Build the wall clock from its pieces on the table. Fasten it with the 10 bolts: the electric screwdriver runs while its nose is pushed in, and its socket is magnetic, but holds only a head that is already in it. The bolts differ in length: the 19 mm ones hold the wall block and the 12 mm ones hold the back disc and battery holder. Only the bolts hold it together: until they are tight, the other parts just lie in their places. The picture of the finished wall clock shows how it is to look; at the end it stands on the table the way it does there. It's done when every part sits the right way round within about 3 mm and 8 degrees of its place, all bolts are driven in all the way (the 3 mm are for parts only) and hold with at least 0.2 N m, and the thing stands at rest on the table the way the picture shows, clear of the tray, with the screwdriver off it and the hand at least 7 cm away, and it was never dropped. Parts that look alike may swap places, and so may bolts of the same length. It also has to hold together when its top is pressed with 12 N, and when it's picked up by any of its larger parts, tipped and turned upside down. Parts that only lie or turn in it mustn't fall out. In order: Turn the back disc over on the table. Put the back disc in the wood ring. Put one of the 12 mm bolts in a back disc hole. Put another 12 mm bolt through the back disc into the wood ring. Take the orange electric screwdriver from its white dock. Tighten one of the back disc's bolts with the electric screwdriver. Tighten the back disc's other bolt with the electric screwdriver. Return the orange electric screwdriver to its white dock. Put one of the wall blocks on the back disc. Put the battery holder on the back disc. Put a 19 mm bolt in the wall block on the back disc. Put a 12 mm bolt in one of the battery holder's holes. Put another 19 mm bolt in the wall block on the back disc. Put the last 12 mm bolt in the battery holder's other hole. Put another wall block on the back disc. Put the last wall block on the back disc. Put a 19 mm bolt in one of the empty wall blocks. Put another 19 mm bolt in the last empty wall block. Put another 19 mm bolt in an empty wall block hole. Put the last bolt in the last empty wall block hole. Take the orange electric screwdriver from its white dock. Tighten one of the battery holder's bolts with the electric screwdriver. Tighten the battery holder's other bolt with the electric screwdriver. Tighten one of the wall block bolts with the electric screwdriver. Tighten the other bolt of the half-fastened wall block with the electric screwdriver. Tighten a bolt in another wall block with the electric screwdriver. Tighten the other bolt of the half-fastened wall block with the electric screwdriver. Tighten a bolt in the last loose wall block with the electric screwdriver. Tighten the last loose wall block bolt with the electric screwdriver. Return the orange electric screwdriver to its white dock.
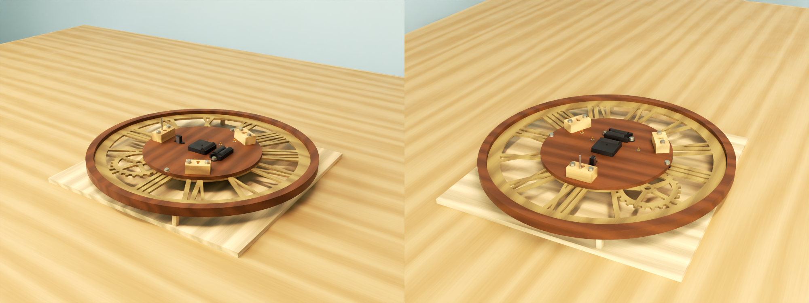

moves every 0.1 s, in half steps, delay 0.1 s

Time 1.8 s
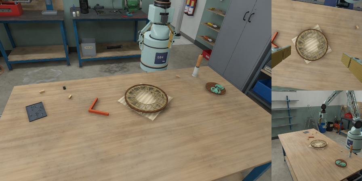C537 R536603499504600502596496527176e553437582

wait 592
R500502500
R500508500e500508500
R500522500e500522500
R500536500e500536500
R500546500e500548503
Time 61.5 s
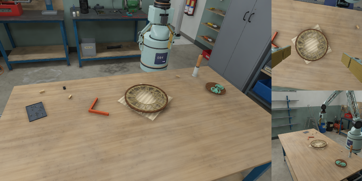C537 R536606499504600502596496527176e553441582

R500554500e500558503
R500562500e500566503
R500570500e500574506
R500572500e502584510
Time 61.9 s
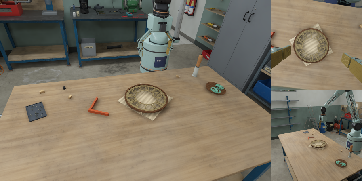C537 R536619499504600502596496527176e552451580

R500570500e503590517
R500566500e505592524
R500560500e505594530
R500552500e507590534
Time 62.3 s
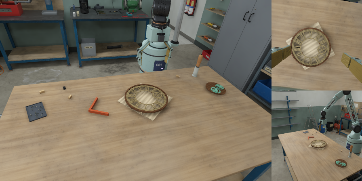C537 R536633499503600502596496527176e552462578

R500542500e507584537
R500528500e507570537
R500514497e505554532
Re505538527
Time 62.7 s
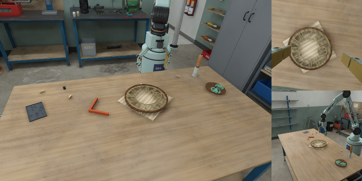C537 R536641499503600502596496527176e552471581

hold
hold
hold
hold
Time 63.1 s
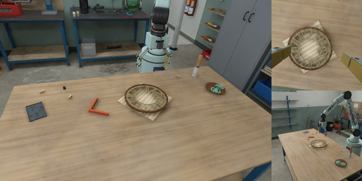C537 R536640499503600502596496527176e553474583

hold
hold
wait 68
R501500501
R511492505503500500500
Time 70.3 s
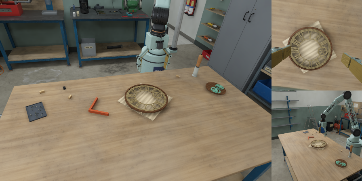C537 R536641499504600502596496527176e553474582

R526480508506498500500
R546462513510496498500
R563450518513494498500
R576446522517492500500
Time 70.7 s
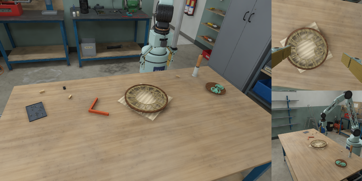C537 R545634502504600508596494529176e557472586

R581452525520492499500
R585462523521492498500
R590466522523492497500
R594476520524492498500
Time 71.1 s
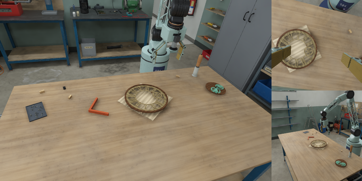C537 R562624507502598520594492533176e564472587

R597482523524492501500
R598492521524492501500
R598498519524492501500
R598506519523492502500
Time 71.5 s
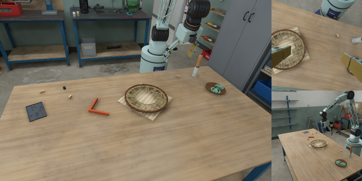C537 R582621511497594534592489537176e573475580

R598512524523492502500
R595518524521492504500
R593520522523492505500
R593524522521492507500
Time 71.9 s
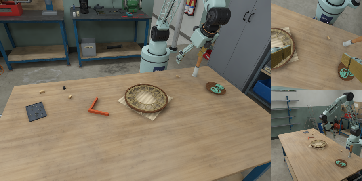C537 R601623516490588546590489542176e586481570

R594530520520492508500
R593538522519492507500
R590542519519494507500
R587546519517494508500
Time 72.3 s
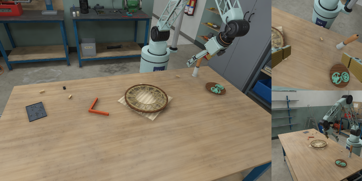C537 R620630520480581556588490546176e602491559

R584550519516492509500
R583556523514492511500
R578560525513492510500
R577564523513492510500
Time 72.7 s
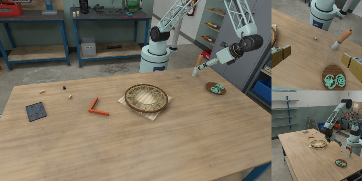C537 R637640524469572562586493551176e620504550

R571564521512494511500
R573568516510494510500
R571570515510494510500
R568572515509492508500
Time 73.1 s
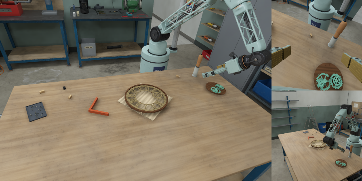C537 R652653528460564565583496556176e638520543

R564574517507494510500
R560574515507494510500
R557576513507494510500
R553576511506494508500
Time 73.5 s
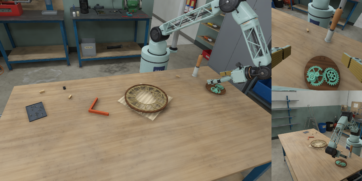C537 R665668530451556566580500560176e655539539

R547572509503494508500
R538560506503496506500
R527542506502498504500
R513522504
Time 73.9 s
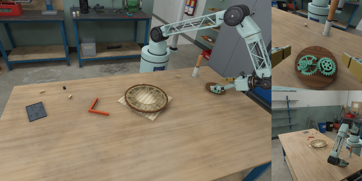C537 R673680532445551566577503563176e666555538

hold
hold
hold
hold
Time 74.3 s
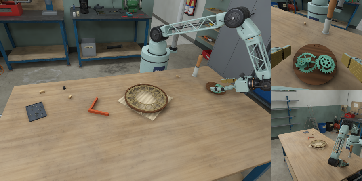C537 R674681532445552566578503563176e666555538

hold
hold
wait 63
R499502501500500500495
R497512503
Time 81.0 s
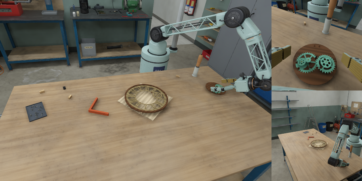C537 R674681532445552566578503563176e666555538

R497520503500500500494
R499524501
R499522501
R500518500
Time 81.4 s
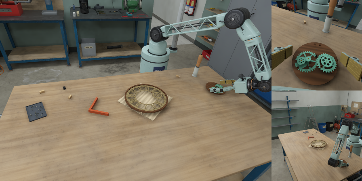C537 R673685532445552566578503563168e667558537

R500512500
hold
hold
R500500500500500500496
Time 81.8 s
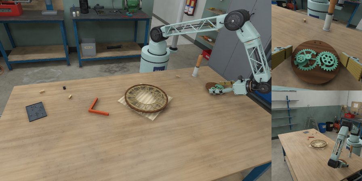C537 R673687532445552566578503563168e667559536

hold
R500500500500500500480
hold
hold
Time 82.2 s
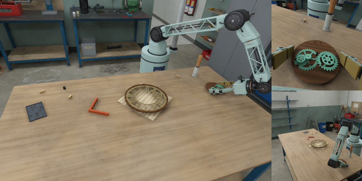C537 R673687532445552566578502563160e667559536

hold
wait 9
R500496500
R500490500
R500478500497500500500
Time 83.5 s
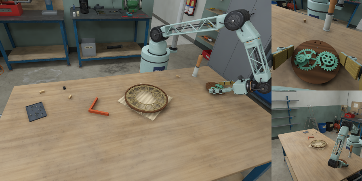C537 R673686532445552566578503563160e667558537

R499466499493500504500
R497456497485502510500
R497454494478504518500
R497456494472504521500
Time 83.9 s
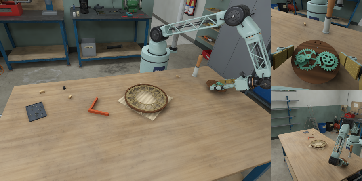C537 R673679532443555561579514560160e666551541

R498458496471502522500
R497460497469502523500
R494464494468504522500
R493470493467504521500
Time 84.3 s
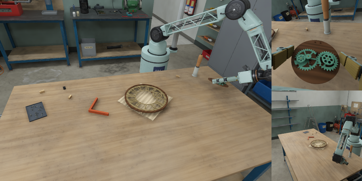C537 R672670531436558551577539551160e667543548

R494474494467504518500
R496476496467504518500
R496478496466504515500
R496480496465504514500
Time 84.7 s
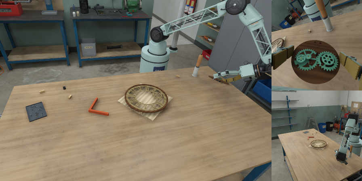C537 R671666531431561539572559536160e668537554

R494478494465504511500
R494482494465504511500
R496482493465502511500
R497484494465502511500
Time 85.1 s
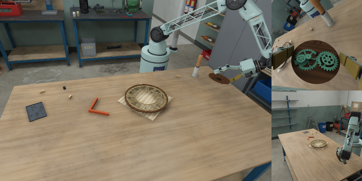C537 R670663529427563526568572516160e668531560

R496486496465502508500
R497488494465502505500
R496488493463502504500
R496492493463504504500
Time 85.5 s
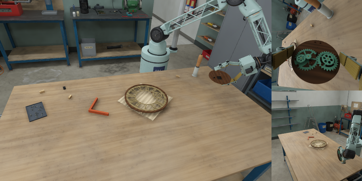C537 R669661528424565511564576495160e669526567

R496494496465504502500
R497494494465502502500
R496494496465502500500
R496498493465502497500
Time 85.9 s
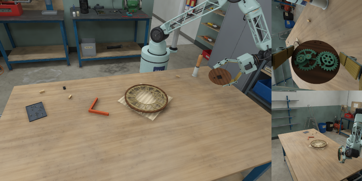C537 R668661527424564497563573473160e669523573

R494498494463502495500
R496500493463502495500
R496504496463502492500
R496508496464502491500
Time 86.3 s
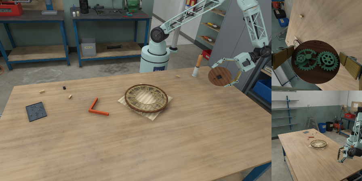C537 R667662525426564481564561453160e669519578

R494508494464504488500
R496512493466504487500
R496514493466504484500
R496518493466502484500
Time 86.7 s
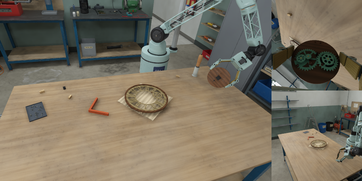C537 R666665523430564467567541438160e668516583

R496520493466502481500
R496526493467502480500
R494532494470502477500
R494538494471502475500
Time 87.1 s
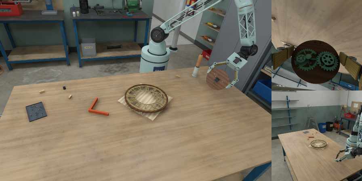C537 R666671520438563453569515429160e669514586

R494540497475502477500
R499538499482502478500
R503530503495502479500
R507520507508502480500
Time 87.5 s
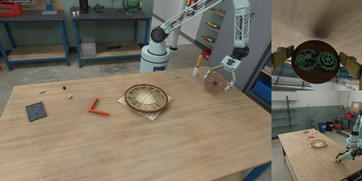C537 R666679520447564445568494427160e670515587

R513512512521500475500
R516514515528500471500
R516514515529500467500
R515514514529500467500
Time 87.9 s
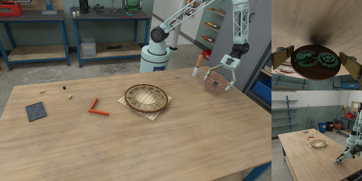C537 R670681524459579455567493426160e660506586

R516514512532500467500
R516516512532500467500
R514516511532500467500
R513516512532500467500
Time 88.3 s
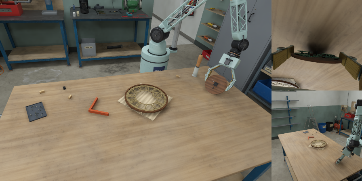C537 R674684527477593472566494425160e648500582

R514516508532500467500
R513516507530500468500
R513518504528500471500
R510518504526500472500
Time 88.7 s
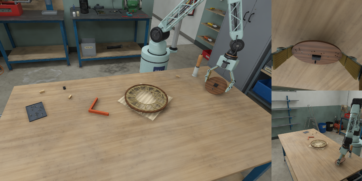C537 R677687530496599490565495424160e638498574

R507516504525500474500
R507516504525500474500
R507516504519500477500
R507512501508500488500
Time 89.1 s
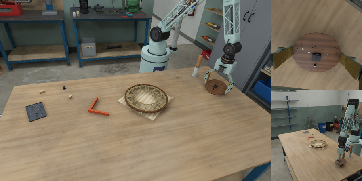C537 R679690531512599505564496423160e633500565

R506506503497500500500
R504504504488500513500
R504502504481500520500
R506500506478500523500
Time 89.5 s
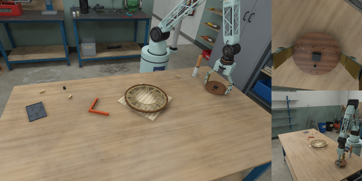C537 R679691532507600500564495423160e636500568

R506500506478500523500
R506500506478500523500
R506500503481500520500
R504500501485498516500
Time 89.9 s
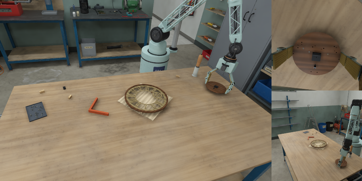C537 R680692532492599486564494424160e645501575

R503500500
hold
hold
hold
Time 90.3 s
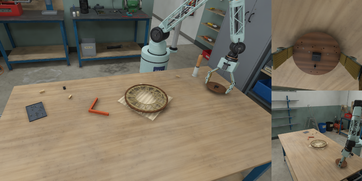C537 R680692532489598483565494424160e648502577

hold
hold
R500500500500500500515
R500500500500500500508
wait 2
R500500500500500500508
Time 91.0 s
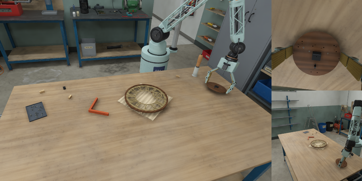C537 R680692532489598483565494424168e648502577

R500496500
R500488500
R500488500
hold
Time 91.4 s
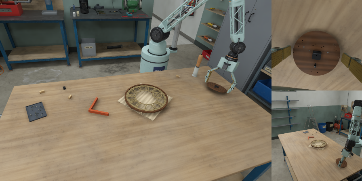C537 R680690532489598483565494424176e647501578

hold
hold
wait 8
R499498499
R494496497
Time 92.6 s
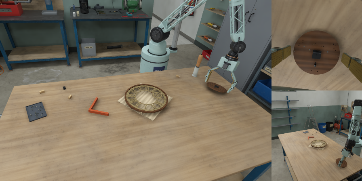C537 R680690532489598483565494424176e647501578

R491494495500502500500
R494496494
hold
hold
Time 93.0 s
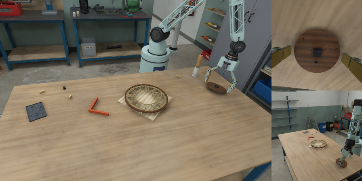C537 R679689531489598483564494424176e646500577

hold
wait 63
R500500500500500500492
R501500501501498501500
R504500504501498501489
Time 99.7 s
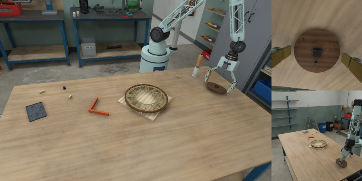C537 R679689532489598483565495424175e646501577

R506502503500498503500
hold
hold
hold
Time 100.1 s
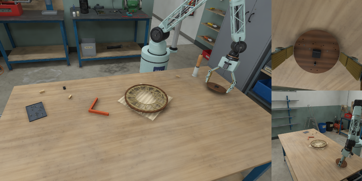C537 R680690532487598483566496425165e647501578

R499500501501500499483
hold
R499500499500500500500
hold
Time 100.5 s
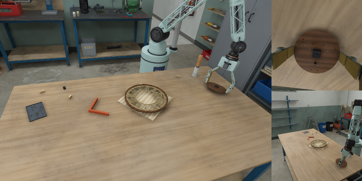C537 R680690532488598484566496425160e647501577

R500500500
hold
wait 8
R500496500
R501488499
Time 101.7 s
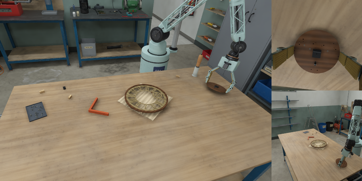C537 R680689532488598484566496425160e647501578

R499478499
R491466497501496501500
R476456494503492500500
R449456484507484501500
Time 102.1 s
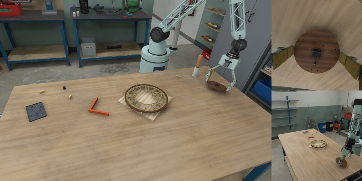C537 R678683531488598484568496427160e642497580

R424462475509478503500
R410470470513472504500
R404474470511470505500
R404480467511468505500
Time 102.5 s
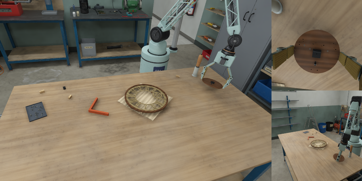C537 R660676526490599489581502442160e627490577

R403482466509468505500
R404484464510468504500
R406484466510468504500
R406486469509468503500
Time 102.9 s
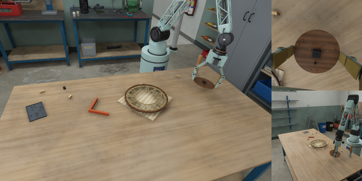C537 R639672519492600494593506463160e613486573

R402488470509468503500
R397490469507468501500
R396490465507468501500
R397492463506468503500
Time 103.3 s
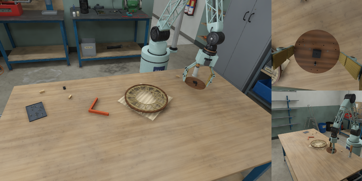C537 R617670513494600499599505487160e599484569

R399494464506466503500
R402494467504466501500
R402494467503468500500
R402496467503468500500
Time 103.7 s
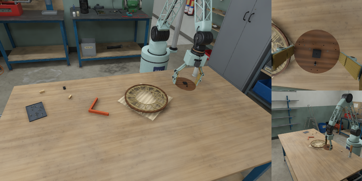C537 R596668506496600502599503512160e586483566

R399502467503466500500
R397504466503466500500
R397508466503466500500
R400508466503466500500
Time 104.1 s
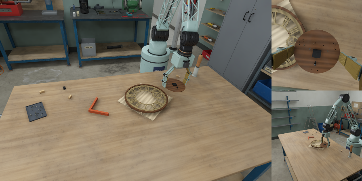C537 R574669499499600504593499537160e572484561

R401508464500468500500
R401508464499468499500
R401510464499466499500
R402514467499466499500
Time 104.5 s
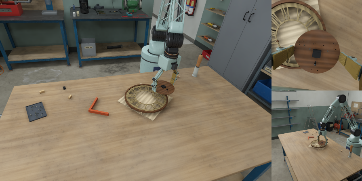C537 R553671491502600505581496559160e559487556

R403516469497468500500
R409520468497470500500
R419526470496472502500
R441532477497480503500
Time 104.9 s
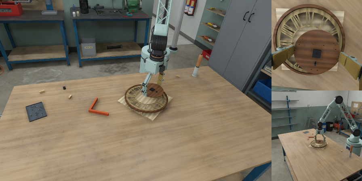C537 R534675485503600505565494576160e547492550

R466538487497490503500
R486536492
R497526494
R503514497
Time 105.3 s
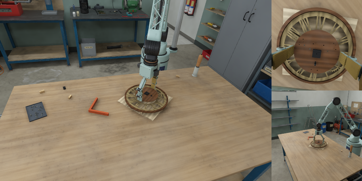C537 R529682482502600504561495579160e544496545

hold
hold
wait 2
R500500500500498500500
hold
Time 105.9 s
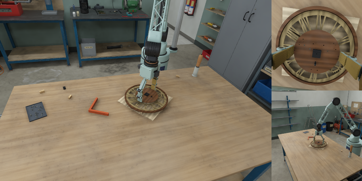C537 R529682482502600504562496579160e544497545

hold
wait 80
R500502500
R499506499
R497512500
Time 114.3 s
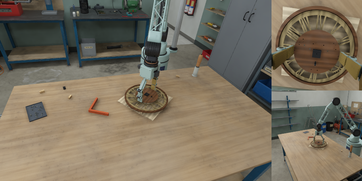C537 R529683482502600504561496579160e544497544

R499514501
R500514503497502500500
R500512503
R499508501
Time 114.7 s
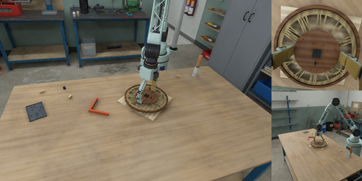C537 R529686483502600503562497579160e543498543

R500506500
hold
R500502500
hold
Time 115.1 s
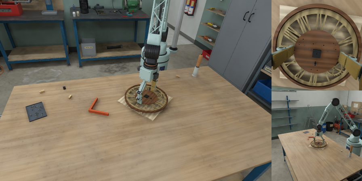C537 R529687483502600503562497579160e543499542

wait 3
R500500500500500500515
R500500500500500500508
hold
hold
R500498500
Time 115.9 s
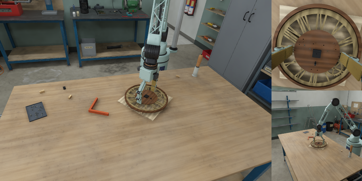C537 R529687482502600503562497579169e543499542

R500492500
R503486500
R503480500
R503476500500500500507
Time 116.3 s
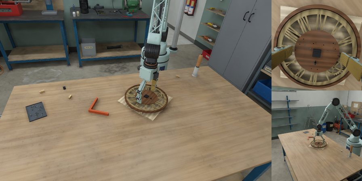C537 R529685483502600503562497579168e544497544

R501470501
R500472500
R499482501
hold
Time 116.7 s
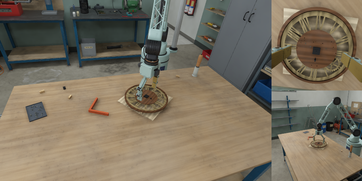C537 R529679483502600502562497579176e545494548

hold
hold
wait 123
R491498497501498501497
R476496494503496503500
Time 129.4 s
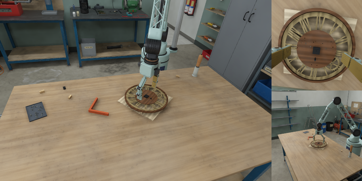C537 R529679483502600503562497579175e544494548

R452492487504494504488
R427488481504492507500
R410486475504490510491
R399486473505488513500
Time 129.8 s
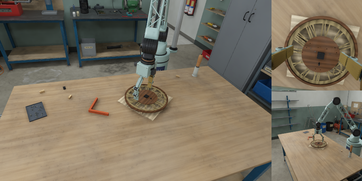C537 R518677480498600506557496582159e539496546

R395486472506488514492
R395488472506490517500
R395490472505490518491
R395492472505490518500
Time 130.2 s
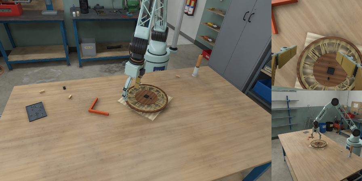C537 R496674474490599510551497586141e531501543

R393494470506490520492
R394498469508490521500
R396496470506492522492
R399496473505492521500
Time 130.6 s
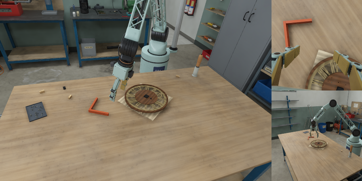C537 R474672468480597514545497589121e523507538

R400498474506492522491
R402502476506492522500
R400502474505494524492
R399502479506494525500
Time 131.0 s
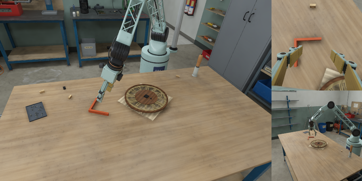C537 R453672463468593517541497591102e517515533

R399502476506494525491
R397502474506494525500
R396500473505496527492
R395502474506496528500
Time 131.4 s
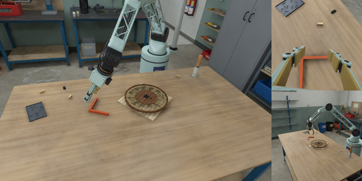C537 R431671458455587521538497592083e510524527

R396504473506496528492
R397504472508498527500
R397506472506498528492
R396512470506498528500
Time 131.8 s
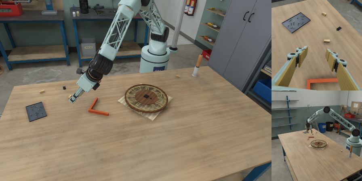C537 R410671453443578526538497592065e503538520

R396514470506498528496
R399516470508498530500
R402512473506500531500
R402510473506500531500
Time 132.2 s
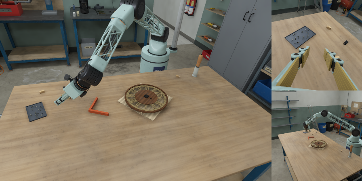C537 R389673447432566530539498592056e495556512

R400512474506500531500
R399520473506500531500
R405526473506500531500
R413524475506500528500
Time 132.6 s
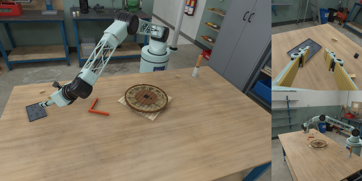C537 R368675442423553536542500591056e487581506

R423520477505498527500
R437512482503498523500
R456510486505498518500
R476504491
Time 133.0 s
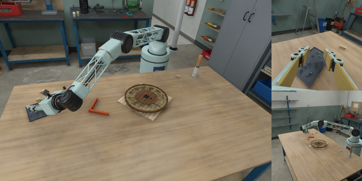C537 R354679439418542540544502590056e482605504

hold
hold
hold
hold
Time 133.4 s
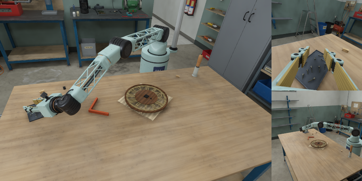C537 R352679438416538539543502590056e483607503

hold
hold
hold
hold
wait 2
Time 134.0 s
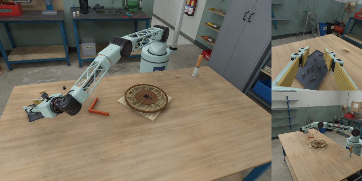C537 R352679438416538539543502590056e483606503

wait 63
R500500500499500501489
R500502500
R500504500500500500471
R499506499
R499510499500498500479
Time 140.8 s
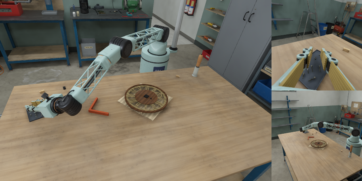C537 R352679438416538539543503590027e483607503

R500512500
R500510500
R500510500
R500512500
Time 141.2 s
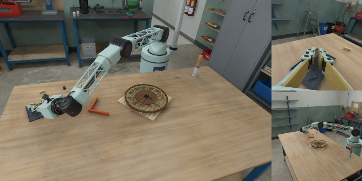C537 R352682438415538538542503591010e483607503

R500514500
R500514500
R500512500
R500508500
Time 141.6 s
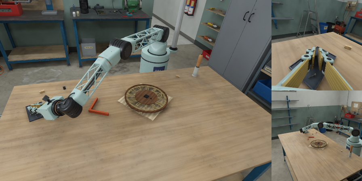C537 R352684438415538538542503591010e482609503

hold
R501504499499500499495
hold
hold
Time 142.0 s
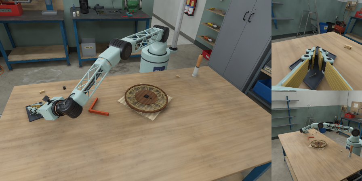C537 R352684438416538538542503591006e482609503

hold
R500504500
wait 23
R500502500
R503496500501500499500
R510486501501500496500
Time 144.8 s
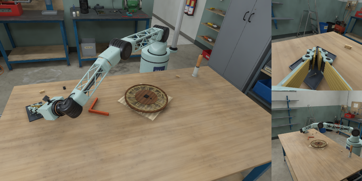C537 R352684438416538538542503591006e482609503

R526474505503496491500
R547468509507494484500
R571470512509494476500
R587474513510494469500
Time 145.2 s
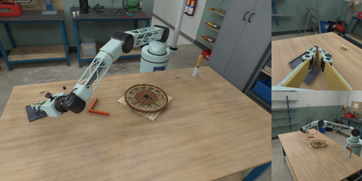C537 R361680439417543536538496592006e486591504

R598472516512494464500
R601476516510494463500
R599476517510494463500
R595478519510494463500
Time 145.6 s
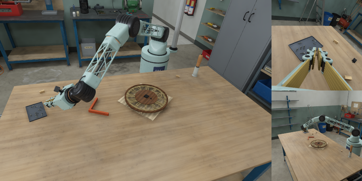C537 R381675442425557534528481594006e494567508

R597480517512492461500
R598484516510492463500
R597484514509492464500
R595484516509492464500
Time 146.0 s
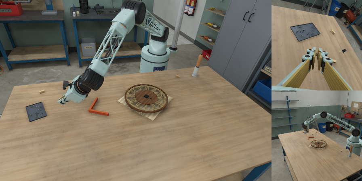C537 R401673445436570532515470594006e501551512

R597482514509490464500
R601482513508490466500
R604484513508490466500
R602490514508490466500
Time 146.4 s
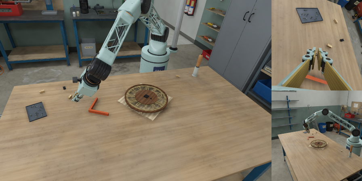C537 R421670447449580531499463593006e508538517

R601496516505488466500
R598498516503488467500
R599496517503488467500
R601494516503488467500
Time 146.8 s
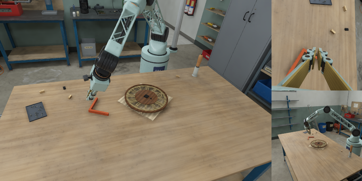C537 R442670451462588529482463591006e513528522

R602494517503488467500
R604496516501488467500
R602498514501488467500
R602498514499488469500
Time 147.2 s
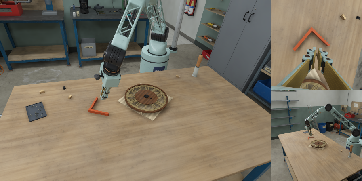C537 R464669454477594526466467588006e519520527

R601502513499488469500
R604502513498490470500
R604502513496490472500
R604500516496488472500
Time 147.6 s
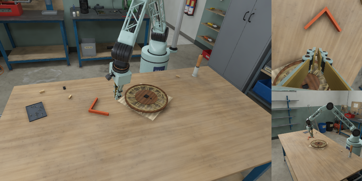C537 R486670457491597523454475585006e524514530

R599506514496488472500
R595510513495490473500
R592516513494490475500
R582520515494490478500
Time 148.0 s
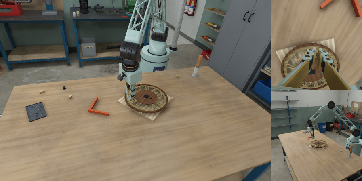C537 R506673460504598519443486581006e529510533

R563526513495494482500
R538528506497498486500
R517526500
R504518498
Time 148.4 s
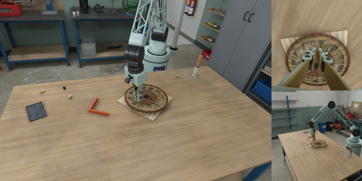C537 R516678461511598517440493580006e530511532

R501510499500500497500
hold
hold
hold
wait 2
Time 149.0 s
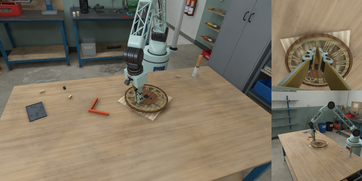C537 R516679461512598517440494580006e529512531

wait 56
R500502500
R500506497
R500508497
R499508499
R499506501
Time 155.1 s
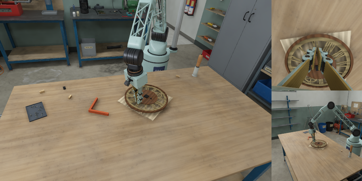C537 R516681461512598517440493580006e529513531

hold
R500504500
hold
hold
hold
R500504500
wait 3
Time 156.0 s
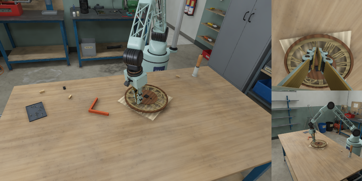C537 R516681461512598517440493580006e528513530

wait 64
R500502500
R500500500
R500498500
hold
R500502500
R500506500
hold
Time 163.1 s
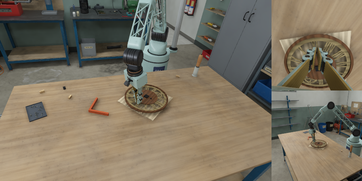C537 R516681461512598517440493580006e528513530

hold
R499506501
R500506500
hold
R501506499
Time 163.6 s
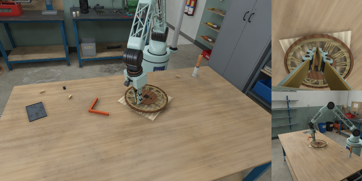C537 R516681461512598517440494580006e528513530

hold
hold
hold
hold
hold
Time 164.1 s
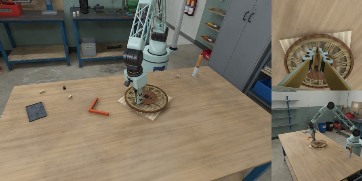C537 R516681461512598517440494580006e528513530

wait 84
R500502500
R499500501499500499500
R499498501494500494500
R496498502491500492500
hold
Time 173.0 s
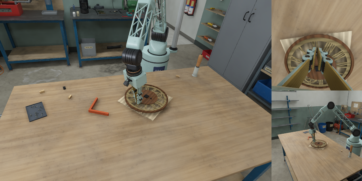C537 R515681461515598514439498580006e527512532

R500502500497500497500
R501504501
hold
R500504500
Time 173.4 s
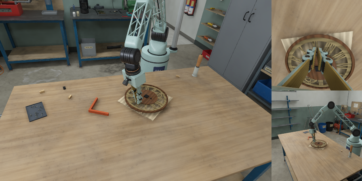C537 R515681461516598513439500580006e526512532

R499504499
hold
R500504497
R500506497500500500500
hold
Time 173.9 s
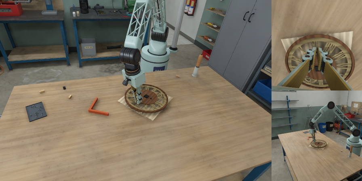C537 R515681461517598513439500580006e526512532

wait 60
R500504500
R500502500
R500498500
hold
hold
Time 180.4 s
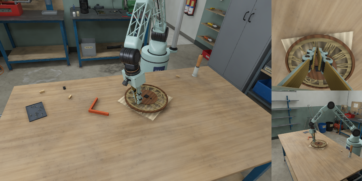C537 R515681461517598513439500580006e526512532

R500502500
R500504500
hold
R501504499
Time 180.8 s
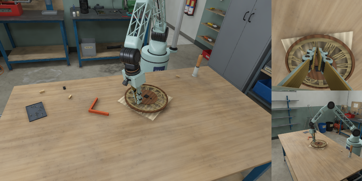C537 R515681461517598513439500580006e526512532

hold
R499504499
R499504499
hold
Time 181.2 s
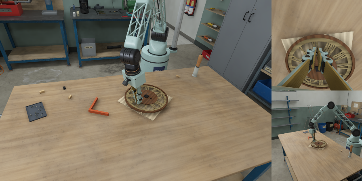C537 R515681461517598513439500579006e526512532

R499506499
hold
R500506500
hold
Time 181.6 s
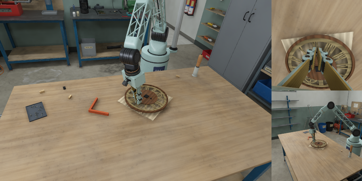C537 R515682460517598513439500579006e526513532

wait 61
R500502500
R501498501
R501496501
R500496503
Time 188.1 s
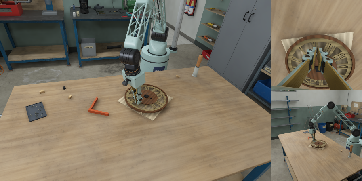C537 R515681461517598513439500580006e526512532

hold
R499504501
R500504500
R500506500
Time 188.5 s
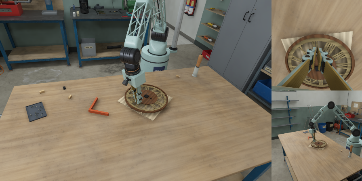C537 R515681461517598513439500580006e526512532

hold
R499504499
R500504497
hold
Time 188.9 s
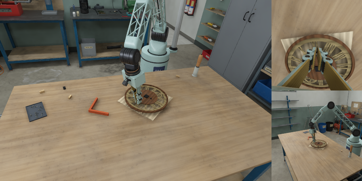C537 R515682461517598513439500580006e526512532

R503504500
R501504501
hold
hold
hold
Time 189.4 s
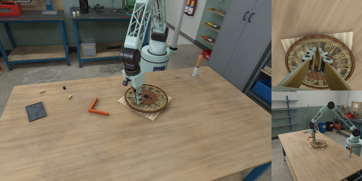C537 R515682461517598513439500580006e526512532

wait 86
R501504501
R501502501
R500498500
R500496500494500497500
R499496499487500496500
R497498500489500497500
R497502500
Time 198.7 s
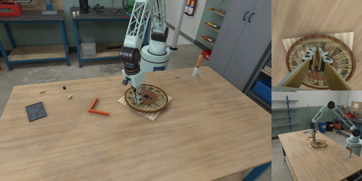C537 R515681461518598508439505579006e525510534

R500504500499500499500
R501504501
R500504500
hold
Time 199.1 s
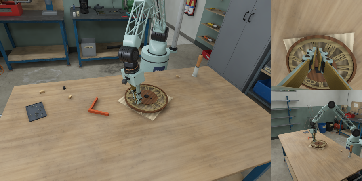C537 R515681461519598507439506579006e524510535

hold
R501504499
hold
R500504500
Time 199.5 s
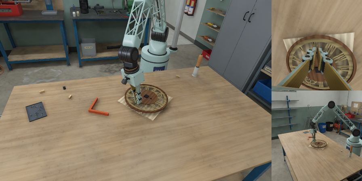C537 R515682461519598507439506579006e524510534

hold
hold
hold
hold
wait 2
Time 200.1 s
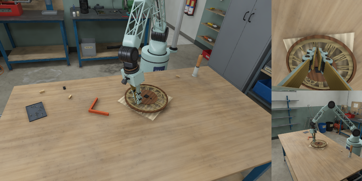C537 R515682461519598507439506579006e524510534

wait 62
R500502500
R500498500
R501496501
hold
hold
R503502500
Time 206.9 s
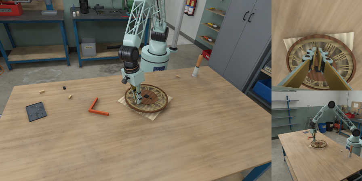C537 R515681461519598507439506579006e525510535

R503504500
R501504501
R499502501
R497502500
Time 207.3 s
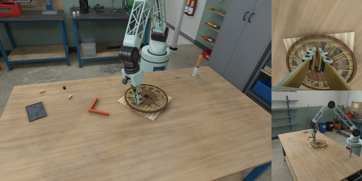C537 R515682461519598507439506579006e525510535

R500502497
hold
R501504499
R503504500
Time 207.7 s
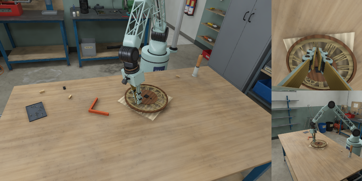C537 R515682461519598507439506579006e524510534

hold
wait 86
R499500501
R499498501
R499496501
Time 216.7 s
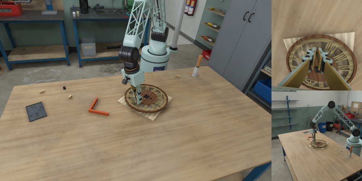C537 R516682461519598507439506579006e525510535

R499496499
hold
R499502499
R500506500
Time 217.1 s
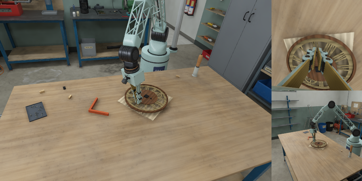C537 R515681461519598507439506579006e525510535

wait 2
R500502500
hold
R500504497
R499504499
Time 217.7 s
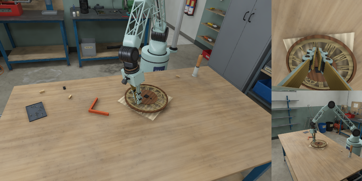C537 R515682461519598507439506579006e524510534

hold
R499504501
hold
hold
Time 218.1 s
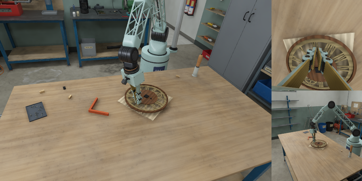C537 R515682461519598507439506579006e524510534

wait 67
R500500500
R500498500
R503494500
hold
R501498501
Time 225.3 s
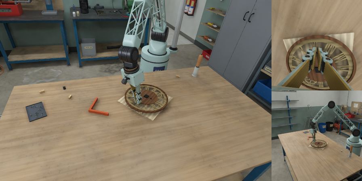C537 R515681461519598507439506579006e525510535

R501504501
R501506501
hold
R500502500
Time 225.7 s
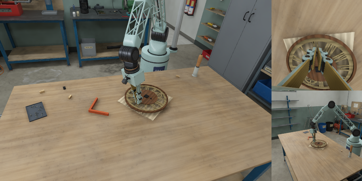C537 R516682461519598507439506579006e525510535

hold
R499502499
hold
hold
R500504500
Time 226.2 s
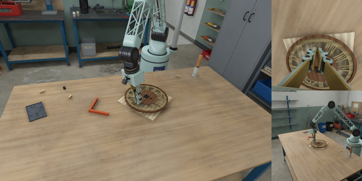C537 R515682461519598507439506579006e524510534

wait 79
R500502500
R500498500
R500496500506500506500
R501496499514500511500
R501500496516500512500
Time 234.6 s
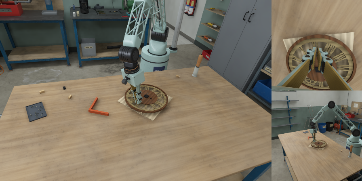C537 R515681461517598509440503580006e526511533

hold
R499504499
R500504500
hold
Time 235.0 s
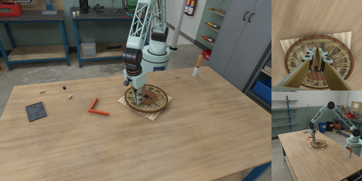C537 R515682460513598515440496580006e528512531

R499500501
hold
R500502500
R501504499
hold
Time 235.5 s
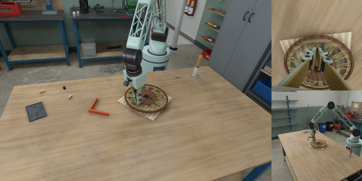C537 R515682461513598515440496580006e528512531

hold
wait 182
R501502501
R501498501
R501496501
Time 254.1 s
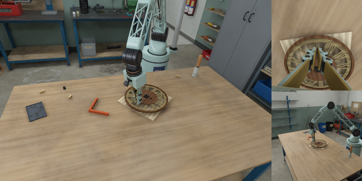C537 R515682461513598515440496580006e528512531

R501494501
R501496501
hold
hold
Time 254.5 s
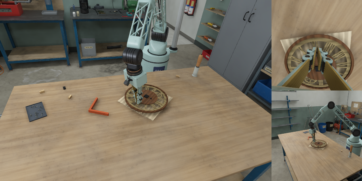C537 R516681461513598515440496580006e528512532

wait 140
R501500501
R503502500
hold
R500506500
hold
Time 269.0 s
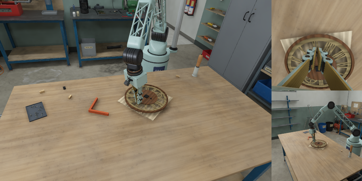C537 R516681461513598515440496580006e528512531

R501506501
R501502501
R499502501
R499502499
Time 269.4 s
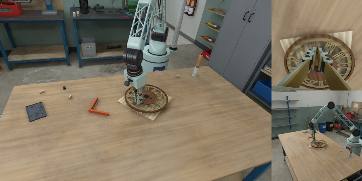C537 R516682461513598515440496580006e528512531

R500500497
hold
R500500500
hold
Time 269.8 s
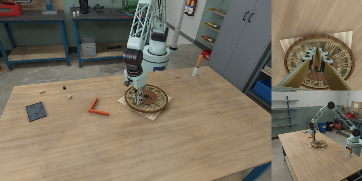C537 R516682461513598515440496580006e528512531

hold
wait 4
R501502499
R503504500500500500505
R503504500
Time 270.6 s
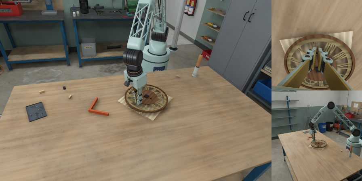C537 R516683461513598515440496580006e528513531

hold
hold
hold
R500496500
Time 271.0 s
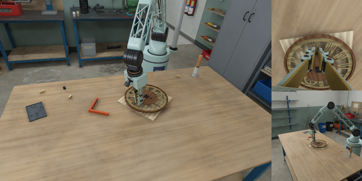C537 R516683461513598515440496580011e528513531

R500490500500500500506
R501482499
R501478499500500500517
R499478499
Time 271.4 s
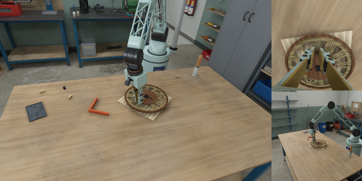C537 R517680461513598515440496580030e529511532

R499480499500500500514
R499482499
R500484500
R500490500
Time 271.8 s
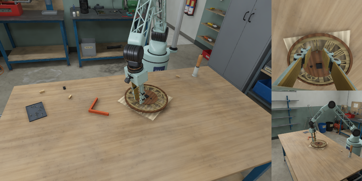C537 R516676460513598514440496580044e529509534

hold
hold
hold
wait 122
B500498500
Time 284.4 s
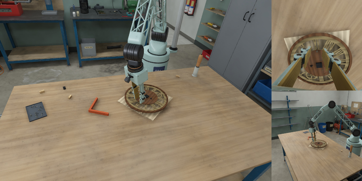C537 R516675460513598515440496580044e529509534

B500494500
B500489500
B500484500
B500478500
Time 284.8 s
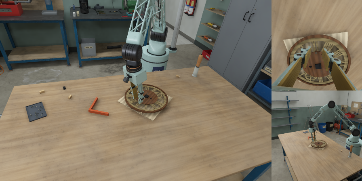C537 R513675459512598515440496580044e526509533

B500473500
B500469499
B500465499
B500461500
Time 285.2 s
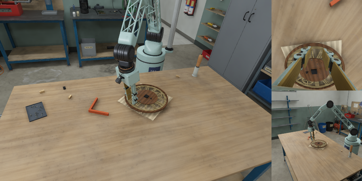C537 R500675455512598514440496580044e514509529

B500457500
B500453500
B500448499
B500444499
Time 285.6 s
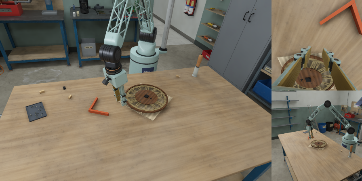C537 R482675449512598514440496580044e495509523

B500442500
B500439500
B500436500
B500434499
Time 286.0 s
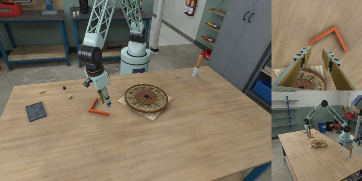C537 R458675441513598514440496580044e471509515

B500432499
B500430499
B500428499
B501427500
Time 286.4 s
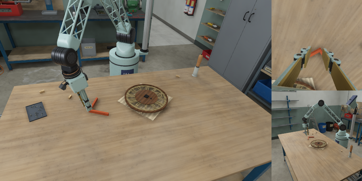C537 R430675433513598514440496580044e443509506

B501426500
B500426499
B500426499
B501426499
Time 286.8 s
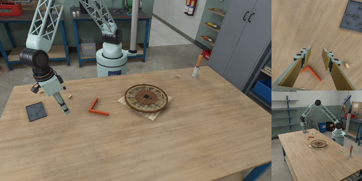C537 R400675423513598514440496580044e414509497

B501426500
B500427499
B500428499
B501429499
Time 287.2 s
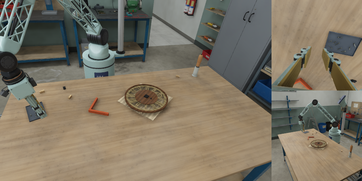C537 R371675414513598514440496580044e385509487

B501432500
B500434500
B500436500
B501439499
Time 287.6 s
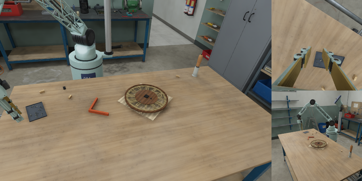C537 R344675405513598514440496580044e358509478

B501442499
B500446499
B500449500
B501453500
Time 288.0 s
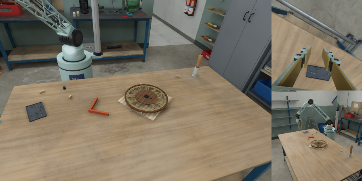C537 R322675398513598514441496580044e336509471

B501456500
B500461499
B500465500
B501470500
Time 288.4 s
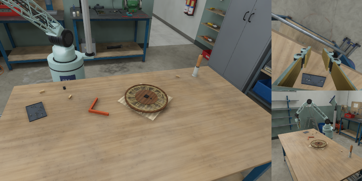C537 R306675393513598514441496580044e320509466

B501474500
B500479499
B500484500
B500490500
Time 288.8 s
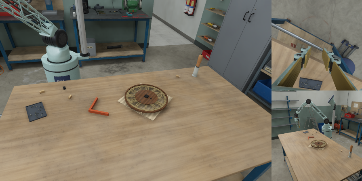C537 R297675390513598514441496580044e311509463

B500495500
hold
hold
hold
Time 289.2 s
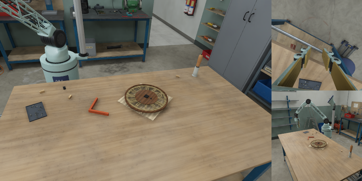C537 R296675389513598515441496580044e310509463

hold
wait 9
R501500501499502501500
R507500504497508503500
R516500509496516507500
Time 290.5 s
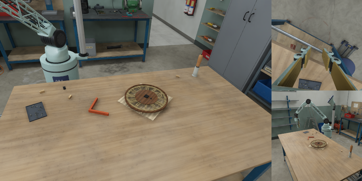C537 R296675390512598514442496581044e311508464

R523502514493524510500
R529502516492530514500
R529502519491534516500
R530504520492534517500
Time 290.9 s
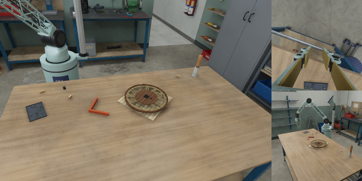C537 R301676392507599507458496591044e317502469

R527504521493534519500
R527504518496534518500
R523502519496534518500
R520502519498532517504
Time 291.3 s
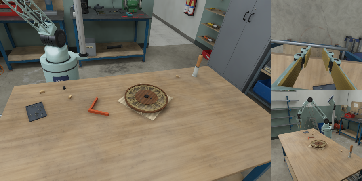C537 R306676397496600502483497598044e326497472

R522504521499532518500
R520504519501534520500
R523504519501534520500
R520504519503534520500
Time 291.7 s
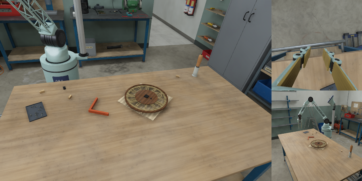C537 R310677402484599503507498600048e335496472

R519504521505534518500
R519504521505534518500
R520506522505534518500
R522506523508536518500
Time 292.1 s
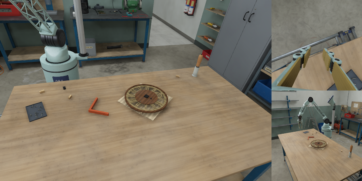C537 R313677407473596510531499595048e343498469

R522504523509534517500
R523500522509534517503
R523500519512534517500
R523504519513534515500
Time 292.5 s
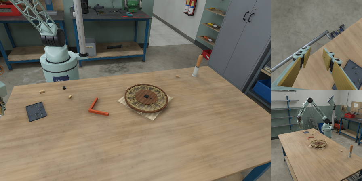C537 R318677413466591522554500584048e350503464

R522506521513534515500
R520506525512534514500
R522508523513536512500
R518506522516536512505
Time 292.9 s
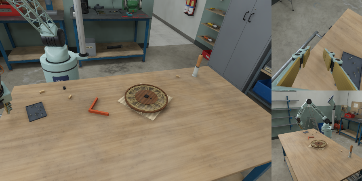C537 R323677418464586537573501568051e354510456

R519506521517534511500
R520504522519534509500
R522502521517534508500
R522504518517536508500
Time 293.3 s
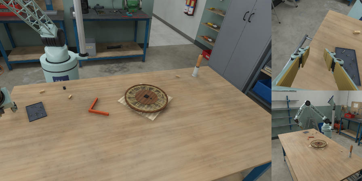C537 R328678423469578555588501548056e354519448

R522504521519536507500
R520508522520536505500
R522506526518536504500
R522504523518536504500
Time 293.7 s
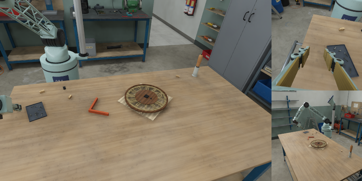C537 R333678428481569569597502525056e351528441

R523504522520536502500
R522506518520536499500
R520506522520536499500
R520506522520536497500
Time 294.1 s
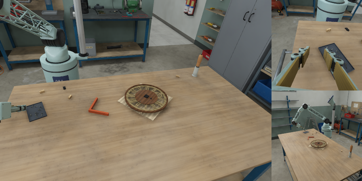C537 R339678433498560580600503501056e345536435

R522506523520536497500
R520506522520536497500
R519504521520538494500
R522504521518538492500
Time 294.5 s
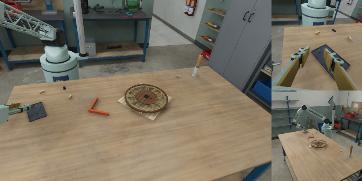C537 R344679437518549585597504477056e336544431

R522502523518538492500
R522504523517536491500
R520504522515536490500
R517502517514532491500
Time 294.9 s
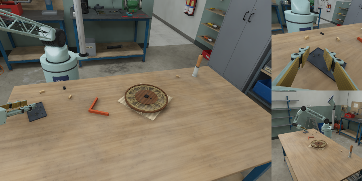C537 R350679442541537583589503455056e325549429

R513502510510524493500
R509502505506516494500
hold
hold
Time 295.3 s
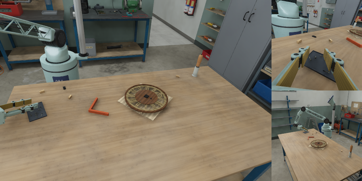C537 R353679444554530578582503442056e319551429

hold
hold
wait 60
R500500500500500500487
R500504500
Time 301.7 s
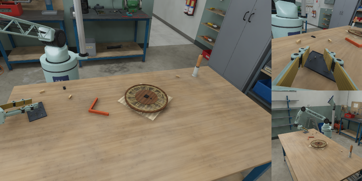C537 R353679444555530578581503442056e319551429

R500508500501500501466
R501510499
R503510500500500500462
R501510501
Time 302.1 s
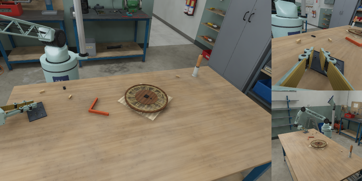C537 R353681443555530578581504442009e319553428

R501512501501502499500
R501514501
R501516501
R503514500
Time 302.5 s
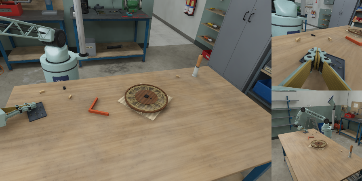C537 R353683444555529578581503441000e319556427

R500510500499500501514
R499504501499500501511
R497502503
R499502504500500500495
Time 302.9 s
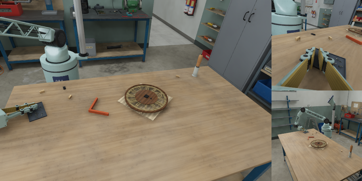C537 R353685444555529578581504441012e318556427

R500504506
R504504507
R504506507
R504506507
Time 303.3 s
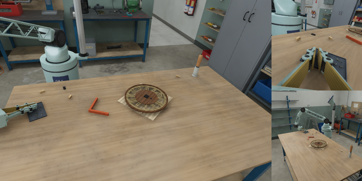C537 R353685445555529578581504441008e318556427

R503506506500500500497
hold
hold
R501502501
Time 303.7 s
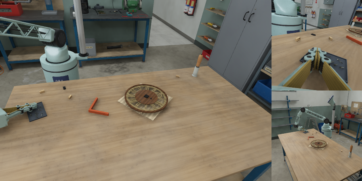C537 R353685445555529578581504441000e318556427

hold
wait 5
R501504501499500501505
hold
hold
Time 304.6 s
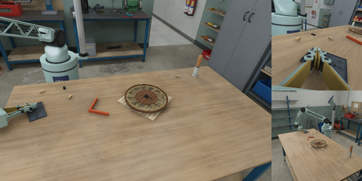C537 R353685445555529578581504441009e319555427

R501506501500500500500
hold
hold
hold
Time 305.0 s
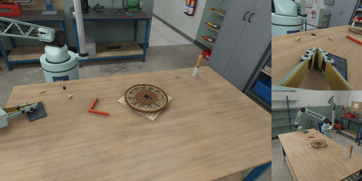C537 R353685445555529578581504441010e319556427

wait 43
R501504501
R501498501
R503488503499500501507
R501480501
R499476499500500500528
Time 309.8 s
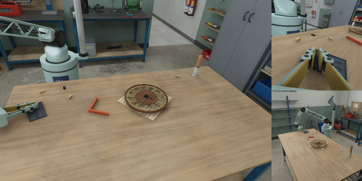C537 R354682445555530578581504441017e319553428

R498482496
R498488493500500500524
R498494493
R500496494
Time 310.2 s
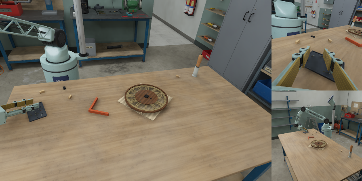C537 R353680444555530578581504441056e319551429

R500498497
hold
hold
R500500500
hold
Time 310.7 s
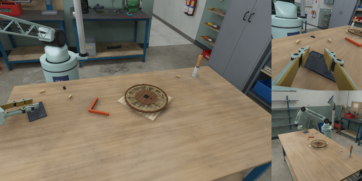C537 R353679444555530578581504441056e319552429

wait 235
R500498503500494500500
R500498506500486500500
R502498507500476500500
R502498510501468499500
R502496513501462499500
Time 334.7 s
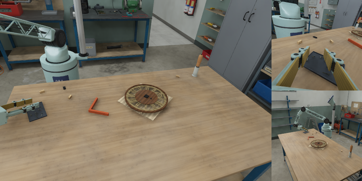C537 R353679445546530584587504451056e326552427

R499496516500460500500
R500498514499460501500
R499500513497458500500
R500500511493458502500
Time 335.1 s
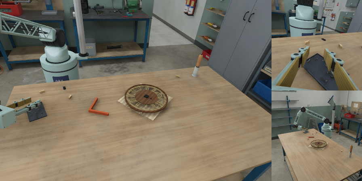C537 R352678448523530593597503475056e341552426

R500498511489460500500
R502496510483464500500
R502498510479466499500
R502498510476466499500
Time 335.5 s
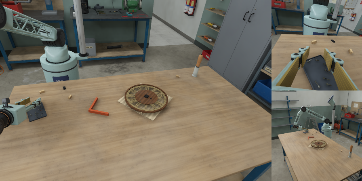C537 R351678450498538592600502501056e355544431

R502498510474466498500
R502496510474468495500
R502496510474468492500
R500498508474468492500
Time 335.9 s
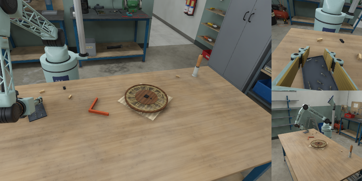C537 R351679452480553582597501523056e365530441

R502498510476468491500
R500498508477470489500
R502498507478472488500
R502498504481478491500
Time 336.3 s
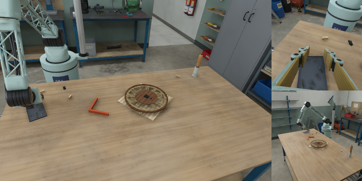C537 R350679454468567567590500544056e372517452

R503498503487484493500
R501500501493492496500
hold
hold
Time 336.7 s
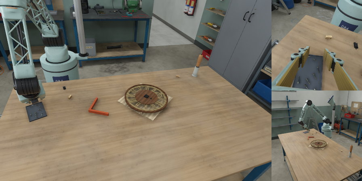C537 R350679454464573558585500553056e373512458

hold
hold
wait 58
R500500500500500500483
R499502501
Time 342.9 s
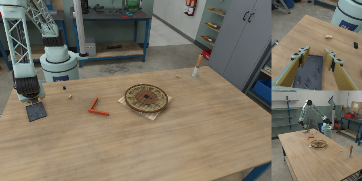C537 R350679454464573558585500553056e373512458

R499506501500500500462
R497510500
R499510499499500501468
R499512499
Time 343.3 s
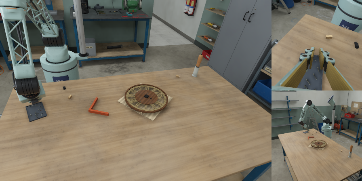C537 R350681454464573558585500553004e373513456

R500514500
R500516500
R501514499
R501512499
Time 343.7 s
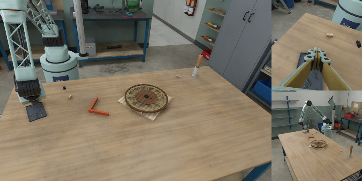C537 R350684454464573558585500553000e374515455

R503510500
R503506497
R504502493
R505500489
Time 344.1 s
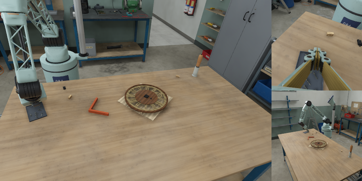C537 R350685454464573558585500553000e374516454

R507502490
R499500501
hold
hold
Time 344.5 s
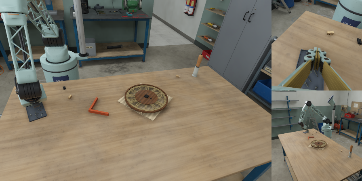C537 R350685453464573558585500553000e374516454

hold
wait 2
R500500500500500500508
hold
hold
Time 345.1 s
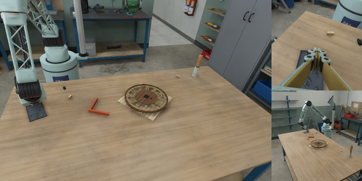C537 R350685453464573558585500553000e374516454

hold
hold
R500494500
R501486501
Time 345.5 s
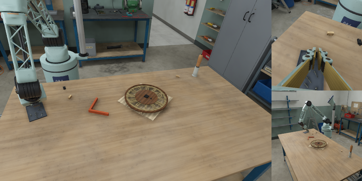C537 R350685453464573558585500553006e374516454

R501478501
R501476499500500500519
R501480499
R500488500500500500537
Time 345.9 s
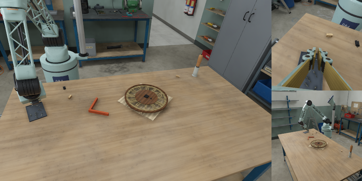C537 R351680453464574557585500553006e374512457

R500494500
R500494500501500501536
R500494500
R500494500
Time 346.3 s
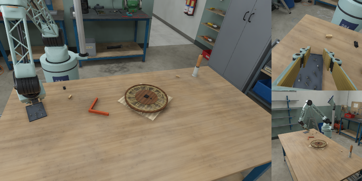C537 R351679453464573557585501553055e374512458

hold
hold
hold
hold
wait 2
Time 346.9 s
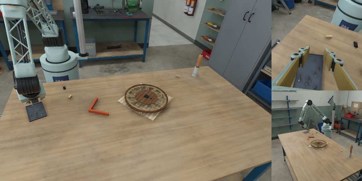C537 R351679453464573558585501553056e374511458

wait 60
R500500500500504500500
R499500499501512501500
R497502497506522503500
R494504497509530503500
R496504499509536503500
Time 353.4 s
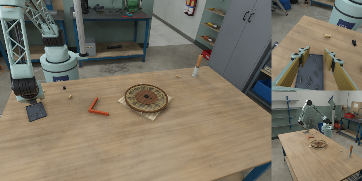C537 R351679453469572563590501543056e369515454

R496502502510538504500
R496502499511540503500
R497502497511540503500
R497500497510540501500
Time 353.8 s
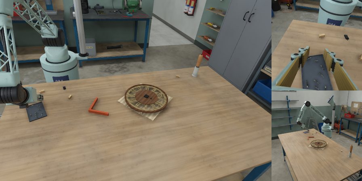C537 R351679453486567573598501518056e359521447

R498502496511540500500
R496502499511540500500
R497504497511540500500
R497502497511540497500
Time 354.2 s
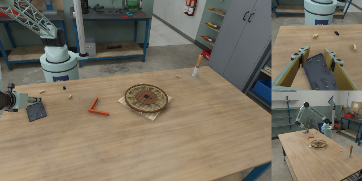C537 R351679453507561579599502490056e347526442

R496502496510540496500
R494502497510540496500
R497502497510540496500
R497502494510540496500
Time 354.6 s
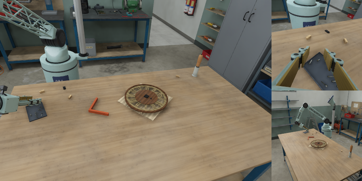C537 R352679452530555578593502463056e333530440

R498502496510540496500
R497504497510540493500
R497502497508540491500
R496500496507540493500
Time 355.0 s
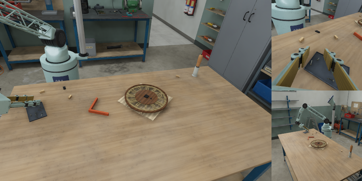C537 R352679451552548570579503439056e318534439

R497500497507540493500
R496500496507540493500
R496502496505538491500
R497500497504532493500
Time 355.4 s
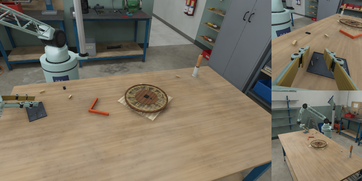C537 R352679450572542555560503420056e304536442

R499502499503524494500
R499502499501514496500
hold
R500500500
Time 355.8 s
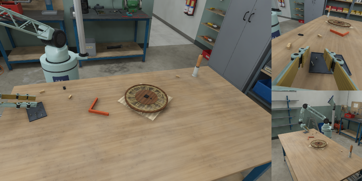C537 R352679449581538544547503412056e297537443

hold
hold
hold
hold
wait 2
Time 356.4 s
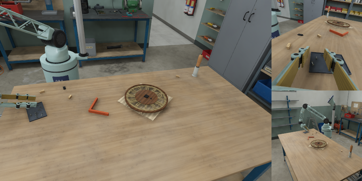C537 R352679449581538545547503412056e298537443

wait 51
R500500500500500500487
R501502499
R501506499501500501465
R504508498
R504510498500500500479
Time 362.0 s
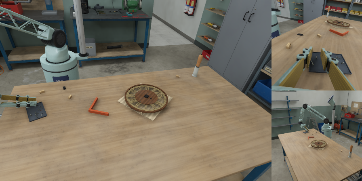C537 R353680449581538545547504412020e298537443

R504512498
R501514499
R501516499
R500516500
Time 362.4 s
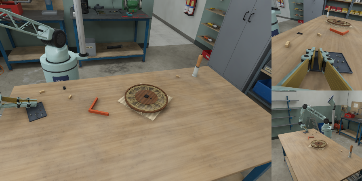C537 R353683448581538545547503412011e298540441

R501514501
R503510500
R501506499
hold
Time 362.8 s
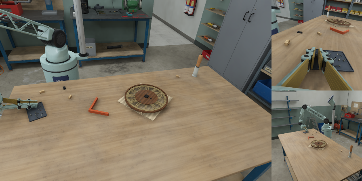C537 R353684449581537545547503412011e297542440

R501506499500500500495
hold
hold
hold
hold
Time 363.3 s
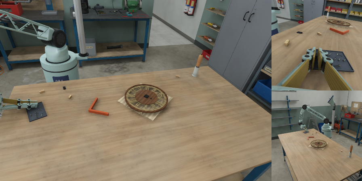C537 R353685448581537545547503412006e297542440

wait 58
R500504500
R503496500500500503500
R511486503500498506500
R530476509502494510500
R551470516503488514500
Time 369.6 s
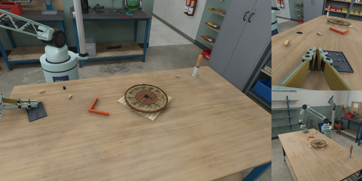C537 R355683449580538546548505412006e301538441

R574472521506484520500
R587472525506480522500
R595476527506478525500
R596476530505476527500
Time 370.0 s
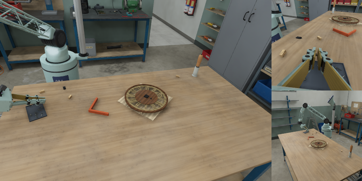C537 R371677453568547556557516419006e325527443

R597480529502478527500
R595484527501480525500
R595486527498482526500
R595484527496482524500
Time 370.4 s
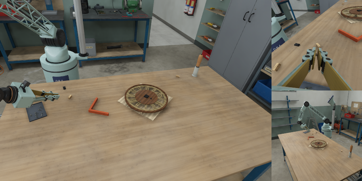C537 R391674460547558567564529429006e353518449

R595484527495484523500
R597488526494486524500
R597488529492486523500
R600488529489486523500
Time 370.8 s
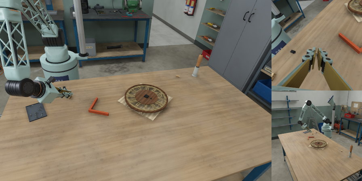C537 R410671466527568569566539436006e378511459

R600488529488486522500
R601486530486486520500
R598490533485488519500
R597496534483488517500
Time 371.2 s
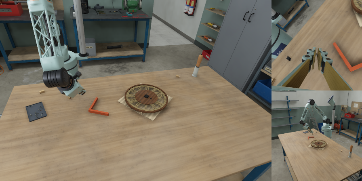C537 R431669472507577564566545440006e400507473

R597494531482490516500
R597490529483490515500
R597492529481490512500
R600496526479490510500
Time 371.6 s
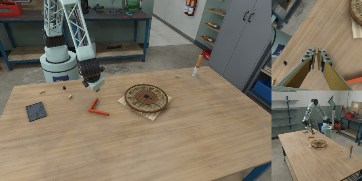C537 R451669478491584554566546440006e417505487

R598496527478490509500
R597500526478490509500
R600500529478492506500
R603500528477492503500
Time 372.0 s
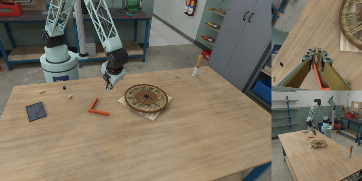C537 R471669484479590539567542438006e432506500

R600498531477492501500
R598498530476492499500
R597498529474492498500
R598500530476492496500
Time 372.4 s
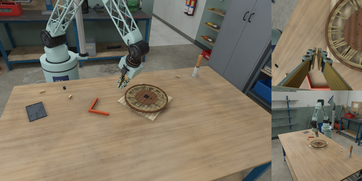C537 R492668489475594522569534436006e444508513

R598502527476492494500
R597506523476492491500
R597510523477494489500
R600512526477494489500
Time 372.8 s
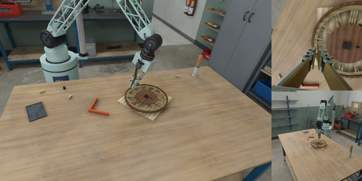C537 R512669495476597504574521436006e453511525

R601516527478492488500
R603518528478492485500
R597520526481492482500
R590522525483494483500
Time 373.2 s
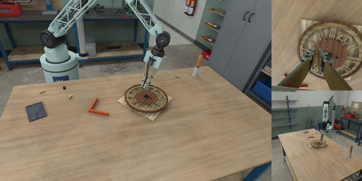C537 R534673500483598489578506437006e462517536

R564526517487496485500
R543528510491496489500
R517526502
R507524501
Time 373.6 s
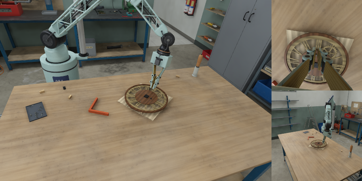C537 R546678503490598481580496440006e467521540

R499512499
hold
hold
hold
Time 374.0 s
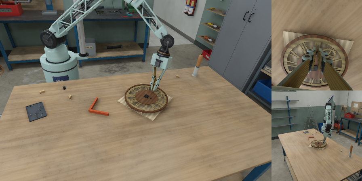C537 R547680504491598481580495440006e467521540

hold
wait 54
R499502499
hold
R498502496
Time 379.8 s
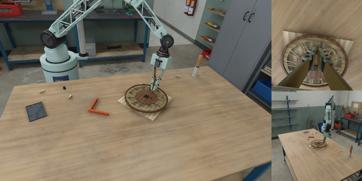C537 R546680503492598481580495440006e467521540

hold
hold
hold
hold
hold
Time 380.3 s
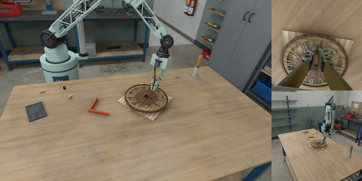C537 R546680503492598481580495440006e467521539

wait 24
R500502500
R501502501
R501504501
R501504501
R500504500
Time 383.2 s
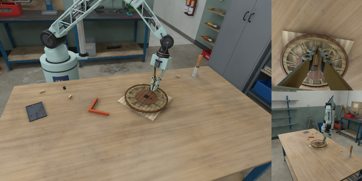C537 R547681503492598481580495440006e468521539

R500502500
hold
R501502501
R500502503
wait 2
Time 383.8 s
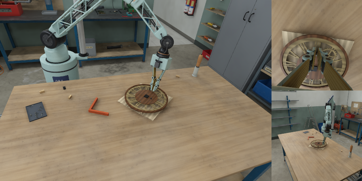C537 R547681503492598480580495440006e468521540

R499500499
hold
hold
R501500499
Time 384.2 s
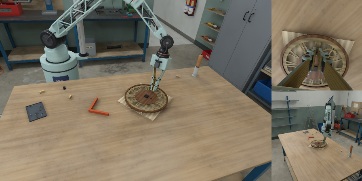C537 R546681503492598481580495440006e468521539

hold
hold
hold
hold
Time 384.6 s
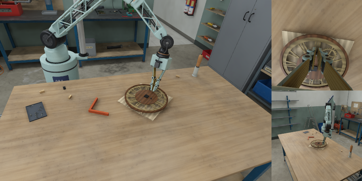C537 R546681503492598481580495440006e468521539

hold
hold
hold
hold
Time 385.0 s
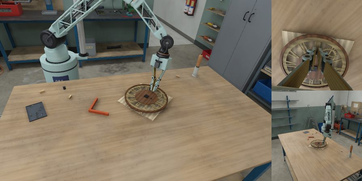C537 R546681503492598481580495440006e468521539

hold
hold
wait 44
R500496500
R500494500
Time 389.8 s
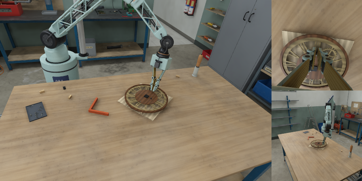C537 R546681503492598481580495440006e468521539

R500494500
hold
R499502499
R499504499
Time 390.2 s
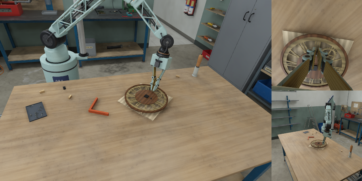C537 R546680503492598481580495440006e467521539

R497504500
R499502501
R501500501
hold
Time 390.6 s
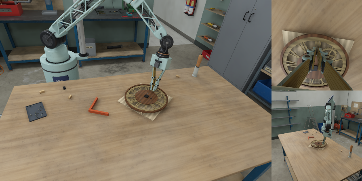C537 R546681503492598481580495440006e468521539

R500502500
hold
R500502500
hold
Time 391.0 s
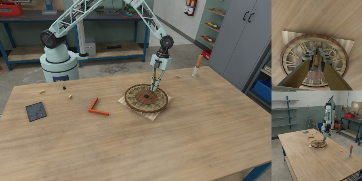C537 R546681503492598481580495440006e468521539

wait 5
R500502500
R500504500
R499506499499500499505
R499504499
R500502500
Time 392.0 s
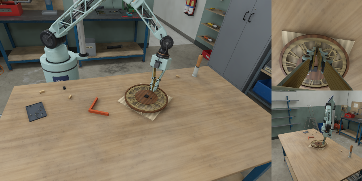C537 R546682503492598480580494440006e468521539

hold
R500498500
R499494501
R499488501500500500506
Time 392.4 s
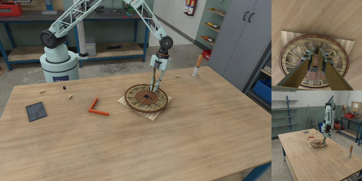C537 R546682503492598480580494440011e468521540

R500482500
R500478500501500501517
R500478500
R499480499500500500514
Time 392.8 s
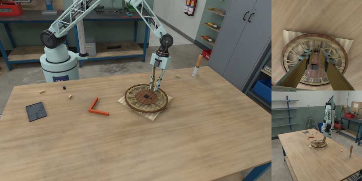C537 R546678503492598480580495440035e466519540

R499484499
R500488500
hold
hold
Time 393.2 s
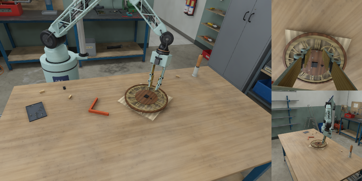C537 R546675503492598480580494440044e465518540

R501500499
hold
hold
hold
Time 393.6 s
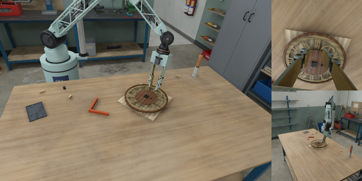C537 R546675503492598480580494440044e465518540

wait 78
R501488501
R500468503
R501454501
R500452500
R500468497
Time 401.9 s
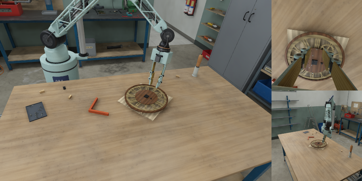C537 R546668503493598480580494440044e462514541

R499484499
R500498500
hold
hold
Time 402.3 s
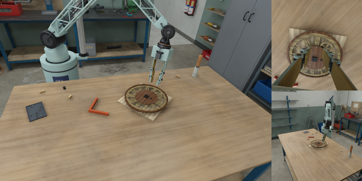C537 R546665503492598480580494440044e461513541

hold
B500502500
B500508500
B500518500
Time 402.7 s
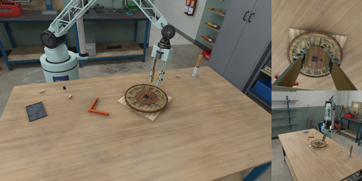C537 R547665503492598480580494440044e462513541

B499530500
B499541499
B500550499
B499557499
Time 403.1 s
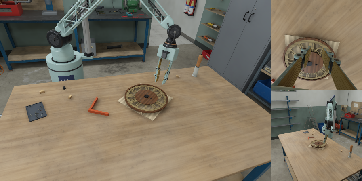C537 R562665508493598480580494440044e477513546

B499562499
B499565499
B499565499
B499564499
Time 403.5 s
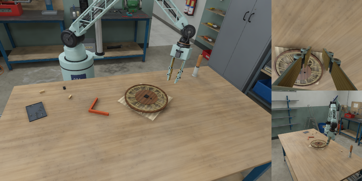C537 R587665516492598480580494440044e502514554

B499560499
B499555499
B499547500
B499538500
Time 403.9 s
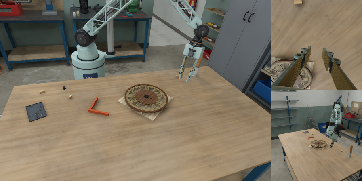C537 R609665522492598480579494439044e524514561

B499528500
B500517499
hold
hold
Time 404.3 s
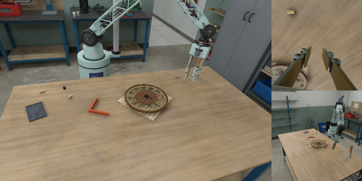C537 R617665525491598480579495439044e532514564

hold
hold
hold
hold
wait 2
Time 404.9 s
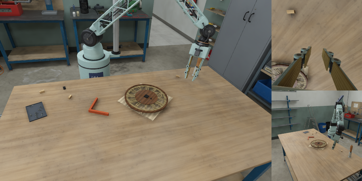C537 R616665525492598480579494439044e531514563

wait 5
R502494504500498500500
R506480511500496500500
R513462524503492500500
R522448538503486500500
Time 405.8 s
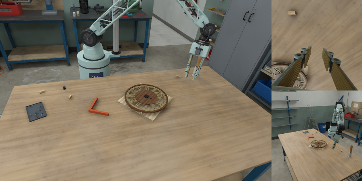C537 R617661527493598481581495442044e530512565

R528436546503482500505
R531426549503480500500
R532422550506478500500
R534424554506474500500
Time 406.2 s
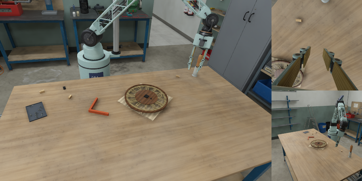C537 R623646537496598482589495454049e527507571

R533430559507472501506
R531434566506472500500
R534444566506470500503
R539454570506468500500
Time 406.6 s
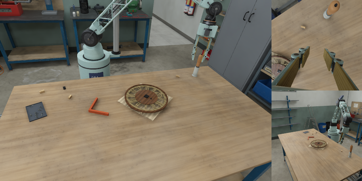C537 R630632551499599485596496473057e525504578

R546464568508466500507
R547472572508464500500
R546484574507464498500
R543498571506464497500
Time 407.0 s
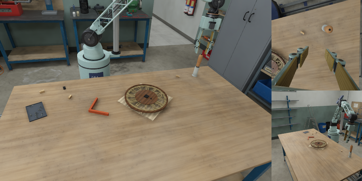C537 R638626565503599489600497499064e528506584

R540514568506466497500
R537528566506468497500
R533536556506472497500
R522532540506480497500
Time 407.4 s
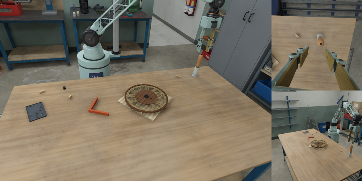C537 R646630578505600493598497522064e532510589

R513520524506488497500
R504510510
hold
R499500499501500499500
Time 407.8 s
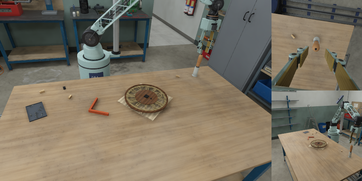C537 R647633582506600495596495527064e533511590

hold
hold
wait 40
R500504500
R500514500
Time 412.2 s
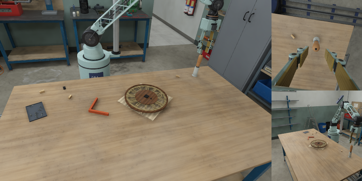C537 R647633582507600495596495527064e533511590

R497526500500500500493
R496540499501500501500
R494550500501500501487
R497558503
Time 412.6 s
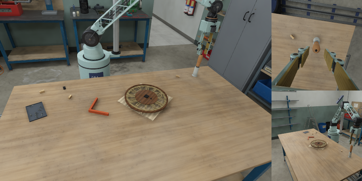C537 R646639581506600496596495527053e535513590

R499554504500500500494
R501546501
R500538500500500500496
R499526499
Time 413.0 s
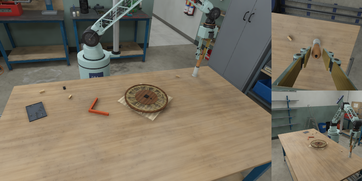C537 R646650582506600496596496527041e538516590

R499514499
hold
hold
R500500500
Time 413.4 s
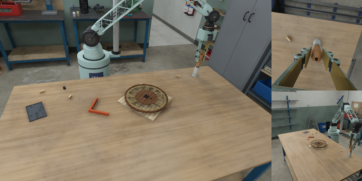C537 R646653582506600496596496527042e538517590

R500500500500500500496
hold
R500500500500500500460
R500500500500500500460
R500500500500500500490
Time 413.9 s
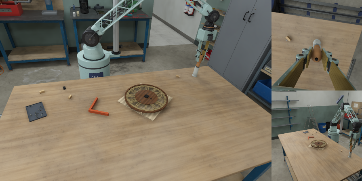C537 R646653582506600496596496527034e538517590

R500500500500500500490
R500500500500500500490
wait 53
R500494500
R500484500
R500466500
R500444500
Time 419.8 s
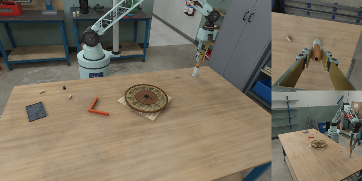C537 R646651582506600496596496527034e537516590

R500428500
R496418502
R494420494500498500500
R494426486500494500500
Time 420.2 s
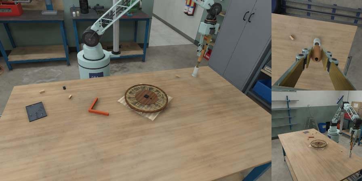C537 R646636582506600496596495527034e532510590

R486448462500488503500
R476474436502478504500
R465498415503470503500
R459506409503468503500
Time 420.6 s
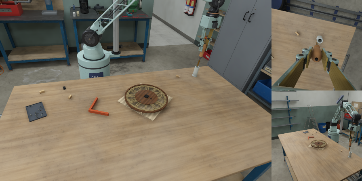C537 R642627572505600497592496538034e528506583

R454504412500468503500
R450504416500466503500
R447504422500466503500
R446502421500466503500
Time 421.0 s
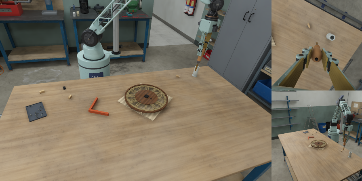C537 R631629553505600500580496560034e521502574

R443502421499466504500
R437506421500466506500
R434506424502466504500
R434504421500466503500
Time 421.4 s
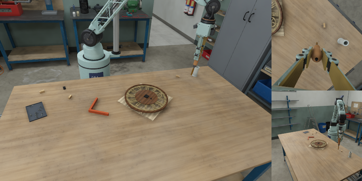C537 R619630537503600502563496578034e514497566

R433504423500464503500
R432502424500464503500
R429502430501466501500
R426502435501466501500
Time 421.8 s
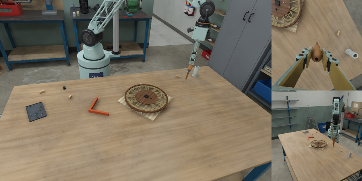C537 R604632520502600504540496592034e505493558

R423502436501466501500
R420506433500464503500
R420508430500464503500
R422506434500466503500
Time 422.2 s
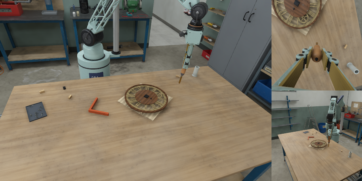C537 R588633506501600506515494599034e496489552

R423506438500466500500
R426506441500466500500
R423506441500466500500
R416504443499466501500
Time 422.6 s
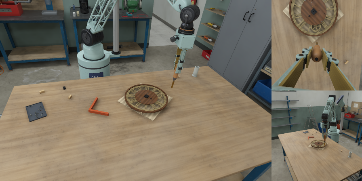C537 R572635492501600507490493599034e487486546

R414504446499466501500
R414504448500466500500
R415506450500466500500
R412506453499466499500
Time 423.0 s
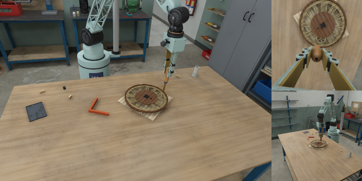C537 R555636480501600508465493593034e478484541

R410506456497468500500
R406506457497468500500
R406504460499468501500
R403504466499468501500
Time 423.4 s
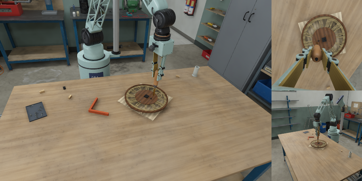C537 R536638470501600507443495582034e468481538

R416504472499474501500
R433502481499480501500
R460500487500486503500
R483500495
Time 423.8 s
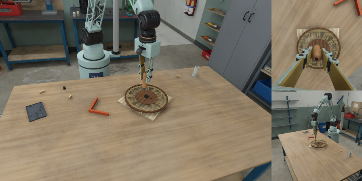C537 R520639465501600507430496571034e461479536

hold
hold
hold
hold
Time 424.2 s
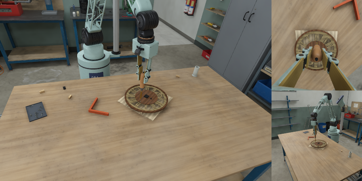C537 R519639464500600507429495570034e461479536

hold
hold
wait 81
R500500500
R500506497
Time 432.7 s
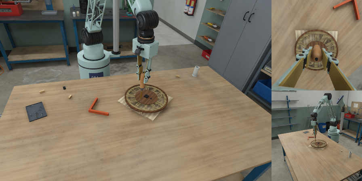C537 R519639464500600507429495570034e461479536

R500512494
R498514493
R498512493
R498510496499500499500
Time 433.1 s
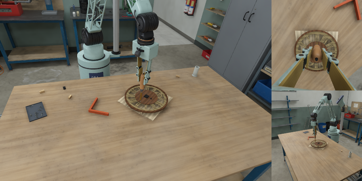C537 R519642463500600507429495570034e462481534

R501510499
R500506500
hold
hold
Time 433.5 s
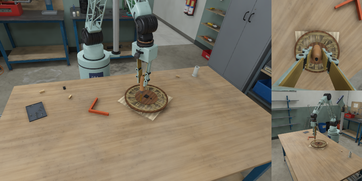C537 R519644463500600507429495570034e463481533

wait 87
R500500500
R499502501
R499504501
R499504501
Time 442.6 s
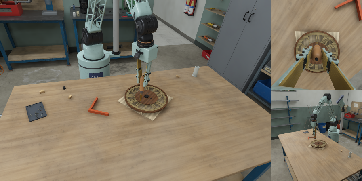C537 R519644463500600507429496570034e463481533

hold
R501502501
R501504501
R501508501
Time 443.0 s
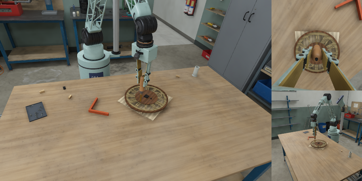C537 R519645463500600506429496570034e463481533

R500510500
hold
R500508500
R500508500
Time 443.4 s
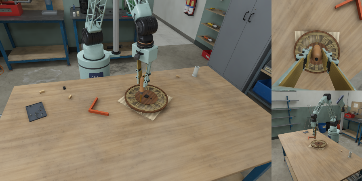C537 R519646463500600507429496570034e463482533

R500508500
R499508501
R499508501
hold
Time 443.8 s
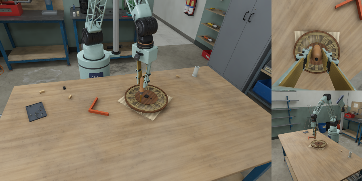C537 R519646463500600506429496570034e463482533

hold
R503506500
R501506501
hold
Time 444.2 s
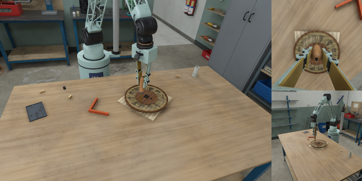C537 R519646463500600507429495570034e464482532

hold
hold
hold
hold
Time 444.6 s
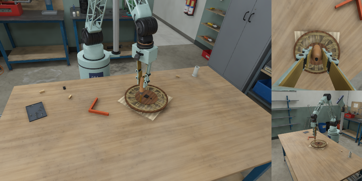C537 R519646463500600506429495570034e464482532

hold
R500506500
hold
hold
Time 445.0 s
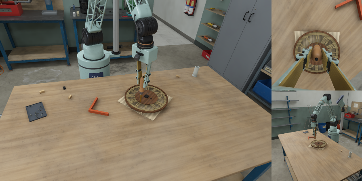C537 R519646463500600507429495570034e464482532

R500506500
R500508500
hold
hold
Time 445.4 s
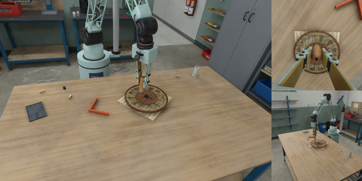C537 R519647463500600507429495570034e464482532

hold
hold
hold
R500506500
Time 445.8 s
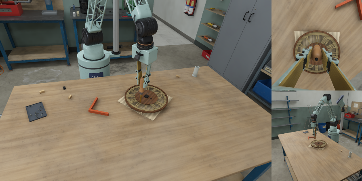C537 R519647463500600507429495570034e464482532

R500508500
hold
hold
hold
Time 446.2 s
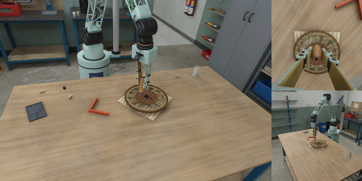C537 R519647463500600507429495570034e464482532

hold
hold
hold
R500506503
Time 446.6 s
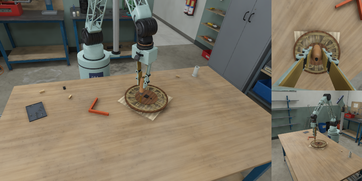C537 R519647463500600507428495569034e464482532

hold
hold
hold
hold
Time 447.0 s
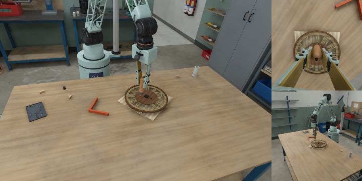C537 R519647463500600506428496570034e464482532

R500506500
hold
hold
hold
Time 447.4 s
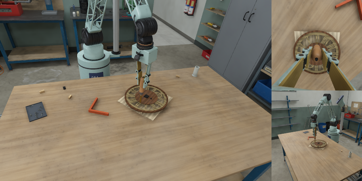C537 R519647463500600506429495570034e464482532

hold
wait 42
R501504499501500501500
R506502497503500503500
R510502493506500506500
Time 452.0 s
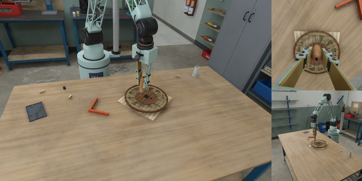C537 R520647463499600508429494570034e465483531

R511502491506500506500
R512506487507500507500
R512506487509502508500
R517506485510502510500
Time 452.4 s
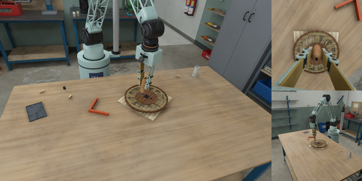C537 R522647460492599514429485569034e470487526

R518506487510500510500
R517508488507500510500
R517506488507500510500
R515506487509500508500
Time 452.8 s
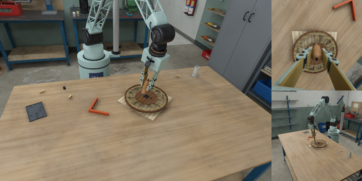C537 R526647458483596521432473568034e478495518

R515506487509500508500
R514504488507500507500
R512502490506500506500
R507496493503500503500
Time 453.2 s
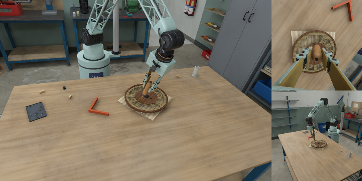C537 R528648455476593527434464565034e484502512

R506490494
R503480500
R502476507497500497500
R508478527496500496500
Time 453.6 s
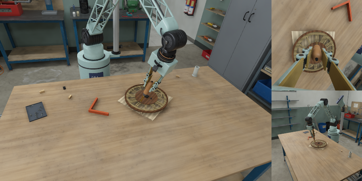C537 R529645455477593527433464565034e484501513

R515482551493500493500
R523484574488500489500
R526486588487500485500
R531486593485500483500
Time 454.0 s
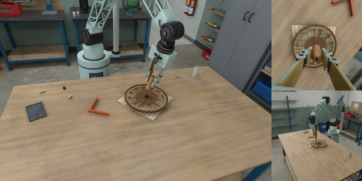C537 R534643469483597519431475568034e480491527

R535488591488500483500
R535490594491500483500
R532492591491500483500
R525494581494500486500
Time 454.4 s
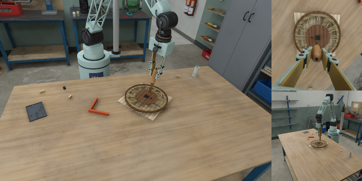C537 R541641488495599509429490569034e474481545

R519496562497502489500
R511500532501502493500
R505502513503500497500
R500504500
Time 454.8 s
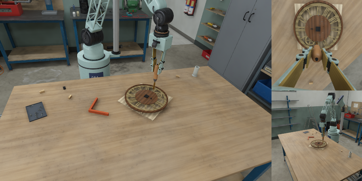C537 R544641496500600507429496570034e471478551

hold
hold
hold
hold
hold
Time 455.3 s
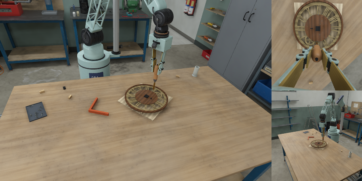C537 R544642496500600507429495570034e472478550

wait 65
R499500499
R497502497
R496506496
R494508494
R494508494
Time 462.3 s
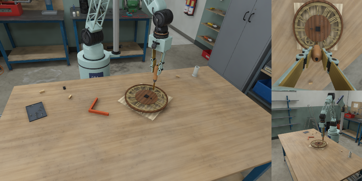C537 R543643495500600507429495570034e472478549

R493506496
R496506499
R497506500
R497504500
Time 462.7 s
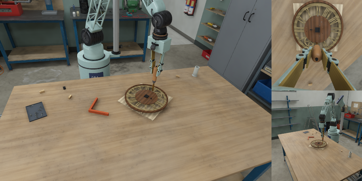C537 R542644495500600507429495570034e472479549

R497504500
R497506500
R499508501
R499510501
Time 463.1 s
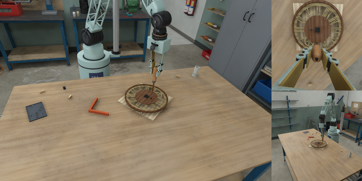C537 R542645495501600507429495570034e472479549

hold
R499508501
R500508503
R501510499
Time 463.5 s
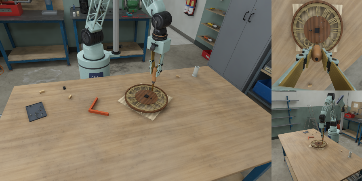C537 R542645495500600507429495570034e473479548

hold
R500508500
hold
R499506501
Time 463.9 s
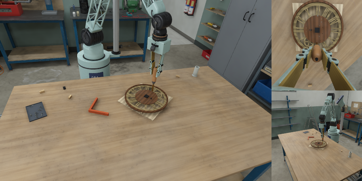C537 R542646495500600507429495570034e473479548

hold
hold
R500508500
hold
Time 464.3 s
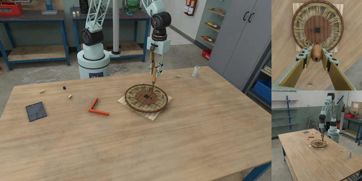C537 R542646495500600507429496570034e472479548

R499508501
hold
hold
hold
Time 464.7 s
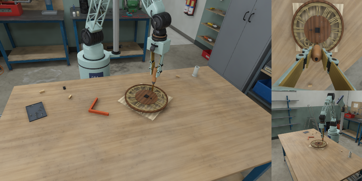C537 R542646495501600507429496570034e472479548

hold
hold
hold
R497508503
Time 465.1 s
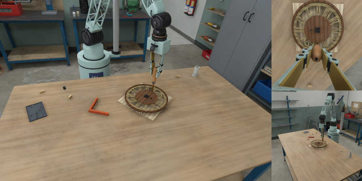C537 R542646495501600507429496570034e472479548

hold
R499506501
R500506500
hold
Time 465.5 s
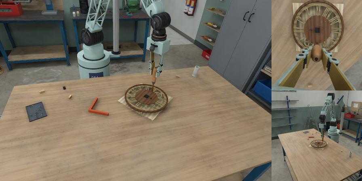C537 R542646495501600507429496570034e473479548

hold
hold
hold
R499508501
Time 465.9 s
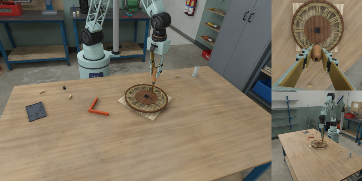C537 R542647495501600507429496570034e473479548

hold
R499508501
hold
hold
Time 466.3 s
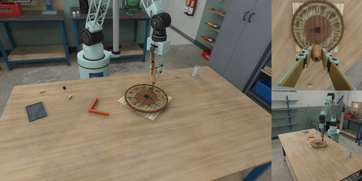C537 R542647495501600507429496570034e473479548

hold
R500508500
hold
hold
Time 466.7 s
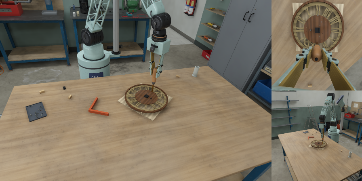C537 R542647495500600507429496570034e473479548

R497506500
hold
hold
hold
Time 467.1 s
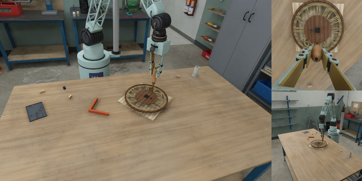C537 R541647495501600507429496570034e473479548

hold
hold
hold
hold
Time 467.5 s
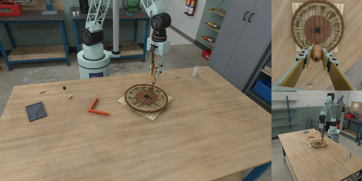C537 R542647495501600507429496570034e473479548

hold
hold
hold
hold
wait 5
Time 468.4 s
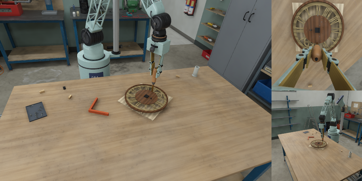C537 R542647495501600507429495570034e473479548

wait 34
R500506500
R501506499502500504500
R506504494504500507500
R507502493506500508500
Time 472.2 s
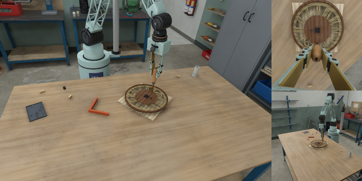C537 R542647494499600509429493570034e474480546

R510502490507500510500
R512506490507500510500
R515508487510500512500
R515508487510500512500
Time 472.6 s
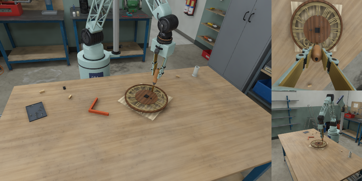C537 R545647492491598516429483569034e481485541

R517508488510502512500
R517510488509502511500
R517510488509500511500
R515508487510500510500
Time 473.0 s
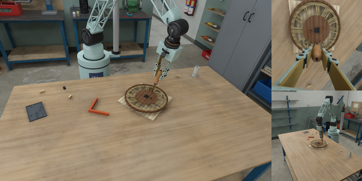C537 R548647489481595523432470567034e490493534

R512508490509500508500
R510506493506500506500
R507498496503500503500
R504490498501500501500
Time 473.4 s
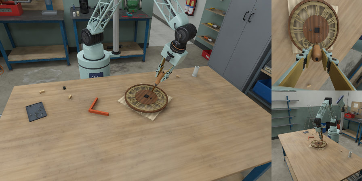C537 R551648487476593528434463565034e495498529

R506482503
R510474510501496499500
R529476525501486496500
R546482541503476494500
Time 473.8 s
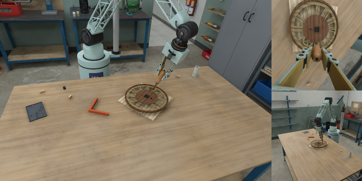C537 R554644489477593527430464562034e495497531

R562484559501468493500
R570486569500464492500
R573486572501462490500
R573488572503462489500
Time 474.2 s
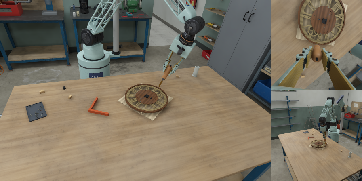C537 R568641502475595520415468543034e502496541

R573488572503462489500
R571486573503462489500
R573486572503462489500
R574486570505464489500
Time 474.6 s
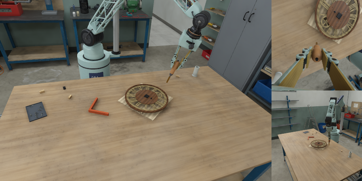C537 R584639517476596514405474517034e508497551

R574488570504464490500
R575486569504462490500
R574486570503462489500
R573484569503462489500
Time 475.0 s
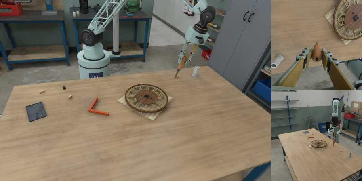C537 R601636531478597509403479489034e515499560

R573484572503462489500
R574484573501462490500
R575484572503462491500
R575484569503462491500
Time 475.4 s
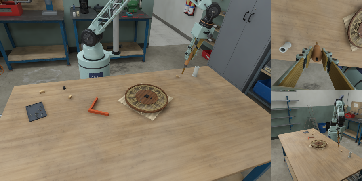C537 R617633547482598504409485462034e521503569

R575486569503462491500
R575486572503462489500
R575486572501462490500
R575482569501462490500
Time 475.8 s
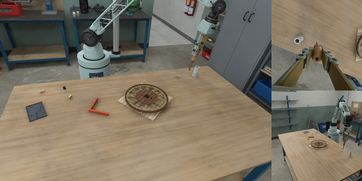C537 R633630562486599500422489438034e529508577

R577484570503462491500
R571486567503464491500
R557490554503472491500
R538492536501482493500
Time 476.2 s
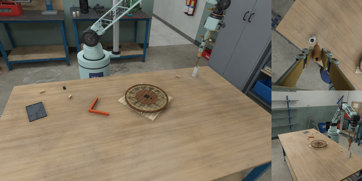C537 R648627576490600498440492420034e537516585

R519496515503490494500
R507498504
hold
hold
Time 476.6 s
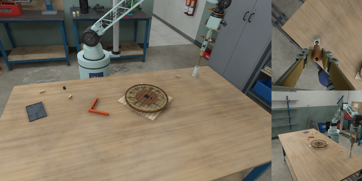C537 R651627578493600499444495418034e538516585

hold
hold
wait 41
R500500500
R500506500
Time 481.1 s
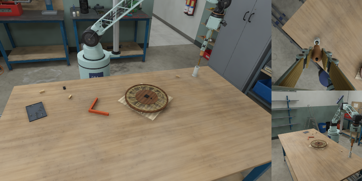C537 R651627578493600499443495418034e538516585

R500516500
R499530499499500501500
R500540497
R500550500
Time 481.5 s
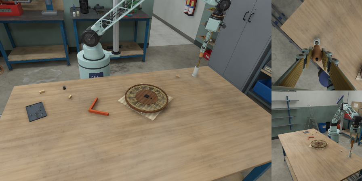C537 R651633578492600498443494418034e539518585

R500552500
R500554500
R500550500
R500540500
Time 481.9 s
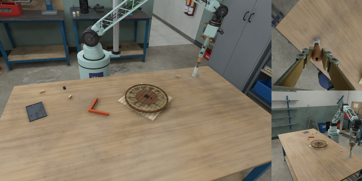C537 R651644578492600498443494418034e542521585

R500530500
R500522500
R500518500
R500514500
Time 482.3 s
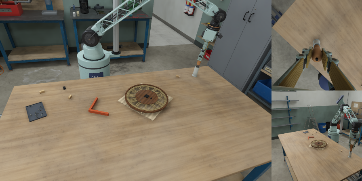C537 R651650578492600498443494418034e543523585

R500512500
R500508500
hold
R500500500
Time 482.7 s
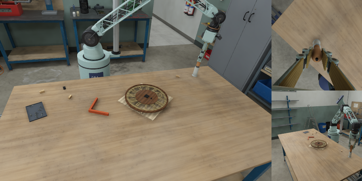C537 R651652578492600498443494418034e544523585

hold
hold
R500500500
hold
R500500500499500499516
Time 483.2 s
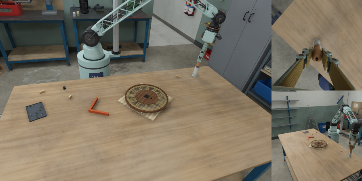C537 R651652578492600498443494418034e544523585

hold
hold
hold
hold
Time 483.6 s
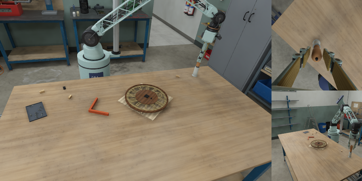C537 R651652578493600497443494418050e543523585

R500496500
R500486500
R500468500
R501452499500500500509
R500438500
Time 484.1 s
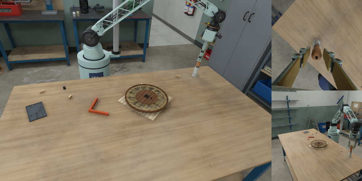C537 R651648578493600497443494418050e542521585

R499428501501500501514
R499422504
R501424501500500500504
R501438501
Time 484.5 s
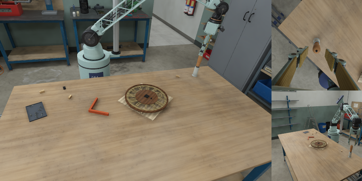C537 R651633578493600498443494418070e538517586

R500456500
R500480500500500503500
hold
hold
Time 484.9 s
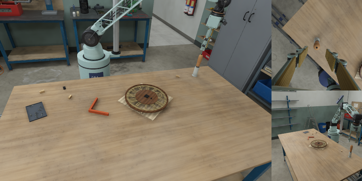C537 R651624578493600498443494418070e537516586

hold
hold
hold
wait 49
B500504500
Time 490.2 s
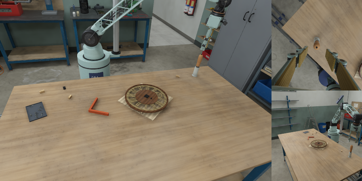C537 R651625578492600498443494418070e538516586

B500515500
B499529500
B499542500
B499551500
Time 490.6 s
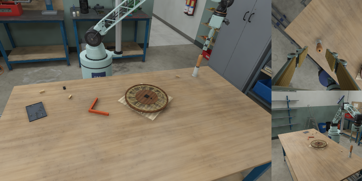C537 R660625582493600498443494418070e547516589

B499557500
B499560500
B499559500
B498555499
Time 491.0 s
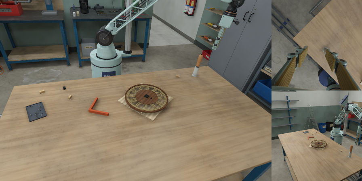C537 R684625589493600498443494418070e570516597

R499500499 B499547499
B500536500
B499523500
B499510500
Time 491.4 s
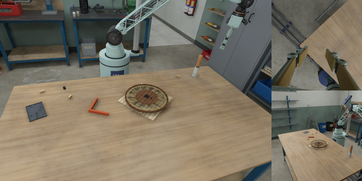C537 R699625594492600498443493418070e586516602

hold
hold
hold
hold
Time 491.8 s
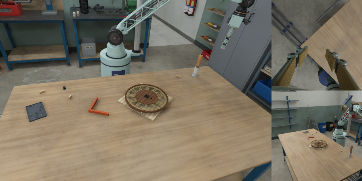C537 R699625594492600498443494418070e586516602

hold
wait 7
R497502497
R491506486503504500500
R481514471507508501497
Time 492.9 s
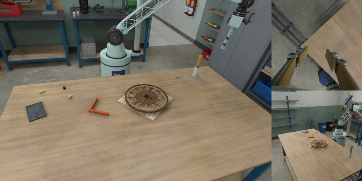C537 R698625593492600498443494418070e585516601

R466526451511514503500
R455536438517520502500
R444540431518524501500
R437540432518526501495
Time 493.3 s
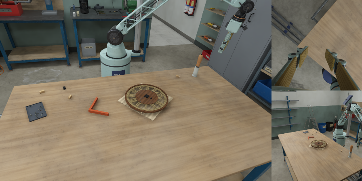C537 R689632581492599509432501426067e581512590

R432544441518528504500
R431548442518530504500
R428548448517532502500
R425544451516532504494
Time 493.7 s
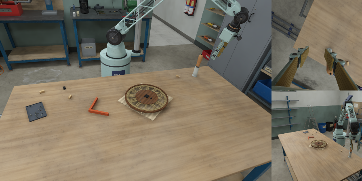C537 R675642569494597524418509443062e573507578

R424544455514534505500
R424544461513534504500
R419544470511536505500
R417548474510536507495
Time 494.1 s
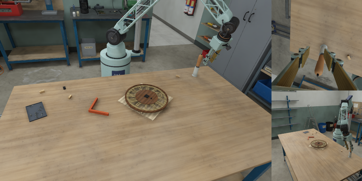C537 R658652561500594534406512467056e565503569

R419550478509536508500
R420548482507536507496
R422548486506536508500
R421544491506536508500
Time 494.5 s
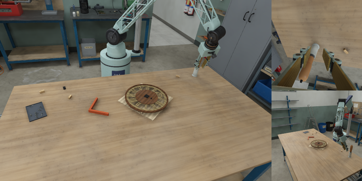C537 R641663557506591540401509494047e557500562

R418542494504536510500
R415540497503536511500
R414542501503536511500
R414542506503536511500
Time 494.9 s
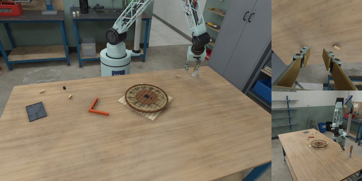C537 R623672556513590541402504522047e550496558

R415542514502534513500
R421540519500532514500
R440532517500524511500
R458520512500514508500
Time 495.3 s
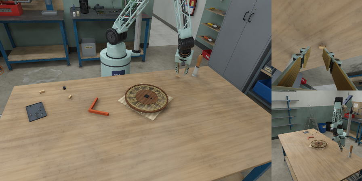C537 R606680559517590539410497544047e546494556

R479510505499506507500
hold
R501500501500498503500
hold
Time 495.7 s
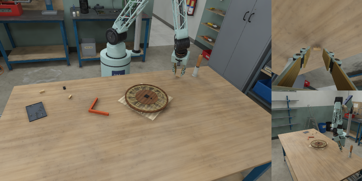C537 R604681560515591539412495547047e546494557

R500500500
hold
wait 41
R500504500500500500495
R497512500
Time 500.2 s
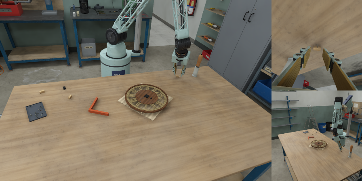C537 R604681560515591539411495546047e546494557

R496518499501500501491
R497522497
R501520499
R503518500
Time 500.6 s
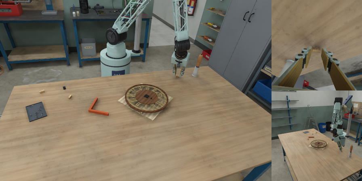C537 R603685560514591540411494546038e549497554

R503516500
R500514500
R499508501
hold
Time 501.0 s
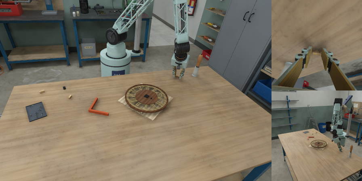C537 R603688560514591540411494546038e551499553

hold
hold
R500500500500500500496
hold
R500500500500500500462
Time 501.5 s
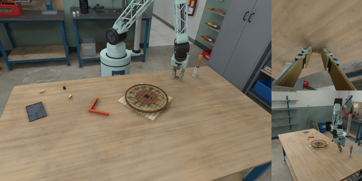C537 R603688560514591540411494546035e551499553

hold
hold
hold
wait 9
R500494500
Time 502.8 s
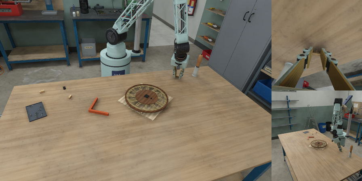C537 R603688560514591540411494546030e551499553

R500486500
R497476492496506502500
R491470480490510504500
R482468467486516509500
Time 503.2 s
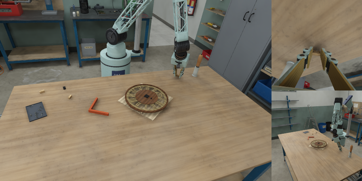C537 R603684558515592537413494549030e547495556

R476472455481522512500
R470476450478526515500
R468480450478528518500
R470482450478528518500
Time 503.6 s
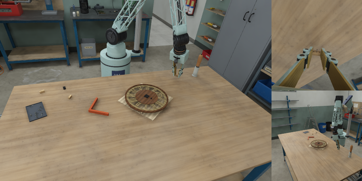C537 R596678548513597522424495565030e539488562

R472484451479526519500
R475484451479524519500
R475488448481524520500
R475490445482526522500
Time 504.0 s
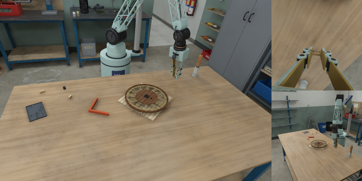C537 R590675538504599509438495578030e535485565

R470490444481528523500
R470492444481528526500
R470492444481528526500
R470492444482528527500
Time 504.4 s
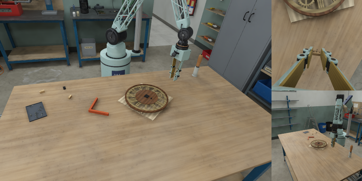C537 R583672527490599500455495589030e537486565

R472492443484528526500
R472494443485528527500
R470496444488528527500
R469496446489526529500
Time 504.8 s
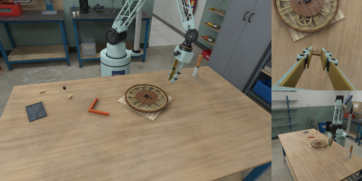C537 R576670516473596496475497597030e542490561

R469498446491526530500
R469498446491528530500
R469498446494528530500
R467498447495528528500
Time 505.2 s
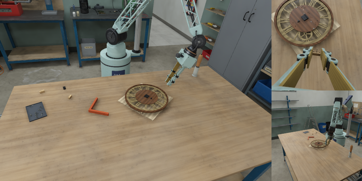C537 R569668506455589500496498600030e549499552

R469500446497526530500
R470502444498526531500
R470504444499528530500
R469504448502528530500
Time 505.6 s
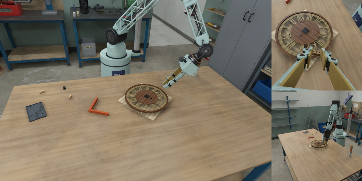C537 R562667495440579511517499599030e556511538

R469504451504526528500
R472506451505526530500
R470508450505528530500
R467510447508528530500
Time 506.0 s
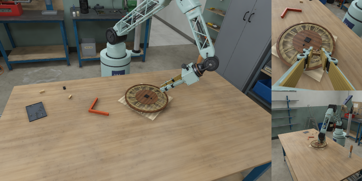C537 R556667486430566527536501593030e559526522

R467512447509526528500
R469516448511526527500
R470518450512526525500
R470522453513524524500
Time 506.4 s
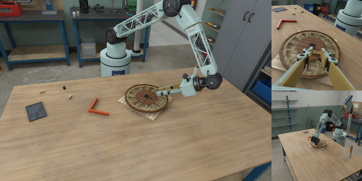C537 R550669476428552545554502584030e559545505

R475530462512520519500
R482534475507514515500
R493532487
R498522496
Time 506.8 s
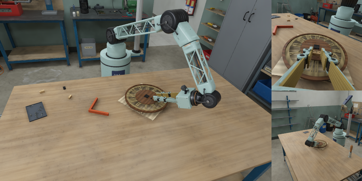C537 R547674470429542557563503577030e557561493

hold
R500502500500498500500
hold
hold
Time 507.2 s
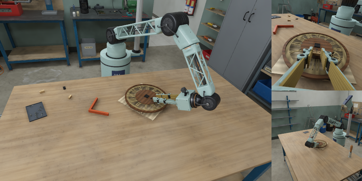C537 R547675470428541556562503578030e558562493

hold
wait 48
R500502500
R500504500499500499500
R501506501
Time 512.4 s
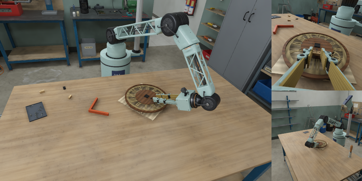C537 R547676470428541556562503578030e558562493

R501506501
R500506500
R500504500
R500504497
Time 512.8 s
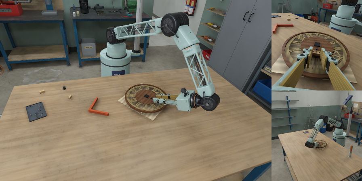C537 R547677470428542555562503578030e558562493

hold
hold
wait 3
R500502500500502500515
R500502500500502500508
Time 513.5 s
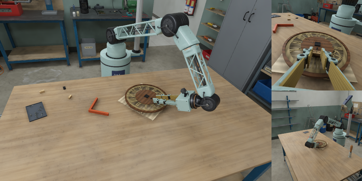C537 R547677470428542556562503578030e558563493

hold
hold
hold
hold
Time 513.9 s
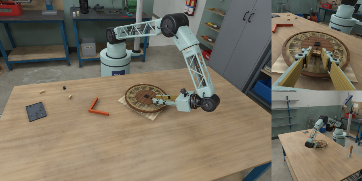C537 R547677470429542556563503578038e558563493

hold
R500496500
R500490500
R500482500
R500476500500500500509
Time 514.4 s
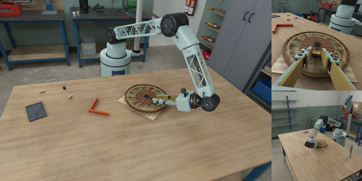C537 R547676470429542556563503578038e558562493

R500470503
R499468504
R499476501
hold
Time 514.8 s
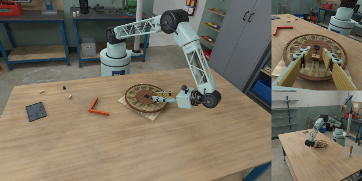C537 R547670471429542556563503578047e557557495

hold
hold
hold
hold
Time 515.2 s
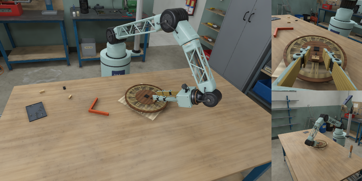C537 R547669470429542556563503578047e557557495

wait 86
R499500501
R487494502497502497500
R469486504496508496500
R444474507490516493500
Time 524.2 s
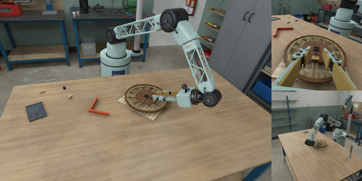C537 R545669471429543556563503577047e554554495

R427470510487522490500
R411462515484524488500
R406464515483526489500
R401468520481528491500
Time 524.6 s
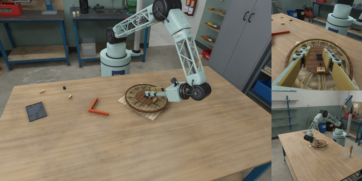C537 R530663474441552561574506567047e536535495

R401476517481530491500
R400480518481530491500
R400480518480530492500
R400480521479530493500
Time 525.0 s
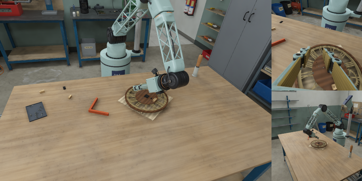C537 R509659479457564564587509549047e514518498

R397482521479530493500
R394488521480530495500
R399494520479532496500
R401496517480532498500
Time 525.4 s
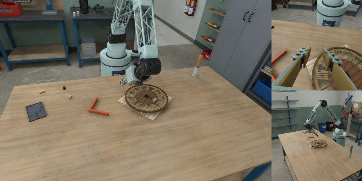C537 R489657484475574562596511526047e492503506

R401496517479532499500
R400498515479532499500
R401500520477532501500
R401504520479532502500
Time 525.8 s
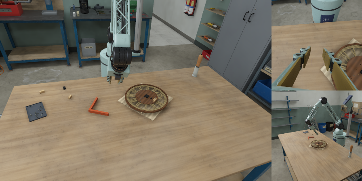C537 R469657488491583555599510501047e472494514

R402506525480532503500
R397512521479532505500
R394516515479532505500
R394518513480532506500
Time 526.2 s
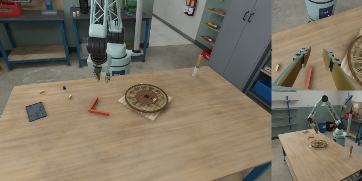C537 R449660493503590543596509475047e455487524

R397516513480534506500
R401516517480534509500
R403516515480532509500
R406520515482532510500
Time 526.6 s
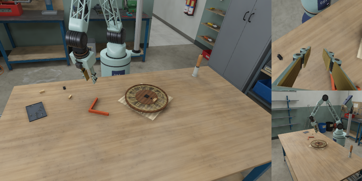C537 R429664496510595529586506450047e440485532

R406522515482534510500
R403528515483534512500
R400532515483534512500
R401536517483532512500
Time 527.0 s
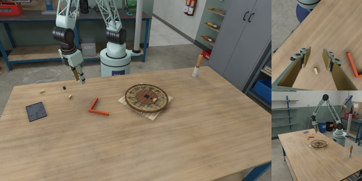C537 R410669499512598515571502429047e427484537

R404538519485532513500
R410540519485532513500
R414540515486530515500
R431532512489524512500
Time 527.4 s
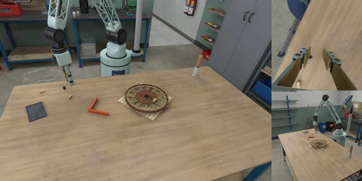C537 R391678502508600501552497415047e414487540

R454524508493516510500
R473512505497508509500
hold
hold
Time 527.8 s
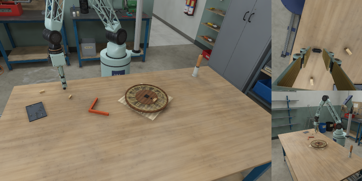C537 R382682503504600496542495410047e410488541

R501500499500500503500
hold
hold
hold
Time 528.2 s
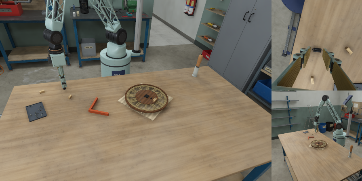C537 R382682503503600496543496410047e410488541

hold
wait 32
R500502500500500500497
R501510499
R500520497500500500492
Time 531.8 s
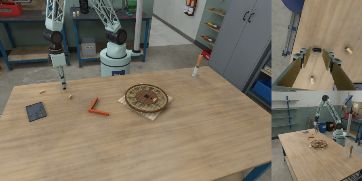C537 R382683503503600496543496410047e410489540

R500526497
R499524499
R500518500
R500512500
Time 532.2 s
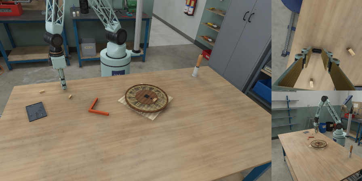C537 R382687502503600497543496410039e407492536

hold
hold
hold
R500500500500500500496
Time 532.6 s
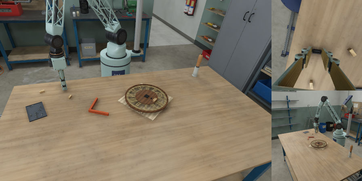C537 R382688502503600496543496410039e407492536

hold
R500500500500500500461
hold
hold
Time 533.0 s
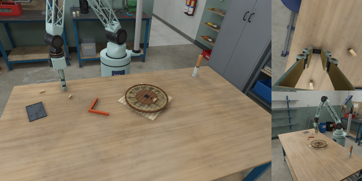C537 R382688502503600496543496410031e407492536

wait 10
R500498500
R500492500
R506482500500496500500
R523470499500490500500
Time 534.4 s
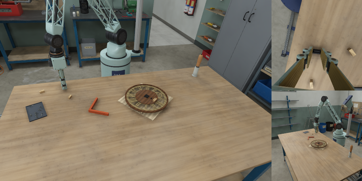C537 R382687502503600496543496410031e408491537

R544462497500482500500
R569464494500474500500
R589472491501466499500
R602478492501462499500
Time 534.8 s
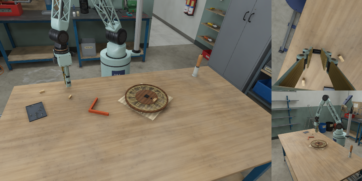C537 R395680502502600497559496419031e420485540

R603478493501460496500
R603478493500460494500
R602478489500460494500
R603480487500460494500
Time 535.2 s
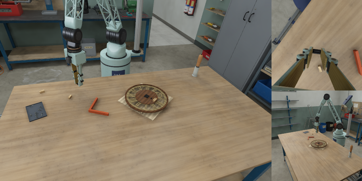C537 R415675500502600498579497439031e435480542

R604482486501460496500
R603484487501460493500
R602486492501460493500
R600490493501460493500
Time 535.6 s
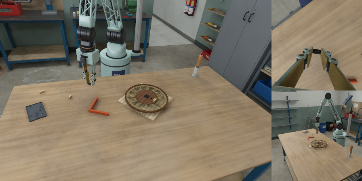C537 R436671498502600500593498464031e449477543

R602494492500460494500
R599498489500460494500
R600498487500460494500
R600498487501460493500
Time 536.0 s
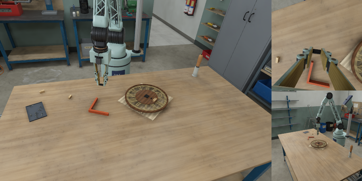C537 R456670496502600500600498493031e461476543

R599498489501460493500
R597498490501458493500
R599496492500460494500
R600498493500460494500
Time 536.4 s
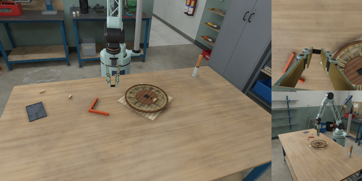C537 R475670493501600502598498522031e472477543

R600502493501460496500
R602508492503460494500
R604508492503460494500
R604508492501460493500
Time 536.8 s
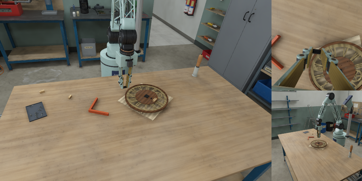C537 R495670491500600503587498549031e485479542

R603510493500460494500
R600514493500460494500
R596518492500464494500
R578524494501470493500
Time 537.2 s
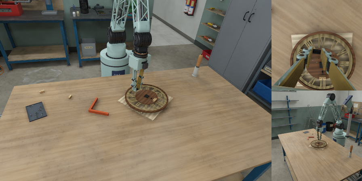C537 R515673489499600503570498571031e497482539

R558528494501478493500
R531524496500488494500
R514520497
R501510499500500497500
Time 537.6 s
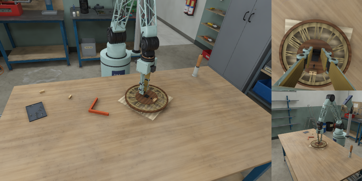C537 R523678488501600504562496578031e503485535

hold
hold
hold
hold
hold
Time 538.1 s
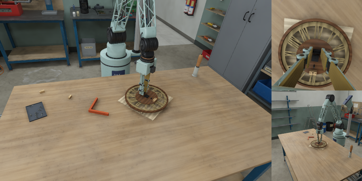C537 R523678488502600504562496578031e502486535

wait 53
R501502499
R501506499
R500510500499500499500
R500510500
R499508499
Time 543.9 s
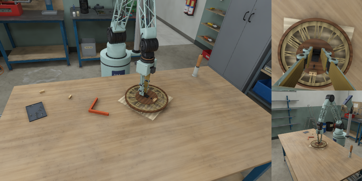C537 R523680488502600504562496578031e503486533

R499506499
R500504500
hold
hold
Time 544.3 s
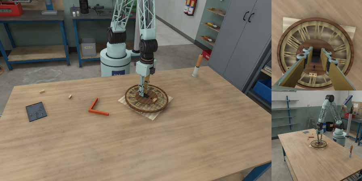C537 R523681488502600503562496578031e503487533

hold
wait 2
R500502500501500499514
R500502500501500499508
hold
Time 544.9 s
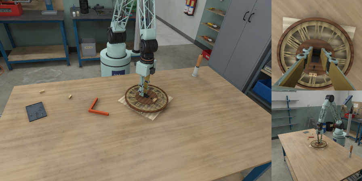C537 R523681488503600504562495578031e503487532

hold
R500498500
R500492500
R500486500
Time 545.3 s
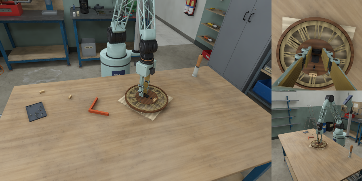C537 R523681488503600504562495578039e503487533

R500480500
R501478501500500500509
R500474500
R500476500
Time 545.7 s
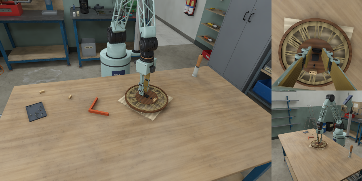C537 R523677488503600504562495578039e501484537

R500484500
hold
hold
hold
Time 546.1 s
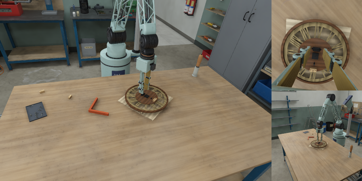C537 R523674488503600504562495578048e500483538

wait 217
R499500499
R489502495501506501500
R474504489503512500500
R456504486506522500500
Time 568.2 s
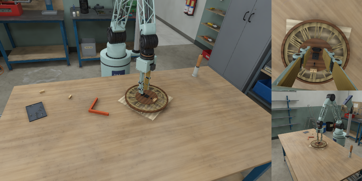C537 R522674487502600504564495576048e499484537

R441502480508530500500
R431502476510536501500
R427502475511536503500
R424502475510536501500
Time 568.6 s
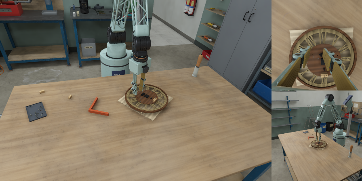C537 R510675484505599510580490560048e490485531

R424502475510536501500
R424502478511538503500
R426504479511536503500
R426506479511536503500
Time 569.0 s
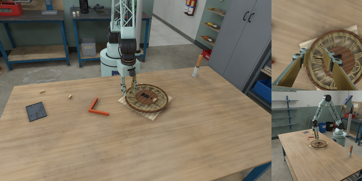C537 R495675480509598516592485535048e479488524

R426506476511536500500
R426506474511536500500
R427508475511536500503
R427506475511536500500
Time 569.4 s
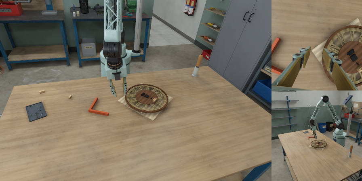C537 R480676476516596522598482509048e467492517

R426506476511536500500
R423504477513536498500
R423504477513534498500
R422504475511534497500
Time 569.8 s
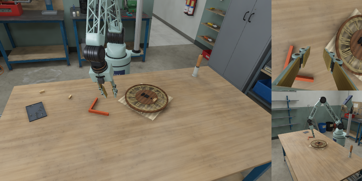C537 R465676471525594525596480481051e453497511

R421504472511536497504
R420506471513536495500
R421510472513534495500
R419508475513534495500
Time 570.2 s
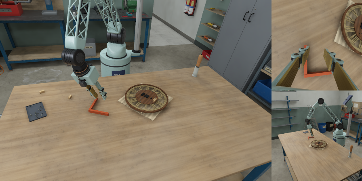C537 R450677465535590526587479455055e437503506

R419506475513536495500
R416504475513536493500
R416502475513534493500
R416502472514534491500
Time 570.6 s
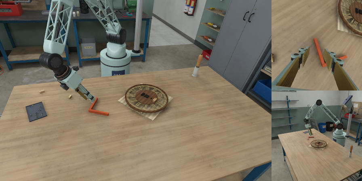C537 R433677460546586524571481432055e420511503

R417504471512534490500
R414506471512534490500
R414506471512534490500
R416506470511536488500
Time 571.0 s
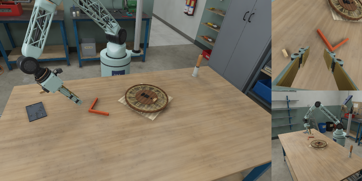C537 R416677454557580520551484415055e403522501

R416506470511536488500
R414504468510534487500
R411504468511534486500
R410506470511534486500
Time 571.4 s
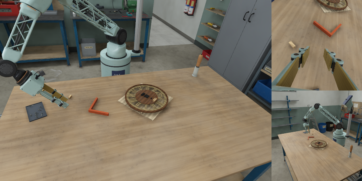C537 R399677446568573511527489404055e386534501

R409508468509534484500
R409508468508534483500
R407508467509534481500
R409508466509532481500
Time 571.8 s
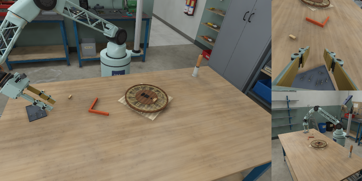C537 R380678440577564500503496400055e369549503

R413510467507530481500
R431510473502524486500
R454508481501518490500
R481504488500510494500
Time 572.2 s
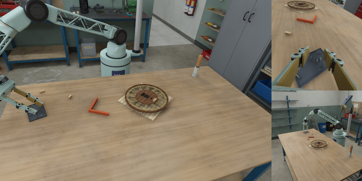C537 R363679433582556489485502401055e357563505

hold
hold
hold
hold
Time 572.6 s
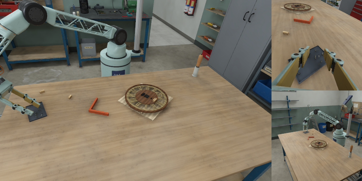C537 R362679432583555487483503402055e357564506

hold
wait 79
R500500500500500500487
R499504501
R499506501500500500465
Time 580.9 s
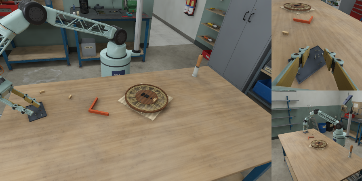C537 R362679432583555487483502402055e357564506

R500510500
R500510500499500501475
R500512500
R499510501
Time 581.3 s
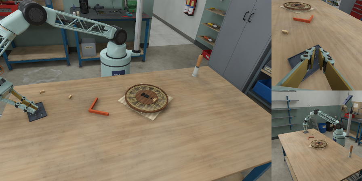C537 R362681432583555487483502402011e356565505

R499514499
R499514499
R500512500
R500508503
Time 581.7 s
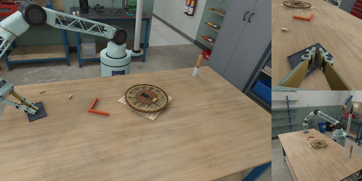C537 R362684432582555487483502402011e356567505

hold
hold
R500504500500498500495
hold
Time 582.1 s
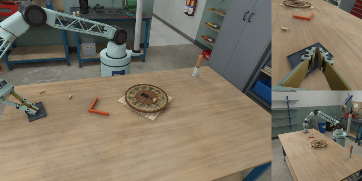C537 R362685432582555486483502402011e356567505

hold
hold
R500502500
hold
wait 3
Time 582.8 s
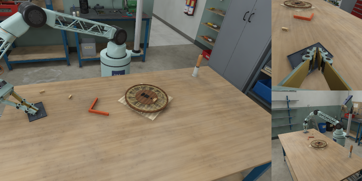C537 R361685432583555487483502401006e356567505

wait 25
R503498500
R504490501501500501500
R516480504504498504500
R534472508512494508500
R557470515517490514500
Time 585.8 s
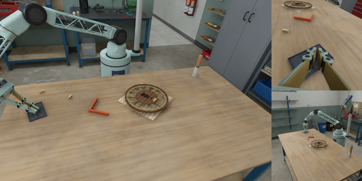C537 R365681433582557490485505401006e359562504

R574476524525486518500
R586476526527482523500
R591476523529480525500
R594472523528480526500
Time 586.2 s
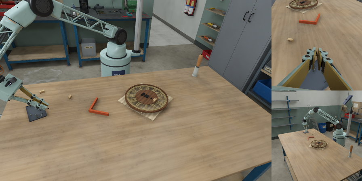C537 R382677438573568508492520402006e375547499

R593474522525478529500
R594476520522478529500
R594480520521478531500
R595486522518478531500
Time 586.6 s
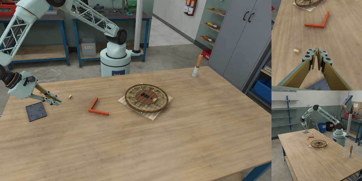C537 R401673443556578528500534406006e397533495

R598488524515478531500
R601488524511478532500
R603486526508478532500
R601486524507478534500
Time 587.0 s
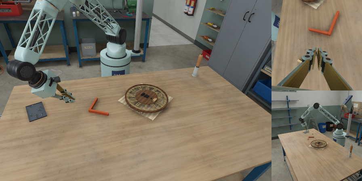C537 R421671449533586540505541409006e422521493

R598488524504478531500
R598490524501478531500
R598488524498478528500
R601488524494478527500
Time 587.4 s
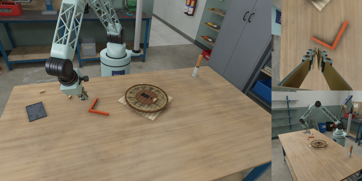C537 R441670454506590544509543410006e447511495

R600488526492478526500
R600486526491478524500
R595488527489478523500
R594490529486478520500
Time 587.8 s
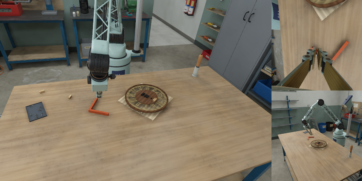C537 R461668460482591536516539409006e471503503

R595496527483478517500
R598498524483476515500
R600494523483476512500
R601494521483476509500
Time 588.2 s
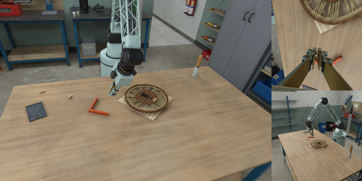C537 R481668465466592520527531409006e491497513

R601494521482476508500
R602496520480476506500
R601498521482474505500
R598500521483474500500
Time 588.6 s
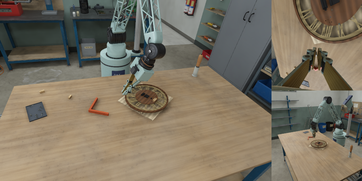C537 R501667469457590501542521412006e508493525

R598500524483474498500
R600500523483474495500
R600504523484472493500
R598506524486472492500
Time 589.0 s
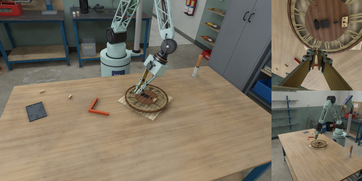C537 R522668473460589481559510420006e520491537

R601510527487472490500
R600510529488472489500
R597512526490472488500
R581514522493476487500
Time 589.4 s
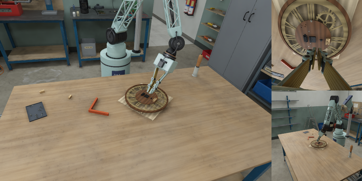C537 R542670479469589465574499433006e530490546

R560522513497482489500
R534528505500490492500
R513526501500496494500
R501520499
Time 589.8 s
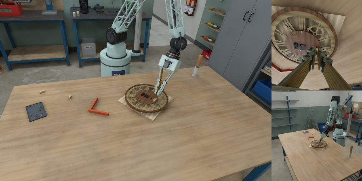C537 R551675481476589461580495440006e534492547

R500512497
hold
hold
hold
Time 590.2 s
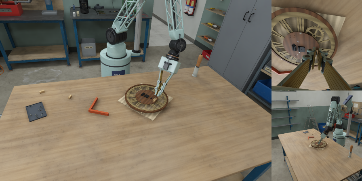C537 R551676480477589461580494440006e535492546

hold
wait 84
R501502499
R500504497
R499506499
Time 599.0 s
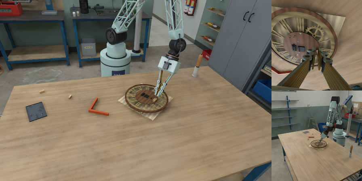C537 R551677480477589461580494440006e535493546

R499506499
R499504499
R499504499
R499504499
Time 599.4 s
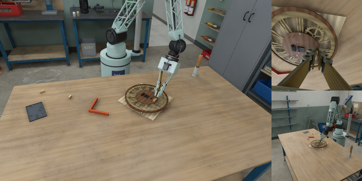C537 R551678480477589461580494440006e535493545

hold
R503502500
R501502501
R499502501
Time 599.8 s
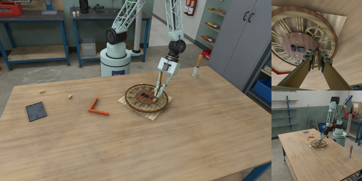C537 R551678480477589461580494440006e536494545

hold
R500500500
R501502499
hold
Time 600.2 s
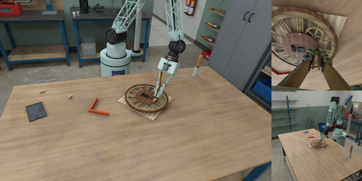C537 R551679480477589461580494440006e536494545

hold
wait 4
R501504501
R503506503500500500504
hold
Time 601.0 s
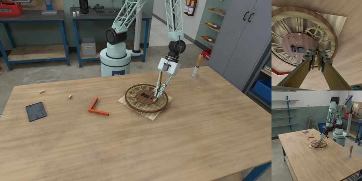C537 R551679480477589461580494440006e536494545

hold
hold
hold
R499494499
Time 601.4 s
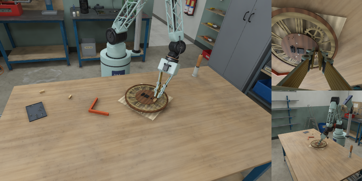C537 R551679480477589461580494440010e537494545

R497486500500500500506
R499480501
R499478501500500500518
R500478500
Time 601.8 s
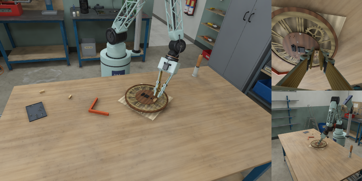C537 R551677480477589461580494440021e534492547

R499480501500500500515
R500484500
R500488500
hold
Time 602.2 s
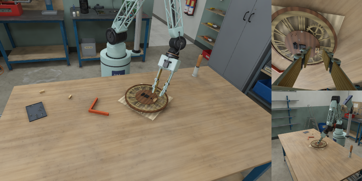C537 R551673480478589461580493440044e532490549

R500498500
hold
hold
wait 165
R487500496503502497500
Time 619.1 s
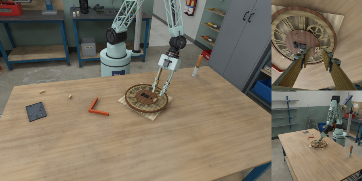C537 R551672480477589461580494440044e532490549

R471498489507504496500
R443494482511508491500
R422490478517512488500
R406488477517514485500
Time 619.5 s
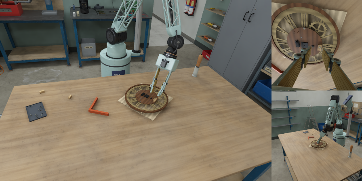C537 R543671478480592467577494436044e522487545

R405488478518514484500
R403492480517514485500
R405494476517514485500
R407498476517514485504
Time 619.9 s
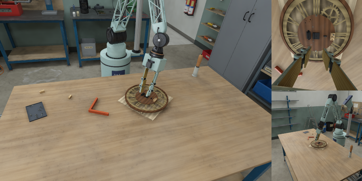C537 R524669474488597480569494428044e503483540

R407498476517512485500
R410498475515512487500
R412498474514514485500
R410502473515514484500
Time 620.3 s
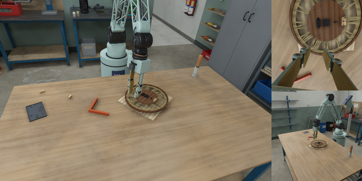C537 R505668469498600492562495422048e487483533

R409502474515514484500
R409502474514514483500
R405502476514514483500
R402502476514514483503
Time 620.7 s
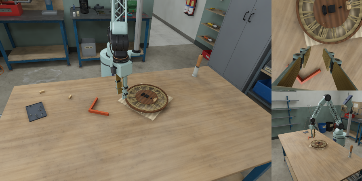C537 R487668464512599502553495415048e469486525

R400502474512514481500
R400502474512516481500
R396506476512516481500
R396508473512514481500
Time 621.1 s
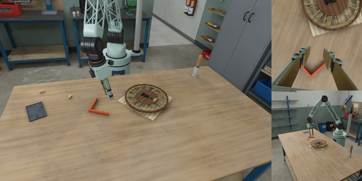C537 R466667458527596509542497410051e450493517

R396506473511514480500
R399506470511514480505
R403508474509514479500
R405508476508514480500
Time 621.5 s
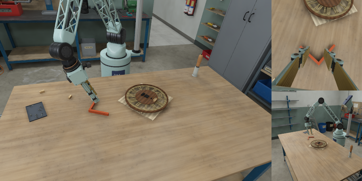C537 R445668452543589513533498406056e429503509

R403508477507516479500
R403508474508516477500
R403510474508516477500
R405514473508514477500
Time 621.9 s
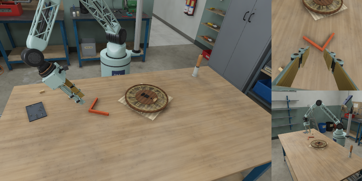C537 R425668447558580513522499402056e409516504

R405516476505514477500
R403520474505516477500
R406520474504516476500
R406522471504516476500
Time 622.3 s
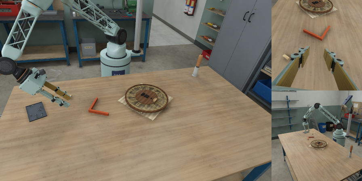C537 R405670441571569509512501401056e388533500

R405524473502516474500
R403522474502516474500
R405524476502516474500
R406524477501516476500
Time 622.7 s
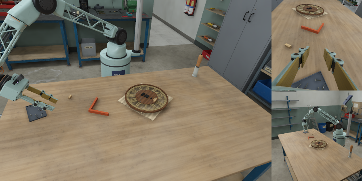C537 R384673436583556503502502400056e369555499

R407524476499516475500
R414522474499516475500
R437522479499512480500
R461516488500510486500
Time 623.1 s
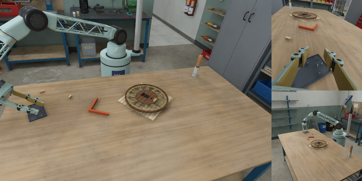C537 R365677430591542495493503400056e354579500

R487508493
hold
R504502498
hold
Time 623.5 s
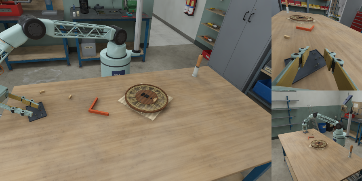C537 R362678429592538492490503401056e352583501

hold
hold
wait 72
R500500500500500500486
R500502500
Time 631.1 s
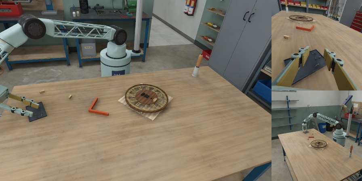C537 R362678429592538492490503401056e352583501

R499506499500500500465
R500510497
R501512499500500500474
R503512500
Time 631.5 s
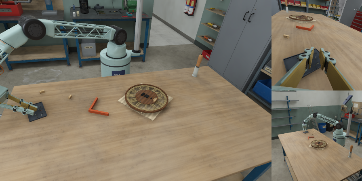C537 R362680429592538492490503401009e352585501

R500514500
R500516500
R500516500
R501514501
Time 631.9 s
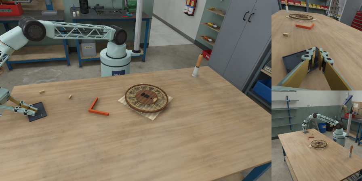C537 R362683429592538492490503401010e352587500

R500512500
hold
hold
R500502500
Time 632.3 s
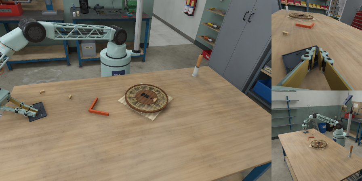C537 R362684429592538492490503401010e351588500

R500502500500500500495
hold
hold
hold
hold
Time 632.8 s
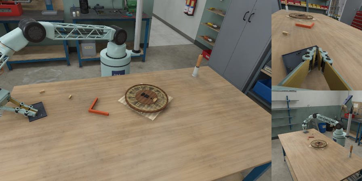C537 R362685429592538492490503401006e351588500

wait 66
R500498500
R501490501
R510480504503500503500
R529474511507496510500
R549474519515492517500
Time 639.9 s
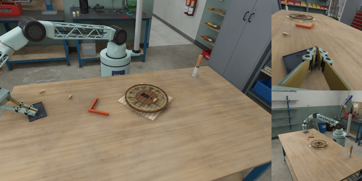C537 R364682430592539492490505401006e353582500

R567476525520486522500
R577476529525484526500
R586474529525482529500
R587474533522480532500
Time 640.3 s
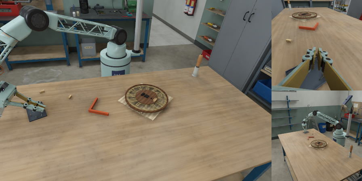C537 R378678435586551505496517402006e367562497

R589480534519478532500
R587480536518478533500
R587482536516478535500
R592480537515478534500
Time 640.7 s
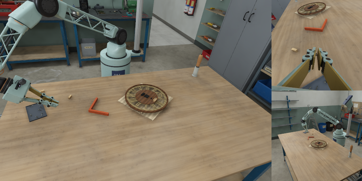C537 R396675443571566523503530405006e388542494

R593484539512478534500
R593484539508478535500
R593482539504476534500
R593482539502476532500
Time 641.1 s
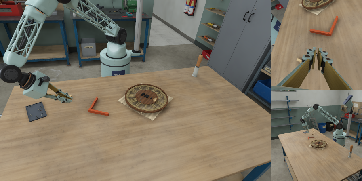C537 R415672451550579536508537407006e411524494

R591486534499476533500
R593486533498476531500
R593488533495476528500
R594490534492476528500
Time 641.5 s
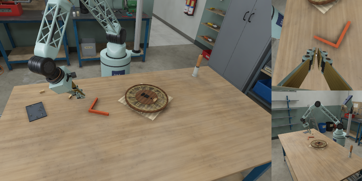C537 R434670459525588541514539409006e436510499

R597490534489476526500
R598492533489476523500
R594492531486476520500
R594494531485476519500
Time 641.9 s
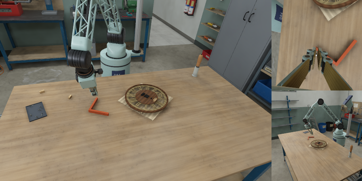C537 R453670466502593537523535409006e460499507

R594492534483476515500
R596498536483474512500
R592498537483474509500
R593500536482474508500
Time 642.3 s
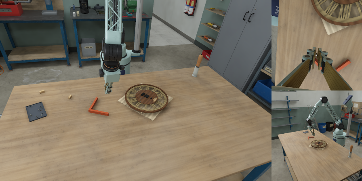C537 R472669474484596524537528411006e479491519

R592498537482474505500
R592496537483474500500
R591500534483472498500
R593504530483472495500
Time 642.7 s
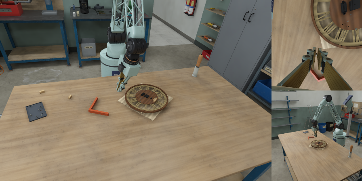C537 R491669481477597507553518417006e494485532

R596504530484472493500
R594504531487472490500
R597506534487472488500
R596508536490472485500
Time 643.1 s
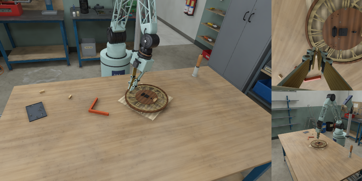C537 R511671487479597490569508428006e504482542

R593510539493472485500
R579516533494474486500
R557526527495480487500
R533532518500488489500
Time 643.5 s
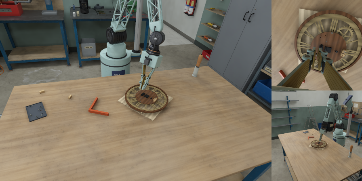C537 R529673495489597480582498443006e512482548

R516530507
R503522500
R496514499
hold
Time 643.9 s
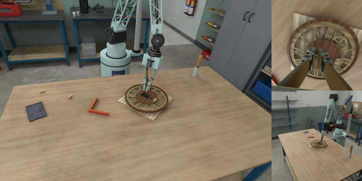C537 R532678496493598480584495446006e514484545

hold
hold
hold
hold
hold
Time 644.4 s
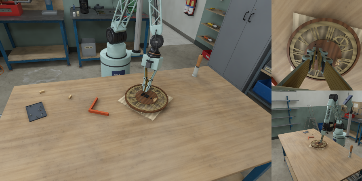C537 R531679496494598480584494446006e513484545

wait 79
R500502500
R501504501
R501506501
R501506501
R499506501
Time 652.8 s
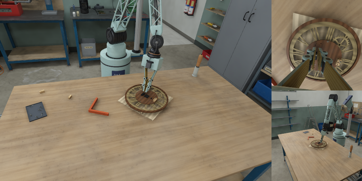C537 R532680496494598480584494446006e514484544

R499504501
R499504499
R500504497
R501504499
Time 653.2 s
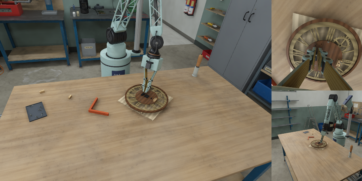C537 R531681496494598480584494446006e515485543

R503502500
hold
R500500500
hold
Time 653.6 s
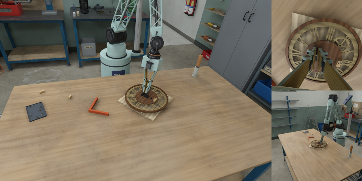C537 R532681496494598480584495446006e515485543

hold
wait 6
R500502500
hold
R500502500
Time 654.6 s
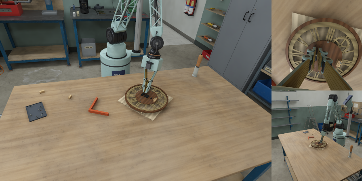C537 R532681496494598480584494446006e515485543

R500502500
hold
hold
hold
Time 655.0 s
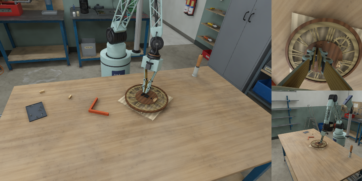C537 R532682496494598480584494446006e515486543

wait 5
R500500500500500500505
hold
hold
hold
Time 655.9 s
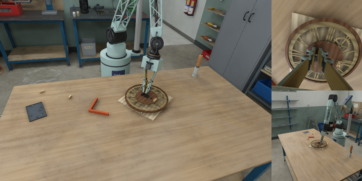C537 R532682496494598480584494446011e515485543

hold
R500498500
R500494500
R500490500
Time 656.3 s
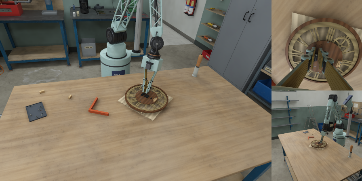C537 R532681496494598480584494446011e515485543

R500486500500500500505
R499482499
R499478499500500500520
R500478500
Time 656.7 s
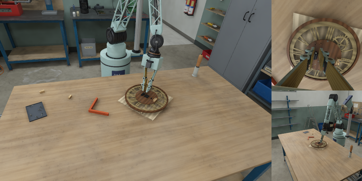C537 R531678496494598480584494446029e513483546

R501480501500500500515
R501484501
R500488500
hold
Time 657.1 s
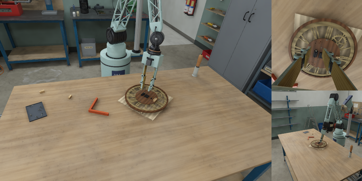C537 R532674496494598480584494446044e511481549

hold
hold
hold
hold
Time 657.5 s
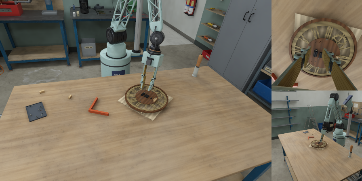C537 R532674496494598480584494446044e510481549

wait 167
R496500499501498501500
R483500495503496503500
R461498488506492506500
R436492478510488510500
R417490471516484512500
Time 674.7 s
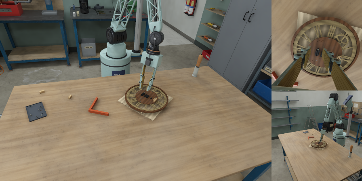C537 R526674495492598483586498449044e507481547

R409490468519480512500
R407490470519478512500
R406490469519478509500
R404492470520480508504
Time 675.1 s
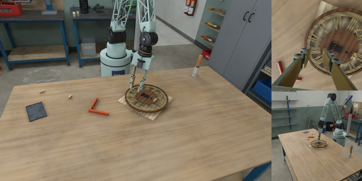C537 R507671489487599494593510463044e496481540

R402494470521480504500
R400492471523478502500
R399492470521478498500
R400494471522478494500
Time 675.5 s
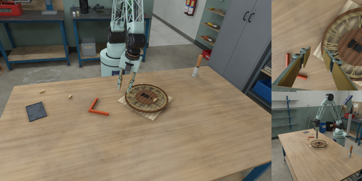C537 R486669483488599508597514480048e483483532

R399496473521476490500
R399500467519476488500
R399502467517476485500
R403506466515476481504
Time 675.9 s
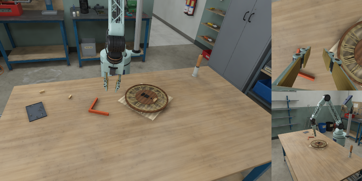C537 R465668477496598521600505499048e467488523

R406506469512476478500
R410508467509478476500
R413506470505478474500
R416504472501478473504
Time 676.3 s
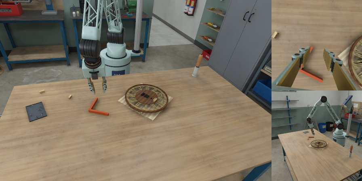C537 R445669470509595530598486515052e449494515

R419502472498478473500
R419506470496478472500
R420506471494480472500
R422506475491480472500
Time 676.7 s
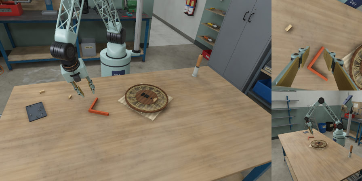C537 R428670464524591532589466531056e432501510

R426504476487482473500
R427506475482482475500
R427508478482484475500
R429510479484484474500
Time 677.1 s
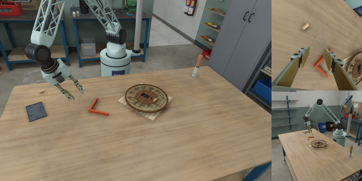C537 R412671459538588528575453546056e415508509

R432512479480486475500
R434514479477486478500
R436512480474488481500
R436512478471488481500
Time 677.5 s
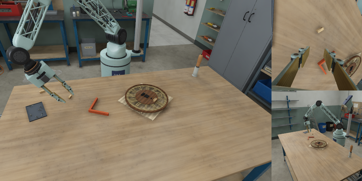C537 R398674454550584521560448561056e400516508

R434510479471488481500
R434512479471488481500
R437514482471488481500
R439514483470490482500
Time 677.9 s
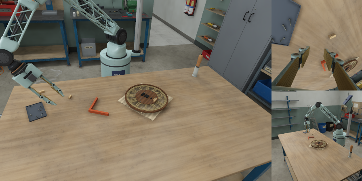C537 R385677449560579511547454576056e385525510

R440516482467492485500
R443514482464492488500
R443516482463492492500
R443516482463492492500
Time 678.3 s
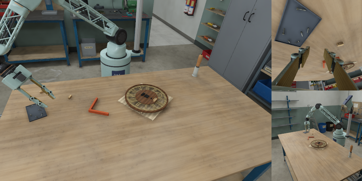C537 R373680445568574498536469588056e373533513

R444516480464492491500
R449514482467494491500
R461512485474496492500
R476506491483498495500
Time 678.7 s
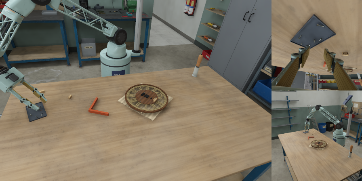C537 R362683440573567486528489595056e362543515

hold
hold
hold
R500500500500500500500
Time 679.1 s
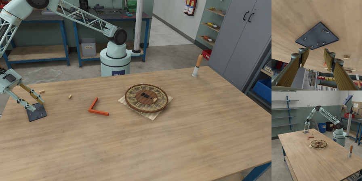C537 R360683439574565483527493596056e361544515

hold
hold
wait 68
R500500500500500500486
R500502500
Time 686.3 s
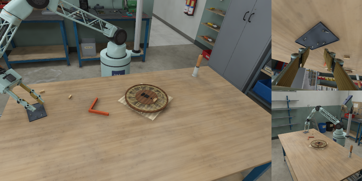C537 R360683439574565483527493596056e361544515

R499506499500500500464
R499510499
R500512500500500500477
R500512500
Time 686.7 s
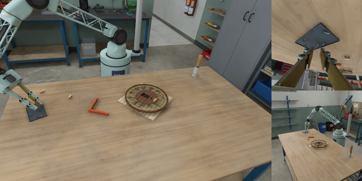C537 R360685439574565484527493596014e360545515

R500512500
R500514500
R500514500
R499512499
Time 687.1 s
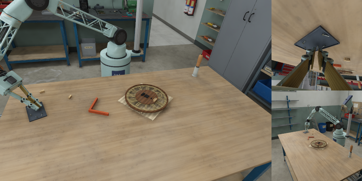C537 R360688439574565484527493596011e360547514

R499510499
R500508500
hold
R500502500500500500495
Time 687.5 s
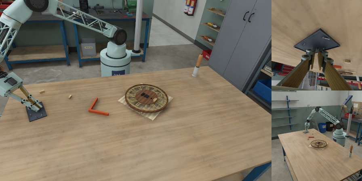C537 R360689439574565483527494596011e359548514

hold
hold
hold
hold
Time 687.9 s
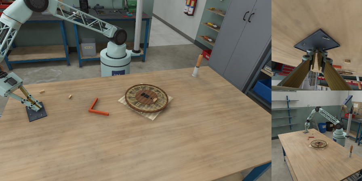C537 R360689439574565483527493596006e359548514

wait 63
R503496500
R504486501503500500500
R521476504508502500500
R541470506516506501500
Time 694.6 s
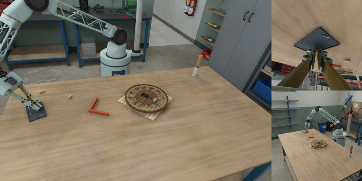C537 R361687439574565484528491596006e361546514

R565468510525510499500
R578468514532512498500
R588474515535512498500
R595478516537512499500
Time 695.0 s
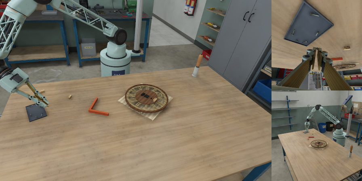C537 R377681442573567491536472589006e371535512

R597480514535512500500
R597478512535512500500
R594480512537512502500
R594484512537512502500
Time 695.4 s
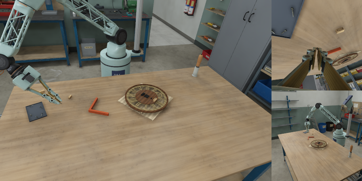C537 R397676446572569501545452575006e385525509

R594486512535512503500
R597488512534514505500
R597490512533514506500
R594490515533514506500
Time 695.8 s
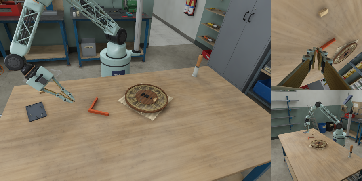C537 R416673449570571510555438556006e399518506

R594492515531514508500
R597490514531514508500
R598488516530516509500
R595490516531516510500
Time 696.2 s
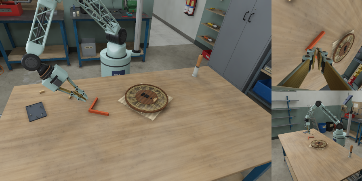C537 R436671453567572518565432535006e414513504

R597488517530516512500
R597488514530516512500
R599488512527518512500
R599490509527518515500
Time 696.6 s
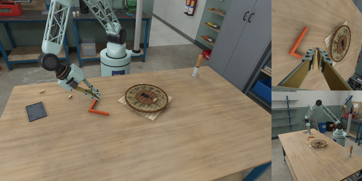C537 R457668456562574525574434511006e429508503

R599494512527518515500
R598496513527518515500
R595498516524518515500
R597502514523520516500
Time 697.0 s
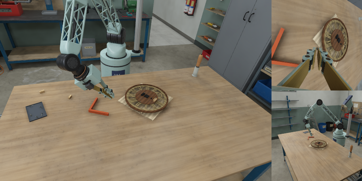C537 R478667459556576532582444489006e445506502

R597502514522520518500
R599500514522520518500
R602498514522520518500
R601500513520520519500
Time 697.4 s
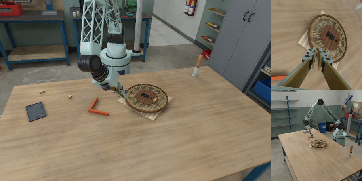C537 R499666462550579536586460469006e461504501

R599502514519522521500
R598506516517522519500
R597508517517522519500
R597512514515522519500
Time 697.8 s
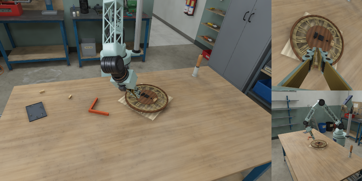C537 R520667465543581540585479451006e477505501

R597514514515522519500
R595516513513520518500
R575520511510516515500
R550524509506512508500
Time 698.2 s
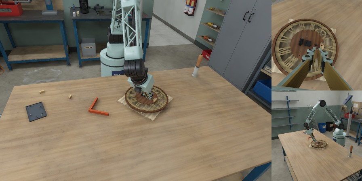C537 R539670468535583543579497439006e492508500

R524524504503508503500
R508520500
R501510499
hold
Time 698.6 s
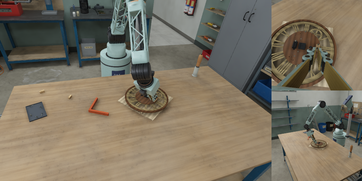C537 R542674468535583543577500437006e495511498

hold
hold
hold
hold
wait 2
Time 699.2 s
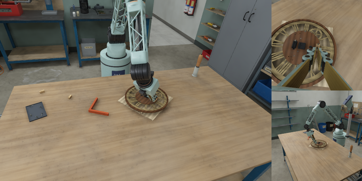C537 R542674468536583543577499437006e495511498

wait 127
R500500500501500501500
R501500501503500503500
R503500500503500506500
R503500500503500506500
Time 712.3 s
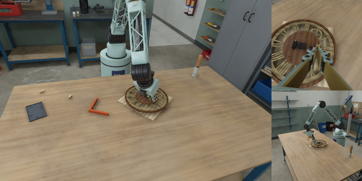C537 R542674468534583544577502436006e496511498

R503500500503500506500
R501500499504500507500
R503500500503500506500
R501500499503500506500
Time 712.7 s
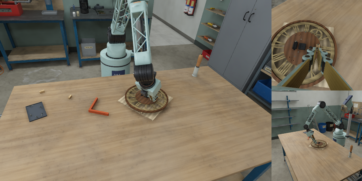C537 R543674468531583546577506437006e498512498

R500500500
hold
hold
hold
hold
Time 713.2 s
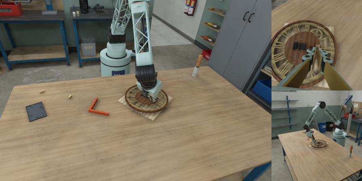C537 R543674468530584546577508437006e498513497

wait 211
R501502501
R503504500
R503506500
R500506500
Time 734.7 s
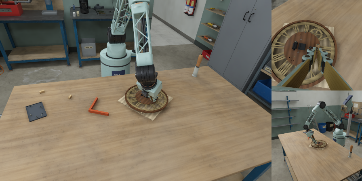C537 R543675468529584546577508437006e499513497

R499506501
hold
R501504501
hold
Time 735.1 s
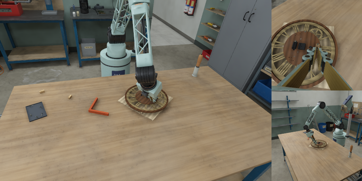C537 R543676469530583546577508437006e499514497

hold
R499498501
hold
hold
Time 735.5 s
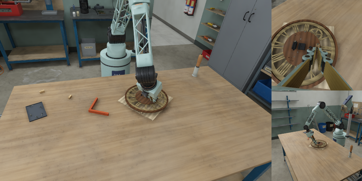C537 R543676469530584546577508437006e499514497

hold
hold
hold
hold
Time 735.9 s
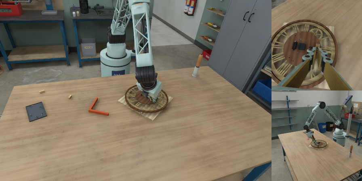C537 R543676469530584546577508437006e499514497

hold
hold
R500502500
R497504500
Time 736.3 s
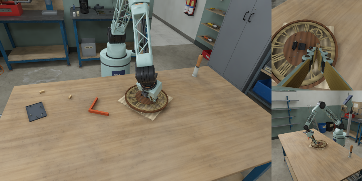C537 R543676469530584546577508437006e499514497

R497506500
R497504500
hold
hold
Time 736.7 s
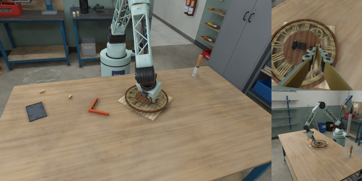C537 R543677469530583546577508437006e499514496

hold
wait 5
R500500500500500500505
hold
hold
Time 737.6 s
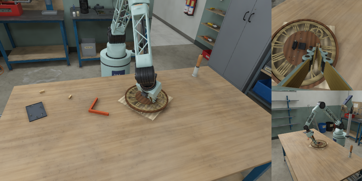C537 R543677469530584546577508437011e499514496

hold
hold
hold
R500496500
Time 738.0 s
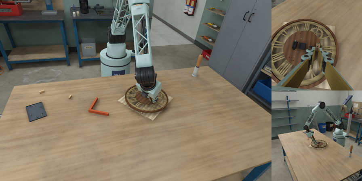C537 R543677469530584546577508437011e499514496

R501492499
R499486499500500500505
R499482499
R499478501500500500522
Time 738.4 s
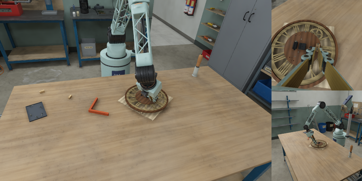C537 R543674469530584546577508437012e498513498

R501478501
R501480501500500500519
R501484499
R500488500
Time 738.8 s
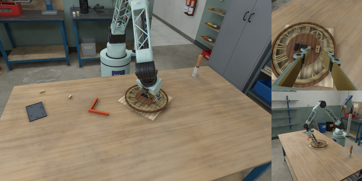C537 R543670469530584546577508436044e498510500

hold
R500498500
hold
hold
hold
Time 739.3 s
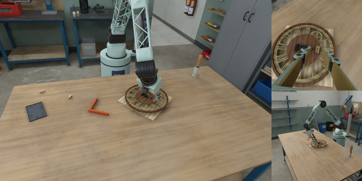C537 R543669469530584546577508437044e497510500

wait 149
R490502499501502499500
R474504495503504497500
R450504489504510496500
R427504484506516494500
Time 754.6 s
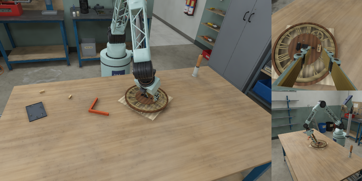C537 R538670468532583546575508434044e493510498

R410506478508520494500
R406510474508522494500
R405510476508522494500
R400506480507520493504
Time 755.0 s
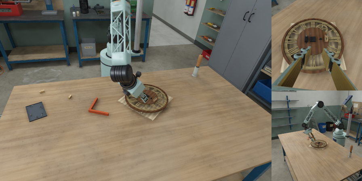C537 R519671463543578545564508424044e476513493

R400504480507520493500
R403502480507520493500
R405504478506520494500
R405508478506520494500
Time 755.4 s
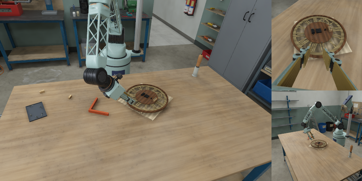C537 R499671458555573541552508415048e457516490

R406512480505520491500
R407512478505520491500
R406508480505518491500
R403508480504518493503
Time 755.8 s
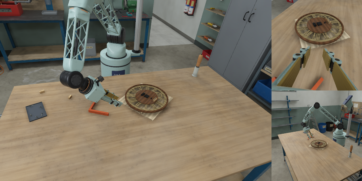C537 R480673453565567535540508409048e439521488

R402508479503520491500
R402508476503520491500
R402508476503520491500
R400506477501520490505
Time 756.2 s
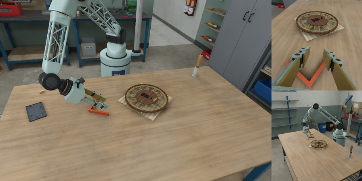C537 R460674448574562526527508404051e420528488

R400506480501520490500
R400508477501520490500
R405506476501520490500
R406506474500520489500
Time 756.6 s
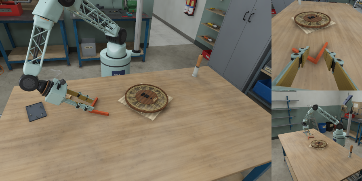C537 R439675443581556516514508401056e402536490

R406506474500520489500
R405510473500520489500
R403510474500520489500
R402508479497520489500
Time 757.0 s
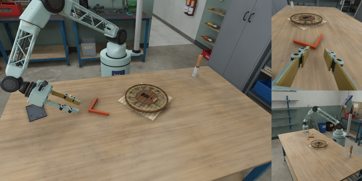C537 R419676437587549504501508400056e386546493

R401506483497520489500
R402506481497522489500
R402510479497522489500
R402508481495522487500
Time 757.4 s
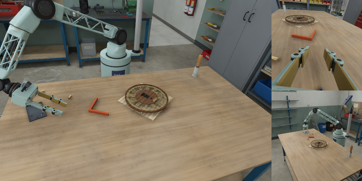C537 R398677433590542491488506401056e370556498

R405508478494522489500
R407508476494522489500
R412504474494520489500
R409504477494520489500
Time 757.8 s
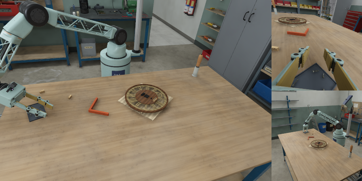C537 R378678428591535478475505403056e357568503

R422502481494518492500
R442504486496514493500
R470504491496510496500
R489502495
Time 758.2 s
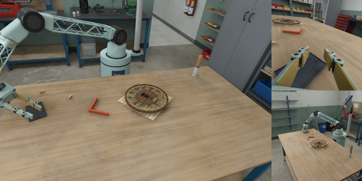C537 R365679425590530470467504406056e350576506

hold
hold
hold
hold
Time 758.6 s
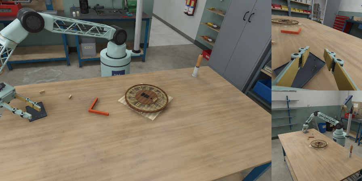C537 R365679425590530468466503406056e350576507

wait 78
R500500500501500499486
R500502500
R500506500500502500464
R501508501
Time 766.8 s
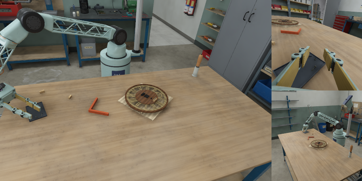C537 R365679425590529468466504406039e350576507

R500510503501504501478
R499512501
R500512503
R501514501
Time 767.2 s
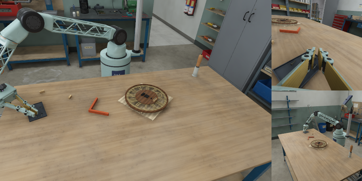C537 R365681425589530466464504407010e349576507

R501514501
R500516500
R500514500
R500510500
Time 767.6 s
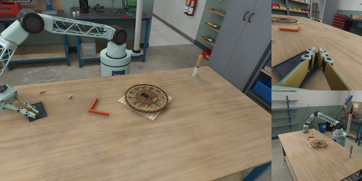C537 R365684425589530467464504407010e349578507

hold
R500504500499502501497
hold
hold
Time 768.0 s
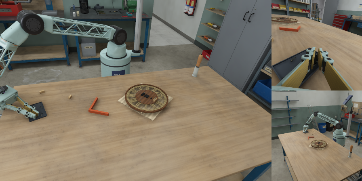C537 R365685425589530466463503407010e348578507

R499504499501500501496
hold
hold
R500504500500500500500
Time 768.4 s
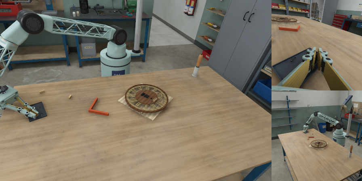C537 R365685425589530466463504407006e349578507

hold
hold
hold
hold
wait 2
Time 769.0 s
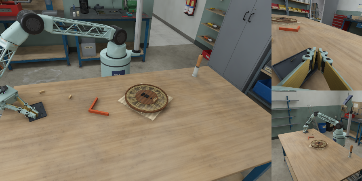C537 R365685425589529466463504407006e348578507

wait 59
R500500500
R503492500
R510482501497496506500
R521472507492490509500
R536472512488482513500
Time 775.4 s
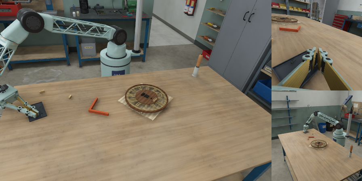C537 R367682426589531467466500406006e350574507

R546478516483476517500
R554484518479474519500
R556484520478474520500
R557486521478474518500
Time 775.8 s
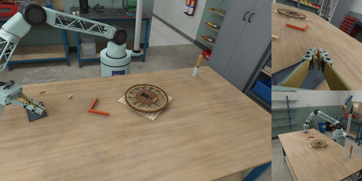C537 R378678430589538477482483403006e358562505

R556484523478472518500
R554488524479470516500
R554486521481470517500
R551488521481470517500
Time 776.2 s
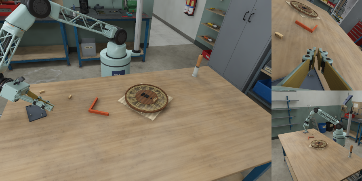C537 R389676436588546486503466406006e367551503

R551486518479470516500
R549488519479470513500
R550488517478470512500
R550490517479470510500
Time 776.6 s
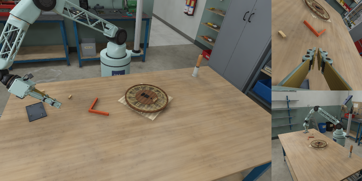C537 R400674440585553496526453416006e377541502

R553488517481470512500
R553492517481468512500
R557488518481468512500
R556492517481468512500
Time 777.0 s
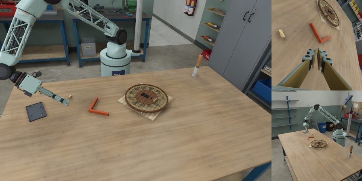C537 R410673444580560505546444432006e388532501

R556488520480468509500
R551490518480468506500
R549490516480470506500
R549492516480468506500
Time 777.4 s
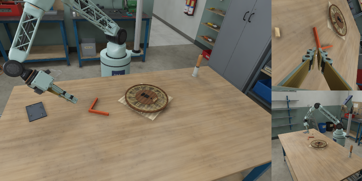C537 R421672448575565512562438453006e399524501

R551492518480468506500
R551494518482466508500
R549494519482466508500
R547496517482466505500
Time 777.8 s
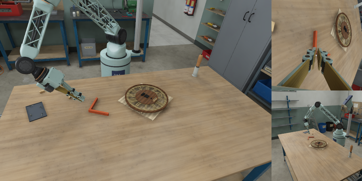C537 R430671452567571520574436479006e410517502

R547494520482466505500
R549492519480466503500
R551494518480466503500
R549496516482466502500
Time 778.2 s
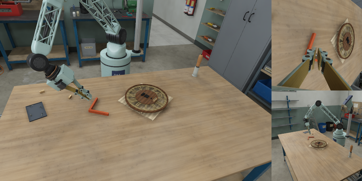C537 R440670456560576525577437507006e420511503

R550496514484466502500
R549496516485466505500
R549498519485466505500
R550496517483466503500
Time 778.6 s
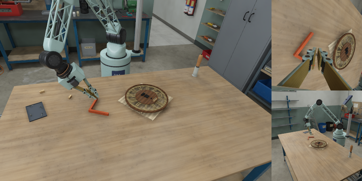C537 R449670459551581529574441533006e431506505

R548494513483464500500
R548494513484464499500
R548498513484466499500
R549498516484466499500
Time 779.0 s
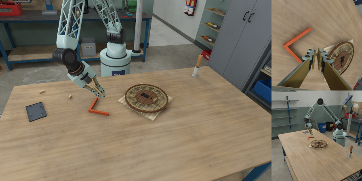C537 R459670461543585531562447558006e441501507

R546500519486464500500
R544500517486464500500
R547500517486464500500
R549500519486464500500
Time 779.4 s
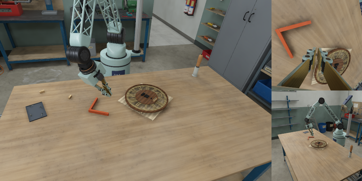C537 R468670464534588532545454577006e451497510

R550500514484464499500
R549498516486464498500
R547498517486464498500
R544502517487464499500
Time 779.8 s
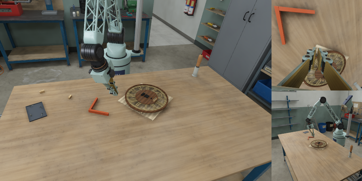C537 R478670467526591531522463590006e460494514

R544502517489462497500
R544502514489462497500
R544500517487464499500
R544498517487464499500
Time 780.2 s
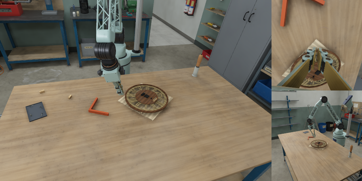C537 R487670469519594529496471596006e469491517

R546498516489462497500
R547500514489462497500
R548502513489464497500
R546502513489464497500
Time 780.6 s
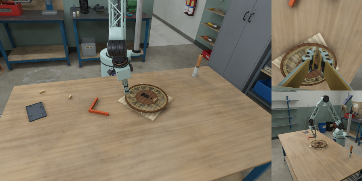C537 R497670472512596525469480593006e477489521

R546504513490462496500
R546502516491462497500
R546504516490462499500
R544504517490462499500
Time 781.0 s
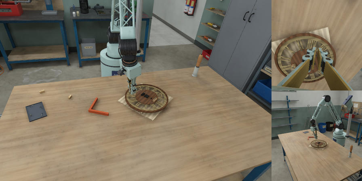C537 R507671474506598521444486582006e485488525

R546506516490462496500
R544508514490464496500
R544508514490464496500
R540510513493468496500
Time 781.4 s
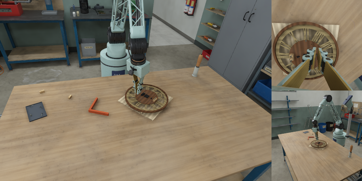C537 R517673476502599514424492564006e492487528

R528520508494476497500
R516526504497486497500
R504524501
R500518500500498497500
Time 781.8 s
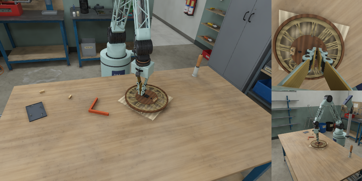C537 R521677477501599512417494555006e496489527

R500512500
hold
hold
hold
hold
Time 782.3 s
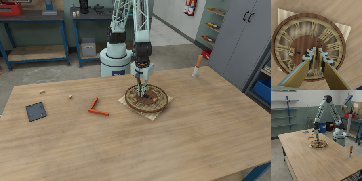C537 R521679477502599512416495554006e496490525

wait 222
R499502499
R497504500
R497506500
R497506500
R497506500
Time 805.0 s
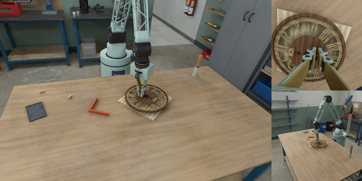C537 R521679477502599512416495554006e496490524

R499506501
R501504501
R501504501
R500504500
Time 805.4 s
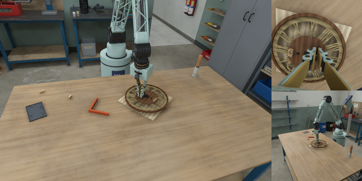C537 R521681477502599512416495554006e496491524

R497504500
R499504499
hold
hold
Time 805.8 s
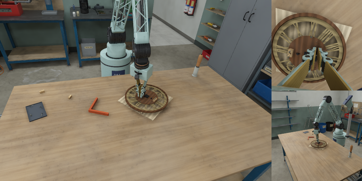C537 R520681477503599512416495554006e496491523

R500504500
R499502501
hold
hold
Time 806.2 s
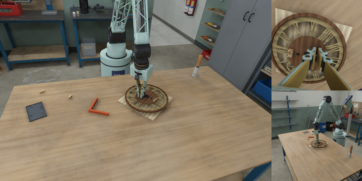C537 R520681477502599512416495554006e496491523

hold
hold
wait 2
R499502501
hold
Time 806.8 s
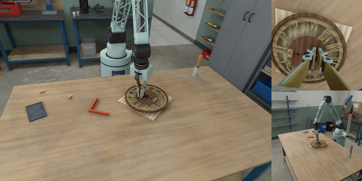C537 R520681477503599512416495555006e496491523

hold
hold
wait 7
R499502501499500501505
hold
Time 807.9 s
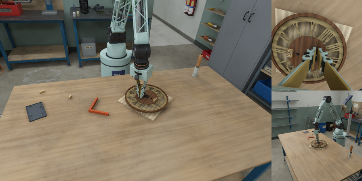C537 R520681477503599512416496555006e496491523

hold
hold
hold
R503500500
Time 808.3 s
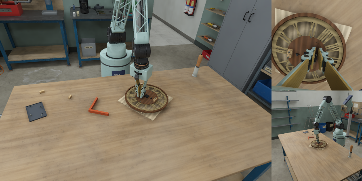C537 R520681477502599512416495555011e496491524

R503498500
R503492500
R501486501501500499506
R500482500
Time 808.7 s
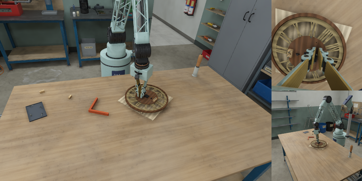C537 R521680477502599512416495555011e496490525

R499480499500500500522
R501478499
R501480501500500500513
R500484500
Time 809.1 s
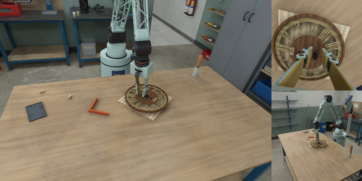C537 R521676477502599511416496555038e495488528

R499488501
R500492500
hold
hold
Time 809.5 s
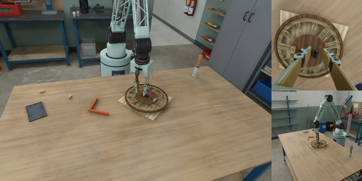C537 R521674478502599512416496555044e494487529

hold
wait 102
R500500500500500500490
R499506499
R499514499500500500474
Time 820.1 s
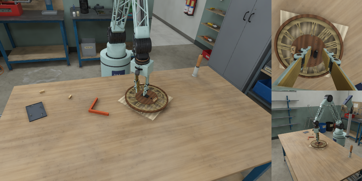C537 R521674478502599512416496555043e494487529

R499520499
R497522500500500500492
R496520502
R499518501
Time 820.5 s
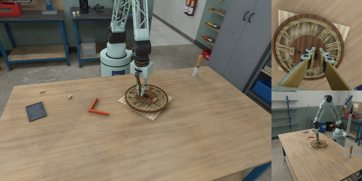C537 R520678477502599512416495555013e495489526

R501512501
R501510501
R499506501
R500504500
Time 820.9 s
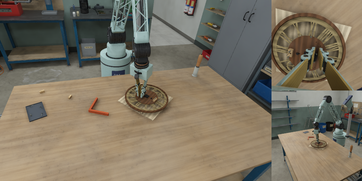C537 R520681478502599512416495555013e496490524

R500504500
hold
hold
hold
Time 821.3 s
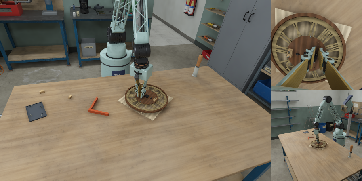C537 R520681478503599512416496555013e496491524

hold
hold
hold
hold
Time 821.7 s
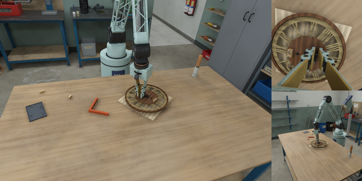C537 R520681478503599512416496555013e496491524

hold
hold
hold
hold
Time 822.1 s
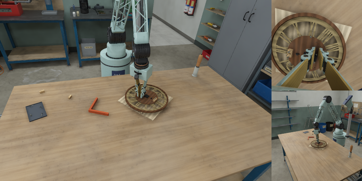C537 R520681478503599512416496555013e496491524

hold
hold
hold
hold
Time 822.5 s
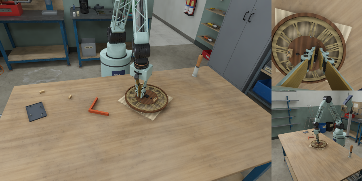C537 R520681478503599512416496555013e496491524

hold
hold
hold
hold
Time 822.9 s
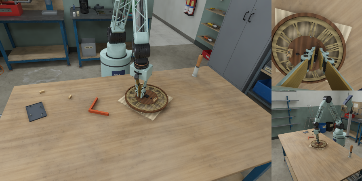C537 R520681478503599512416496555013e496491524

hold
hold
hold
hold
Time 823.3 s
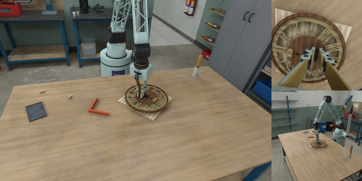C537 R520681478503599512416496555013e496491524

hold
hold
hold
hold
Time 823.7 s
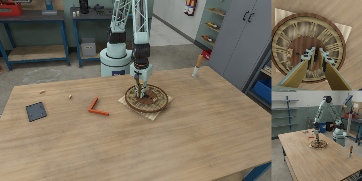C537 R520681478503599512416496555013e496491524

hold
hold
hold
hold
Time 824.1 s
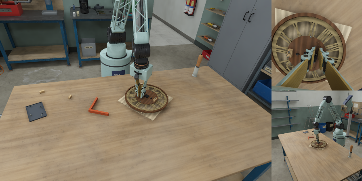C537 R520681478503599512416496555013e496491524

hold
hold
hold
hold
hold
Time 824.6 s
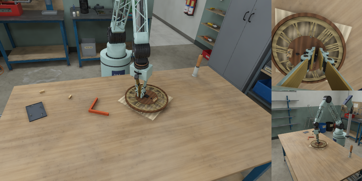C537 R520681478503599512416496555013e496491524

hold
hold
hold
hold
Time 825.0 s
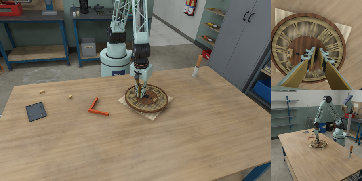C537 R520681478503599512416496555013e496491524

hold
hold
hold
hold
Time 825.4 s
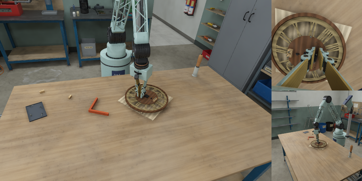C537 R520681478503599512416496555013e496491524

hold
hold
hold
hold
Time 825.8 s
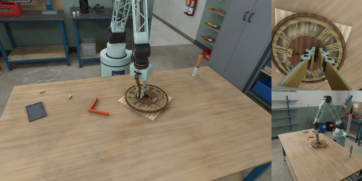C537 R520681478503599512416496555013e496491524

hold
hold
hold
hold
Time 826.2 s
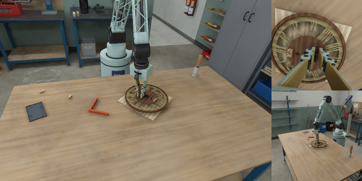C537 R520681478503599512416496555013e496491524

hold
hold
hold
hold
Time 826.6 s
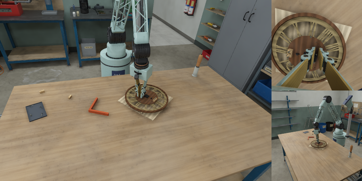C537 R520681478503599512416496555013e496491524

hold
hold
hold
hold
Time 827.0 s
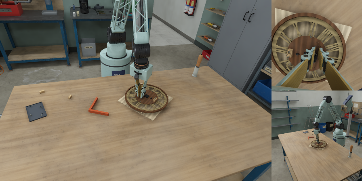C537 R520681478503599512416496555013e496491524

hold
hold
hold
hold
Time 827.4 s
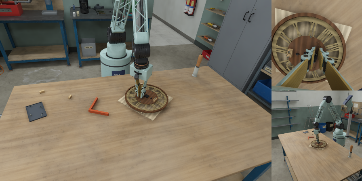C537 R520681478503599512416496555013e496491524

hold
hold
hold
hold
hold
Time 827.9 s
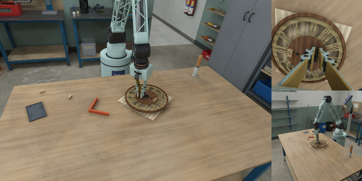C537 R520681478503599512416496555013e496491524

hold
hold
hold
hold
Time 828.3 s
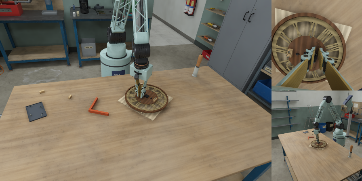C537 R520681478503599512416496555013e496491524

hold
hold
hold
hold
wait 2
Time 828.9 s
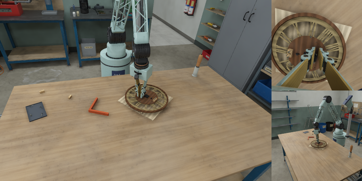C537 R520681478503599512416496555013e496491524

hold
hold
hold
hold
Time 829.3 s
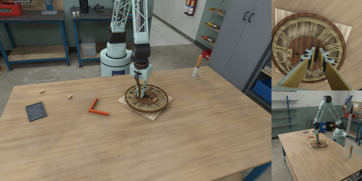C537 R520681478503599512416496555013e496491524

hold
hold
hold
hold
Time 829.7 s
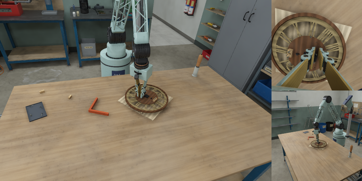C537 R520681478503599512416496555013e496491524

hold
hold
hold
hold
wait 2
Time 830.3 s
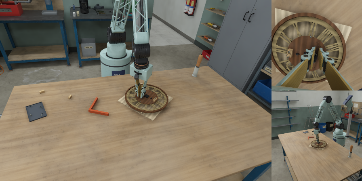C537 R520681478503599512416496555013e496491524

hold
hold
hold
hold
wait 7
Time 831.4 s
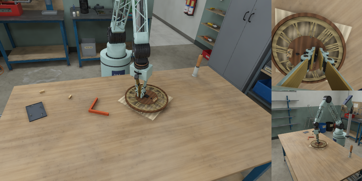C537 R520681478503599512416496555013e496491524

hold
hold
hold
hold
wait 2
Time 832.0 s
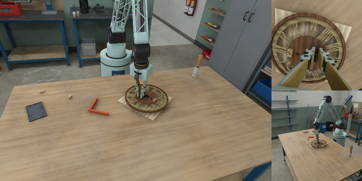C537 R520681478503599512416496555013e496491524

hold
hold
hold
hold
hold
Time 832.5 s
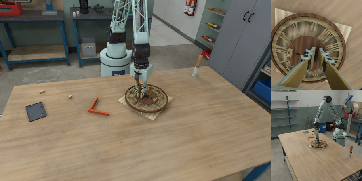C537 R520681478503599512416496555013e496491524

R500502500500500500496
hold
hold
R500502500499500501505
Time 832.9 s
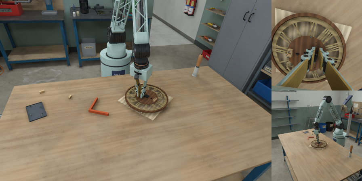C537 R520681478503599512416496555008e496491524

hold
R500498500500500500500
R501500499
R504500498
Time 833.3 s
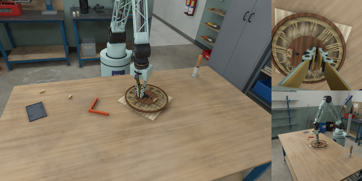C537 R520681477502599512416496555007e496491524

R504500498
hold
R503500500
hold
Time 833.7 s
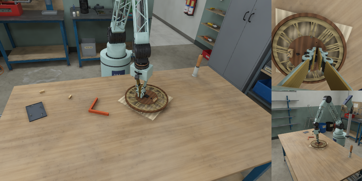C537 R521681477502599512416495555008e496491524

hold
R501502499
hold
hold
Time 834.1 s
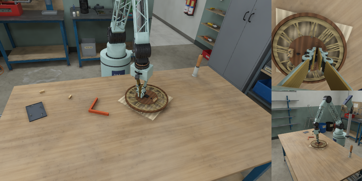C537 R521681477502599512416495555008e496491524

hold
hold
hold
hold
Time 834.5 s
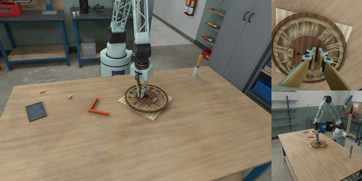C537 R521681477502599512416495555008e496491524

hold
hold
hold
hold
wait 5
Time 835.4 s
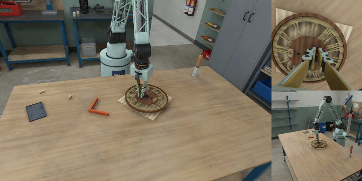C537 R521681477502599512416495555008e496491524

hold
hold
hold
hold
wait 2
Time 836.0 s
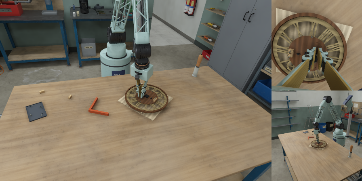C537 R521681477502599512416495555008e496491524

hold
hold
hold
hold
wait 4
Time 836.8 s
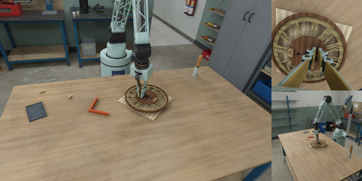C537 R521681477502599512416495555008e496491524

hold
hold
hold
hold
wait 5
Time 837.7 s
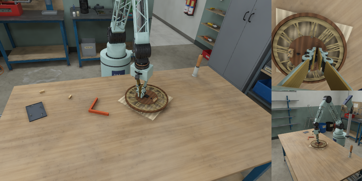C537 R521681477502599512416495555008e496491524

hold
hold
hold
hold
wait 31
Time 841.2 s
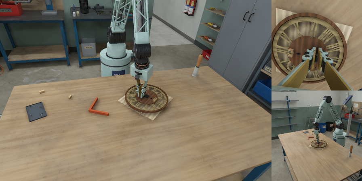C537 R521681477502599512416495555008e496491524

hold
hold
hold
hold
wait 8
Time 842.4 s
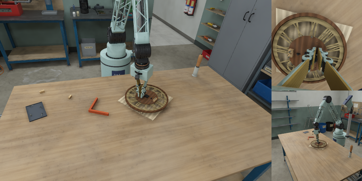C537 R521681477502599512416495555008e496491524

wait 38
R500500500
R499498499
R500494500
R500488500500500500506
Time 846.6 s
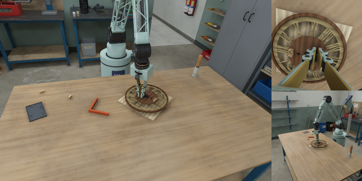C537 R521681477502599512416495555007e496490524

R503480500
R501476499500500500524
R499478499
R497482497500500500517
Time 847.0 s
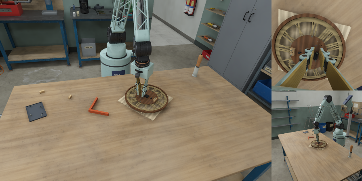C537 R521676477502599512416496555032e495488527

R499484499
R500488500
hold
hold
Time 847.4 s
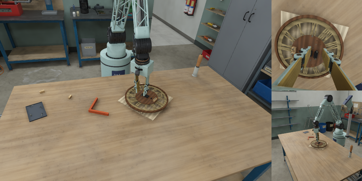C537 R521674477503599512416496555044e494487529

hold
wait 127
R497498500501504501500
R492496500500510503500
R483496500499518504500
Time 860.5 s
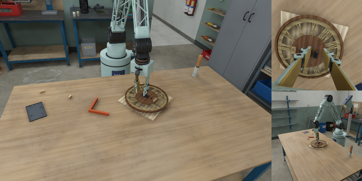C537 R520673477502599512418495556044e494487529

R475494501500528506500
R469494498500536506500
R465492497500540508500
R463492498500540508500
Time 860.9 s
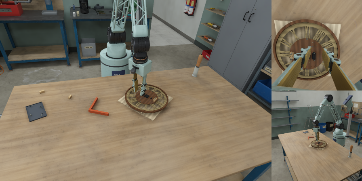C537 R514672477501599511432493573044e491485531

R462492497500538508500
R460492498500538508500
R463492498500538508500
R465494497500538508500
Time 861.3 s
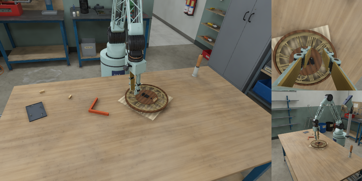C537 R506670477500599512456490589044e487484532

R463496495500538508500
R463498498500538508500
R465496500499538510500
R465498500499540510500
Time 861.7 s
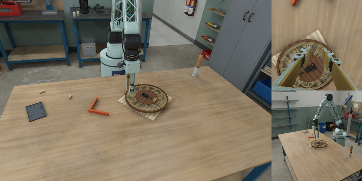C537 R497669477499599512483488598044e484483533

R466498498500540508500
R465500497499538507500
R463496498497538509500
R462496497497538509500
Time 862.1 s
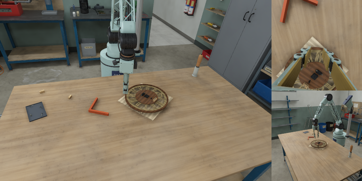C537 R490669478497599512512488599044e481482533

R463498498497538509500
R463500498497538509500
R463498498497540509500
R462496497497540509500
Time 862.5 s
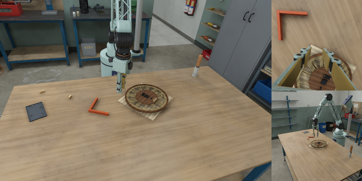C537 R482668478496599511540491591044e477482534

R462498497499538507500
R462500497499538507500
R463502498497538509500
R467500499495538509500
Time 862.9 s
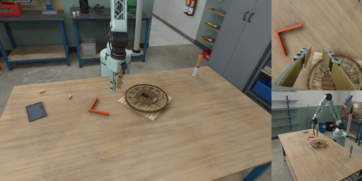C537 R474668478496599511564494576044e474482533

R467500499495538509500
R466500498496540507500
R462502497496540507500
R462500497496538507500
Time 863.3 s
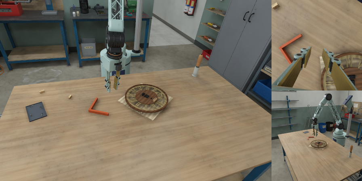C537 R467668479494599510584500555044e471482533

R463500495496538507500
R465502497496538507500
R462502500496538507500
R463502501495538509500
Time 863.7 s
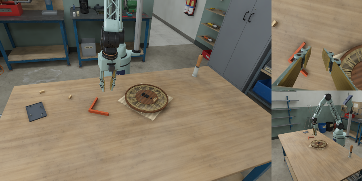C537 R460668479493599509596504529044e468482533

R465504500493538507500
R466504498493540507500
R463504495495540509500
R464502494496538507500
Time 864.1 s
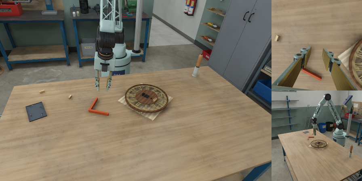C537 R453669479491599507600509500044e465482532

R463504495496538507500
R462504500493538507500
R463506498493538507500
R460506498493538507500
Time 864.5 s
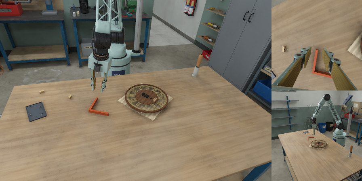C537 R446670478489599506595512472044e461483530

R463508495493538507500
R465508497493538507500
R463506498493538507500
R462506500493538507500
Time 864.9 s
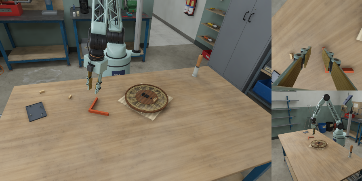C537 R439672477487599505583513446044e458484528

R465504500493538507500
R463506498492538506500
R463504498490538507500
R465506497490538507500
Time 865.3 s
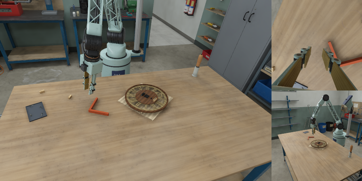C537 R432673477485599503564512424044e454485527

R466506498492538506500
R465508497492538506500
R465508497493536507500
R465510497492536509500
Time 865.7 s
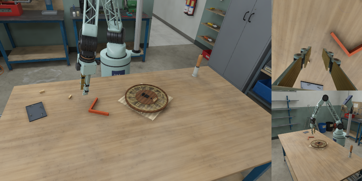C537 R425675475482598502540509409044e450487526

R463512501490538507500
R463514501490538507500
R460514498492538506500
R462514497490538504500
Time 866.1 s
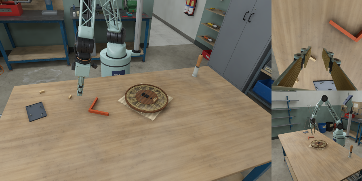C537 R418678475479598502513504401044e446489523

R460514498489538506500
R462514497490536507500
R465514497492536509503
R472510498493530507500
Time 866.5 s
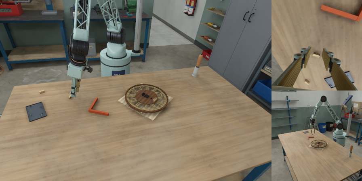C537 R410681473476597501485498401044e441491520

R479506499494520506500
R487502499496512504500
hold
hold
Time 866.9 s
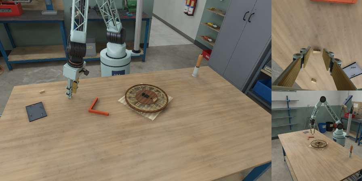C537 R406682473474597501472494404047e440492519

hold
hold
hold
hold
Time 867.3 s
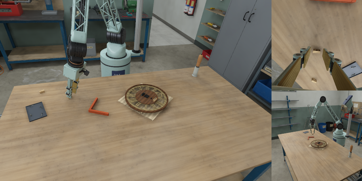C537 R406682473473596501472494404047e440492519

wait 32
R500504500500500500495
R499510499501500501500
R499516499501500501491
R500518500
R500516503
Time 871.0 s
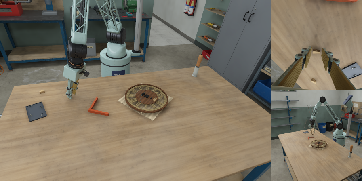C537 R406684472473596502472494404038e440494516

R499516501
R499516499
R500514500
R501510501
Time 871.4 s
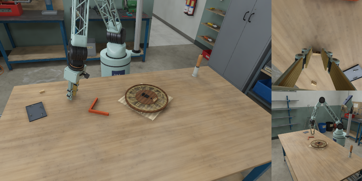C537 R406688473473596502472494404038e439496514

R501504501
hold
hold
R500500500500500500496
hold
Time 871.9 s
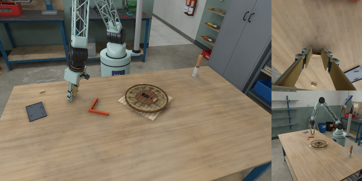C537 R406689473473596502472494404038e439497513

R500500500500500500463
hold
hold
hold
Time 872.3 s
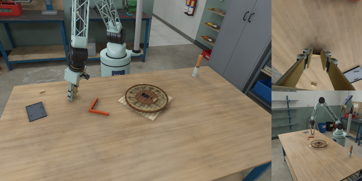C537 R406689473473596502472494404030e439497513

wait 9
R500494500
R501484499501498501500
R514474500506496500500
R530466501511492500500
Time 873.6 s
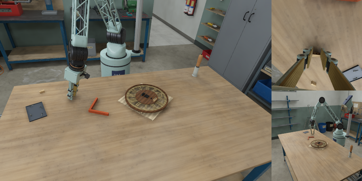C537 R407686473472596503474495404030e441495515

R554466504518486498500
R571470507525480497500
R584476511531478494500
R590478516534478491500
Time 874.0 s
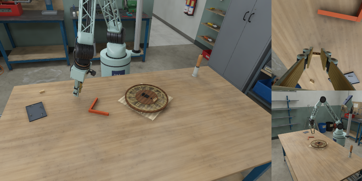C537 R420679475473595513486510401030e450493516

R588480518532478489500
R584480516532478486500
R581484516532480484500
R578488516532482484500
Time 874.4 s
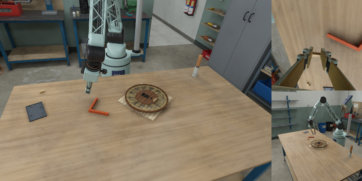C537 R438674479475592529504531405030e460495512

R580490515531482482500
R581488513531482479500
R581490513529482478500
R578496514529482478500
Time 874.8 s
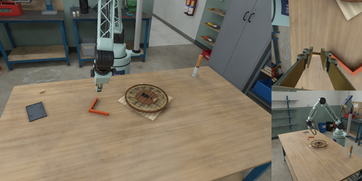C537 R454671483481588544522547415030e468499507

R575500516528484477500
R575500516528484477500
R575500514526486475500
R577498509526486472500
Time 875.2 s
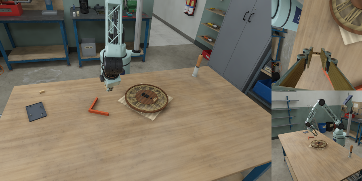C537 R470670486486581557541557429030e476505501

R574498509526486472500
R574498512526486472500
R571500512525488471500
R570500514523488470500
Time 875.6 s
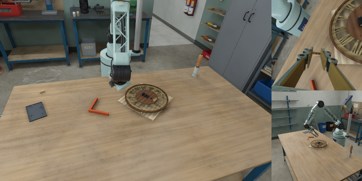C537 R485668489493572569559559444030e482513494

R567502511523490470500
R565502510523490470500
R565504510522490468500
R567506514522492468500
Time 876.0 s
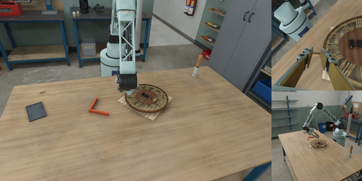C537 R498667491500562578575552459030e488521488

R565506515522492468500
R565504515520492467500
R564504514520494467500
R563508513520494467500
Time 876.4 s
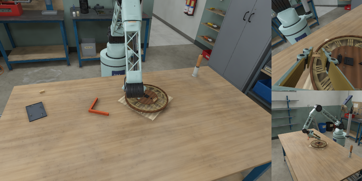C537 R512667494506550586588538472030e495529482

R564510508520494467500
R565512510519494466500
R564514508519496466500
R562516510519498466500
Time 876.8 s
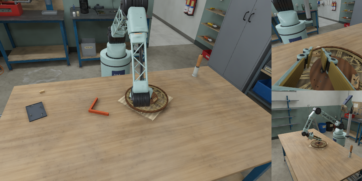C537 R524669495510537592596520482030e502540477

R554522507516498468500
R541528506512498476500
R524528504508500486500
R510524501
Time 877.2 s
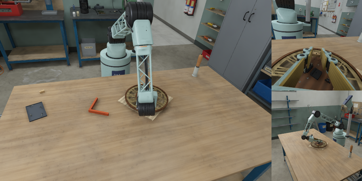C537 R533673496512526596599504486030e508552472

R501514501
hold
hold
hold
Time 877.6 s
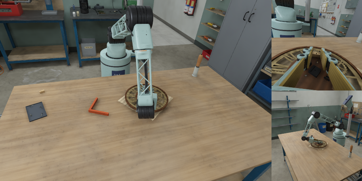C537 R533675497514526596599504485030e507553471

hold
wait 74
R501500499501500499500
R500504497504500498500
R501508496506500500500
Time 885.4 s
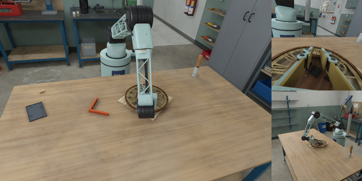C537 R533675496514526596599503485030e508554471

R500510497506500500500
R499508499
R499508499
R500508500499500501500
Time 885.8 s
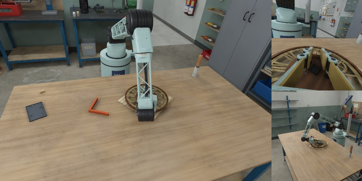C537 R533676496514522597599504485030e508558469

hold
R500508500
hold
hold
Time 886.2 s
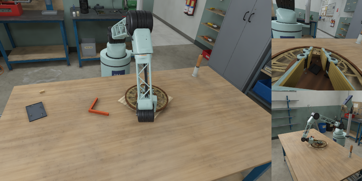C537 R533676496514521597599504485030e508558469

hold
hold
hold
hold
hold
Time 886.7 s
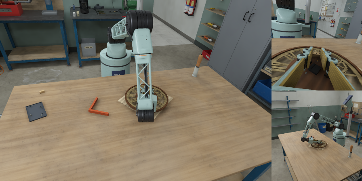C537 R533676496514521597599504485030e508558469

hold
hold
hold
hold
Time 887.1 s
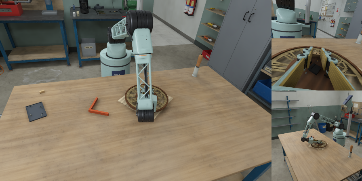C537 R533676496514521597599504485030e508558469

hold
hold
hold
hold
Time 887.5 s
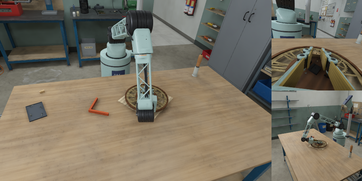C537 R533676496514521597599504485030e508558469

hold
hold
hold
hold
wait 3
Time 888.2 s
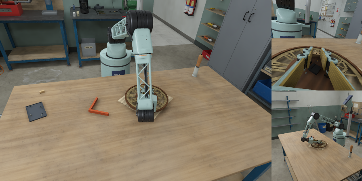C537 R533676496514521597599504485030e508558469

hold
hold
hold
hold
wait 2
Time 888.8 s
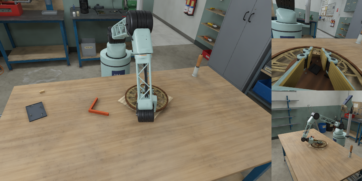C537 R533676496514521597599504485030e508558469

hold
hold
hold
hold
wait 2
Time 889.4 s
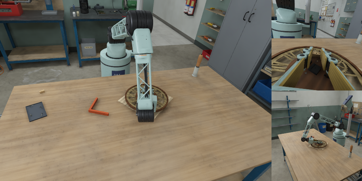C537 R533676496514521597599504485030e508558469

hold
hold
hold
hold
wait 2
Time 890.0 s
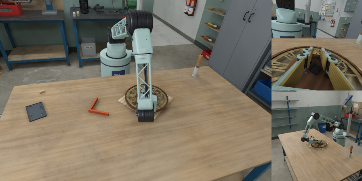C537 R533676496514521597599504485030e508558469

hold
hold
hold
hold
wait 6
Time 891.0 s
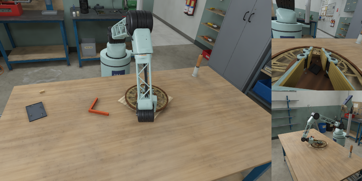C537 R533676496514521597599504485030e508558469

hold
hold
hold
hold
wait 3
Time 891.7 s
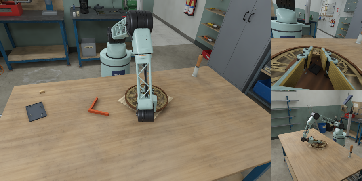C537 R533676496514521597599504485030e508558469

hold
hold
hold
hold
hold
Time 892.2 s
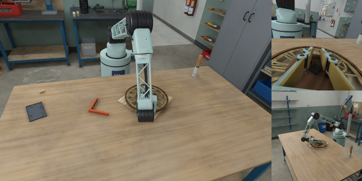C537 R533676496514521597599504485030e508558469

hold
hold
hold
hold
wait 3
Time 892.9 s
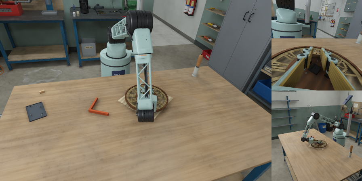C537 R533676496514521597599504485030e508558469

hold
hold
hold
hold
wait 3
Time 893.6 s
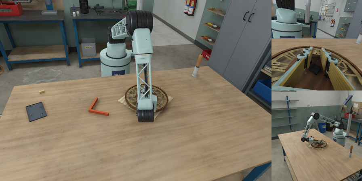C537 R533676496514521597599504485030e508558469

hold
hold
hold
hold
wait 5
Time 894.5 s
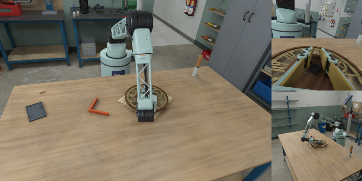C537 R533676496514521597599504485030e508558469

hold
hold
hold
hold
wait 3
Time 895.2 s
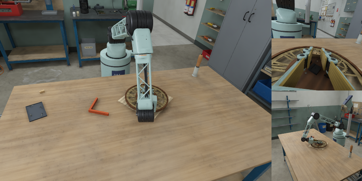C537 R533676496514521597599504485030e508558469

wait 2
R500506500
R500502500
hold
R500502500496500502500
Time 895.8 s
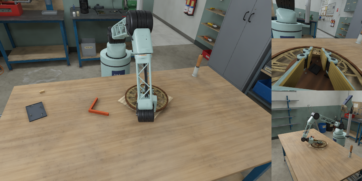C537 R533676496514522597599504485030e508557469

hold
R500504500
R499506499
hold
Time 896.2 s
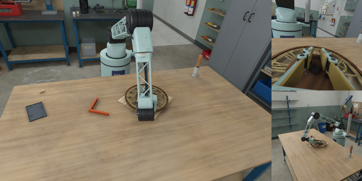C537 R533676496514523596599505485030e508557469

hold
R500506500496500502500
hold
hold
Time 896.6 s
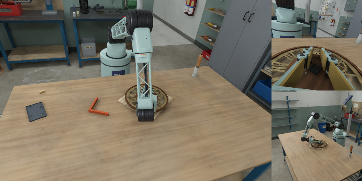C537 R533676496514523596599505485030e508557469

hold
hold
hold
hold
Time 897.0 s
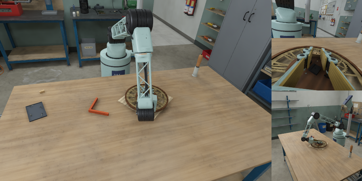C537 R533676496514523596599505485030e508557469

hold
hold
hold
hold
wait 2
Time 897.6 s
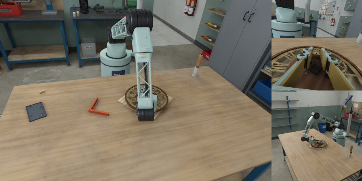C537 R533676496514523596599505485030e508557469

hold
hold
hold
hold
hold
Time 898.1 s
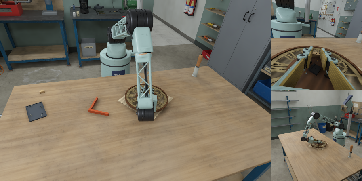C537 R533676496514523596599505485030e508557469

hold
hold
hold
hold
hold
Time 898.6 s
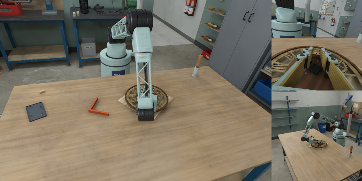C537 R533676496514523596599505485030e508557469

hold
hold
hold
hold
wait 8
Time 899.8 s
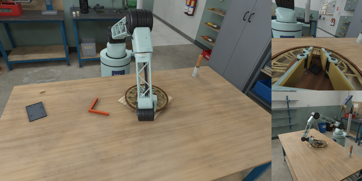C537 R533676496514523596599505485030e508557469

hold
hold
hold
hold
hold
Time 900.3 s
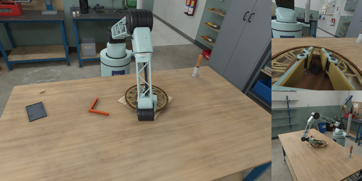C537 R533676496514523596599505485030e508557469

hold
hold
hold
hold
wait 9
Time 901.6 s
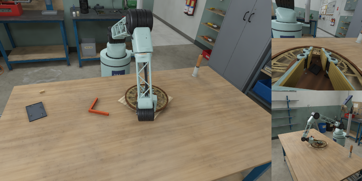C537 R533676496514523596599505485030e508557469

hold
hold
hold
hold
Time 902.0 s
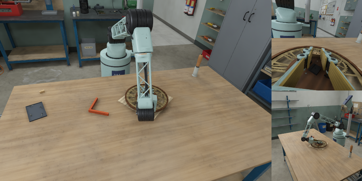C537 R533676496514523596599505485030e508557469

hold
hold
hold
hold
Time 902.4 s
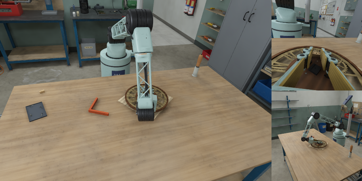C537 R533676496514523596599505485030e508557469

hold
hold
hold
hold
hold
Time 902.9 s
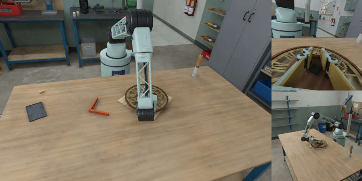C537 R533676496514523596599505485030e508557469

hold
hold
hold
hold
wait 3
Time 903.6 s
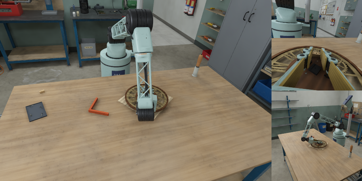C537 R533676496514523596599505485030e508557469

hold
hold
hold
hold
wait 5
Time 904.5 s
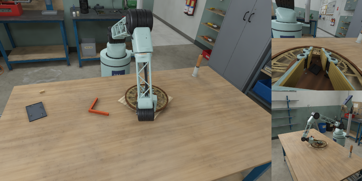C537 R533676496514523596599505485030e508557469

hold
hold
hold
hold
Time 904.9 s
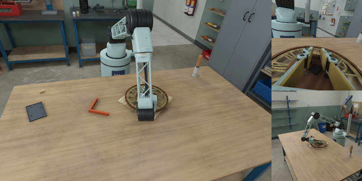C537 R533676496514523596599505485030e508557469

hold
hold
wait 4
R501502499
R501500499
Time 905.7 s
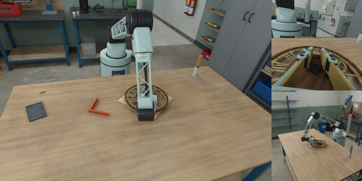C537 R533676496514523596599505485030e508557469

R500500497
hold
hold
R500504500
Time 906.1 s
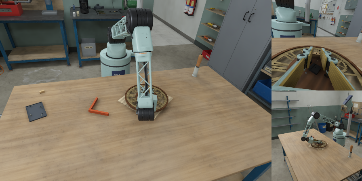C537 R533676495514524596599505485030e508556470

hold
hold
hold
hold
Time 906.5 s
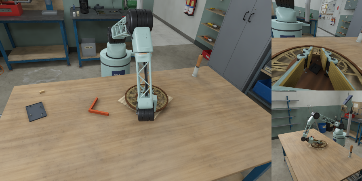C537 R533676495514524596599505485030e508556470

hold
R500500500500500500514
R500500500500500500508
hold
hold
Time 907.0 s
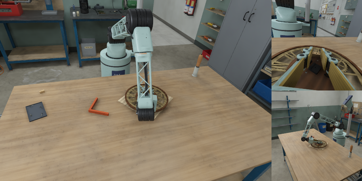C537 R533676495513524596599505485038e508556470

hold
R501496499
R501490499
R501482501
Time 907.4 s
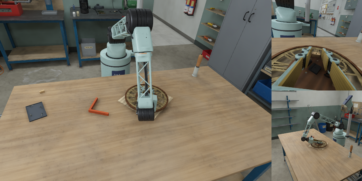C537 R533675495514524596599505485038e508556470

R500476503500500500509
R500472500
R500472497
R500480497500500500500
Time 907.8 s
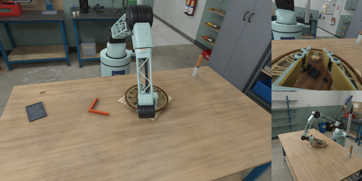C537 R533670495514525596599505485047e507551472

hold
hold
hold
hold
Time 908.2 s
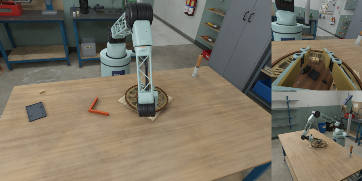C537 R533669495514525596599505485047e507550472

hold
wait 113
R494498500500502500500
R479496499500508500500
R458492498499516499500
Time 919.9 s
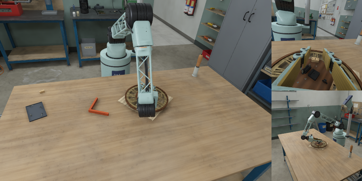C537 R533669495514524596599505484047e505550472

R429488496500526497500
R409486494500532497500
R398488494500536497500
R398490497497536497500
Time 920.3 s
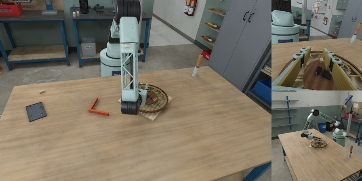C537 R518667494533524591594503465047e481544471

R398490500499536499500
R398492500497534500500
R398496500497534500500
R398498500497534500500
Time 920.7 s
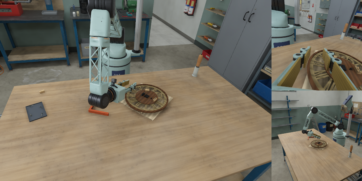C537 R498665494557524579581501441047e451538474

R400496498499534499500
R400494498500532500500
R400498498499532501500
R398498500499532501500
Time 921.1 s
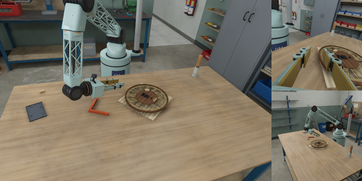C537 R477664494576524561563500422047e423535481

R395498500500534500500
R395498497500534500500
R394500496499534501500
R394500496499534501500
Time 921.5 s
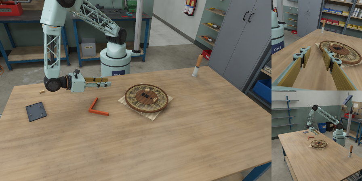C537 R456664493589524539541500409047e397534493

R395500494499536501500
R397502496500536500500
R398506497500536500500
R397512498501536501500
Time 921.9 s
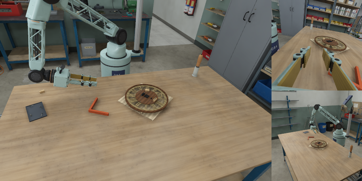C537 R435664491596524514515499401047e376535508

R397514498501536501500
R397514498500536503500
R398514500500536503500
R400512498501538501500
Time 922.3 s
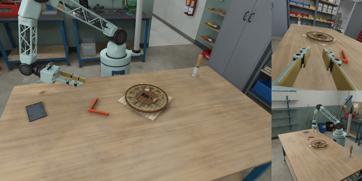C537 R413667490596524489489500401047e358537524

R398514497501538501500
R397514498501538501500
R397516498501538501500
R395518497501538501500
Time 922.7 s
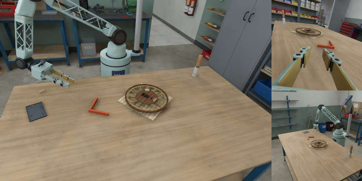C537 R392670490590524464463501407047e345540540

R395516497501538501500
R395514497501538501500
R394516496503540503500
R395520494503540503500
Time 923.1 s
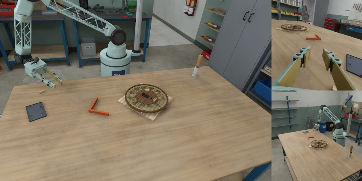C537 R370673489578525443440502420047e336543554

R401522497501538501500
R414522498501534501500
R433518497501528501500
R457512495501520501500
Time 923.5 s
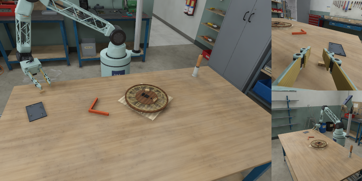C537 R349677488562526426423503436047e330546564

R482506496
hold
R501500499501502501500
hold
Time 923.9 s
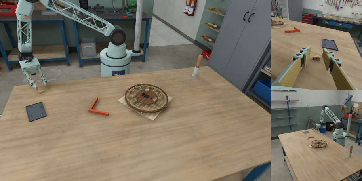C537 R346678487558526422419504441047e330546565

hold
hold
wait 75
R500502500500500500494
R498510496
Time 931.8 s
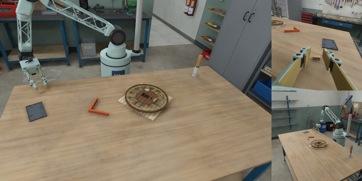C537 R346678487557527422419504442047e330546565

R497520494499500499491
R498524496
R500522500
R501518499
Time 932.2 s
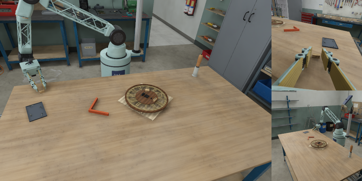C537 R345682486558526422419504441038e328550564

R499516499
R500510500
hold
hold
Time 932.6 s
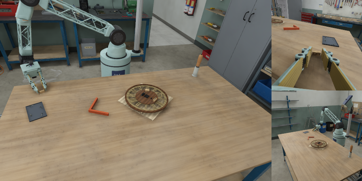C537 R345685486557525422419504441038e327552563

R500500500500500500497
hold
R500500500500500500462
hold
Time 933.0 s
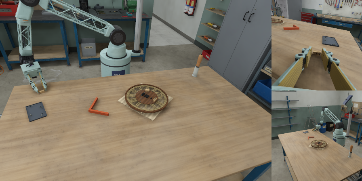C537 R345685486557525422419504441030e327552563

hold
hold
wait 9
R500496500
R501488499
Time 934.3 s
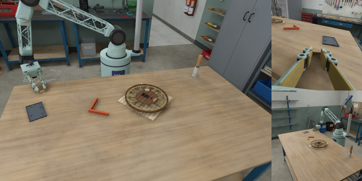C537 R345685486557525422419504442030e327552564

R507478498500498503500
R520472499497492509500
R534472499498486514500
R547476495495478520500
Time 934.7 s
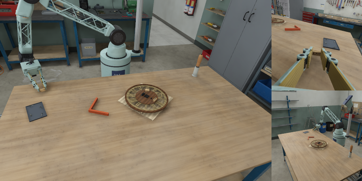C537 R349680486559528424421498438031e331546563

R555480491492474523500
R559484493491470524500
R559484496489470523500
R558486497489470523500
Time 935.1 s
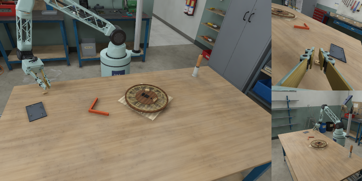C537 R362676486567534434436481425003e339537556

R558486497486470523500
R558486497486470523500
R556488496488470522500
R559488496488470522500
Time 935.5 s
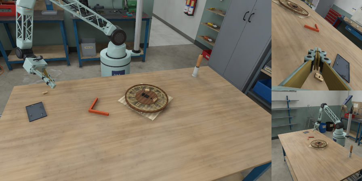C537 R374674486573540445457464417000e347530550

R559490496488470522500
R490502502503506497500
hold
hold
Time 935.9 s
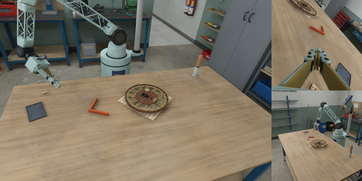C537 R375674486573542447461462416000e349528549

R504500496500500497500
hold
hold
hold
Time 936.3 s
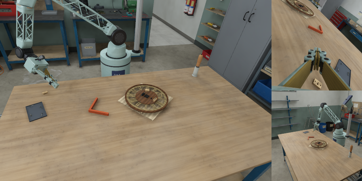C537 R376674486574541447461462416000e349529549

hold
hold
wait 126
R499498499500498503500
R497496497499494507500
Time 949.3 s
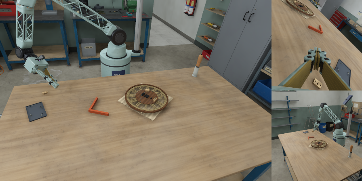C537 R376674486574541447461462416000e349529549

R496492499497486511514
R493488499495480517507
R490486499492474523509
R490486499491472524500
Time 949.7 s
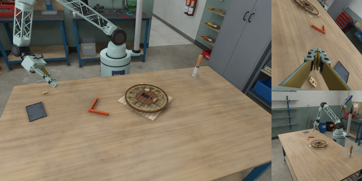C537 R374672486575548455477455414011e353524547

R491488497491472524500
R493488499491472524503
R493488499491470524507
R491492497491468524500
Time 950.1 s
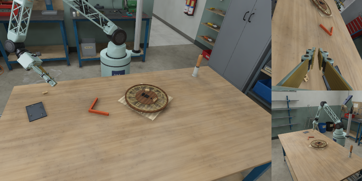C537 R372670486574558466503447415015e360519545

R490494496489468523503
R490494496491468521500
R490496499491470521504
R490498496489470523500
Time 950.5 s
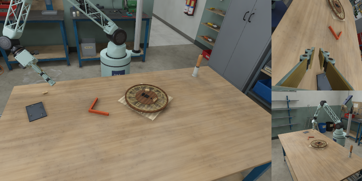C537 R370670486571567478530443423021e366515542

R491498497489468523504
R490498499491466521500
R490498499491466519504
R490500496491468519500
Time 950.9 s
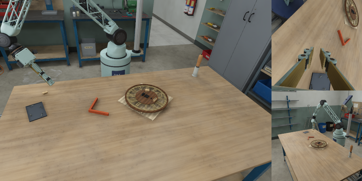C537 R367670487564576489555444438028e372511539

R489502497489468520503
R490502499489468520500
R492502500491466519504
R490504499491466519500
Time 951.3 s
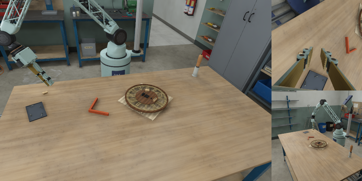C537 R364671487556583496575448458034e378508537

R490506496491466519503
R490504496491466519500
R490504496491466519504
R490504496492466517500
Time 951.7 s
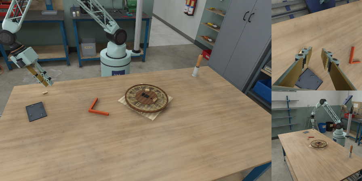C537 R361672486545589503588456482041e383506535

R490504499492466517506
R490506499491466519500
R490508499489464517500
R490510496491464516500
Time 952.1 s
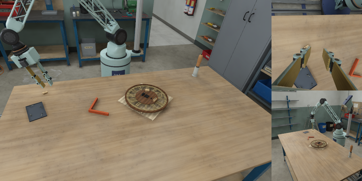C537 R358674486534594506594466508047e388503535

R490510496493464516500
R491510497492466517500
R490512499492464517500
R490514499492464517500
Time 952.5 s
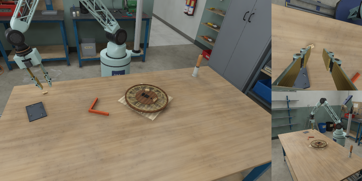C537 R354676485522597508591477535047e392501534

R491516497493464516500
R491516497493464516500
R491516497493464516500
R491518497493466516500
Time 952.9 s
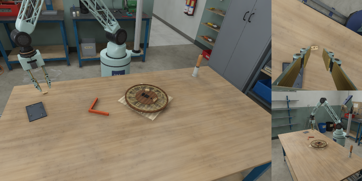C537 R352680484510599507580488558047e396500533

R491516497493470513500
R494512497495478511500
R496506499496486507500
hold
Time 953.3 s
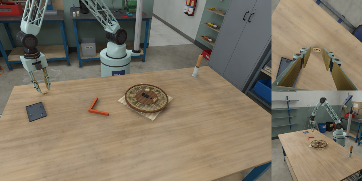C537 R350682483501600504570496572047e397499533

hold
hold
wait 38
R500504500500500500495
R500514503
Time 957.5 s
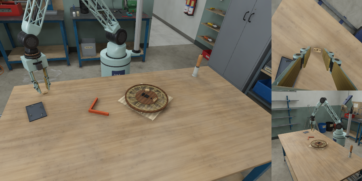C537 R350683483501600504569497572047e397499532

R502520504500500500491
R500522503
R499518501
R500518500
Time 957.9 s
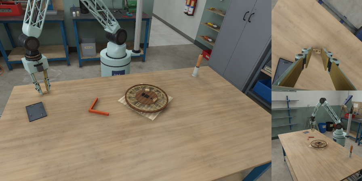C537 R350687483501600504569496572038e395501531

R501512501
hold
hold
R500500500500500500497
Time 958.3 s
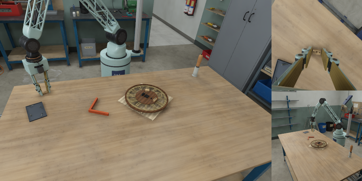C537 R350688483501600504569497572038e395502530

hold
R500500500500500500463
hold
hold
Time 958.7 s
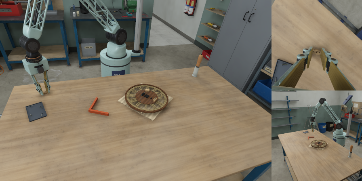C537 R350688483501600504569497572030e395502530

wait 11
R500496500
R501488501
R510478501500504500500
R528468499500510500500
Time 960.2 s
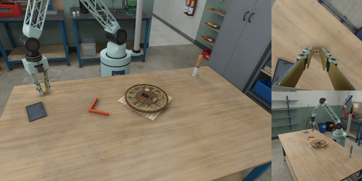C537 R351686483501600504570497571030e396500531

R549464497500516500500
R571466495501524499500
R588474495501530499500
R597478493501532499500
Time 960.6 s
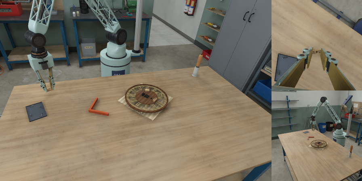C537 R364679483501600503581498559030e407494533

R600482496500532497500
R600484499500534494500
R602486500500534494500
R603484499500534494500
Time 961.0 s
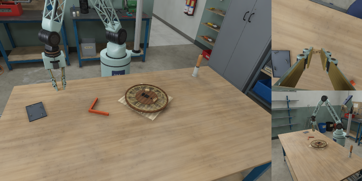C537 R386676483501600502593498537030e420488534

R602484497501534496500
R598484496501534496500
R596488495500534494500
R598490496500534494500
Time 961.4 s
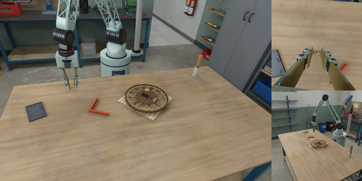C537 R407673482501600502599498513030e433484535

R600492496500534494500
R602492495500534494500
R599492495500534494500
R597494493500534494500
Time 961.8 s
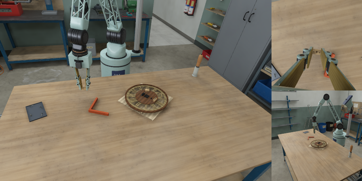C537 R429671482502600501599498488030e445481536

R597498493500534494500
R602498495500534494500
R603496496500534494500
R605494497500536494500
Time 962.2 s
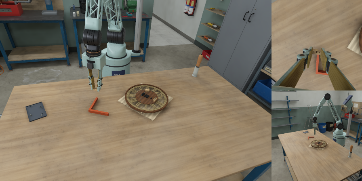C537 R450670480503600499593497464030e457480536

R603494496500536494500
R602496495500534494500
R602498495501534493500
R602500497503534494500
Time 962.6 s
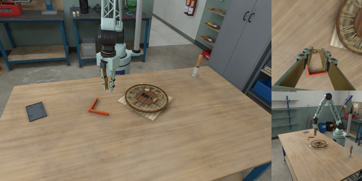C537 R472669479503600498581497441030e469480536

R600502499501534496500
R600504496500534494500
R600508493500534494500
R599510495500534494500
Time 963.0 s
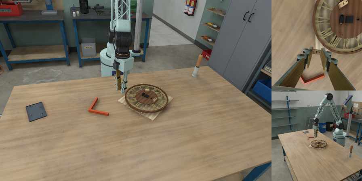C537 R493670478502600498564497423030e481481535

R598514496500534494500
R599516497500534494500
R590520495500530494500
R571526498501524496500
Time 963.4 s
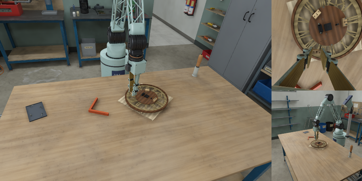C537 R514673477502600497543497410030e492485532

R545528499500516494500
R524526498
R507518496
R501508496
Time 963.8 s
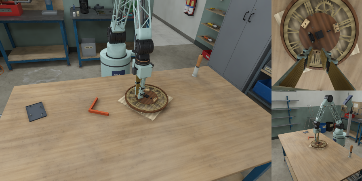C537 R520678477503600497537496407030e497488528

R500502497
hold
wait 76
R500504500
R499508501
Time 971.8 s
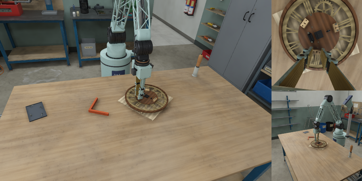C537 R520678477504600497537496407030e496488528

R499512501
R499510501
R500508500
R500506500
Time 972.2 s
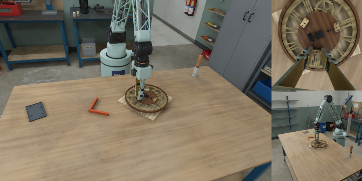C537 R520680477504600497537496407030e497489526

hold
hold
hold
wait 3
R500502500500500500514
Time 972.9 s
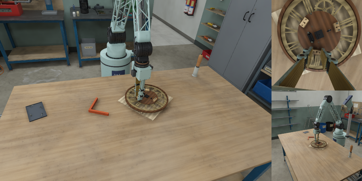C537 R520681477504600497537496407030e497489526

R500502500500500500508
hold
hold
R500498500
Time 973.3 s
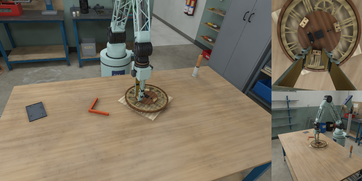C537 R520681477504600497537496407038e497489526

R500492500
R499484499
R499478499
R500476500500500500508
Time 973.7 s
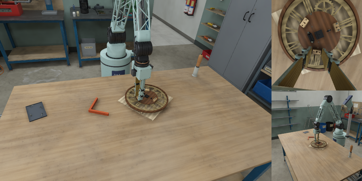C537 R520679477504600497537495407038e496488528

R501472501
R499474501
R499484501
hold
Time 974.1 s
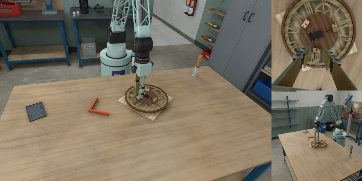C537 R520673477504600496537495407046e495485532

hold
hold
hold
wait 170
R494500497501502499500
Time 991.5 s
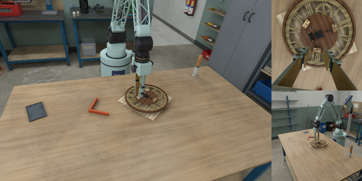C537 R520673477504600497537495407046e495485532

R479500493503508497500
R456502486506516494500
R433504481510524490500
R416508475511528486500
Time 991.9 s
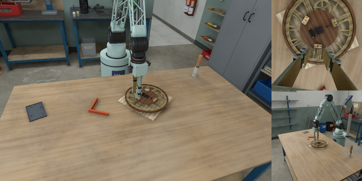C537 R512673474508600500527498404046e488486529

R405508473511532486500
R399506473509534484500
R400502471507534484500
R400502474505532483504
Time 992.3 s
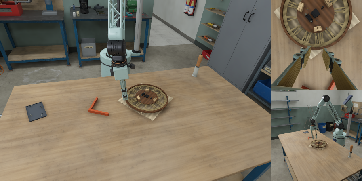C537 R492674468521598503503503400046e469489522

R399506473504532484500
R397510472502534486500
R400510471501534484500
R400510471498534484500
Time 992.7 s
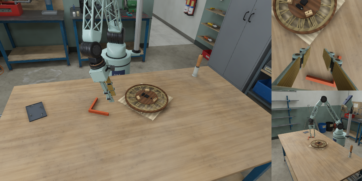C537 R471675461534594499480507402050e449492517

R400508471498534484500
R402504470497536486505
R400502469494536486500
R399502470491536486500
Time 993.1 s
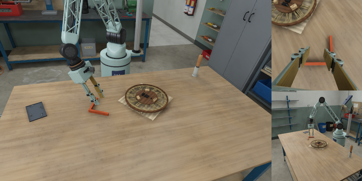C537 R451676454544589488457509410055e430497516

R399504473490536488500
R400508474490536488500
R406510474488536489500
R407510473487536490500
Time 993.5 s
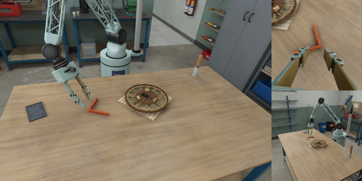C537 R430676448548583471437509423055e412501519

R410508473487538493500
R407504473487538493500
R407502473486538495500
R407504473486538498500
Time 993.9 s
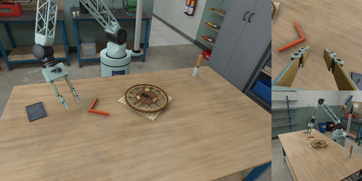C537 R410677442543577453420509441055e399505522

R410506473486540500500
R410506473486540500500
R406506474484540502500
R406506474486540503500
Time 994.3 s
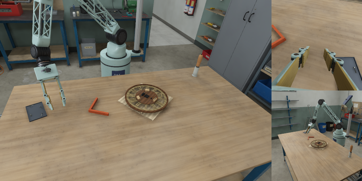C537 R390678435529571436407506464055e390509525

R412502474487538505500
R424502475489534506500
R444500483492526506500
R469500490494518506500
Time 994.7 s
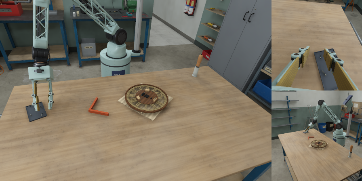C537 R373679431513567427401503485055e385511525

R490500493
R501500496
hold
hold
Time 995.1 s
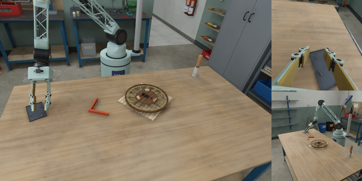C537 R371678430509566425401501489055e386511525

hold
hold
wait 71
R500500500500500500487
R500504500500502500500
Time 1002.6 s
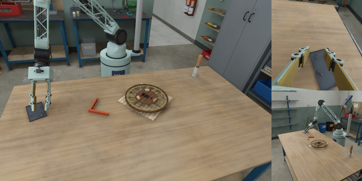C537 R371678430509566425401501489055e386511525

R500508500500502500468
R501512499500502500500
R501512499500502500481
R499514499
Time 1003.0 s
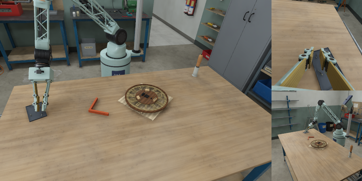C537 R371680430508566425400501490015e386513523

R497514500500502500500
R499516499
R501514499
R499512499
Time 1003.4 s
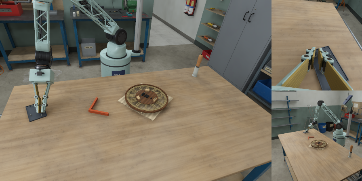C537 R371683429507566425400501491011e384515521

R497508500
hold
R500502500
R501500501500500500496
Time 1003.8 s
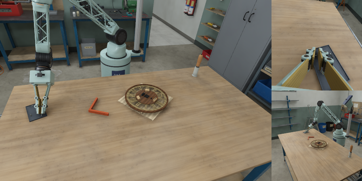C537 R371685429507566425400501491011e384516521

hold
R500500500
R500500500500500500497
R500500500
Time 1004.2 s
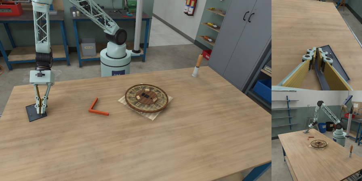C537 R371685429507566425400501491006e384516521

hold
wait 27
R501496499
R503490500503500500500
R516478504504498501500
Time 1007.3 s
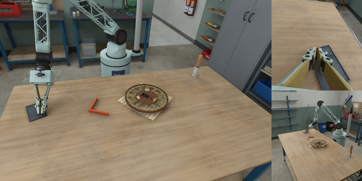C537 R371684429507566425400501491006e385515521

R534468510509492503500
R558464517516486504500
R580466521523480505500
R594470523526476505500
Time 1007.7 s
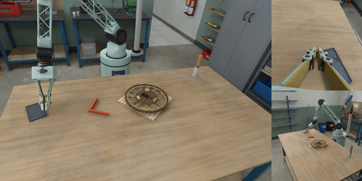C537 R382678432511573433401500483006e395505525

R600474529527474506500
R598478530528474508500
R595480524527476509500
R590482522524478509500
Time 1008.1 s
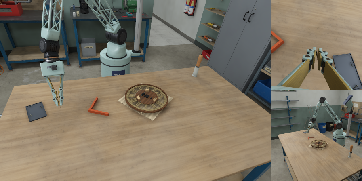C537 R403673438516584449406498467006e412495527

R590484522524476509500
R590486522524476509500
R588490523523478511500
R587490527522478512500
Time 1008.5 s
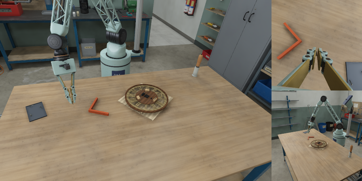C537 R421671443515592465412497453006e428489528

R587488527522476512500
R590490525522476512500
R594492523522476515500
R597490523522476518500
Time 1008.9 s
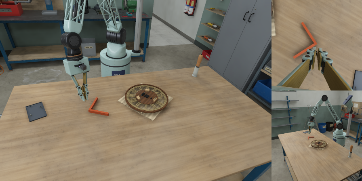C537 R440669449510597480421495438006e443486528

R598490521522476518500
R600494523520476519500
R601496524520474519500
R601498524519474521500
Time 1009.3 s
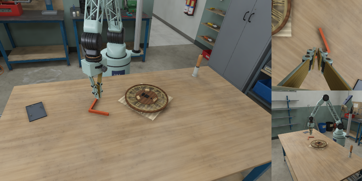C537 R460668454498600494434494425006e461485526

R600498523517476519500
R600498529516476521500
R596498530516476521500
R597498526513476521500
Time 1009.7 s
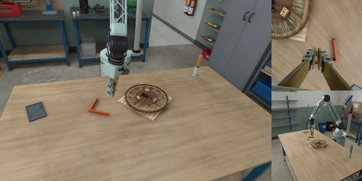C537 R480668461482598503449493414006e480487524

R597500523513478521500
R598504524512478522500
R601508521511476524500
R604508521511476524500
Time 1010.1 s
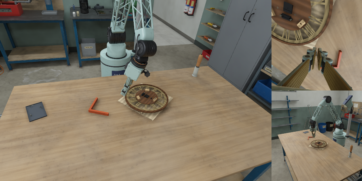C537 R500668466464593506466493406006e501493523

R604510521509476522500
R598514524508476524500
R588520523506478522500
R565528515503484517500
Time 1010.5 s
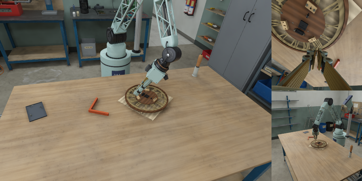C537 R520671471447585503483493402006e524501522

R541530509502490510500
R518526504
R506520503
R496512502
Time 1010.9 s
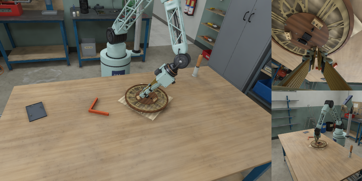C537 R526676472443582501488493401006e533507521

hold
hold
R500500500
hold
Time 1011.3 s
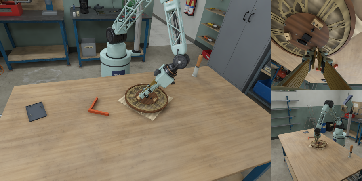C537 R525677472444583501488493401006e532507521

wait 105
R500504500
R499506499
R497508500
R499506501
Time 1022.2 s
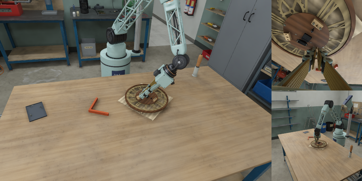C537 R525678472444583501488493401006e532508520

R499506501
R500506500
hold
R501504499
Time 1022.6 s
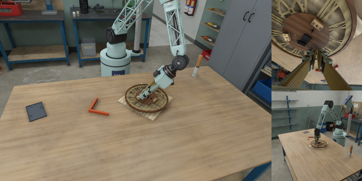C537 R525679472444583501488493401006e533508520

R503504500
hold
hold
R499502499
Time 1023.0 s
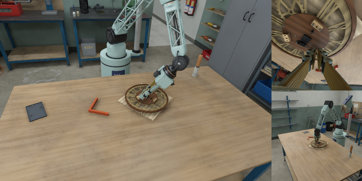C537 R525680472443582501488493401006e533509519

hold
hold
hold
hold
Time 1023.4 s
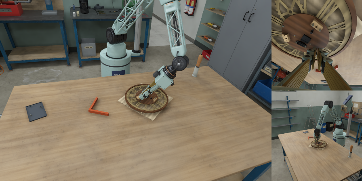C537 R525680472444583501488493401006e533509519

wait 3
R500502500
R500504500
R500504500
hold
hold
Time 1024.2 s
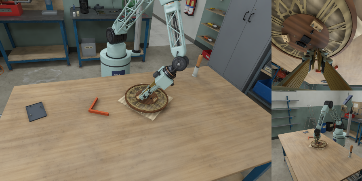C537 R525680472444583501488493401006e533509519

hold
R500502500
hold
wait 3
R500500500500500500505
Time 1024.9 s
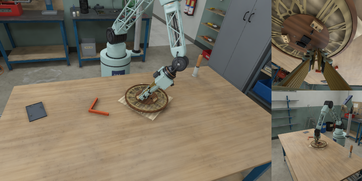C537 R525681472444583501488493401006e533509519

hold
hold
hold
R501498499
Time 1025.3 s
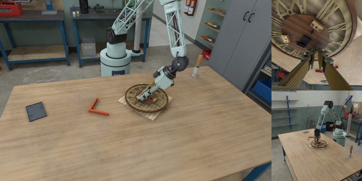C537 R525681472444583501488493401011e533509519

hold
R500494500
R500490500
R500486500500500500505
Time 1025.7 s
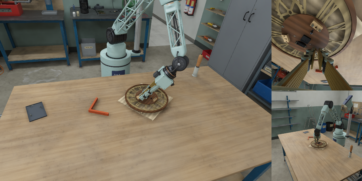C537 R525679472444583501488493401011e533508519

R501482501
R499480501500500500522
R499478501
R499482499501500501515
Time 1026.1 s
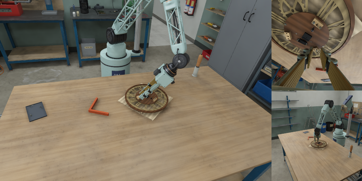C537 R525675472444583501488493401033e531506522

R500484500
R500490500
R499494501
hold
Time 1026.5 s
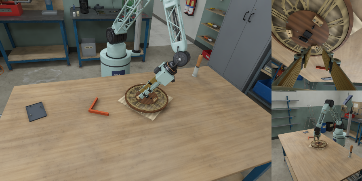C537 R525673472444583501488493401043e531505522

hold
hold
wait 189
R491502497499498499500
R477504495498496493500
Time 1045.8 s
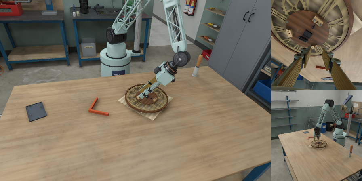C537 R525673472443582501488494401043e530505522

R452504493498494487500
R428502489498492482500
R412500488499488477500
R406498485501488476500
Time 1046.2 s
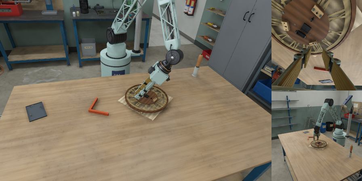C537 R514674470451587498493493400043e517498523

R405500484499488475504
R406504483498488476500
R406506485499486477500
R408506484499488477500
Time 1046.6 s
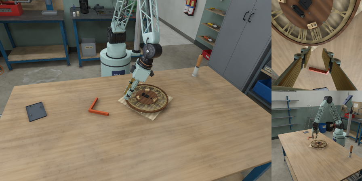C537 R495674467468594494501494400048e496490525

R408506484501488479500
R408506487501488479500
R409508485502488480500
R408506487502490480500
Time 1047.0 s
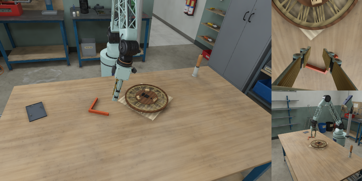C537 R476676465484599494509495401047e477487524

R411506487502490480504
R412504488502490483500
R413504487502488483500
R412506485504488482500
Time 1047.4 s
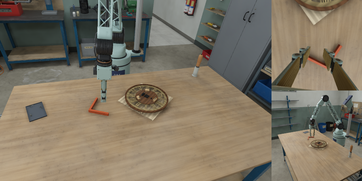C537 R458676462499600495515496401051e458488522

R406506483505488480500
R403508483505488480504
R403508483507488479500
R405508484507488479500
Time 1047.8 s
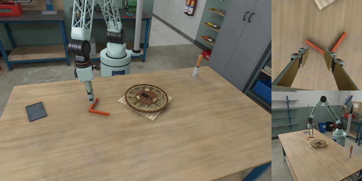C537 R438677459515599500524496403055e439494517

R403508483508488480500
R401508486508488480500
R399508487508488480500
R398506489508488480500
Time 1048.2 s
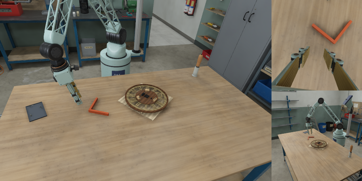C537 R418678456530595507532497405055e419504511

R401508486509488481500
R402512481512486481500
R403512477512486481500
R400508480512488481500
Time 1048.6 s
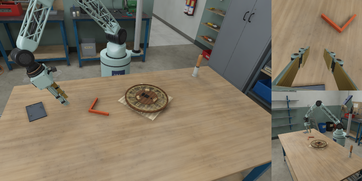C537 R397678454543588517540498408055e400520504

R396506484512488481500
R396506487512488481500
R402508487512488481500
R418508491512490484500
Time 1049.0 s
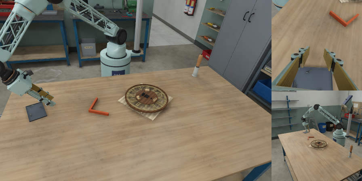C537 R375678450553580528548499412055e383542497

R442508492511492488500
R469504495508494494500
R489504497
R500502500
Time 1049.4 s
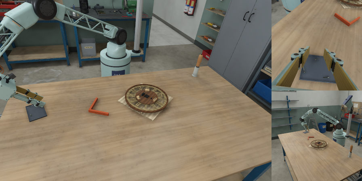C537 R364679449558573536552500415055e376555494

hold
hold
hold
hold
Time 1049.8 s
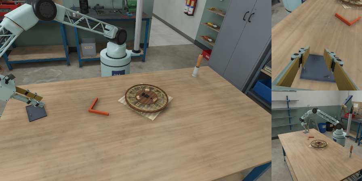C537 R364679449557574536552501415055e376554494

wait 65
R500500500500500500484
R500502500
R500506500499500499464
R501508501
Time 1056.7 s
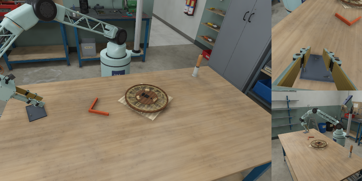C537 R364679449557574536552501415033e376555494

R501510501500500500474
R503510503
R503512503
R501512501
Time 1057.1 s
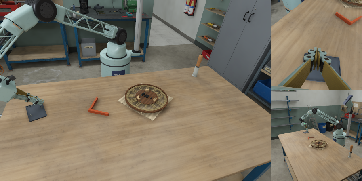C537 R365681450558573536552501415000e376555493

R501514499
R501514499
R500514500
R497510500
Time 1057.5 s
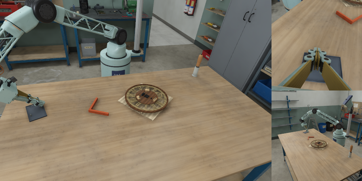C537 R365684450558573536552501415000e376557493

R494504497
R493500496
R493500493
R491502495
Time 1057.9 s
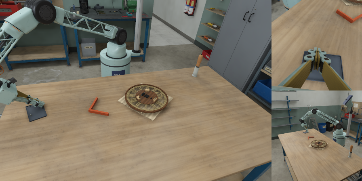C537 R364685449558573536552501415000e375558492

R491502495
R494504497
hold
R499502499
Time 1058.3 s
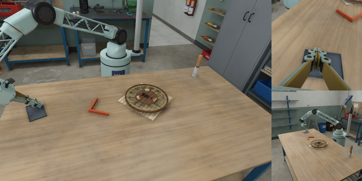C537 R363685448558573536552501415000e374560492

hold
R500502500
hold
R500502500499500501508
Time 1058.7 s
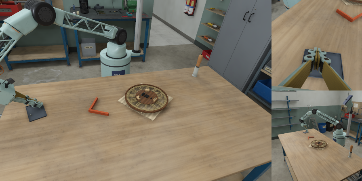C537 R362685448558573536552501415000e374560492

hold
R500502500500500500500
hold
R500496500
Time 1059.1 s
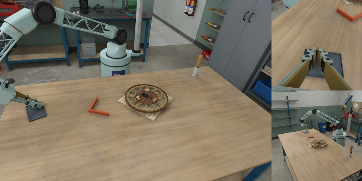C537 R362685448557574536552500415006e374560492

R500488500
R500480500
R499476499
R500480497500500500519
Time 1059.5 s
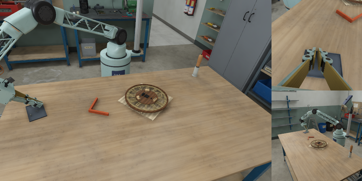C537 R362682448557574536552500415006e375558493

R501486499
R501492499500500500537
R500494500
R500494500500500500528
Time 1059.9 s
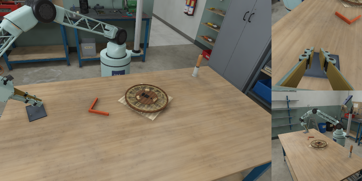C537 R362680448557574536552500415036e375556493

R500494500
R500494500
hold
hold
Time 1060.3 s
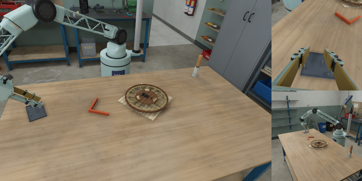C537 R362678448557574536552500415056e376556494

hold
hold
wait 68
R498500496501502499500
R497502486501510496500
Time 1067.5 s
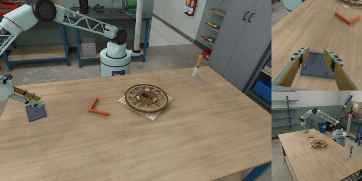C537 R362678447558574535552501415056e375556493

R495504473504520493500
R492504468504528490500
R492506465505530489500
R495504470504528487500
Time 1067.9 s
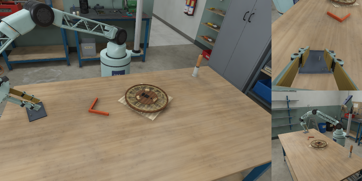C537 R361679441566570528537501407056e370564493

R498504476503522489500
R498502487
hold
hold
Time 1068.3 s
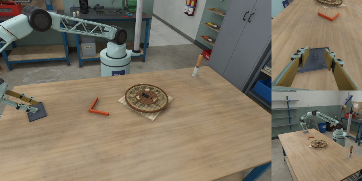C537 R361679437572566522529501404056e367569494

hold
hold
hold
hold
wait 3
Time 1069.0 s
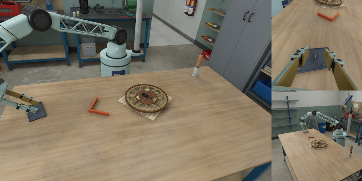C537 R361679437572566522528501404056e366569494

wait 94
R500500500500500500486
hold
R500504500501500501465
R500508500500500503500
R500510500499500501481
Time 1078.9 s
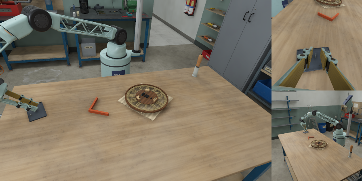C537 R361680437571566522528501404021e367569494

R501510501
R500512500
R500514500
R499514501
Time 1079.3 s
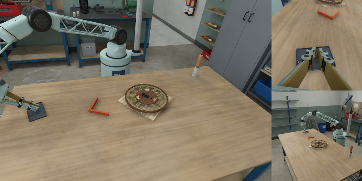C537 R361682437571567522528501404010e366570494

R500514500
R501510501
R501506501
R501502501
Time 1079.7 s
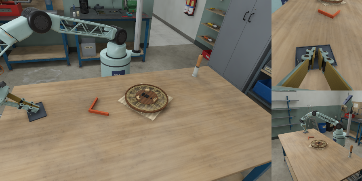C537 R361685438571566522528501404010e366571493

hold
R500500500500500500497
hold
hold
hold
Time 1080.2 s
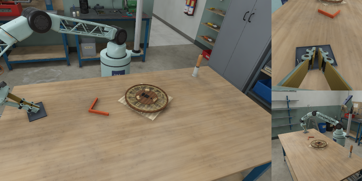C537 R361685438571567522528501404006e366571493

R500500500500500500497
hold
hold
hold
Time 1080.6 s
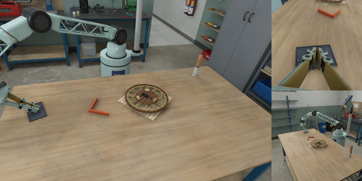C537 R361685438571567522528501404006e366571493

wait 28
R500498500
R501490501501500501500
R511480505503498503500
R533472512509498508500
R556470520516498515500
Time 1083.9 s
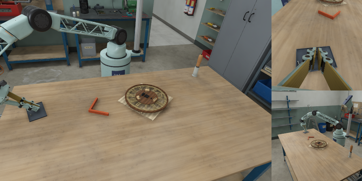C537 R364681439570567524529504404006e369566493

R577470526520496522500
R589470532525494526500
R596472533526494528500
R597474534525494529500
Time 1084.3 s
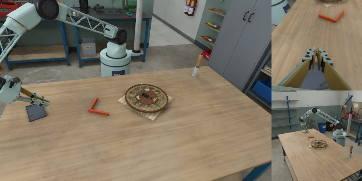C537 R382676445558573536528523407006e385548491

R598476533522494529500
R600478531521492531500
R600482531519492532500
R601484533516494532500
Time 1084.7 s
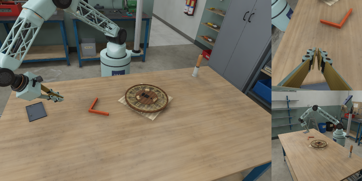C537 R402672452540578548524542412006e406533489

R600488534511494532500
R598492533508494532500
R598490533508492532500
R597488534506492531500
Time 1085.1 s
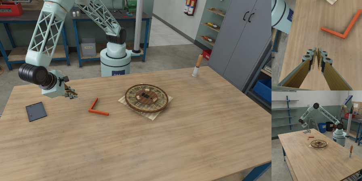C537 R422671459519582554516552416006e429521490

R600486534504494531500
R601486533501494531500
R601488530498494531500
R598488530495494528500
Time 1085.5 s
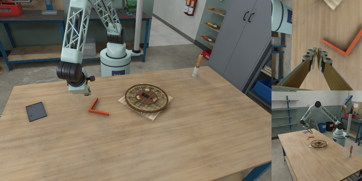C537 R442669466498583555508555417006e452512494

R598488530494494527500
R598490530492492526500
R597494529489492526500
R594494531486494523500
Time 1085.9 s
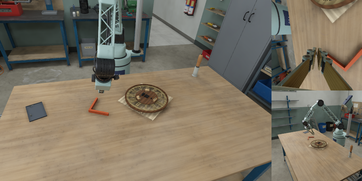C537 R462668472477584549501551414006e474506500

R597494534485494522500
R599494536485492519500
R603496534483492517500
R601498533482492516500
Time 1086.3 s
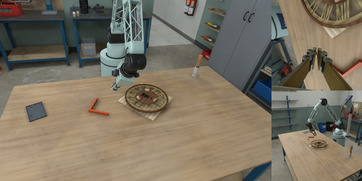C537 R482667479461584537499540408006e495500510

R599500536481494515500
R597500537479494513500
R597502540479492510500
R599504538479492508500
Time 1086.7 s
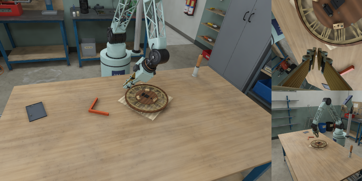C537 R502668486449583521501525403006e514498521

R600504537478492506500
R603504534479492505500
R604508533479490502500
R601510533479490499500
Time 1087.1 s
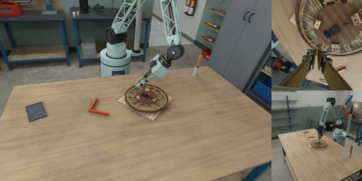C537 R523669493443582503507509401006e531497533

R597514534479490496500
R589518532482492496500
R567522525487494496500
R544528514493496496500
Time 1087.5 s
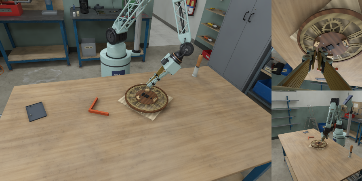C537 R542673499443582488514495401006e544499544

R517526505
R504522498500500497500
R497512497
R499506499
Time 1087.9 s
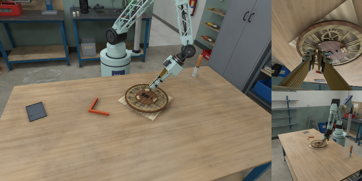C537 R544677500444582486515493401006e548502543

hold
R500500500500500497500
R500500500
hold
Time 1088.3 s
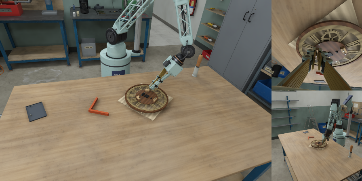C537 R544677500445582486515493401006e547501543

hold
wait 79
R499504499
R497506500
R496506499
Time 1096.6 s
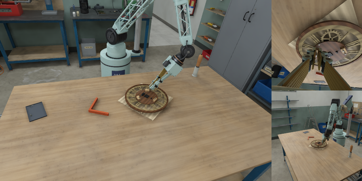C537 R544678500445583486515493401006e547502543

R497502500
R497504500
R499504501
R499506499
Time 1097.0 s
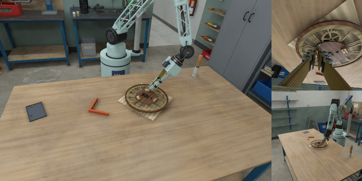C537 R543679500445583486515493401006e547502543

R499504499
hold
R501500499
R501502499
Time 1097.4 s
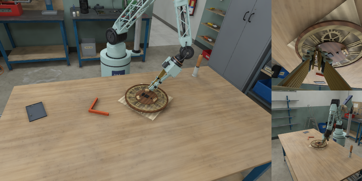C537 R543680499445583486515493401006e547502542

R501502501
R499500501
hold
R499500499
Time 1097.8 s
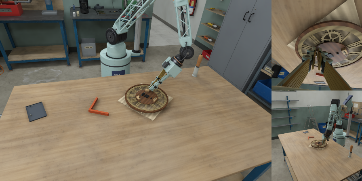C537 R543680500445583486515493401006e548502542

hold
hold
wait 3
R500502500
hold
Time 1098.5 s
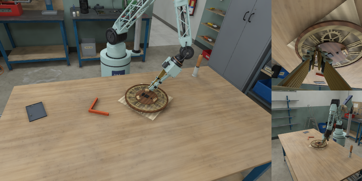C537 R543680499445583486515493401006e548502542

R499504501
R499504501
hold
hold
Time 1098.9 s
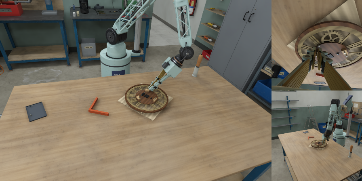C537 R543681500445583486515493401006e548503542

hold
hold
hold
hold
hold
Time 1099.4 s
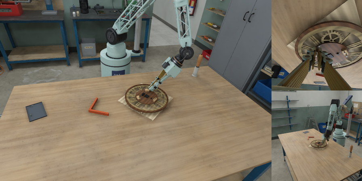C537 R543681500445583486515493401006e548503542

hold
R499500499500500500505
hold
hold
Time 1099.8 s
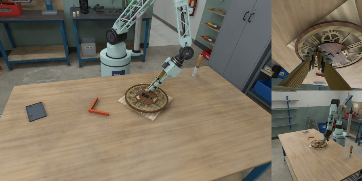C537 R543680500446583486515493401006e548503542

hold
hold
R501498501
R500496503
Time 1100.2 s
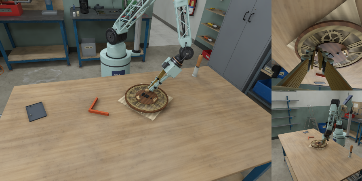C537 R543681499445583486515493401011e548503542

R500492503
R500486500500500500505
R500480500
R500478500501500501520
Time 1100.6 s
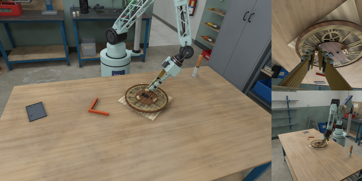C537 R543678500446583486515493401017e546501543

R501480499
R501484499499500501515
R499486499
R499490499
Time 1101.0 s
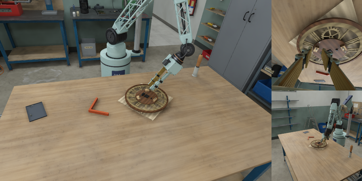C537 R543674500445582486515493401044e545499545

hold
hold
hold
hold
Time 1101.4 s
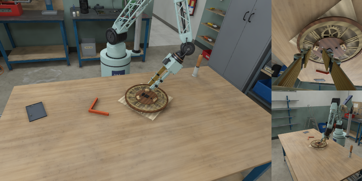C537 R543673499445582486515493401044e544499545

hold
hold
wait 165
R491498497503496500500
R477494492506490500500
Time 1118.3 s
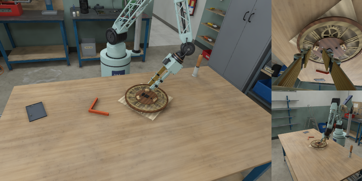C537 R542673499445582486516493401044e544498545

R457492484509482503500
R441492477513474504500
R433492472514468505500
R431486468516466507500
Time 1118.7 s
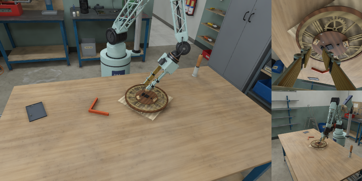C537 R531672495446583484533502405044e537495543

R430488469514464508500
R424492469514464508500
R421492472513464510500
R423490471513466510504
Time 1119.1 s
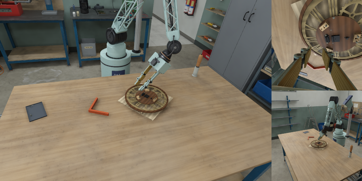C537 R515670489447582479555515418044e528492541

R423490474514466511500
R421494472514466511500
R423496471515466514500
R426498468515466514500
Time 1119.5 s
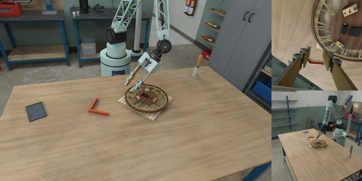C537 R498668484447581476572528436048e519489538

R426498468516466512500
R424496469514468511500
R426498474516468512500
R427502475515468514500
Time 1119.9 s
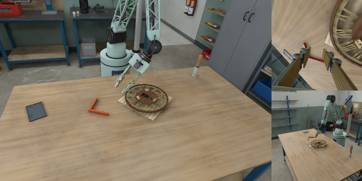C537 R482668478447581474582540458048e510488534

R430500475515468514500
R431500473515468514500
R433498469515468514500
R431500468517470514503
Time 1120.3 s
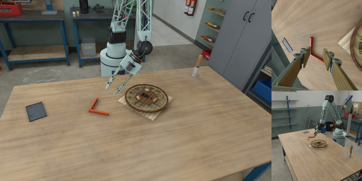C537 R467667472447580471585550483048e501488530

R430500469517470514500
R429502471516470515500
R430502472513470515500
R433500469513470515500
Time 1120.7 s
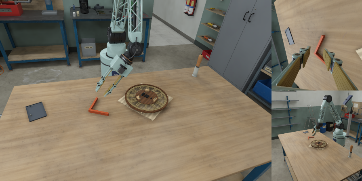C537 R451667466446579470581558508051e491489525

R433500472516470515500
R433502475517470514505
R431504473517470514500
R431502471519470515500
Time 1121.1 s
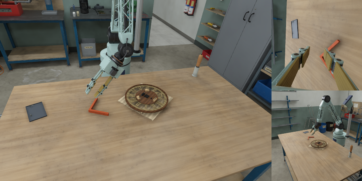C537 R437667460446578469571562533056e481489522

R431502468517468517500
R431504471516470518500
R431506473516470515500
R434508473516472515500
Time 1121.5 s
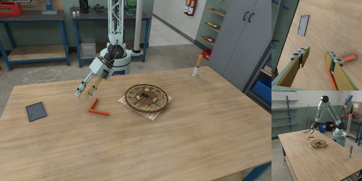C537 R422668454445577468554563556056e471491518

R434506473517472514500
R438508469517472514500
R436506472517472514500
R436506475517472517500
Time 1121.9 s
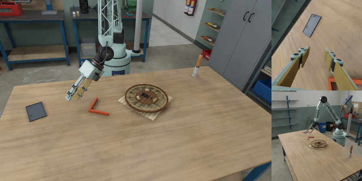C537 R409669447444576467536558573056e461493515

R433504475517472517500
R434504473516472515500
R433506472517472514500
R436508472519472515500
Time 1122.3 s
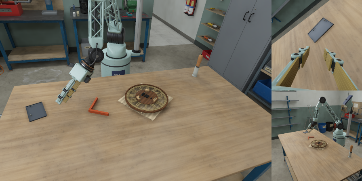C537 R395670442443575466514549586056e451496512

R433508472519472515500
R431508473519472515500
R431508473519472515500
R434512471517472517500
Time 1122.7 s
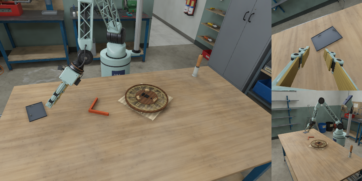C537 R381672435443575466491536593056e441499510

R434510471517470517500
R434512471519470515500
R436512472520472514500
R434518471520472514500
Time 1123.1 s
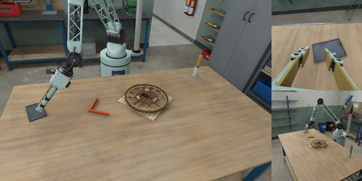C537 R367674429442574465468520593056e431503508

R436516475520472514500
R437518479517472514500
R450512483513478512500
R464508485507484510500
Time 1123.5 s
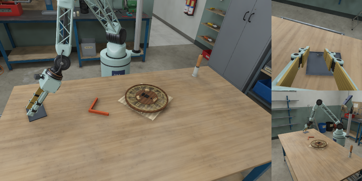C537 R355678424443574464450503587056e422508505

R481502491503492506500
hold
hold
hold
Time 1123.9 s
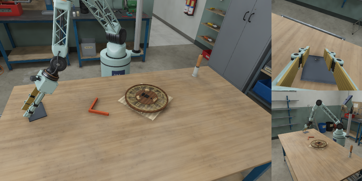C537 R353678422442573463447501585056e421509505

hold
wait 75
R500502500500500500484
R500504500
R499508499500500500463
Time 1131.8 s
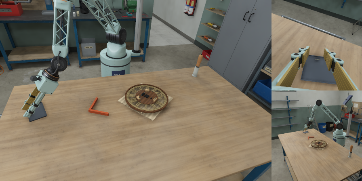C537 R353678422442573463447501585048e421509505

R499510499
R499512499501500499474
R500512500
R500514500
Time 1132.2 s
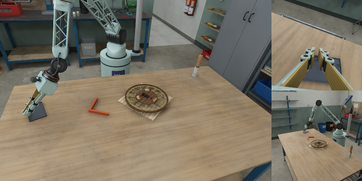C537 R353680422442573464447501585000e420511503

R500514500
R500516500
R501516501
R503514503
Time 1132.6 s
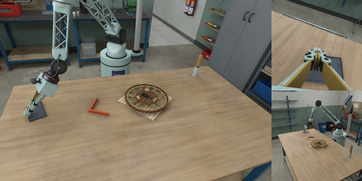C537 R353684422443573464447501585000e419513501

R506508506
R507502507
R507500507
R507498504
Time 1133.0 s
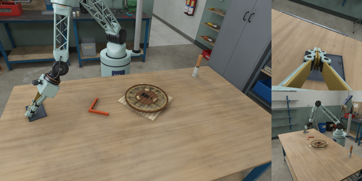C537 R354685423443573464447501585000e419513501

R500500500
hold
hold
hold
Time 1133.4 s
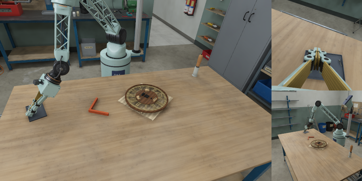C537 R354685424443573464447501585000e419513501

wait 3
R500500500500500500514
R500500500500500500508
hold
hold
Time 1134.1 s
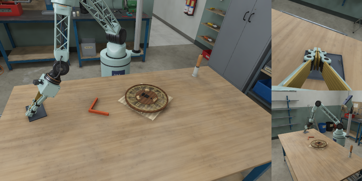C537 R354685424443573464447501585006e420513501

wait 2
R500496500
R499488499
R500480500
R500476500
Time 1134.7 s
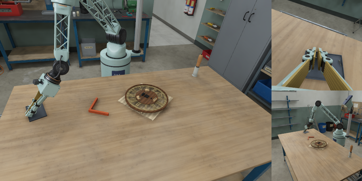C537 R354683423443573464447501585006e420512502

R501480501500500500519
R500488500
R500492500500500500535
R499492499
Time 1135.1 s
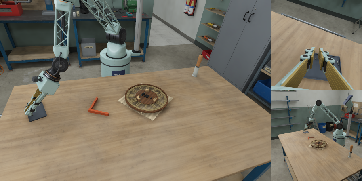C537 R354680424443573464447501585030e421510504

R499492499500500500519
R500494500
R500496500
hold
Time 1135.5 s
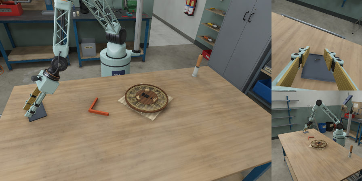C537 R354678424443573464447501585056e421509505

hold
hold
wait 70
R500500500497504503500
R500500500494512506500
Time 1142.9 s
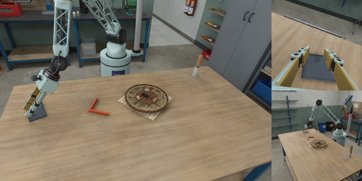C537 R354678423442573464448501585056e421509505

R503502500492520509500
R501500499489528512500
R501500499488532513500
R501500501489536514500
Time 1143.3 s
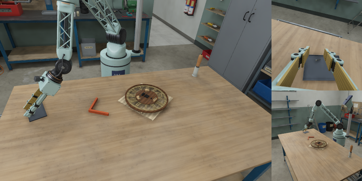C537 R354678424433567468461505592056e427513499

R503502503490538513500
R504502501490538513500
R501500501493538513500
R503500500496540510500
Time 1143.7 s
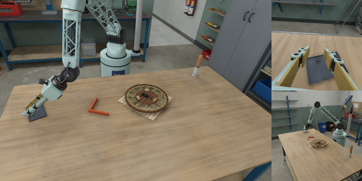C537 R353678425422560482485510598056e434520490

R503500503497540509500
R504502501497540506500
R504502501500540503500
R504502498500540500500
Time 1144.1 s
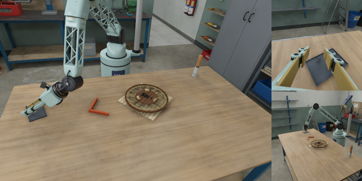C537 R354678426418557503512513598056e438527483

R504502498501540499500
R500502500501540496500
R501502501504538493500
R501502501505536489500
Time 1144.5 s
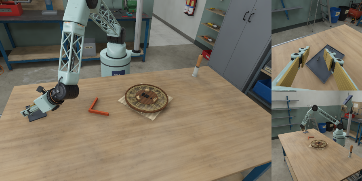C537 R354678427424559526540511591056e437535478

R503502500504534487500
R501502501504532487500
R501502501505524489500
R500502500503516491500
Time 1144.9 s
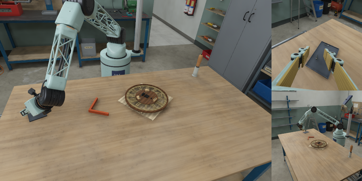C537 R355678428438565545561504579056e432542474

R500500500501508496500
hold
hold
hold
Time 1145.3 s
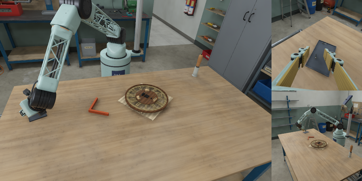C537 R355679428443566549565501576056e430544474

hold
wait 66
R500500500500500500486
R500504500
R500506500499500499465
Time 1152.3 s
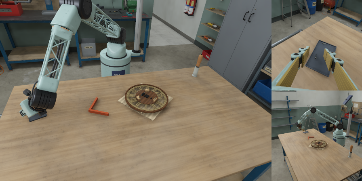C537 R355679428442566549565501576051e430544474

R500510500
R501510501499500499481
R501514501
R501512501
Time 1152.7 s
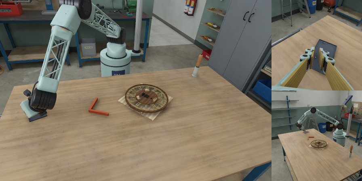C537 R356681428443567548565501576010e430544474

R501514501
R501516501
R499514501
R500512500
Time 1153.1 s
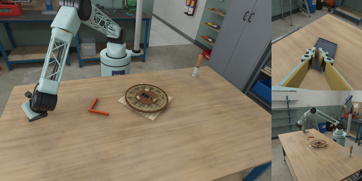C537 R356684429443567548565501576010e430546473

hold
hold
R500502500499500501495
R500502500499500501495
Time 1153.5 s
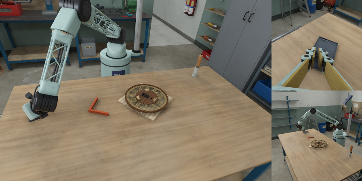C537 R356685429443567548565501576010e430547472

R500502500500500500495
hold
hold
hold
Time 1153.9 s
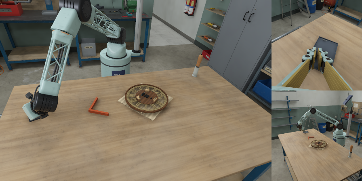C537 R356685429443566548565502576006e430547472

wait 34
R500500500
R500492500
R506484503499500499500
R524472509496496493500
R546466516491492489500
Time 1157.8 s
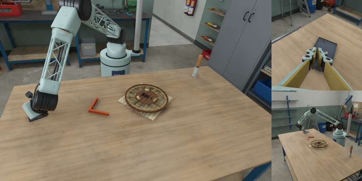C537 R358682430443568547564501576006e431543475

R571462524488488483500
R588466526487488479500
R596470530488488475500
R597474529487488473500
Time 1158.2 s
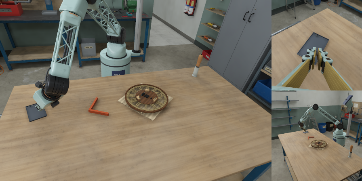C537 R374676434447578534556502583006e439523486

R597478531488488472500
R596478533489488471500
R597482531491488469500
R600484531491488469500
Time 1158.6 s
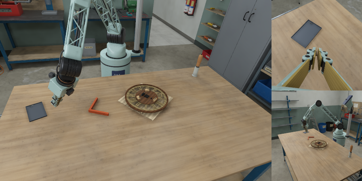C537 R394672440458588522547500588006e446507500

R600486534491488469500
R597486537491488469500
R594486534492486468500
R594486531495486468500
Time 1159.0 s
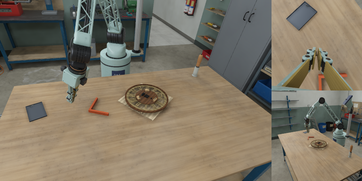C537 R415670447473596511537500593006e451495513

R594490529495486468500
R595492527495486468500
R598494530495486468500
R601494533496486466500
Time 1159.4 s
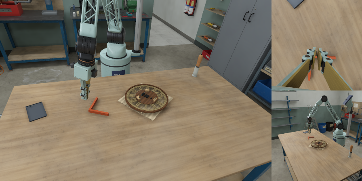C537 R435669452490599505527498596006e455488523

R601494536498486468500
R598496533498486468500
R596498533499486466500
R594500531499486466500
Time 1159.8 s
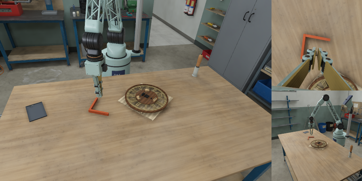C537 R456668460508600502516497599006e457484528

R596498530500484465500
R600498531500484465500
R603500531500484465500
R606504537502484466500
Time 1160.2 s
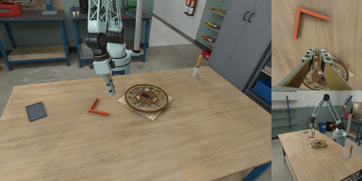C537 R477669466527596504504495600006e459484529

R604508535502486466500
R603508534502486466500
R600508529503486467500
R591512523505486469500
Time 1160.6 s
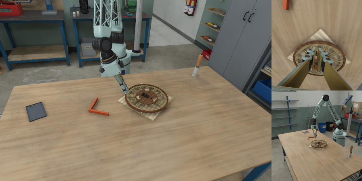C537 R499671473544589509493494600006e463487524

R570520519504488473500
R544524514502492480500
R520524508501496487500
R506522500
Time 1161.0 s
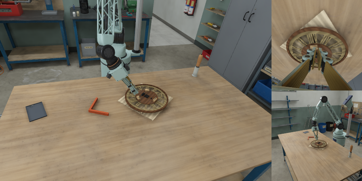C537 R510675476553583513485494599006e464493515

R497516497
hold
hold
R501500499
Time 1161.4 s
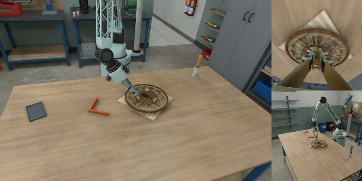C537 R510677476555583513485494599006e463495513

hold
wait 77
R500502500
R500506500
R501506501
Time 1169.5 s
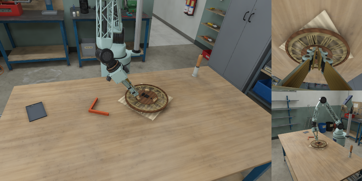C537 R510678476555583513485494599006e463495512

R501506501
R501504501
R500504500
R500502500
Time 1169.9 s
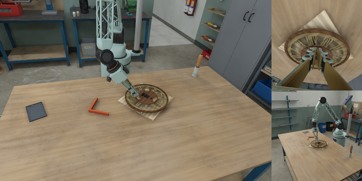C537 R510679476555582513485494599006e463496511

R500502500
R499502501
R497502500
R497504500
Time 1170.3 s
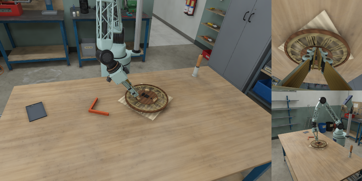C537 R510679476555582513485494599006e463496511

R499504499
hold
R501504499
hold
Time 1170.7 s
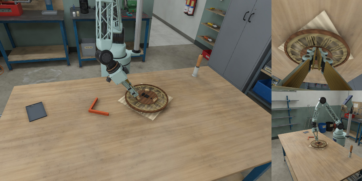C537 R510679476555582513485494599006e463496511

R500504500
hold
hold
hold
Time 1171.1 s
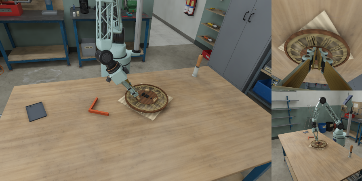C537 R510679476555582513485494599006e463496511

hold
hold
hold
hold
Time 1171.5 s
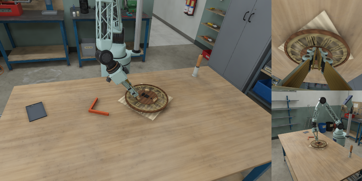C537 R510679476555582513485494599006e463496511

hold
hold
hold
hold
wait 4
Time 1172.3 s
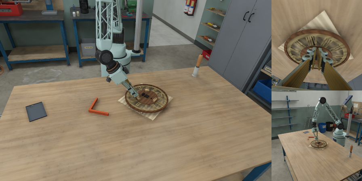C537 R510679476555582513485494599006e463496511

hold
hold
hold
hold
hold
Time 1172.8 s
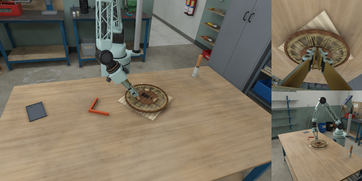C537 R510679476555582513485494599006e463496511

hold
hold
hold
hold
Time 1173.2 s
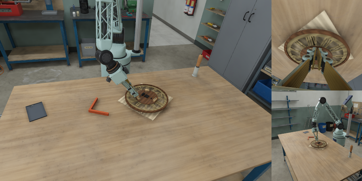C537 R510679476555582513485494599006e463496511

hold
hold
hold
hold
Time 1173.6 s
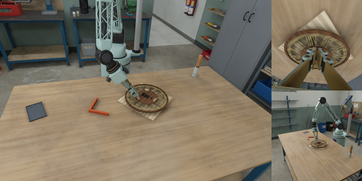C537 R510679476555582513485494599006e463496511

hold
hold
hold
hold
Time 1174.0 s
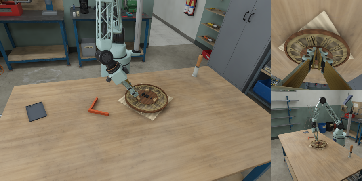C537 R510679476555582513485494599006e463496511

hold
hold
hold
hold
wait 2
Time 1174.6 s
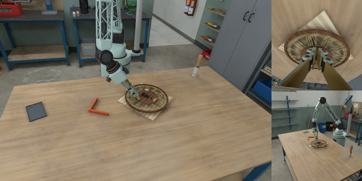C537 R510679476555582513485494599006e463496511

hold
hold
hold
hold
hold
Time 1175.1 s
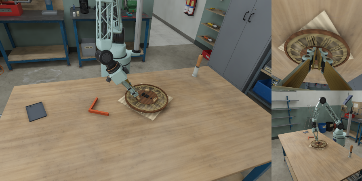C537 R510679476555582513485494599006e463496511

hold
hold
hold
hold
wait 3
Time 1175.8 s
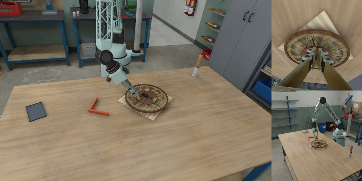C537 R510679476555582513485494599006e463496511

hold
hold
hold
hold
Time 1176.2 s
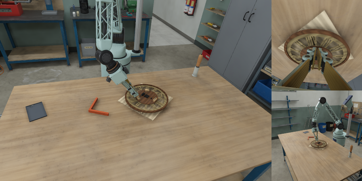C537 R510679476555582513485494599006e463496511

hold
hold
hold
hold
hold
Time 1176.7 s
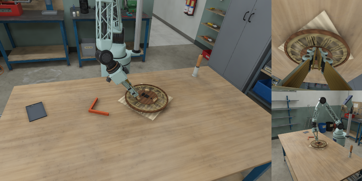C537 R510679476555582513485494599006e463496511

hold
hold
hold
hold
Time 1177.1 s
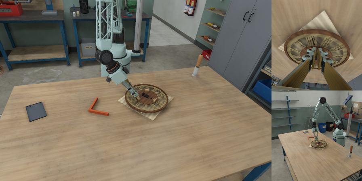C537 R510679476555582513485494599006e463496511

hold
hold
hold
hold
hold
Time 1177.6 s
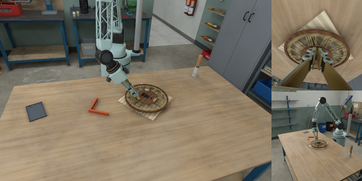C537 R510679476555582513485494599006e463496511

hold
hold
hold
hold
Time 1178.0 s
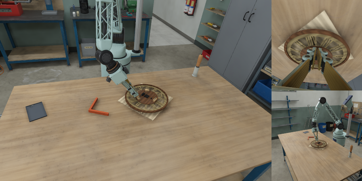C537 R510679476555582513485494599006e463496511

hold
hold
hold
hold
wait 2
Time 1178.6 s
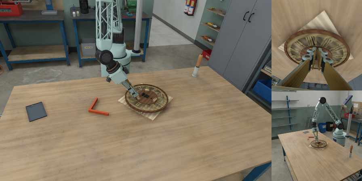C537 R510679476555582513485494599006e463496511

hold
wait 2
R501500499
R501498499
R501496499
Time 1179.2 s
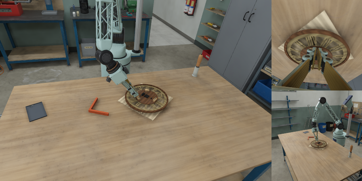C537 R510679476555582513485494599006e463496511

hold
R501502501
R500506503
R500506503
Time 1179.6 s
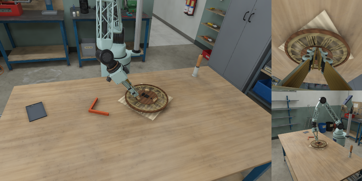C537 R510679476555583513485494599006e463496511

hold
R499504501
R499504499
hold
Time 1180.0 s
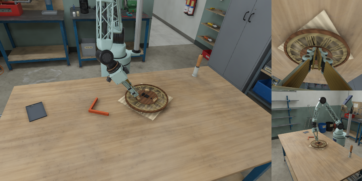C537 R510679477555582513485494599006e463496511

R498504496
hold
hold
hold
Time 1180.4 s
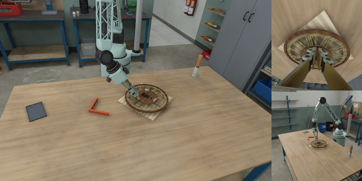C537 R510679476555582514485494599006e463496510

hold
hold
hold
hold
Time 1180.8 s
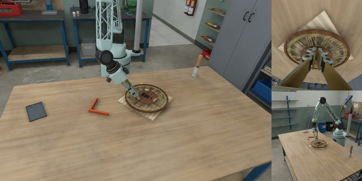C537 R510679476555582514485494599006e463496510

hold
hold
hold
hold
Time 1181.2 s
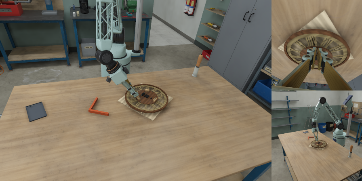C537 R510679476555582514485494599006e463496510

hold
hold
hold
hold
hold
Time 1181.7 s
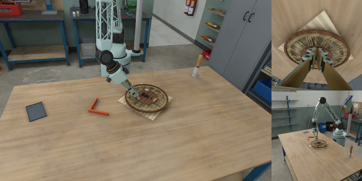C537 R510679476555582514485494599006e463496510

hold
hold
hold
hold
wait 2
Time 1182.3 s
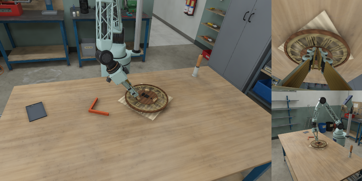C537 R510679476555582514485494599006e463496510

hold
hold
hold
hold
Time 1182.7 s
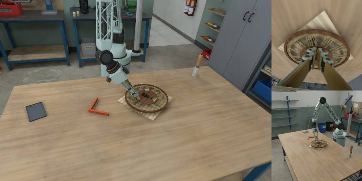C537 R510679476555582514485494599006e463496510

hold
hold
hold
hold
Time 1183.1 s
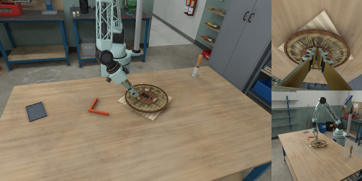C537 R510679476555582514485494599006e463496510

hold
hold
hold
hold
hold
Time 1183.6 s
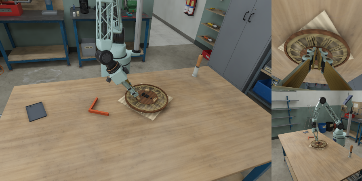C537 R510679476555582514485494599006e463496510

hold
hold
hold
hold
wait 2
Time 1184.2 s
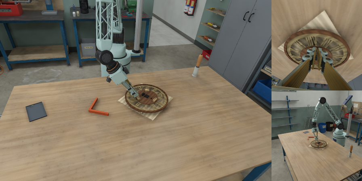C537 R510679476555582514485494599006e463496510

hold
hold
hold
hold
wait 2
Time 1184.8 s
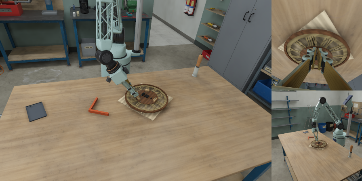C537 R510679476555582514485494599006e463496510

hold
hold
hold
hold
hold
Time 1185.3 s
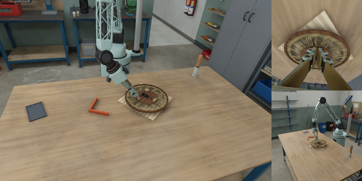C537 R510679476555582514485494599006e463496510

hold
hold
hold
hold
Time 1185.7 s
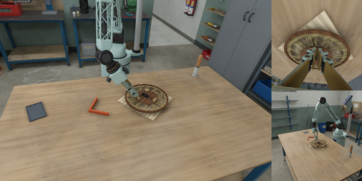C537 R510679476555582514485494599006e463496510

hold
hold
hold
hold
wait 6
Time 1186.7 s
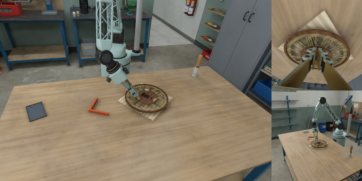C537 R510679476555582514485494599006e463496510

hold
hold
hold
hold
hold
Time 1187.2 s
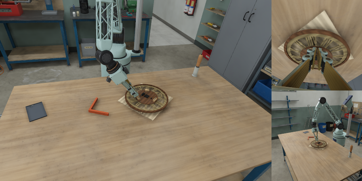C537 R510679476555582514485494599006e463496510

hold
hold
hold
hold
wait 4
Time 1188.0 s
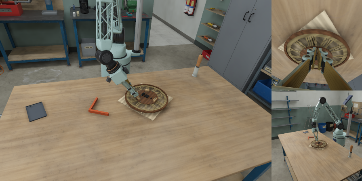C537 R510679476555582514485494599006e463496510

hold
hold
hold
hold
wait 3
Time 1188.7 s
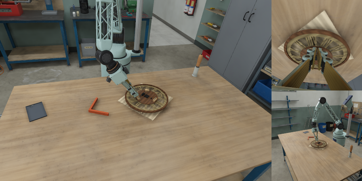C537 R510679476555582514485494599006e463496510

hold
hold
hold
hold
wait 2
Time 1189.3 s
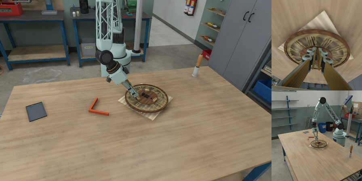C537 R510679476555582514485494599006e463496510

hold
hold
hold
hold
hold
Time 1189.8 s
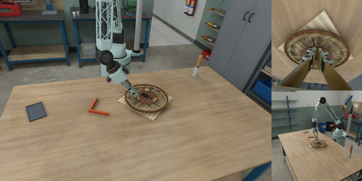C537 R510679476555582514485494599006e463496510

hold
hold
hold
hold
hold
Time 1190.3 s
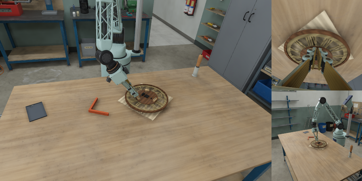C537 R510679476555582514485494599006e463496510

hold
hold
hold
hold
hold
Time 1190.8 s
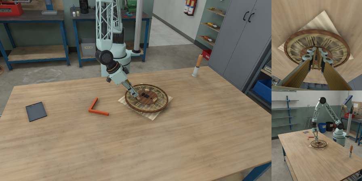C537 R510679476555582514485494599006e463496510

R500500500
R499498499
hold
R499498499
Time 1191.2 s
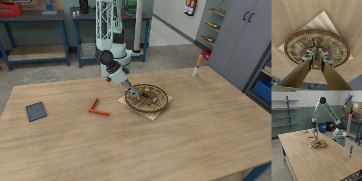C537 R510679476555582513485494599006e463496511

R500500500
R500504500
hold
hold
hold
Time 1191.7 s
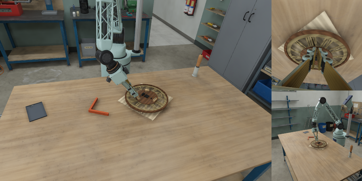C537 R510680476555582513485494599006e463496510

R497502500
R499502499
hold
hold
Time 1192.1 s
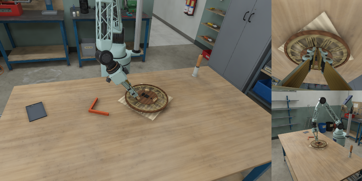C537 R509680476555582513485494599006e463497510

R500502500
hold
hold
hold
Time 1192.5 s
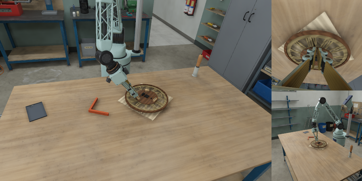C537 R509680476555583513485494599006e463497510

hold
hold
hold
hold
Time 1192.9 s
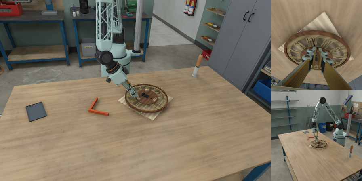C537 R509680476555583513485494599006e463497510

R500502500
R500504500
hold
R500502500
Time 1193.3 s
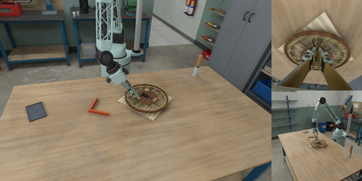C537 R509681476555583513485494599006e463497510

hold
hold
hold
hold
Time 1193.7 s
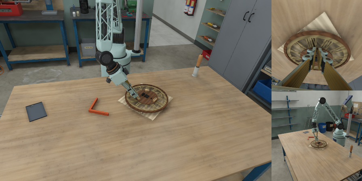C537 R509681476555583513485494599006e463497510

hold
hold
hold
hold
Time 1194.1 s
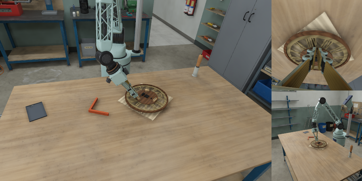C537 R509681476555583513485494599006e463497510

R501502501
hold
hold
R500500500501500499505
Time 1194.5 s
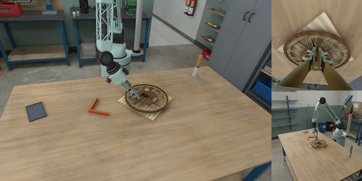C537 R510681476555583513485494599006e463497509

hold
R500500500
hold
hold
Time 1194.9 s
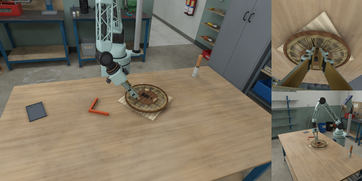C537 R510681476555582514485493599011e463498509

R500498500
R500496500
R500492500
R500486500500500500505
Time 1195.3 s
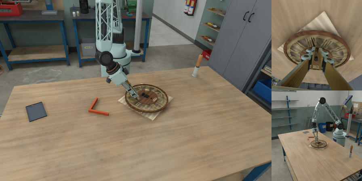C537 R510680476555582514485493599011e463497510

R500480500
R500476500500500500522
R501476499
R501480499500500500516
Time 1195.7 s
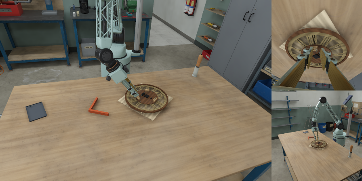C537 R510676476555582514485493599033e463494514

R501486499
R501490501
hold
hold
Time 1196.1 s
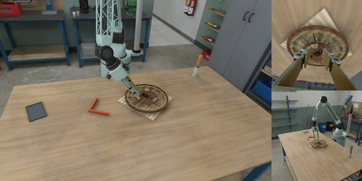C537 R510673476555582513486494599044e463492516

hold
hold
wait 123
B500497500
B500486500
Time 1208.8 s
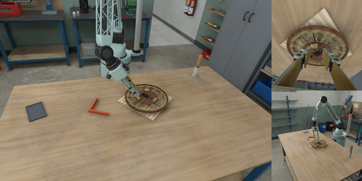C537 R510673476555582514485493599044e463493516

B501471500
B501457500
B501451500
B501453500
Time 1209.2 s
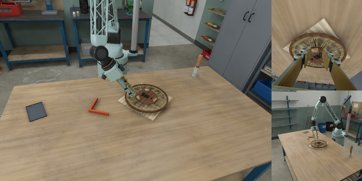C537 R498673472555582514485493599044e449492511

B501463500
B501478500
hold
hold
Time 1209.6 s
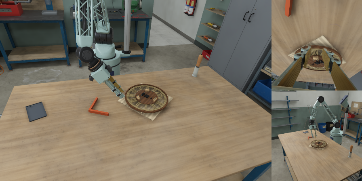C537 R485673467556582514485493599044e438493507

hold
hold
hold
hold
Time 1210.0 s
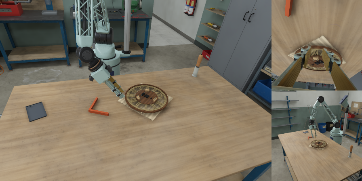C537 R486673468555582514485493599044e439493507

hold
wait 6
R487500499501502501500
R470502497504504504500
R443502493507508507500
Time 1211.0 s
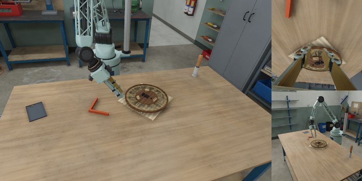C537 R483673468555583514487492599044e437492508

R421506491510512510500
R402508487512514514500
R396510484513516515504
R396512484513516518500
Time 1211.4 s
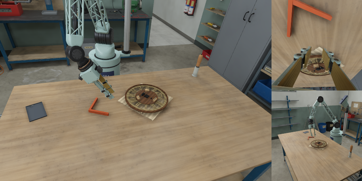C537 R464675466550585515498484599044e428493508

R399512484513516518500
R403510483512516519500
R401508483512516519500
R402506484510516521500
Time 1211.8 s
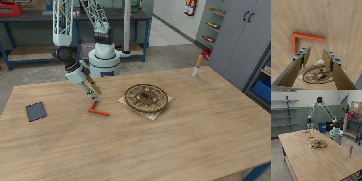C537 R442677463543589517512476596048e419494507

R403508486510516521503
R403506486510518521500
R401506483509518522500
R399504484509520522500
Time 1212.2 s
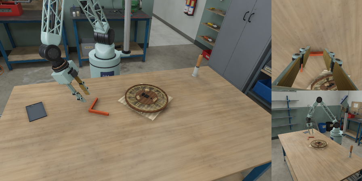C537 R422678460535592518527471592051e412496507

R395504486508520524505
R395506489508520524500
R396506487506520525500
R399506487506520525500
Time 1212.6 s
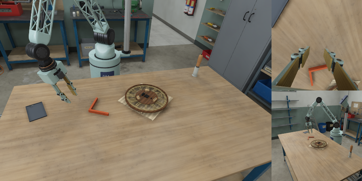C537 R400678458526595519544471585056e404497508

R399502484505520524500
R399504484503520525500
R398506483503522525500
R398506486502522527500
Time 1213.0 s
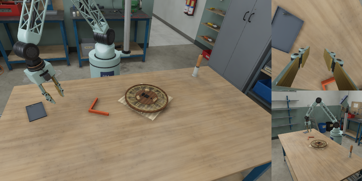C537 R379679456515597519561476576056e398500507

R394504487502522527500
R396504487502522527500
R398510483502522527500
R403510483499520527500
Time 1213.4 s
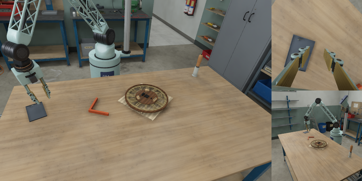C537 R357679454504598519575485564056e392503506

R409506485499520527500
R426504488498516523500
R446508490499512518500
R472504495
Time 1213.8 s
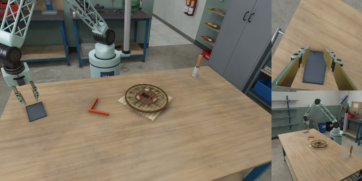C537 R341681452494598519584495554056e387506504

R490502496499502507500
hold
hold
hold
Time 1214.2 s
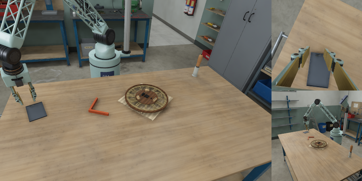C537 R340681451491598519585497553056e388506504

hold
hold
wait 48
R500500500500500500484
R501502499
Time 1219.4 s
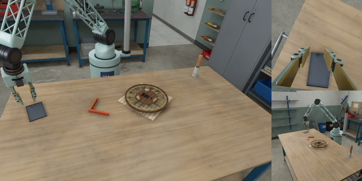C537 R340681451491598519585498553056e388506504

R501504499501500501463
R501506499
R500508500501500501468
R500508500
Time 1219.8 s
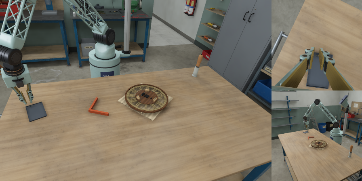C537 R340682451490598520585498553005e388507503

R500510500503500500500
R500512500
R501514499
R503514500
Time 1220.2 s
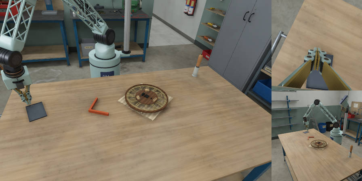C537 R340684451490597521585497553000e388509501

R503512500
R504508498
R506502494
R507500493
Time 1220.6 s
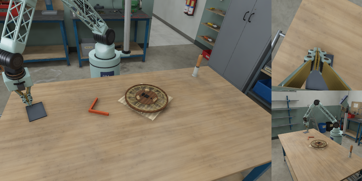C537 R341686450490597521585497553000e388510500

R505500491
R504502493
R504502493
hold
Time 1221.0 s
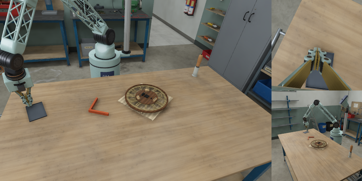C537 R342686449490597521585497553000e388511499

hold
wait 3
R500500500500500500514
R501500499500500500508
hold
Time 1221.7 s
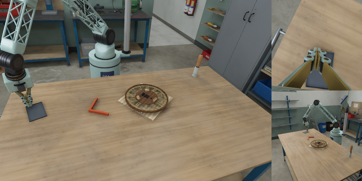C537 R342686449490597521585497553000e389511499

R500500500
hold
R500494500
R500488500
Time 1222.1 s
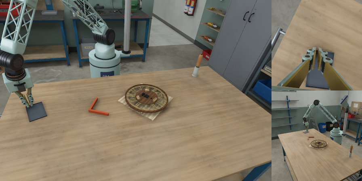C537 R342686449490597521585497553006e389510499

R500480500
R499478501500500500519
R500480500
R500488500500500500537
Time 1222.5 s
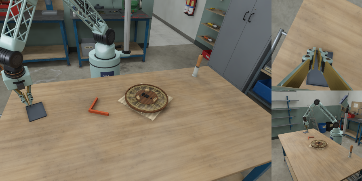C537 R342682449490597521585497553007e390508501

R500492500
R499494499500500500535
R500494497
R500494500
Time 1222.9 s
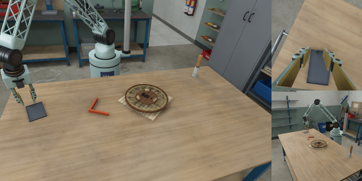C537 R342680448490597521585497553056e390507502

R500494500
hold
hold
hold
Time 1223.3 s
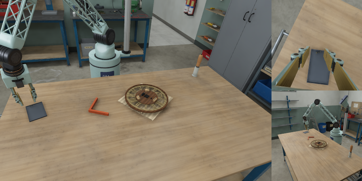C537 R342679448490597521585497553056e390507502

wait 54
R497500506
R489502514
R486502517
hold
hold
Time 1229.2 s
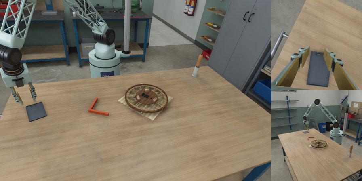C537 R340680451490597520585497553056e389506503

hold
hold
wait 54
R500502500500500500484
R500506500
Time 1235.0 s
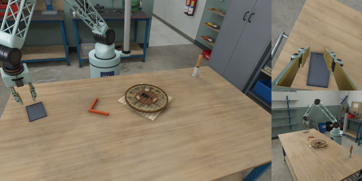C537 R340680451490597521585497553056e389507503

R500510500500500500462
R501510501
R501510501500500500460
R500512500500500500472
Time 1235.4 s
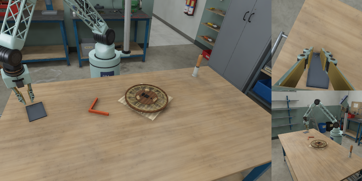C537 R340682451490597521585497553013e388507502

R500514500
R500516500
R501516501
R500516500
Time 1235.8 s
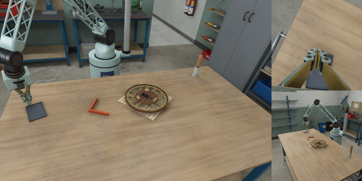C537 R340685451490597521585497553000e388509500

R503510497
R503504494
R505498491
R505498491
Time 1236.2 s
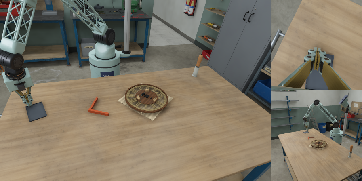C537 R341686450490597521585497553000e388510499

R505500491
R504500493
R506500494
R503500497
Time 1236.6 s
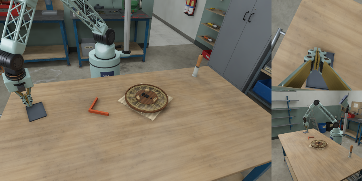C537 R342686449490597521585497553000e388511499

hold
hold
hold
hold
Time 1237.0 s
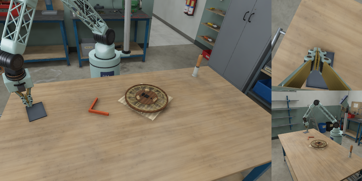C537 R342686448490597521585497553000e388511499

R500500500500502500514
R500500500500502500508
R500500500500500500500
hold
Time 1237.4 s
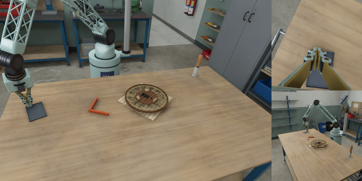C537 R342686448490597521585497553011e388510499

R500500500
R500492500
R501482499
R501476499
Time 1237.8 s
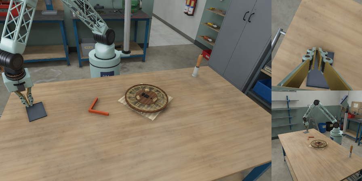C537 R342684448490597521585497553006e389510499

R501478499500500500519
R500486500
R500492500500500500537
R500494500
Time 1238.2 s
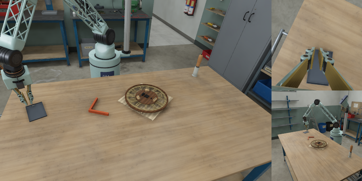C537 R342681448490597520585498553028e390508501

R499492499500500500528
R499492499
R500494500
hold
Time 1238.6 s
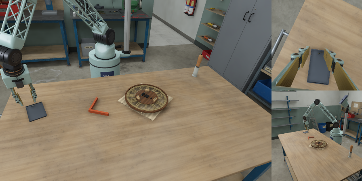C537 R342679448490597520585498553056e390507502

hold
hold
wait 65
R500500500506500503500
R500500500513500504500
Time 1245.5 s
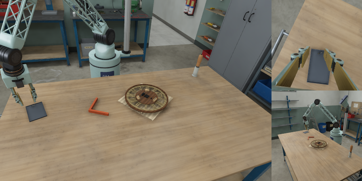C537 R342679449490597522585497553056e390507501

R501502499521500509500
R501504501529498513500
R501506499534498519500
R499504499535498525500
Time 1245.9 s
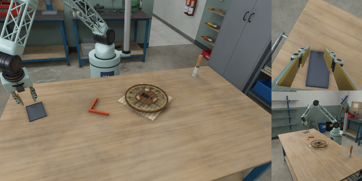C537 R342679449482591538585494553056e394515492

R499506499533500526500
R500504500530500529500
R500506500525498526500
R500502500519498521500
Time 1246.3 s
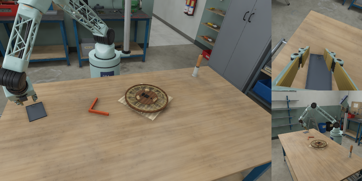C537 R342679449468577555585498552056e399527479

R497500500510498512500
hold
hold
hold
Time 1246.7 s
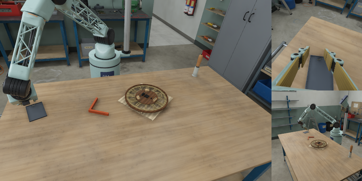C537 R342679448464573558585501552056e401530476

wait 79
R500500500500500500483
R500502500
R499504501500500500462
R499508501
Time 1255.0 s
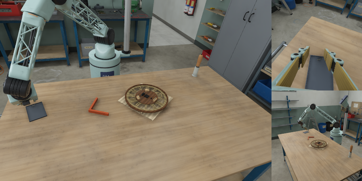C537 R342679449464573558585501553045e401530476

R499510501500500500462
R501512501
R501510501499500499500
R501512499
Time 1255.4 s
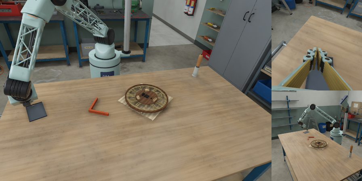C537 R342681449464573558585501552000e401531475

R501514499
R501518499
R500514500
R501510496
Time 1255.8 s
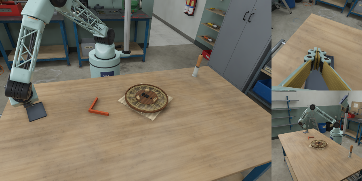C537 R342684449464573558585500552000e400533474

R504502493
R505500491
R507498493
R507500493
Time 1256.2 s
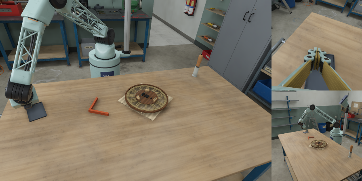C537 R343685447464573558585500553000e401534473

R505500491
R503500494
hold
hold
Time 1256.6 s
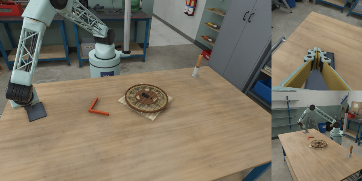C537 R344685446464573558585500553000e402534473

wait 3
R500500500500500500514
R500500500500500500508
hold
hold
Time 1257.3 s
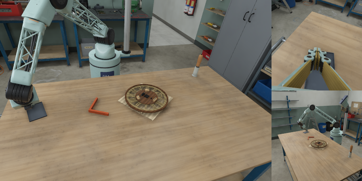C537 R344685446464573558585501553007e402534473

R500496500
R501490499
R500482497
R499478499
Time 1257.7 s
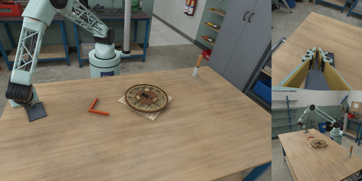C537 R344683446464574557585501553006e402533474

R499478501500500500519
R499484501
R500490500501500501536
R501494501
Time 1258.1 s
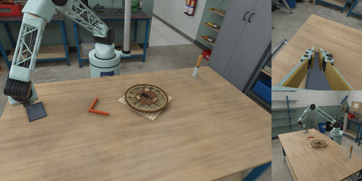C537 R344679446464574557585501553027e402531475

R501494501500500500522
R499494501
hold
R500498500
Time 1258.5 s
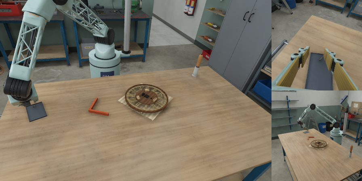C537 R344678446464574557585501553056e402530476

hold
hold
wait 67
R500500500501504501500
R503502500503510503500
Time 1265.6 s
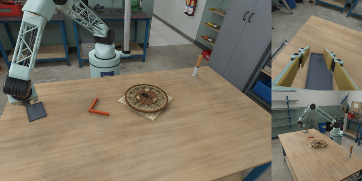C537 R344678446464573557585501553056e402530476

R504504498506518503500
R506504500507526504500
R507504498511532505500
R508504500514536505500
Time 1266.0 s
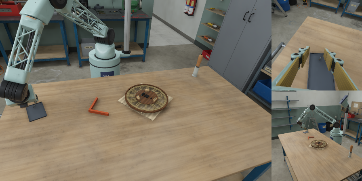C537 R345678446471571565592502540056e399538471

R508506500516538504500
R509504503516540504500
R508504500516538504500
R507504498517536502500
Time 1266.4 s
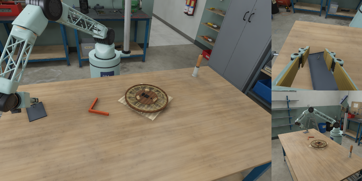C537 R348678447488563576599502514056e392551466

R507504498517532500500
R506504500514524500500
R506502500508516500500
R504500501506508500500
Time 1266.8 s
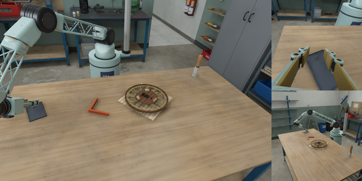C537 R350678446503556583600502494056e386562463

hold
hold
hold
hold
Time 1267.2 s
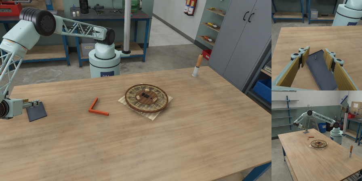C537 R350678446505555583600502492056e385564462

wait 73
R500502500500500500486
R500504500
R500508500500500500464
R500510500
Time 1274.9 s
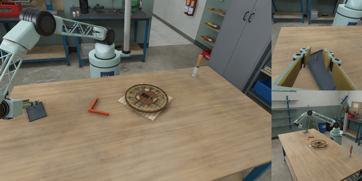C537 R350679446505555583600502492032e385564462

R500512500500498500478
R499512499
R499514499
R500514500
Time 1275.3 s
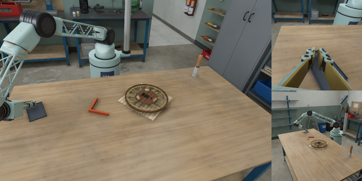C537 R350682446505555584600502493010e385566461

R501514501
R500512500
R500510500
R501506499
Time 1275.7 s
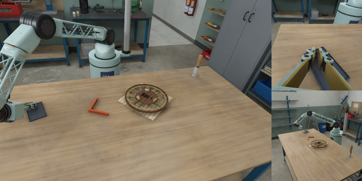C537 R350684446505555584600502493010e385568461

hold
R500502500499500499497
hold
hold
hold
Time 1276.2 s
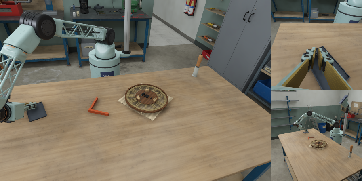C537 R350685446505555583600502493006e385568461

R500500500500500500497
hold
hold
hold
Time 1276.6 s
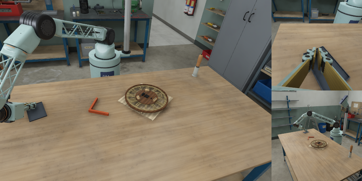C537 R350685446505555583600502493006e385568461

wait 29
R501492501
R506482503499498499500
R520472505496494493500
R537470510494488486500
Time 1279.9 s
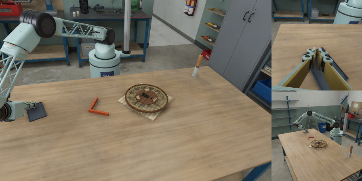C537 R352682447505556583600500495006e386563462

R554472516492484479500
R568478518489480473500
R573478519489480471500
R575476519491480469500
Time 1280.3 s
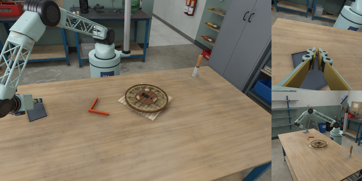C537 R364677451503560580598483510006e395549466

R573478519491480469500
R574478521489480471500
R577480521489480471500
R580484521489480468500
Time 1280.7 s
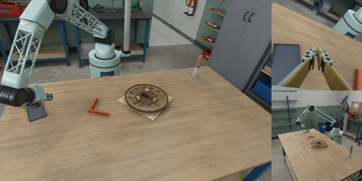C537 R379674455502565576590465527006e404536471

R578490519491482469500
R576490522491482469500
R576492522489480471500
R577488523489478471500
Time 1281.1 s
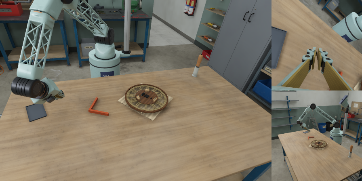C537 R394672459504569572575450543006e412525477

R577486523489480471500
R577484523489480471500
R580486523491480472500
R587490522492478470500
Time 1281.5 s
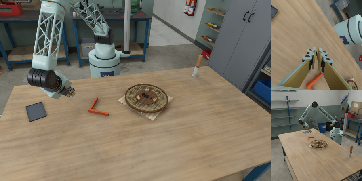C537 R410670463506573568556441558006e421516483

R587492522491478472500
R588492523489478471500
R588494523489476471500
R591496523489476471500
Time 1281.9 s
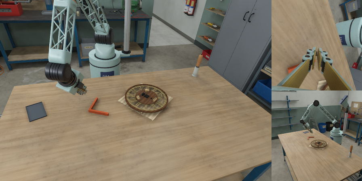C537 R428670468508576564532437571006e431509488

R591494526489476471500
R590492527488478472500
R588490526488478472500
R588490526488476472500
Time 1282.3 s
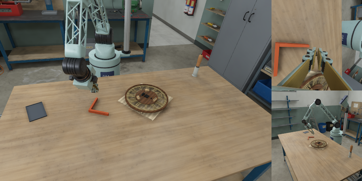C537 R447669472510580560507440579006e440503495

R587492525488476472500
R588494526489476473500
R591498526488476475500
R594500526487476473500
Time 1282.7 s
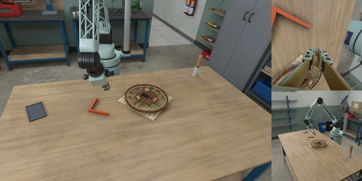C537 R466668477512582555482447583006e450498501

R593498527487476473500
R591498529487474473500
R596498530487474473500
R600500526485474475500
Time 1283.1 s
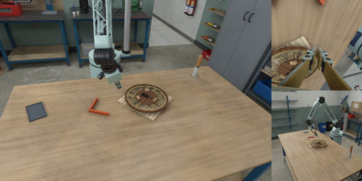C537 R486669483515585550457460581006e459494507

R600498523485474475500
R598498524487474476500
R597502526485474478500
R598510527485474478500
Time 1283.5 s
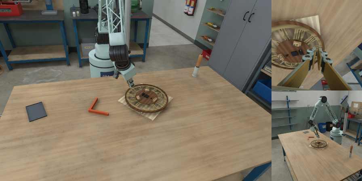C537 R507669487518588545437475573006e470492513

R595514527485474478500
R590518525487476479500
R568522521488482483500
R543524513493488487500
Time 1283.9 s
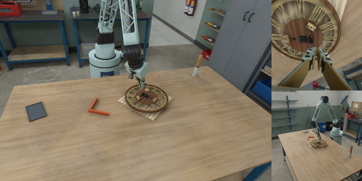C537 R525673492520590540422490562006e480492516

R520524505
R508520500
R501512499498502496500
hold
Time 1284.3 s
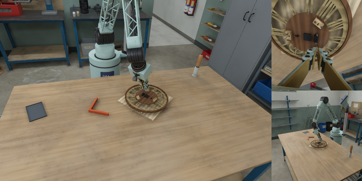C537 R528677493522589539420493560006e482495514

hold
R501500499
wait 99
R500502500
R500504500
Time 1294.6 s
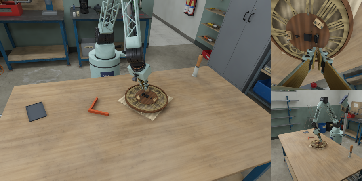C537 R528677492523590538421494561006e482494514

R499504501
R497504503
R499504501
R500506500
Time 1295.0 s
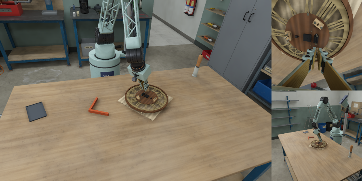C537 R528677493523590538421494561006e482495513

R499504501
R499504501
R497502500
hold
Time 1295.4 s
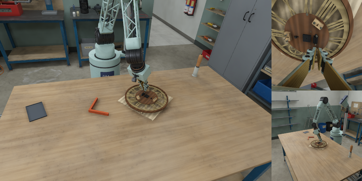C537 R528678493523590538421494561006e482495513

R499500499
R500500497
hold
R500502500
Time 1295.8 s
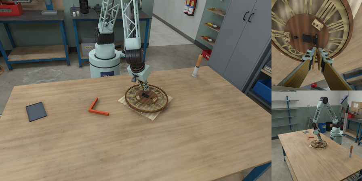C537 R528678492523589538421494561006e482495513

hold
hold
hold
hold
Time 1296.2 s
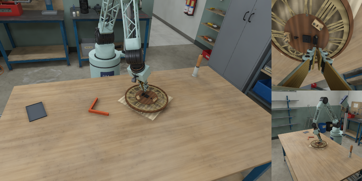C537 R528679492523589538421494561006e482495513

hold
hold
R500502500
R500504500
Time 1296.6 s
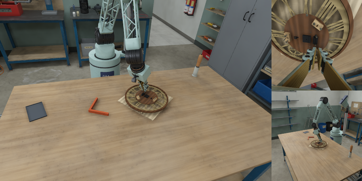C537 R528679492523590538421494561006e482496513

R501504501
R501502501
hold
R500502500
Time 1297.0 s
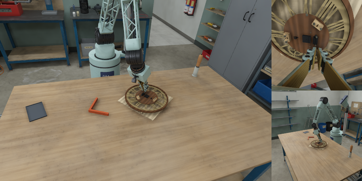C537 R528679493523590538421494561006e482496512

hold
hold
hold
hold
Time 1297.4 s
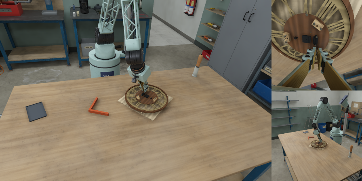C537 R528680493523590538421494561006e482496512

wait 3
R499498499
hold
hold
R500500500500500500505
hold
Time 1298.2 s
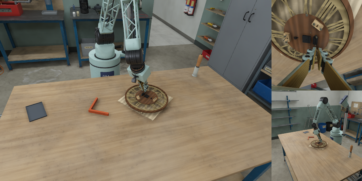C537 R528679493523590538421494561006e482496512

hold
hold
hold
hold
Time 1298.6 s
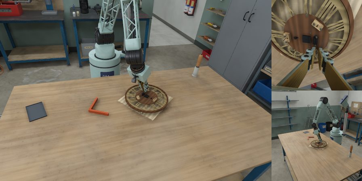C537 R528679493523590538421494561011e482496512

R500498500
R500492500
R499486501500500500505
R499482501
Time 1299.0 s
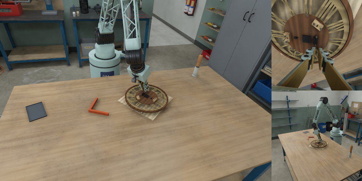C537 R528678493523590538421494561011e482495513

R499480501500500500522
R500480500
R500482500501500501513
R501484499
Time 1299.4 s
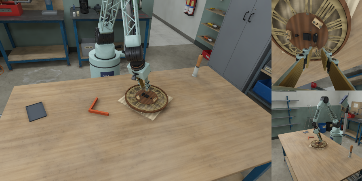C537 R527674493523590538421494561038e480492516

R500488500
R500492500
hold
hold
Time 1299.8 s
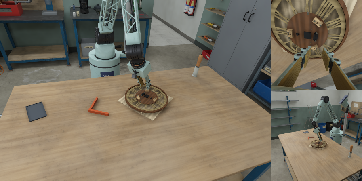C537 R527672493522590538421494561044e480492517

hold
hold
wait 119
R500486500
R499468501
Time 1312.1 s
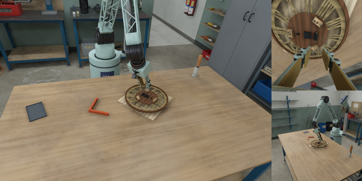C537 R527671493522589539421493561044e480491518

R499454501
R499452499
R499466499
R500484500
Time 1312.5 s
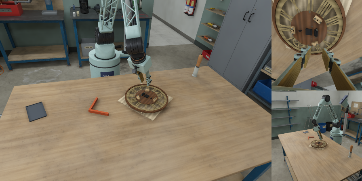C537 R527662493522590538421494561044e477486524

hold
hold
hold
hold
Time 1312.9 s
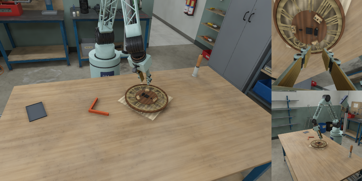C537 R527662493522590539421493561044e477486524

B500497500
B500486500
R499500499 B500470500
B501457500
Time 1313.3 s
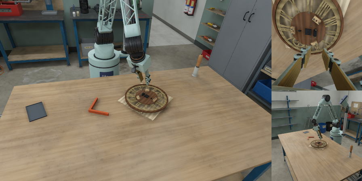C537 R522662491521590539421493560044e472487523

R499500499500500497500 B501452500
B501456500
B501467500
B501483500
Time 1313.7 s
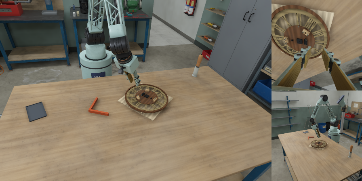C537 R505662485523589539421494561044e454486517

hold
hold
hold
hold
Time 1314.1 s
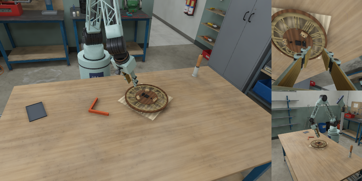C537 R504662485523589539421494561044e453487517

hold
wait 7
R501498501
R513490507500496500500
R527480515500490500500
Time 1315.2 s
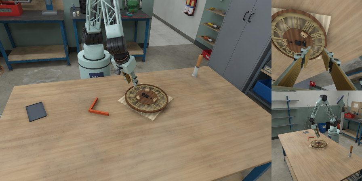C537 R504662485523589539420494560044e454486517

R546466527500484500500
R562454537500480500503
R572446543500478500500
R573446545501476499500
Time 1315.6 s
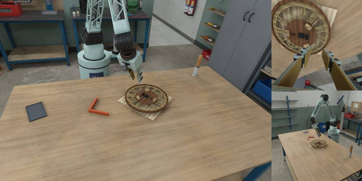C537 R515654491517590540414494550047e460483526

R572452549501474499500
R572458552503474497500
R576460556504474498500
R578462555504474498505
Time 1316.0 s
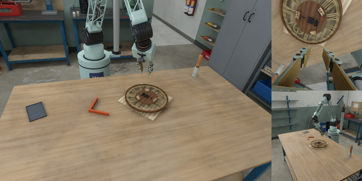C537 R530644501509590542406494534047e467482534

R581464554503474497500
R582464553503474497500
R585468553503474497500
R588472553503474497503
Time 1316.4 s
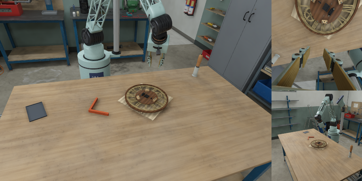C537 R547636512500590543401493515052e477483541

R583476554503474497500
R579478556501474499500
R582478556500474497500
R586478557497474497504
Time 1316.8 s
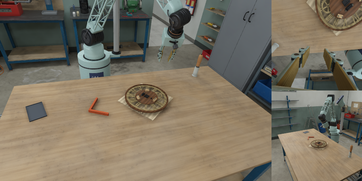C537 R565631524491591541400492495055e489487547

R588482556496472496500
R586484560493472496500
R586490560491474495500
R588494561490474493505
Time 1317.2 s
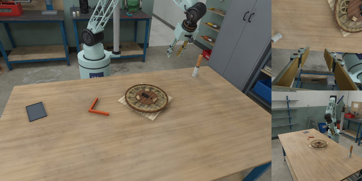C537 R583626536484593534403492475058e501491555

R588496559491472492500
R591498558491472492500
R592498557490472490500
R592498557490474490500
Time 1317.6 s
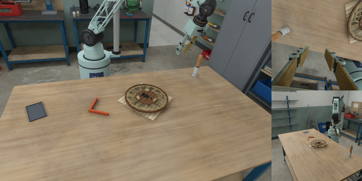C537 R602625548481595523410493456064e513496564

R591500556491474489500
R589506554491472489500
R586512554491472489500
R586520554491472489500
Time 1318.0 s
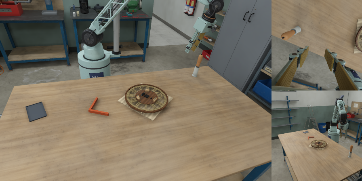C537 R621625560482598512421493439064e524504573

R588526553493474487500
R588530553491474486500
R582528550493474485500
R572526546494476486500
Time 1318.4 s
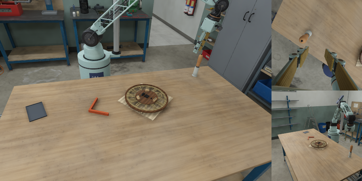C537 R640630571487599503434493425064e535513581

R556520534497482489500
R539516523497488492500
R519508509498494493500
hold
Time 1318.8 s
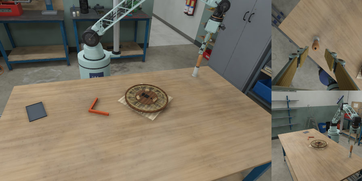C537 R650633578491600498443494418064e540518585

hold
hold
hold
hold
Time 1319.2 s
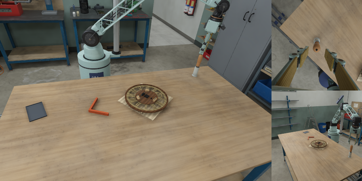C537 R651633578493600499443495418064e539517585

hold
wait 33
R500502500
R500510500
R500520500500500500494
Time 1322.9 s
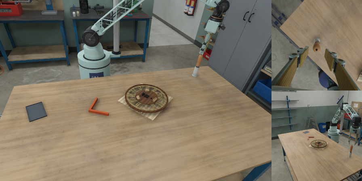C537 R651633578493600499443495418064e539517585

R500534500
R500544500500500500488
R500552500
R500556500500500500493
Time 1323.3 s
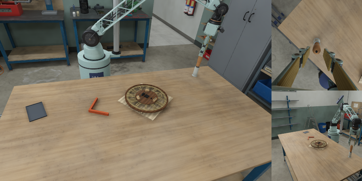C537 R651641578493600499443495418051e541519585

R500554500
R500546500500500500497
R500530500
R500516500
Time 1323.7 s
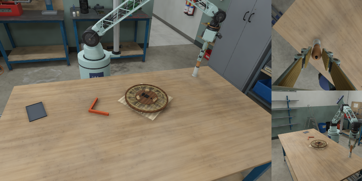C537 R651651578492600499443495418042e544522585

R500508500
hold
R500500500
R500498500500500500496
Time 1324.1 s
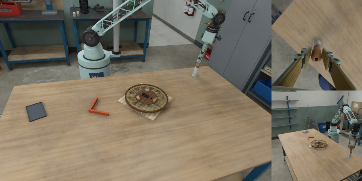C537 R651653578492600499443495418042e544523585

hold
hold
R500500500500500500460
R500500500500500500462
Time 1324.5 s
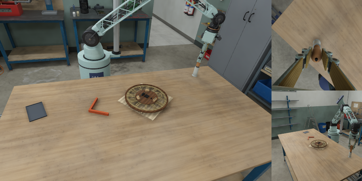C537 R651653578492600499443495418034e544523585

hold
hold
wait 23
R500492500
R499480501
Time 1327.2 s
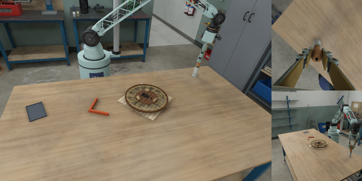C537 R651653578492600499443495418034e544522585

R500458503
R500438503
R501420501
R501412499
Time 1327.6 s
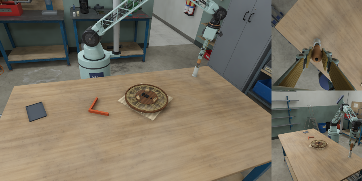C537 R651641578493600499443495418034e541519585

R498418487501504501500
R489434471501508501500
R476462447503516503500
R461488427504526504500
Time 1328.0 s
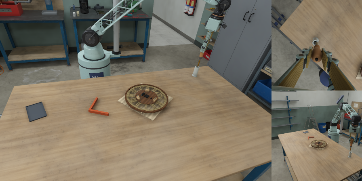C537 R648628573492600500439495421034e537514582

R451502415504532507500
R443502415506532508500
R438504417504532507500
R434508415504534507500
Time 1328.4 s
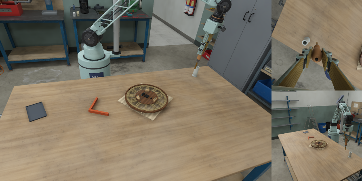C537 R636629555489599506422495438034e530510571

R431508418506534506500
R430508420506534506500
R427508423506534506500
R429504424504534507500
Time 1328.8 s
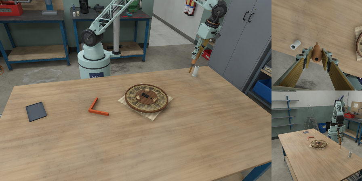C537 R621631538489598514409496459034e521504560

R426504427506534506500
R423502430506534506500
R418500433504536504500
R418498436503536503500
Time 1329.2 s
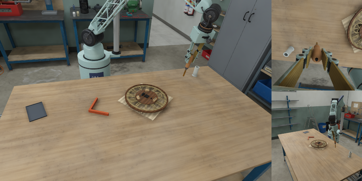C537 R605633523492597522402495483034e510498551

R415498439499534501500
R414500443494534503500
R408502446490534504500
R408500446490534504500
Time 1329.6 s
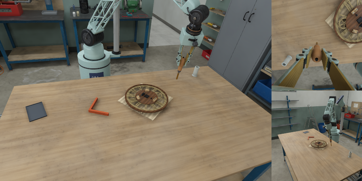C537 R586633511498598521401496509034e496490547

R407504447490534504500
R408506449490534504500
R408510454490534504500
R406508457492532506500
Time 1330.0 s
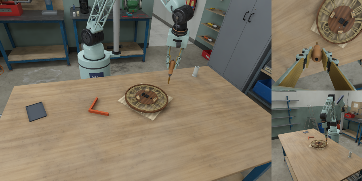C537 R566635500502599516406496535034e482483547

R401508462493532507500
R401506464493532507500
R403504469493532507500
R405504476492532509500
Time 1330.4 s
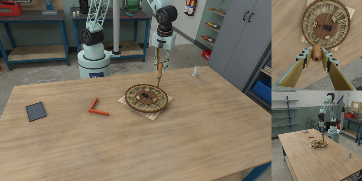C537 R545637493503599511417496556034e470478548

R413504484492528509500
R428506489493524507500
R452508493496514507500
R479510496
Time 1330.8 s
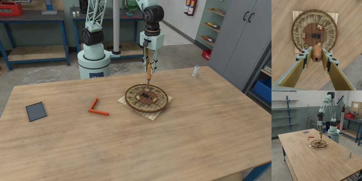C537 R529638490502600507428497570034e461474551

R496510499
R500508500500500503500
hold
hold
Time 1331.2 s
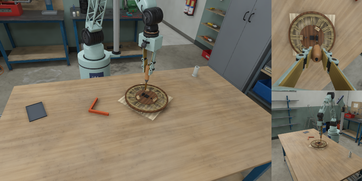C537 R528640490500600507429495570034e463475550

R500498500
hold
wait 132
R499502501
R497508503
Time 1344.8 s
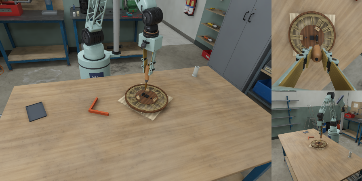C537 R528640490500600507429495570034e463475550

R493514504
R490514507
R492512506
R494508500
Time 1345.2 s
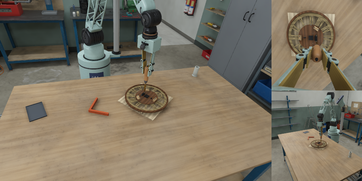C537 R527643491501600507429496570034e463475549

R498508496
R500506497
R501504499
hold
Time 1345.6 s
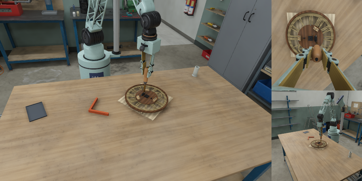C537 R526645491500600507429495570034e464476548

R500498497
hold
R500498497
hold
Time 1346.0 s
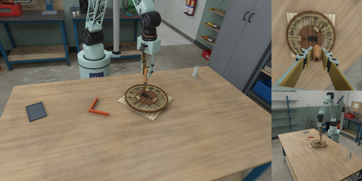C537 R526645490500600507429495570034e464476548

R500498497
R501498496
hold
hold
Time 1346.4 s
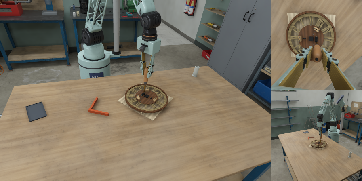C537 R527645489500600507429495570034e464476548

hold
hold
hold
hold
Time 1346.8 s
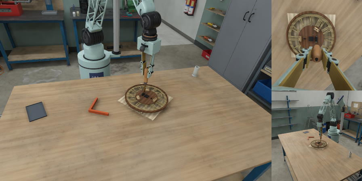C537 R527645489500600507429495570034e464476548

hold
hold
hold
hold
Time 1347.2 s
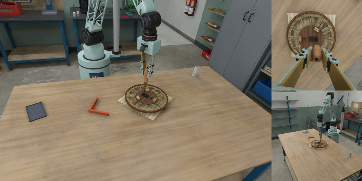C537 R527645489500600507429495570034e464476548

hold
hold
hold
hold
hold
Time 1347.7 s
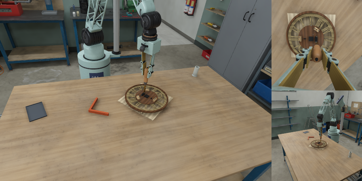C537 R527645489500600507429495570034e464476548

hold
hold
hold
hold
hold
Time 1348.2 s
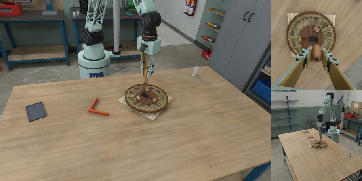C537 R527645489500600507429495570034e464476548

hold
hold
hold
hold
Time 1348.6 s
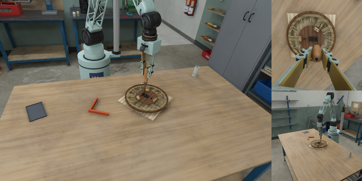C537 R527645489500600507429495570034e464476548

hold
hold
hold
hold
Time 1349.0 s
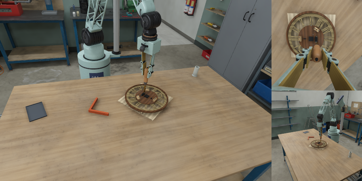C537 R527645489500600507429495570034e464476548

hold
hold
hold
hold
hold
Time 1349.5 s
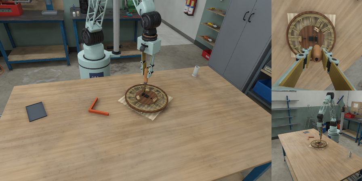C537 R527645489500600507429495570034e464476548

hold
hold
hold
hold
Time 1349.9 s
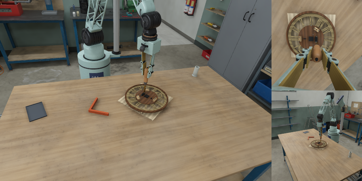C537 R527645489500600507429495570034e464476548

hold
hold
hold
hold
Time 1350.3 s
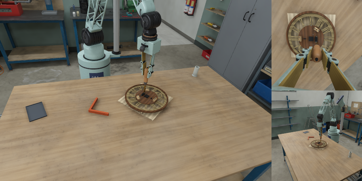C537 R527645489500600507429495570034e464476548

hold
hold
hold
hold
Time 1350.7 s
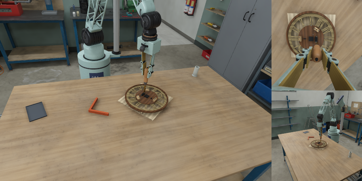C537 R527645489500600507429495570034e464476548

hold
hold
hold
hold
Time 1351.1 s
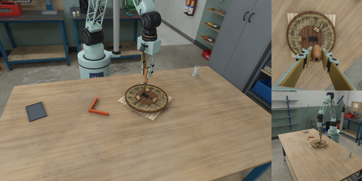C537 R527645489500600507429495570034e464476548

hold
hold
hold
hold
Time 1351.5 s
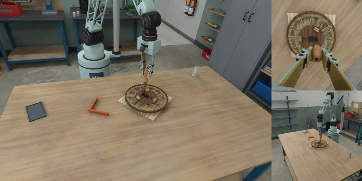C537 R527645489500600507429495570034e464476548

hold
hold
hold
hold
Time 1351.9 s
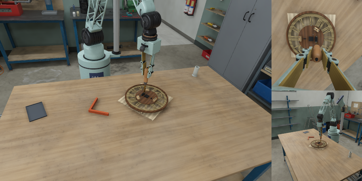C537 R527645489500600507429495570034e464476548

hold
hold
hold
hold
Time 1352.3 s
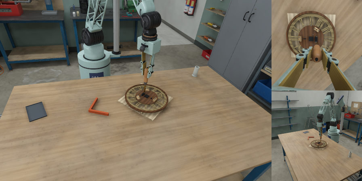C537 R527645489500600507429495570034e464476548

hold
hold
hold
hold
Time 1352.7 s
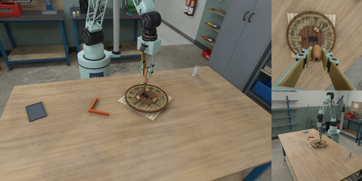C537 R527645489500600507429495570034e464476548

hold
hold
hold
hold
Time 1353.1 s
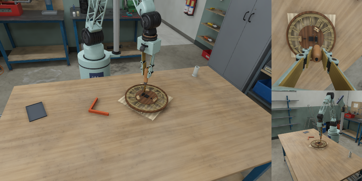C537 R527645489500600507429495570034e464476548

hold
hold
hold
hold
hold
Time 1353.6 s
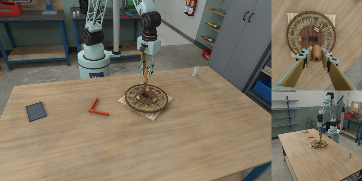C537 R527645489500600507429495570034e464476548

hold
hold
hold
hold
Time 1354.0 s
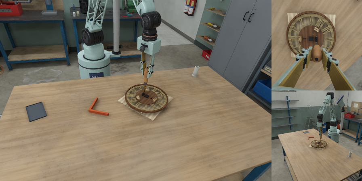C537 R527645489500600507429495570034e464476548

hold
hold
hold
hold
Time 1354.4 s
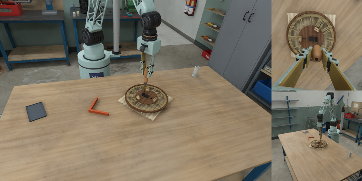C537 R527645489500600507429495570034e464476548

hold
hold
hold
hold
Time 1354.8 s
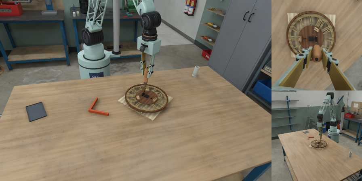C537 R527645489500600507429495570034e464476548

hold
hold
hold
hold
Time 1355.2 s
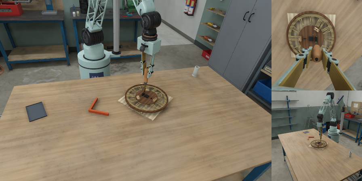C537 R527645489500600507429495570034e464476548

hold
hold
hold
hold
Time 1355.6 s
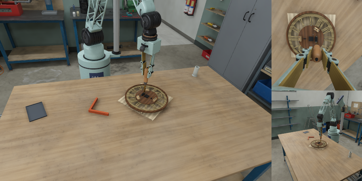C537 R527645489500600507429495570034e464476548

hold
hold
hold
hold
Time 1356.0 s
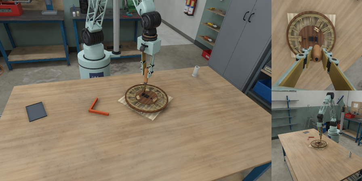C537 R527645489500600507429495570034e464476548

hold
hold
hold
hold
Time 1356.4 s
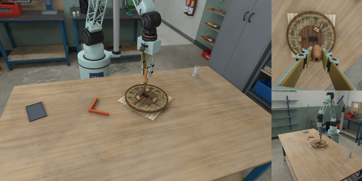C537 R527645489500600507429495570034e464476548

hold
hold
hold
hold
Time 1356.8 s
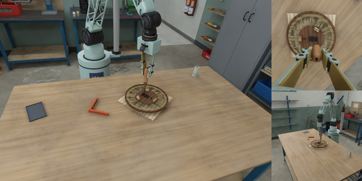C537 R527645489500600507429495570034e464476548

hold
hold
hold
hold
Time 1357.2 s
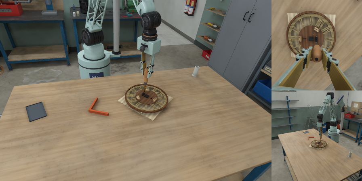C537 R527645489500600507429495570034e464476548

hold
hold
hold
hold
hold
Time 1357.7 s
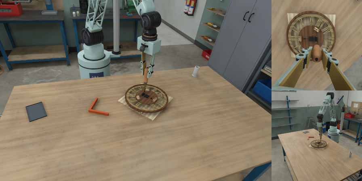C537 R527645489500600507429495570034e464476548

hold
hold
hold
hold
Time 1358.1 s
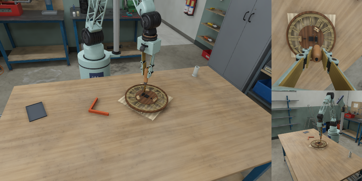C537 R527645489500600507429495570034e464476548

hold
hold
hold
hold
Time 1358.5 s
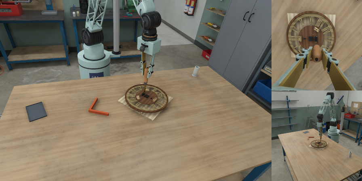C537 R527645489500600507429495570034e464476548

hold
hold
hold
hold
hold
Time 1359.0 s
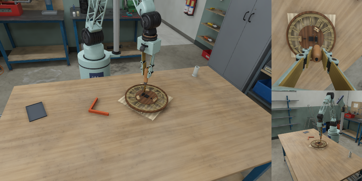C537 R527645489500600507429495570034e464476548

hold
R500498503
R499498504
R499498504
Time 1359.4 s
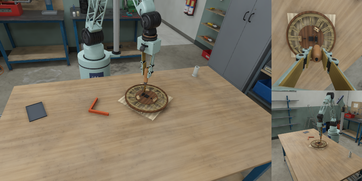C537 R527645490500600507429495570034e464476548

R499496504
R500490503
R503484500
R506486497
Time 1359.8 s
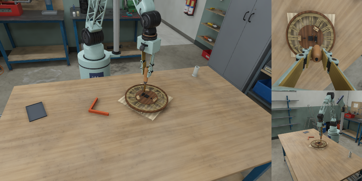C537 R527644490500600507429496570034e463475549

R508490494
R510492493
R507492493
hold
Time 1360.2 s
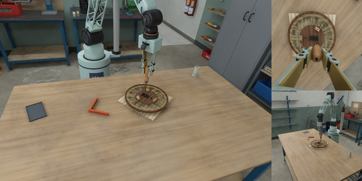C537 R528642489500600507429495570034e464476549

hold
hold
hold
hold
hold
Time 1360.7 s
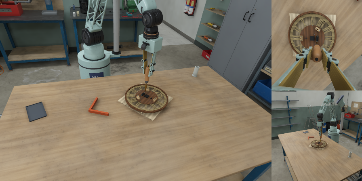C537 R528642489500600507429495570034e464476549

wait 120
R499500499
R496502496
R494506492
R494508492
R496508493
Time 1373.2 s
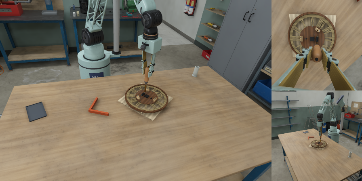C537 R527643488500600507429495570034e464476547

R496508496
R499506499
hold
R500502503
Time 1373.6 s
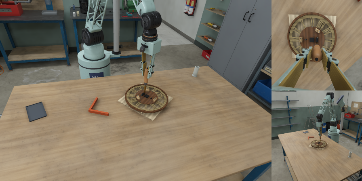C537 R527645487500600507429495570034e464476546

R500504503
R499506504
R500508503
R500508503
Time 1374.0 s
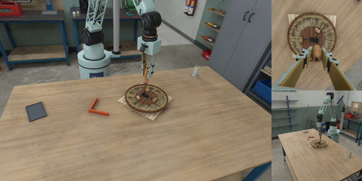C537 R527645488501600507429496570034e464476547

R500508500
R499508501
R499508501
hold
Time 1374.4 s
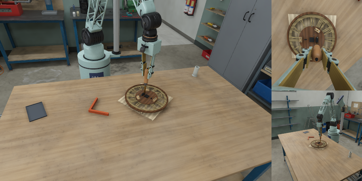C537 R527646488501600507429496570034e465477547

R500508500
hold
hold
R500506500
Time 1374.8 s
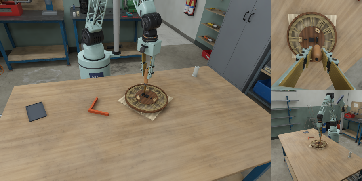C537 R527646488500600507429495570034e465477546

R500508500
R500508500
hold
hold
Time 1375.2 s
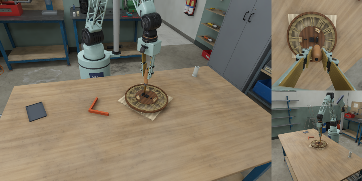C537 R527646488500600507429495570034e465477546

hold
hold
hold
hold
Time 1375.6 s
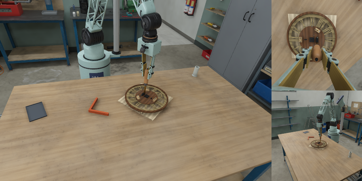C537 R527646488500600507429495570034e465477546

R499506501
hold
R497506500
hold
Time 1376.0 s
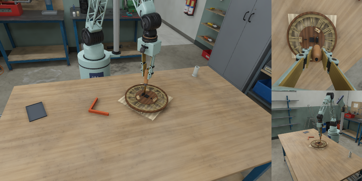C537 R527646488501600507429496570034e465477546

R497508500
R499508501
hold
hold
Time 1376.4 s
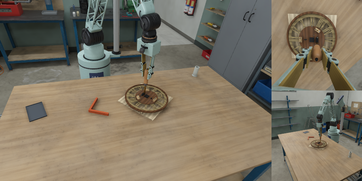C537 R527647488501600507429496570034e465477546

R499508501
hold
R500508500
hold
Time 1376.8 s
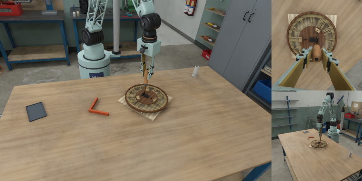C537 R527647488501600507429496570034e465477546

hold
hold
hold
hold
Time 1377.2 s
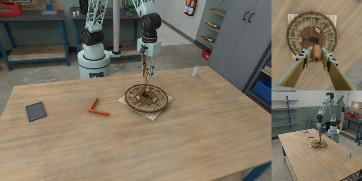C537 R527647488501600507429495570034e466477546

hold
hold
hold
hold
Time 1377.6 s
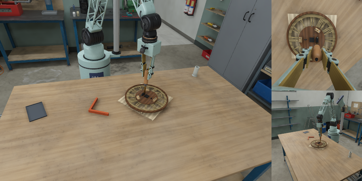C537 R527647488501600507428496569034e466477546

hold
hold
hold
hold
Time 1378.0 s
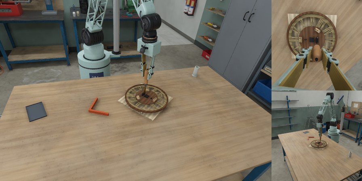C537 R527647488501600507429495570034e466477546

hold
hold
hold
hold
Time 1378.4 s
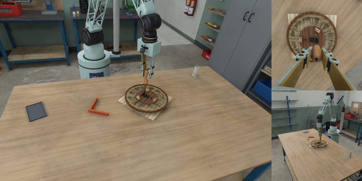C537 R527647488501600507429495570034e466477546

hold
hold
hold
hold
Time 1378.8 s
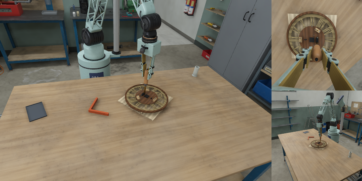C537 R527647488501600507429495570034e466477546

hold
hold
hold
hold
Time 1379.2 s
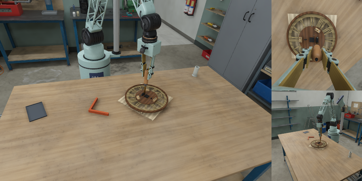C537 R527647488501600507429495570034e466477546

hold
hold
hold
hold
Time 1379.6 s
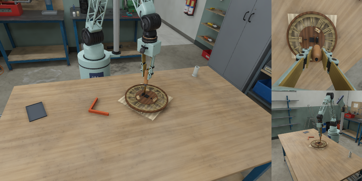C537 R527647488501600507429495570034e466477546

hold
hold
hold
hold
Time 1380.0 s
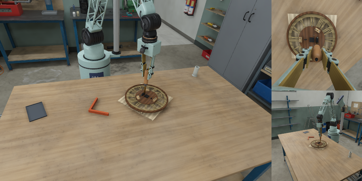C537 R527647488501600507429495570034e466477546

hold
hold
hold
hold
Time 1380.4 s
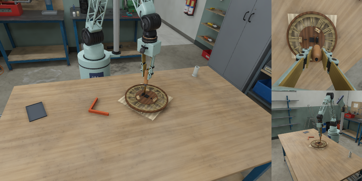C537 R527647488501600507429495570034e466477546

hold
hold
hold
hold
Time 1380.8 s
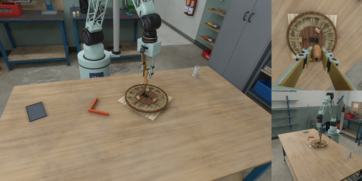C537 R527647488501600507429495570034e466477546

hold
hold
hold
hold
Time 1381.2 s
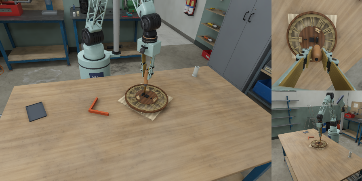C537 R527647488501600507429495570034e466477546

hold
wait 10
R499502501
R499496499
R500488500
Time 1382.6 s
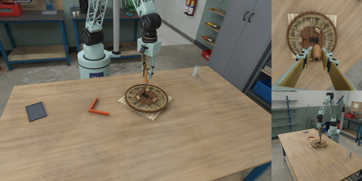C537 R527646488501600507429496570034e465477546

R497482500
R491472492
R483468481
R479480472
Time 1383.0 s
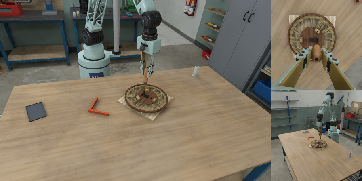C537 R525642486500600507429496570034e462476547

R480490475503500500500
R487498485
R496502496
R500504500
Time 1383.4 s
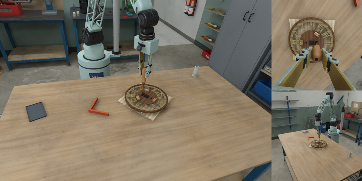C537 R522641483501600508429495570034e461476545

hold
hold
R500500500
hold
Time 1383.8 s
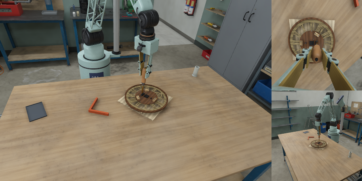C537 R522642482501600508429495570034e461476545

hold
hold
hold
hold
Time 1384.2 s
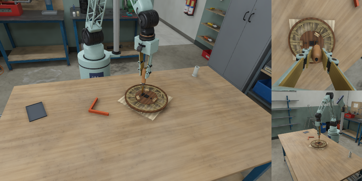C537 R522642482501600508429495570034e462476545

hold
hold
hold
hold
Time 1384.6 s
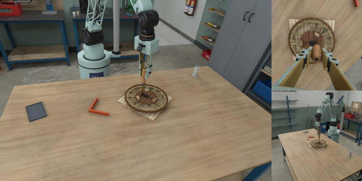C537 R522642482501600508429495570034e462476545

hold
hold
hold
hold
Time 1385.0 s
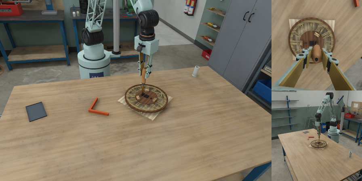C537 R522642482501600508429495570034e462476545

hold
hold
hold
hold
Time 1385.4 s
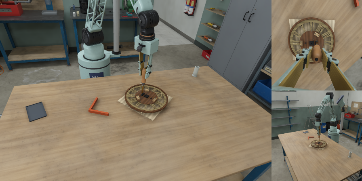C537 R522642482501600508429495570034e462476545

hold
hold
hold
hold
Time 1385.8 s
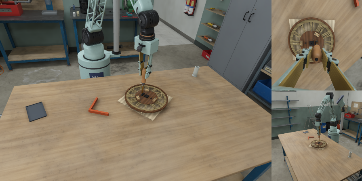C537 R522642482501600508429495570034e462476545

hold
hold
hold
hold
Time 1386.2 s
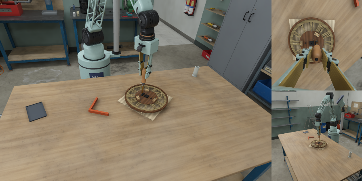C537 R522642482500600508429495570034e462476545

hold
hold
hold
hold
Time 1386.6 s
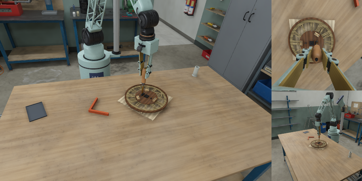C537 R522642482501600508429495570034e462476545

hold
hold
hold
hold
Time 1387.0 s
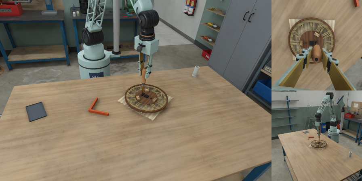C537 R522642482500600508429495570034e462476545

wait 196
R499498499
R496502496
R493508490
R493512490
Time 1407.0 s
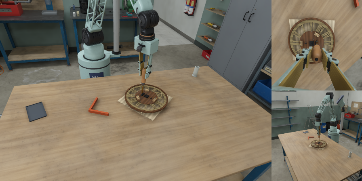C537 R522642482501600508429495570034e462476544

R494510494
R497506497
R500504497
R503502497
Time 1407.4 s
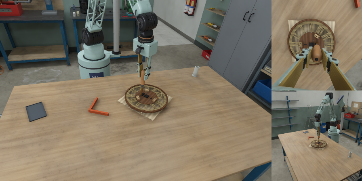C537 R521645481501600508429495570034e462477543

R503500497
R503500497
R501500496
hold
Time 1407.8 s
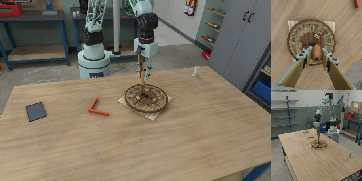C537 R521645480500600509429494570034e463477542

R500500497
hold
R499498499
hold
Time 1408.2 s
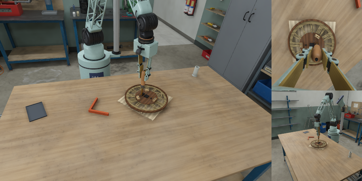C537 R521645480501600509428495570034e462477542

hold
hold
hold
hold
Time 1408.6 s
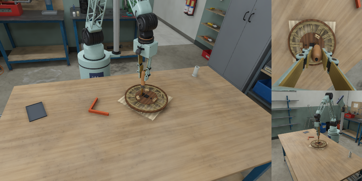C537 R521645480501600509429495570034e462477542

hold
hold
hold
hold
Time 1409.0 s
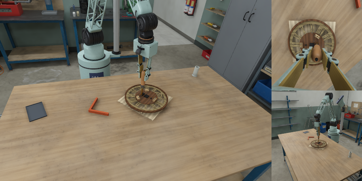C537 R521645480501600509429495570034e462477542

hold
hold
hold
hold
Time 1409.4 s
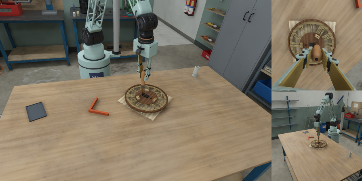C537 R521645480501600509429495570034e462477542

hold
hold
hold
hold
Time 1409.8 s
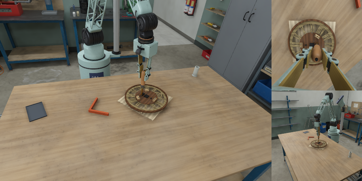C537 R521645480501600509429495570034e462477542

hold
hold
hold
hold
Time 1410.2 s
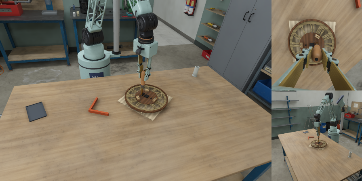C537 R521645480501600509429495570034e462477542

hold
hold
hold
hold
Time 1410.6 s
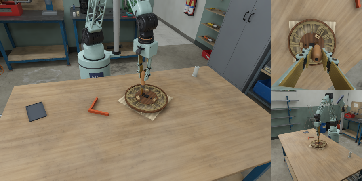C537 R521645480501600509429495570034e462477542

hold
hold
hold
hold
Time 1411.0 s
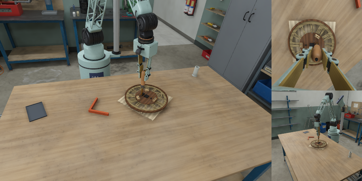C537 R521645480501600509429495570034e462477542

hold
hold
hold
hold
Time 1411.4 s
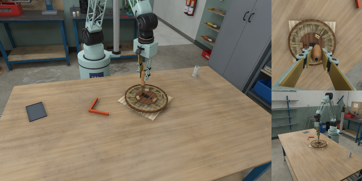C537 R521645480501600509429495570034e462477542

hold
hold
hold
hold
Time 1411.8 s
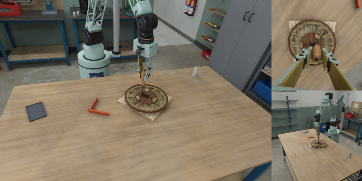C537 R521645480501600509429495570034e462477542

hold
hold
hold
hold
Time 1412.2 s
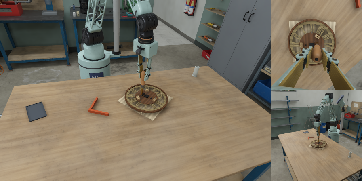C537 R521645480501600509429495570034e462477542

hold
hold
hold
hold
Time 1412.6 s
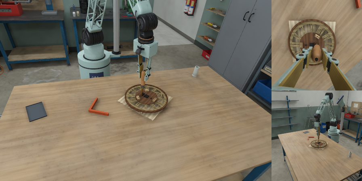C537 R521645480501600509429495570034e462477542

hold
hold
hold
hold
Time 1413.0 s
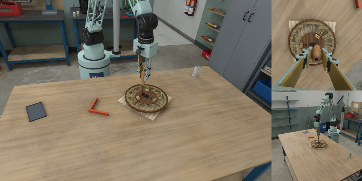C537 R521645480501600509429495570034e462477542

hold
hold
hold
hold
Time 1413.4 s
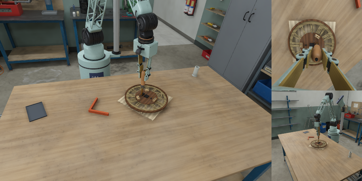C537 R521645480501600509429495570034e462477542

hold
hold
hold
hold
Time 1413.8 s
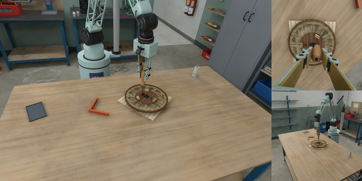C537 R521645480501600509429495570034e462477542

hold
hold
hold
hold
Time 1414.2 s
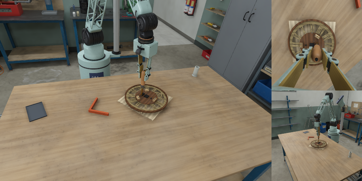C537 R521645480501600509429495570034e462477542

hold
hold
hold
hold
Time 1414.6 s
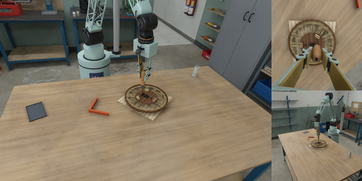C537 R521645480501600509429495570034e462477542

hold
hold
hold
hold
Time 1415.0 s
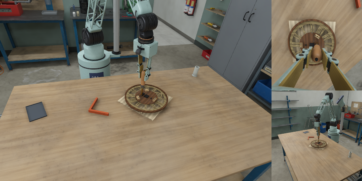C537 R521645480501600509429495570034e462477542

hold
hold
hold
hold
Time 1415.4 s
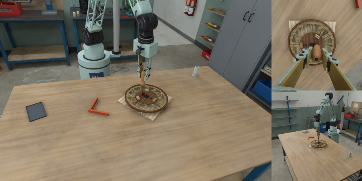C537 R521645480501600509429495570034e462477542

hold
hold
hold
hold
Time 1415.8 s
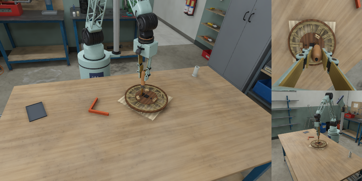C537 R521645480501600509429495570034e462477542

hold
hold
hold
hold
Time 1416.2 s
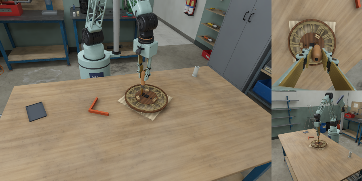C537 R521645480501600509429495570034e462477542

hold
hold
hold
hold
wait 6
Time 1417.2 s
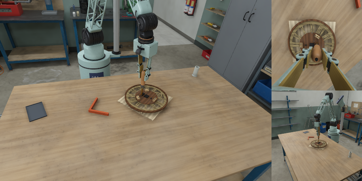C537 R521645480501600509429495570034e462477542

hold
hold
hold
hold
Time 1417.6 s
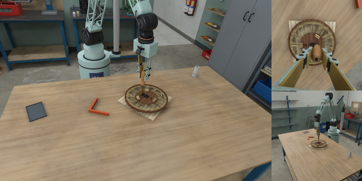C537 R521645480501600508429495570034e462477542

hold
hold
hold
hold
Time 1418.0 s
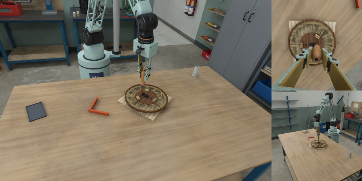C537 R521645480501600509429495570034e462477542

hold
hold
hold
hold
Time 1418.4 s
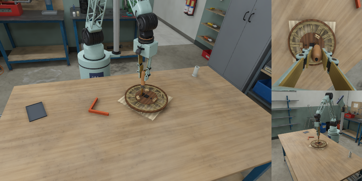C537 R521645480501600509429495570034e462477542

hold
hold
hold
hold
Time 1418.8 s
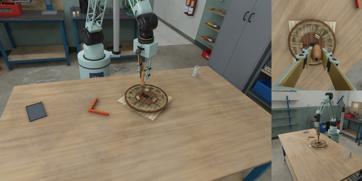C537 R521645480501600509429495570034e462477542

hold
hold
hold
hold
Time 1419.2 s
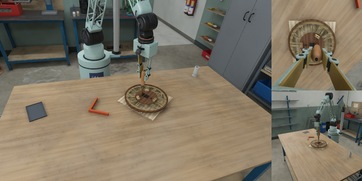C537 R521645480501600508429495570034e462477542

hold
hold
hold
hold
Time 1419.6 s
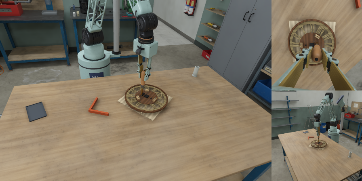C537 R521645480501600509429495570034e462477542

hold
hold
hold
hold
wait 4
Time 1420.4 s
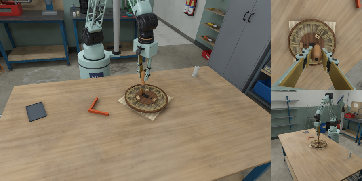C537 R521645480501600509429495570034e462477542

hold
hold
hold
hold
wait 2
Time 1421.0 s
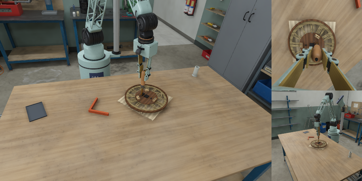C537 R521645480501600509429495570034e462477542

hold
hold
hold
hold
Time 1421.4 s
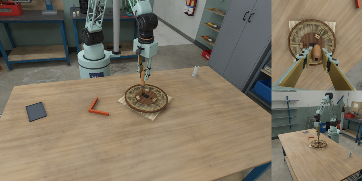C537 R521645480501600508429495570034e462477542

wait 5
R500498500
R501498501
hold
R500496503
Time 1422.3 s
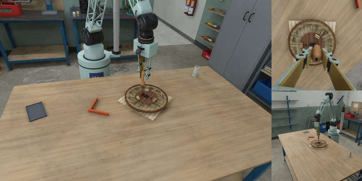C537 R522645480501600508429495570034e463477542

R500494503
R500490503
R503490506
R503492508
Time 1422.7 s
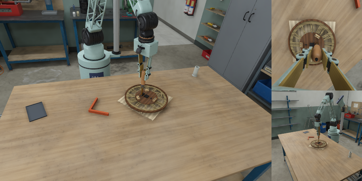C537 R522644480500600508429495570034e462477544

R504496510
R502498507
R502498504
hold
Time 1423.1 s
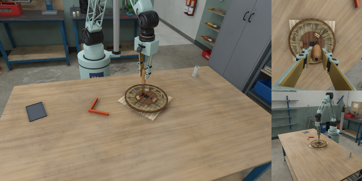C537 R522643482500600507429495570034e462476545

R501498501
hold
hold
hold
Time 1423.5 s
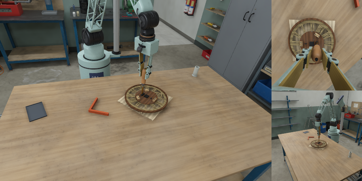C537 R522643482500600507429495570034e462476545

hold
hold
hold
hold
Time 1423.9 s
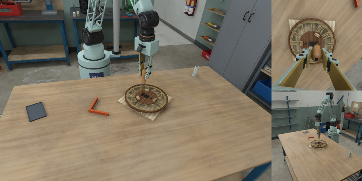C537 R522643482500600507429495570034e462476545

hold
hold
hold
hold
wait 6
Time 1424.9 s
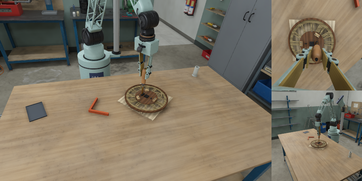C537 R522643482500600507429495570034e462476545

hold
hold
hold
hold
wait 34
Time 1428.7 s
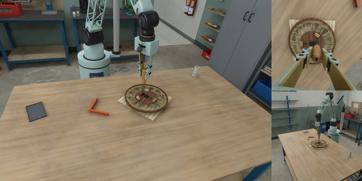C537 R522643482500600507429495570034e462476545

hold
hold
hold
hold
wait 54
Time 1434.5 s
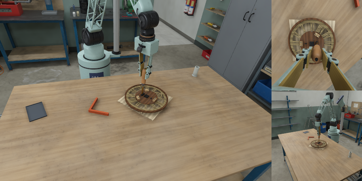C537 R522643482500600507429495570034e462476545

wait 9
R500498500
hold
R499496499
hold
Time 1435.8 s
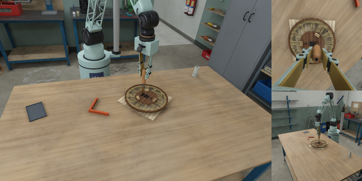C537 R522643482500600508429495570034e462476545

R497496497
R497498497
R497498497
R500496497
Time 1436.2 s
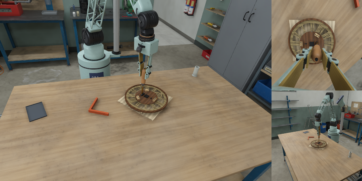C537 R522643481501600508429495570034e462476544

R500496497
R498496496
R498498496
R498496496
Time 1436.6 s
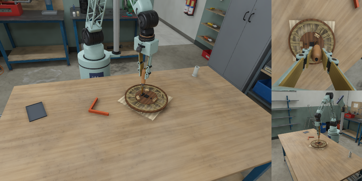C537 R522642481501600508429495570034e461476544

hold
hold
hold
hold
hold
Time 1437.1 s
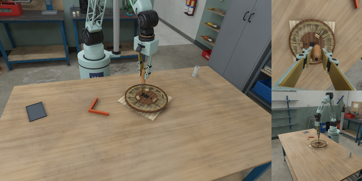C537 R522642480500600508429495570034e461476544

hold
hold
hold
hold
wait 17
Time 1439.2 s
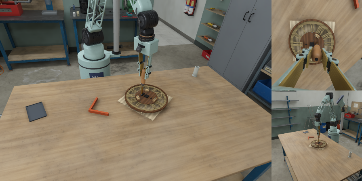C537 R522642480500600508429495570034e461476544

hold
hold
hold
hold
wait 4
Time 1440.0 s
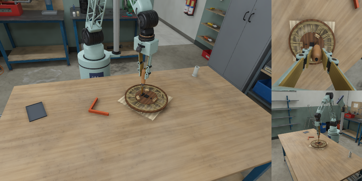C537 R522642480500600508429495570034e461476544

hold
hold
hold
hold
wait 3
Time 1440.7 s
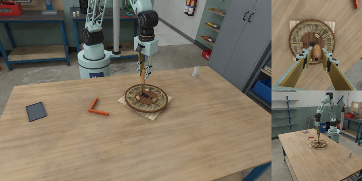C537 R522642480500600508429495570034e461476544

hold
hold
hold
hold
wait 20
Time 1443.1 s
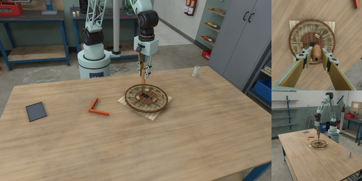C537 R522642480500600508429495570034e461476544

hold
hold
hold
hold
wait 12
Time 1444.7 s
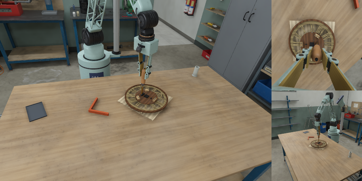C537 R522642480500600508429495570034e461476544

hold
hold
hold
hold
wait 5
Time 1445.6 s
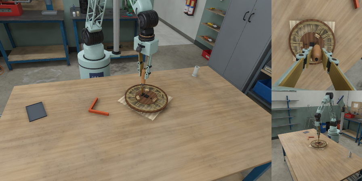C537 R522642480500600508429495570034e461476544

hold
hold
hold
hold
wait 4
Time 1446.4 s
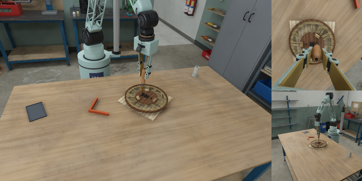C537 R522642480500600508429495570034e461476544

hold
hold
hold
hold
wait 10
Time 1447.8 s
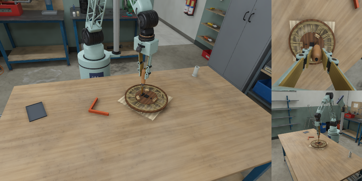C537 R522642480500600508429495570034e461476544

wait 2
R500500500
R499502499
R500504500
R500504500
hold
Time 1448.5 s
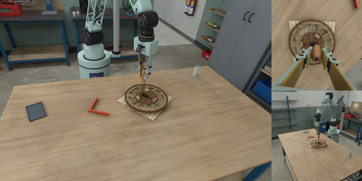C537 R522643480501600508429495570034e462477544

R500502500
R501500499
hold
R500498500
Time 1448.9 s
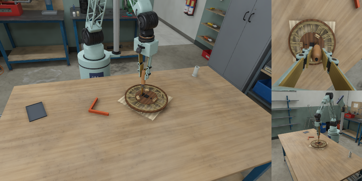C537 R522643480500600508429495570034e462477543

hold
R499500501
R499500499
hold
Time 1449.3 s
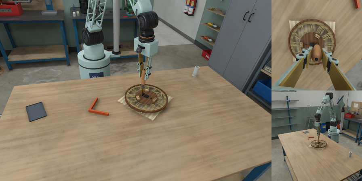C537 R522644480500600508429495570034e462477543

hold
R500500500
R501502501
hold
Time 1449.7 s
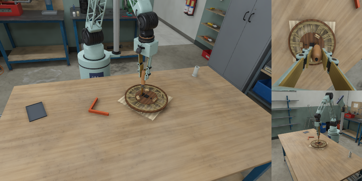C537 R522644480501600508429495570034e462477543

hold
hold
hold
hold
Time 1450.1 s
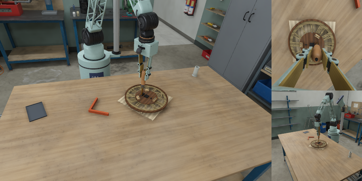C537 R522644480500600508429495570034e463477543

hold
hold
hold
hold
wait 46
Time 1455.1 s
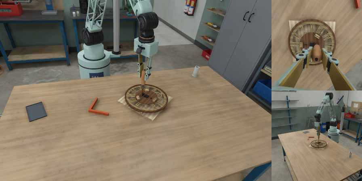C537 R522644480500600508429495570034e462477543

hold
hold
hold
hold
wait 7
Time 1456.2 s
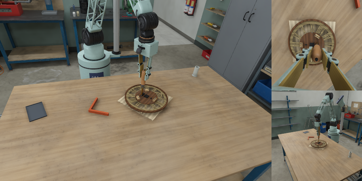C537 R522644480500600508429495570034e462477543

hold
hold
R500500500
R500502500
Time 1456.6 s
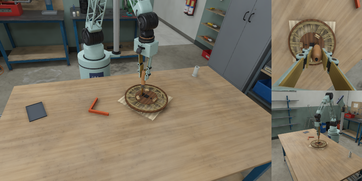C537 R522644480500600508429495570034e463477543

R500504500
R500504500
R500504500
R501506501
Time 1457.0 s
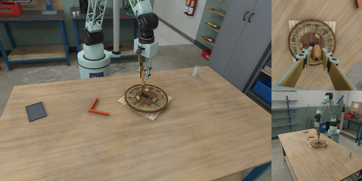C537 R522645480500600508429495570034e463477542

hold
R500506500
hold
R500506500
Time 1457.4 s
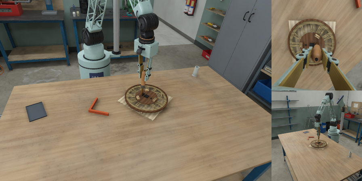C537 R522646480500600508429495570034e463478542

R501506501
R501508501
hold
hold
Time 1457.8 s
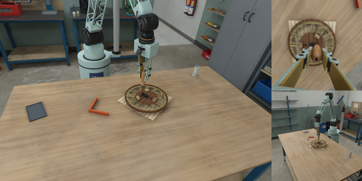C537 R522646480500600508429495570034e464478542

hold
R500506500
R499506501
hold
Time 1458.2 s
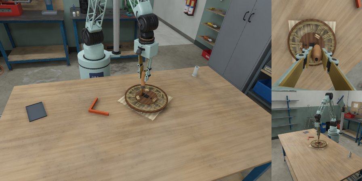C537 R522646480500600508429495570034e463478542

hold
R501506499
hold
hold
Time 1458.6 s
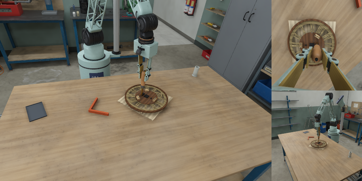C537 R522646480500600508429495570034e463478542

hold
hold
R500506500
hold
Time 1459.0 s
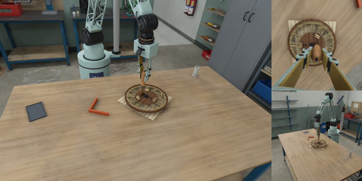C537 R522646480500600508429495570034e463478542

hold
R500506500
hold
hold
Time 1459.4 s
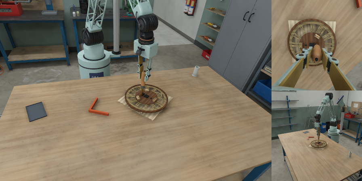C537 R522647480500600508429495570034e463478542

R500506500
R501508501
R500508503
hold
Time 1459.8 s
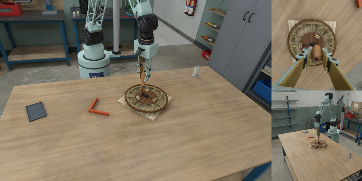C537 R522647480500600508429495570034e464478542

R499506501
hold
hold
hold
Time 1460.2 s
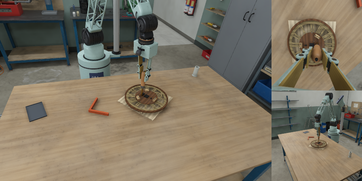C537 R522647480501600507429495570034e463478542

hold
hold
hold
hold
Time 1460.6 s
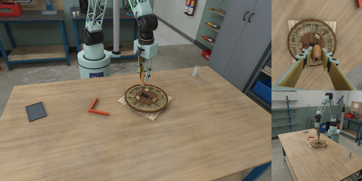C537 R522647480500600507428495569034e463478542

hold
hold
hold
hold
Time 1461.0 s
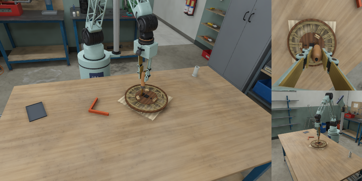C537 R522647480501600507429495570034e463478542

hold
hold
hold
hold
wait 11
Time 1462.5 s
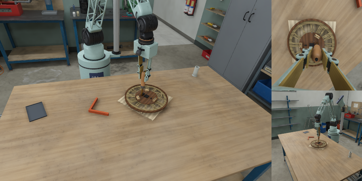C537 R522647480501600507429495570034e463478542

hold
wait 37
R499502499
R499496499
R499488499
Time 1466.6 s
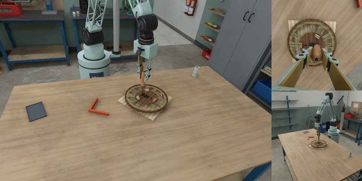C537 R522647480501600508428495570034e463478542

R497478500
R488464492
R476458485
R471468481
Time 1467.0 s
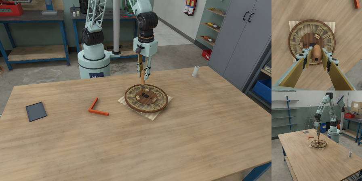C537 R520642479501600507429495570034e459476544

R474478484
R484492488500500500500
R493500496
hold
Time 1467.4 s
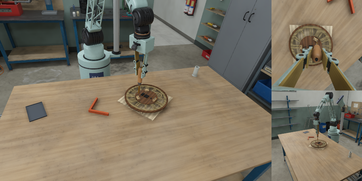C537 R515638476502600508429495570034e457475544

R499502501
hold
R500500500
hold
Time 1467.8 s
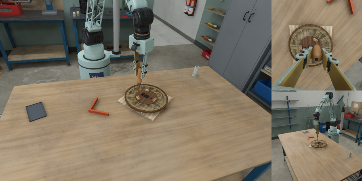C537 R515639476501600508429495570034e457475544

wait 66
R499500499
R496504496
R496506493
R494506492
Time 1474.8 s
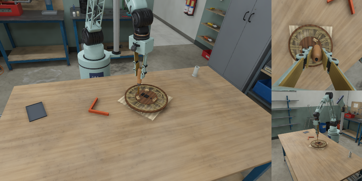C537 R515640476501600508429495570034e457475543

R496506493
R497506494
R500506497
R501504499
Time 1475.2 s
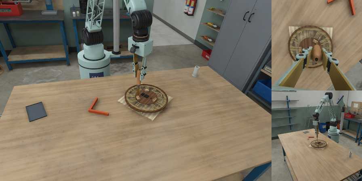C537 R514641474501600508429495570034e457476542

R500502500
R500502500
R500504500
R500508500
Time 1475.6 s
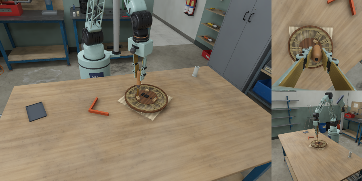C537 R514642474501600508429495570034e458476542

R500510500
hold
R500508500
R500508500
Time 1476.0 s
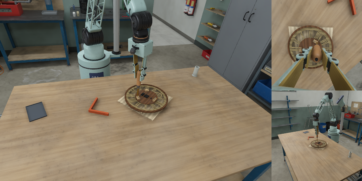C537 R514643474501600508429495570034e458476541

hold
R500506500
hold
hold
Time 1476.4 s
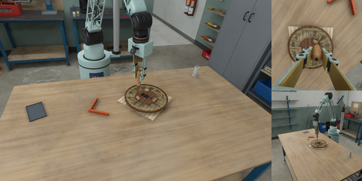C537 R514643474501600508428495570034e458477541

R500506500
hold
hold
R500506500
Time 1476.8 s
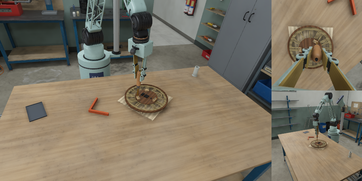C537 R514643474501600508428495570034e458477541

hold
hold
R501506501
hold
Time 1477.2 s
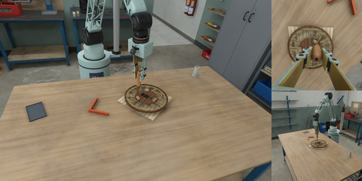C537 R514643474501600508429495570034e458477541

R500508503
hold
R500506500
R500506500500500500500
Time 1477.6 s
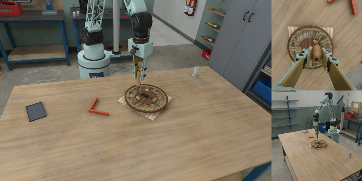C537 R514643475501600508429495570034e458477541

hold
hold
hold
hold
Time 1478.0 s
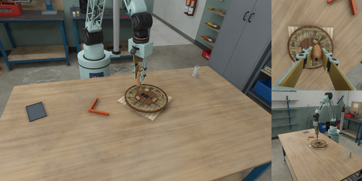C537 R514643475501600508429495570034e459477541

R499506501
hold
hold
hold
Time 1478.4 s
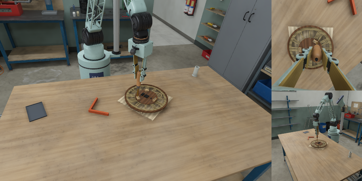C537 R514644475501600508429495570034e458476541

R499506501
hold
R500506500
hold
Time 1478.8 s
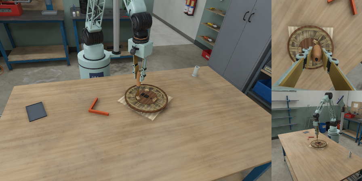C537 R514644475501600507429496570034e458476541

R500508500
hold
hold
R499506499
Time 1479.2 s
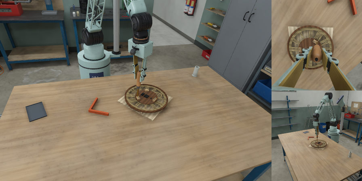C537 R514644475501600507429496570034e459477541

hold
hold
hold
hold
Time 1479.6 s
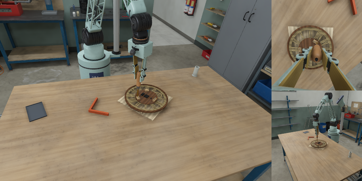C537 R514644474501600508428495570034e459477540

hold
hold
R501506501
hold
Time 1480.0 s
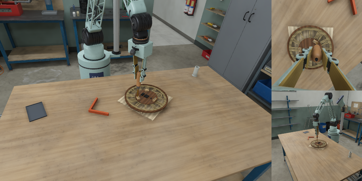C537 R514644474501600508428495570034e459477540

R501508501
hold
R499506499
hold
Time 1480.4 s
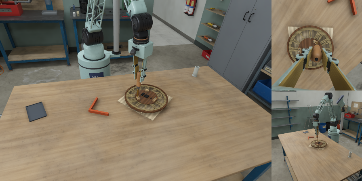C537 R514644474501600508428495570034e459477540

hold
R500508500
hold
hold
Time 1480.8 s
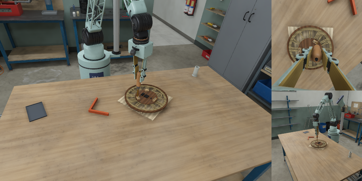C537 R514645474501600508429495570034e459477540

hold
hold
hold
hold
hold
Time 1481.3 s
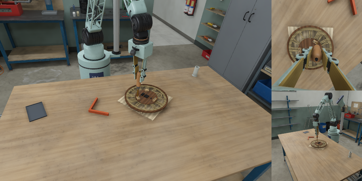C537 R514644474501600508429495570034e459477540

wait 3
R500506500
R501504499500500500500
R503504497503500503500
R508504494504500504500
R510504493504500507500
R514504491506500508500
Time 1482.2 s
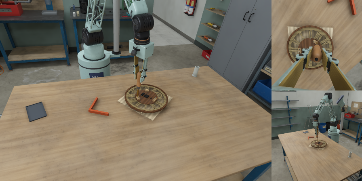C537 R515644473498599511429491569034e462479538

R515506487507502510500
R517508485510502510500
R518510487510500510500
R518510487509500511500
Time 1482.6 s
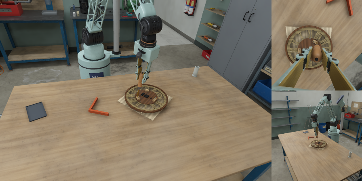C537 R518644471490598518430480569034e469485530

R519510485509500511500
R519512485509500508500
R515510487507500507500
R512510490506500506500
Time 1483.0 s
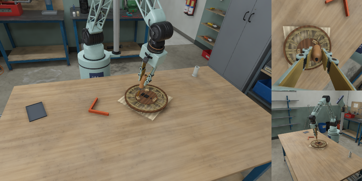C537 R522645468480594526433467566034e478492522

R511508491504500504500
R507500496501500501500
R504492498
R500482503
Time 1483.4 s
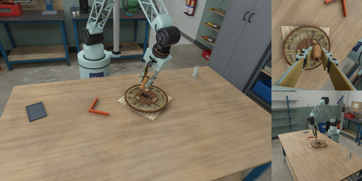C537 R524646466476592530434462565034e481495519

R497474503497502494500
R492476509494500489500
R483476515487500482500
R476478519481500476500
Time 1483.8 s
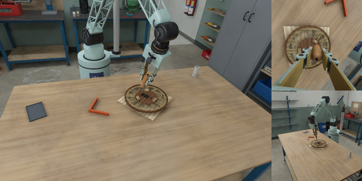C537 R523642467482595526432469566034e474489526

R474480519478500474500
R478484518478500477500
R483486512483502483500
R490494504491502492500
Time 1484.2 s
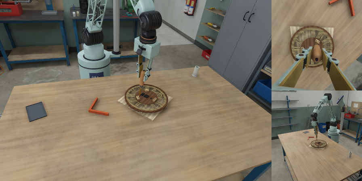C537 R519638471499600510429492570034e460477540

R496500499
R500506497
R500504500
hold
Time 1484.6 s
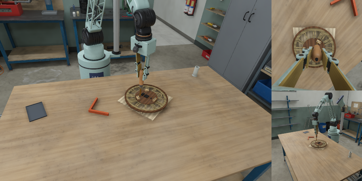C537 R518639471501600508429495570034e459477540

hold
hold
hold
hold
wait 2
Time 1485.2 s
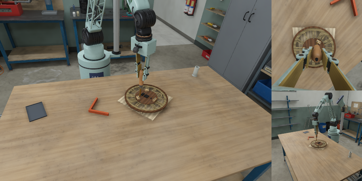C537 R518639471501600508429495570034e459477540

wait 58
R499500499
R496502496
R493506496
R493506496
R494506494
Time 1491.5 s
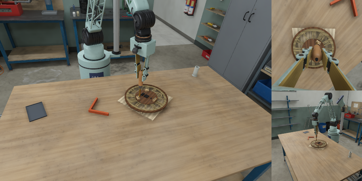C537 R516640470501600508429495570034e459477539

R498506496
R500506497
R500504500
R500502500
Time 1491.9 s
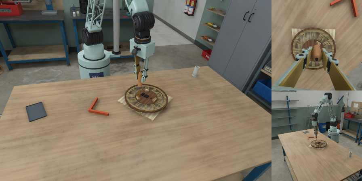C537 R516641469501600508429495570034e459478538

hold
R501506501
R500508500
R500508500
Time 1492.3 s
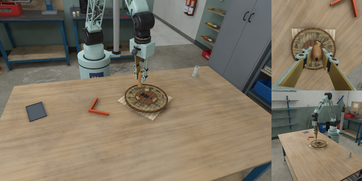C537 R516642469501600508429495570034e460478538

hold
R500506500
R500506500
R500508500
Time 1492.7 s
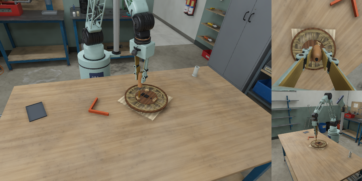C537 R516643469501600508429495570034e460478538

hold
hold
R500506500
R500508500
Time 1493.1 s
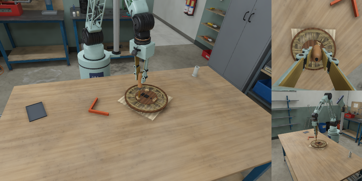C537 R516643469501600508429495570034e460478538

hold
R501506501
hold
R499506501
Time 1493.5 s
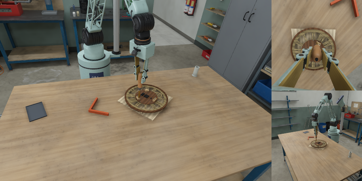C537 R516643469501600508429495570034e460478538

hold
hold
hold
hold
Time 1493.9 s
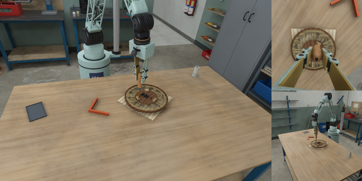C537 R516643469501600508429495570034e460478538

R500506500
R500508500
hold
hold
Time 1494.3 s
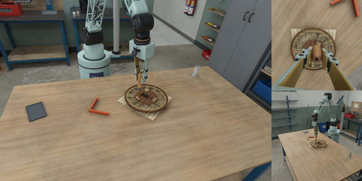C537 R516643469501600508429495570034e460478537

hold
hold
hold
hold
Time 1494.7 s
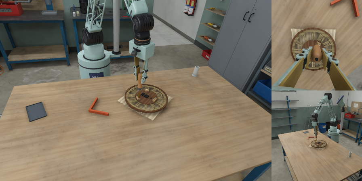C537 R516643469501600508429495570034e460478537

hold
R499506501
hold
hold
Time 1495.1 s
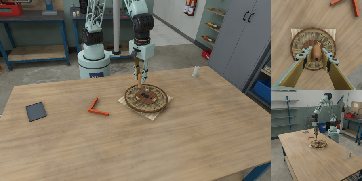C537 R516644469502600508429496570034e460478538

R500506500
hold
R500508500
hold
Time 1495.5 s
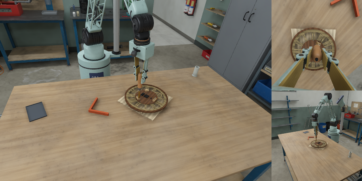C537 R516644469502600508429495570034e460478537

R499508499
hold
hold
R501506501499500501500
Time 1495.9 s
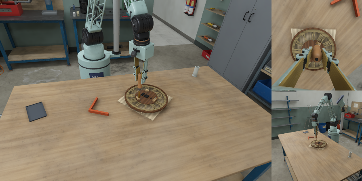C537 R516644469502600508429495570034e460479537

hold
hold
hold
hold
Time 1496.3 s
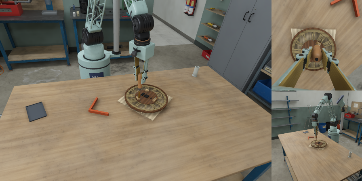C537 R516644469501600508429495570034e460478537

hold
R500508500
hold
hold
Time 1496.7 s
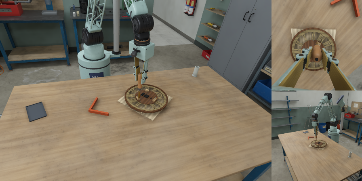C537 R516644469501600508429495570034e460479537

hold
hold
R499506501
hold
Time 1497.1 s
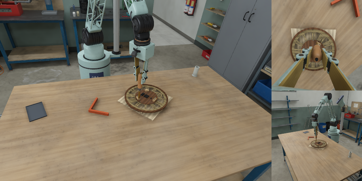C537 R516644469501600508429495570034e460479537

hold
hold
hold
hold
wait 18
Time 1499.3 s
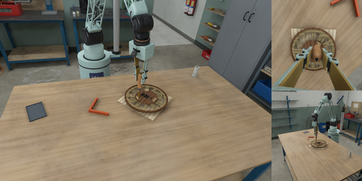C537 R516644469502600508429496570034e460478537

hold
hold
hold
hold
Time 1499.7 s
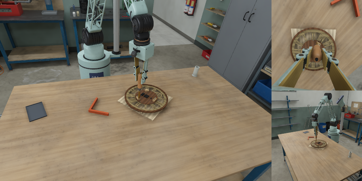C537 R516644469502600508429496570034e460478537

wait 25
R501506499501500501500
R503504497502500504500
R507504496504500507500
R508502494504500507500
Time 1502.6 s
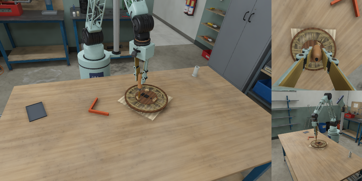C537 R516644469500600509429494570034e462480536

R511504491507500510500
R512504490510500510500
R518506487509500511500
R518506487507500510500
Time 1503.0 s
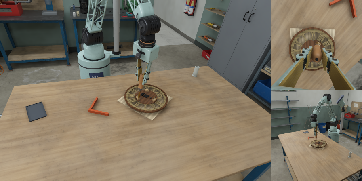C537 R519644467492598516429483569034e468485529

R518508487509502508500
R518508484510502510500
R518510484509500508500
R518510487507500507500
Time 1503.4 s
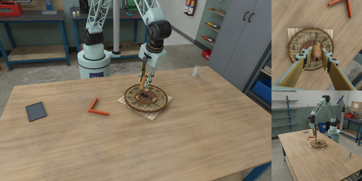C537 R522645464483596524432471567034e476492521

R515508487507500507500
R512506490506500506500
R507500493
R504492496500502500500
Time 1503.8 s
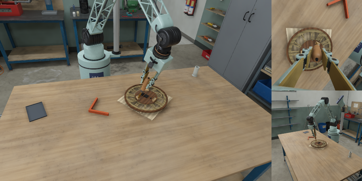C537 R525646462476592530434462565034e482498516

R503484497
R503476503499500499500
R516472509493498493500
R533474518487500485500
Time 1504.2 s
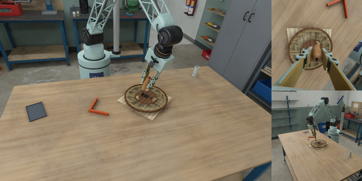C537 R526642462478593529434464566034e480495519

R552480524480500478500
R562484531475500474500
R563486532477500475500
R554488527482500478500
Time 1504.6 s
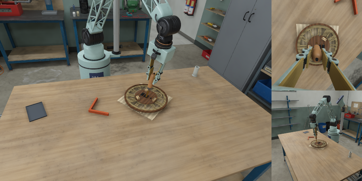C537 R537639466492599514430484569034e475486532

R536494515491500486500
R516500507497500492500
R503504500
R499504499
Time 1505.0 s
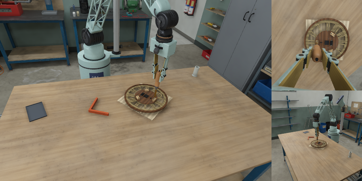C537 R544638469500600507429495570034e474484536

hold
hold
hold
hold
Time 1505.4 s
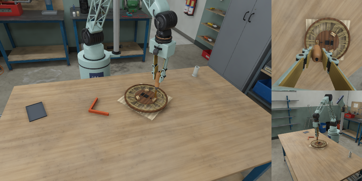C537 R543639469501600508429495570034e474484536

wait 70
R499500499
R496502499
R493504496
R493504496
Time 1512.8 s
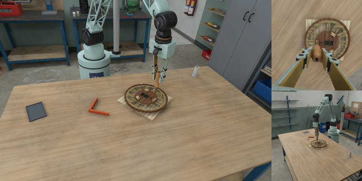C537 R543639469501600508429495570034e474484536

R491508495
R493510496
R494508497
R497504497
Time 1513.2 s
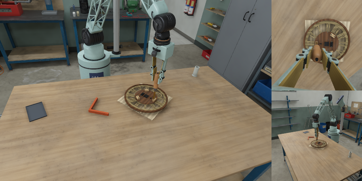C537 R541641468501600508429495570034e474484534

hold
R500500500
hold
R499504501
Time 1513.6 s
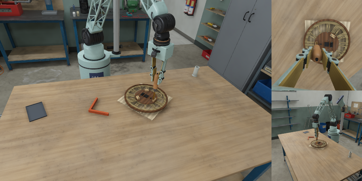C537 R541642468501600508429495570034e474484534

R499506501
R500508500
hold
hold
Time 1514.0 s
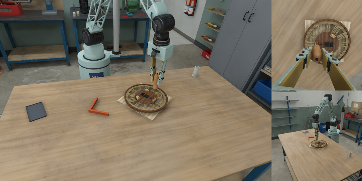C537 R541642468501600508429495570034e474485534

R500506500
hold
R500508500
hold
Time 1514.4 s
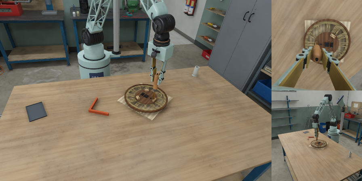C537 R541643468501600508429495570034e474485534

R500508500
hold
hold
R501506501
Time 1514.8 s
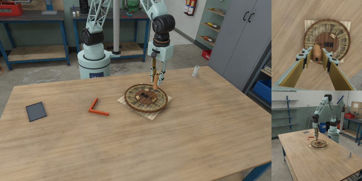C537 R541643468501600508429495570034e474485534

hold
hold
hold
hold
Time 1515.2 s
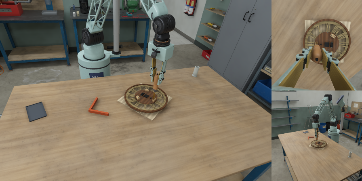C537 R541643468500600507429495570034e474485534

R499506501
hold
R500508500
hold
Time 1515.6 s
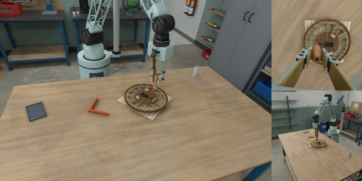C537 R541643468501600507429495570034e474485534

hold
hold
hold
hold
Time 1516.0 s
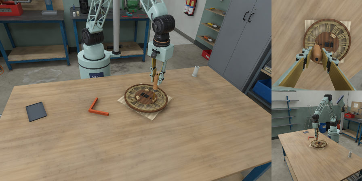C537 R541643468501600508429495570034e474485534

hold
R500508500
hold
hold
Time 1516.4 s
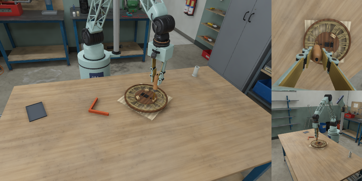C537 R541644468501600508429495570034e475485534

hold
hold
hold
hold
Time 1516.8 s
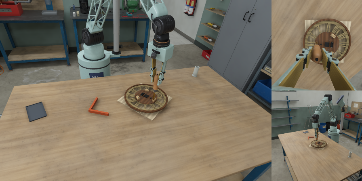C537 R541644468501600508429495570034e474485534

R501506501
hold
hold
R500508500
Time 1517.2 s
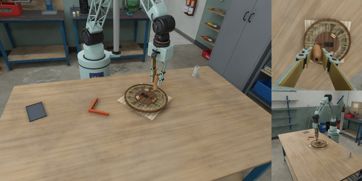C537 R542644468501600508429495570034e475485534

hold
hold
hold
hold
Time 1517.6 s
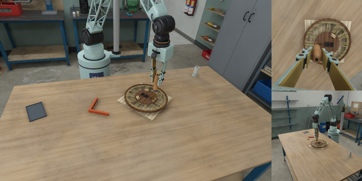C537 R542644468501600508429495570034e475485533

hold
hold
hold
R499506499
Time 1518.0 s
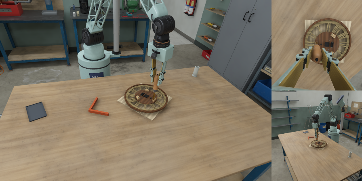C537 R542644468501600508429495570034e475485533

hold
hold
R499506499
hold
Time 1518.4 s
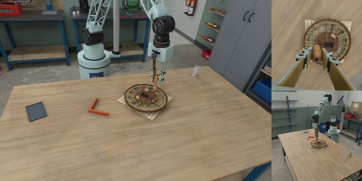C537 R541644468501600508428495570034e475485533

hold
R500506500
hold
hold
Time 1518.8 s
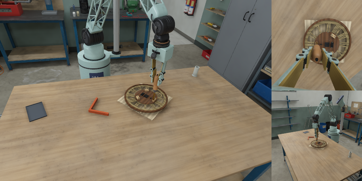C537 R541644468501600508429495570034e475485533

hold
hold
hold
hold
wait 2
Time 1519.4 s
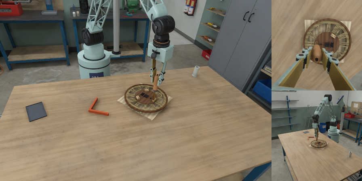C537 R541644468501600508429495570034e475485533

hold
hold
hold
hold
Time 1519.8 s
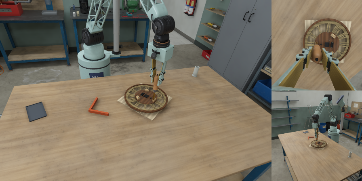C537 R541644468501600508429495570034e475485533

hold
hold
hold
hold
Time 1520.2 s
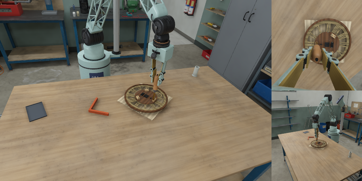C537 R541644468501600508429495570034e475485533

hold
hold
hold
hold
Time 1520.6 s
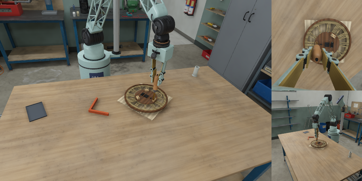C537 R541644468501600508429495570034e475485533

hold
hold
hold
hold
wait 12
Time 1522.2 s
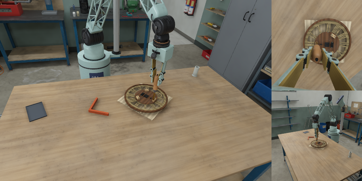C537 R541644468501600508429495570034e475485533

hold
hold
hold
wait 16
R501506499501500501500
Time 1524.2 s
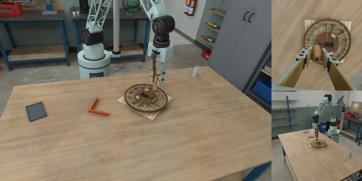C537 R541644468501600508429495570034e475485533

R504506496502500504500
R507504493504500507500
R507504493504500507500
R508504491506500508500
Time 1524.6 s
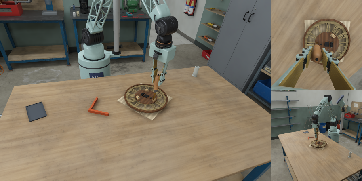C537 R543644466497599511429490570034e478488530

R511506491507500510500
R515508487510500512500
R518506484510500512500
R518508484510500510500
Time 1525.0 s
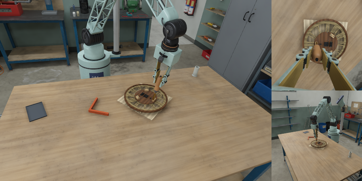C537 R546644464488597519430478568034e485495524

R518510484509500511500
R518508487507500510500
R519508488507500510500
R515506490507500507500
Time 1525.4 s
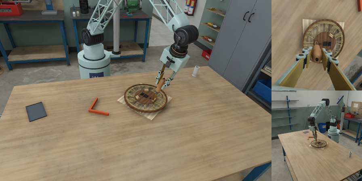C537 R549645461479594526433466566034e494505516

R511504491506500506500
R507496496
R504488498501502499500
R501474501500502497500
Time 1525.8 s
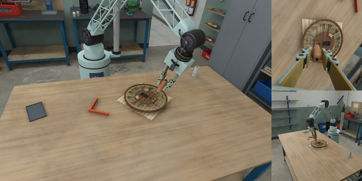C537 R551645460476593529434462565034e497508513

R497466503498500496500
R492452517494500492500
R488440530487500485500
R484448546481500479500
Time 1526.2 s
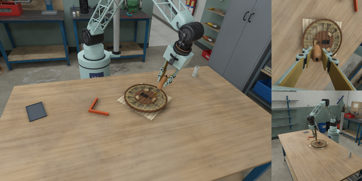C537 R550636463482595525432469567034e490499520

R486470553477500475500
R487504548480500478500
R487526540484500482500
R491532524491500489500
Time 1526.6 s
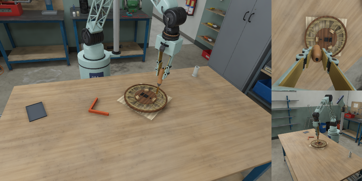C537 R547635472498600509429492570034e476484537

R495520511
R499508501
R500506497
hold
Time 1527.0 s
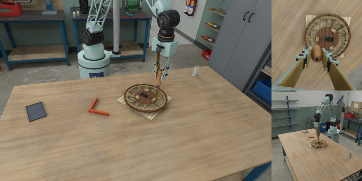C537 R547639473499600509429494570034e476484538

R500500500
hold
hold
hold
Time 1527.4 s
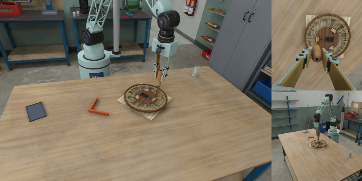C537 R547639473500600508429494570034e476484538

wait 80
R499498499
R496502499
R493504499
R490506499
R489504497
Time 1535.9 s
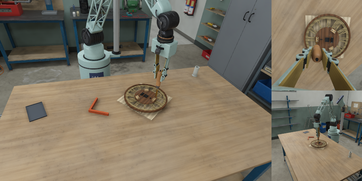C537 R545640473500600508429494570034e476484537

R491506497
R494506497
hold
R499502499
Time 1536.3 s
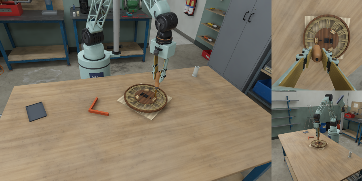C537 R544641473500600509429494570034e475484537

R501504499
R501504499
R500502497
R500506500
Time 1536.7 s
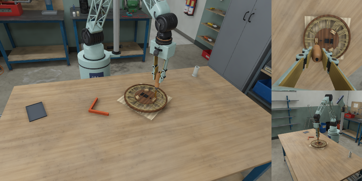C537 R544642472500600509429494570034e476484536

R500508500
R501508501
R501506501
R499508501
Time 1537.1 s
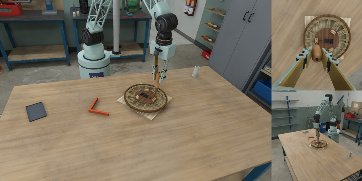C537 R544643472499600508429494570034e476485536

R499506501
R500506500
hold
hold
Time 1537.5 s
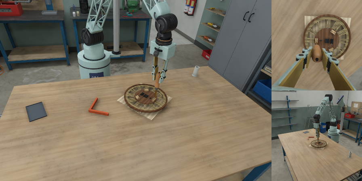C537 R544643472500600508429494570034e476485536

hold
R500506503
hold
hold
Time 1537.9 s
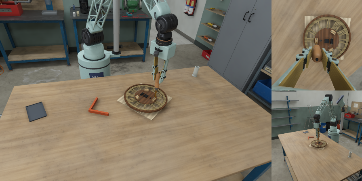C537 R544643473499600508429494570034e476485536

R500506500
R500508500
hold
hold
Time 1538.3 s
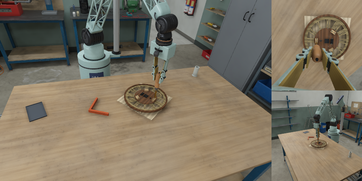C537 R544643472499600508429494570034e476485536

hold
hold
hold
R501506499
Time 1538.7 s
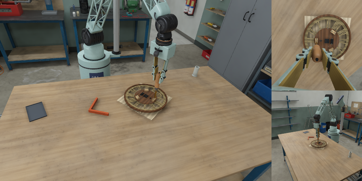C537 R544643472499600508429494570034e476485536

hold
R500508500
hold
hold
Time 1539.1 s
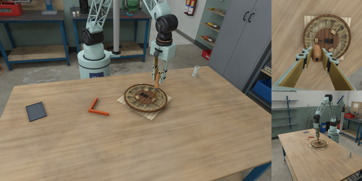C537 R544643473500600509429494570034e476485536

hold
R500508500
hold
hold
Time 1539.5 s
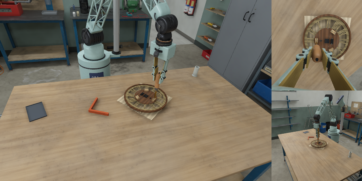C537 R544644472499600509429494570034e476485535

hold
hold
hold
hold
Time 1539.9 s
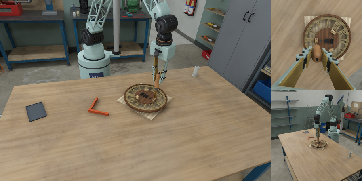C537 R544644472499600509429494570034e476485535

hold
hold
hold
R500506500
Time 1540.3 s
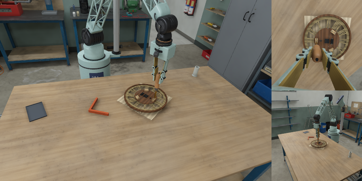C537 R544644472499600509429494570034e476485535

hold
R501506499
hold
R501508499
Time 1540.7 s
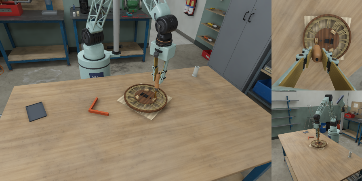C537 R544644472499600509429493570034e477485535

hold
R500506500
hold
R499506501
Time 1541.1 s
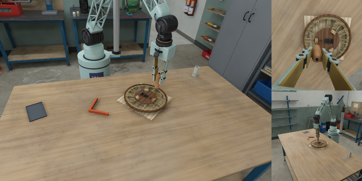C537 R544644472499600509429493570034e477485535

hold
R500506500
hold
hold
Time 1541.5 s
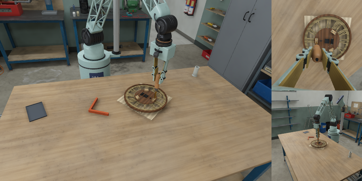C537 R545644472500600509428494569034e477485535

hold
R497506500
hold
hold
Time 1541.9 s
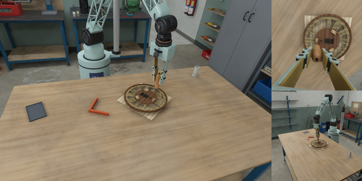C537 R544644472500600509429494570034e476485535

hold
hold
hold
hold
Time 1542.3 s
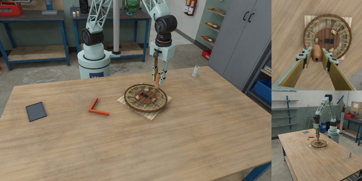C537 R544644472500600509429494570034e476485535

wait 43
R501506499500500503500
R503504497502500504500
R506504494504500507500
R507504493504500507500
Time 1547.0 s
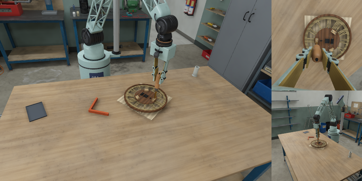C537 R545644472499599510429492570034e478487534

R510506490507500510500
R512504487509500511500
R515508487510500512500
R515508487510500512500
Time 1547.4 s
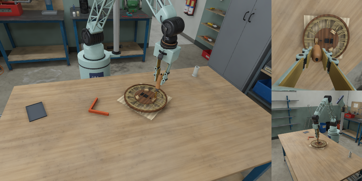C537 R547644469491598517430482569034e485493527

R515510487509500511500
R514508485509500511500
R515508487509500511500
R517508485509500511500
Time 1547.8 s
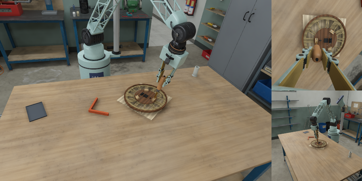C537 R551645466482595525432470567034e493502520

R515506487507500510500
R513504493504500507500
R508496497503500503500
R506488500500500500500
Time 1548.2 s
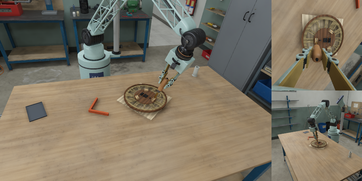C537 R553645464475592530435461565034e499509515

R499478504
R492470512498500496500
R480474530494500492500
R466476556490500488500
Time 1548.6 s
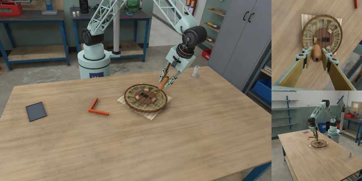C537 R553642466477593529434463565034e495503519

R455480573487500485500
R450484579485500483500
R448488583485500483500
R448486586485500483500
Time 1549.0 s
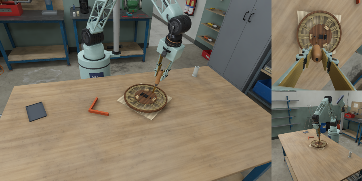C537 R544639481489598519430479568034e478485538

R457488580488500486500
R465490569491500489500
R478498543498500496500
R491502519501500499500
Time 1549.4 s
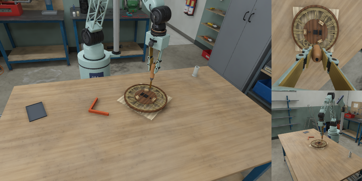C537 R536638496500600508429494570034e465475553

R501506501
hold
hold
R501498499
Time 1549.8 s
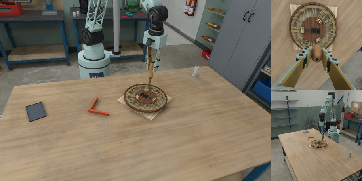C537 R535639497499600510429493570034e466475552

hold
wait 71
R497502497
R493504496
R491508495
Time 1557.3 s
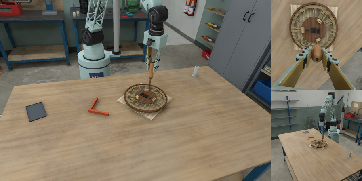C537 R535639497500600509429493570034e466475552

R494508494
R496508496
R497506497
R499506499
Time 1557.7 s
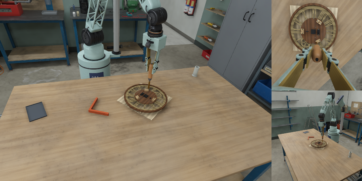C537 R534641496500600510429493570034e466476551

R500504500
R499504501
R499506501
R499508501
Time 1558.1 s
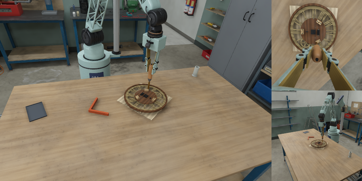C537 R534642496500600509429493570034e467476551

R499510501
R500510500
R500510500
hold
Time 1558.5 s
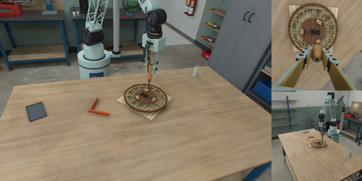C537 R534642496500600509429493570034e467476550

R500508500
R500508500
hold
R501506501
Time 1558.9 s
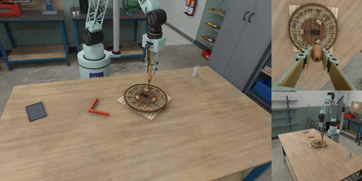C537 R534643496500600510429493570034e467476550

R501506501
hold
hold
R500508500
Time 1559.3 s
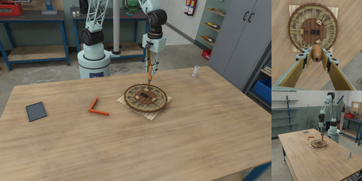C537 R534643496499600509429493570034e467476550

hold
hold
hold
hold
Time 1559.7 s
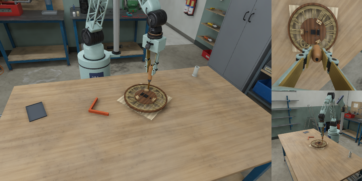C537 R534643496499600509429493570034e468476550

hold
hold
hold
hold
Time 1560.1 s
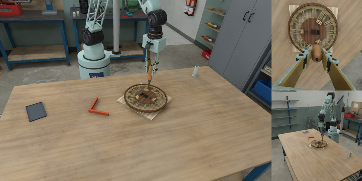C537 R534643496499600509429493570034e468476550

hold
R500508500
hold
R499508499
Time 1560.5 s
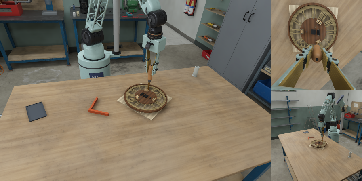C537 R534643496499600509429493570034e468477550

hold
R499506501
hold
R500506503
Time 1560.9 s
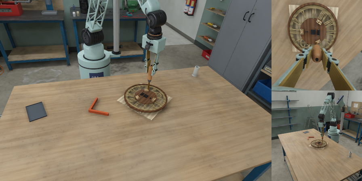C537 R534644496500600510429493570034e467476550

R501508501
hold
R500508500
hold
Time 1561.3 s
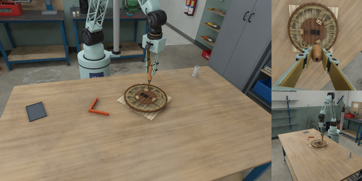C537 R534644496499600509429493570034e468477550

hold
R499506501
hold
R500506500
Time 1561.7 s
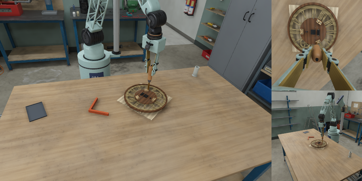C537 R534644496500600509429493570034e467476550

hold
R500508500
hold
hold
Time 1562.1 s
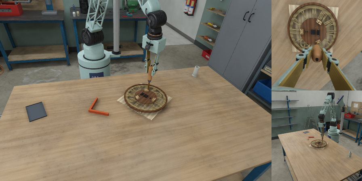C537 R534644496500600509429493570034e468477549

hold
hold
R500506503
hold
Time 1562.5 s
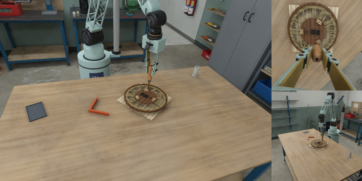C537 R534644496500600509429493570034e468477549

R500506503
hold
R500508500
hold
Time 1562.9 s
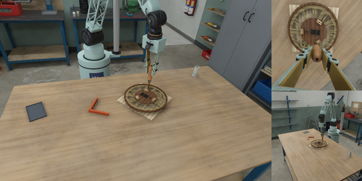C537 R534644496500600509428494570034e468477550

hold
hold
hold
hold
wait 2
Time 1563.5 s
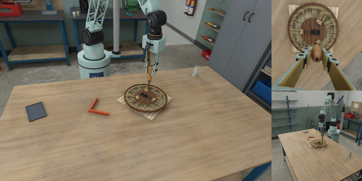C537 R534644496500600509429493570034e468477549

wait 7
R500506500
R501506499503500503500
R506504497504500504500
R508504494506500506500
R510502493507500507500
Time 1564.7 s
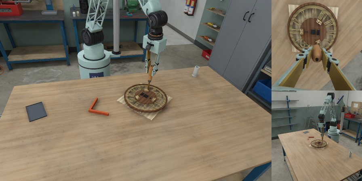C537 R535644495497599511429490570034e470478548

R512506490509500508500
R515508487510500510500
R515506487509500511500
R517508485509502511500
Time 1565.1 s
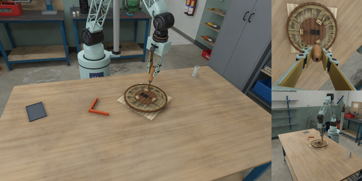C537 R538644493490598518430480568034e478483541

R515508487509502511500
R515510487510500510500
R517510488510500510500
R515510490507500510500
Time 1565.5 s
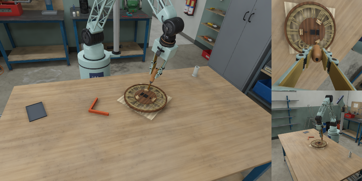C537 R541645490481595526432469566034e486491533

R514508491506500508500
R508504494504500504500
R504496496504502501500
R500488497
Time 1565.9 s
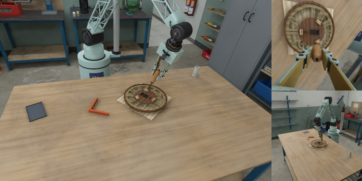C537 R543645488475592530434461565034e491495529

R497476500501500499500
R487470507497500494500
R476474519491500489500
R463480528485500481500
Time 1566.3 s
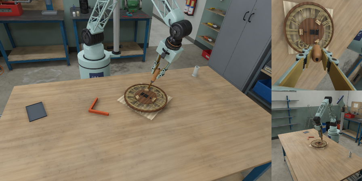C537 R542642489478593529434464565034e485490534

R453482535480500475500
R447482535480500475500
R451484531481500479500
R462488522485500486500
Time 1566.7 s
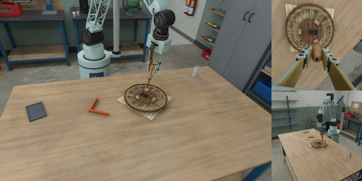C537 R533639495495599515429486569034e466476550

R481496512
R493502504499500501500
hold
R501500501
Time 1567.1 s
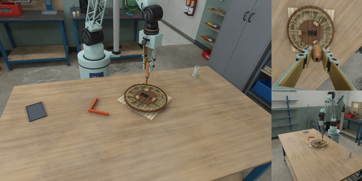C537 R529639497500600510429493570034e462474553

hold
R500500500
hold
hold
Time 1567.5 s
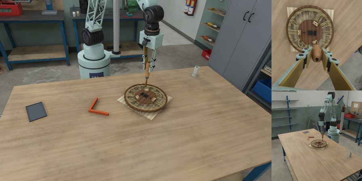C537 R529639497499600510429493570034e462474553

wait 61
R500500500
R500504497
R498506496
R498508496
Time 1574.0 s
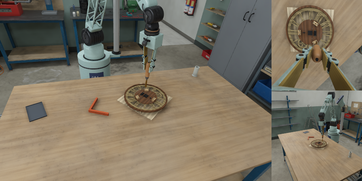C537 R529639497499600510429493570034e463474553

R497508497
R500510497
R500508497
R501504499
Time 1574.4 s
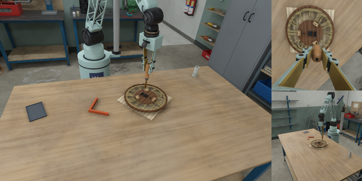C537 R529641496499600510429493570034e464475551

hold
R500504503
R500508503
hold
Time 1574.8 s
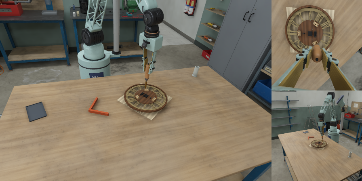C537 R529642497499600510429493570034e464475552

R500510500501500499500
hold
R499510501
hold
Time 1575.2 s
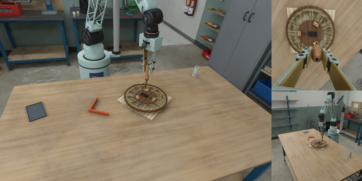C537 R529642496500600509429494570034e464475552

hold
R500510503
hold
R496510502
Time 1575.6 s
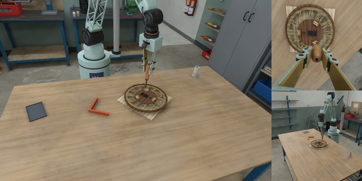C537 R529642496501599510429493570034e464475551

R499512501
R503512500
hold
R496510504
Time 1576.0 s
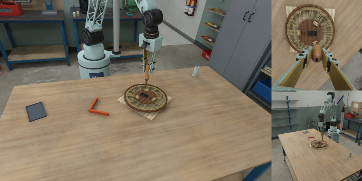C537 R529643496501600510429494570034e463475551

hold
R501510501
hold
hold
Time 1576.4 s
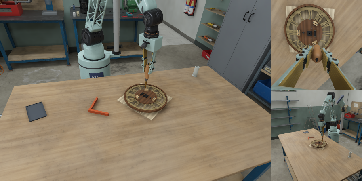C537 R529643497501599511429493570034e464475551

hold
R500500500500500500500
R503500500503500500500
hold
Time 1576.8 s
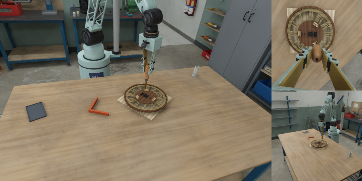C537 R529642496500600508429494570034e464475552

hold
hold
R500504500
hold
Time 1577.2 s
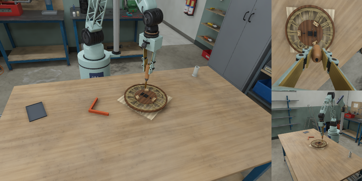C537 R529642496500600510429493570034e464475551

hold
hold
hold
hold
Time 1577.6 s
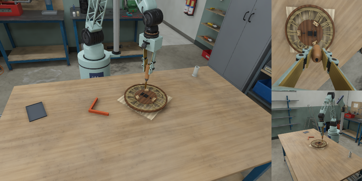C537 R529642497500599510429493570034e464475551

hold
hold
hold
hold
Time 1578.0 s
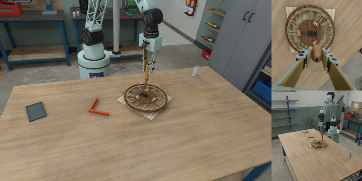C537 R529642497500599510429493570034e464475551

hold
hold
hold
hold
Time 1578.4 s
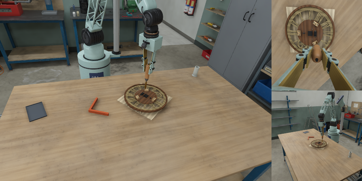C537 R529642497500599510429493570034e464475551

hold
hold
hold
hold
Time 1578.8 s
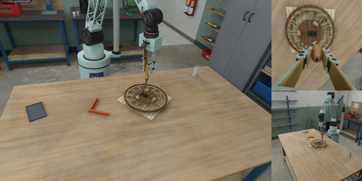C537 R529642497500599510429493570034e464475551

hold
hold
hold
hold
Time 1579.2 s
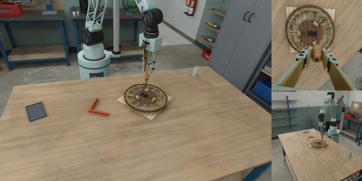C537 R529642497500599510429493570034e464475551

hold
hold
hold
hold
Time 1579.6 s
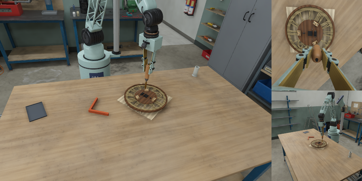C537 R529642497500599510429493570034e464475551

hold
hold
hold
hold
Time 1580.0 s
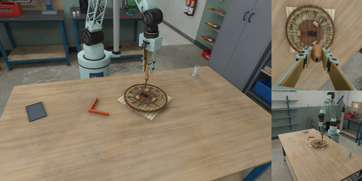C537 R529642497500599510429493570034e464475551

hold
hold
hold
hold
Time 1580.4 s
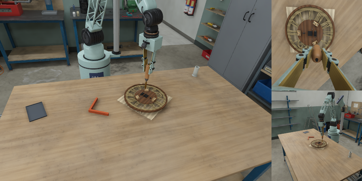C537 R529642497500599510429493570034e464475551

hold
hold
hold
hold
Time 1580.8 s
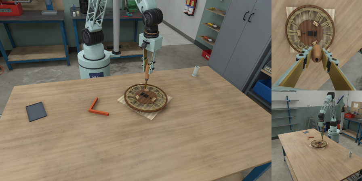C537 R529642497500599510429493570034e464475551

hold
hold
hold
hold
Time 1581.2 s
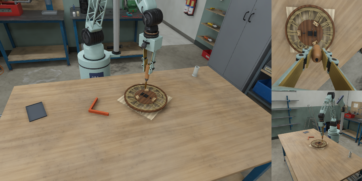C537 R529642497500599510429493570034e464475551

hold
hold
hold
hold
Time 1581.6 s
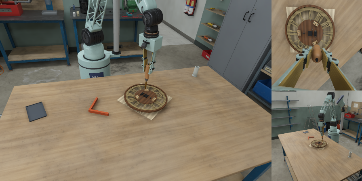C537 R529642497500599510429493570034e464475551

hold
hold
hold
hold
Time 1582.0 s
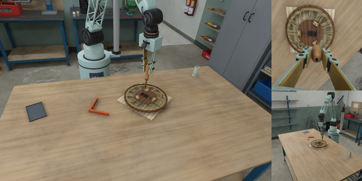C537 R529642497500599510429493570034e464475551

hold
hold
hold
hold
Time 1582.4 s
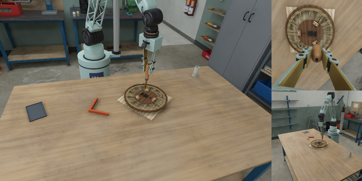C537 R529642497500599510429493570034e464475551

hold
hold
hold
hold
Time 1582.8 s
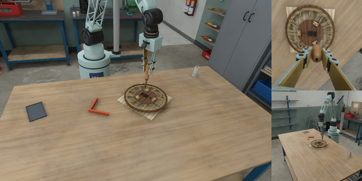C537 R529642497500599510429493570034e464475551

hold
hold
hold
hold
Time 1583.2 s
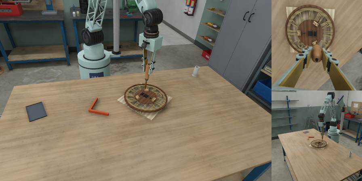C537 R529642497500599510429493570034e464475551

hold
hold
R500502500
R499504501
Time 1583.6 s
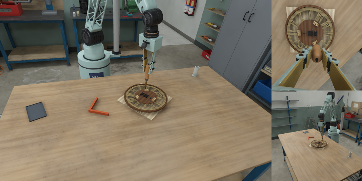C537 R529642497500599510429493570034e464475551

R499506501500498500500
R500506500
R500506500
R500506500
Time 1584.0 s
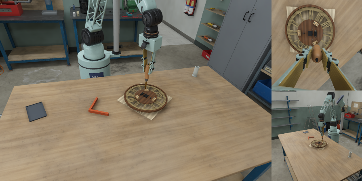C537 R529643497500599510428493569034e464475551

R499506501
hold
R499506501
R499506501
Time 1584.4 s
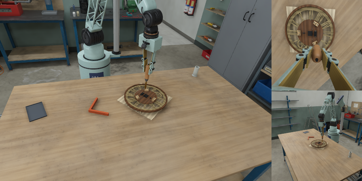C537 R529643497500600510428493569034e464475551

hold
R499506499
hold
hold
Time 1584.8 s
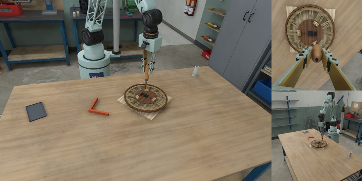C537 R529643497500600510428493569034e464475551

R500506500
hold
R501506501
R501504501
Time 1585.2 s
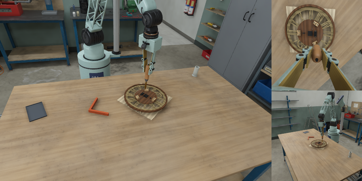C537 R529643497500599510428493569034e464475551

hold
hold
R500506500
hold
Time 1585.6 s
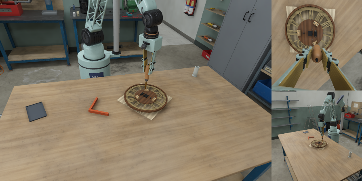C537 R529643497500600510428493569034e464475551

hold
hold
R500504500
hold
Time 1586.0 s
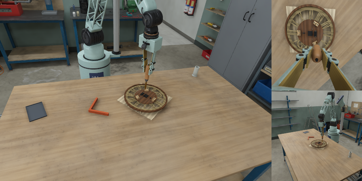C537 R529644497500600510428493569034e464475551

hold
R500506500
hold
R499506501
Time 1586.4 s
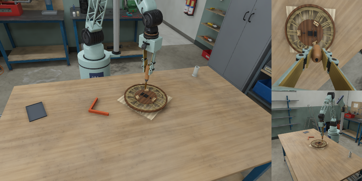C537 R529644497500600510428493569034e464475550

hold
hold
hold
R500506500
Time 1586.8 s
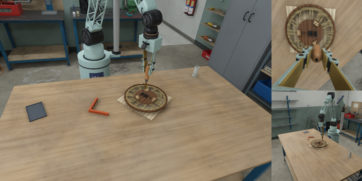C537 R529644497500600510428494569034e464475551

R497506500
hold
hold
R500504500
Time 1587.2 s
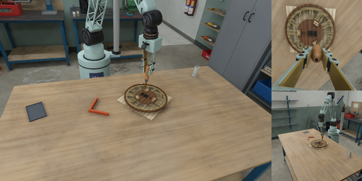C537 R529644497501600510428494569034e464475551

R500506500
hold
hold
R499506501
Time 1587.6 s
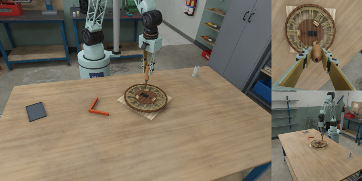C537 R529644497501600510428494569034e464475551

hold
R500506500
R500506500
hold
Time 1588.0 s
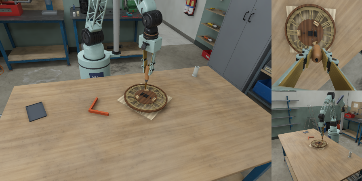C537 R529644497500600510428494569034e465475550

R499506501
hold
R500508500
hold
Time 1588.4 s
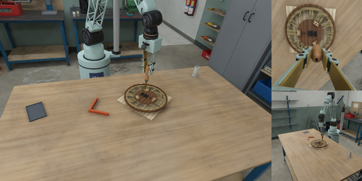C537 R529645497501600509428494569034e465475550

hold
hold
hold
hold
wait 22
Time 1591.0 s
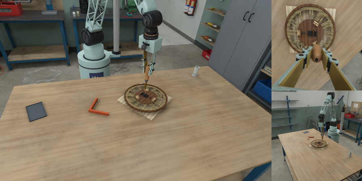C537 R529645497500600510428494569034e465475550

hold
hold
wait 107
R500506500501502501500
R503504497502502504500
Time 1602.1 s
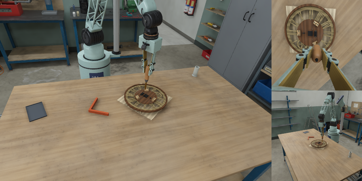C537 R529645497500600510428493569034e465475550

R506502494504500507500
R507502490506500508500
R507504490507500510500
R510504490509500511500
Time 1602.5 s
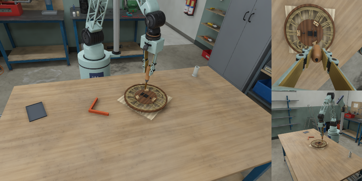C537 R530644495496599514429488569034e469478546

R514506488509500514500
R515508487510500515500
R515508487509500514500
R515508487510500512500
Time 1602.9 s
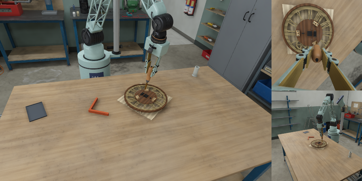C537 R533644492487597521431476568034e477484539

R515508487510500512500
R515510487510500512500
R514508488507500510500
R512504490504500507500
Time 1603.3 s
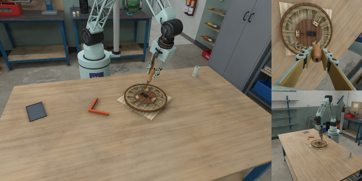C537 R537645490478593529433464565034e486491531

R510498493503500503500
R507490496501500501500
R507480501
R512474508497496497500
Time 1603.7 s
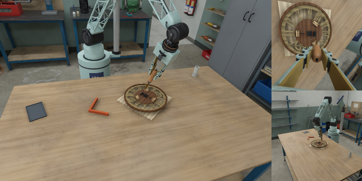C537 R538645488475592532434460564034e488493530

R527478523498486496500
R545482540500478494500
R565488553500470494500
R575486563503466491500
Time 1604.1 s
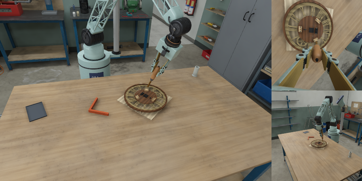C537 R546641494475593528426463557034e491491537

R578488566503464489500
R577490564503466489500
R578492566503466489500
R581490566503466489500
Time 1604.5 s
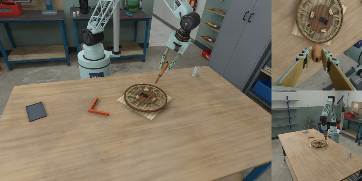C537 R562638507474594521412468536034e498492546

R582490567504464490500
R582490567503464489500
R580490567503466489500
R575488569503466489500
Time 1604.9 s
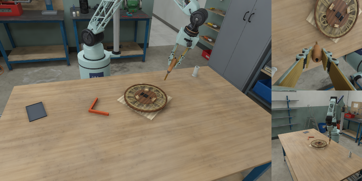C537 R580637521475596515404473510034e506494555

R574490565504464490500
R577492562504464490500
R578494563503466491500
R580492567501466490500
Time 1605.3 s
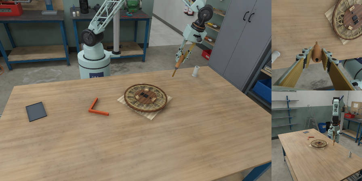C537 R597635534477597510403479485034e514497562

R582490567501464490500
R584488563504464490500
R584488563504464490500
R579488564503464491500
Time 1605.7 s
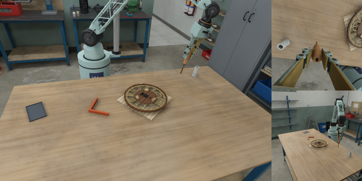C537 R615633548480598505410484460034e523503570

R578488566501464490500
R578488563501464490500
R579488562501464490500
R578490560503466491500
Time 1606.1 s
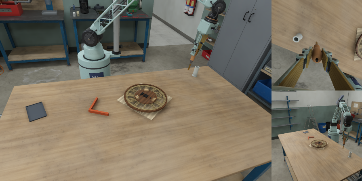C537 R632630562484599501423488437034e531509578

R572490560503466491500
R567488555503468491500
R551490545501476493500
R535494530501484493500
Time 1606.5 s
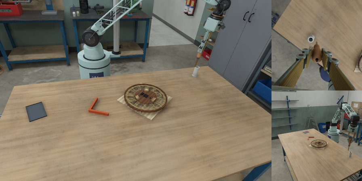C537 R647628575488599498440491421034e539517585

R517498517501492496500
hold
hold
hold
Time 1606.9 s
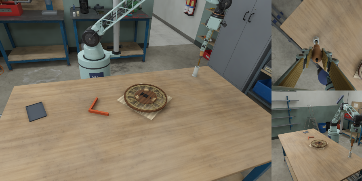C537 R650628578490599497444492418034e539517586

hold
hold
hold
hold
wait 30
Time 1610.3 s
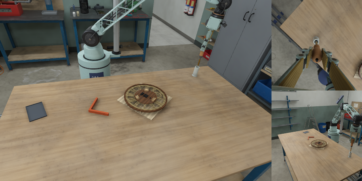C537 R650628578490600498444493418034e539517586

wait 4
R500502500
R501508501
R501522499501500501500
R503536497
R503548497501500501500
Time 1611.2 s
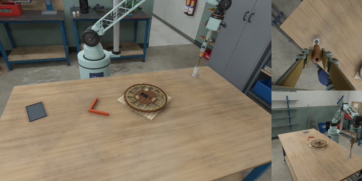C537 R651631578490599498444493418034e541519585

R501552501
R501554501
R500550503
R501542501
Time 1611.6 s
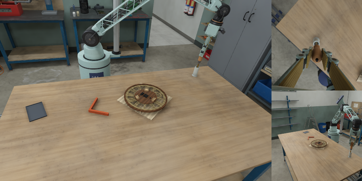C537 R651642578489599498444493418034e544523585

R499534501
R499526501
R499518501
R500512500
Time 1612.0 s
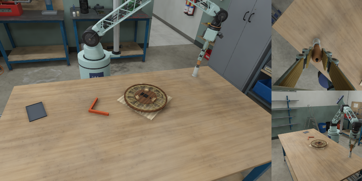C537 R651649578489599498444493418034e545524585

R499512499
R499510499
R499508501
hold
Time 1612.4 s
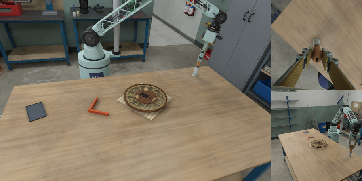C537 R651652578490599498444493418034e545525585

R500500500
hold
hold
hold
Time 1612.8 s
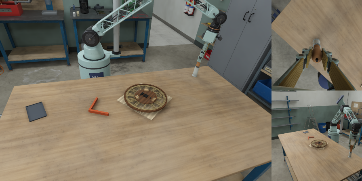C537 R651653578489599498444492418034e546525585

hold
R500500500500500500516
hold
hold
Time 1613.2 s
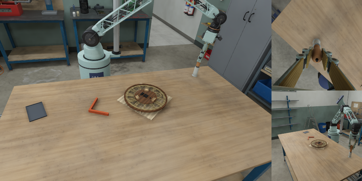C537 R651653578489599498444493418037e546525585

hold
R500496500
R499490501
R499478501
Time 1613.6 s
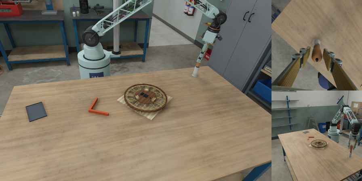C537 R651652578489599498444493418050e545525585

R499464499
R499450499500500500509
R499438499
R501428501500500500516
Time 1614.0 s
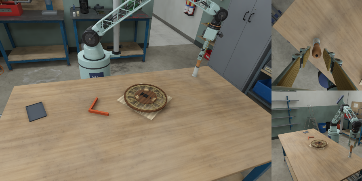C537 R650644578490599498444493418050e543521585

R503420503
R503426503501500501503
R503444503
R501464501500500503500
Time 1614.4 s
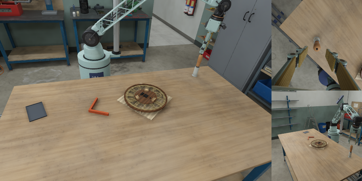C537 R651628578490600499444494418070e540518585

R499484501
R500496500
hold
hold
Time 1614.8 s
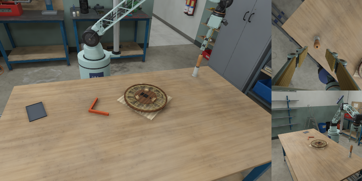C537 R651625578490599499444493418070e540518586

hold
hold
hold
hold
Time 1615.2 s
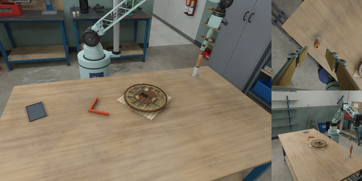C537 R651625578489599499444493418070e540518586

hold
hold
hold
hold
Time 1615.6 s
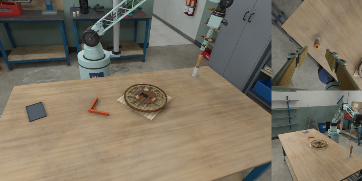C537 R651625578489599499444493418070e540518586

done
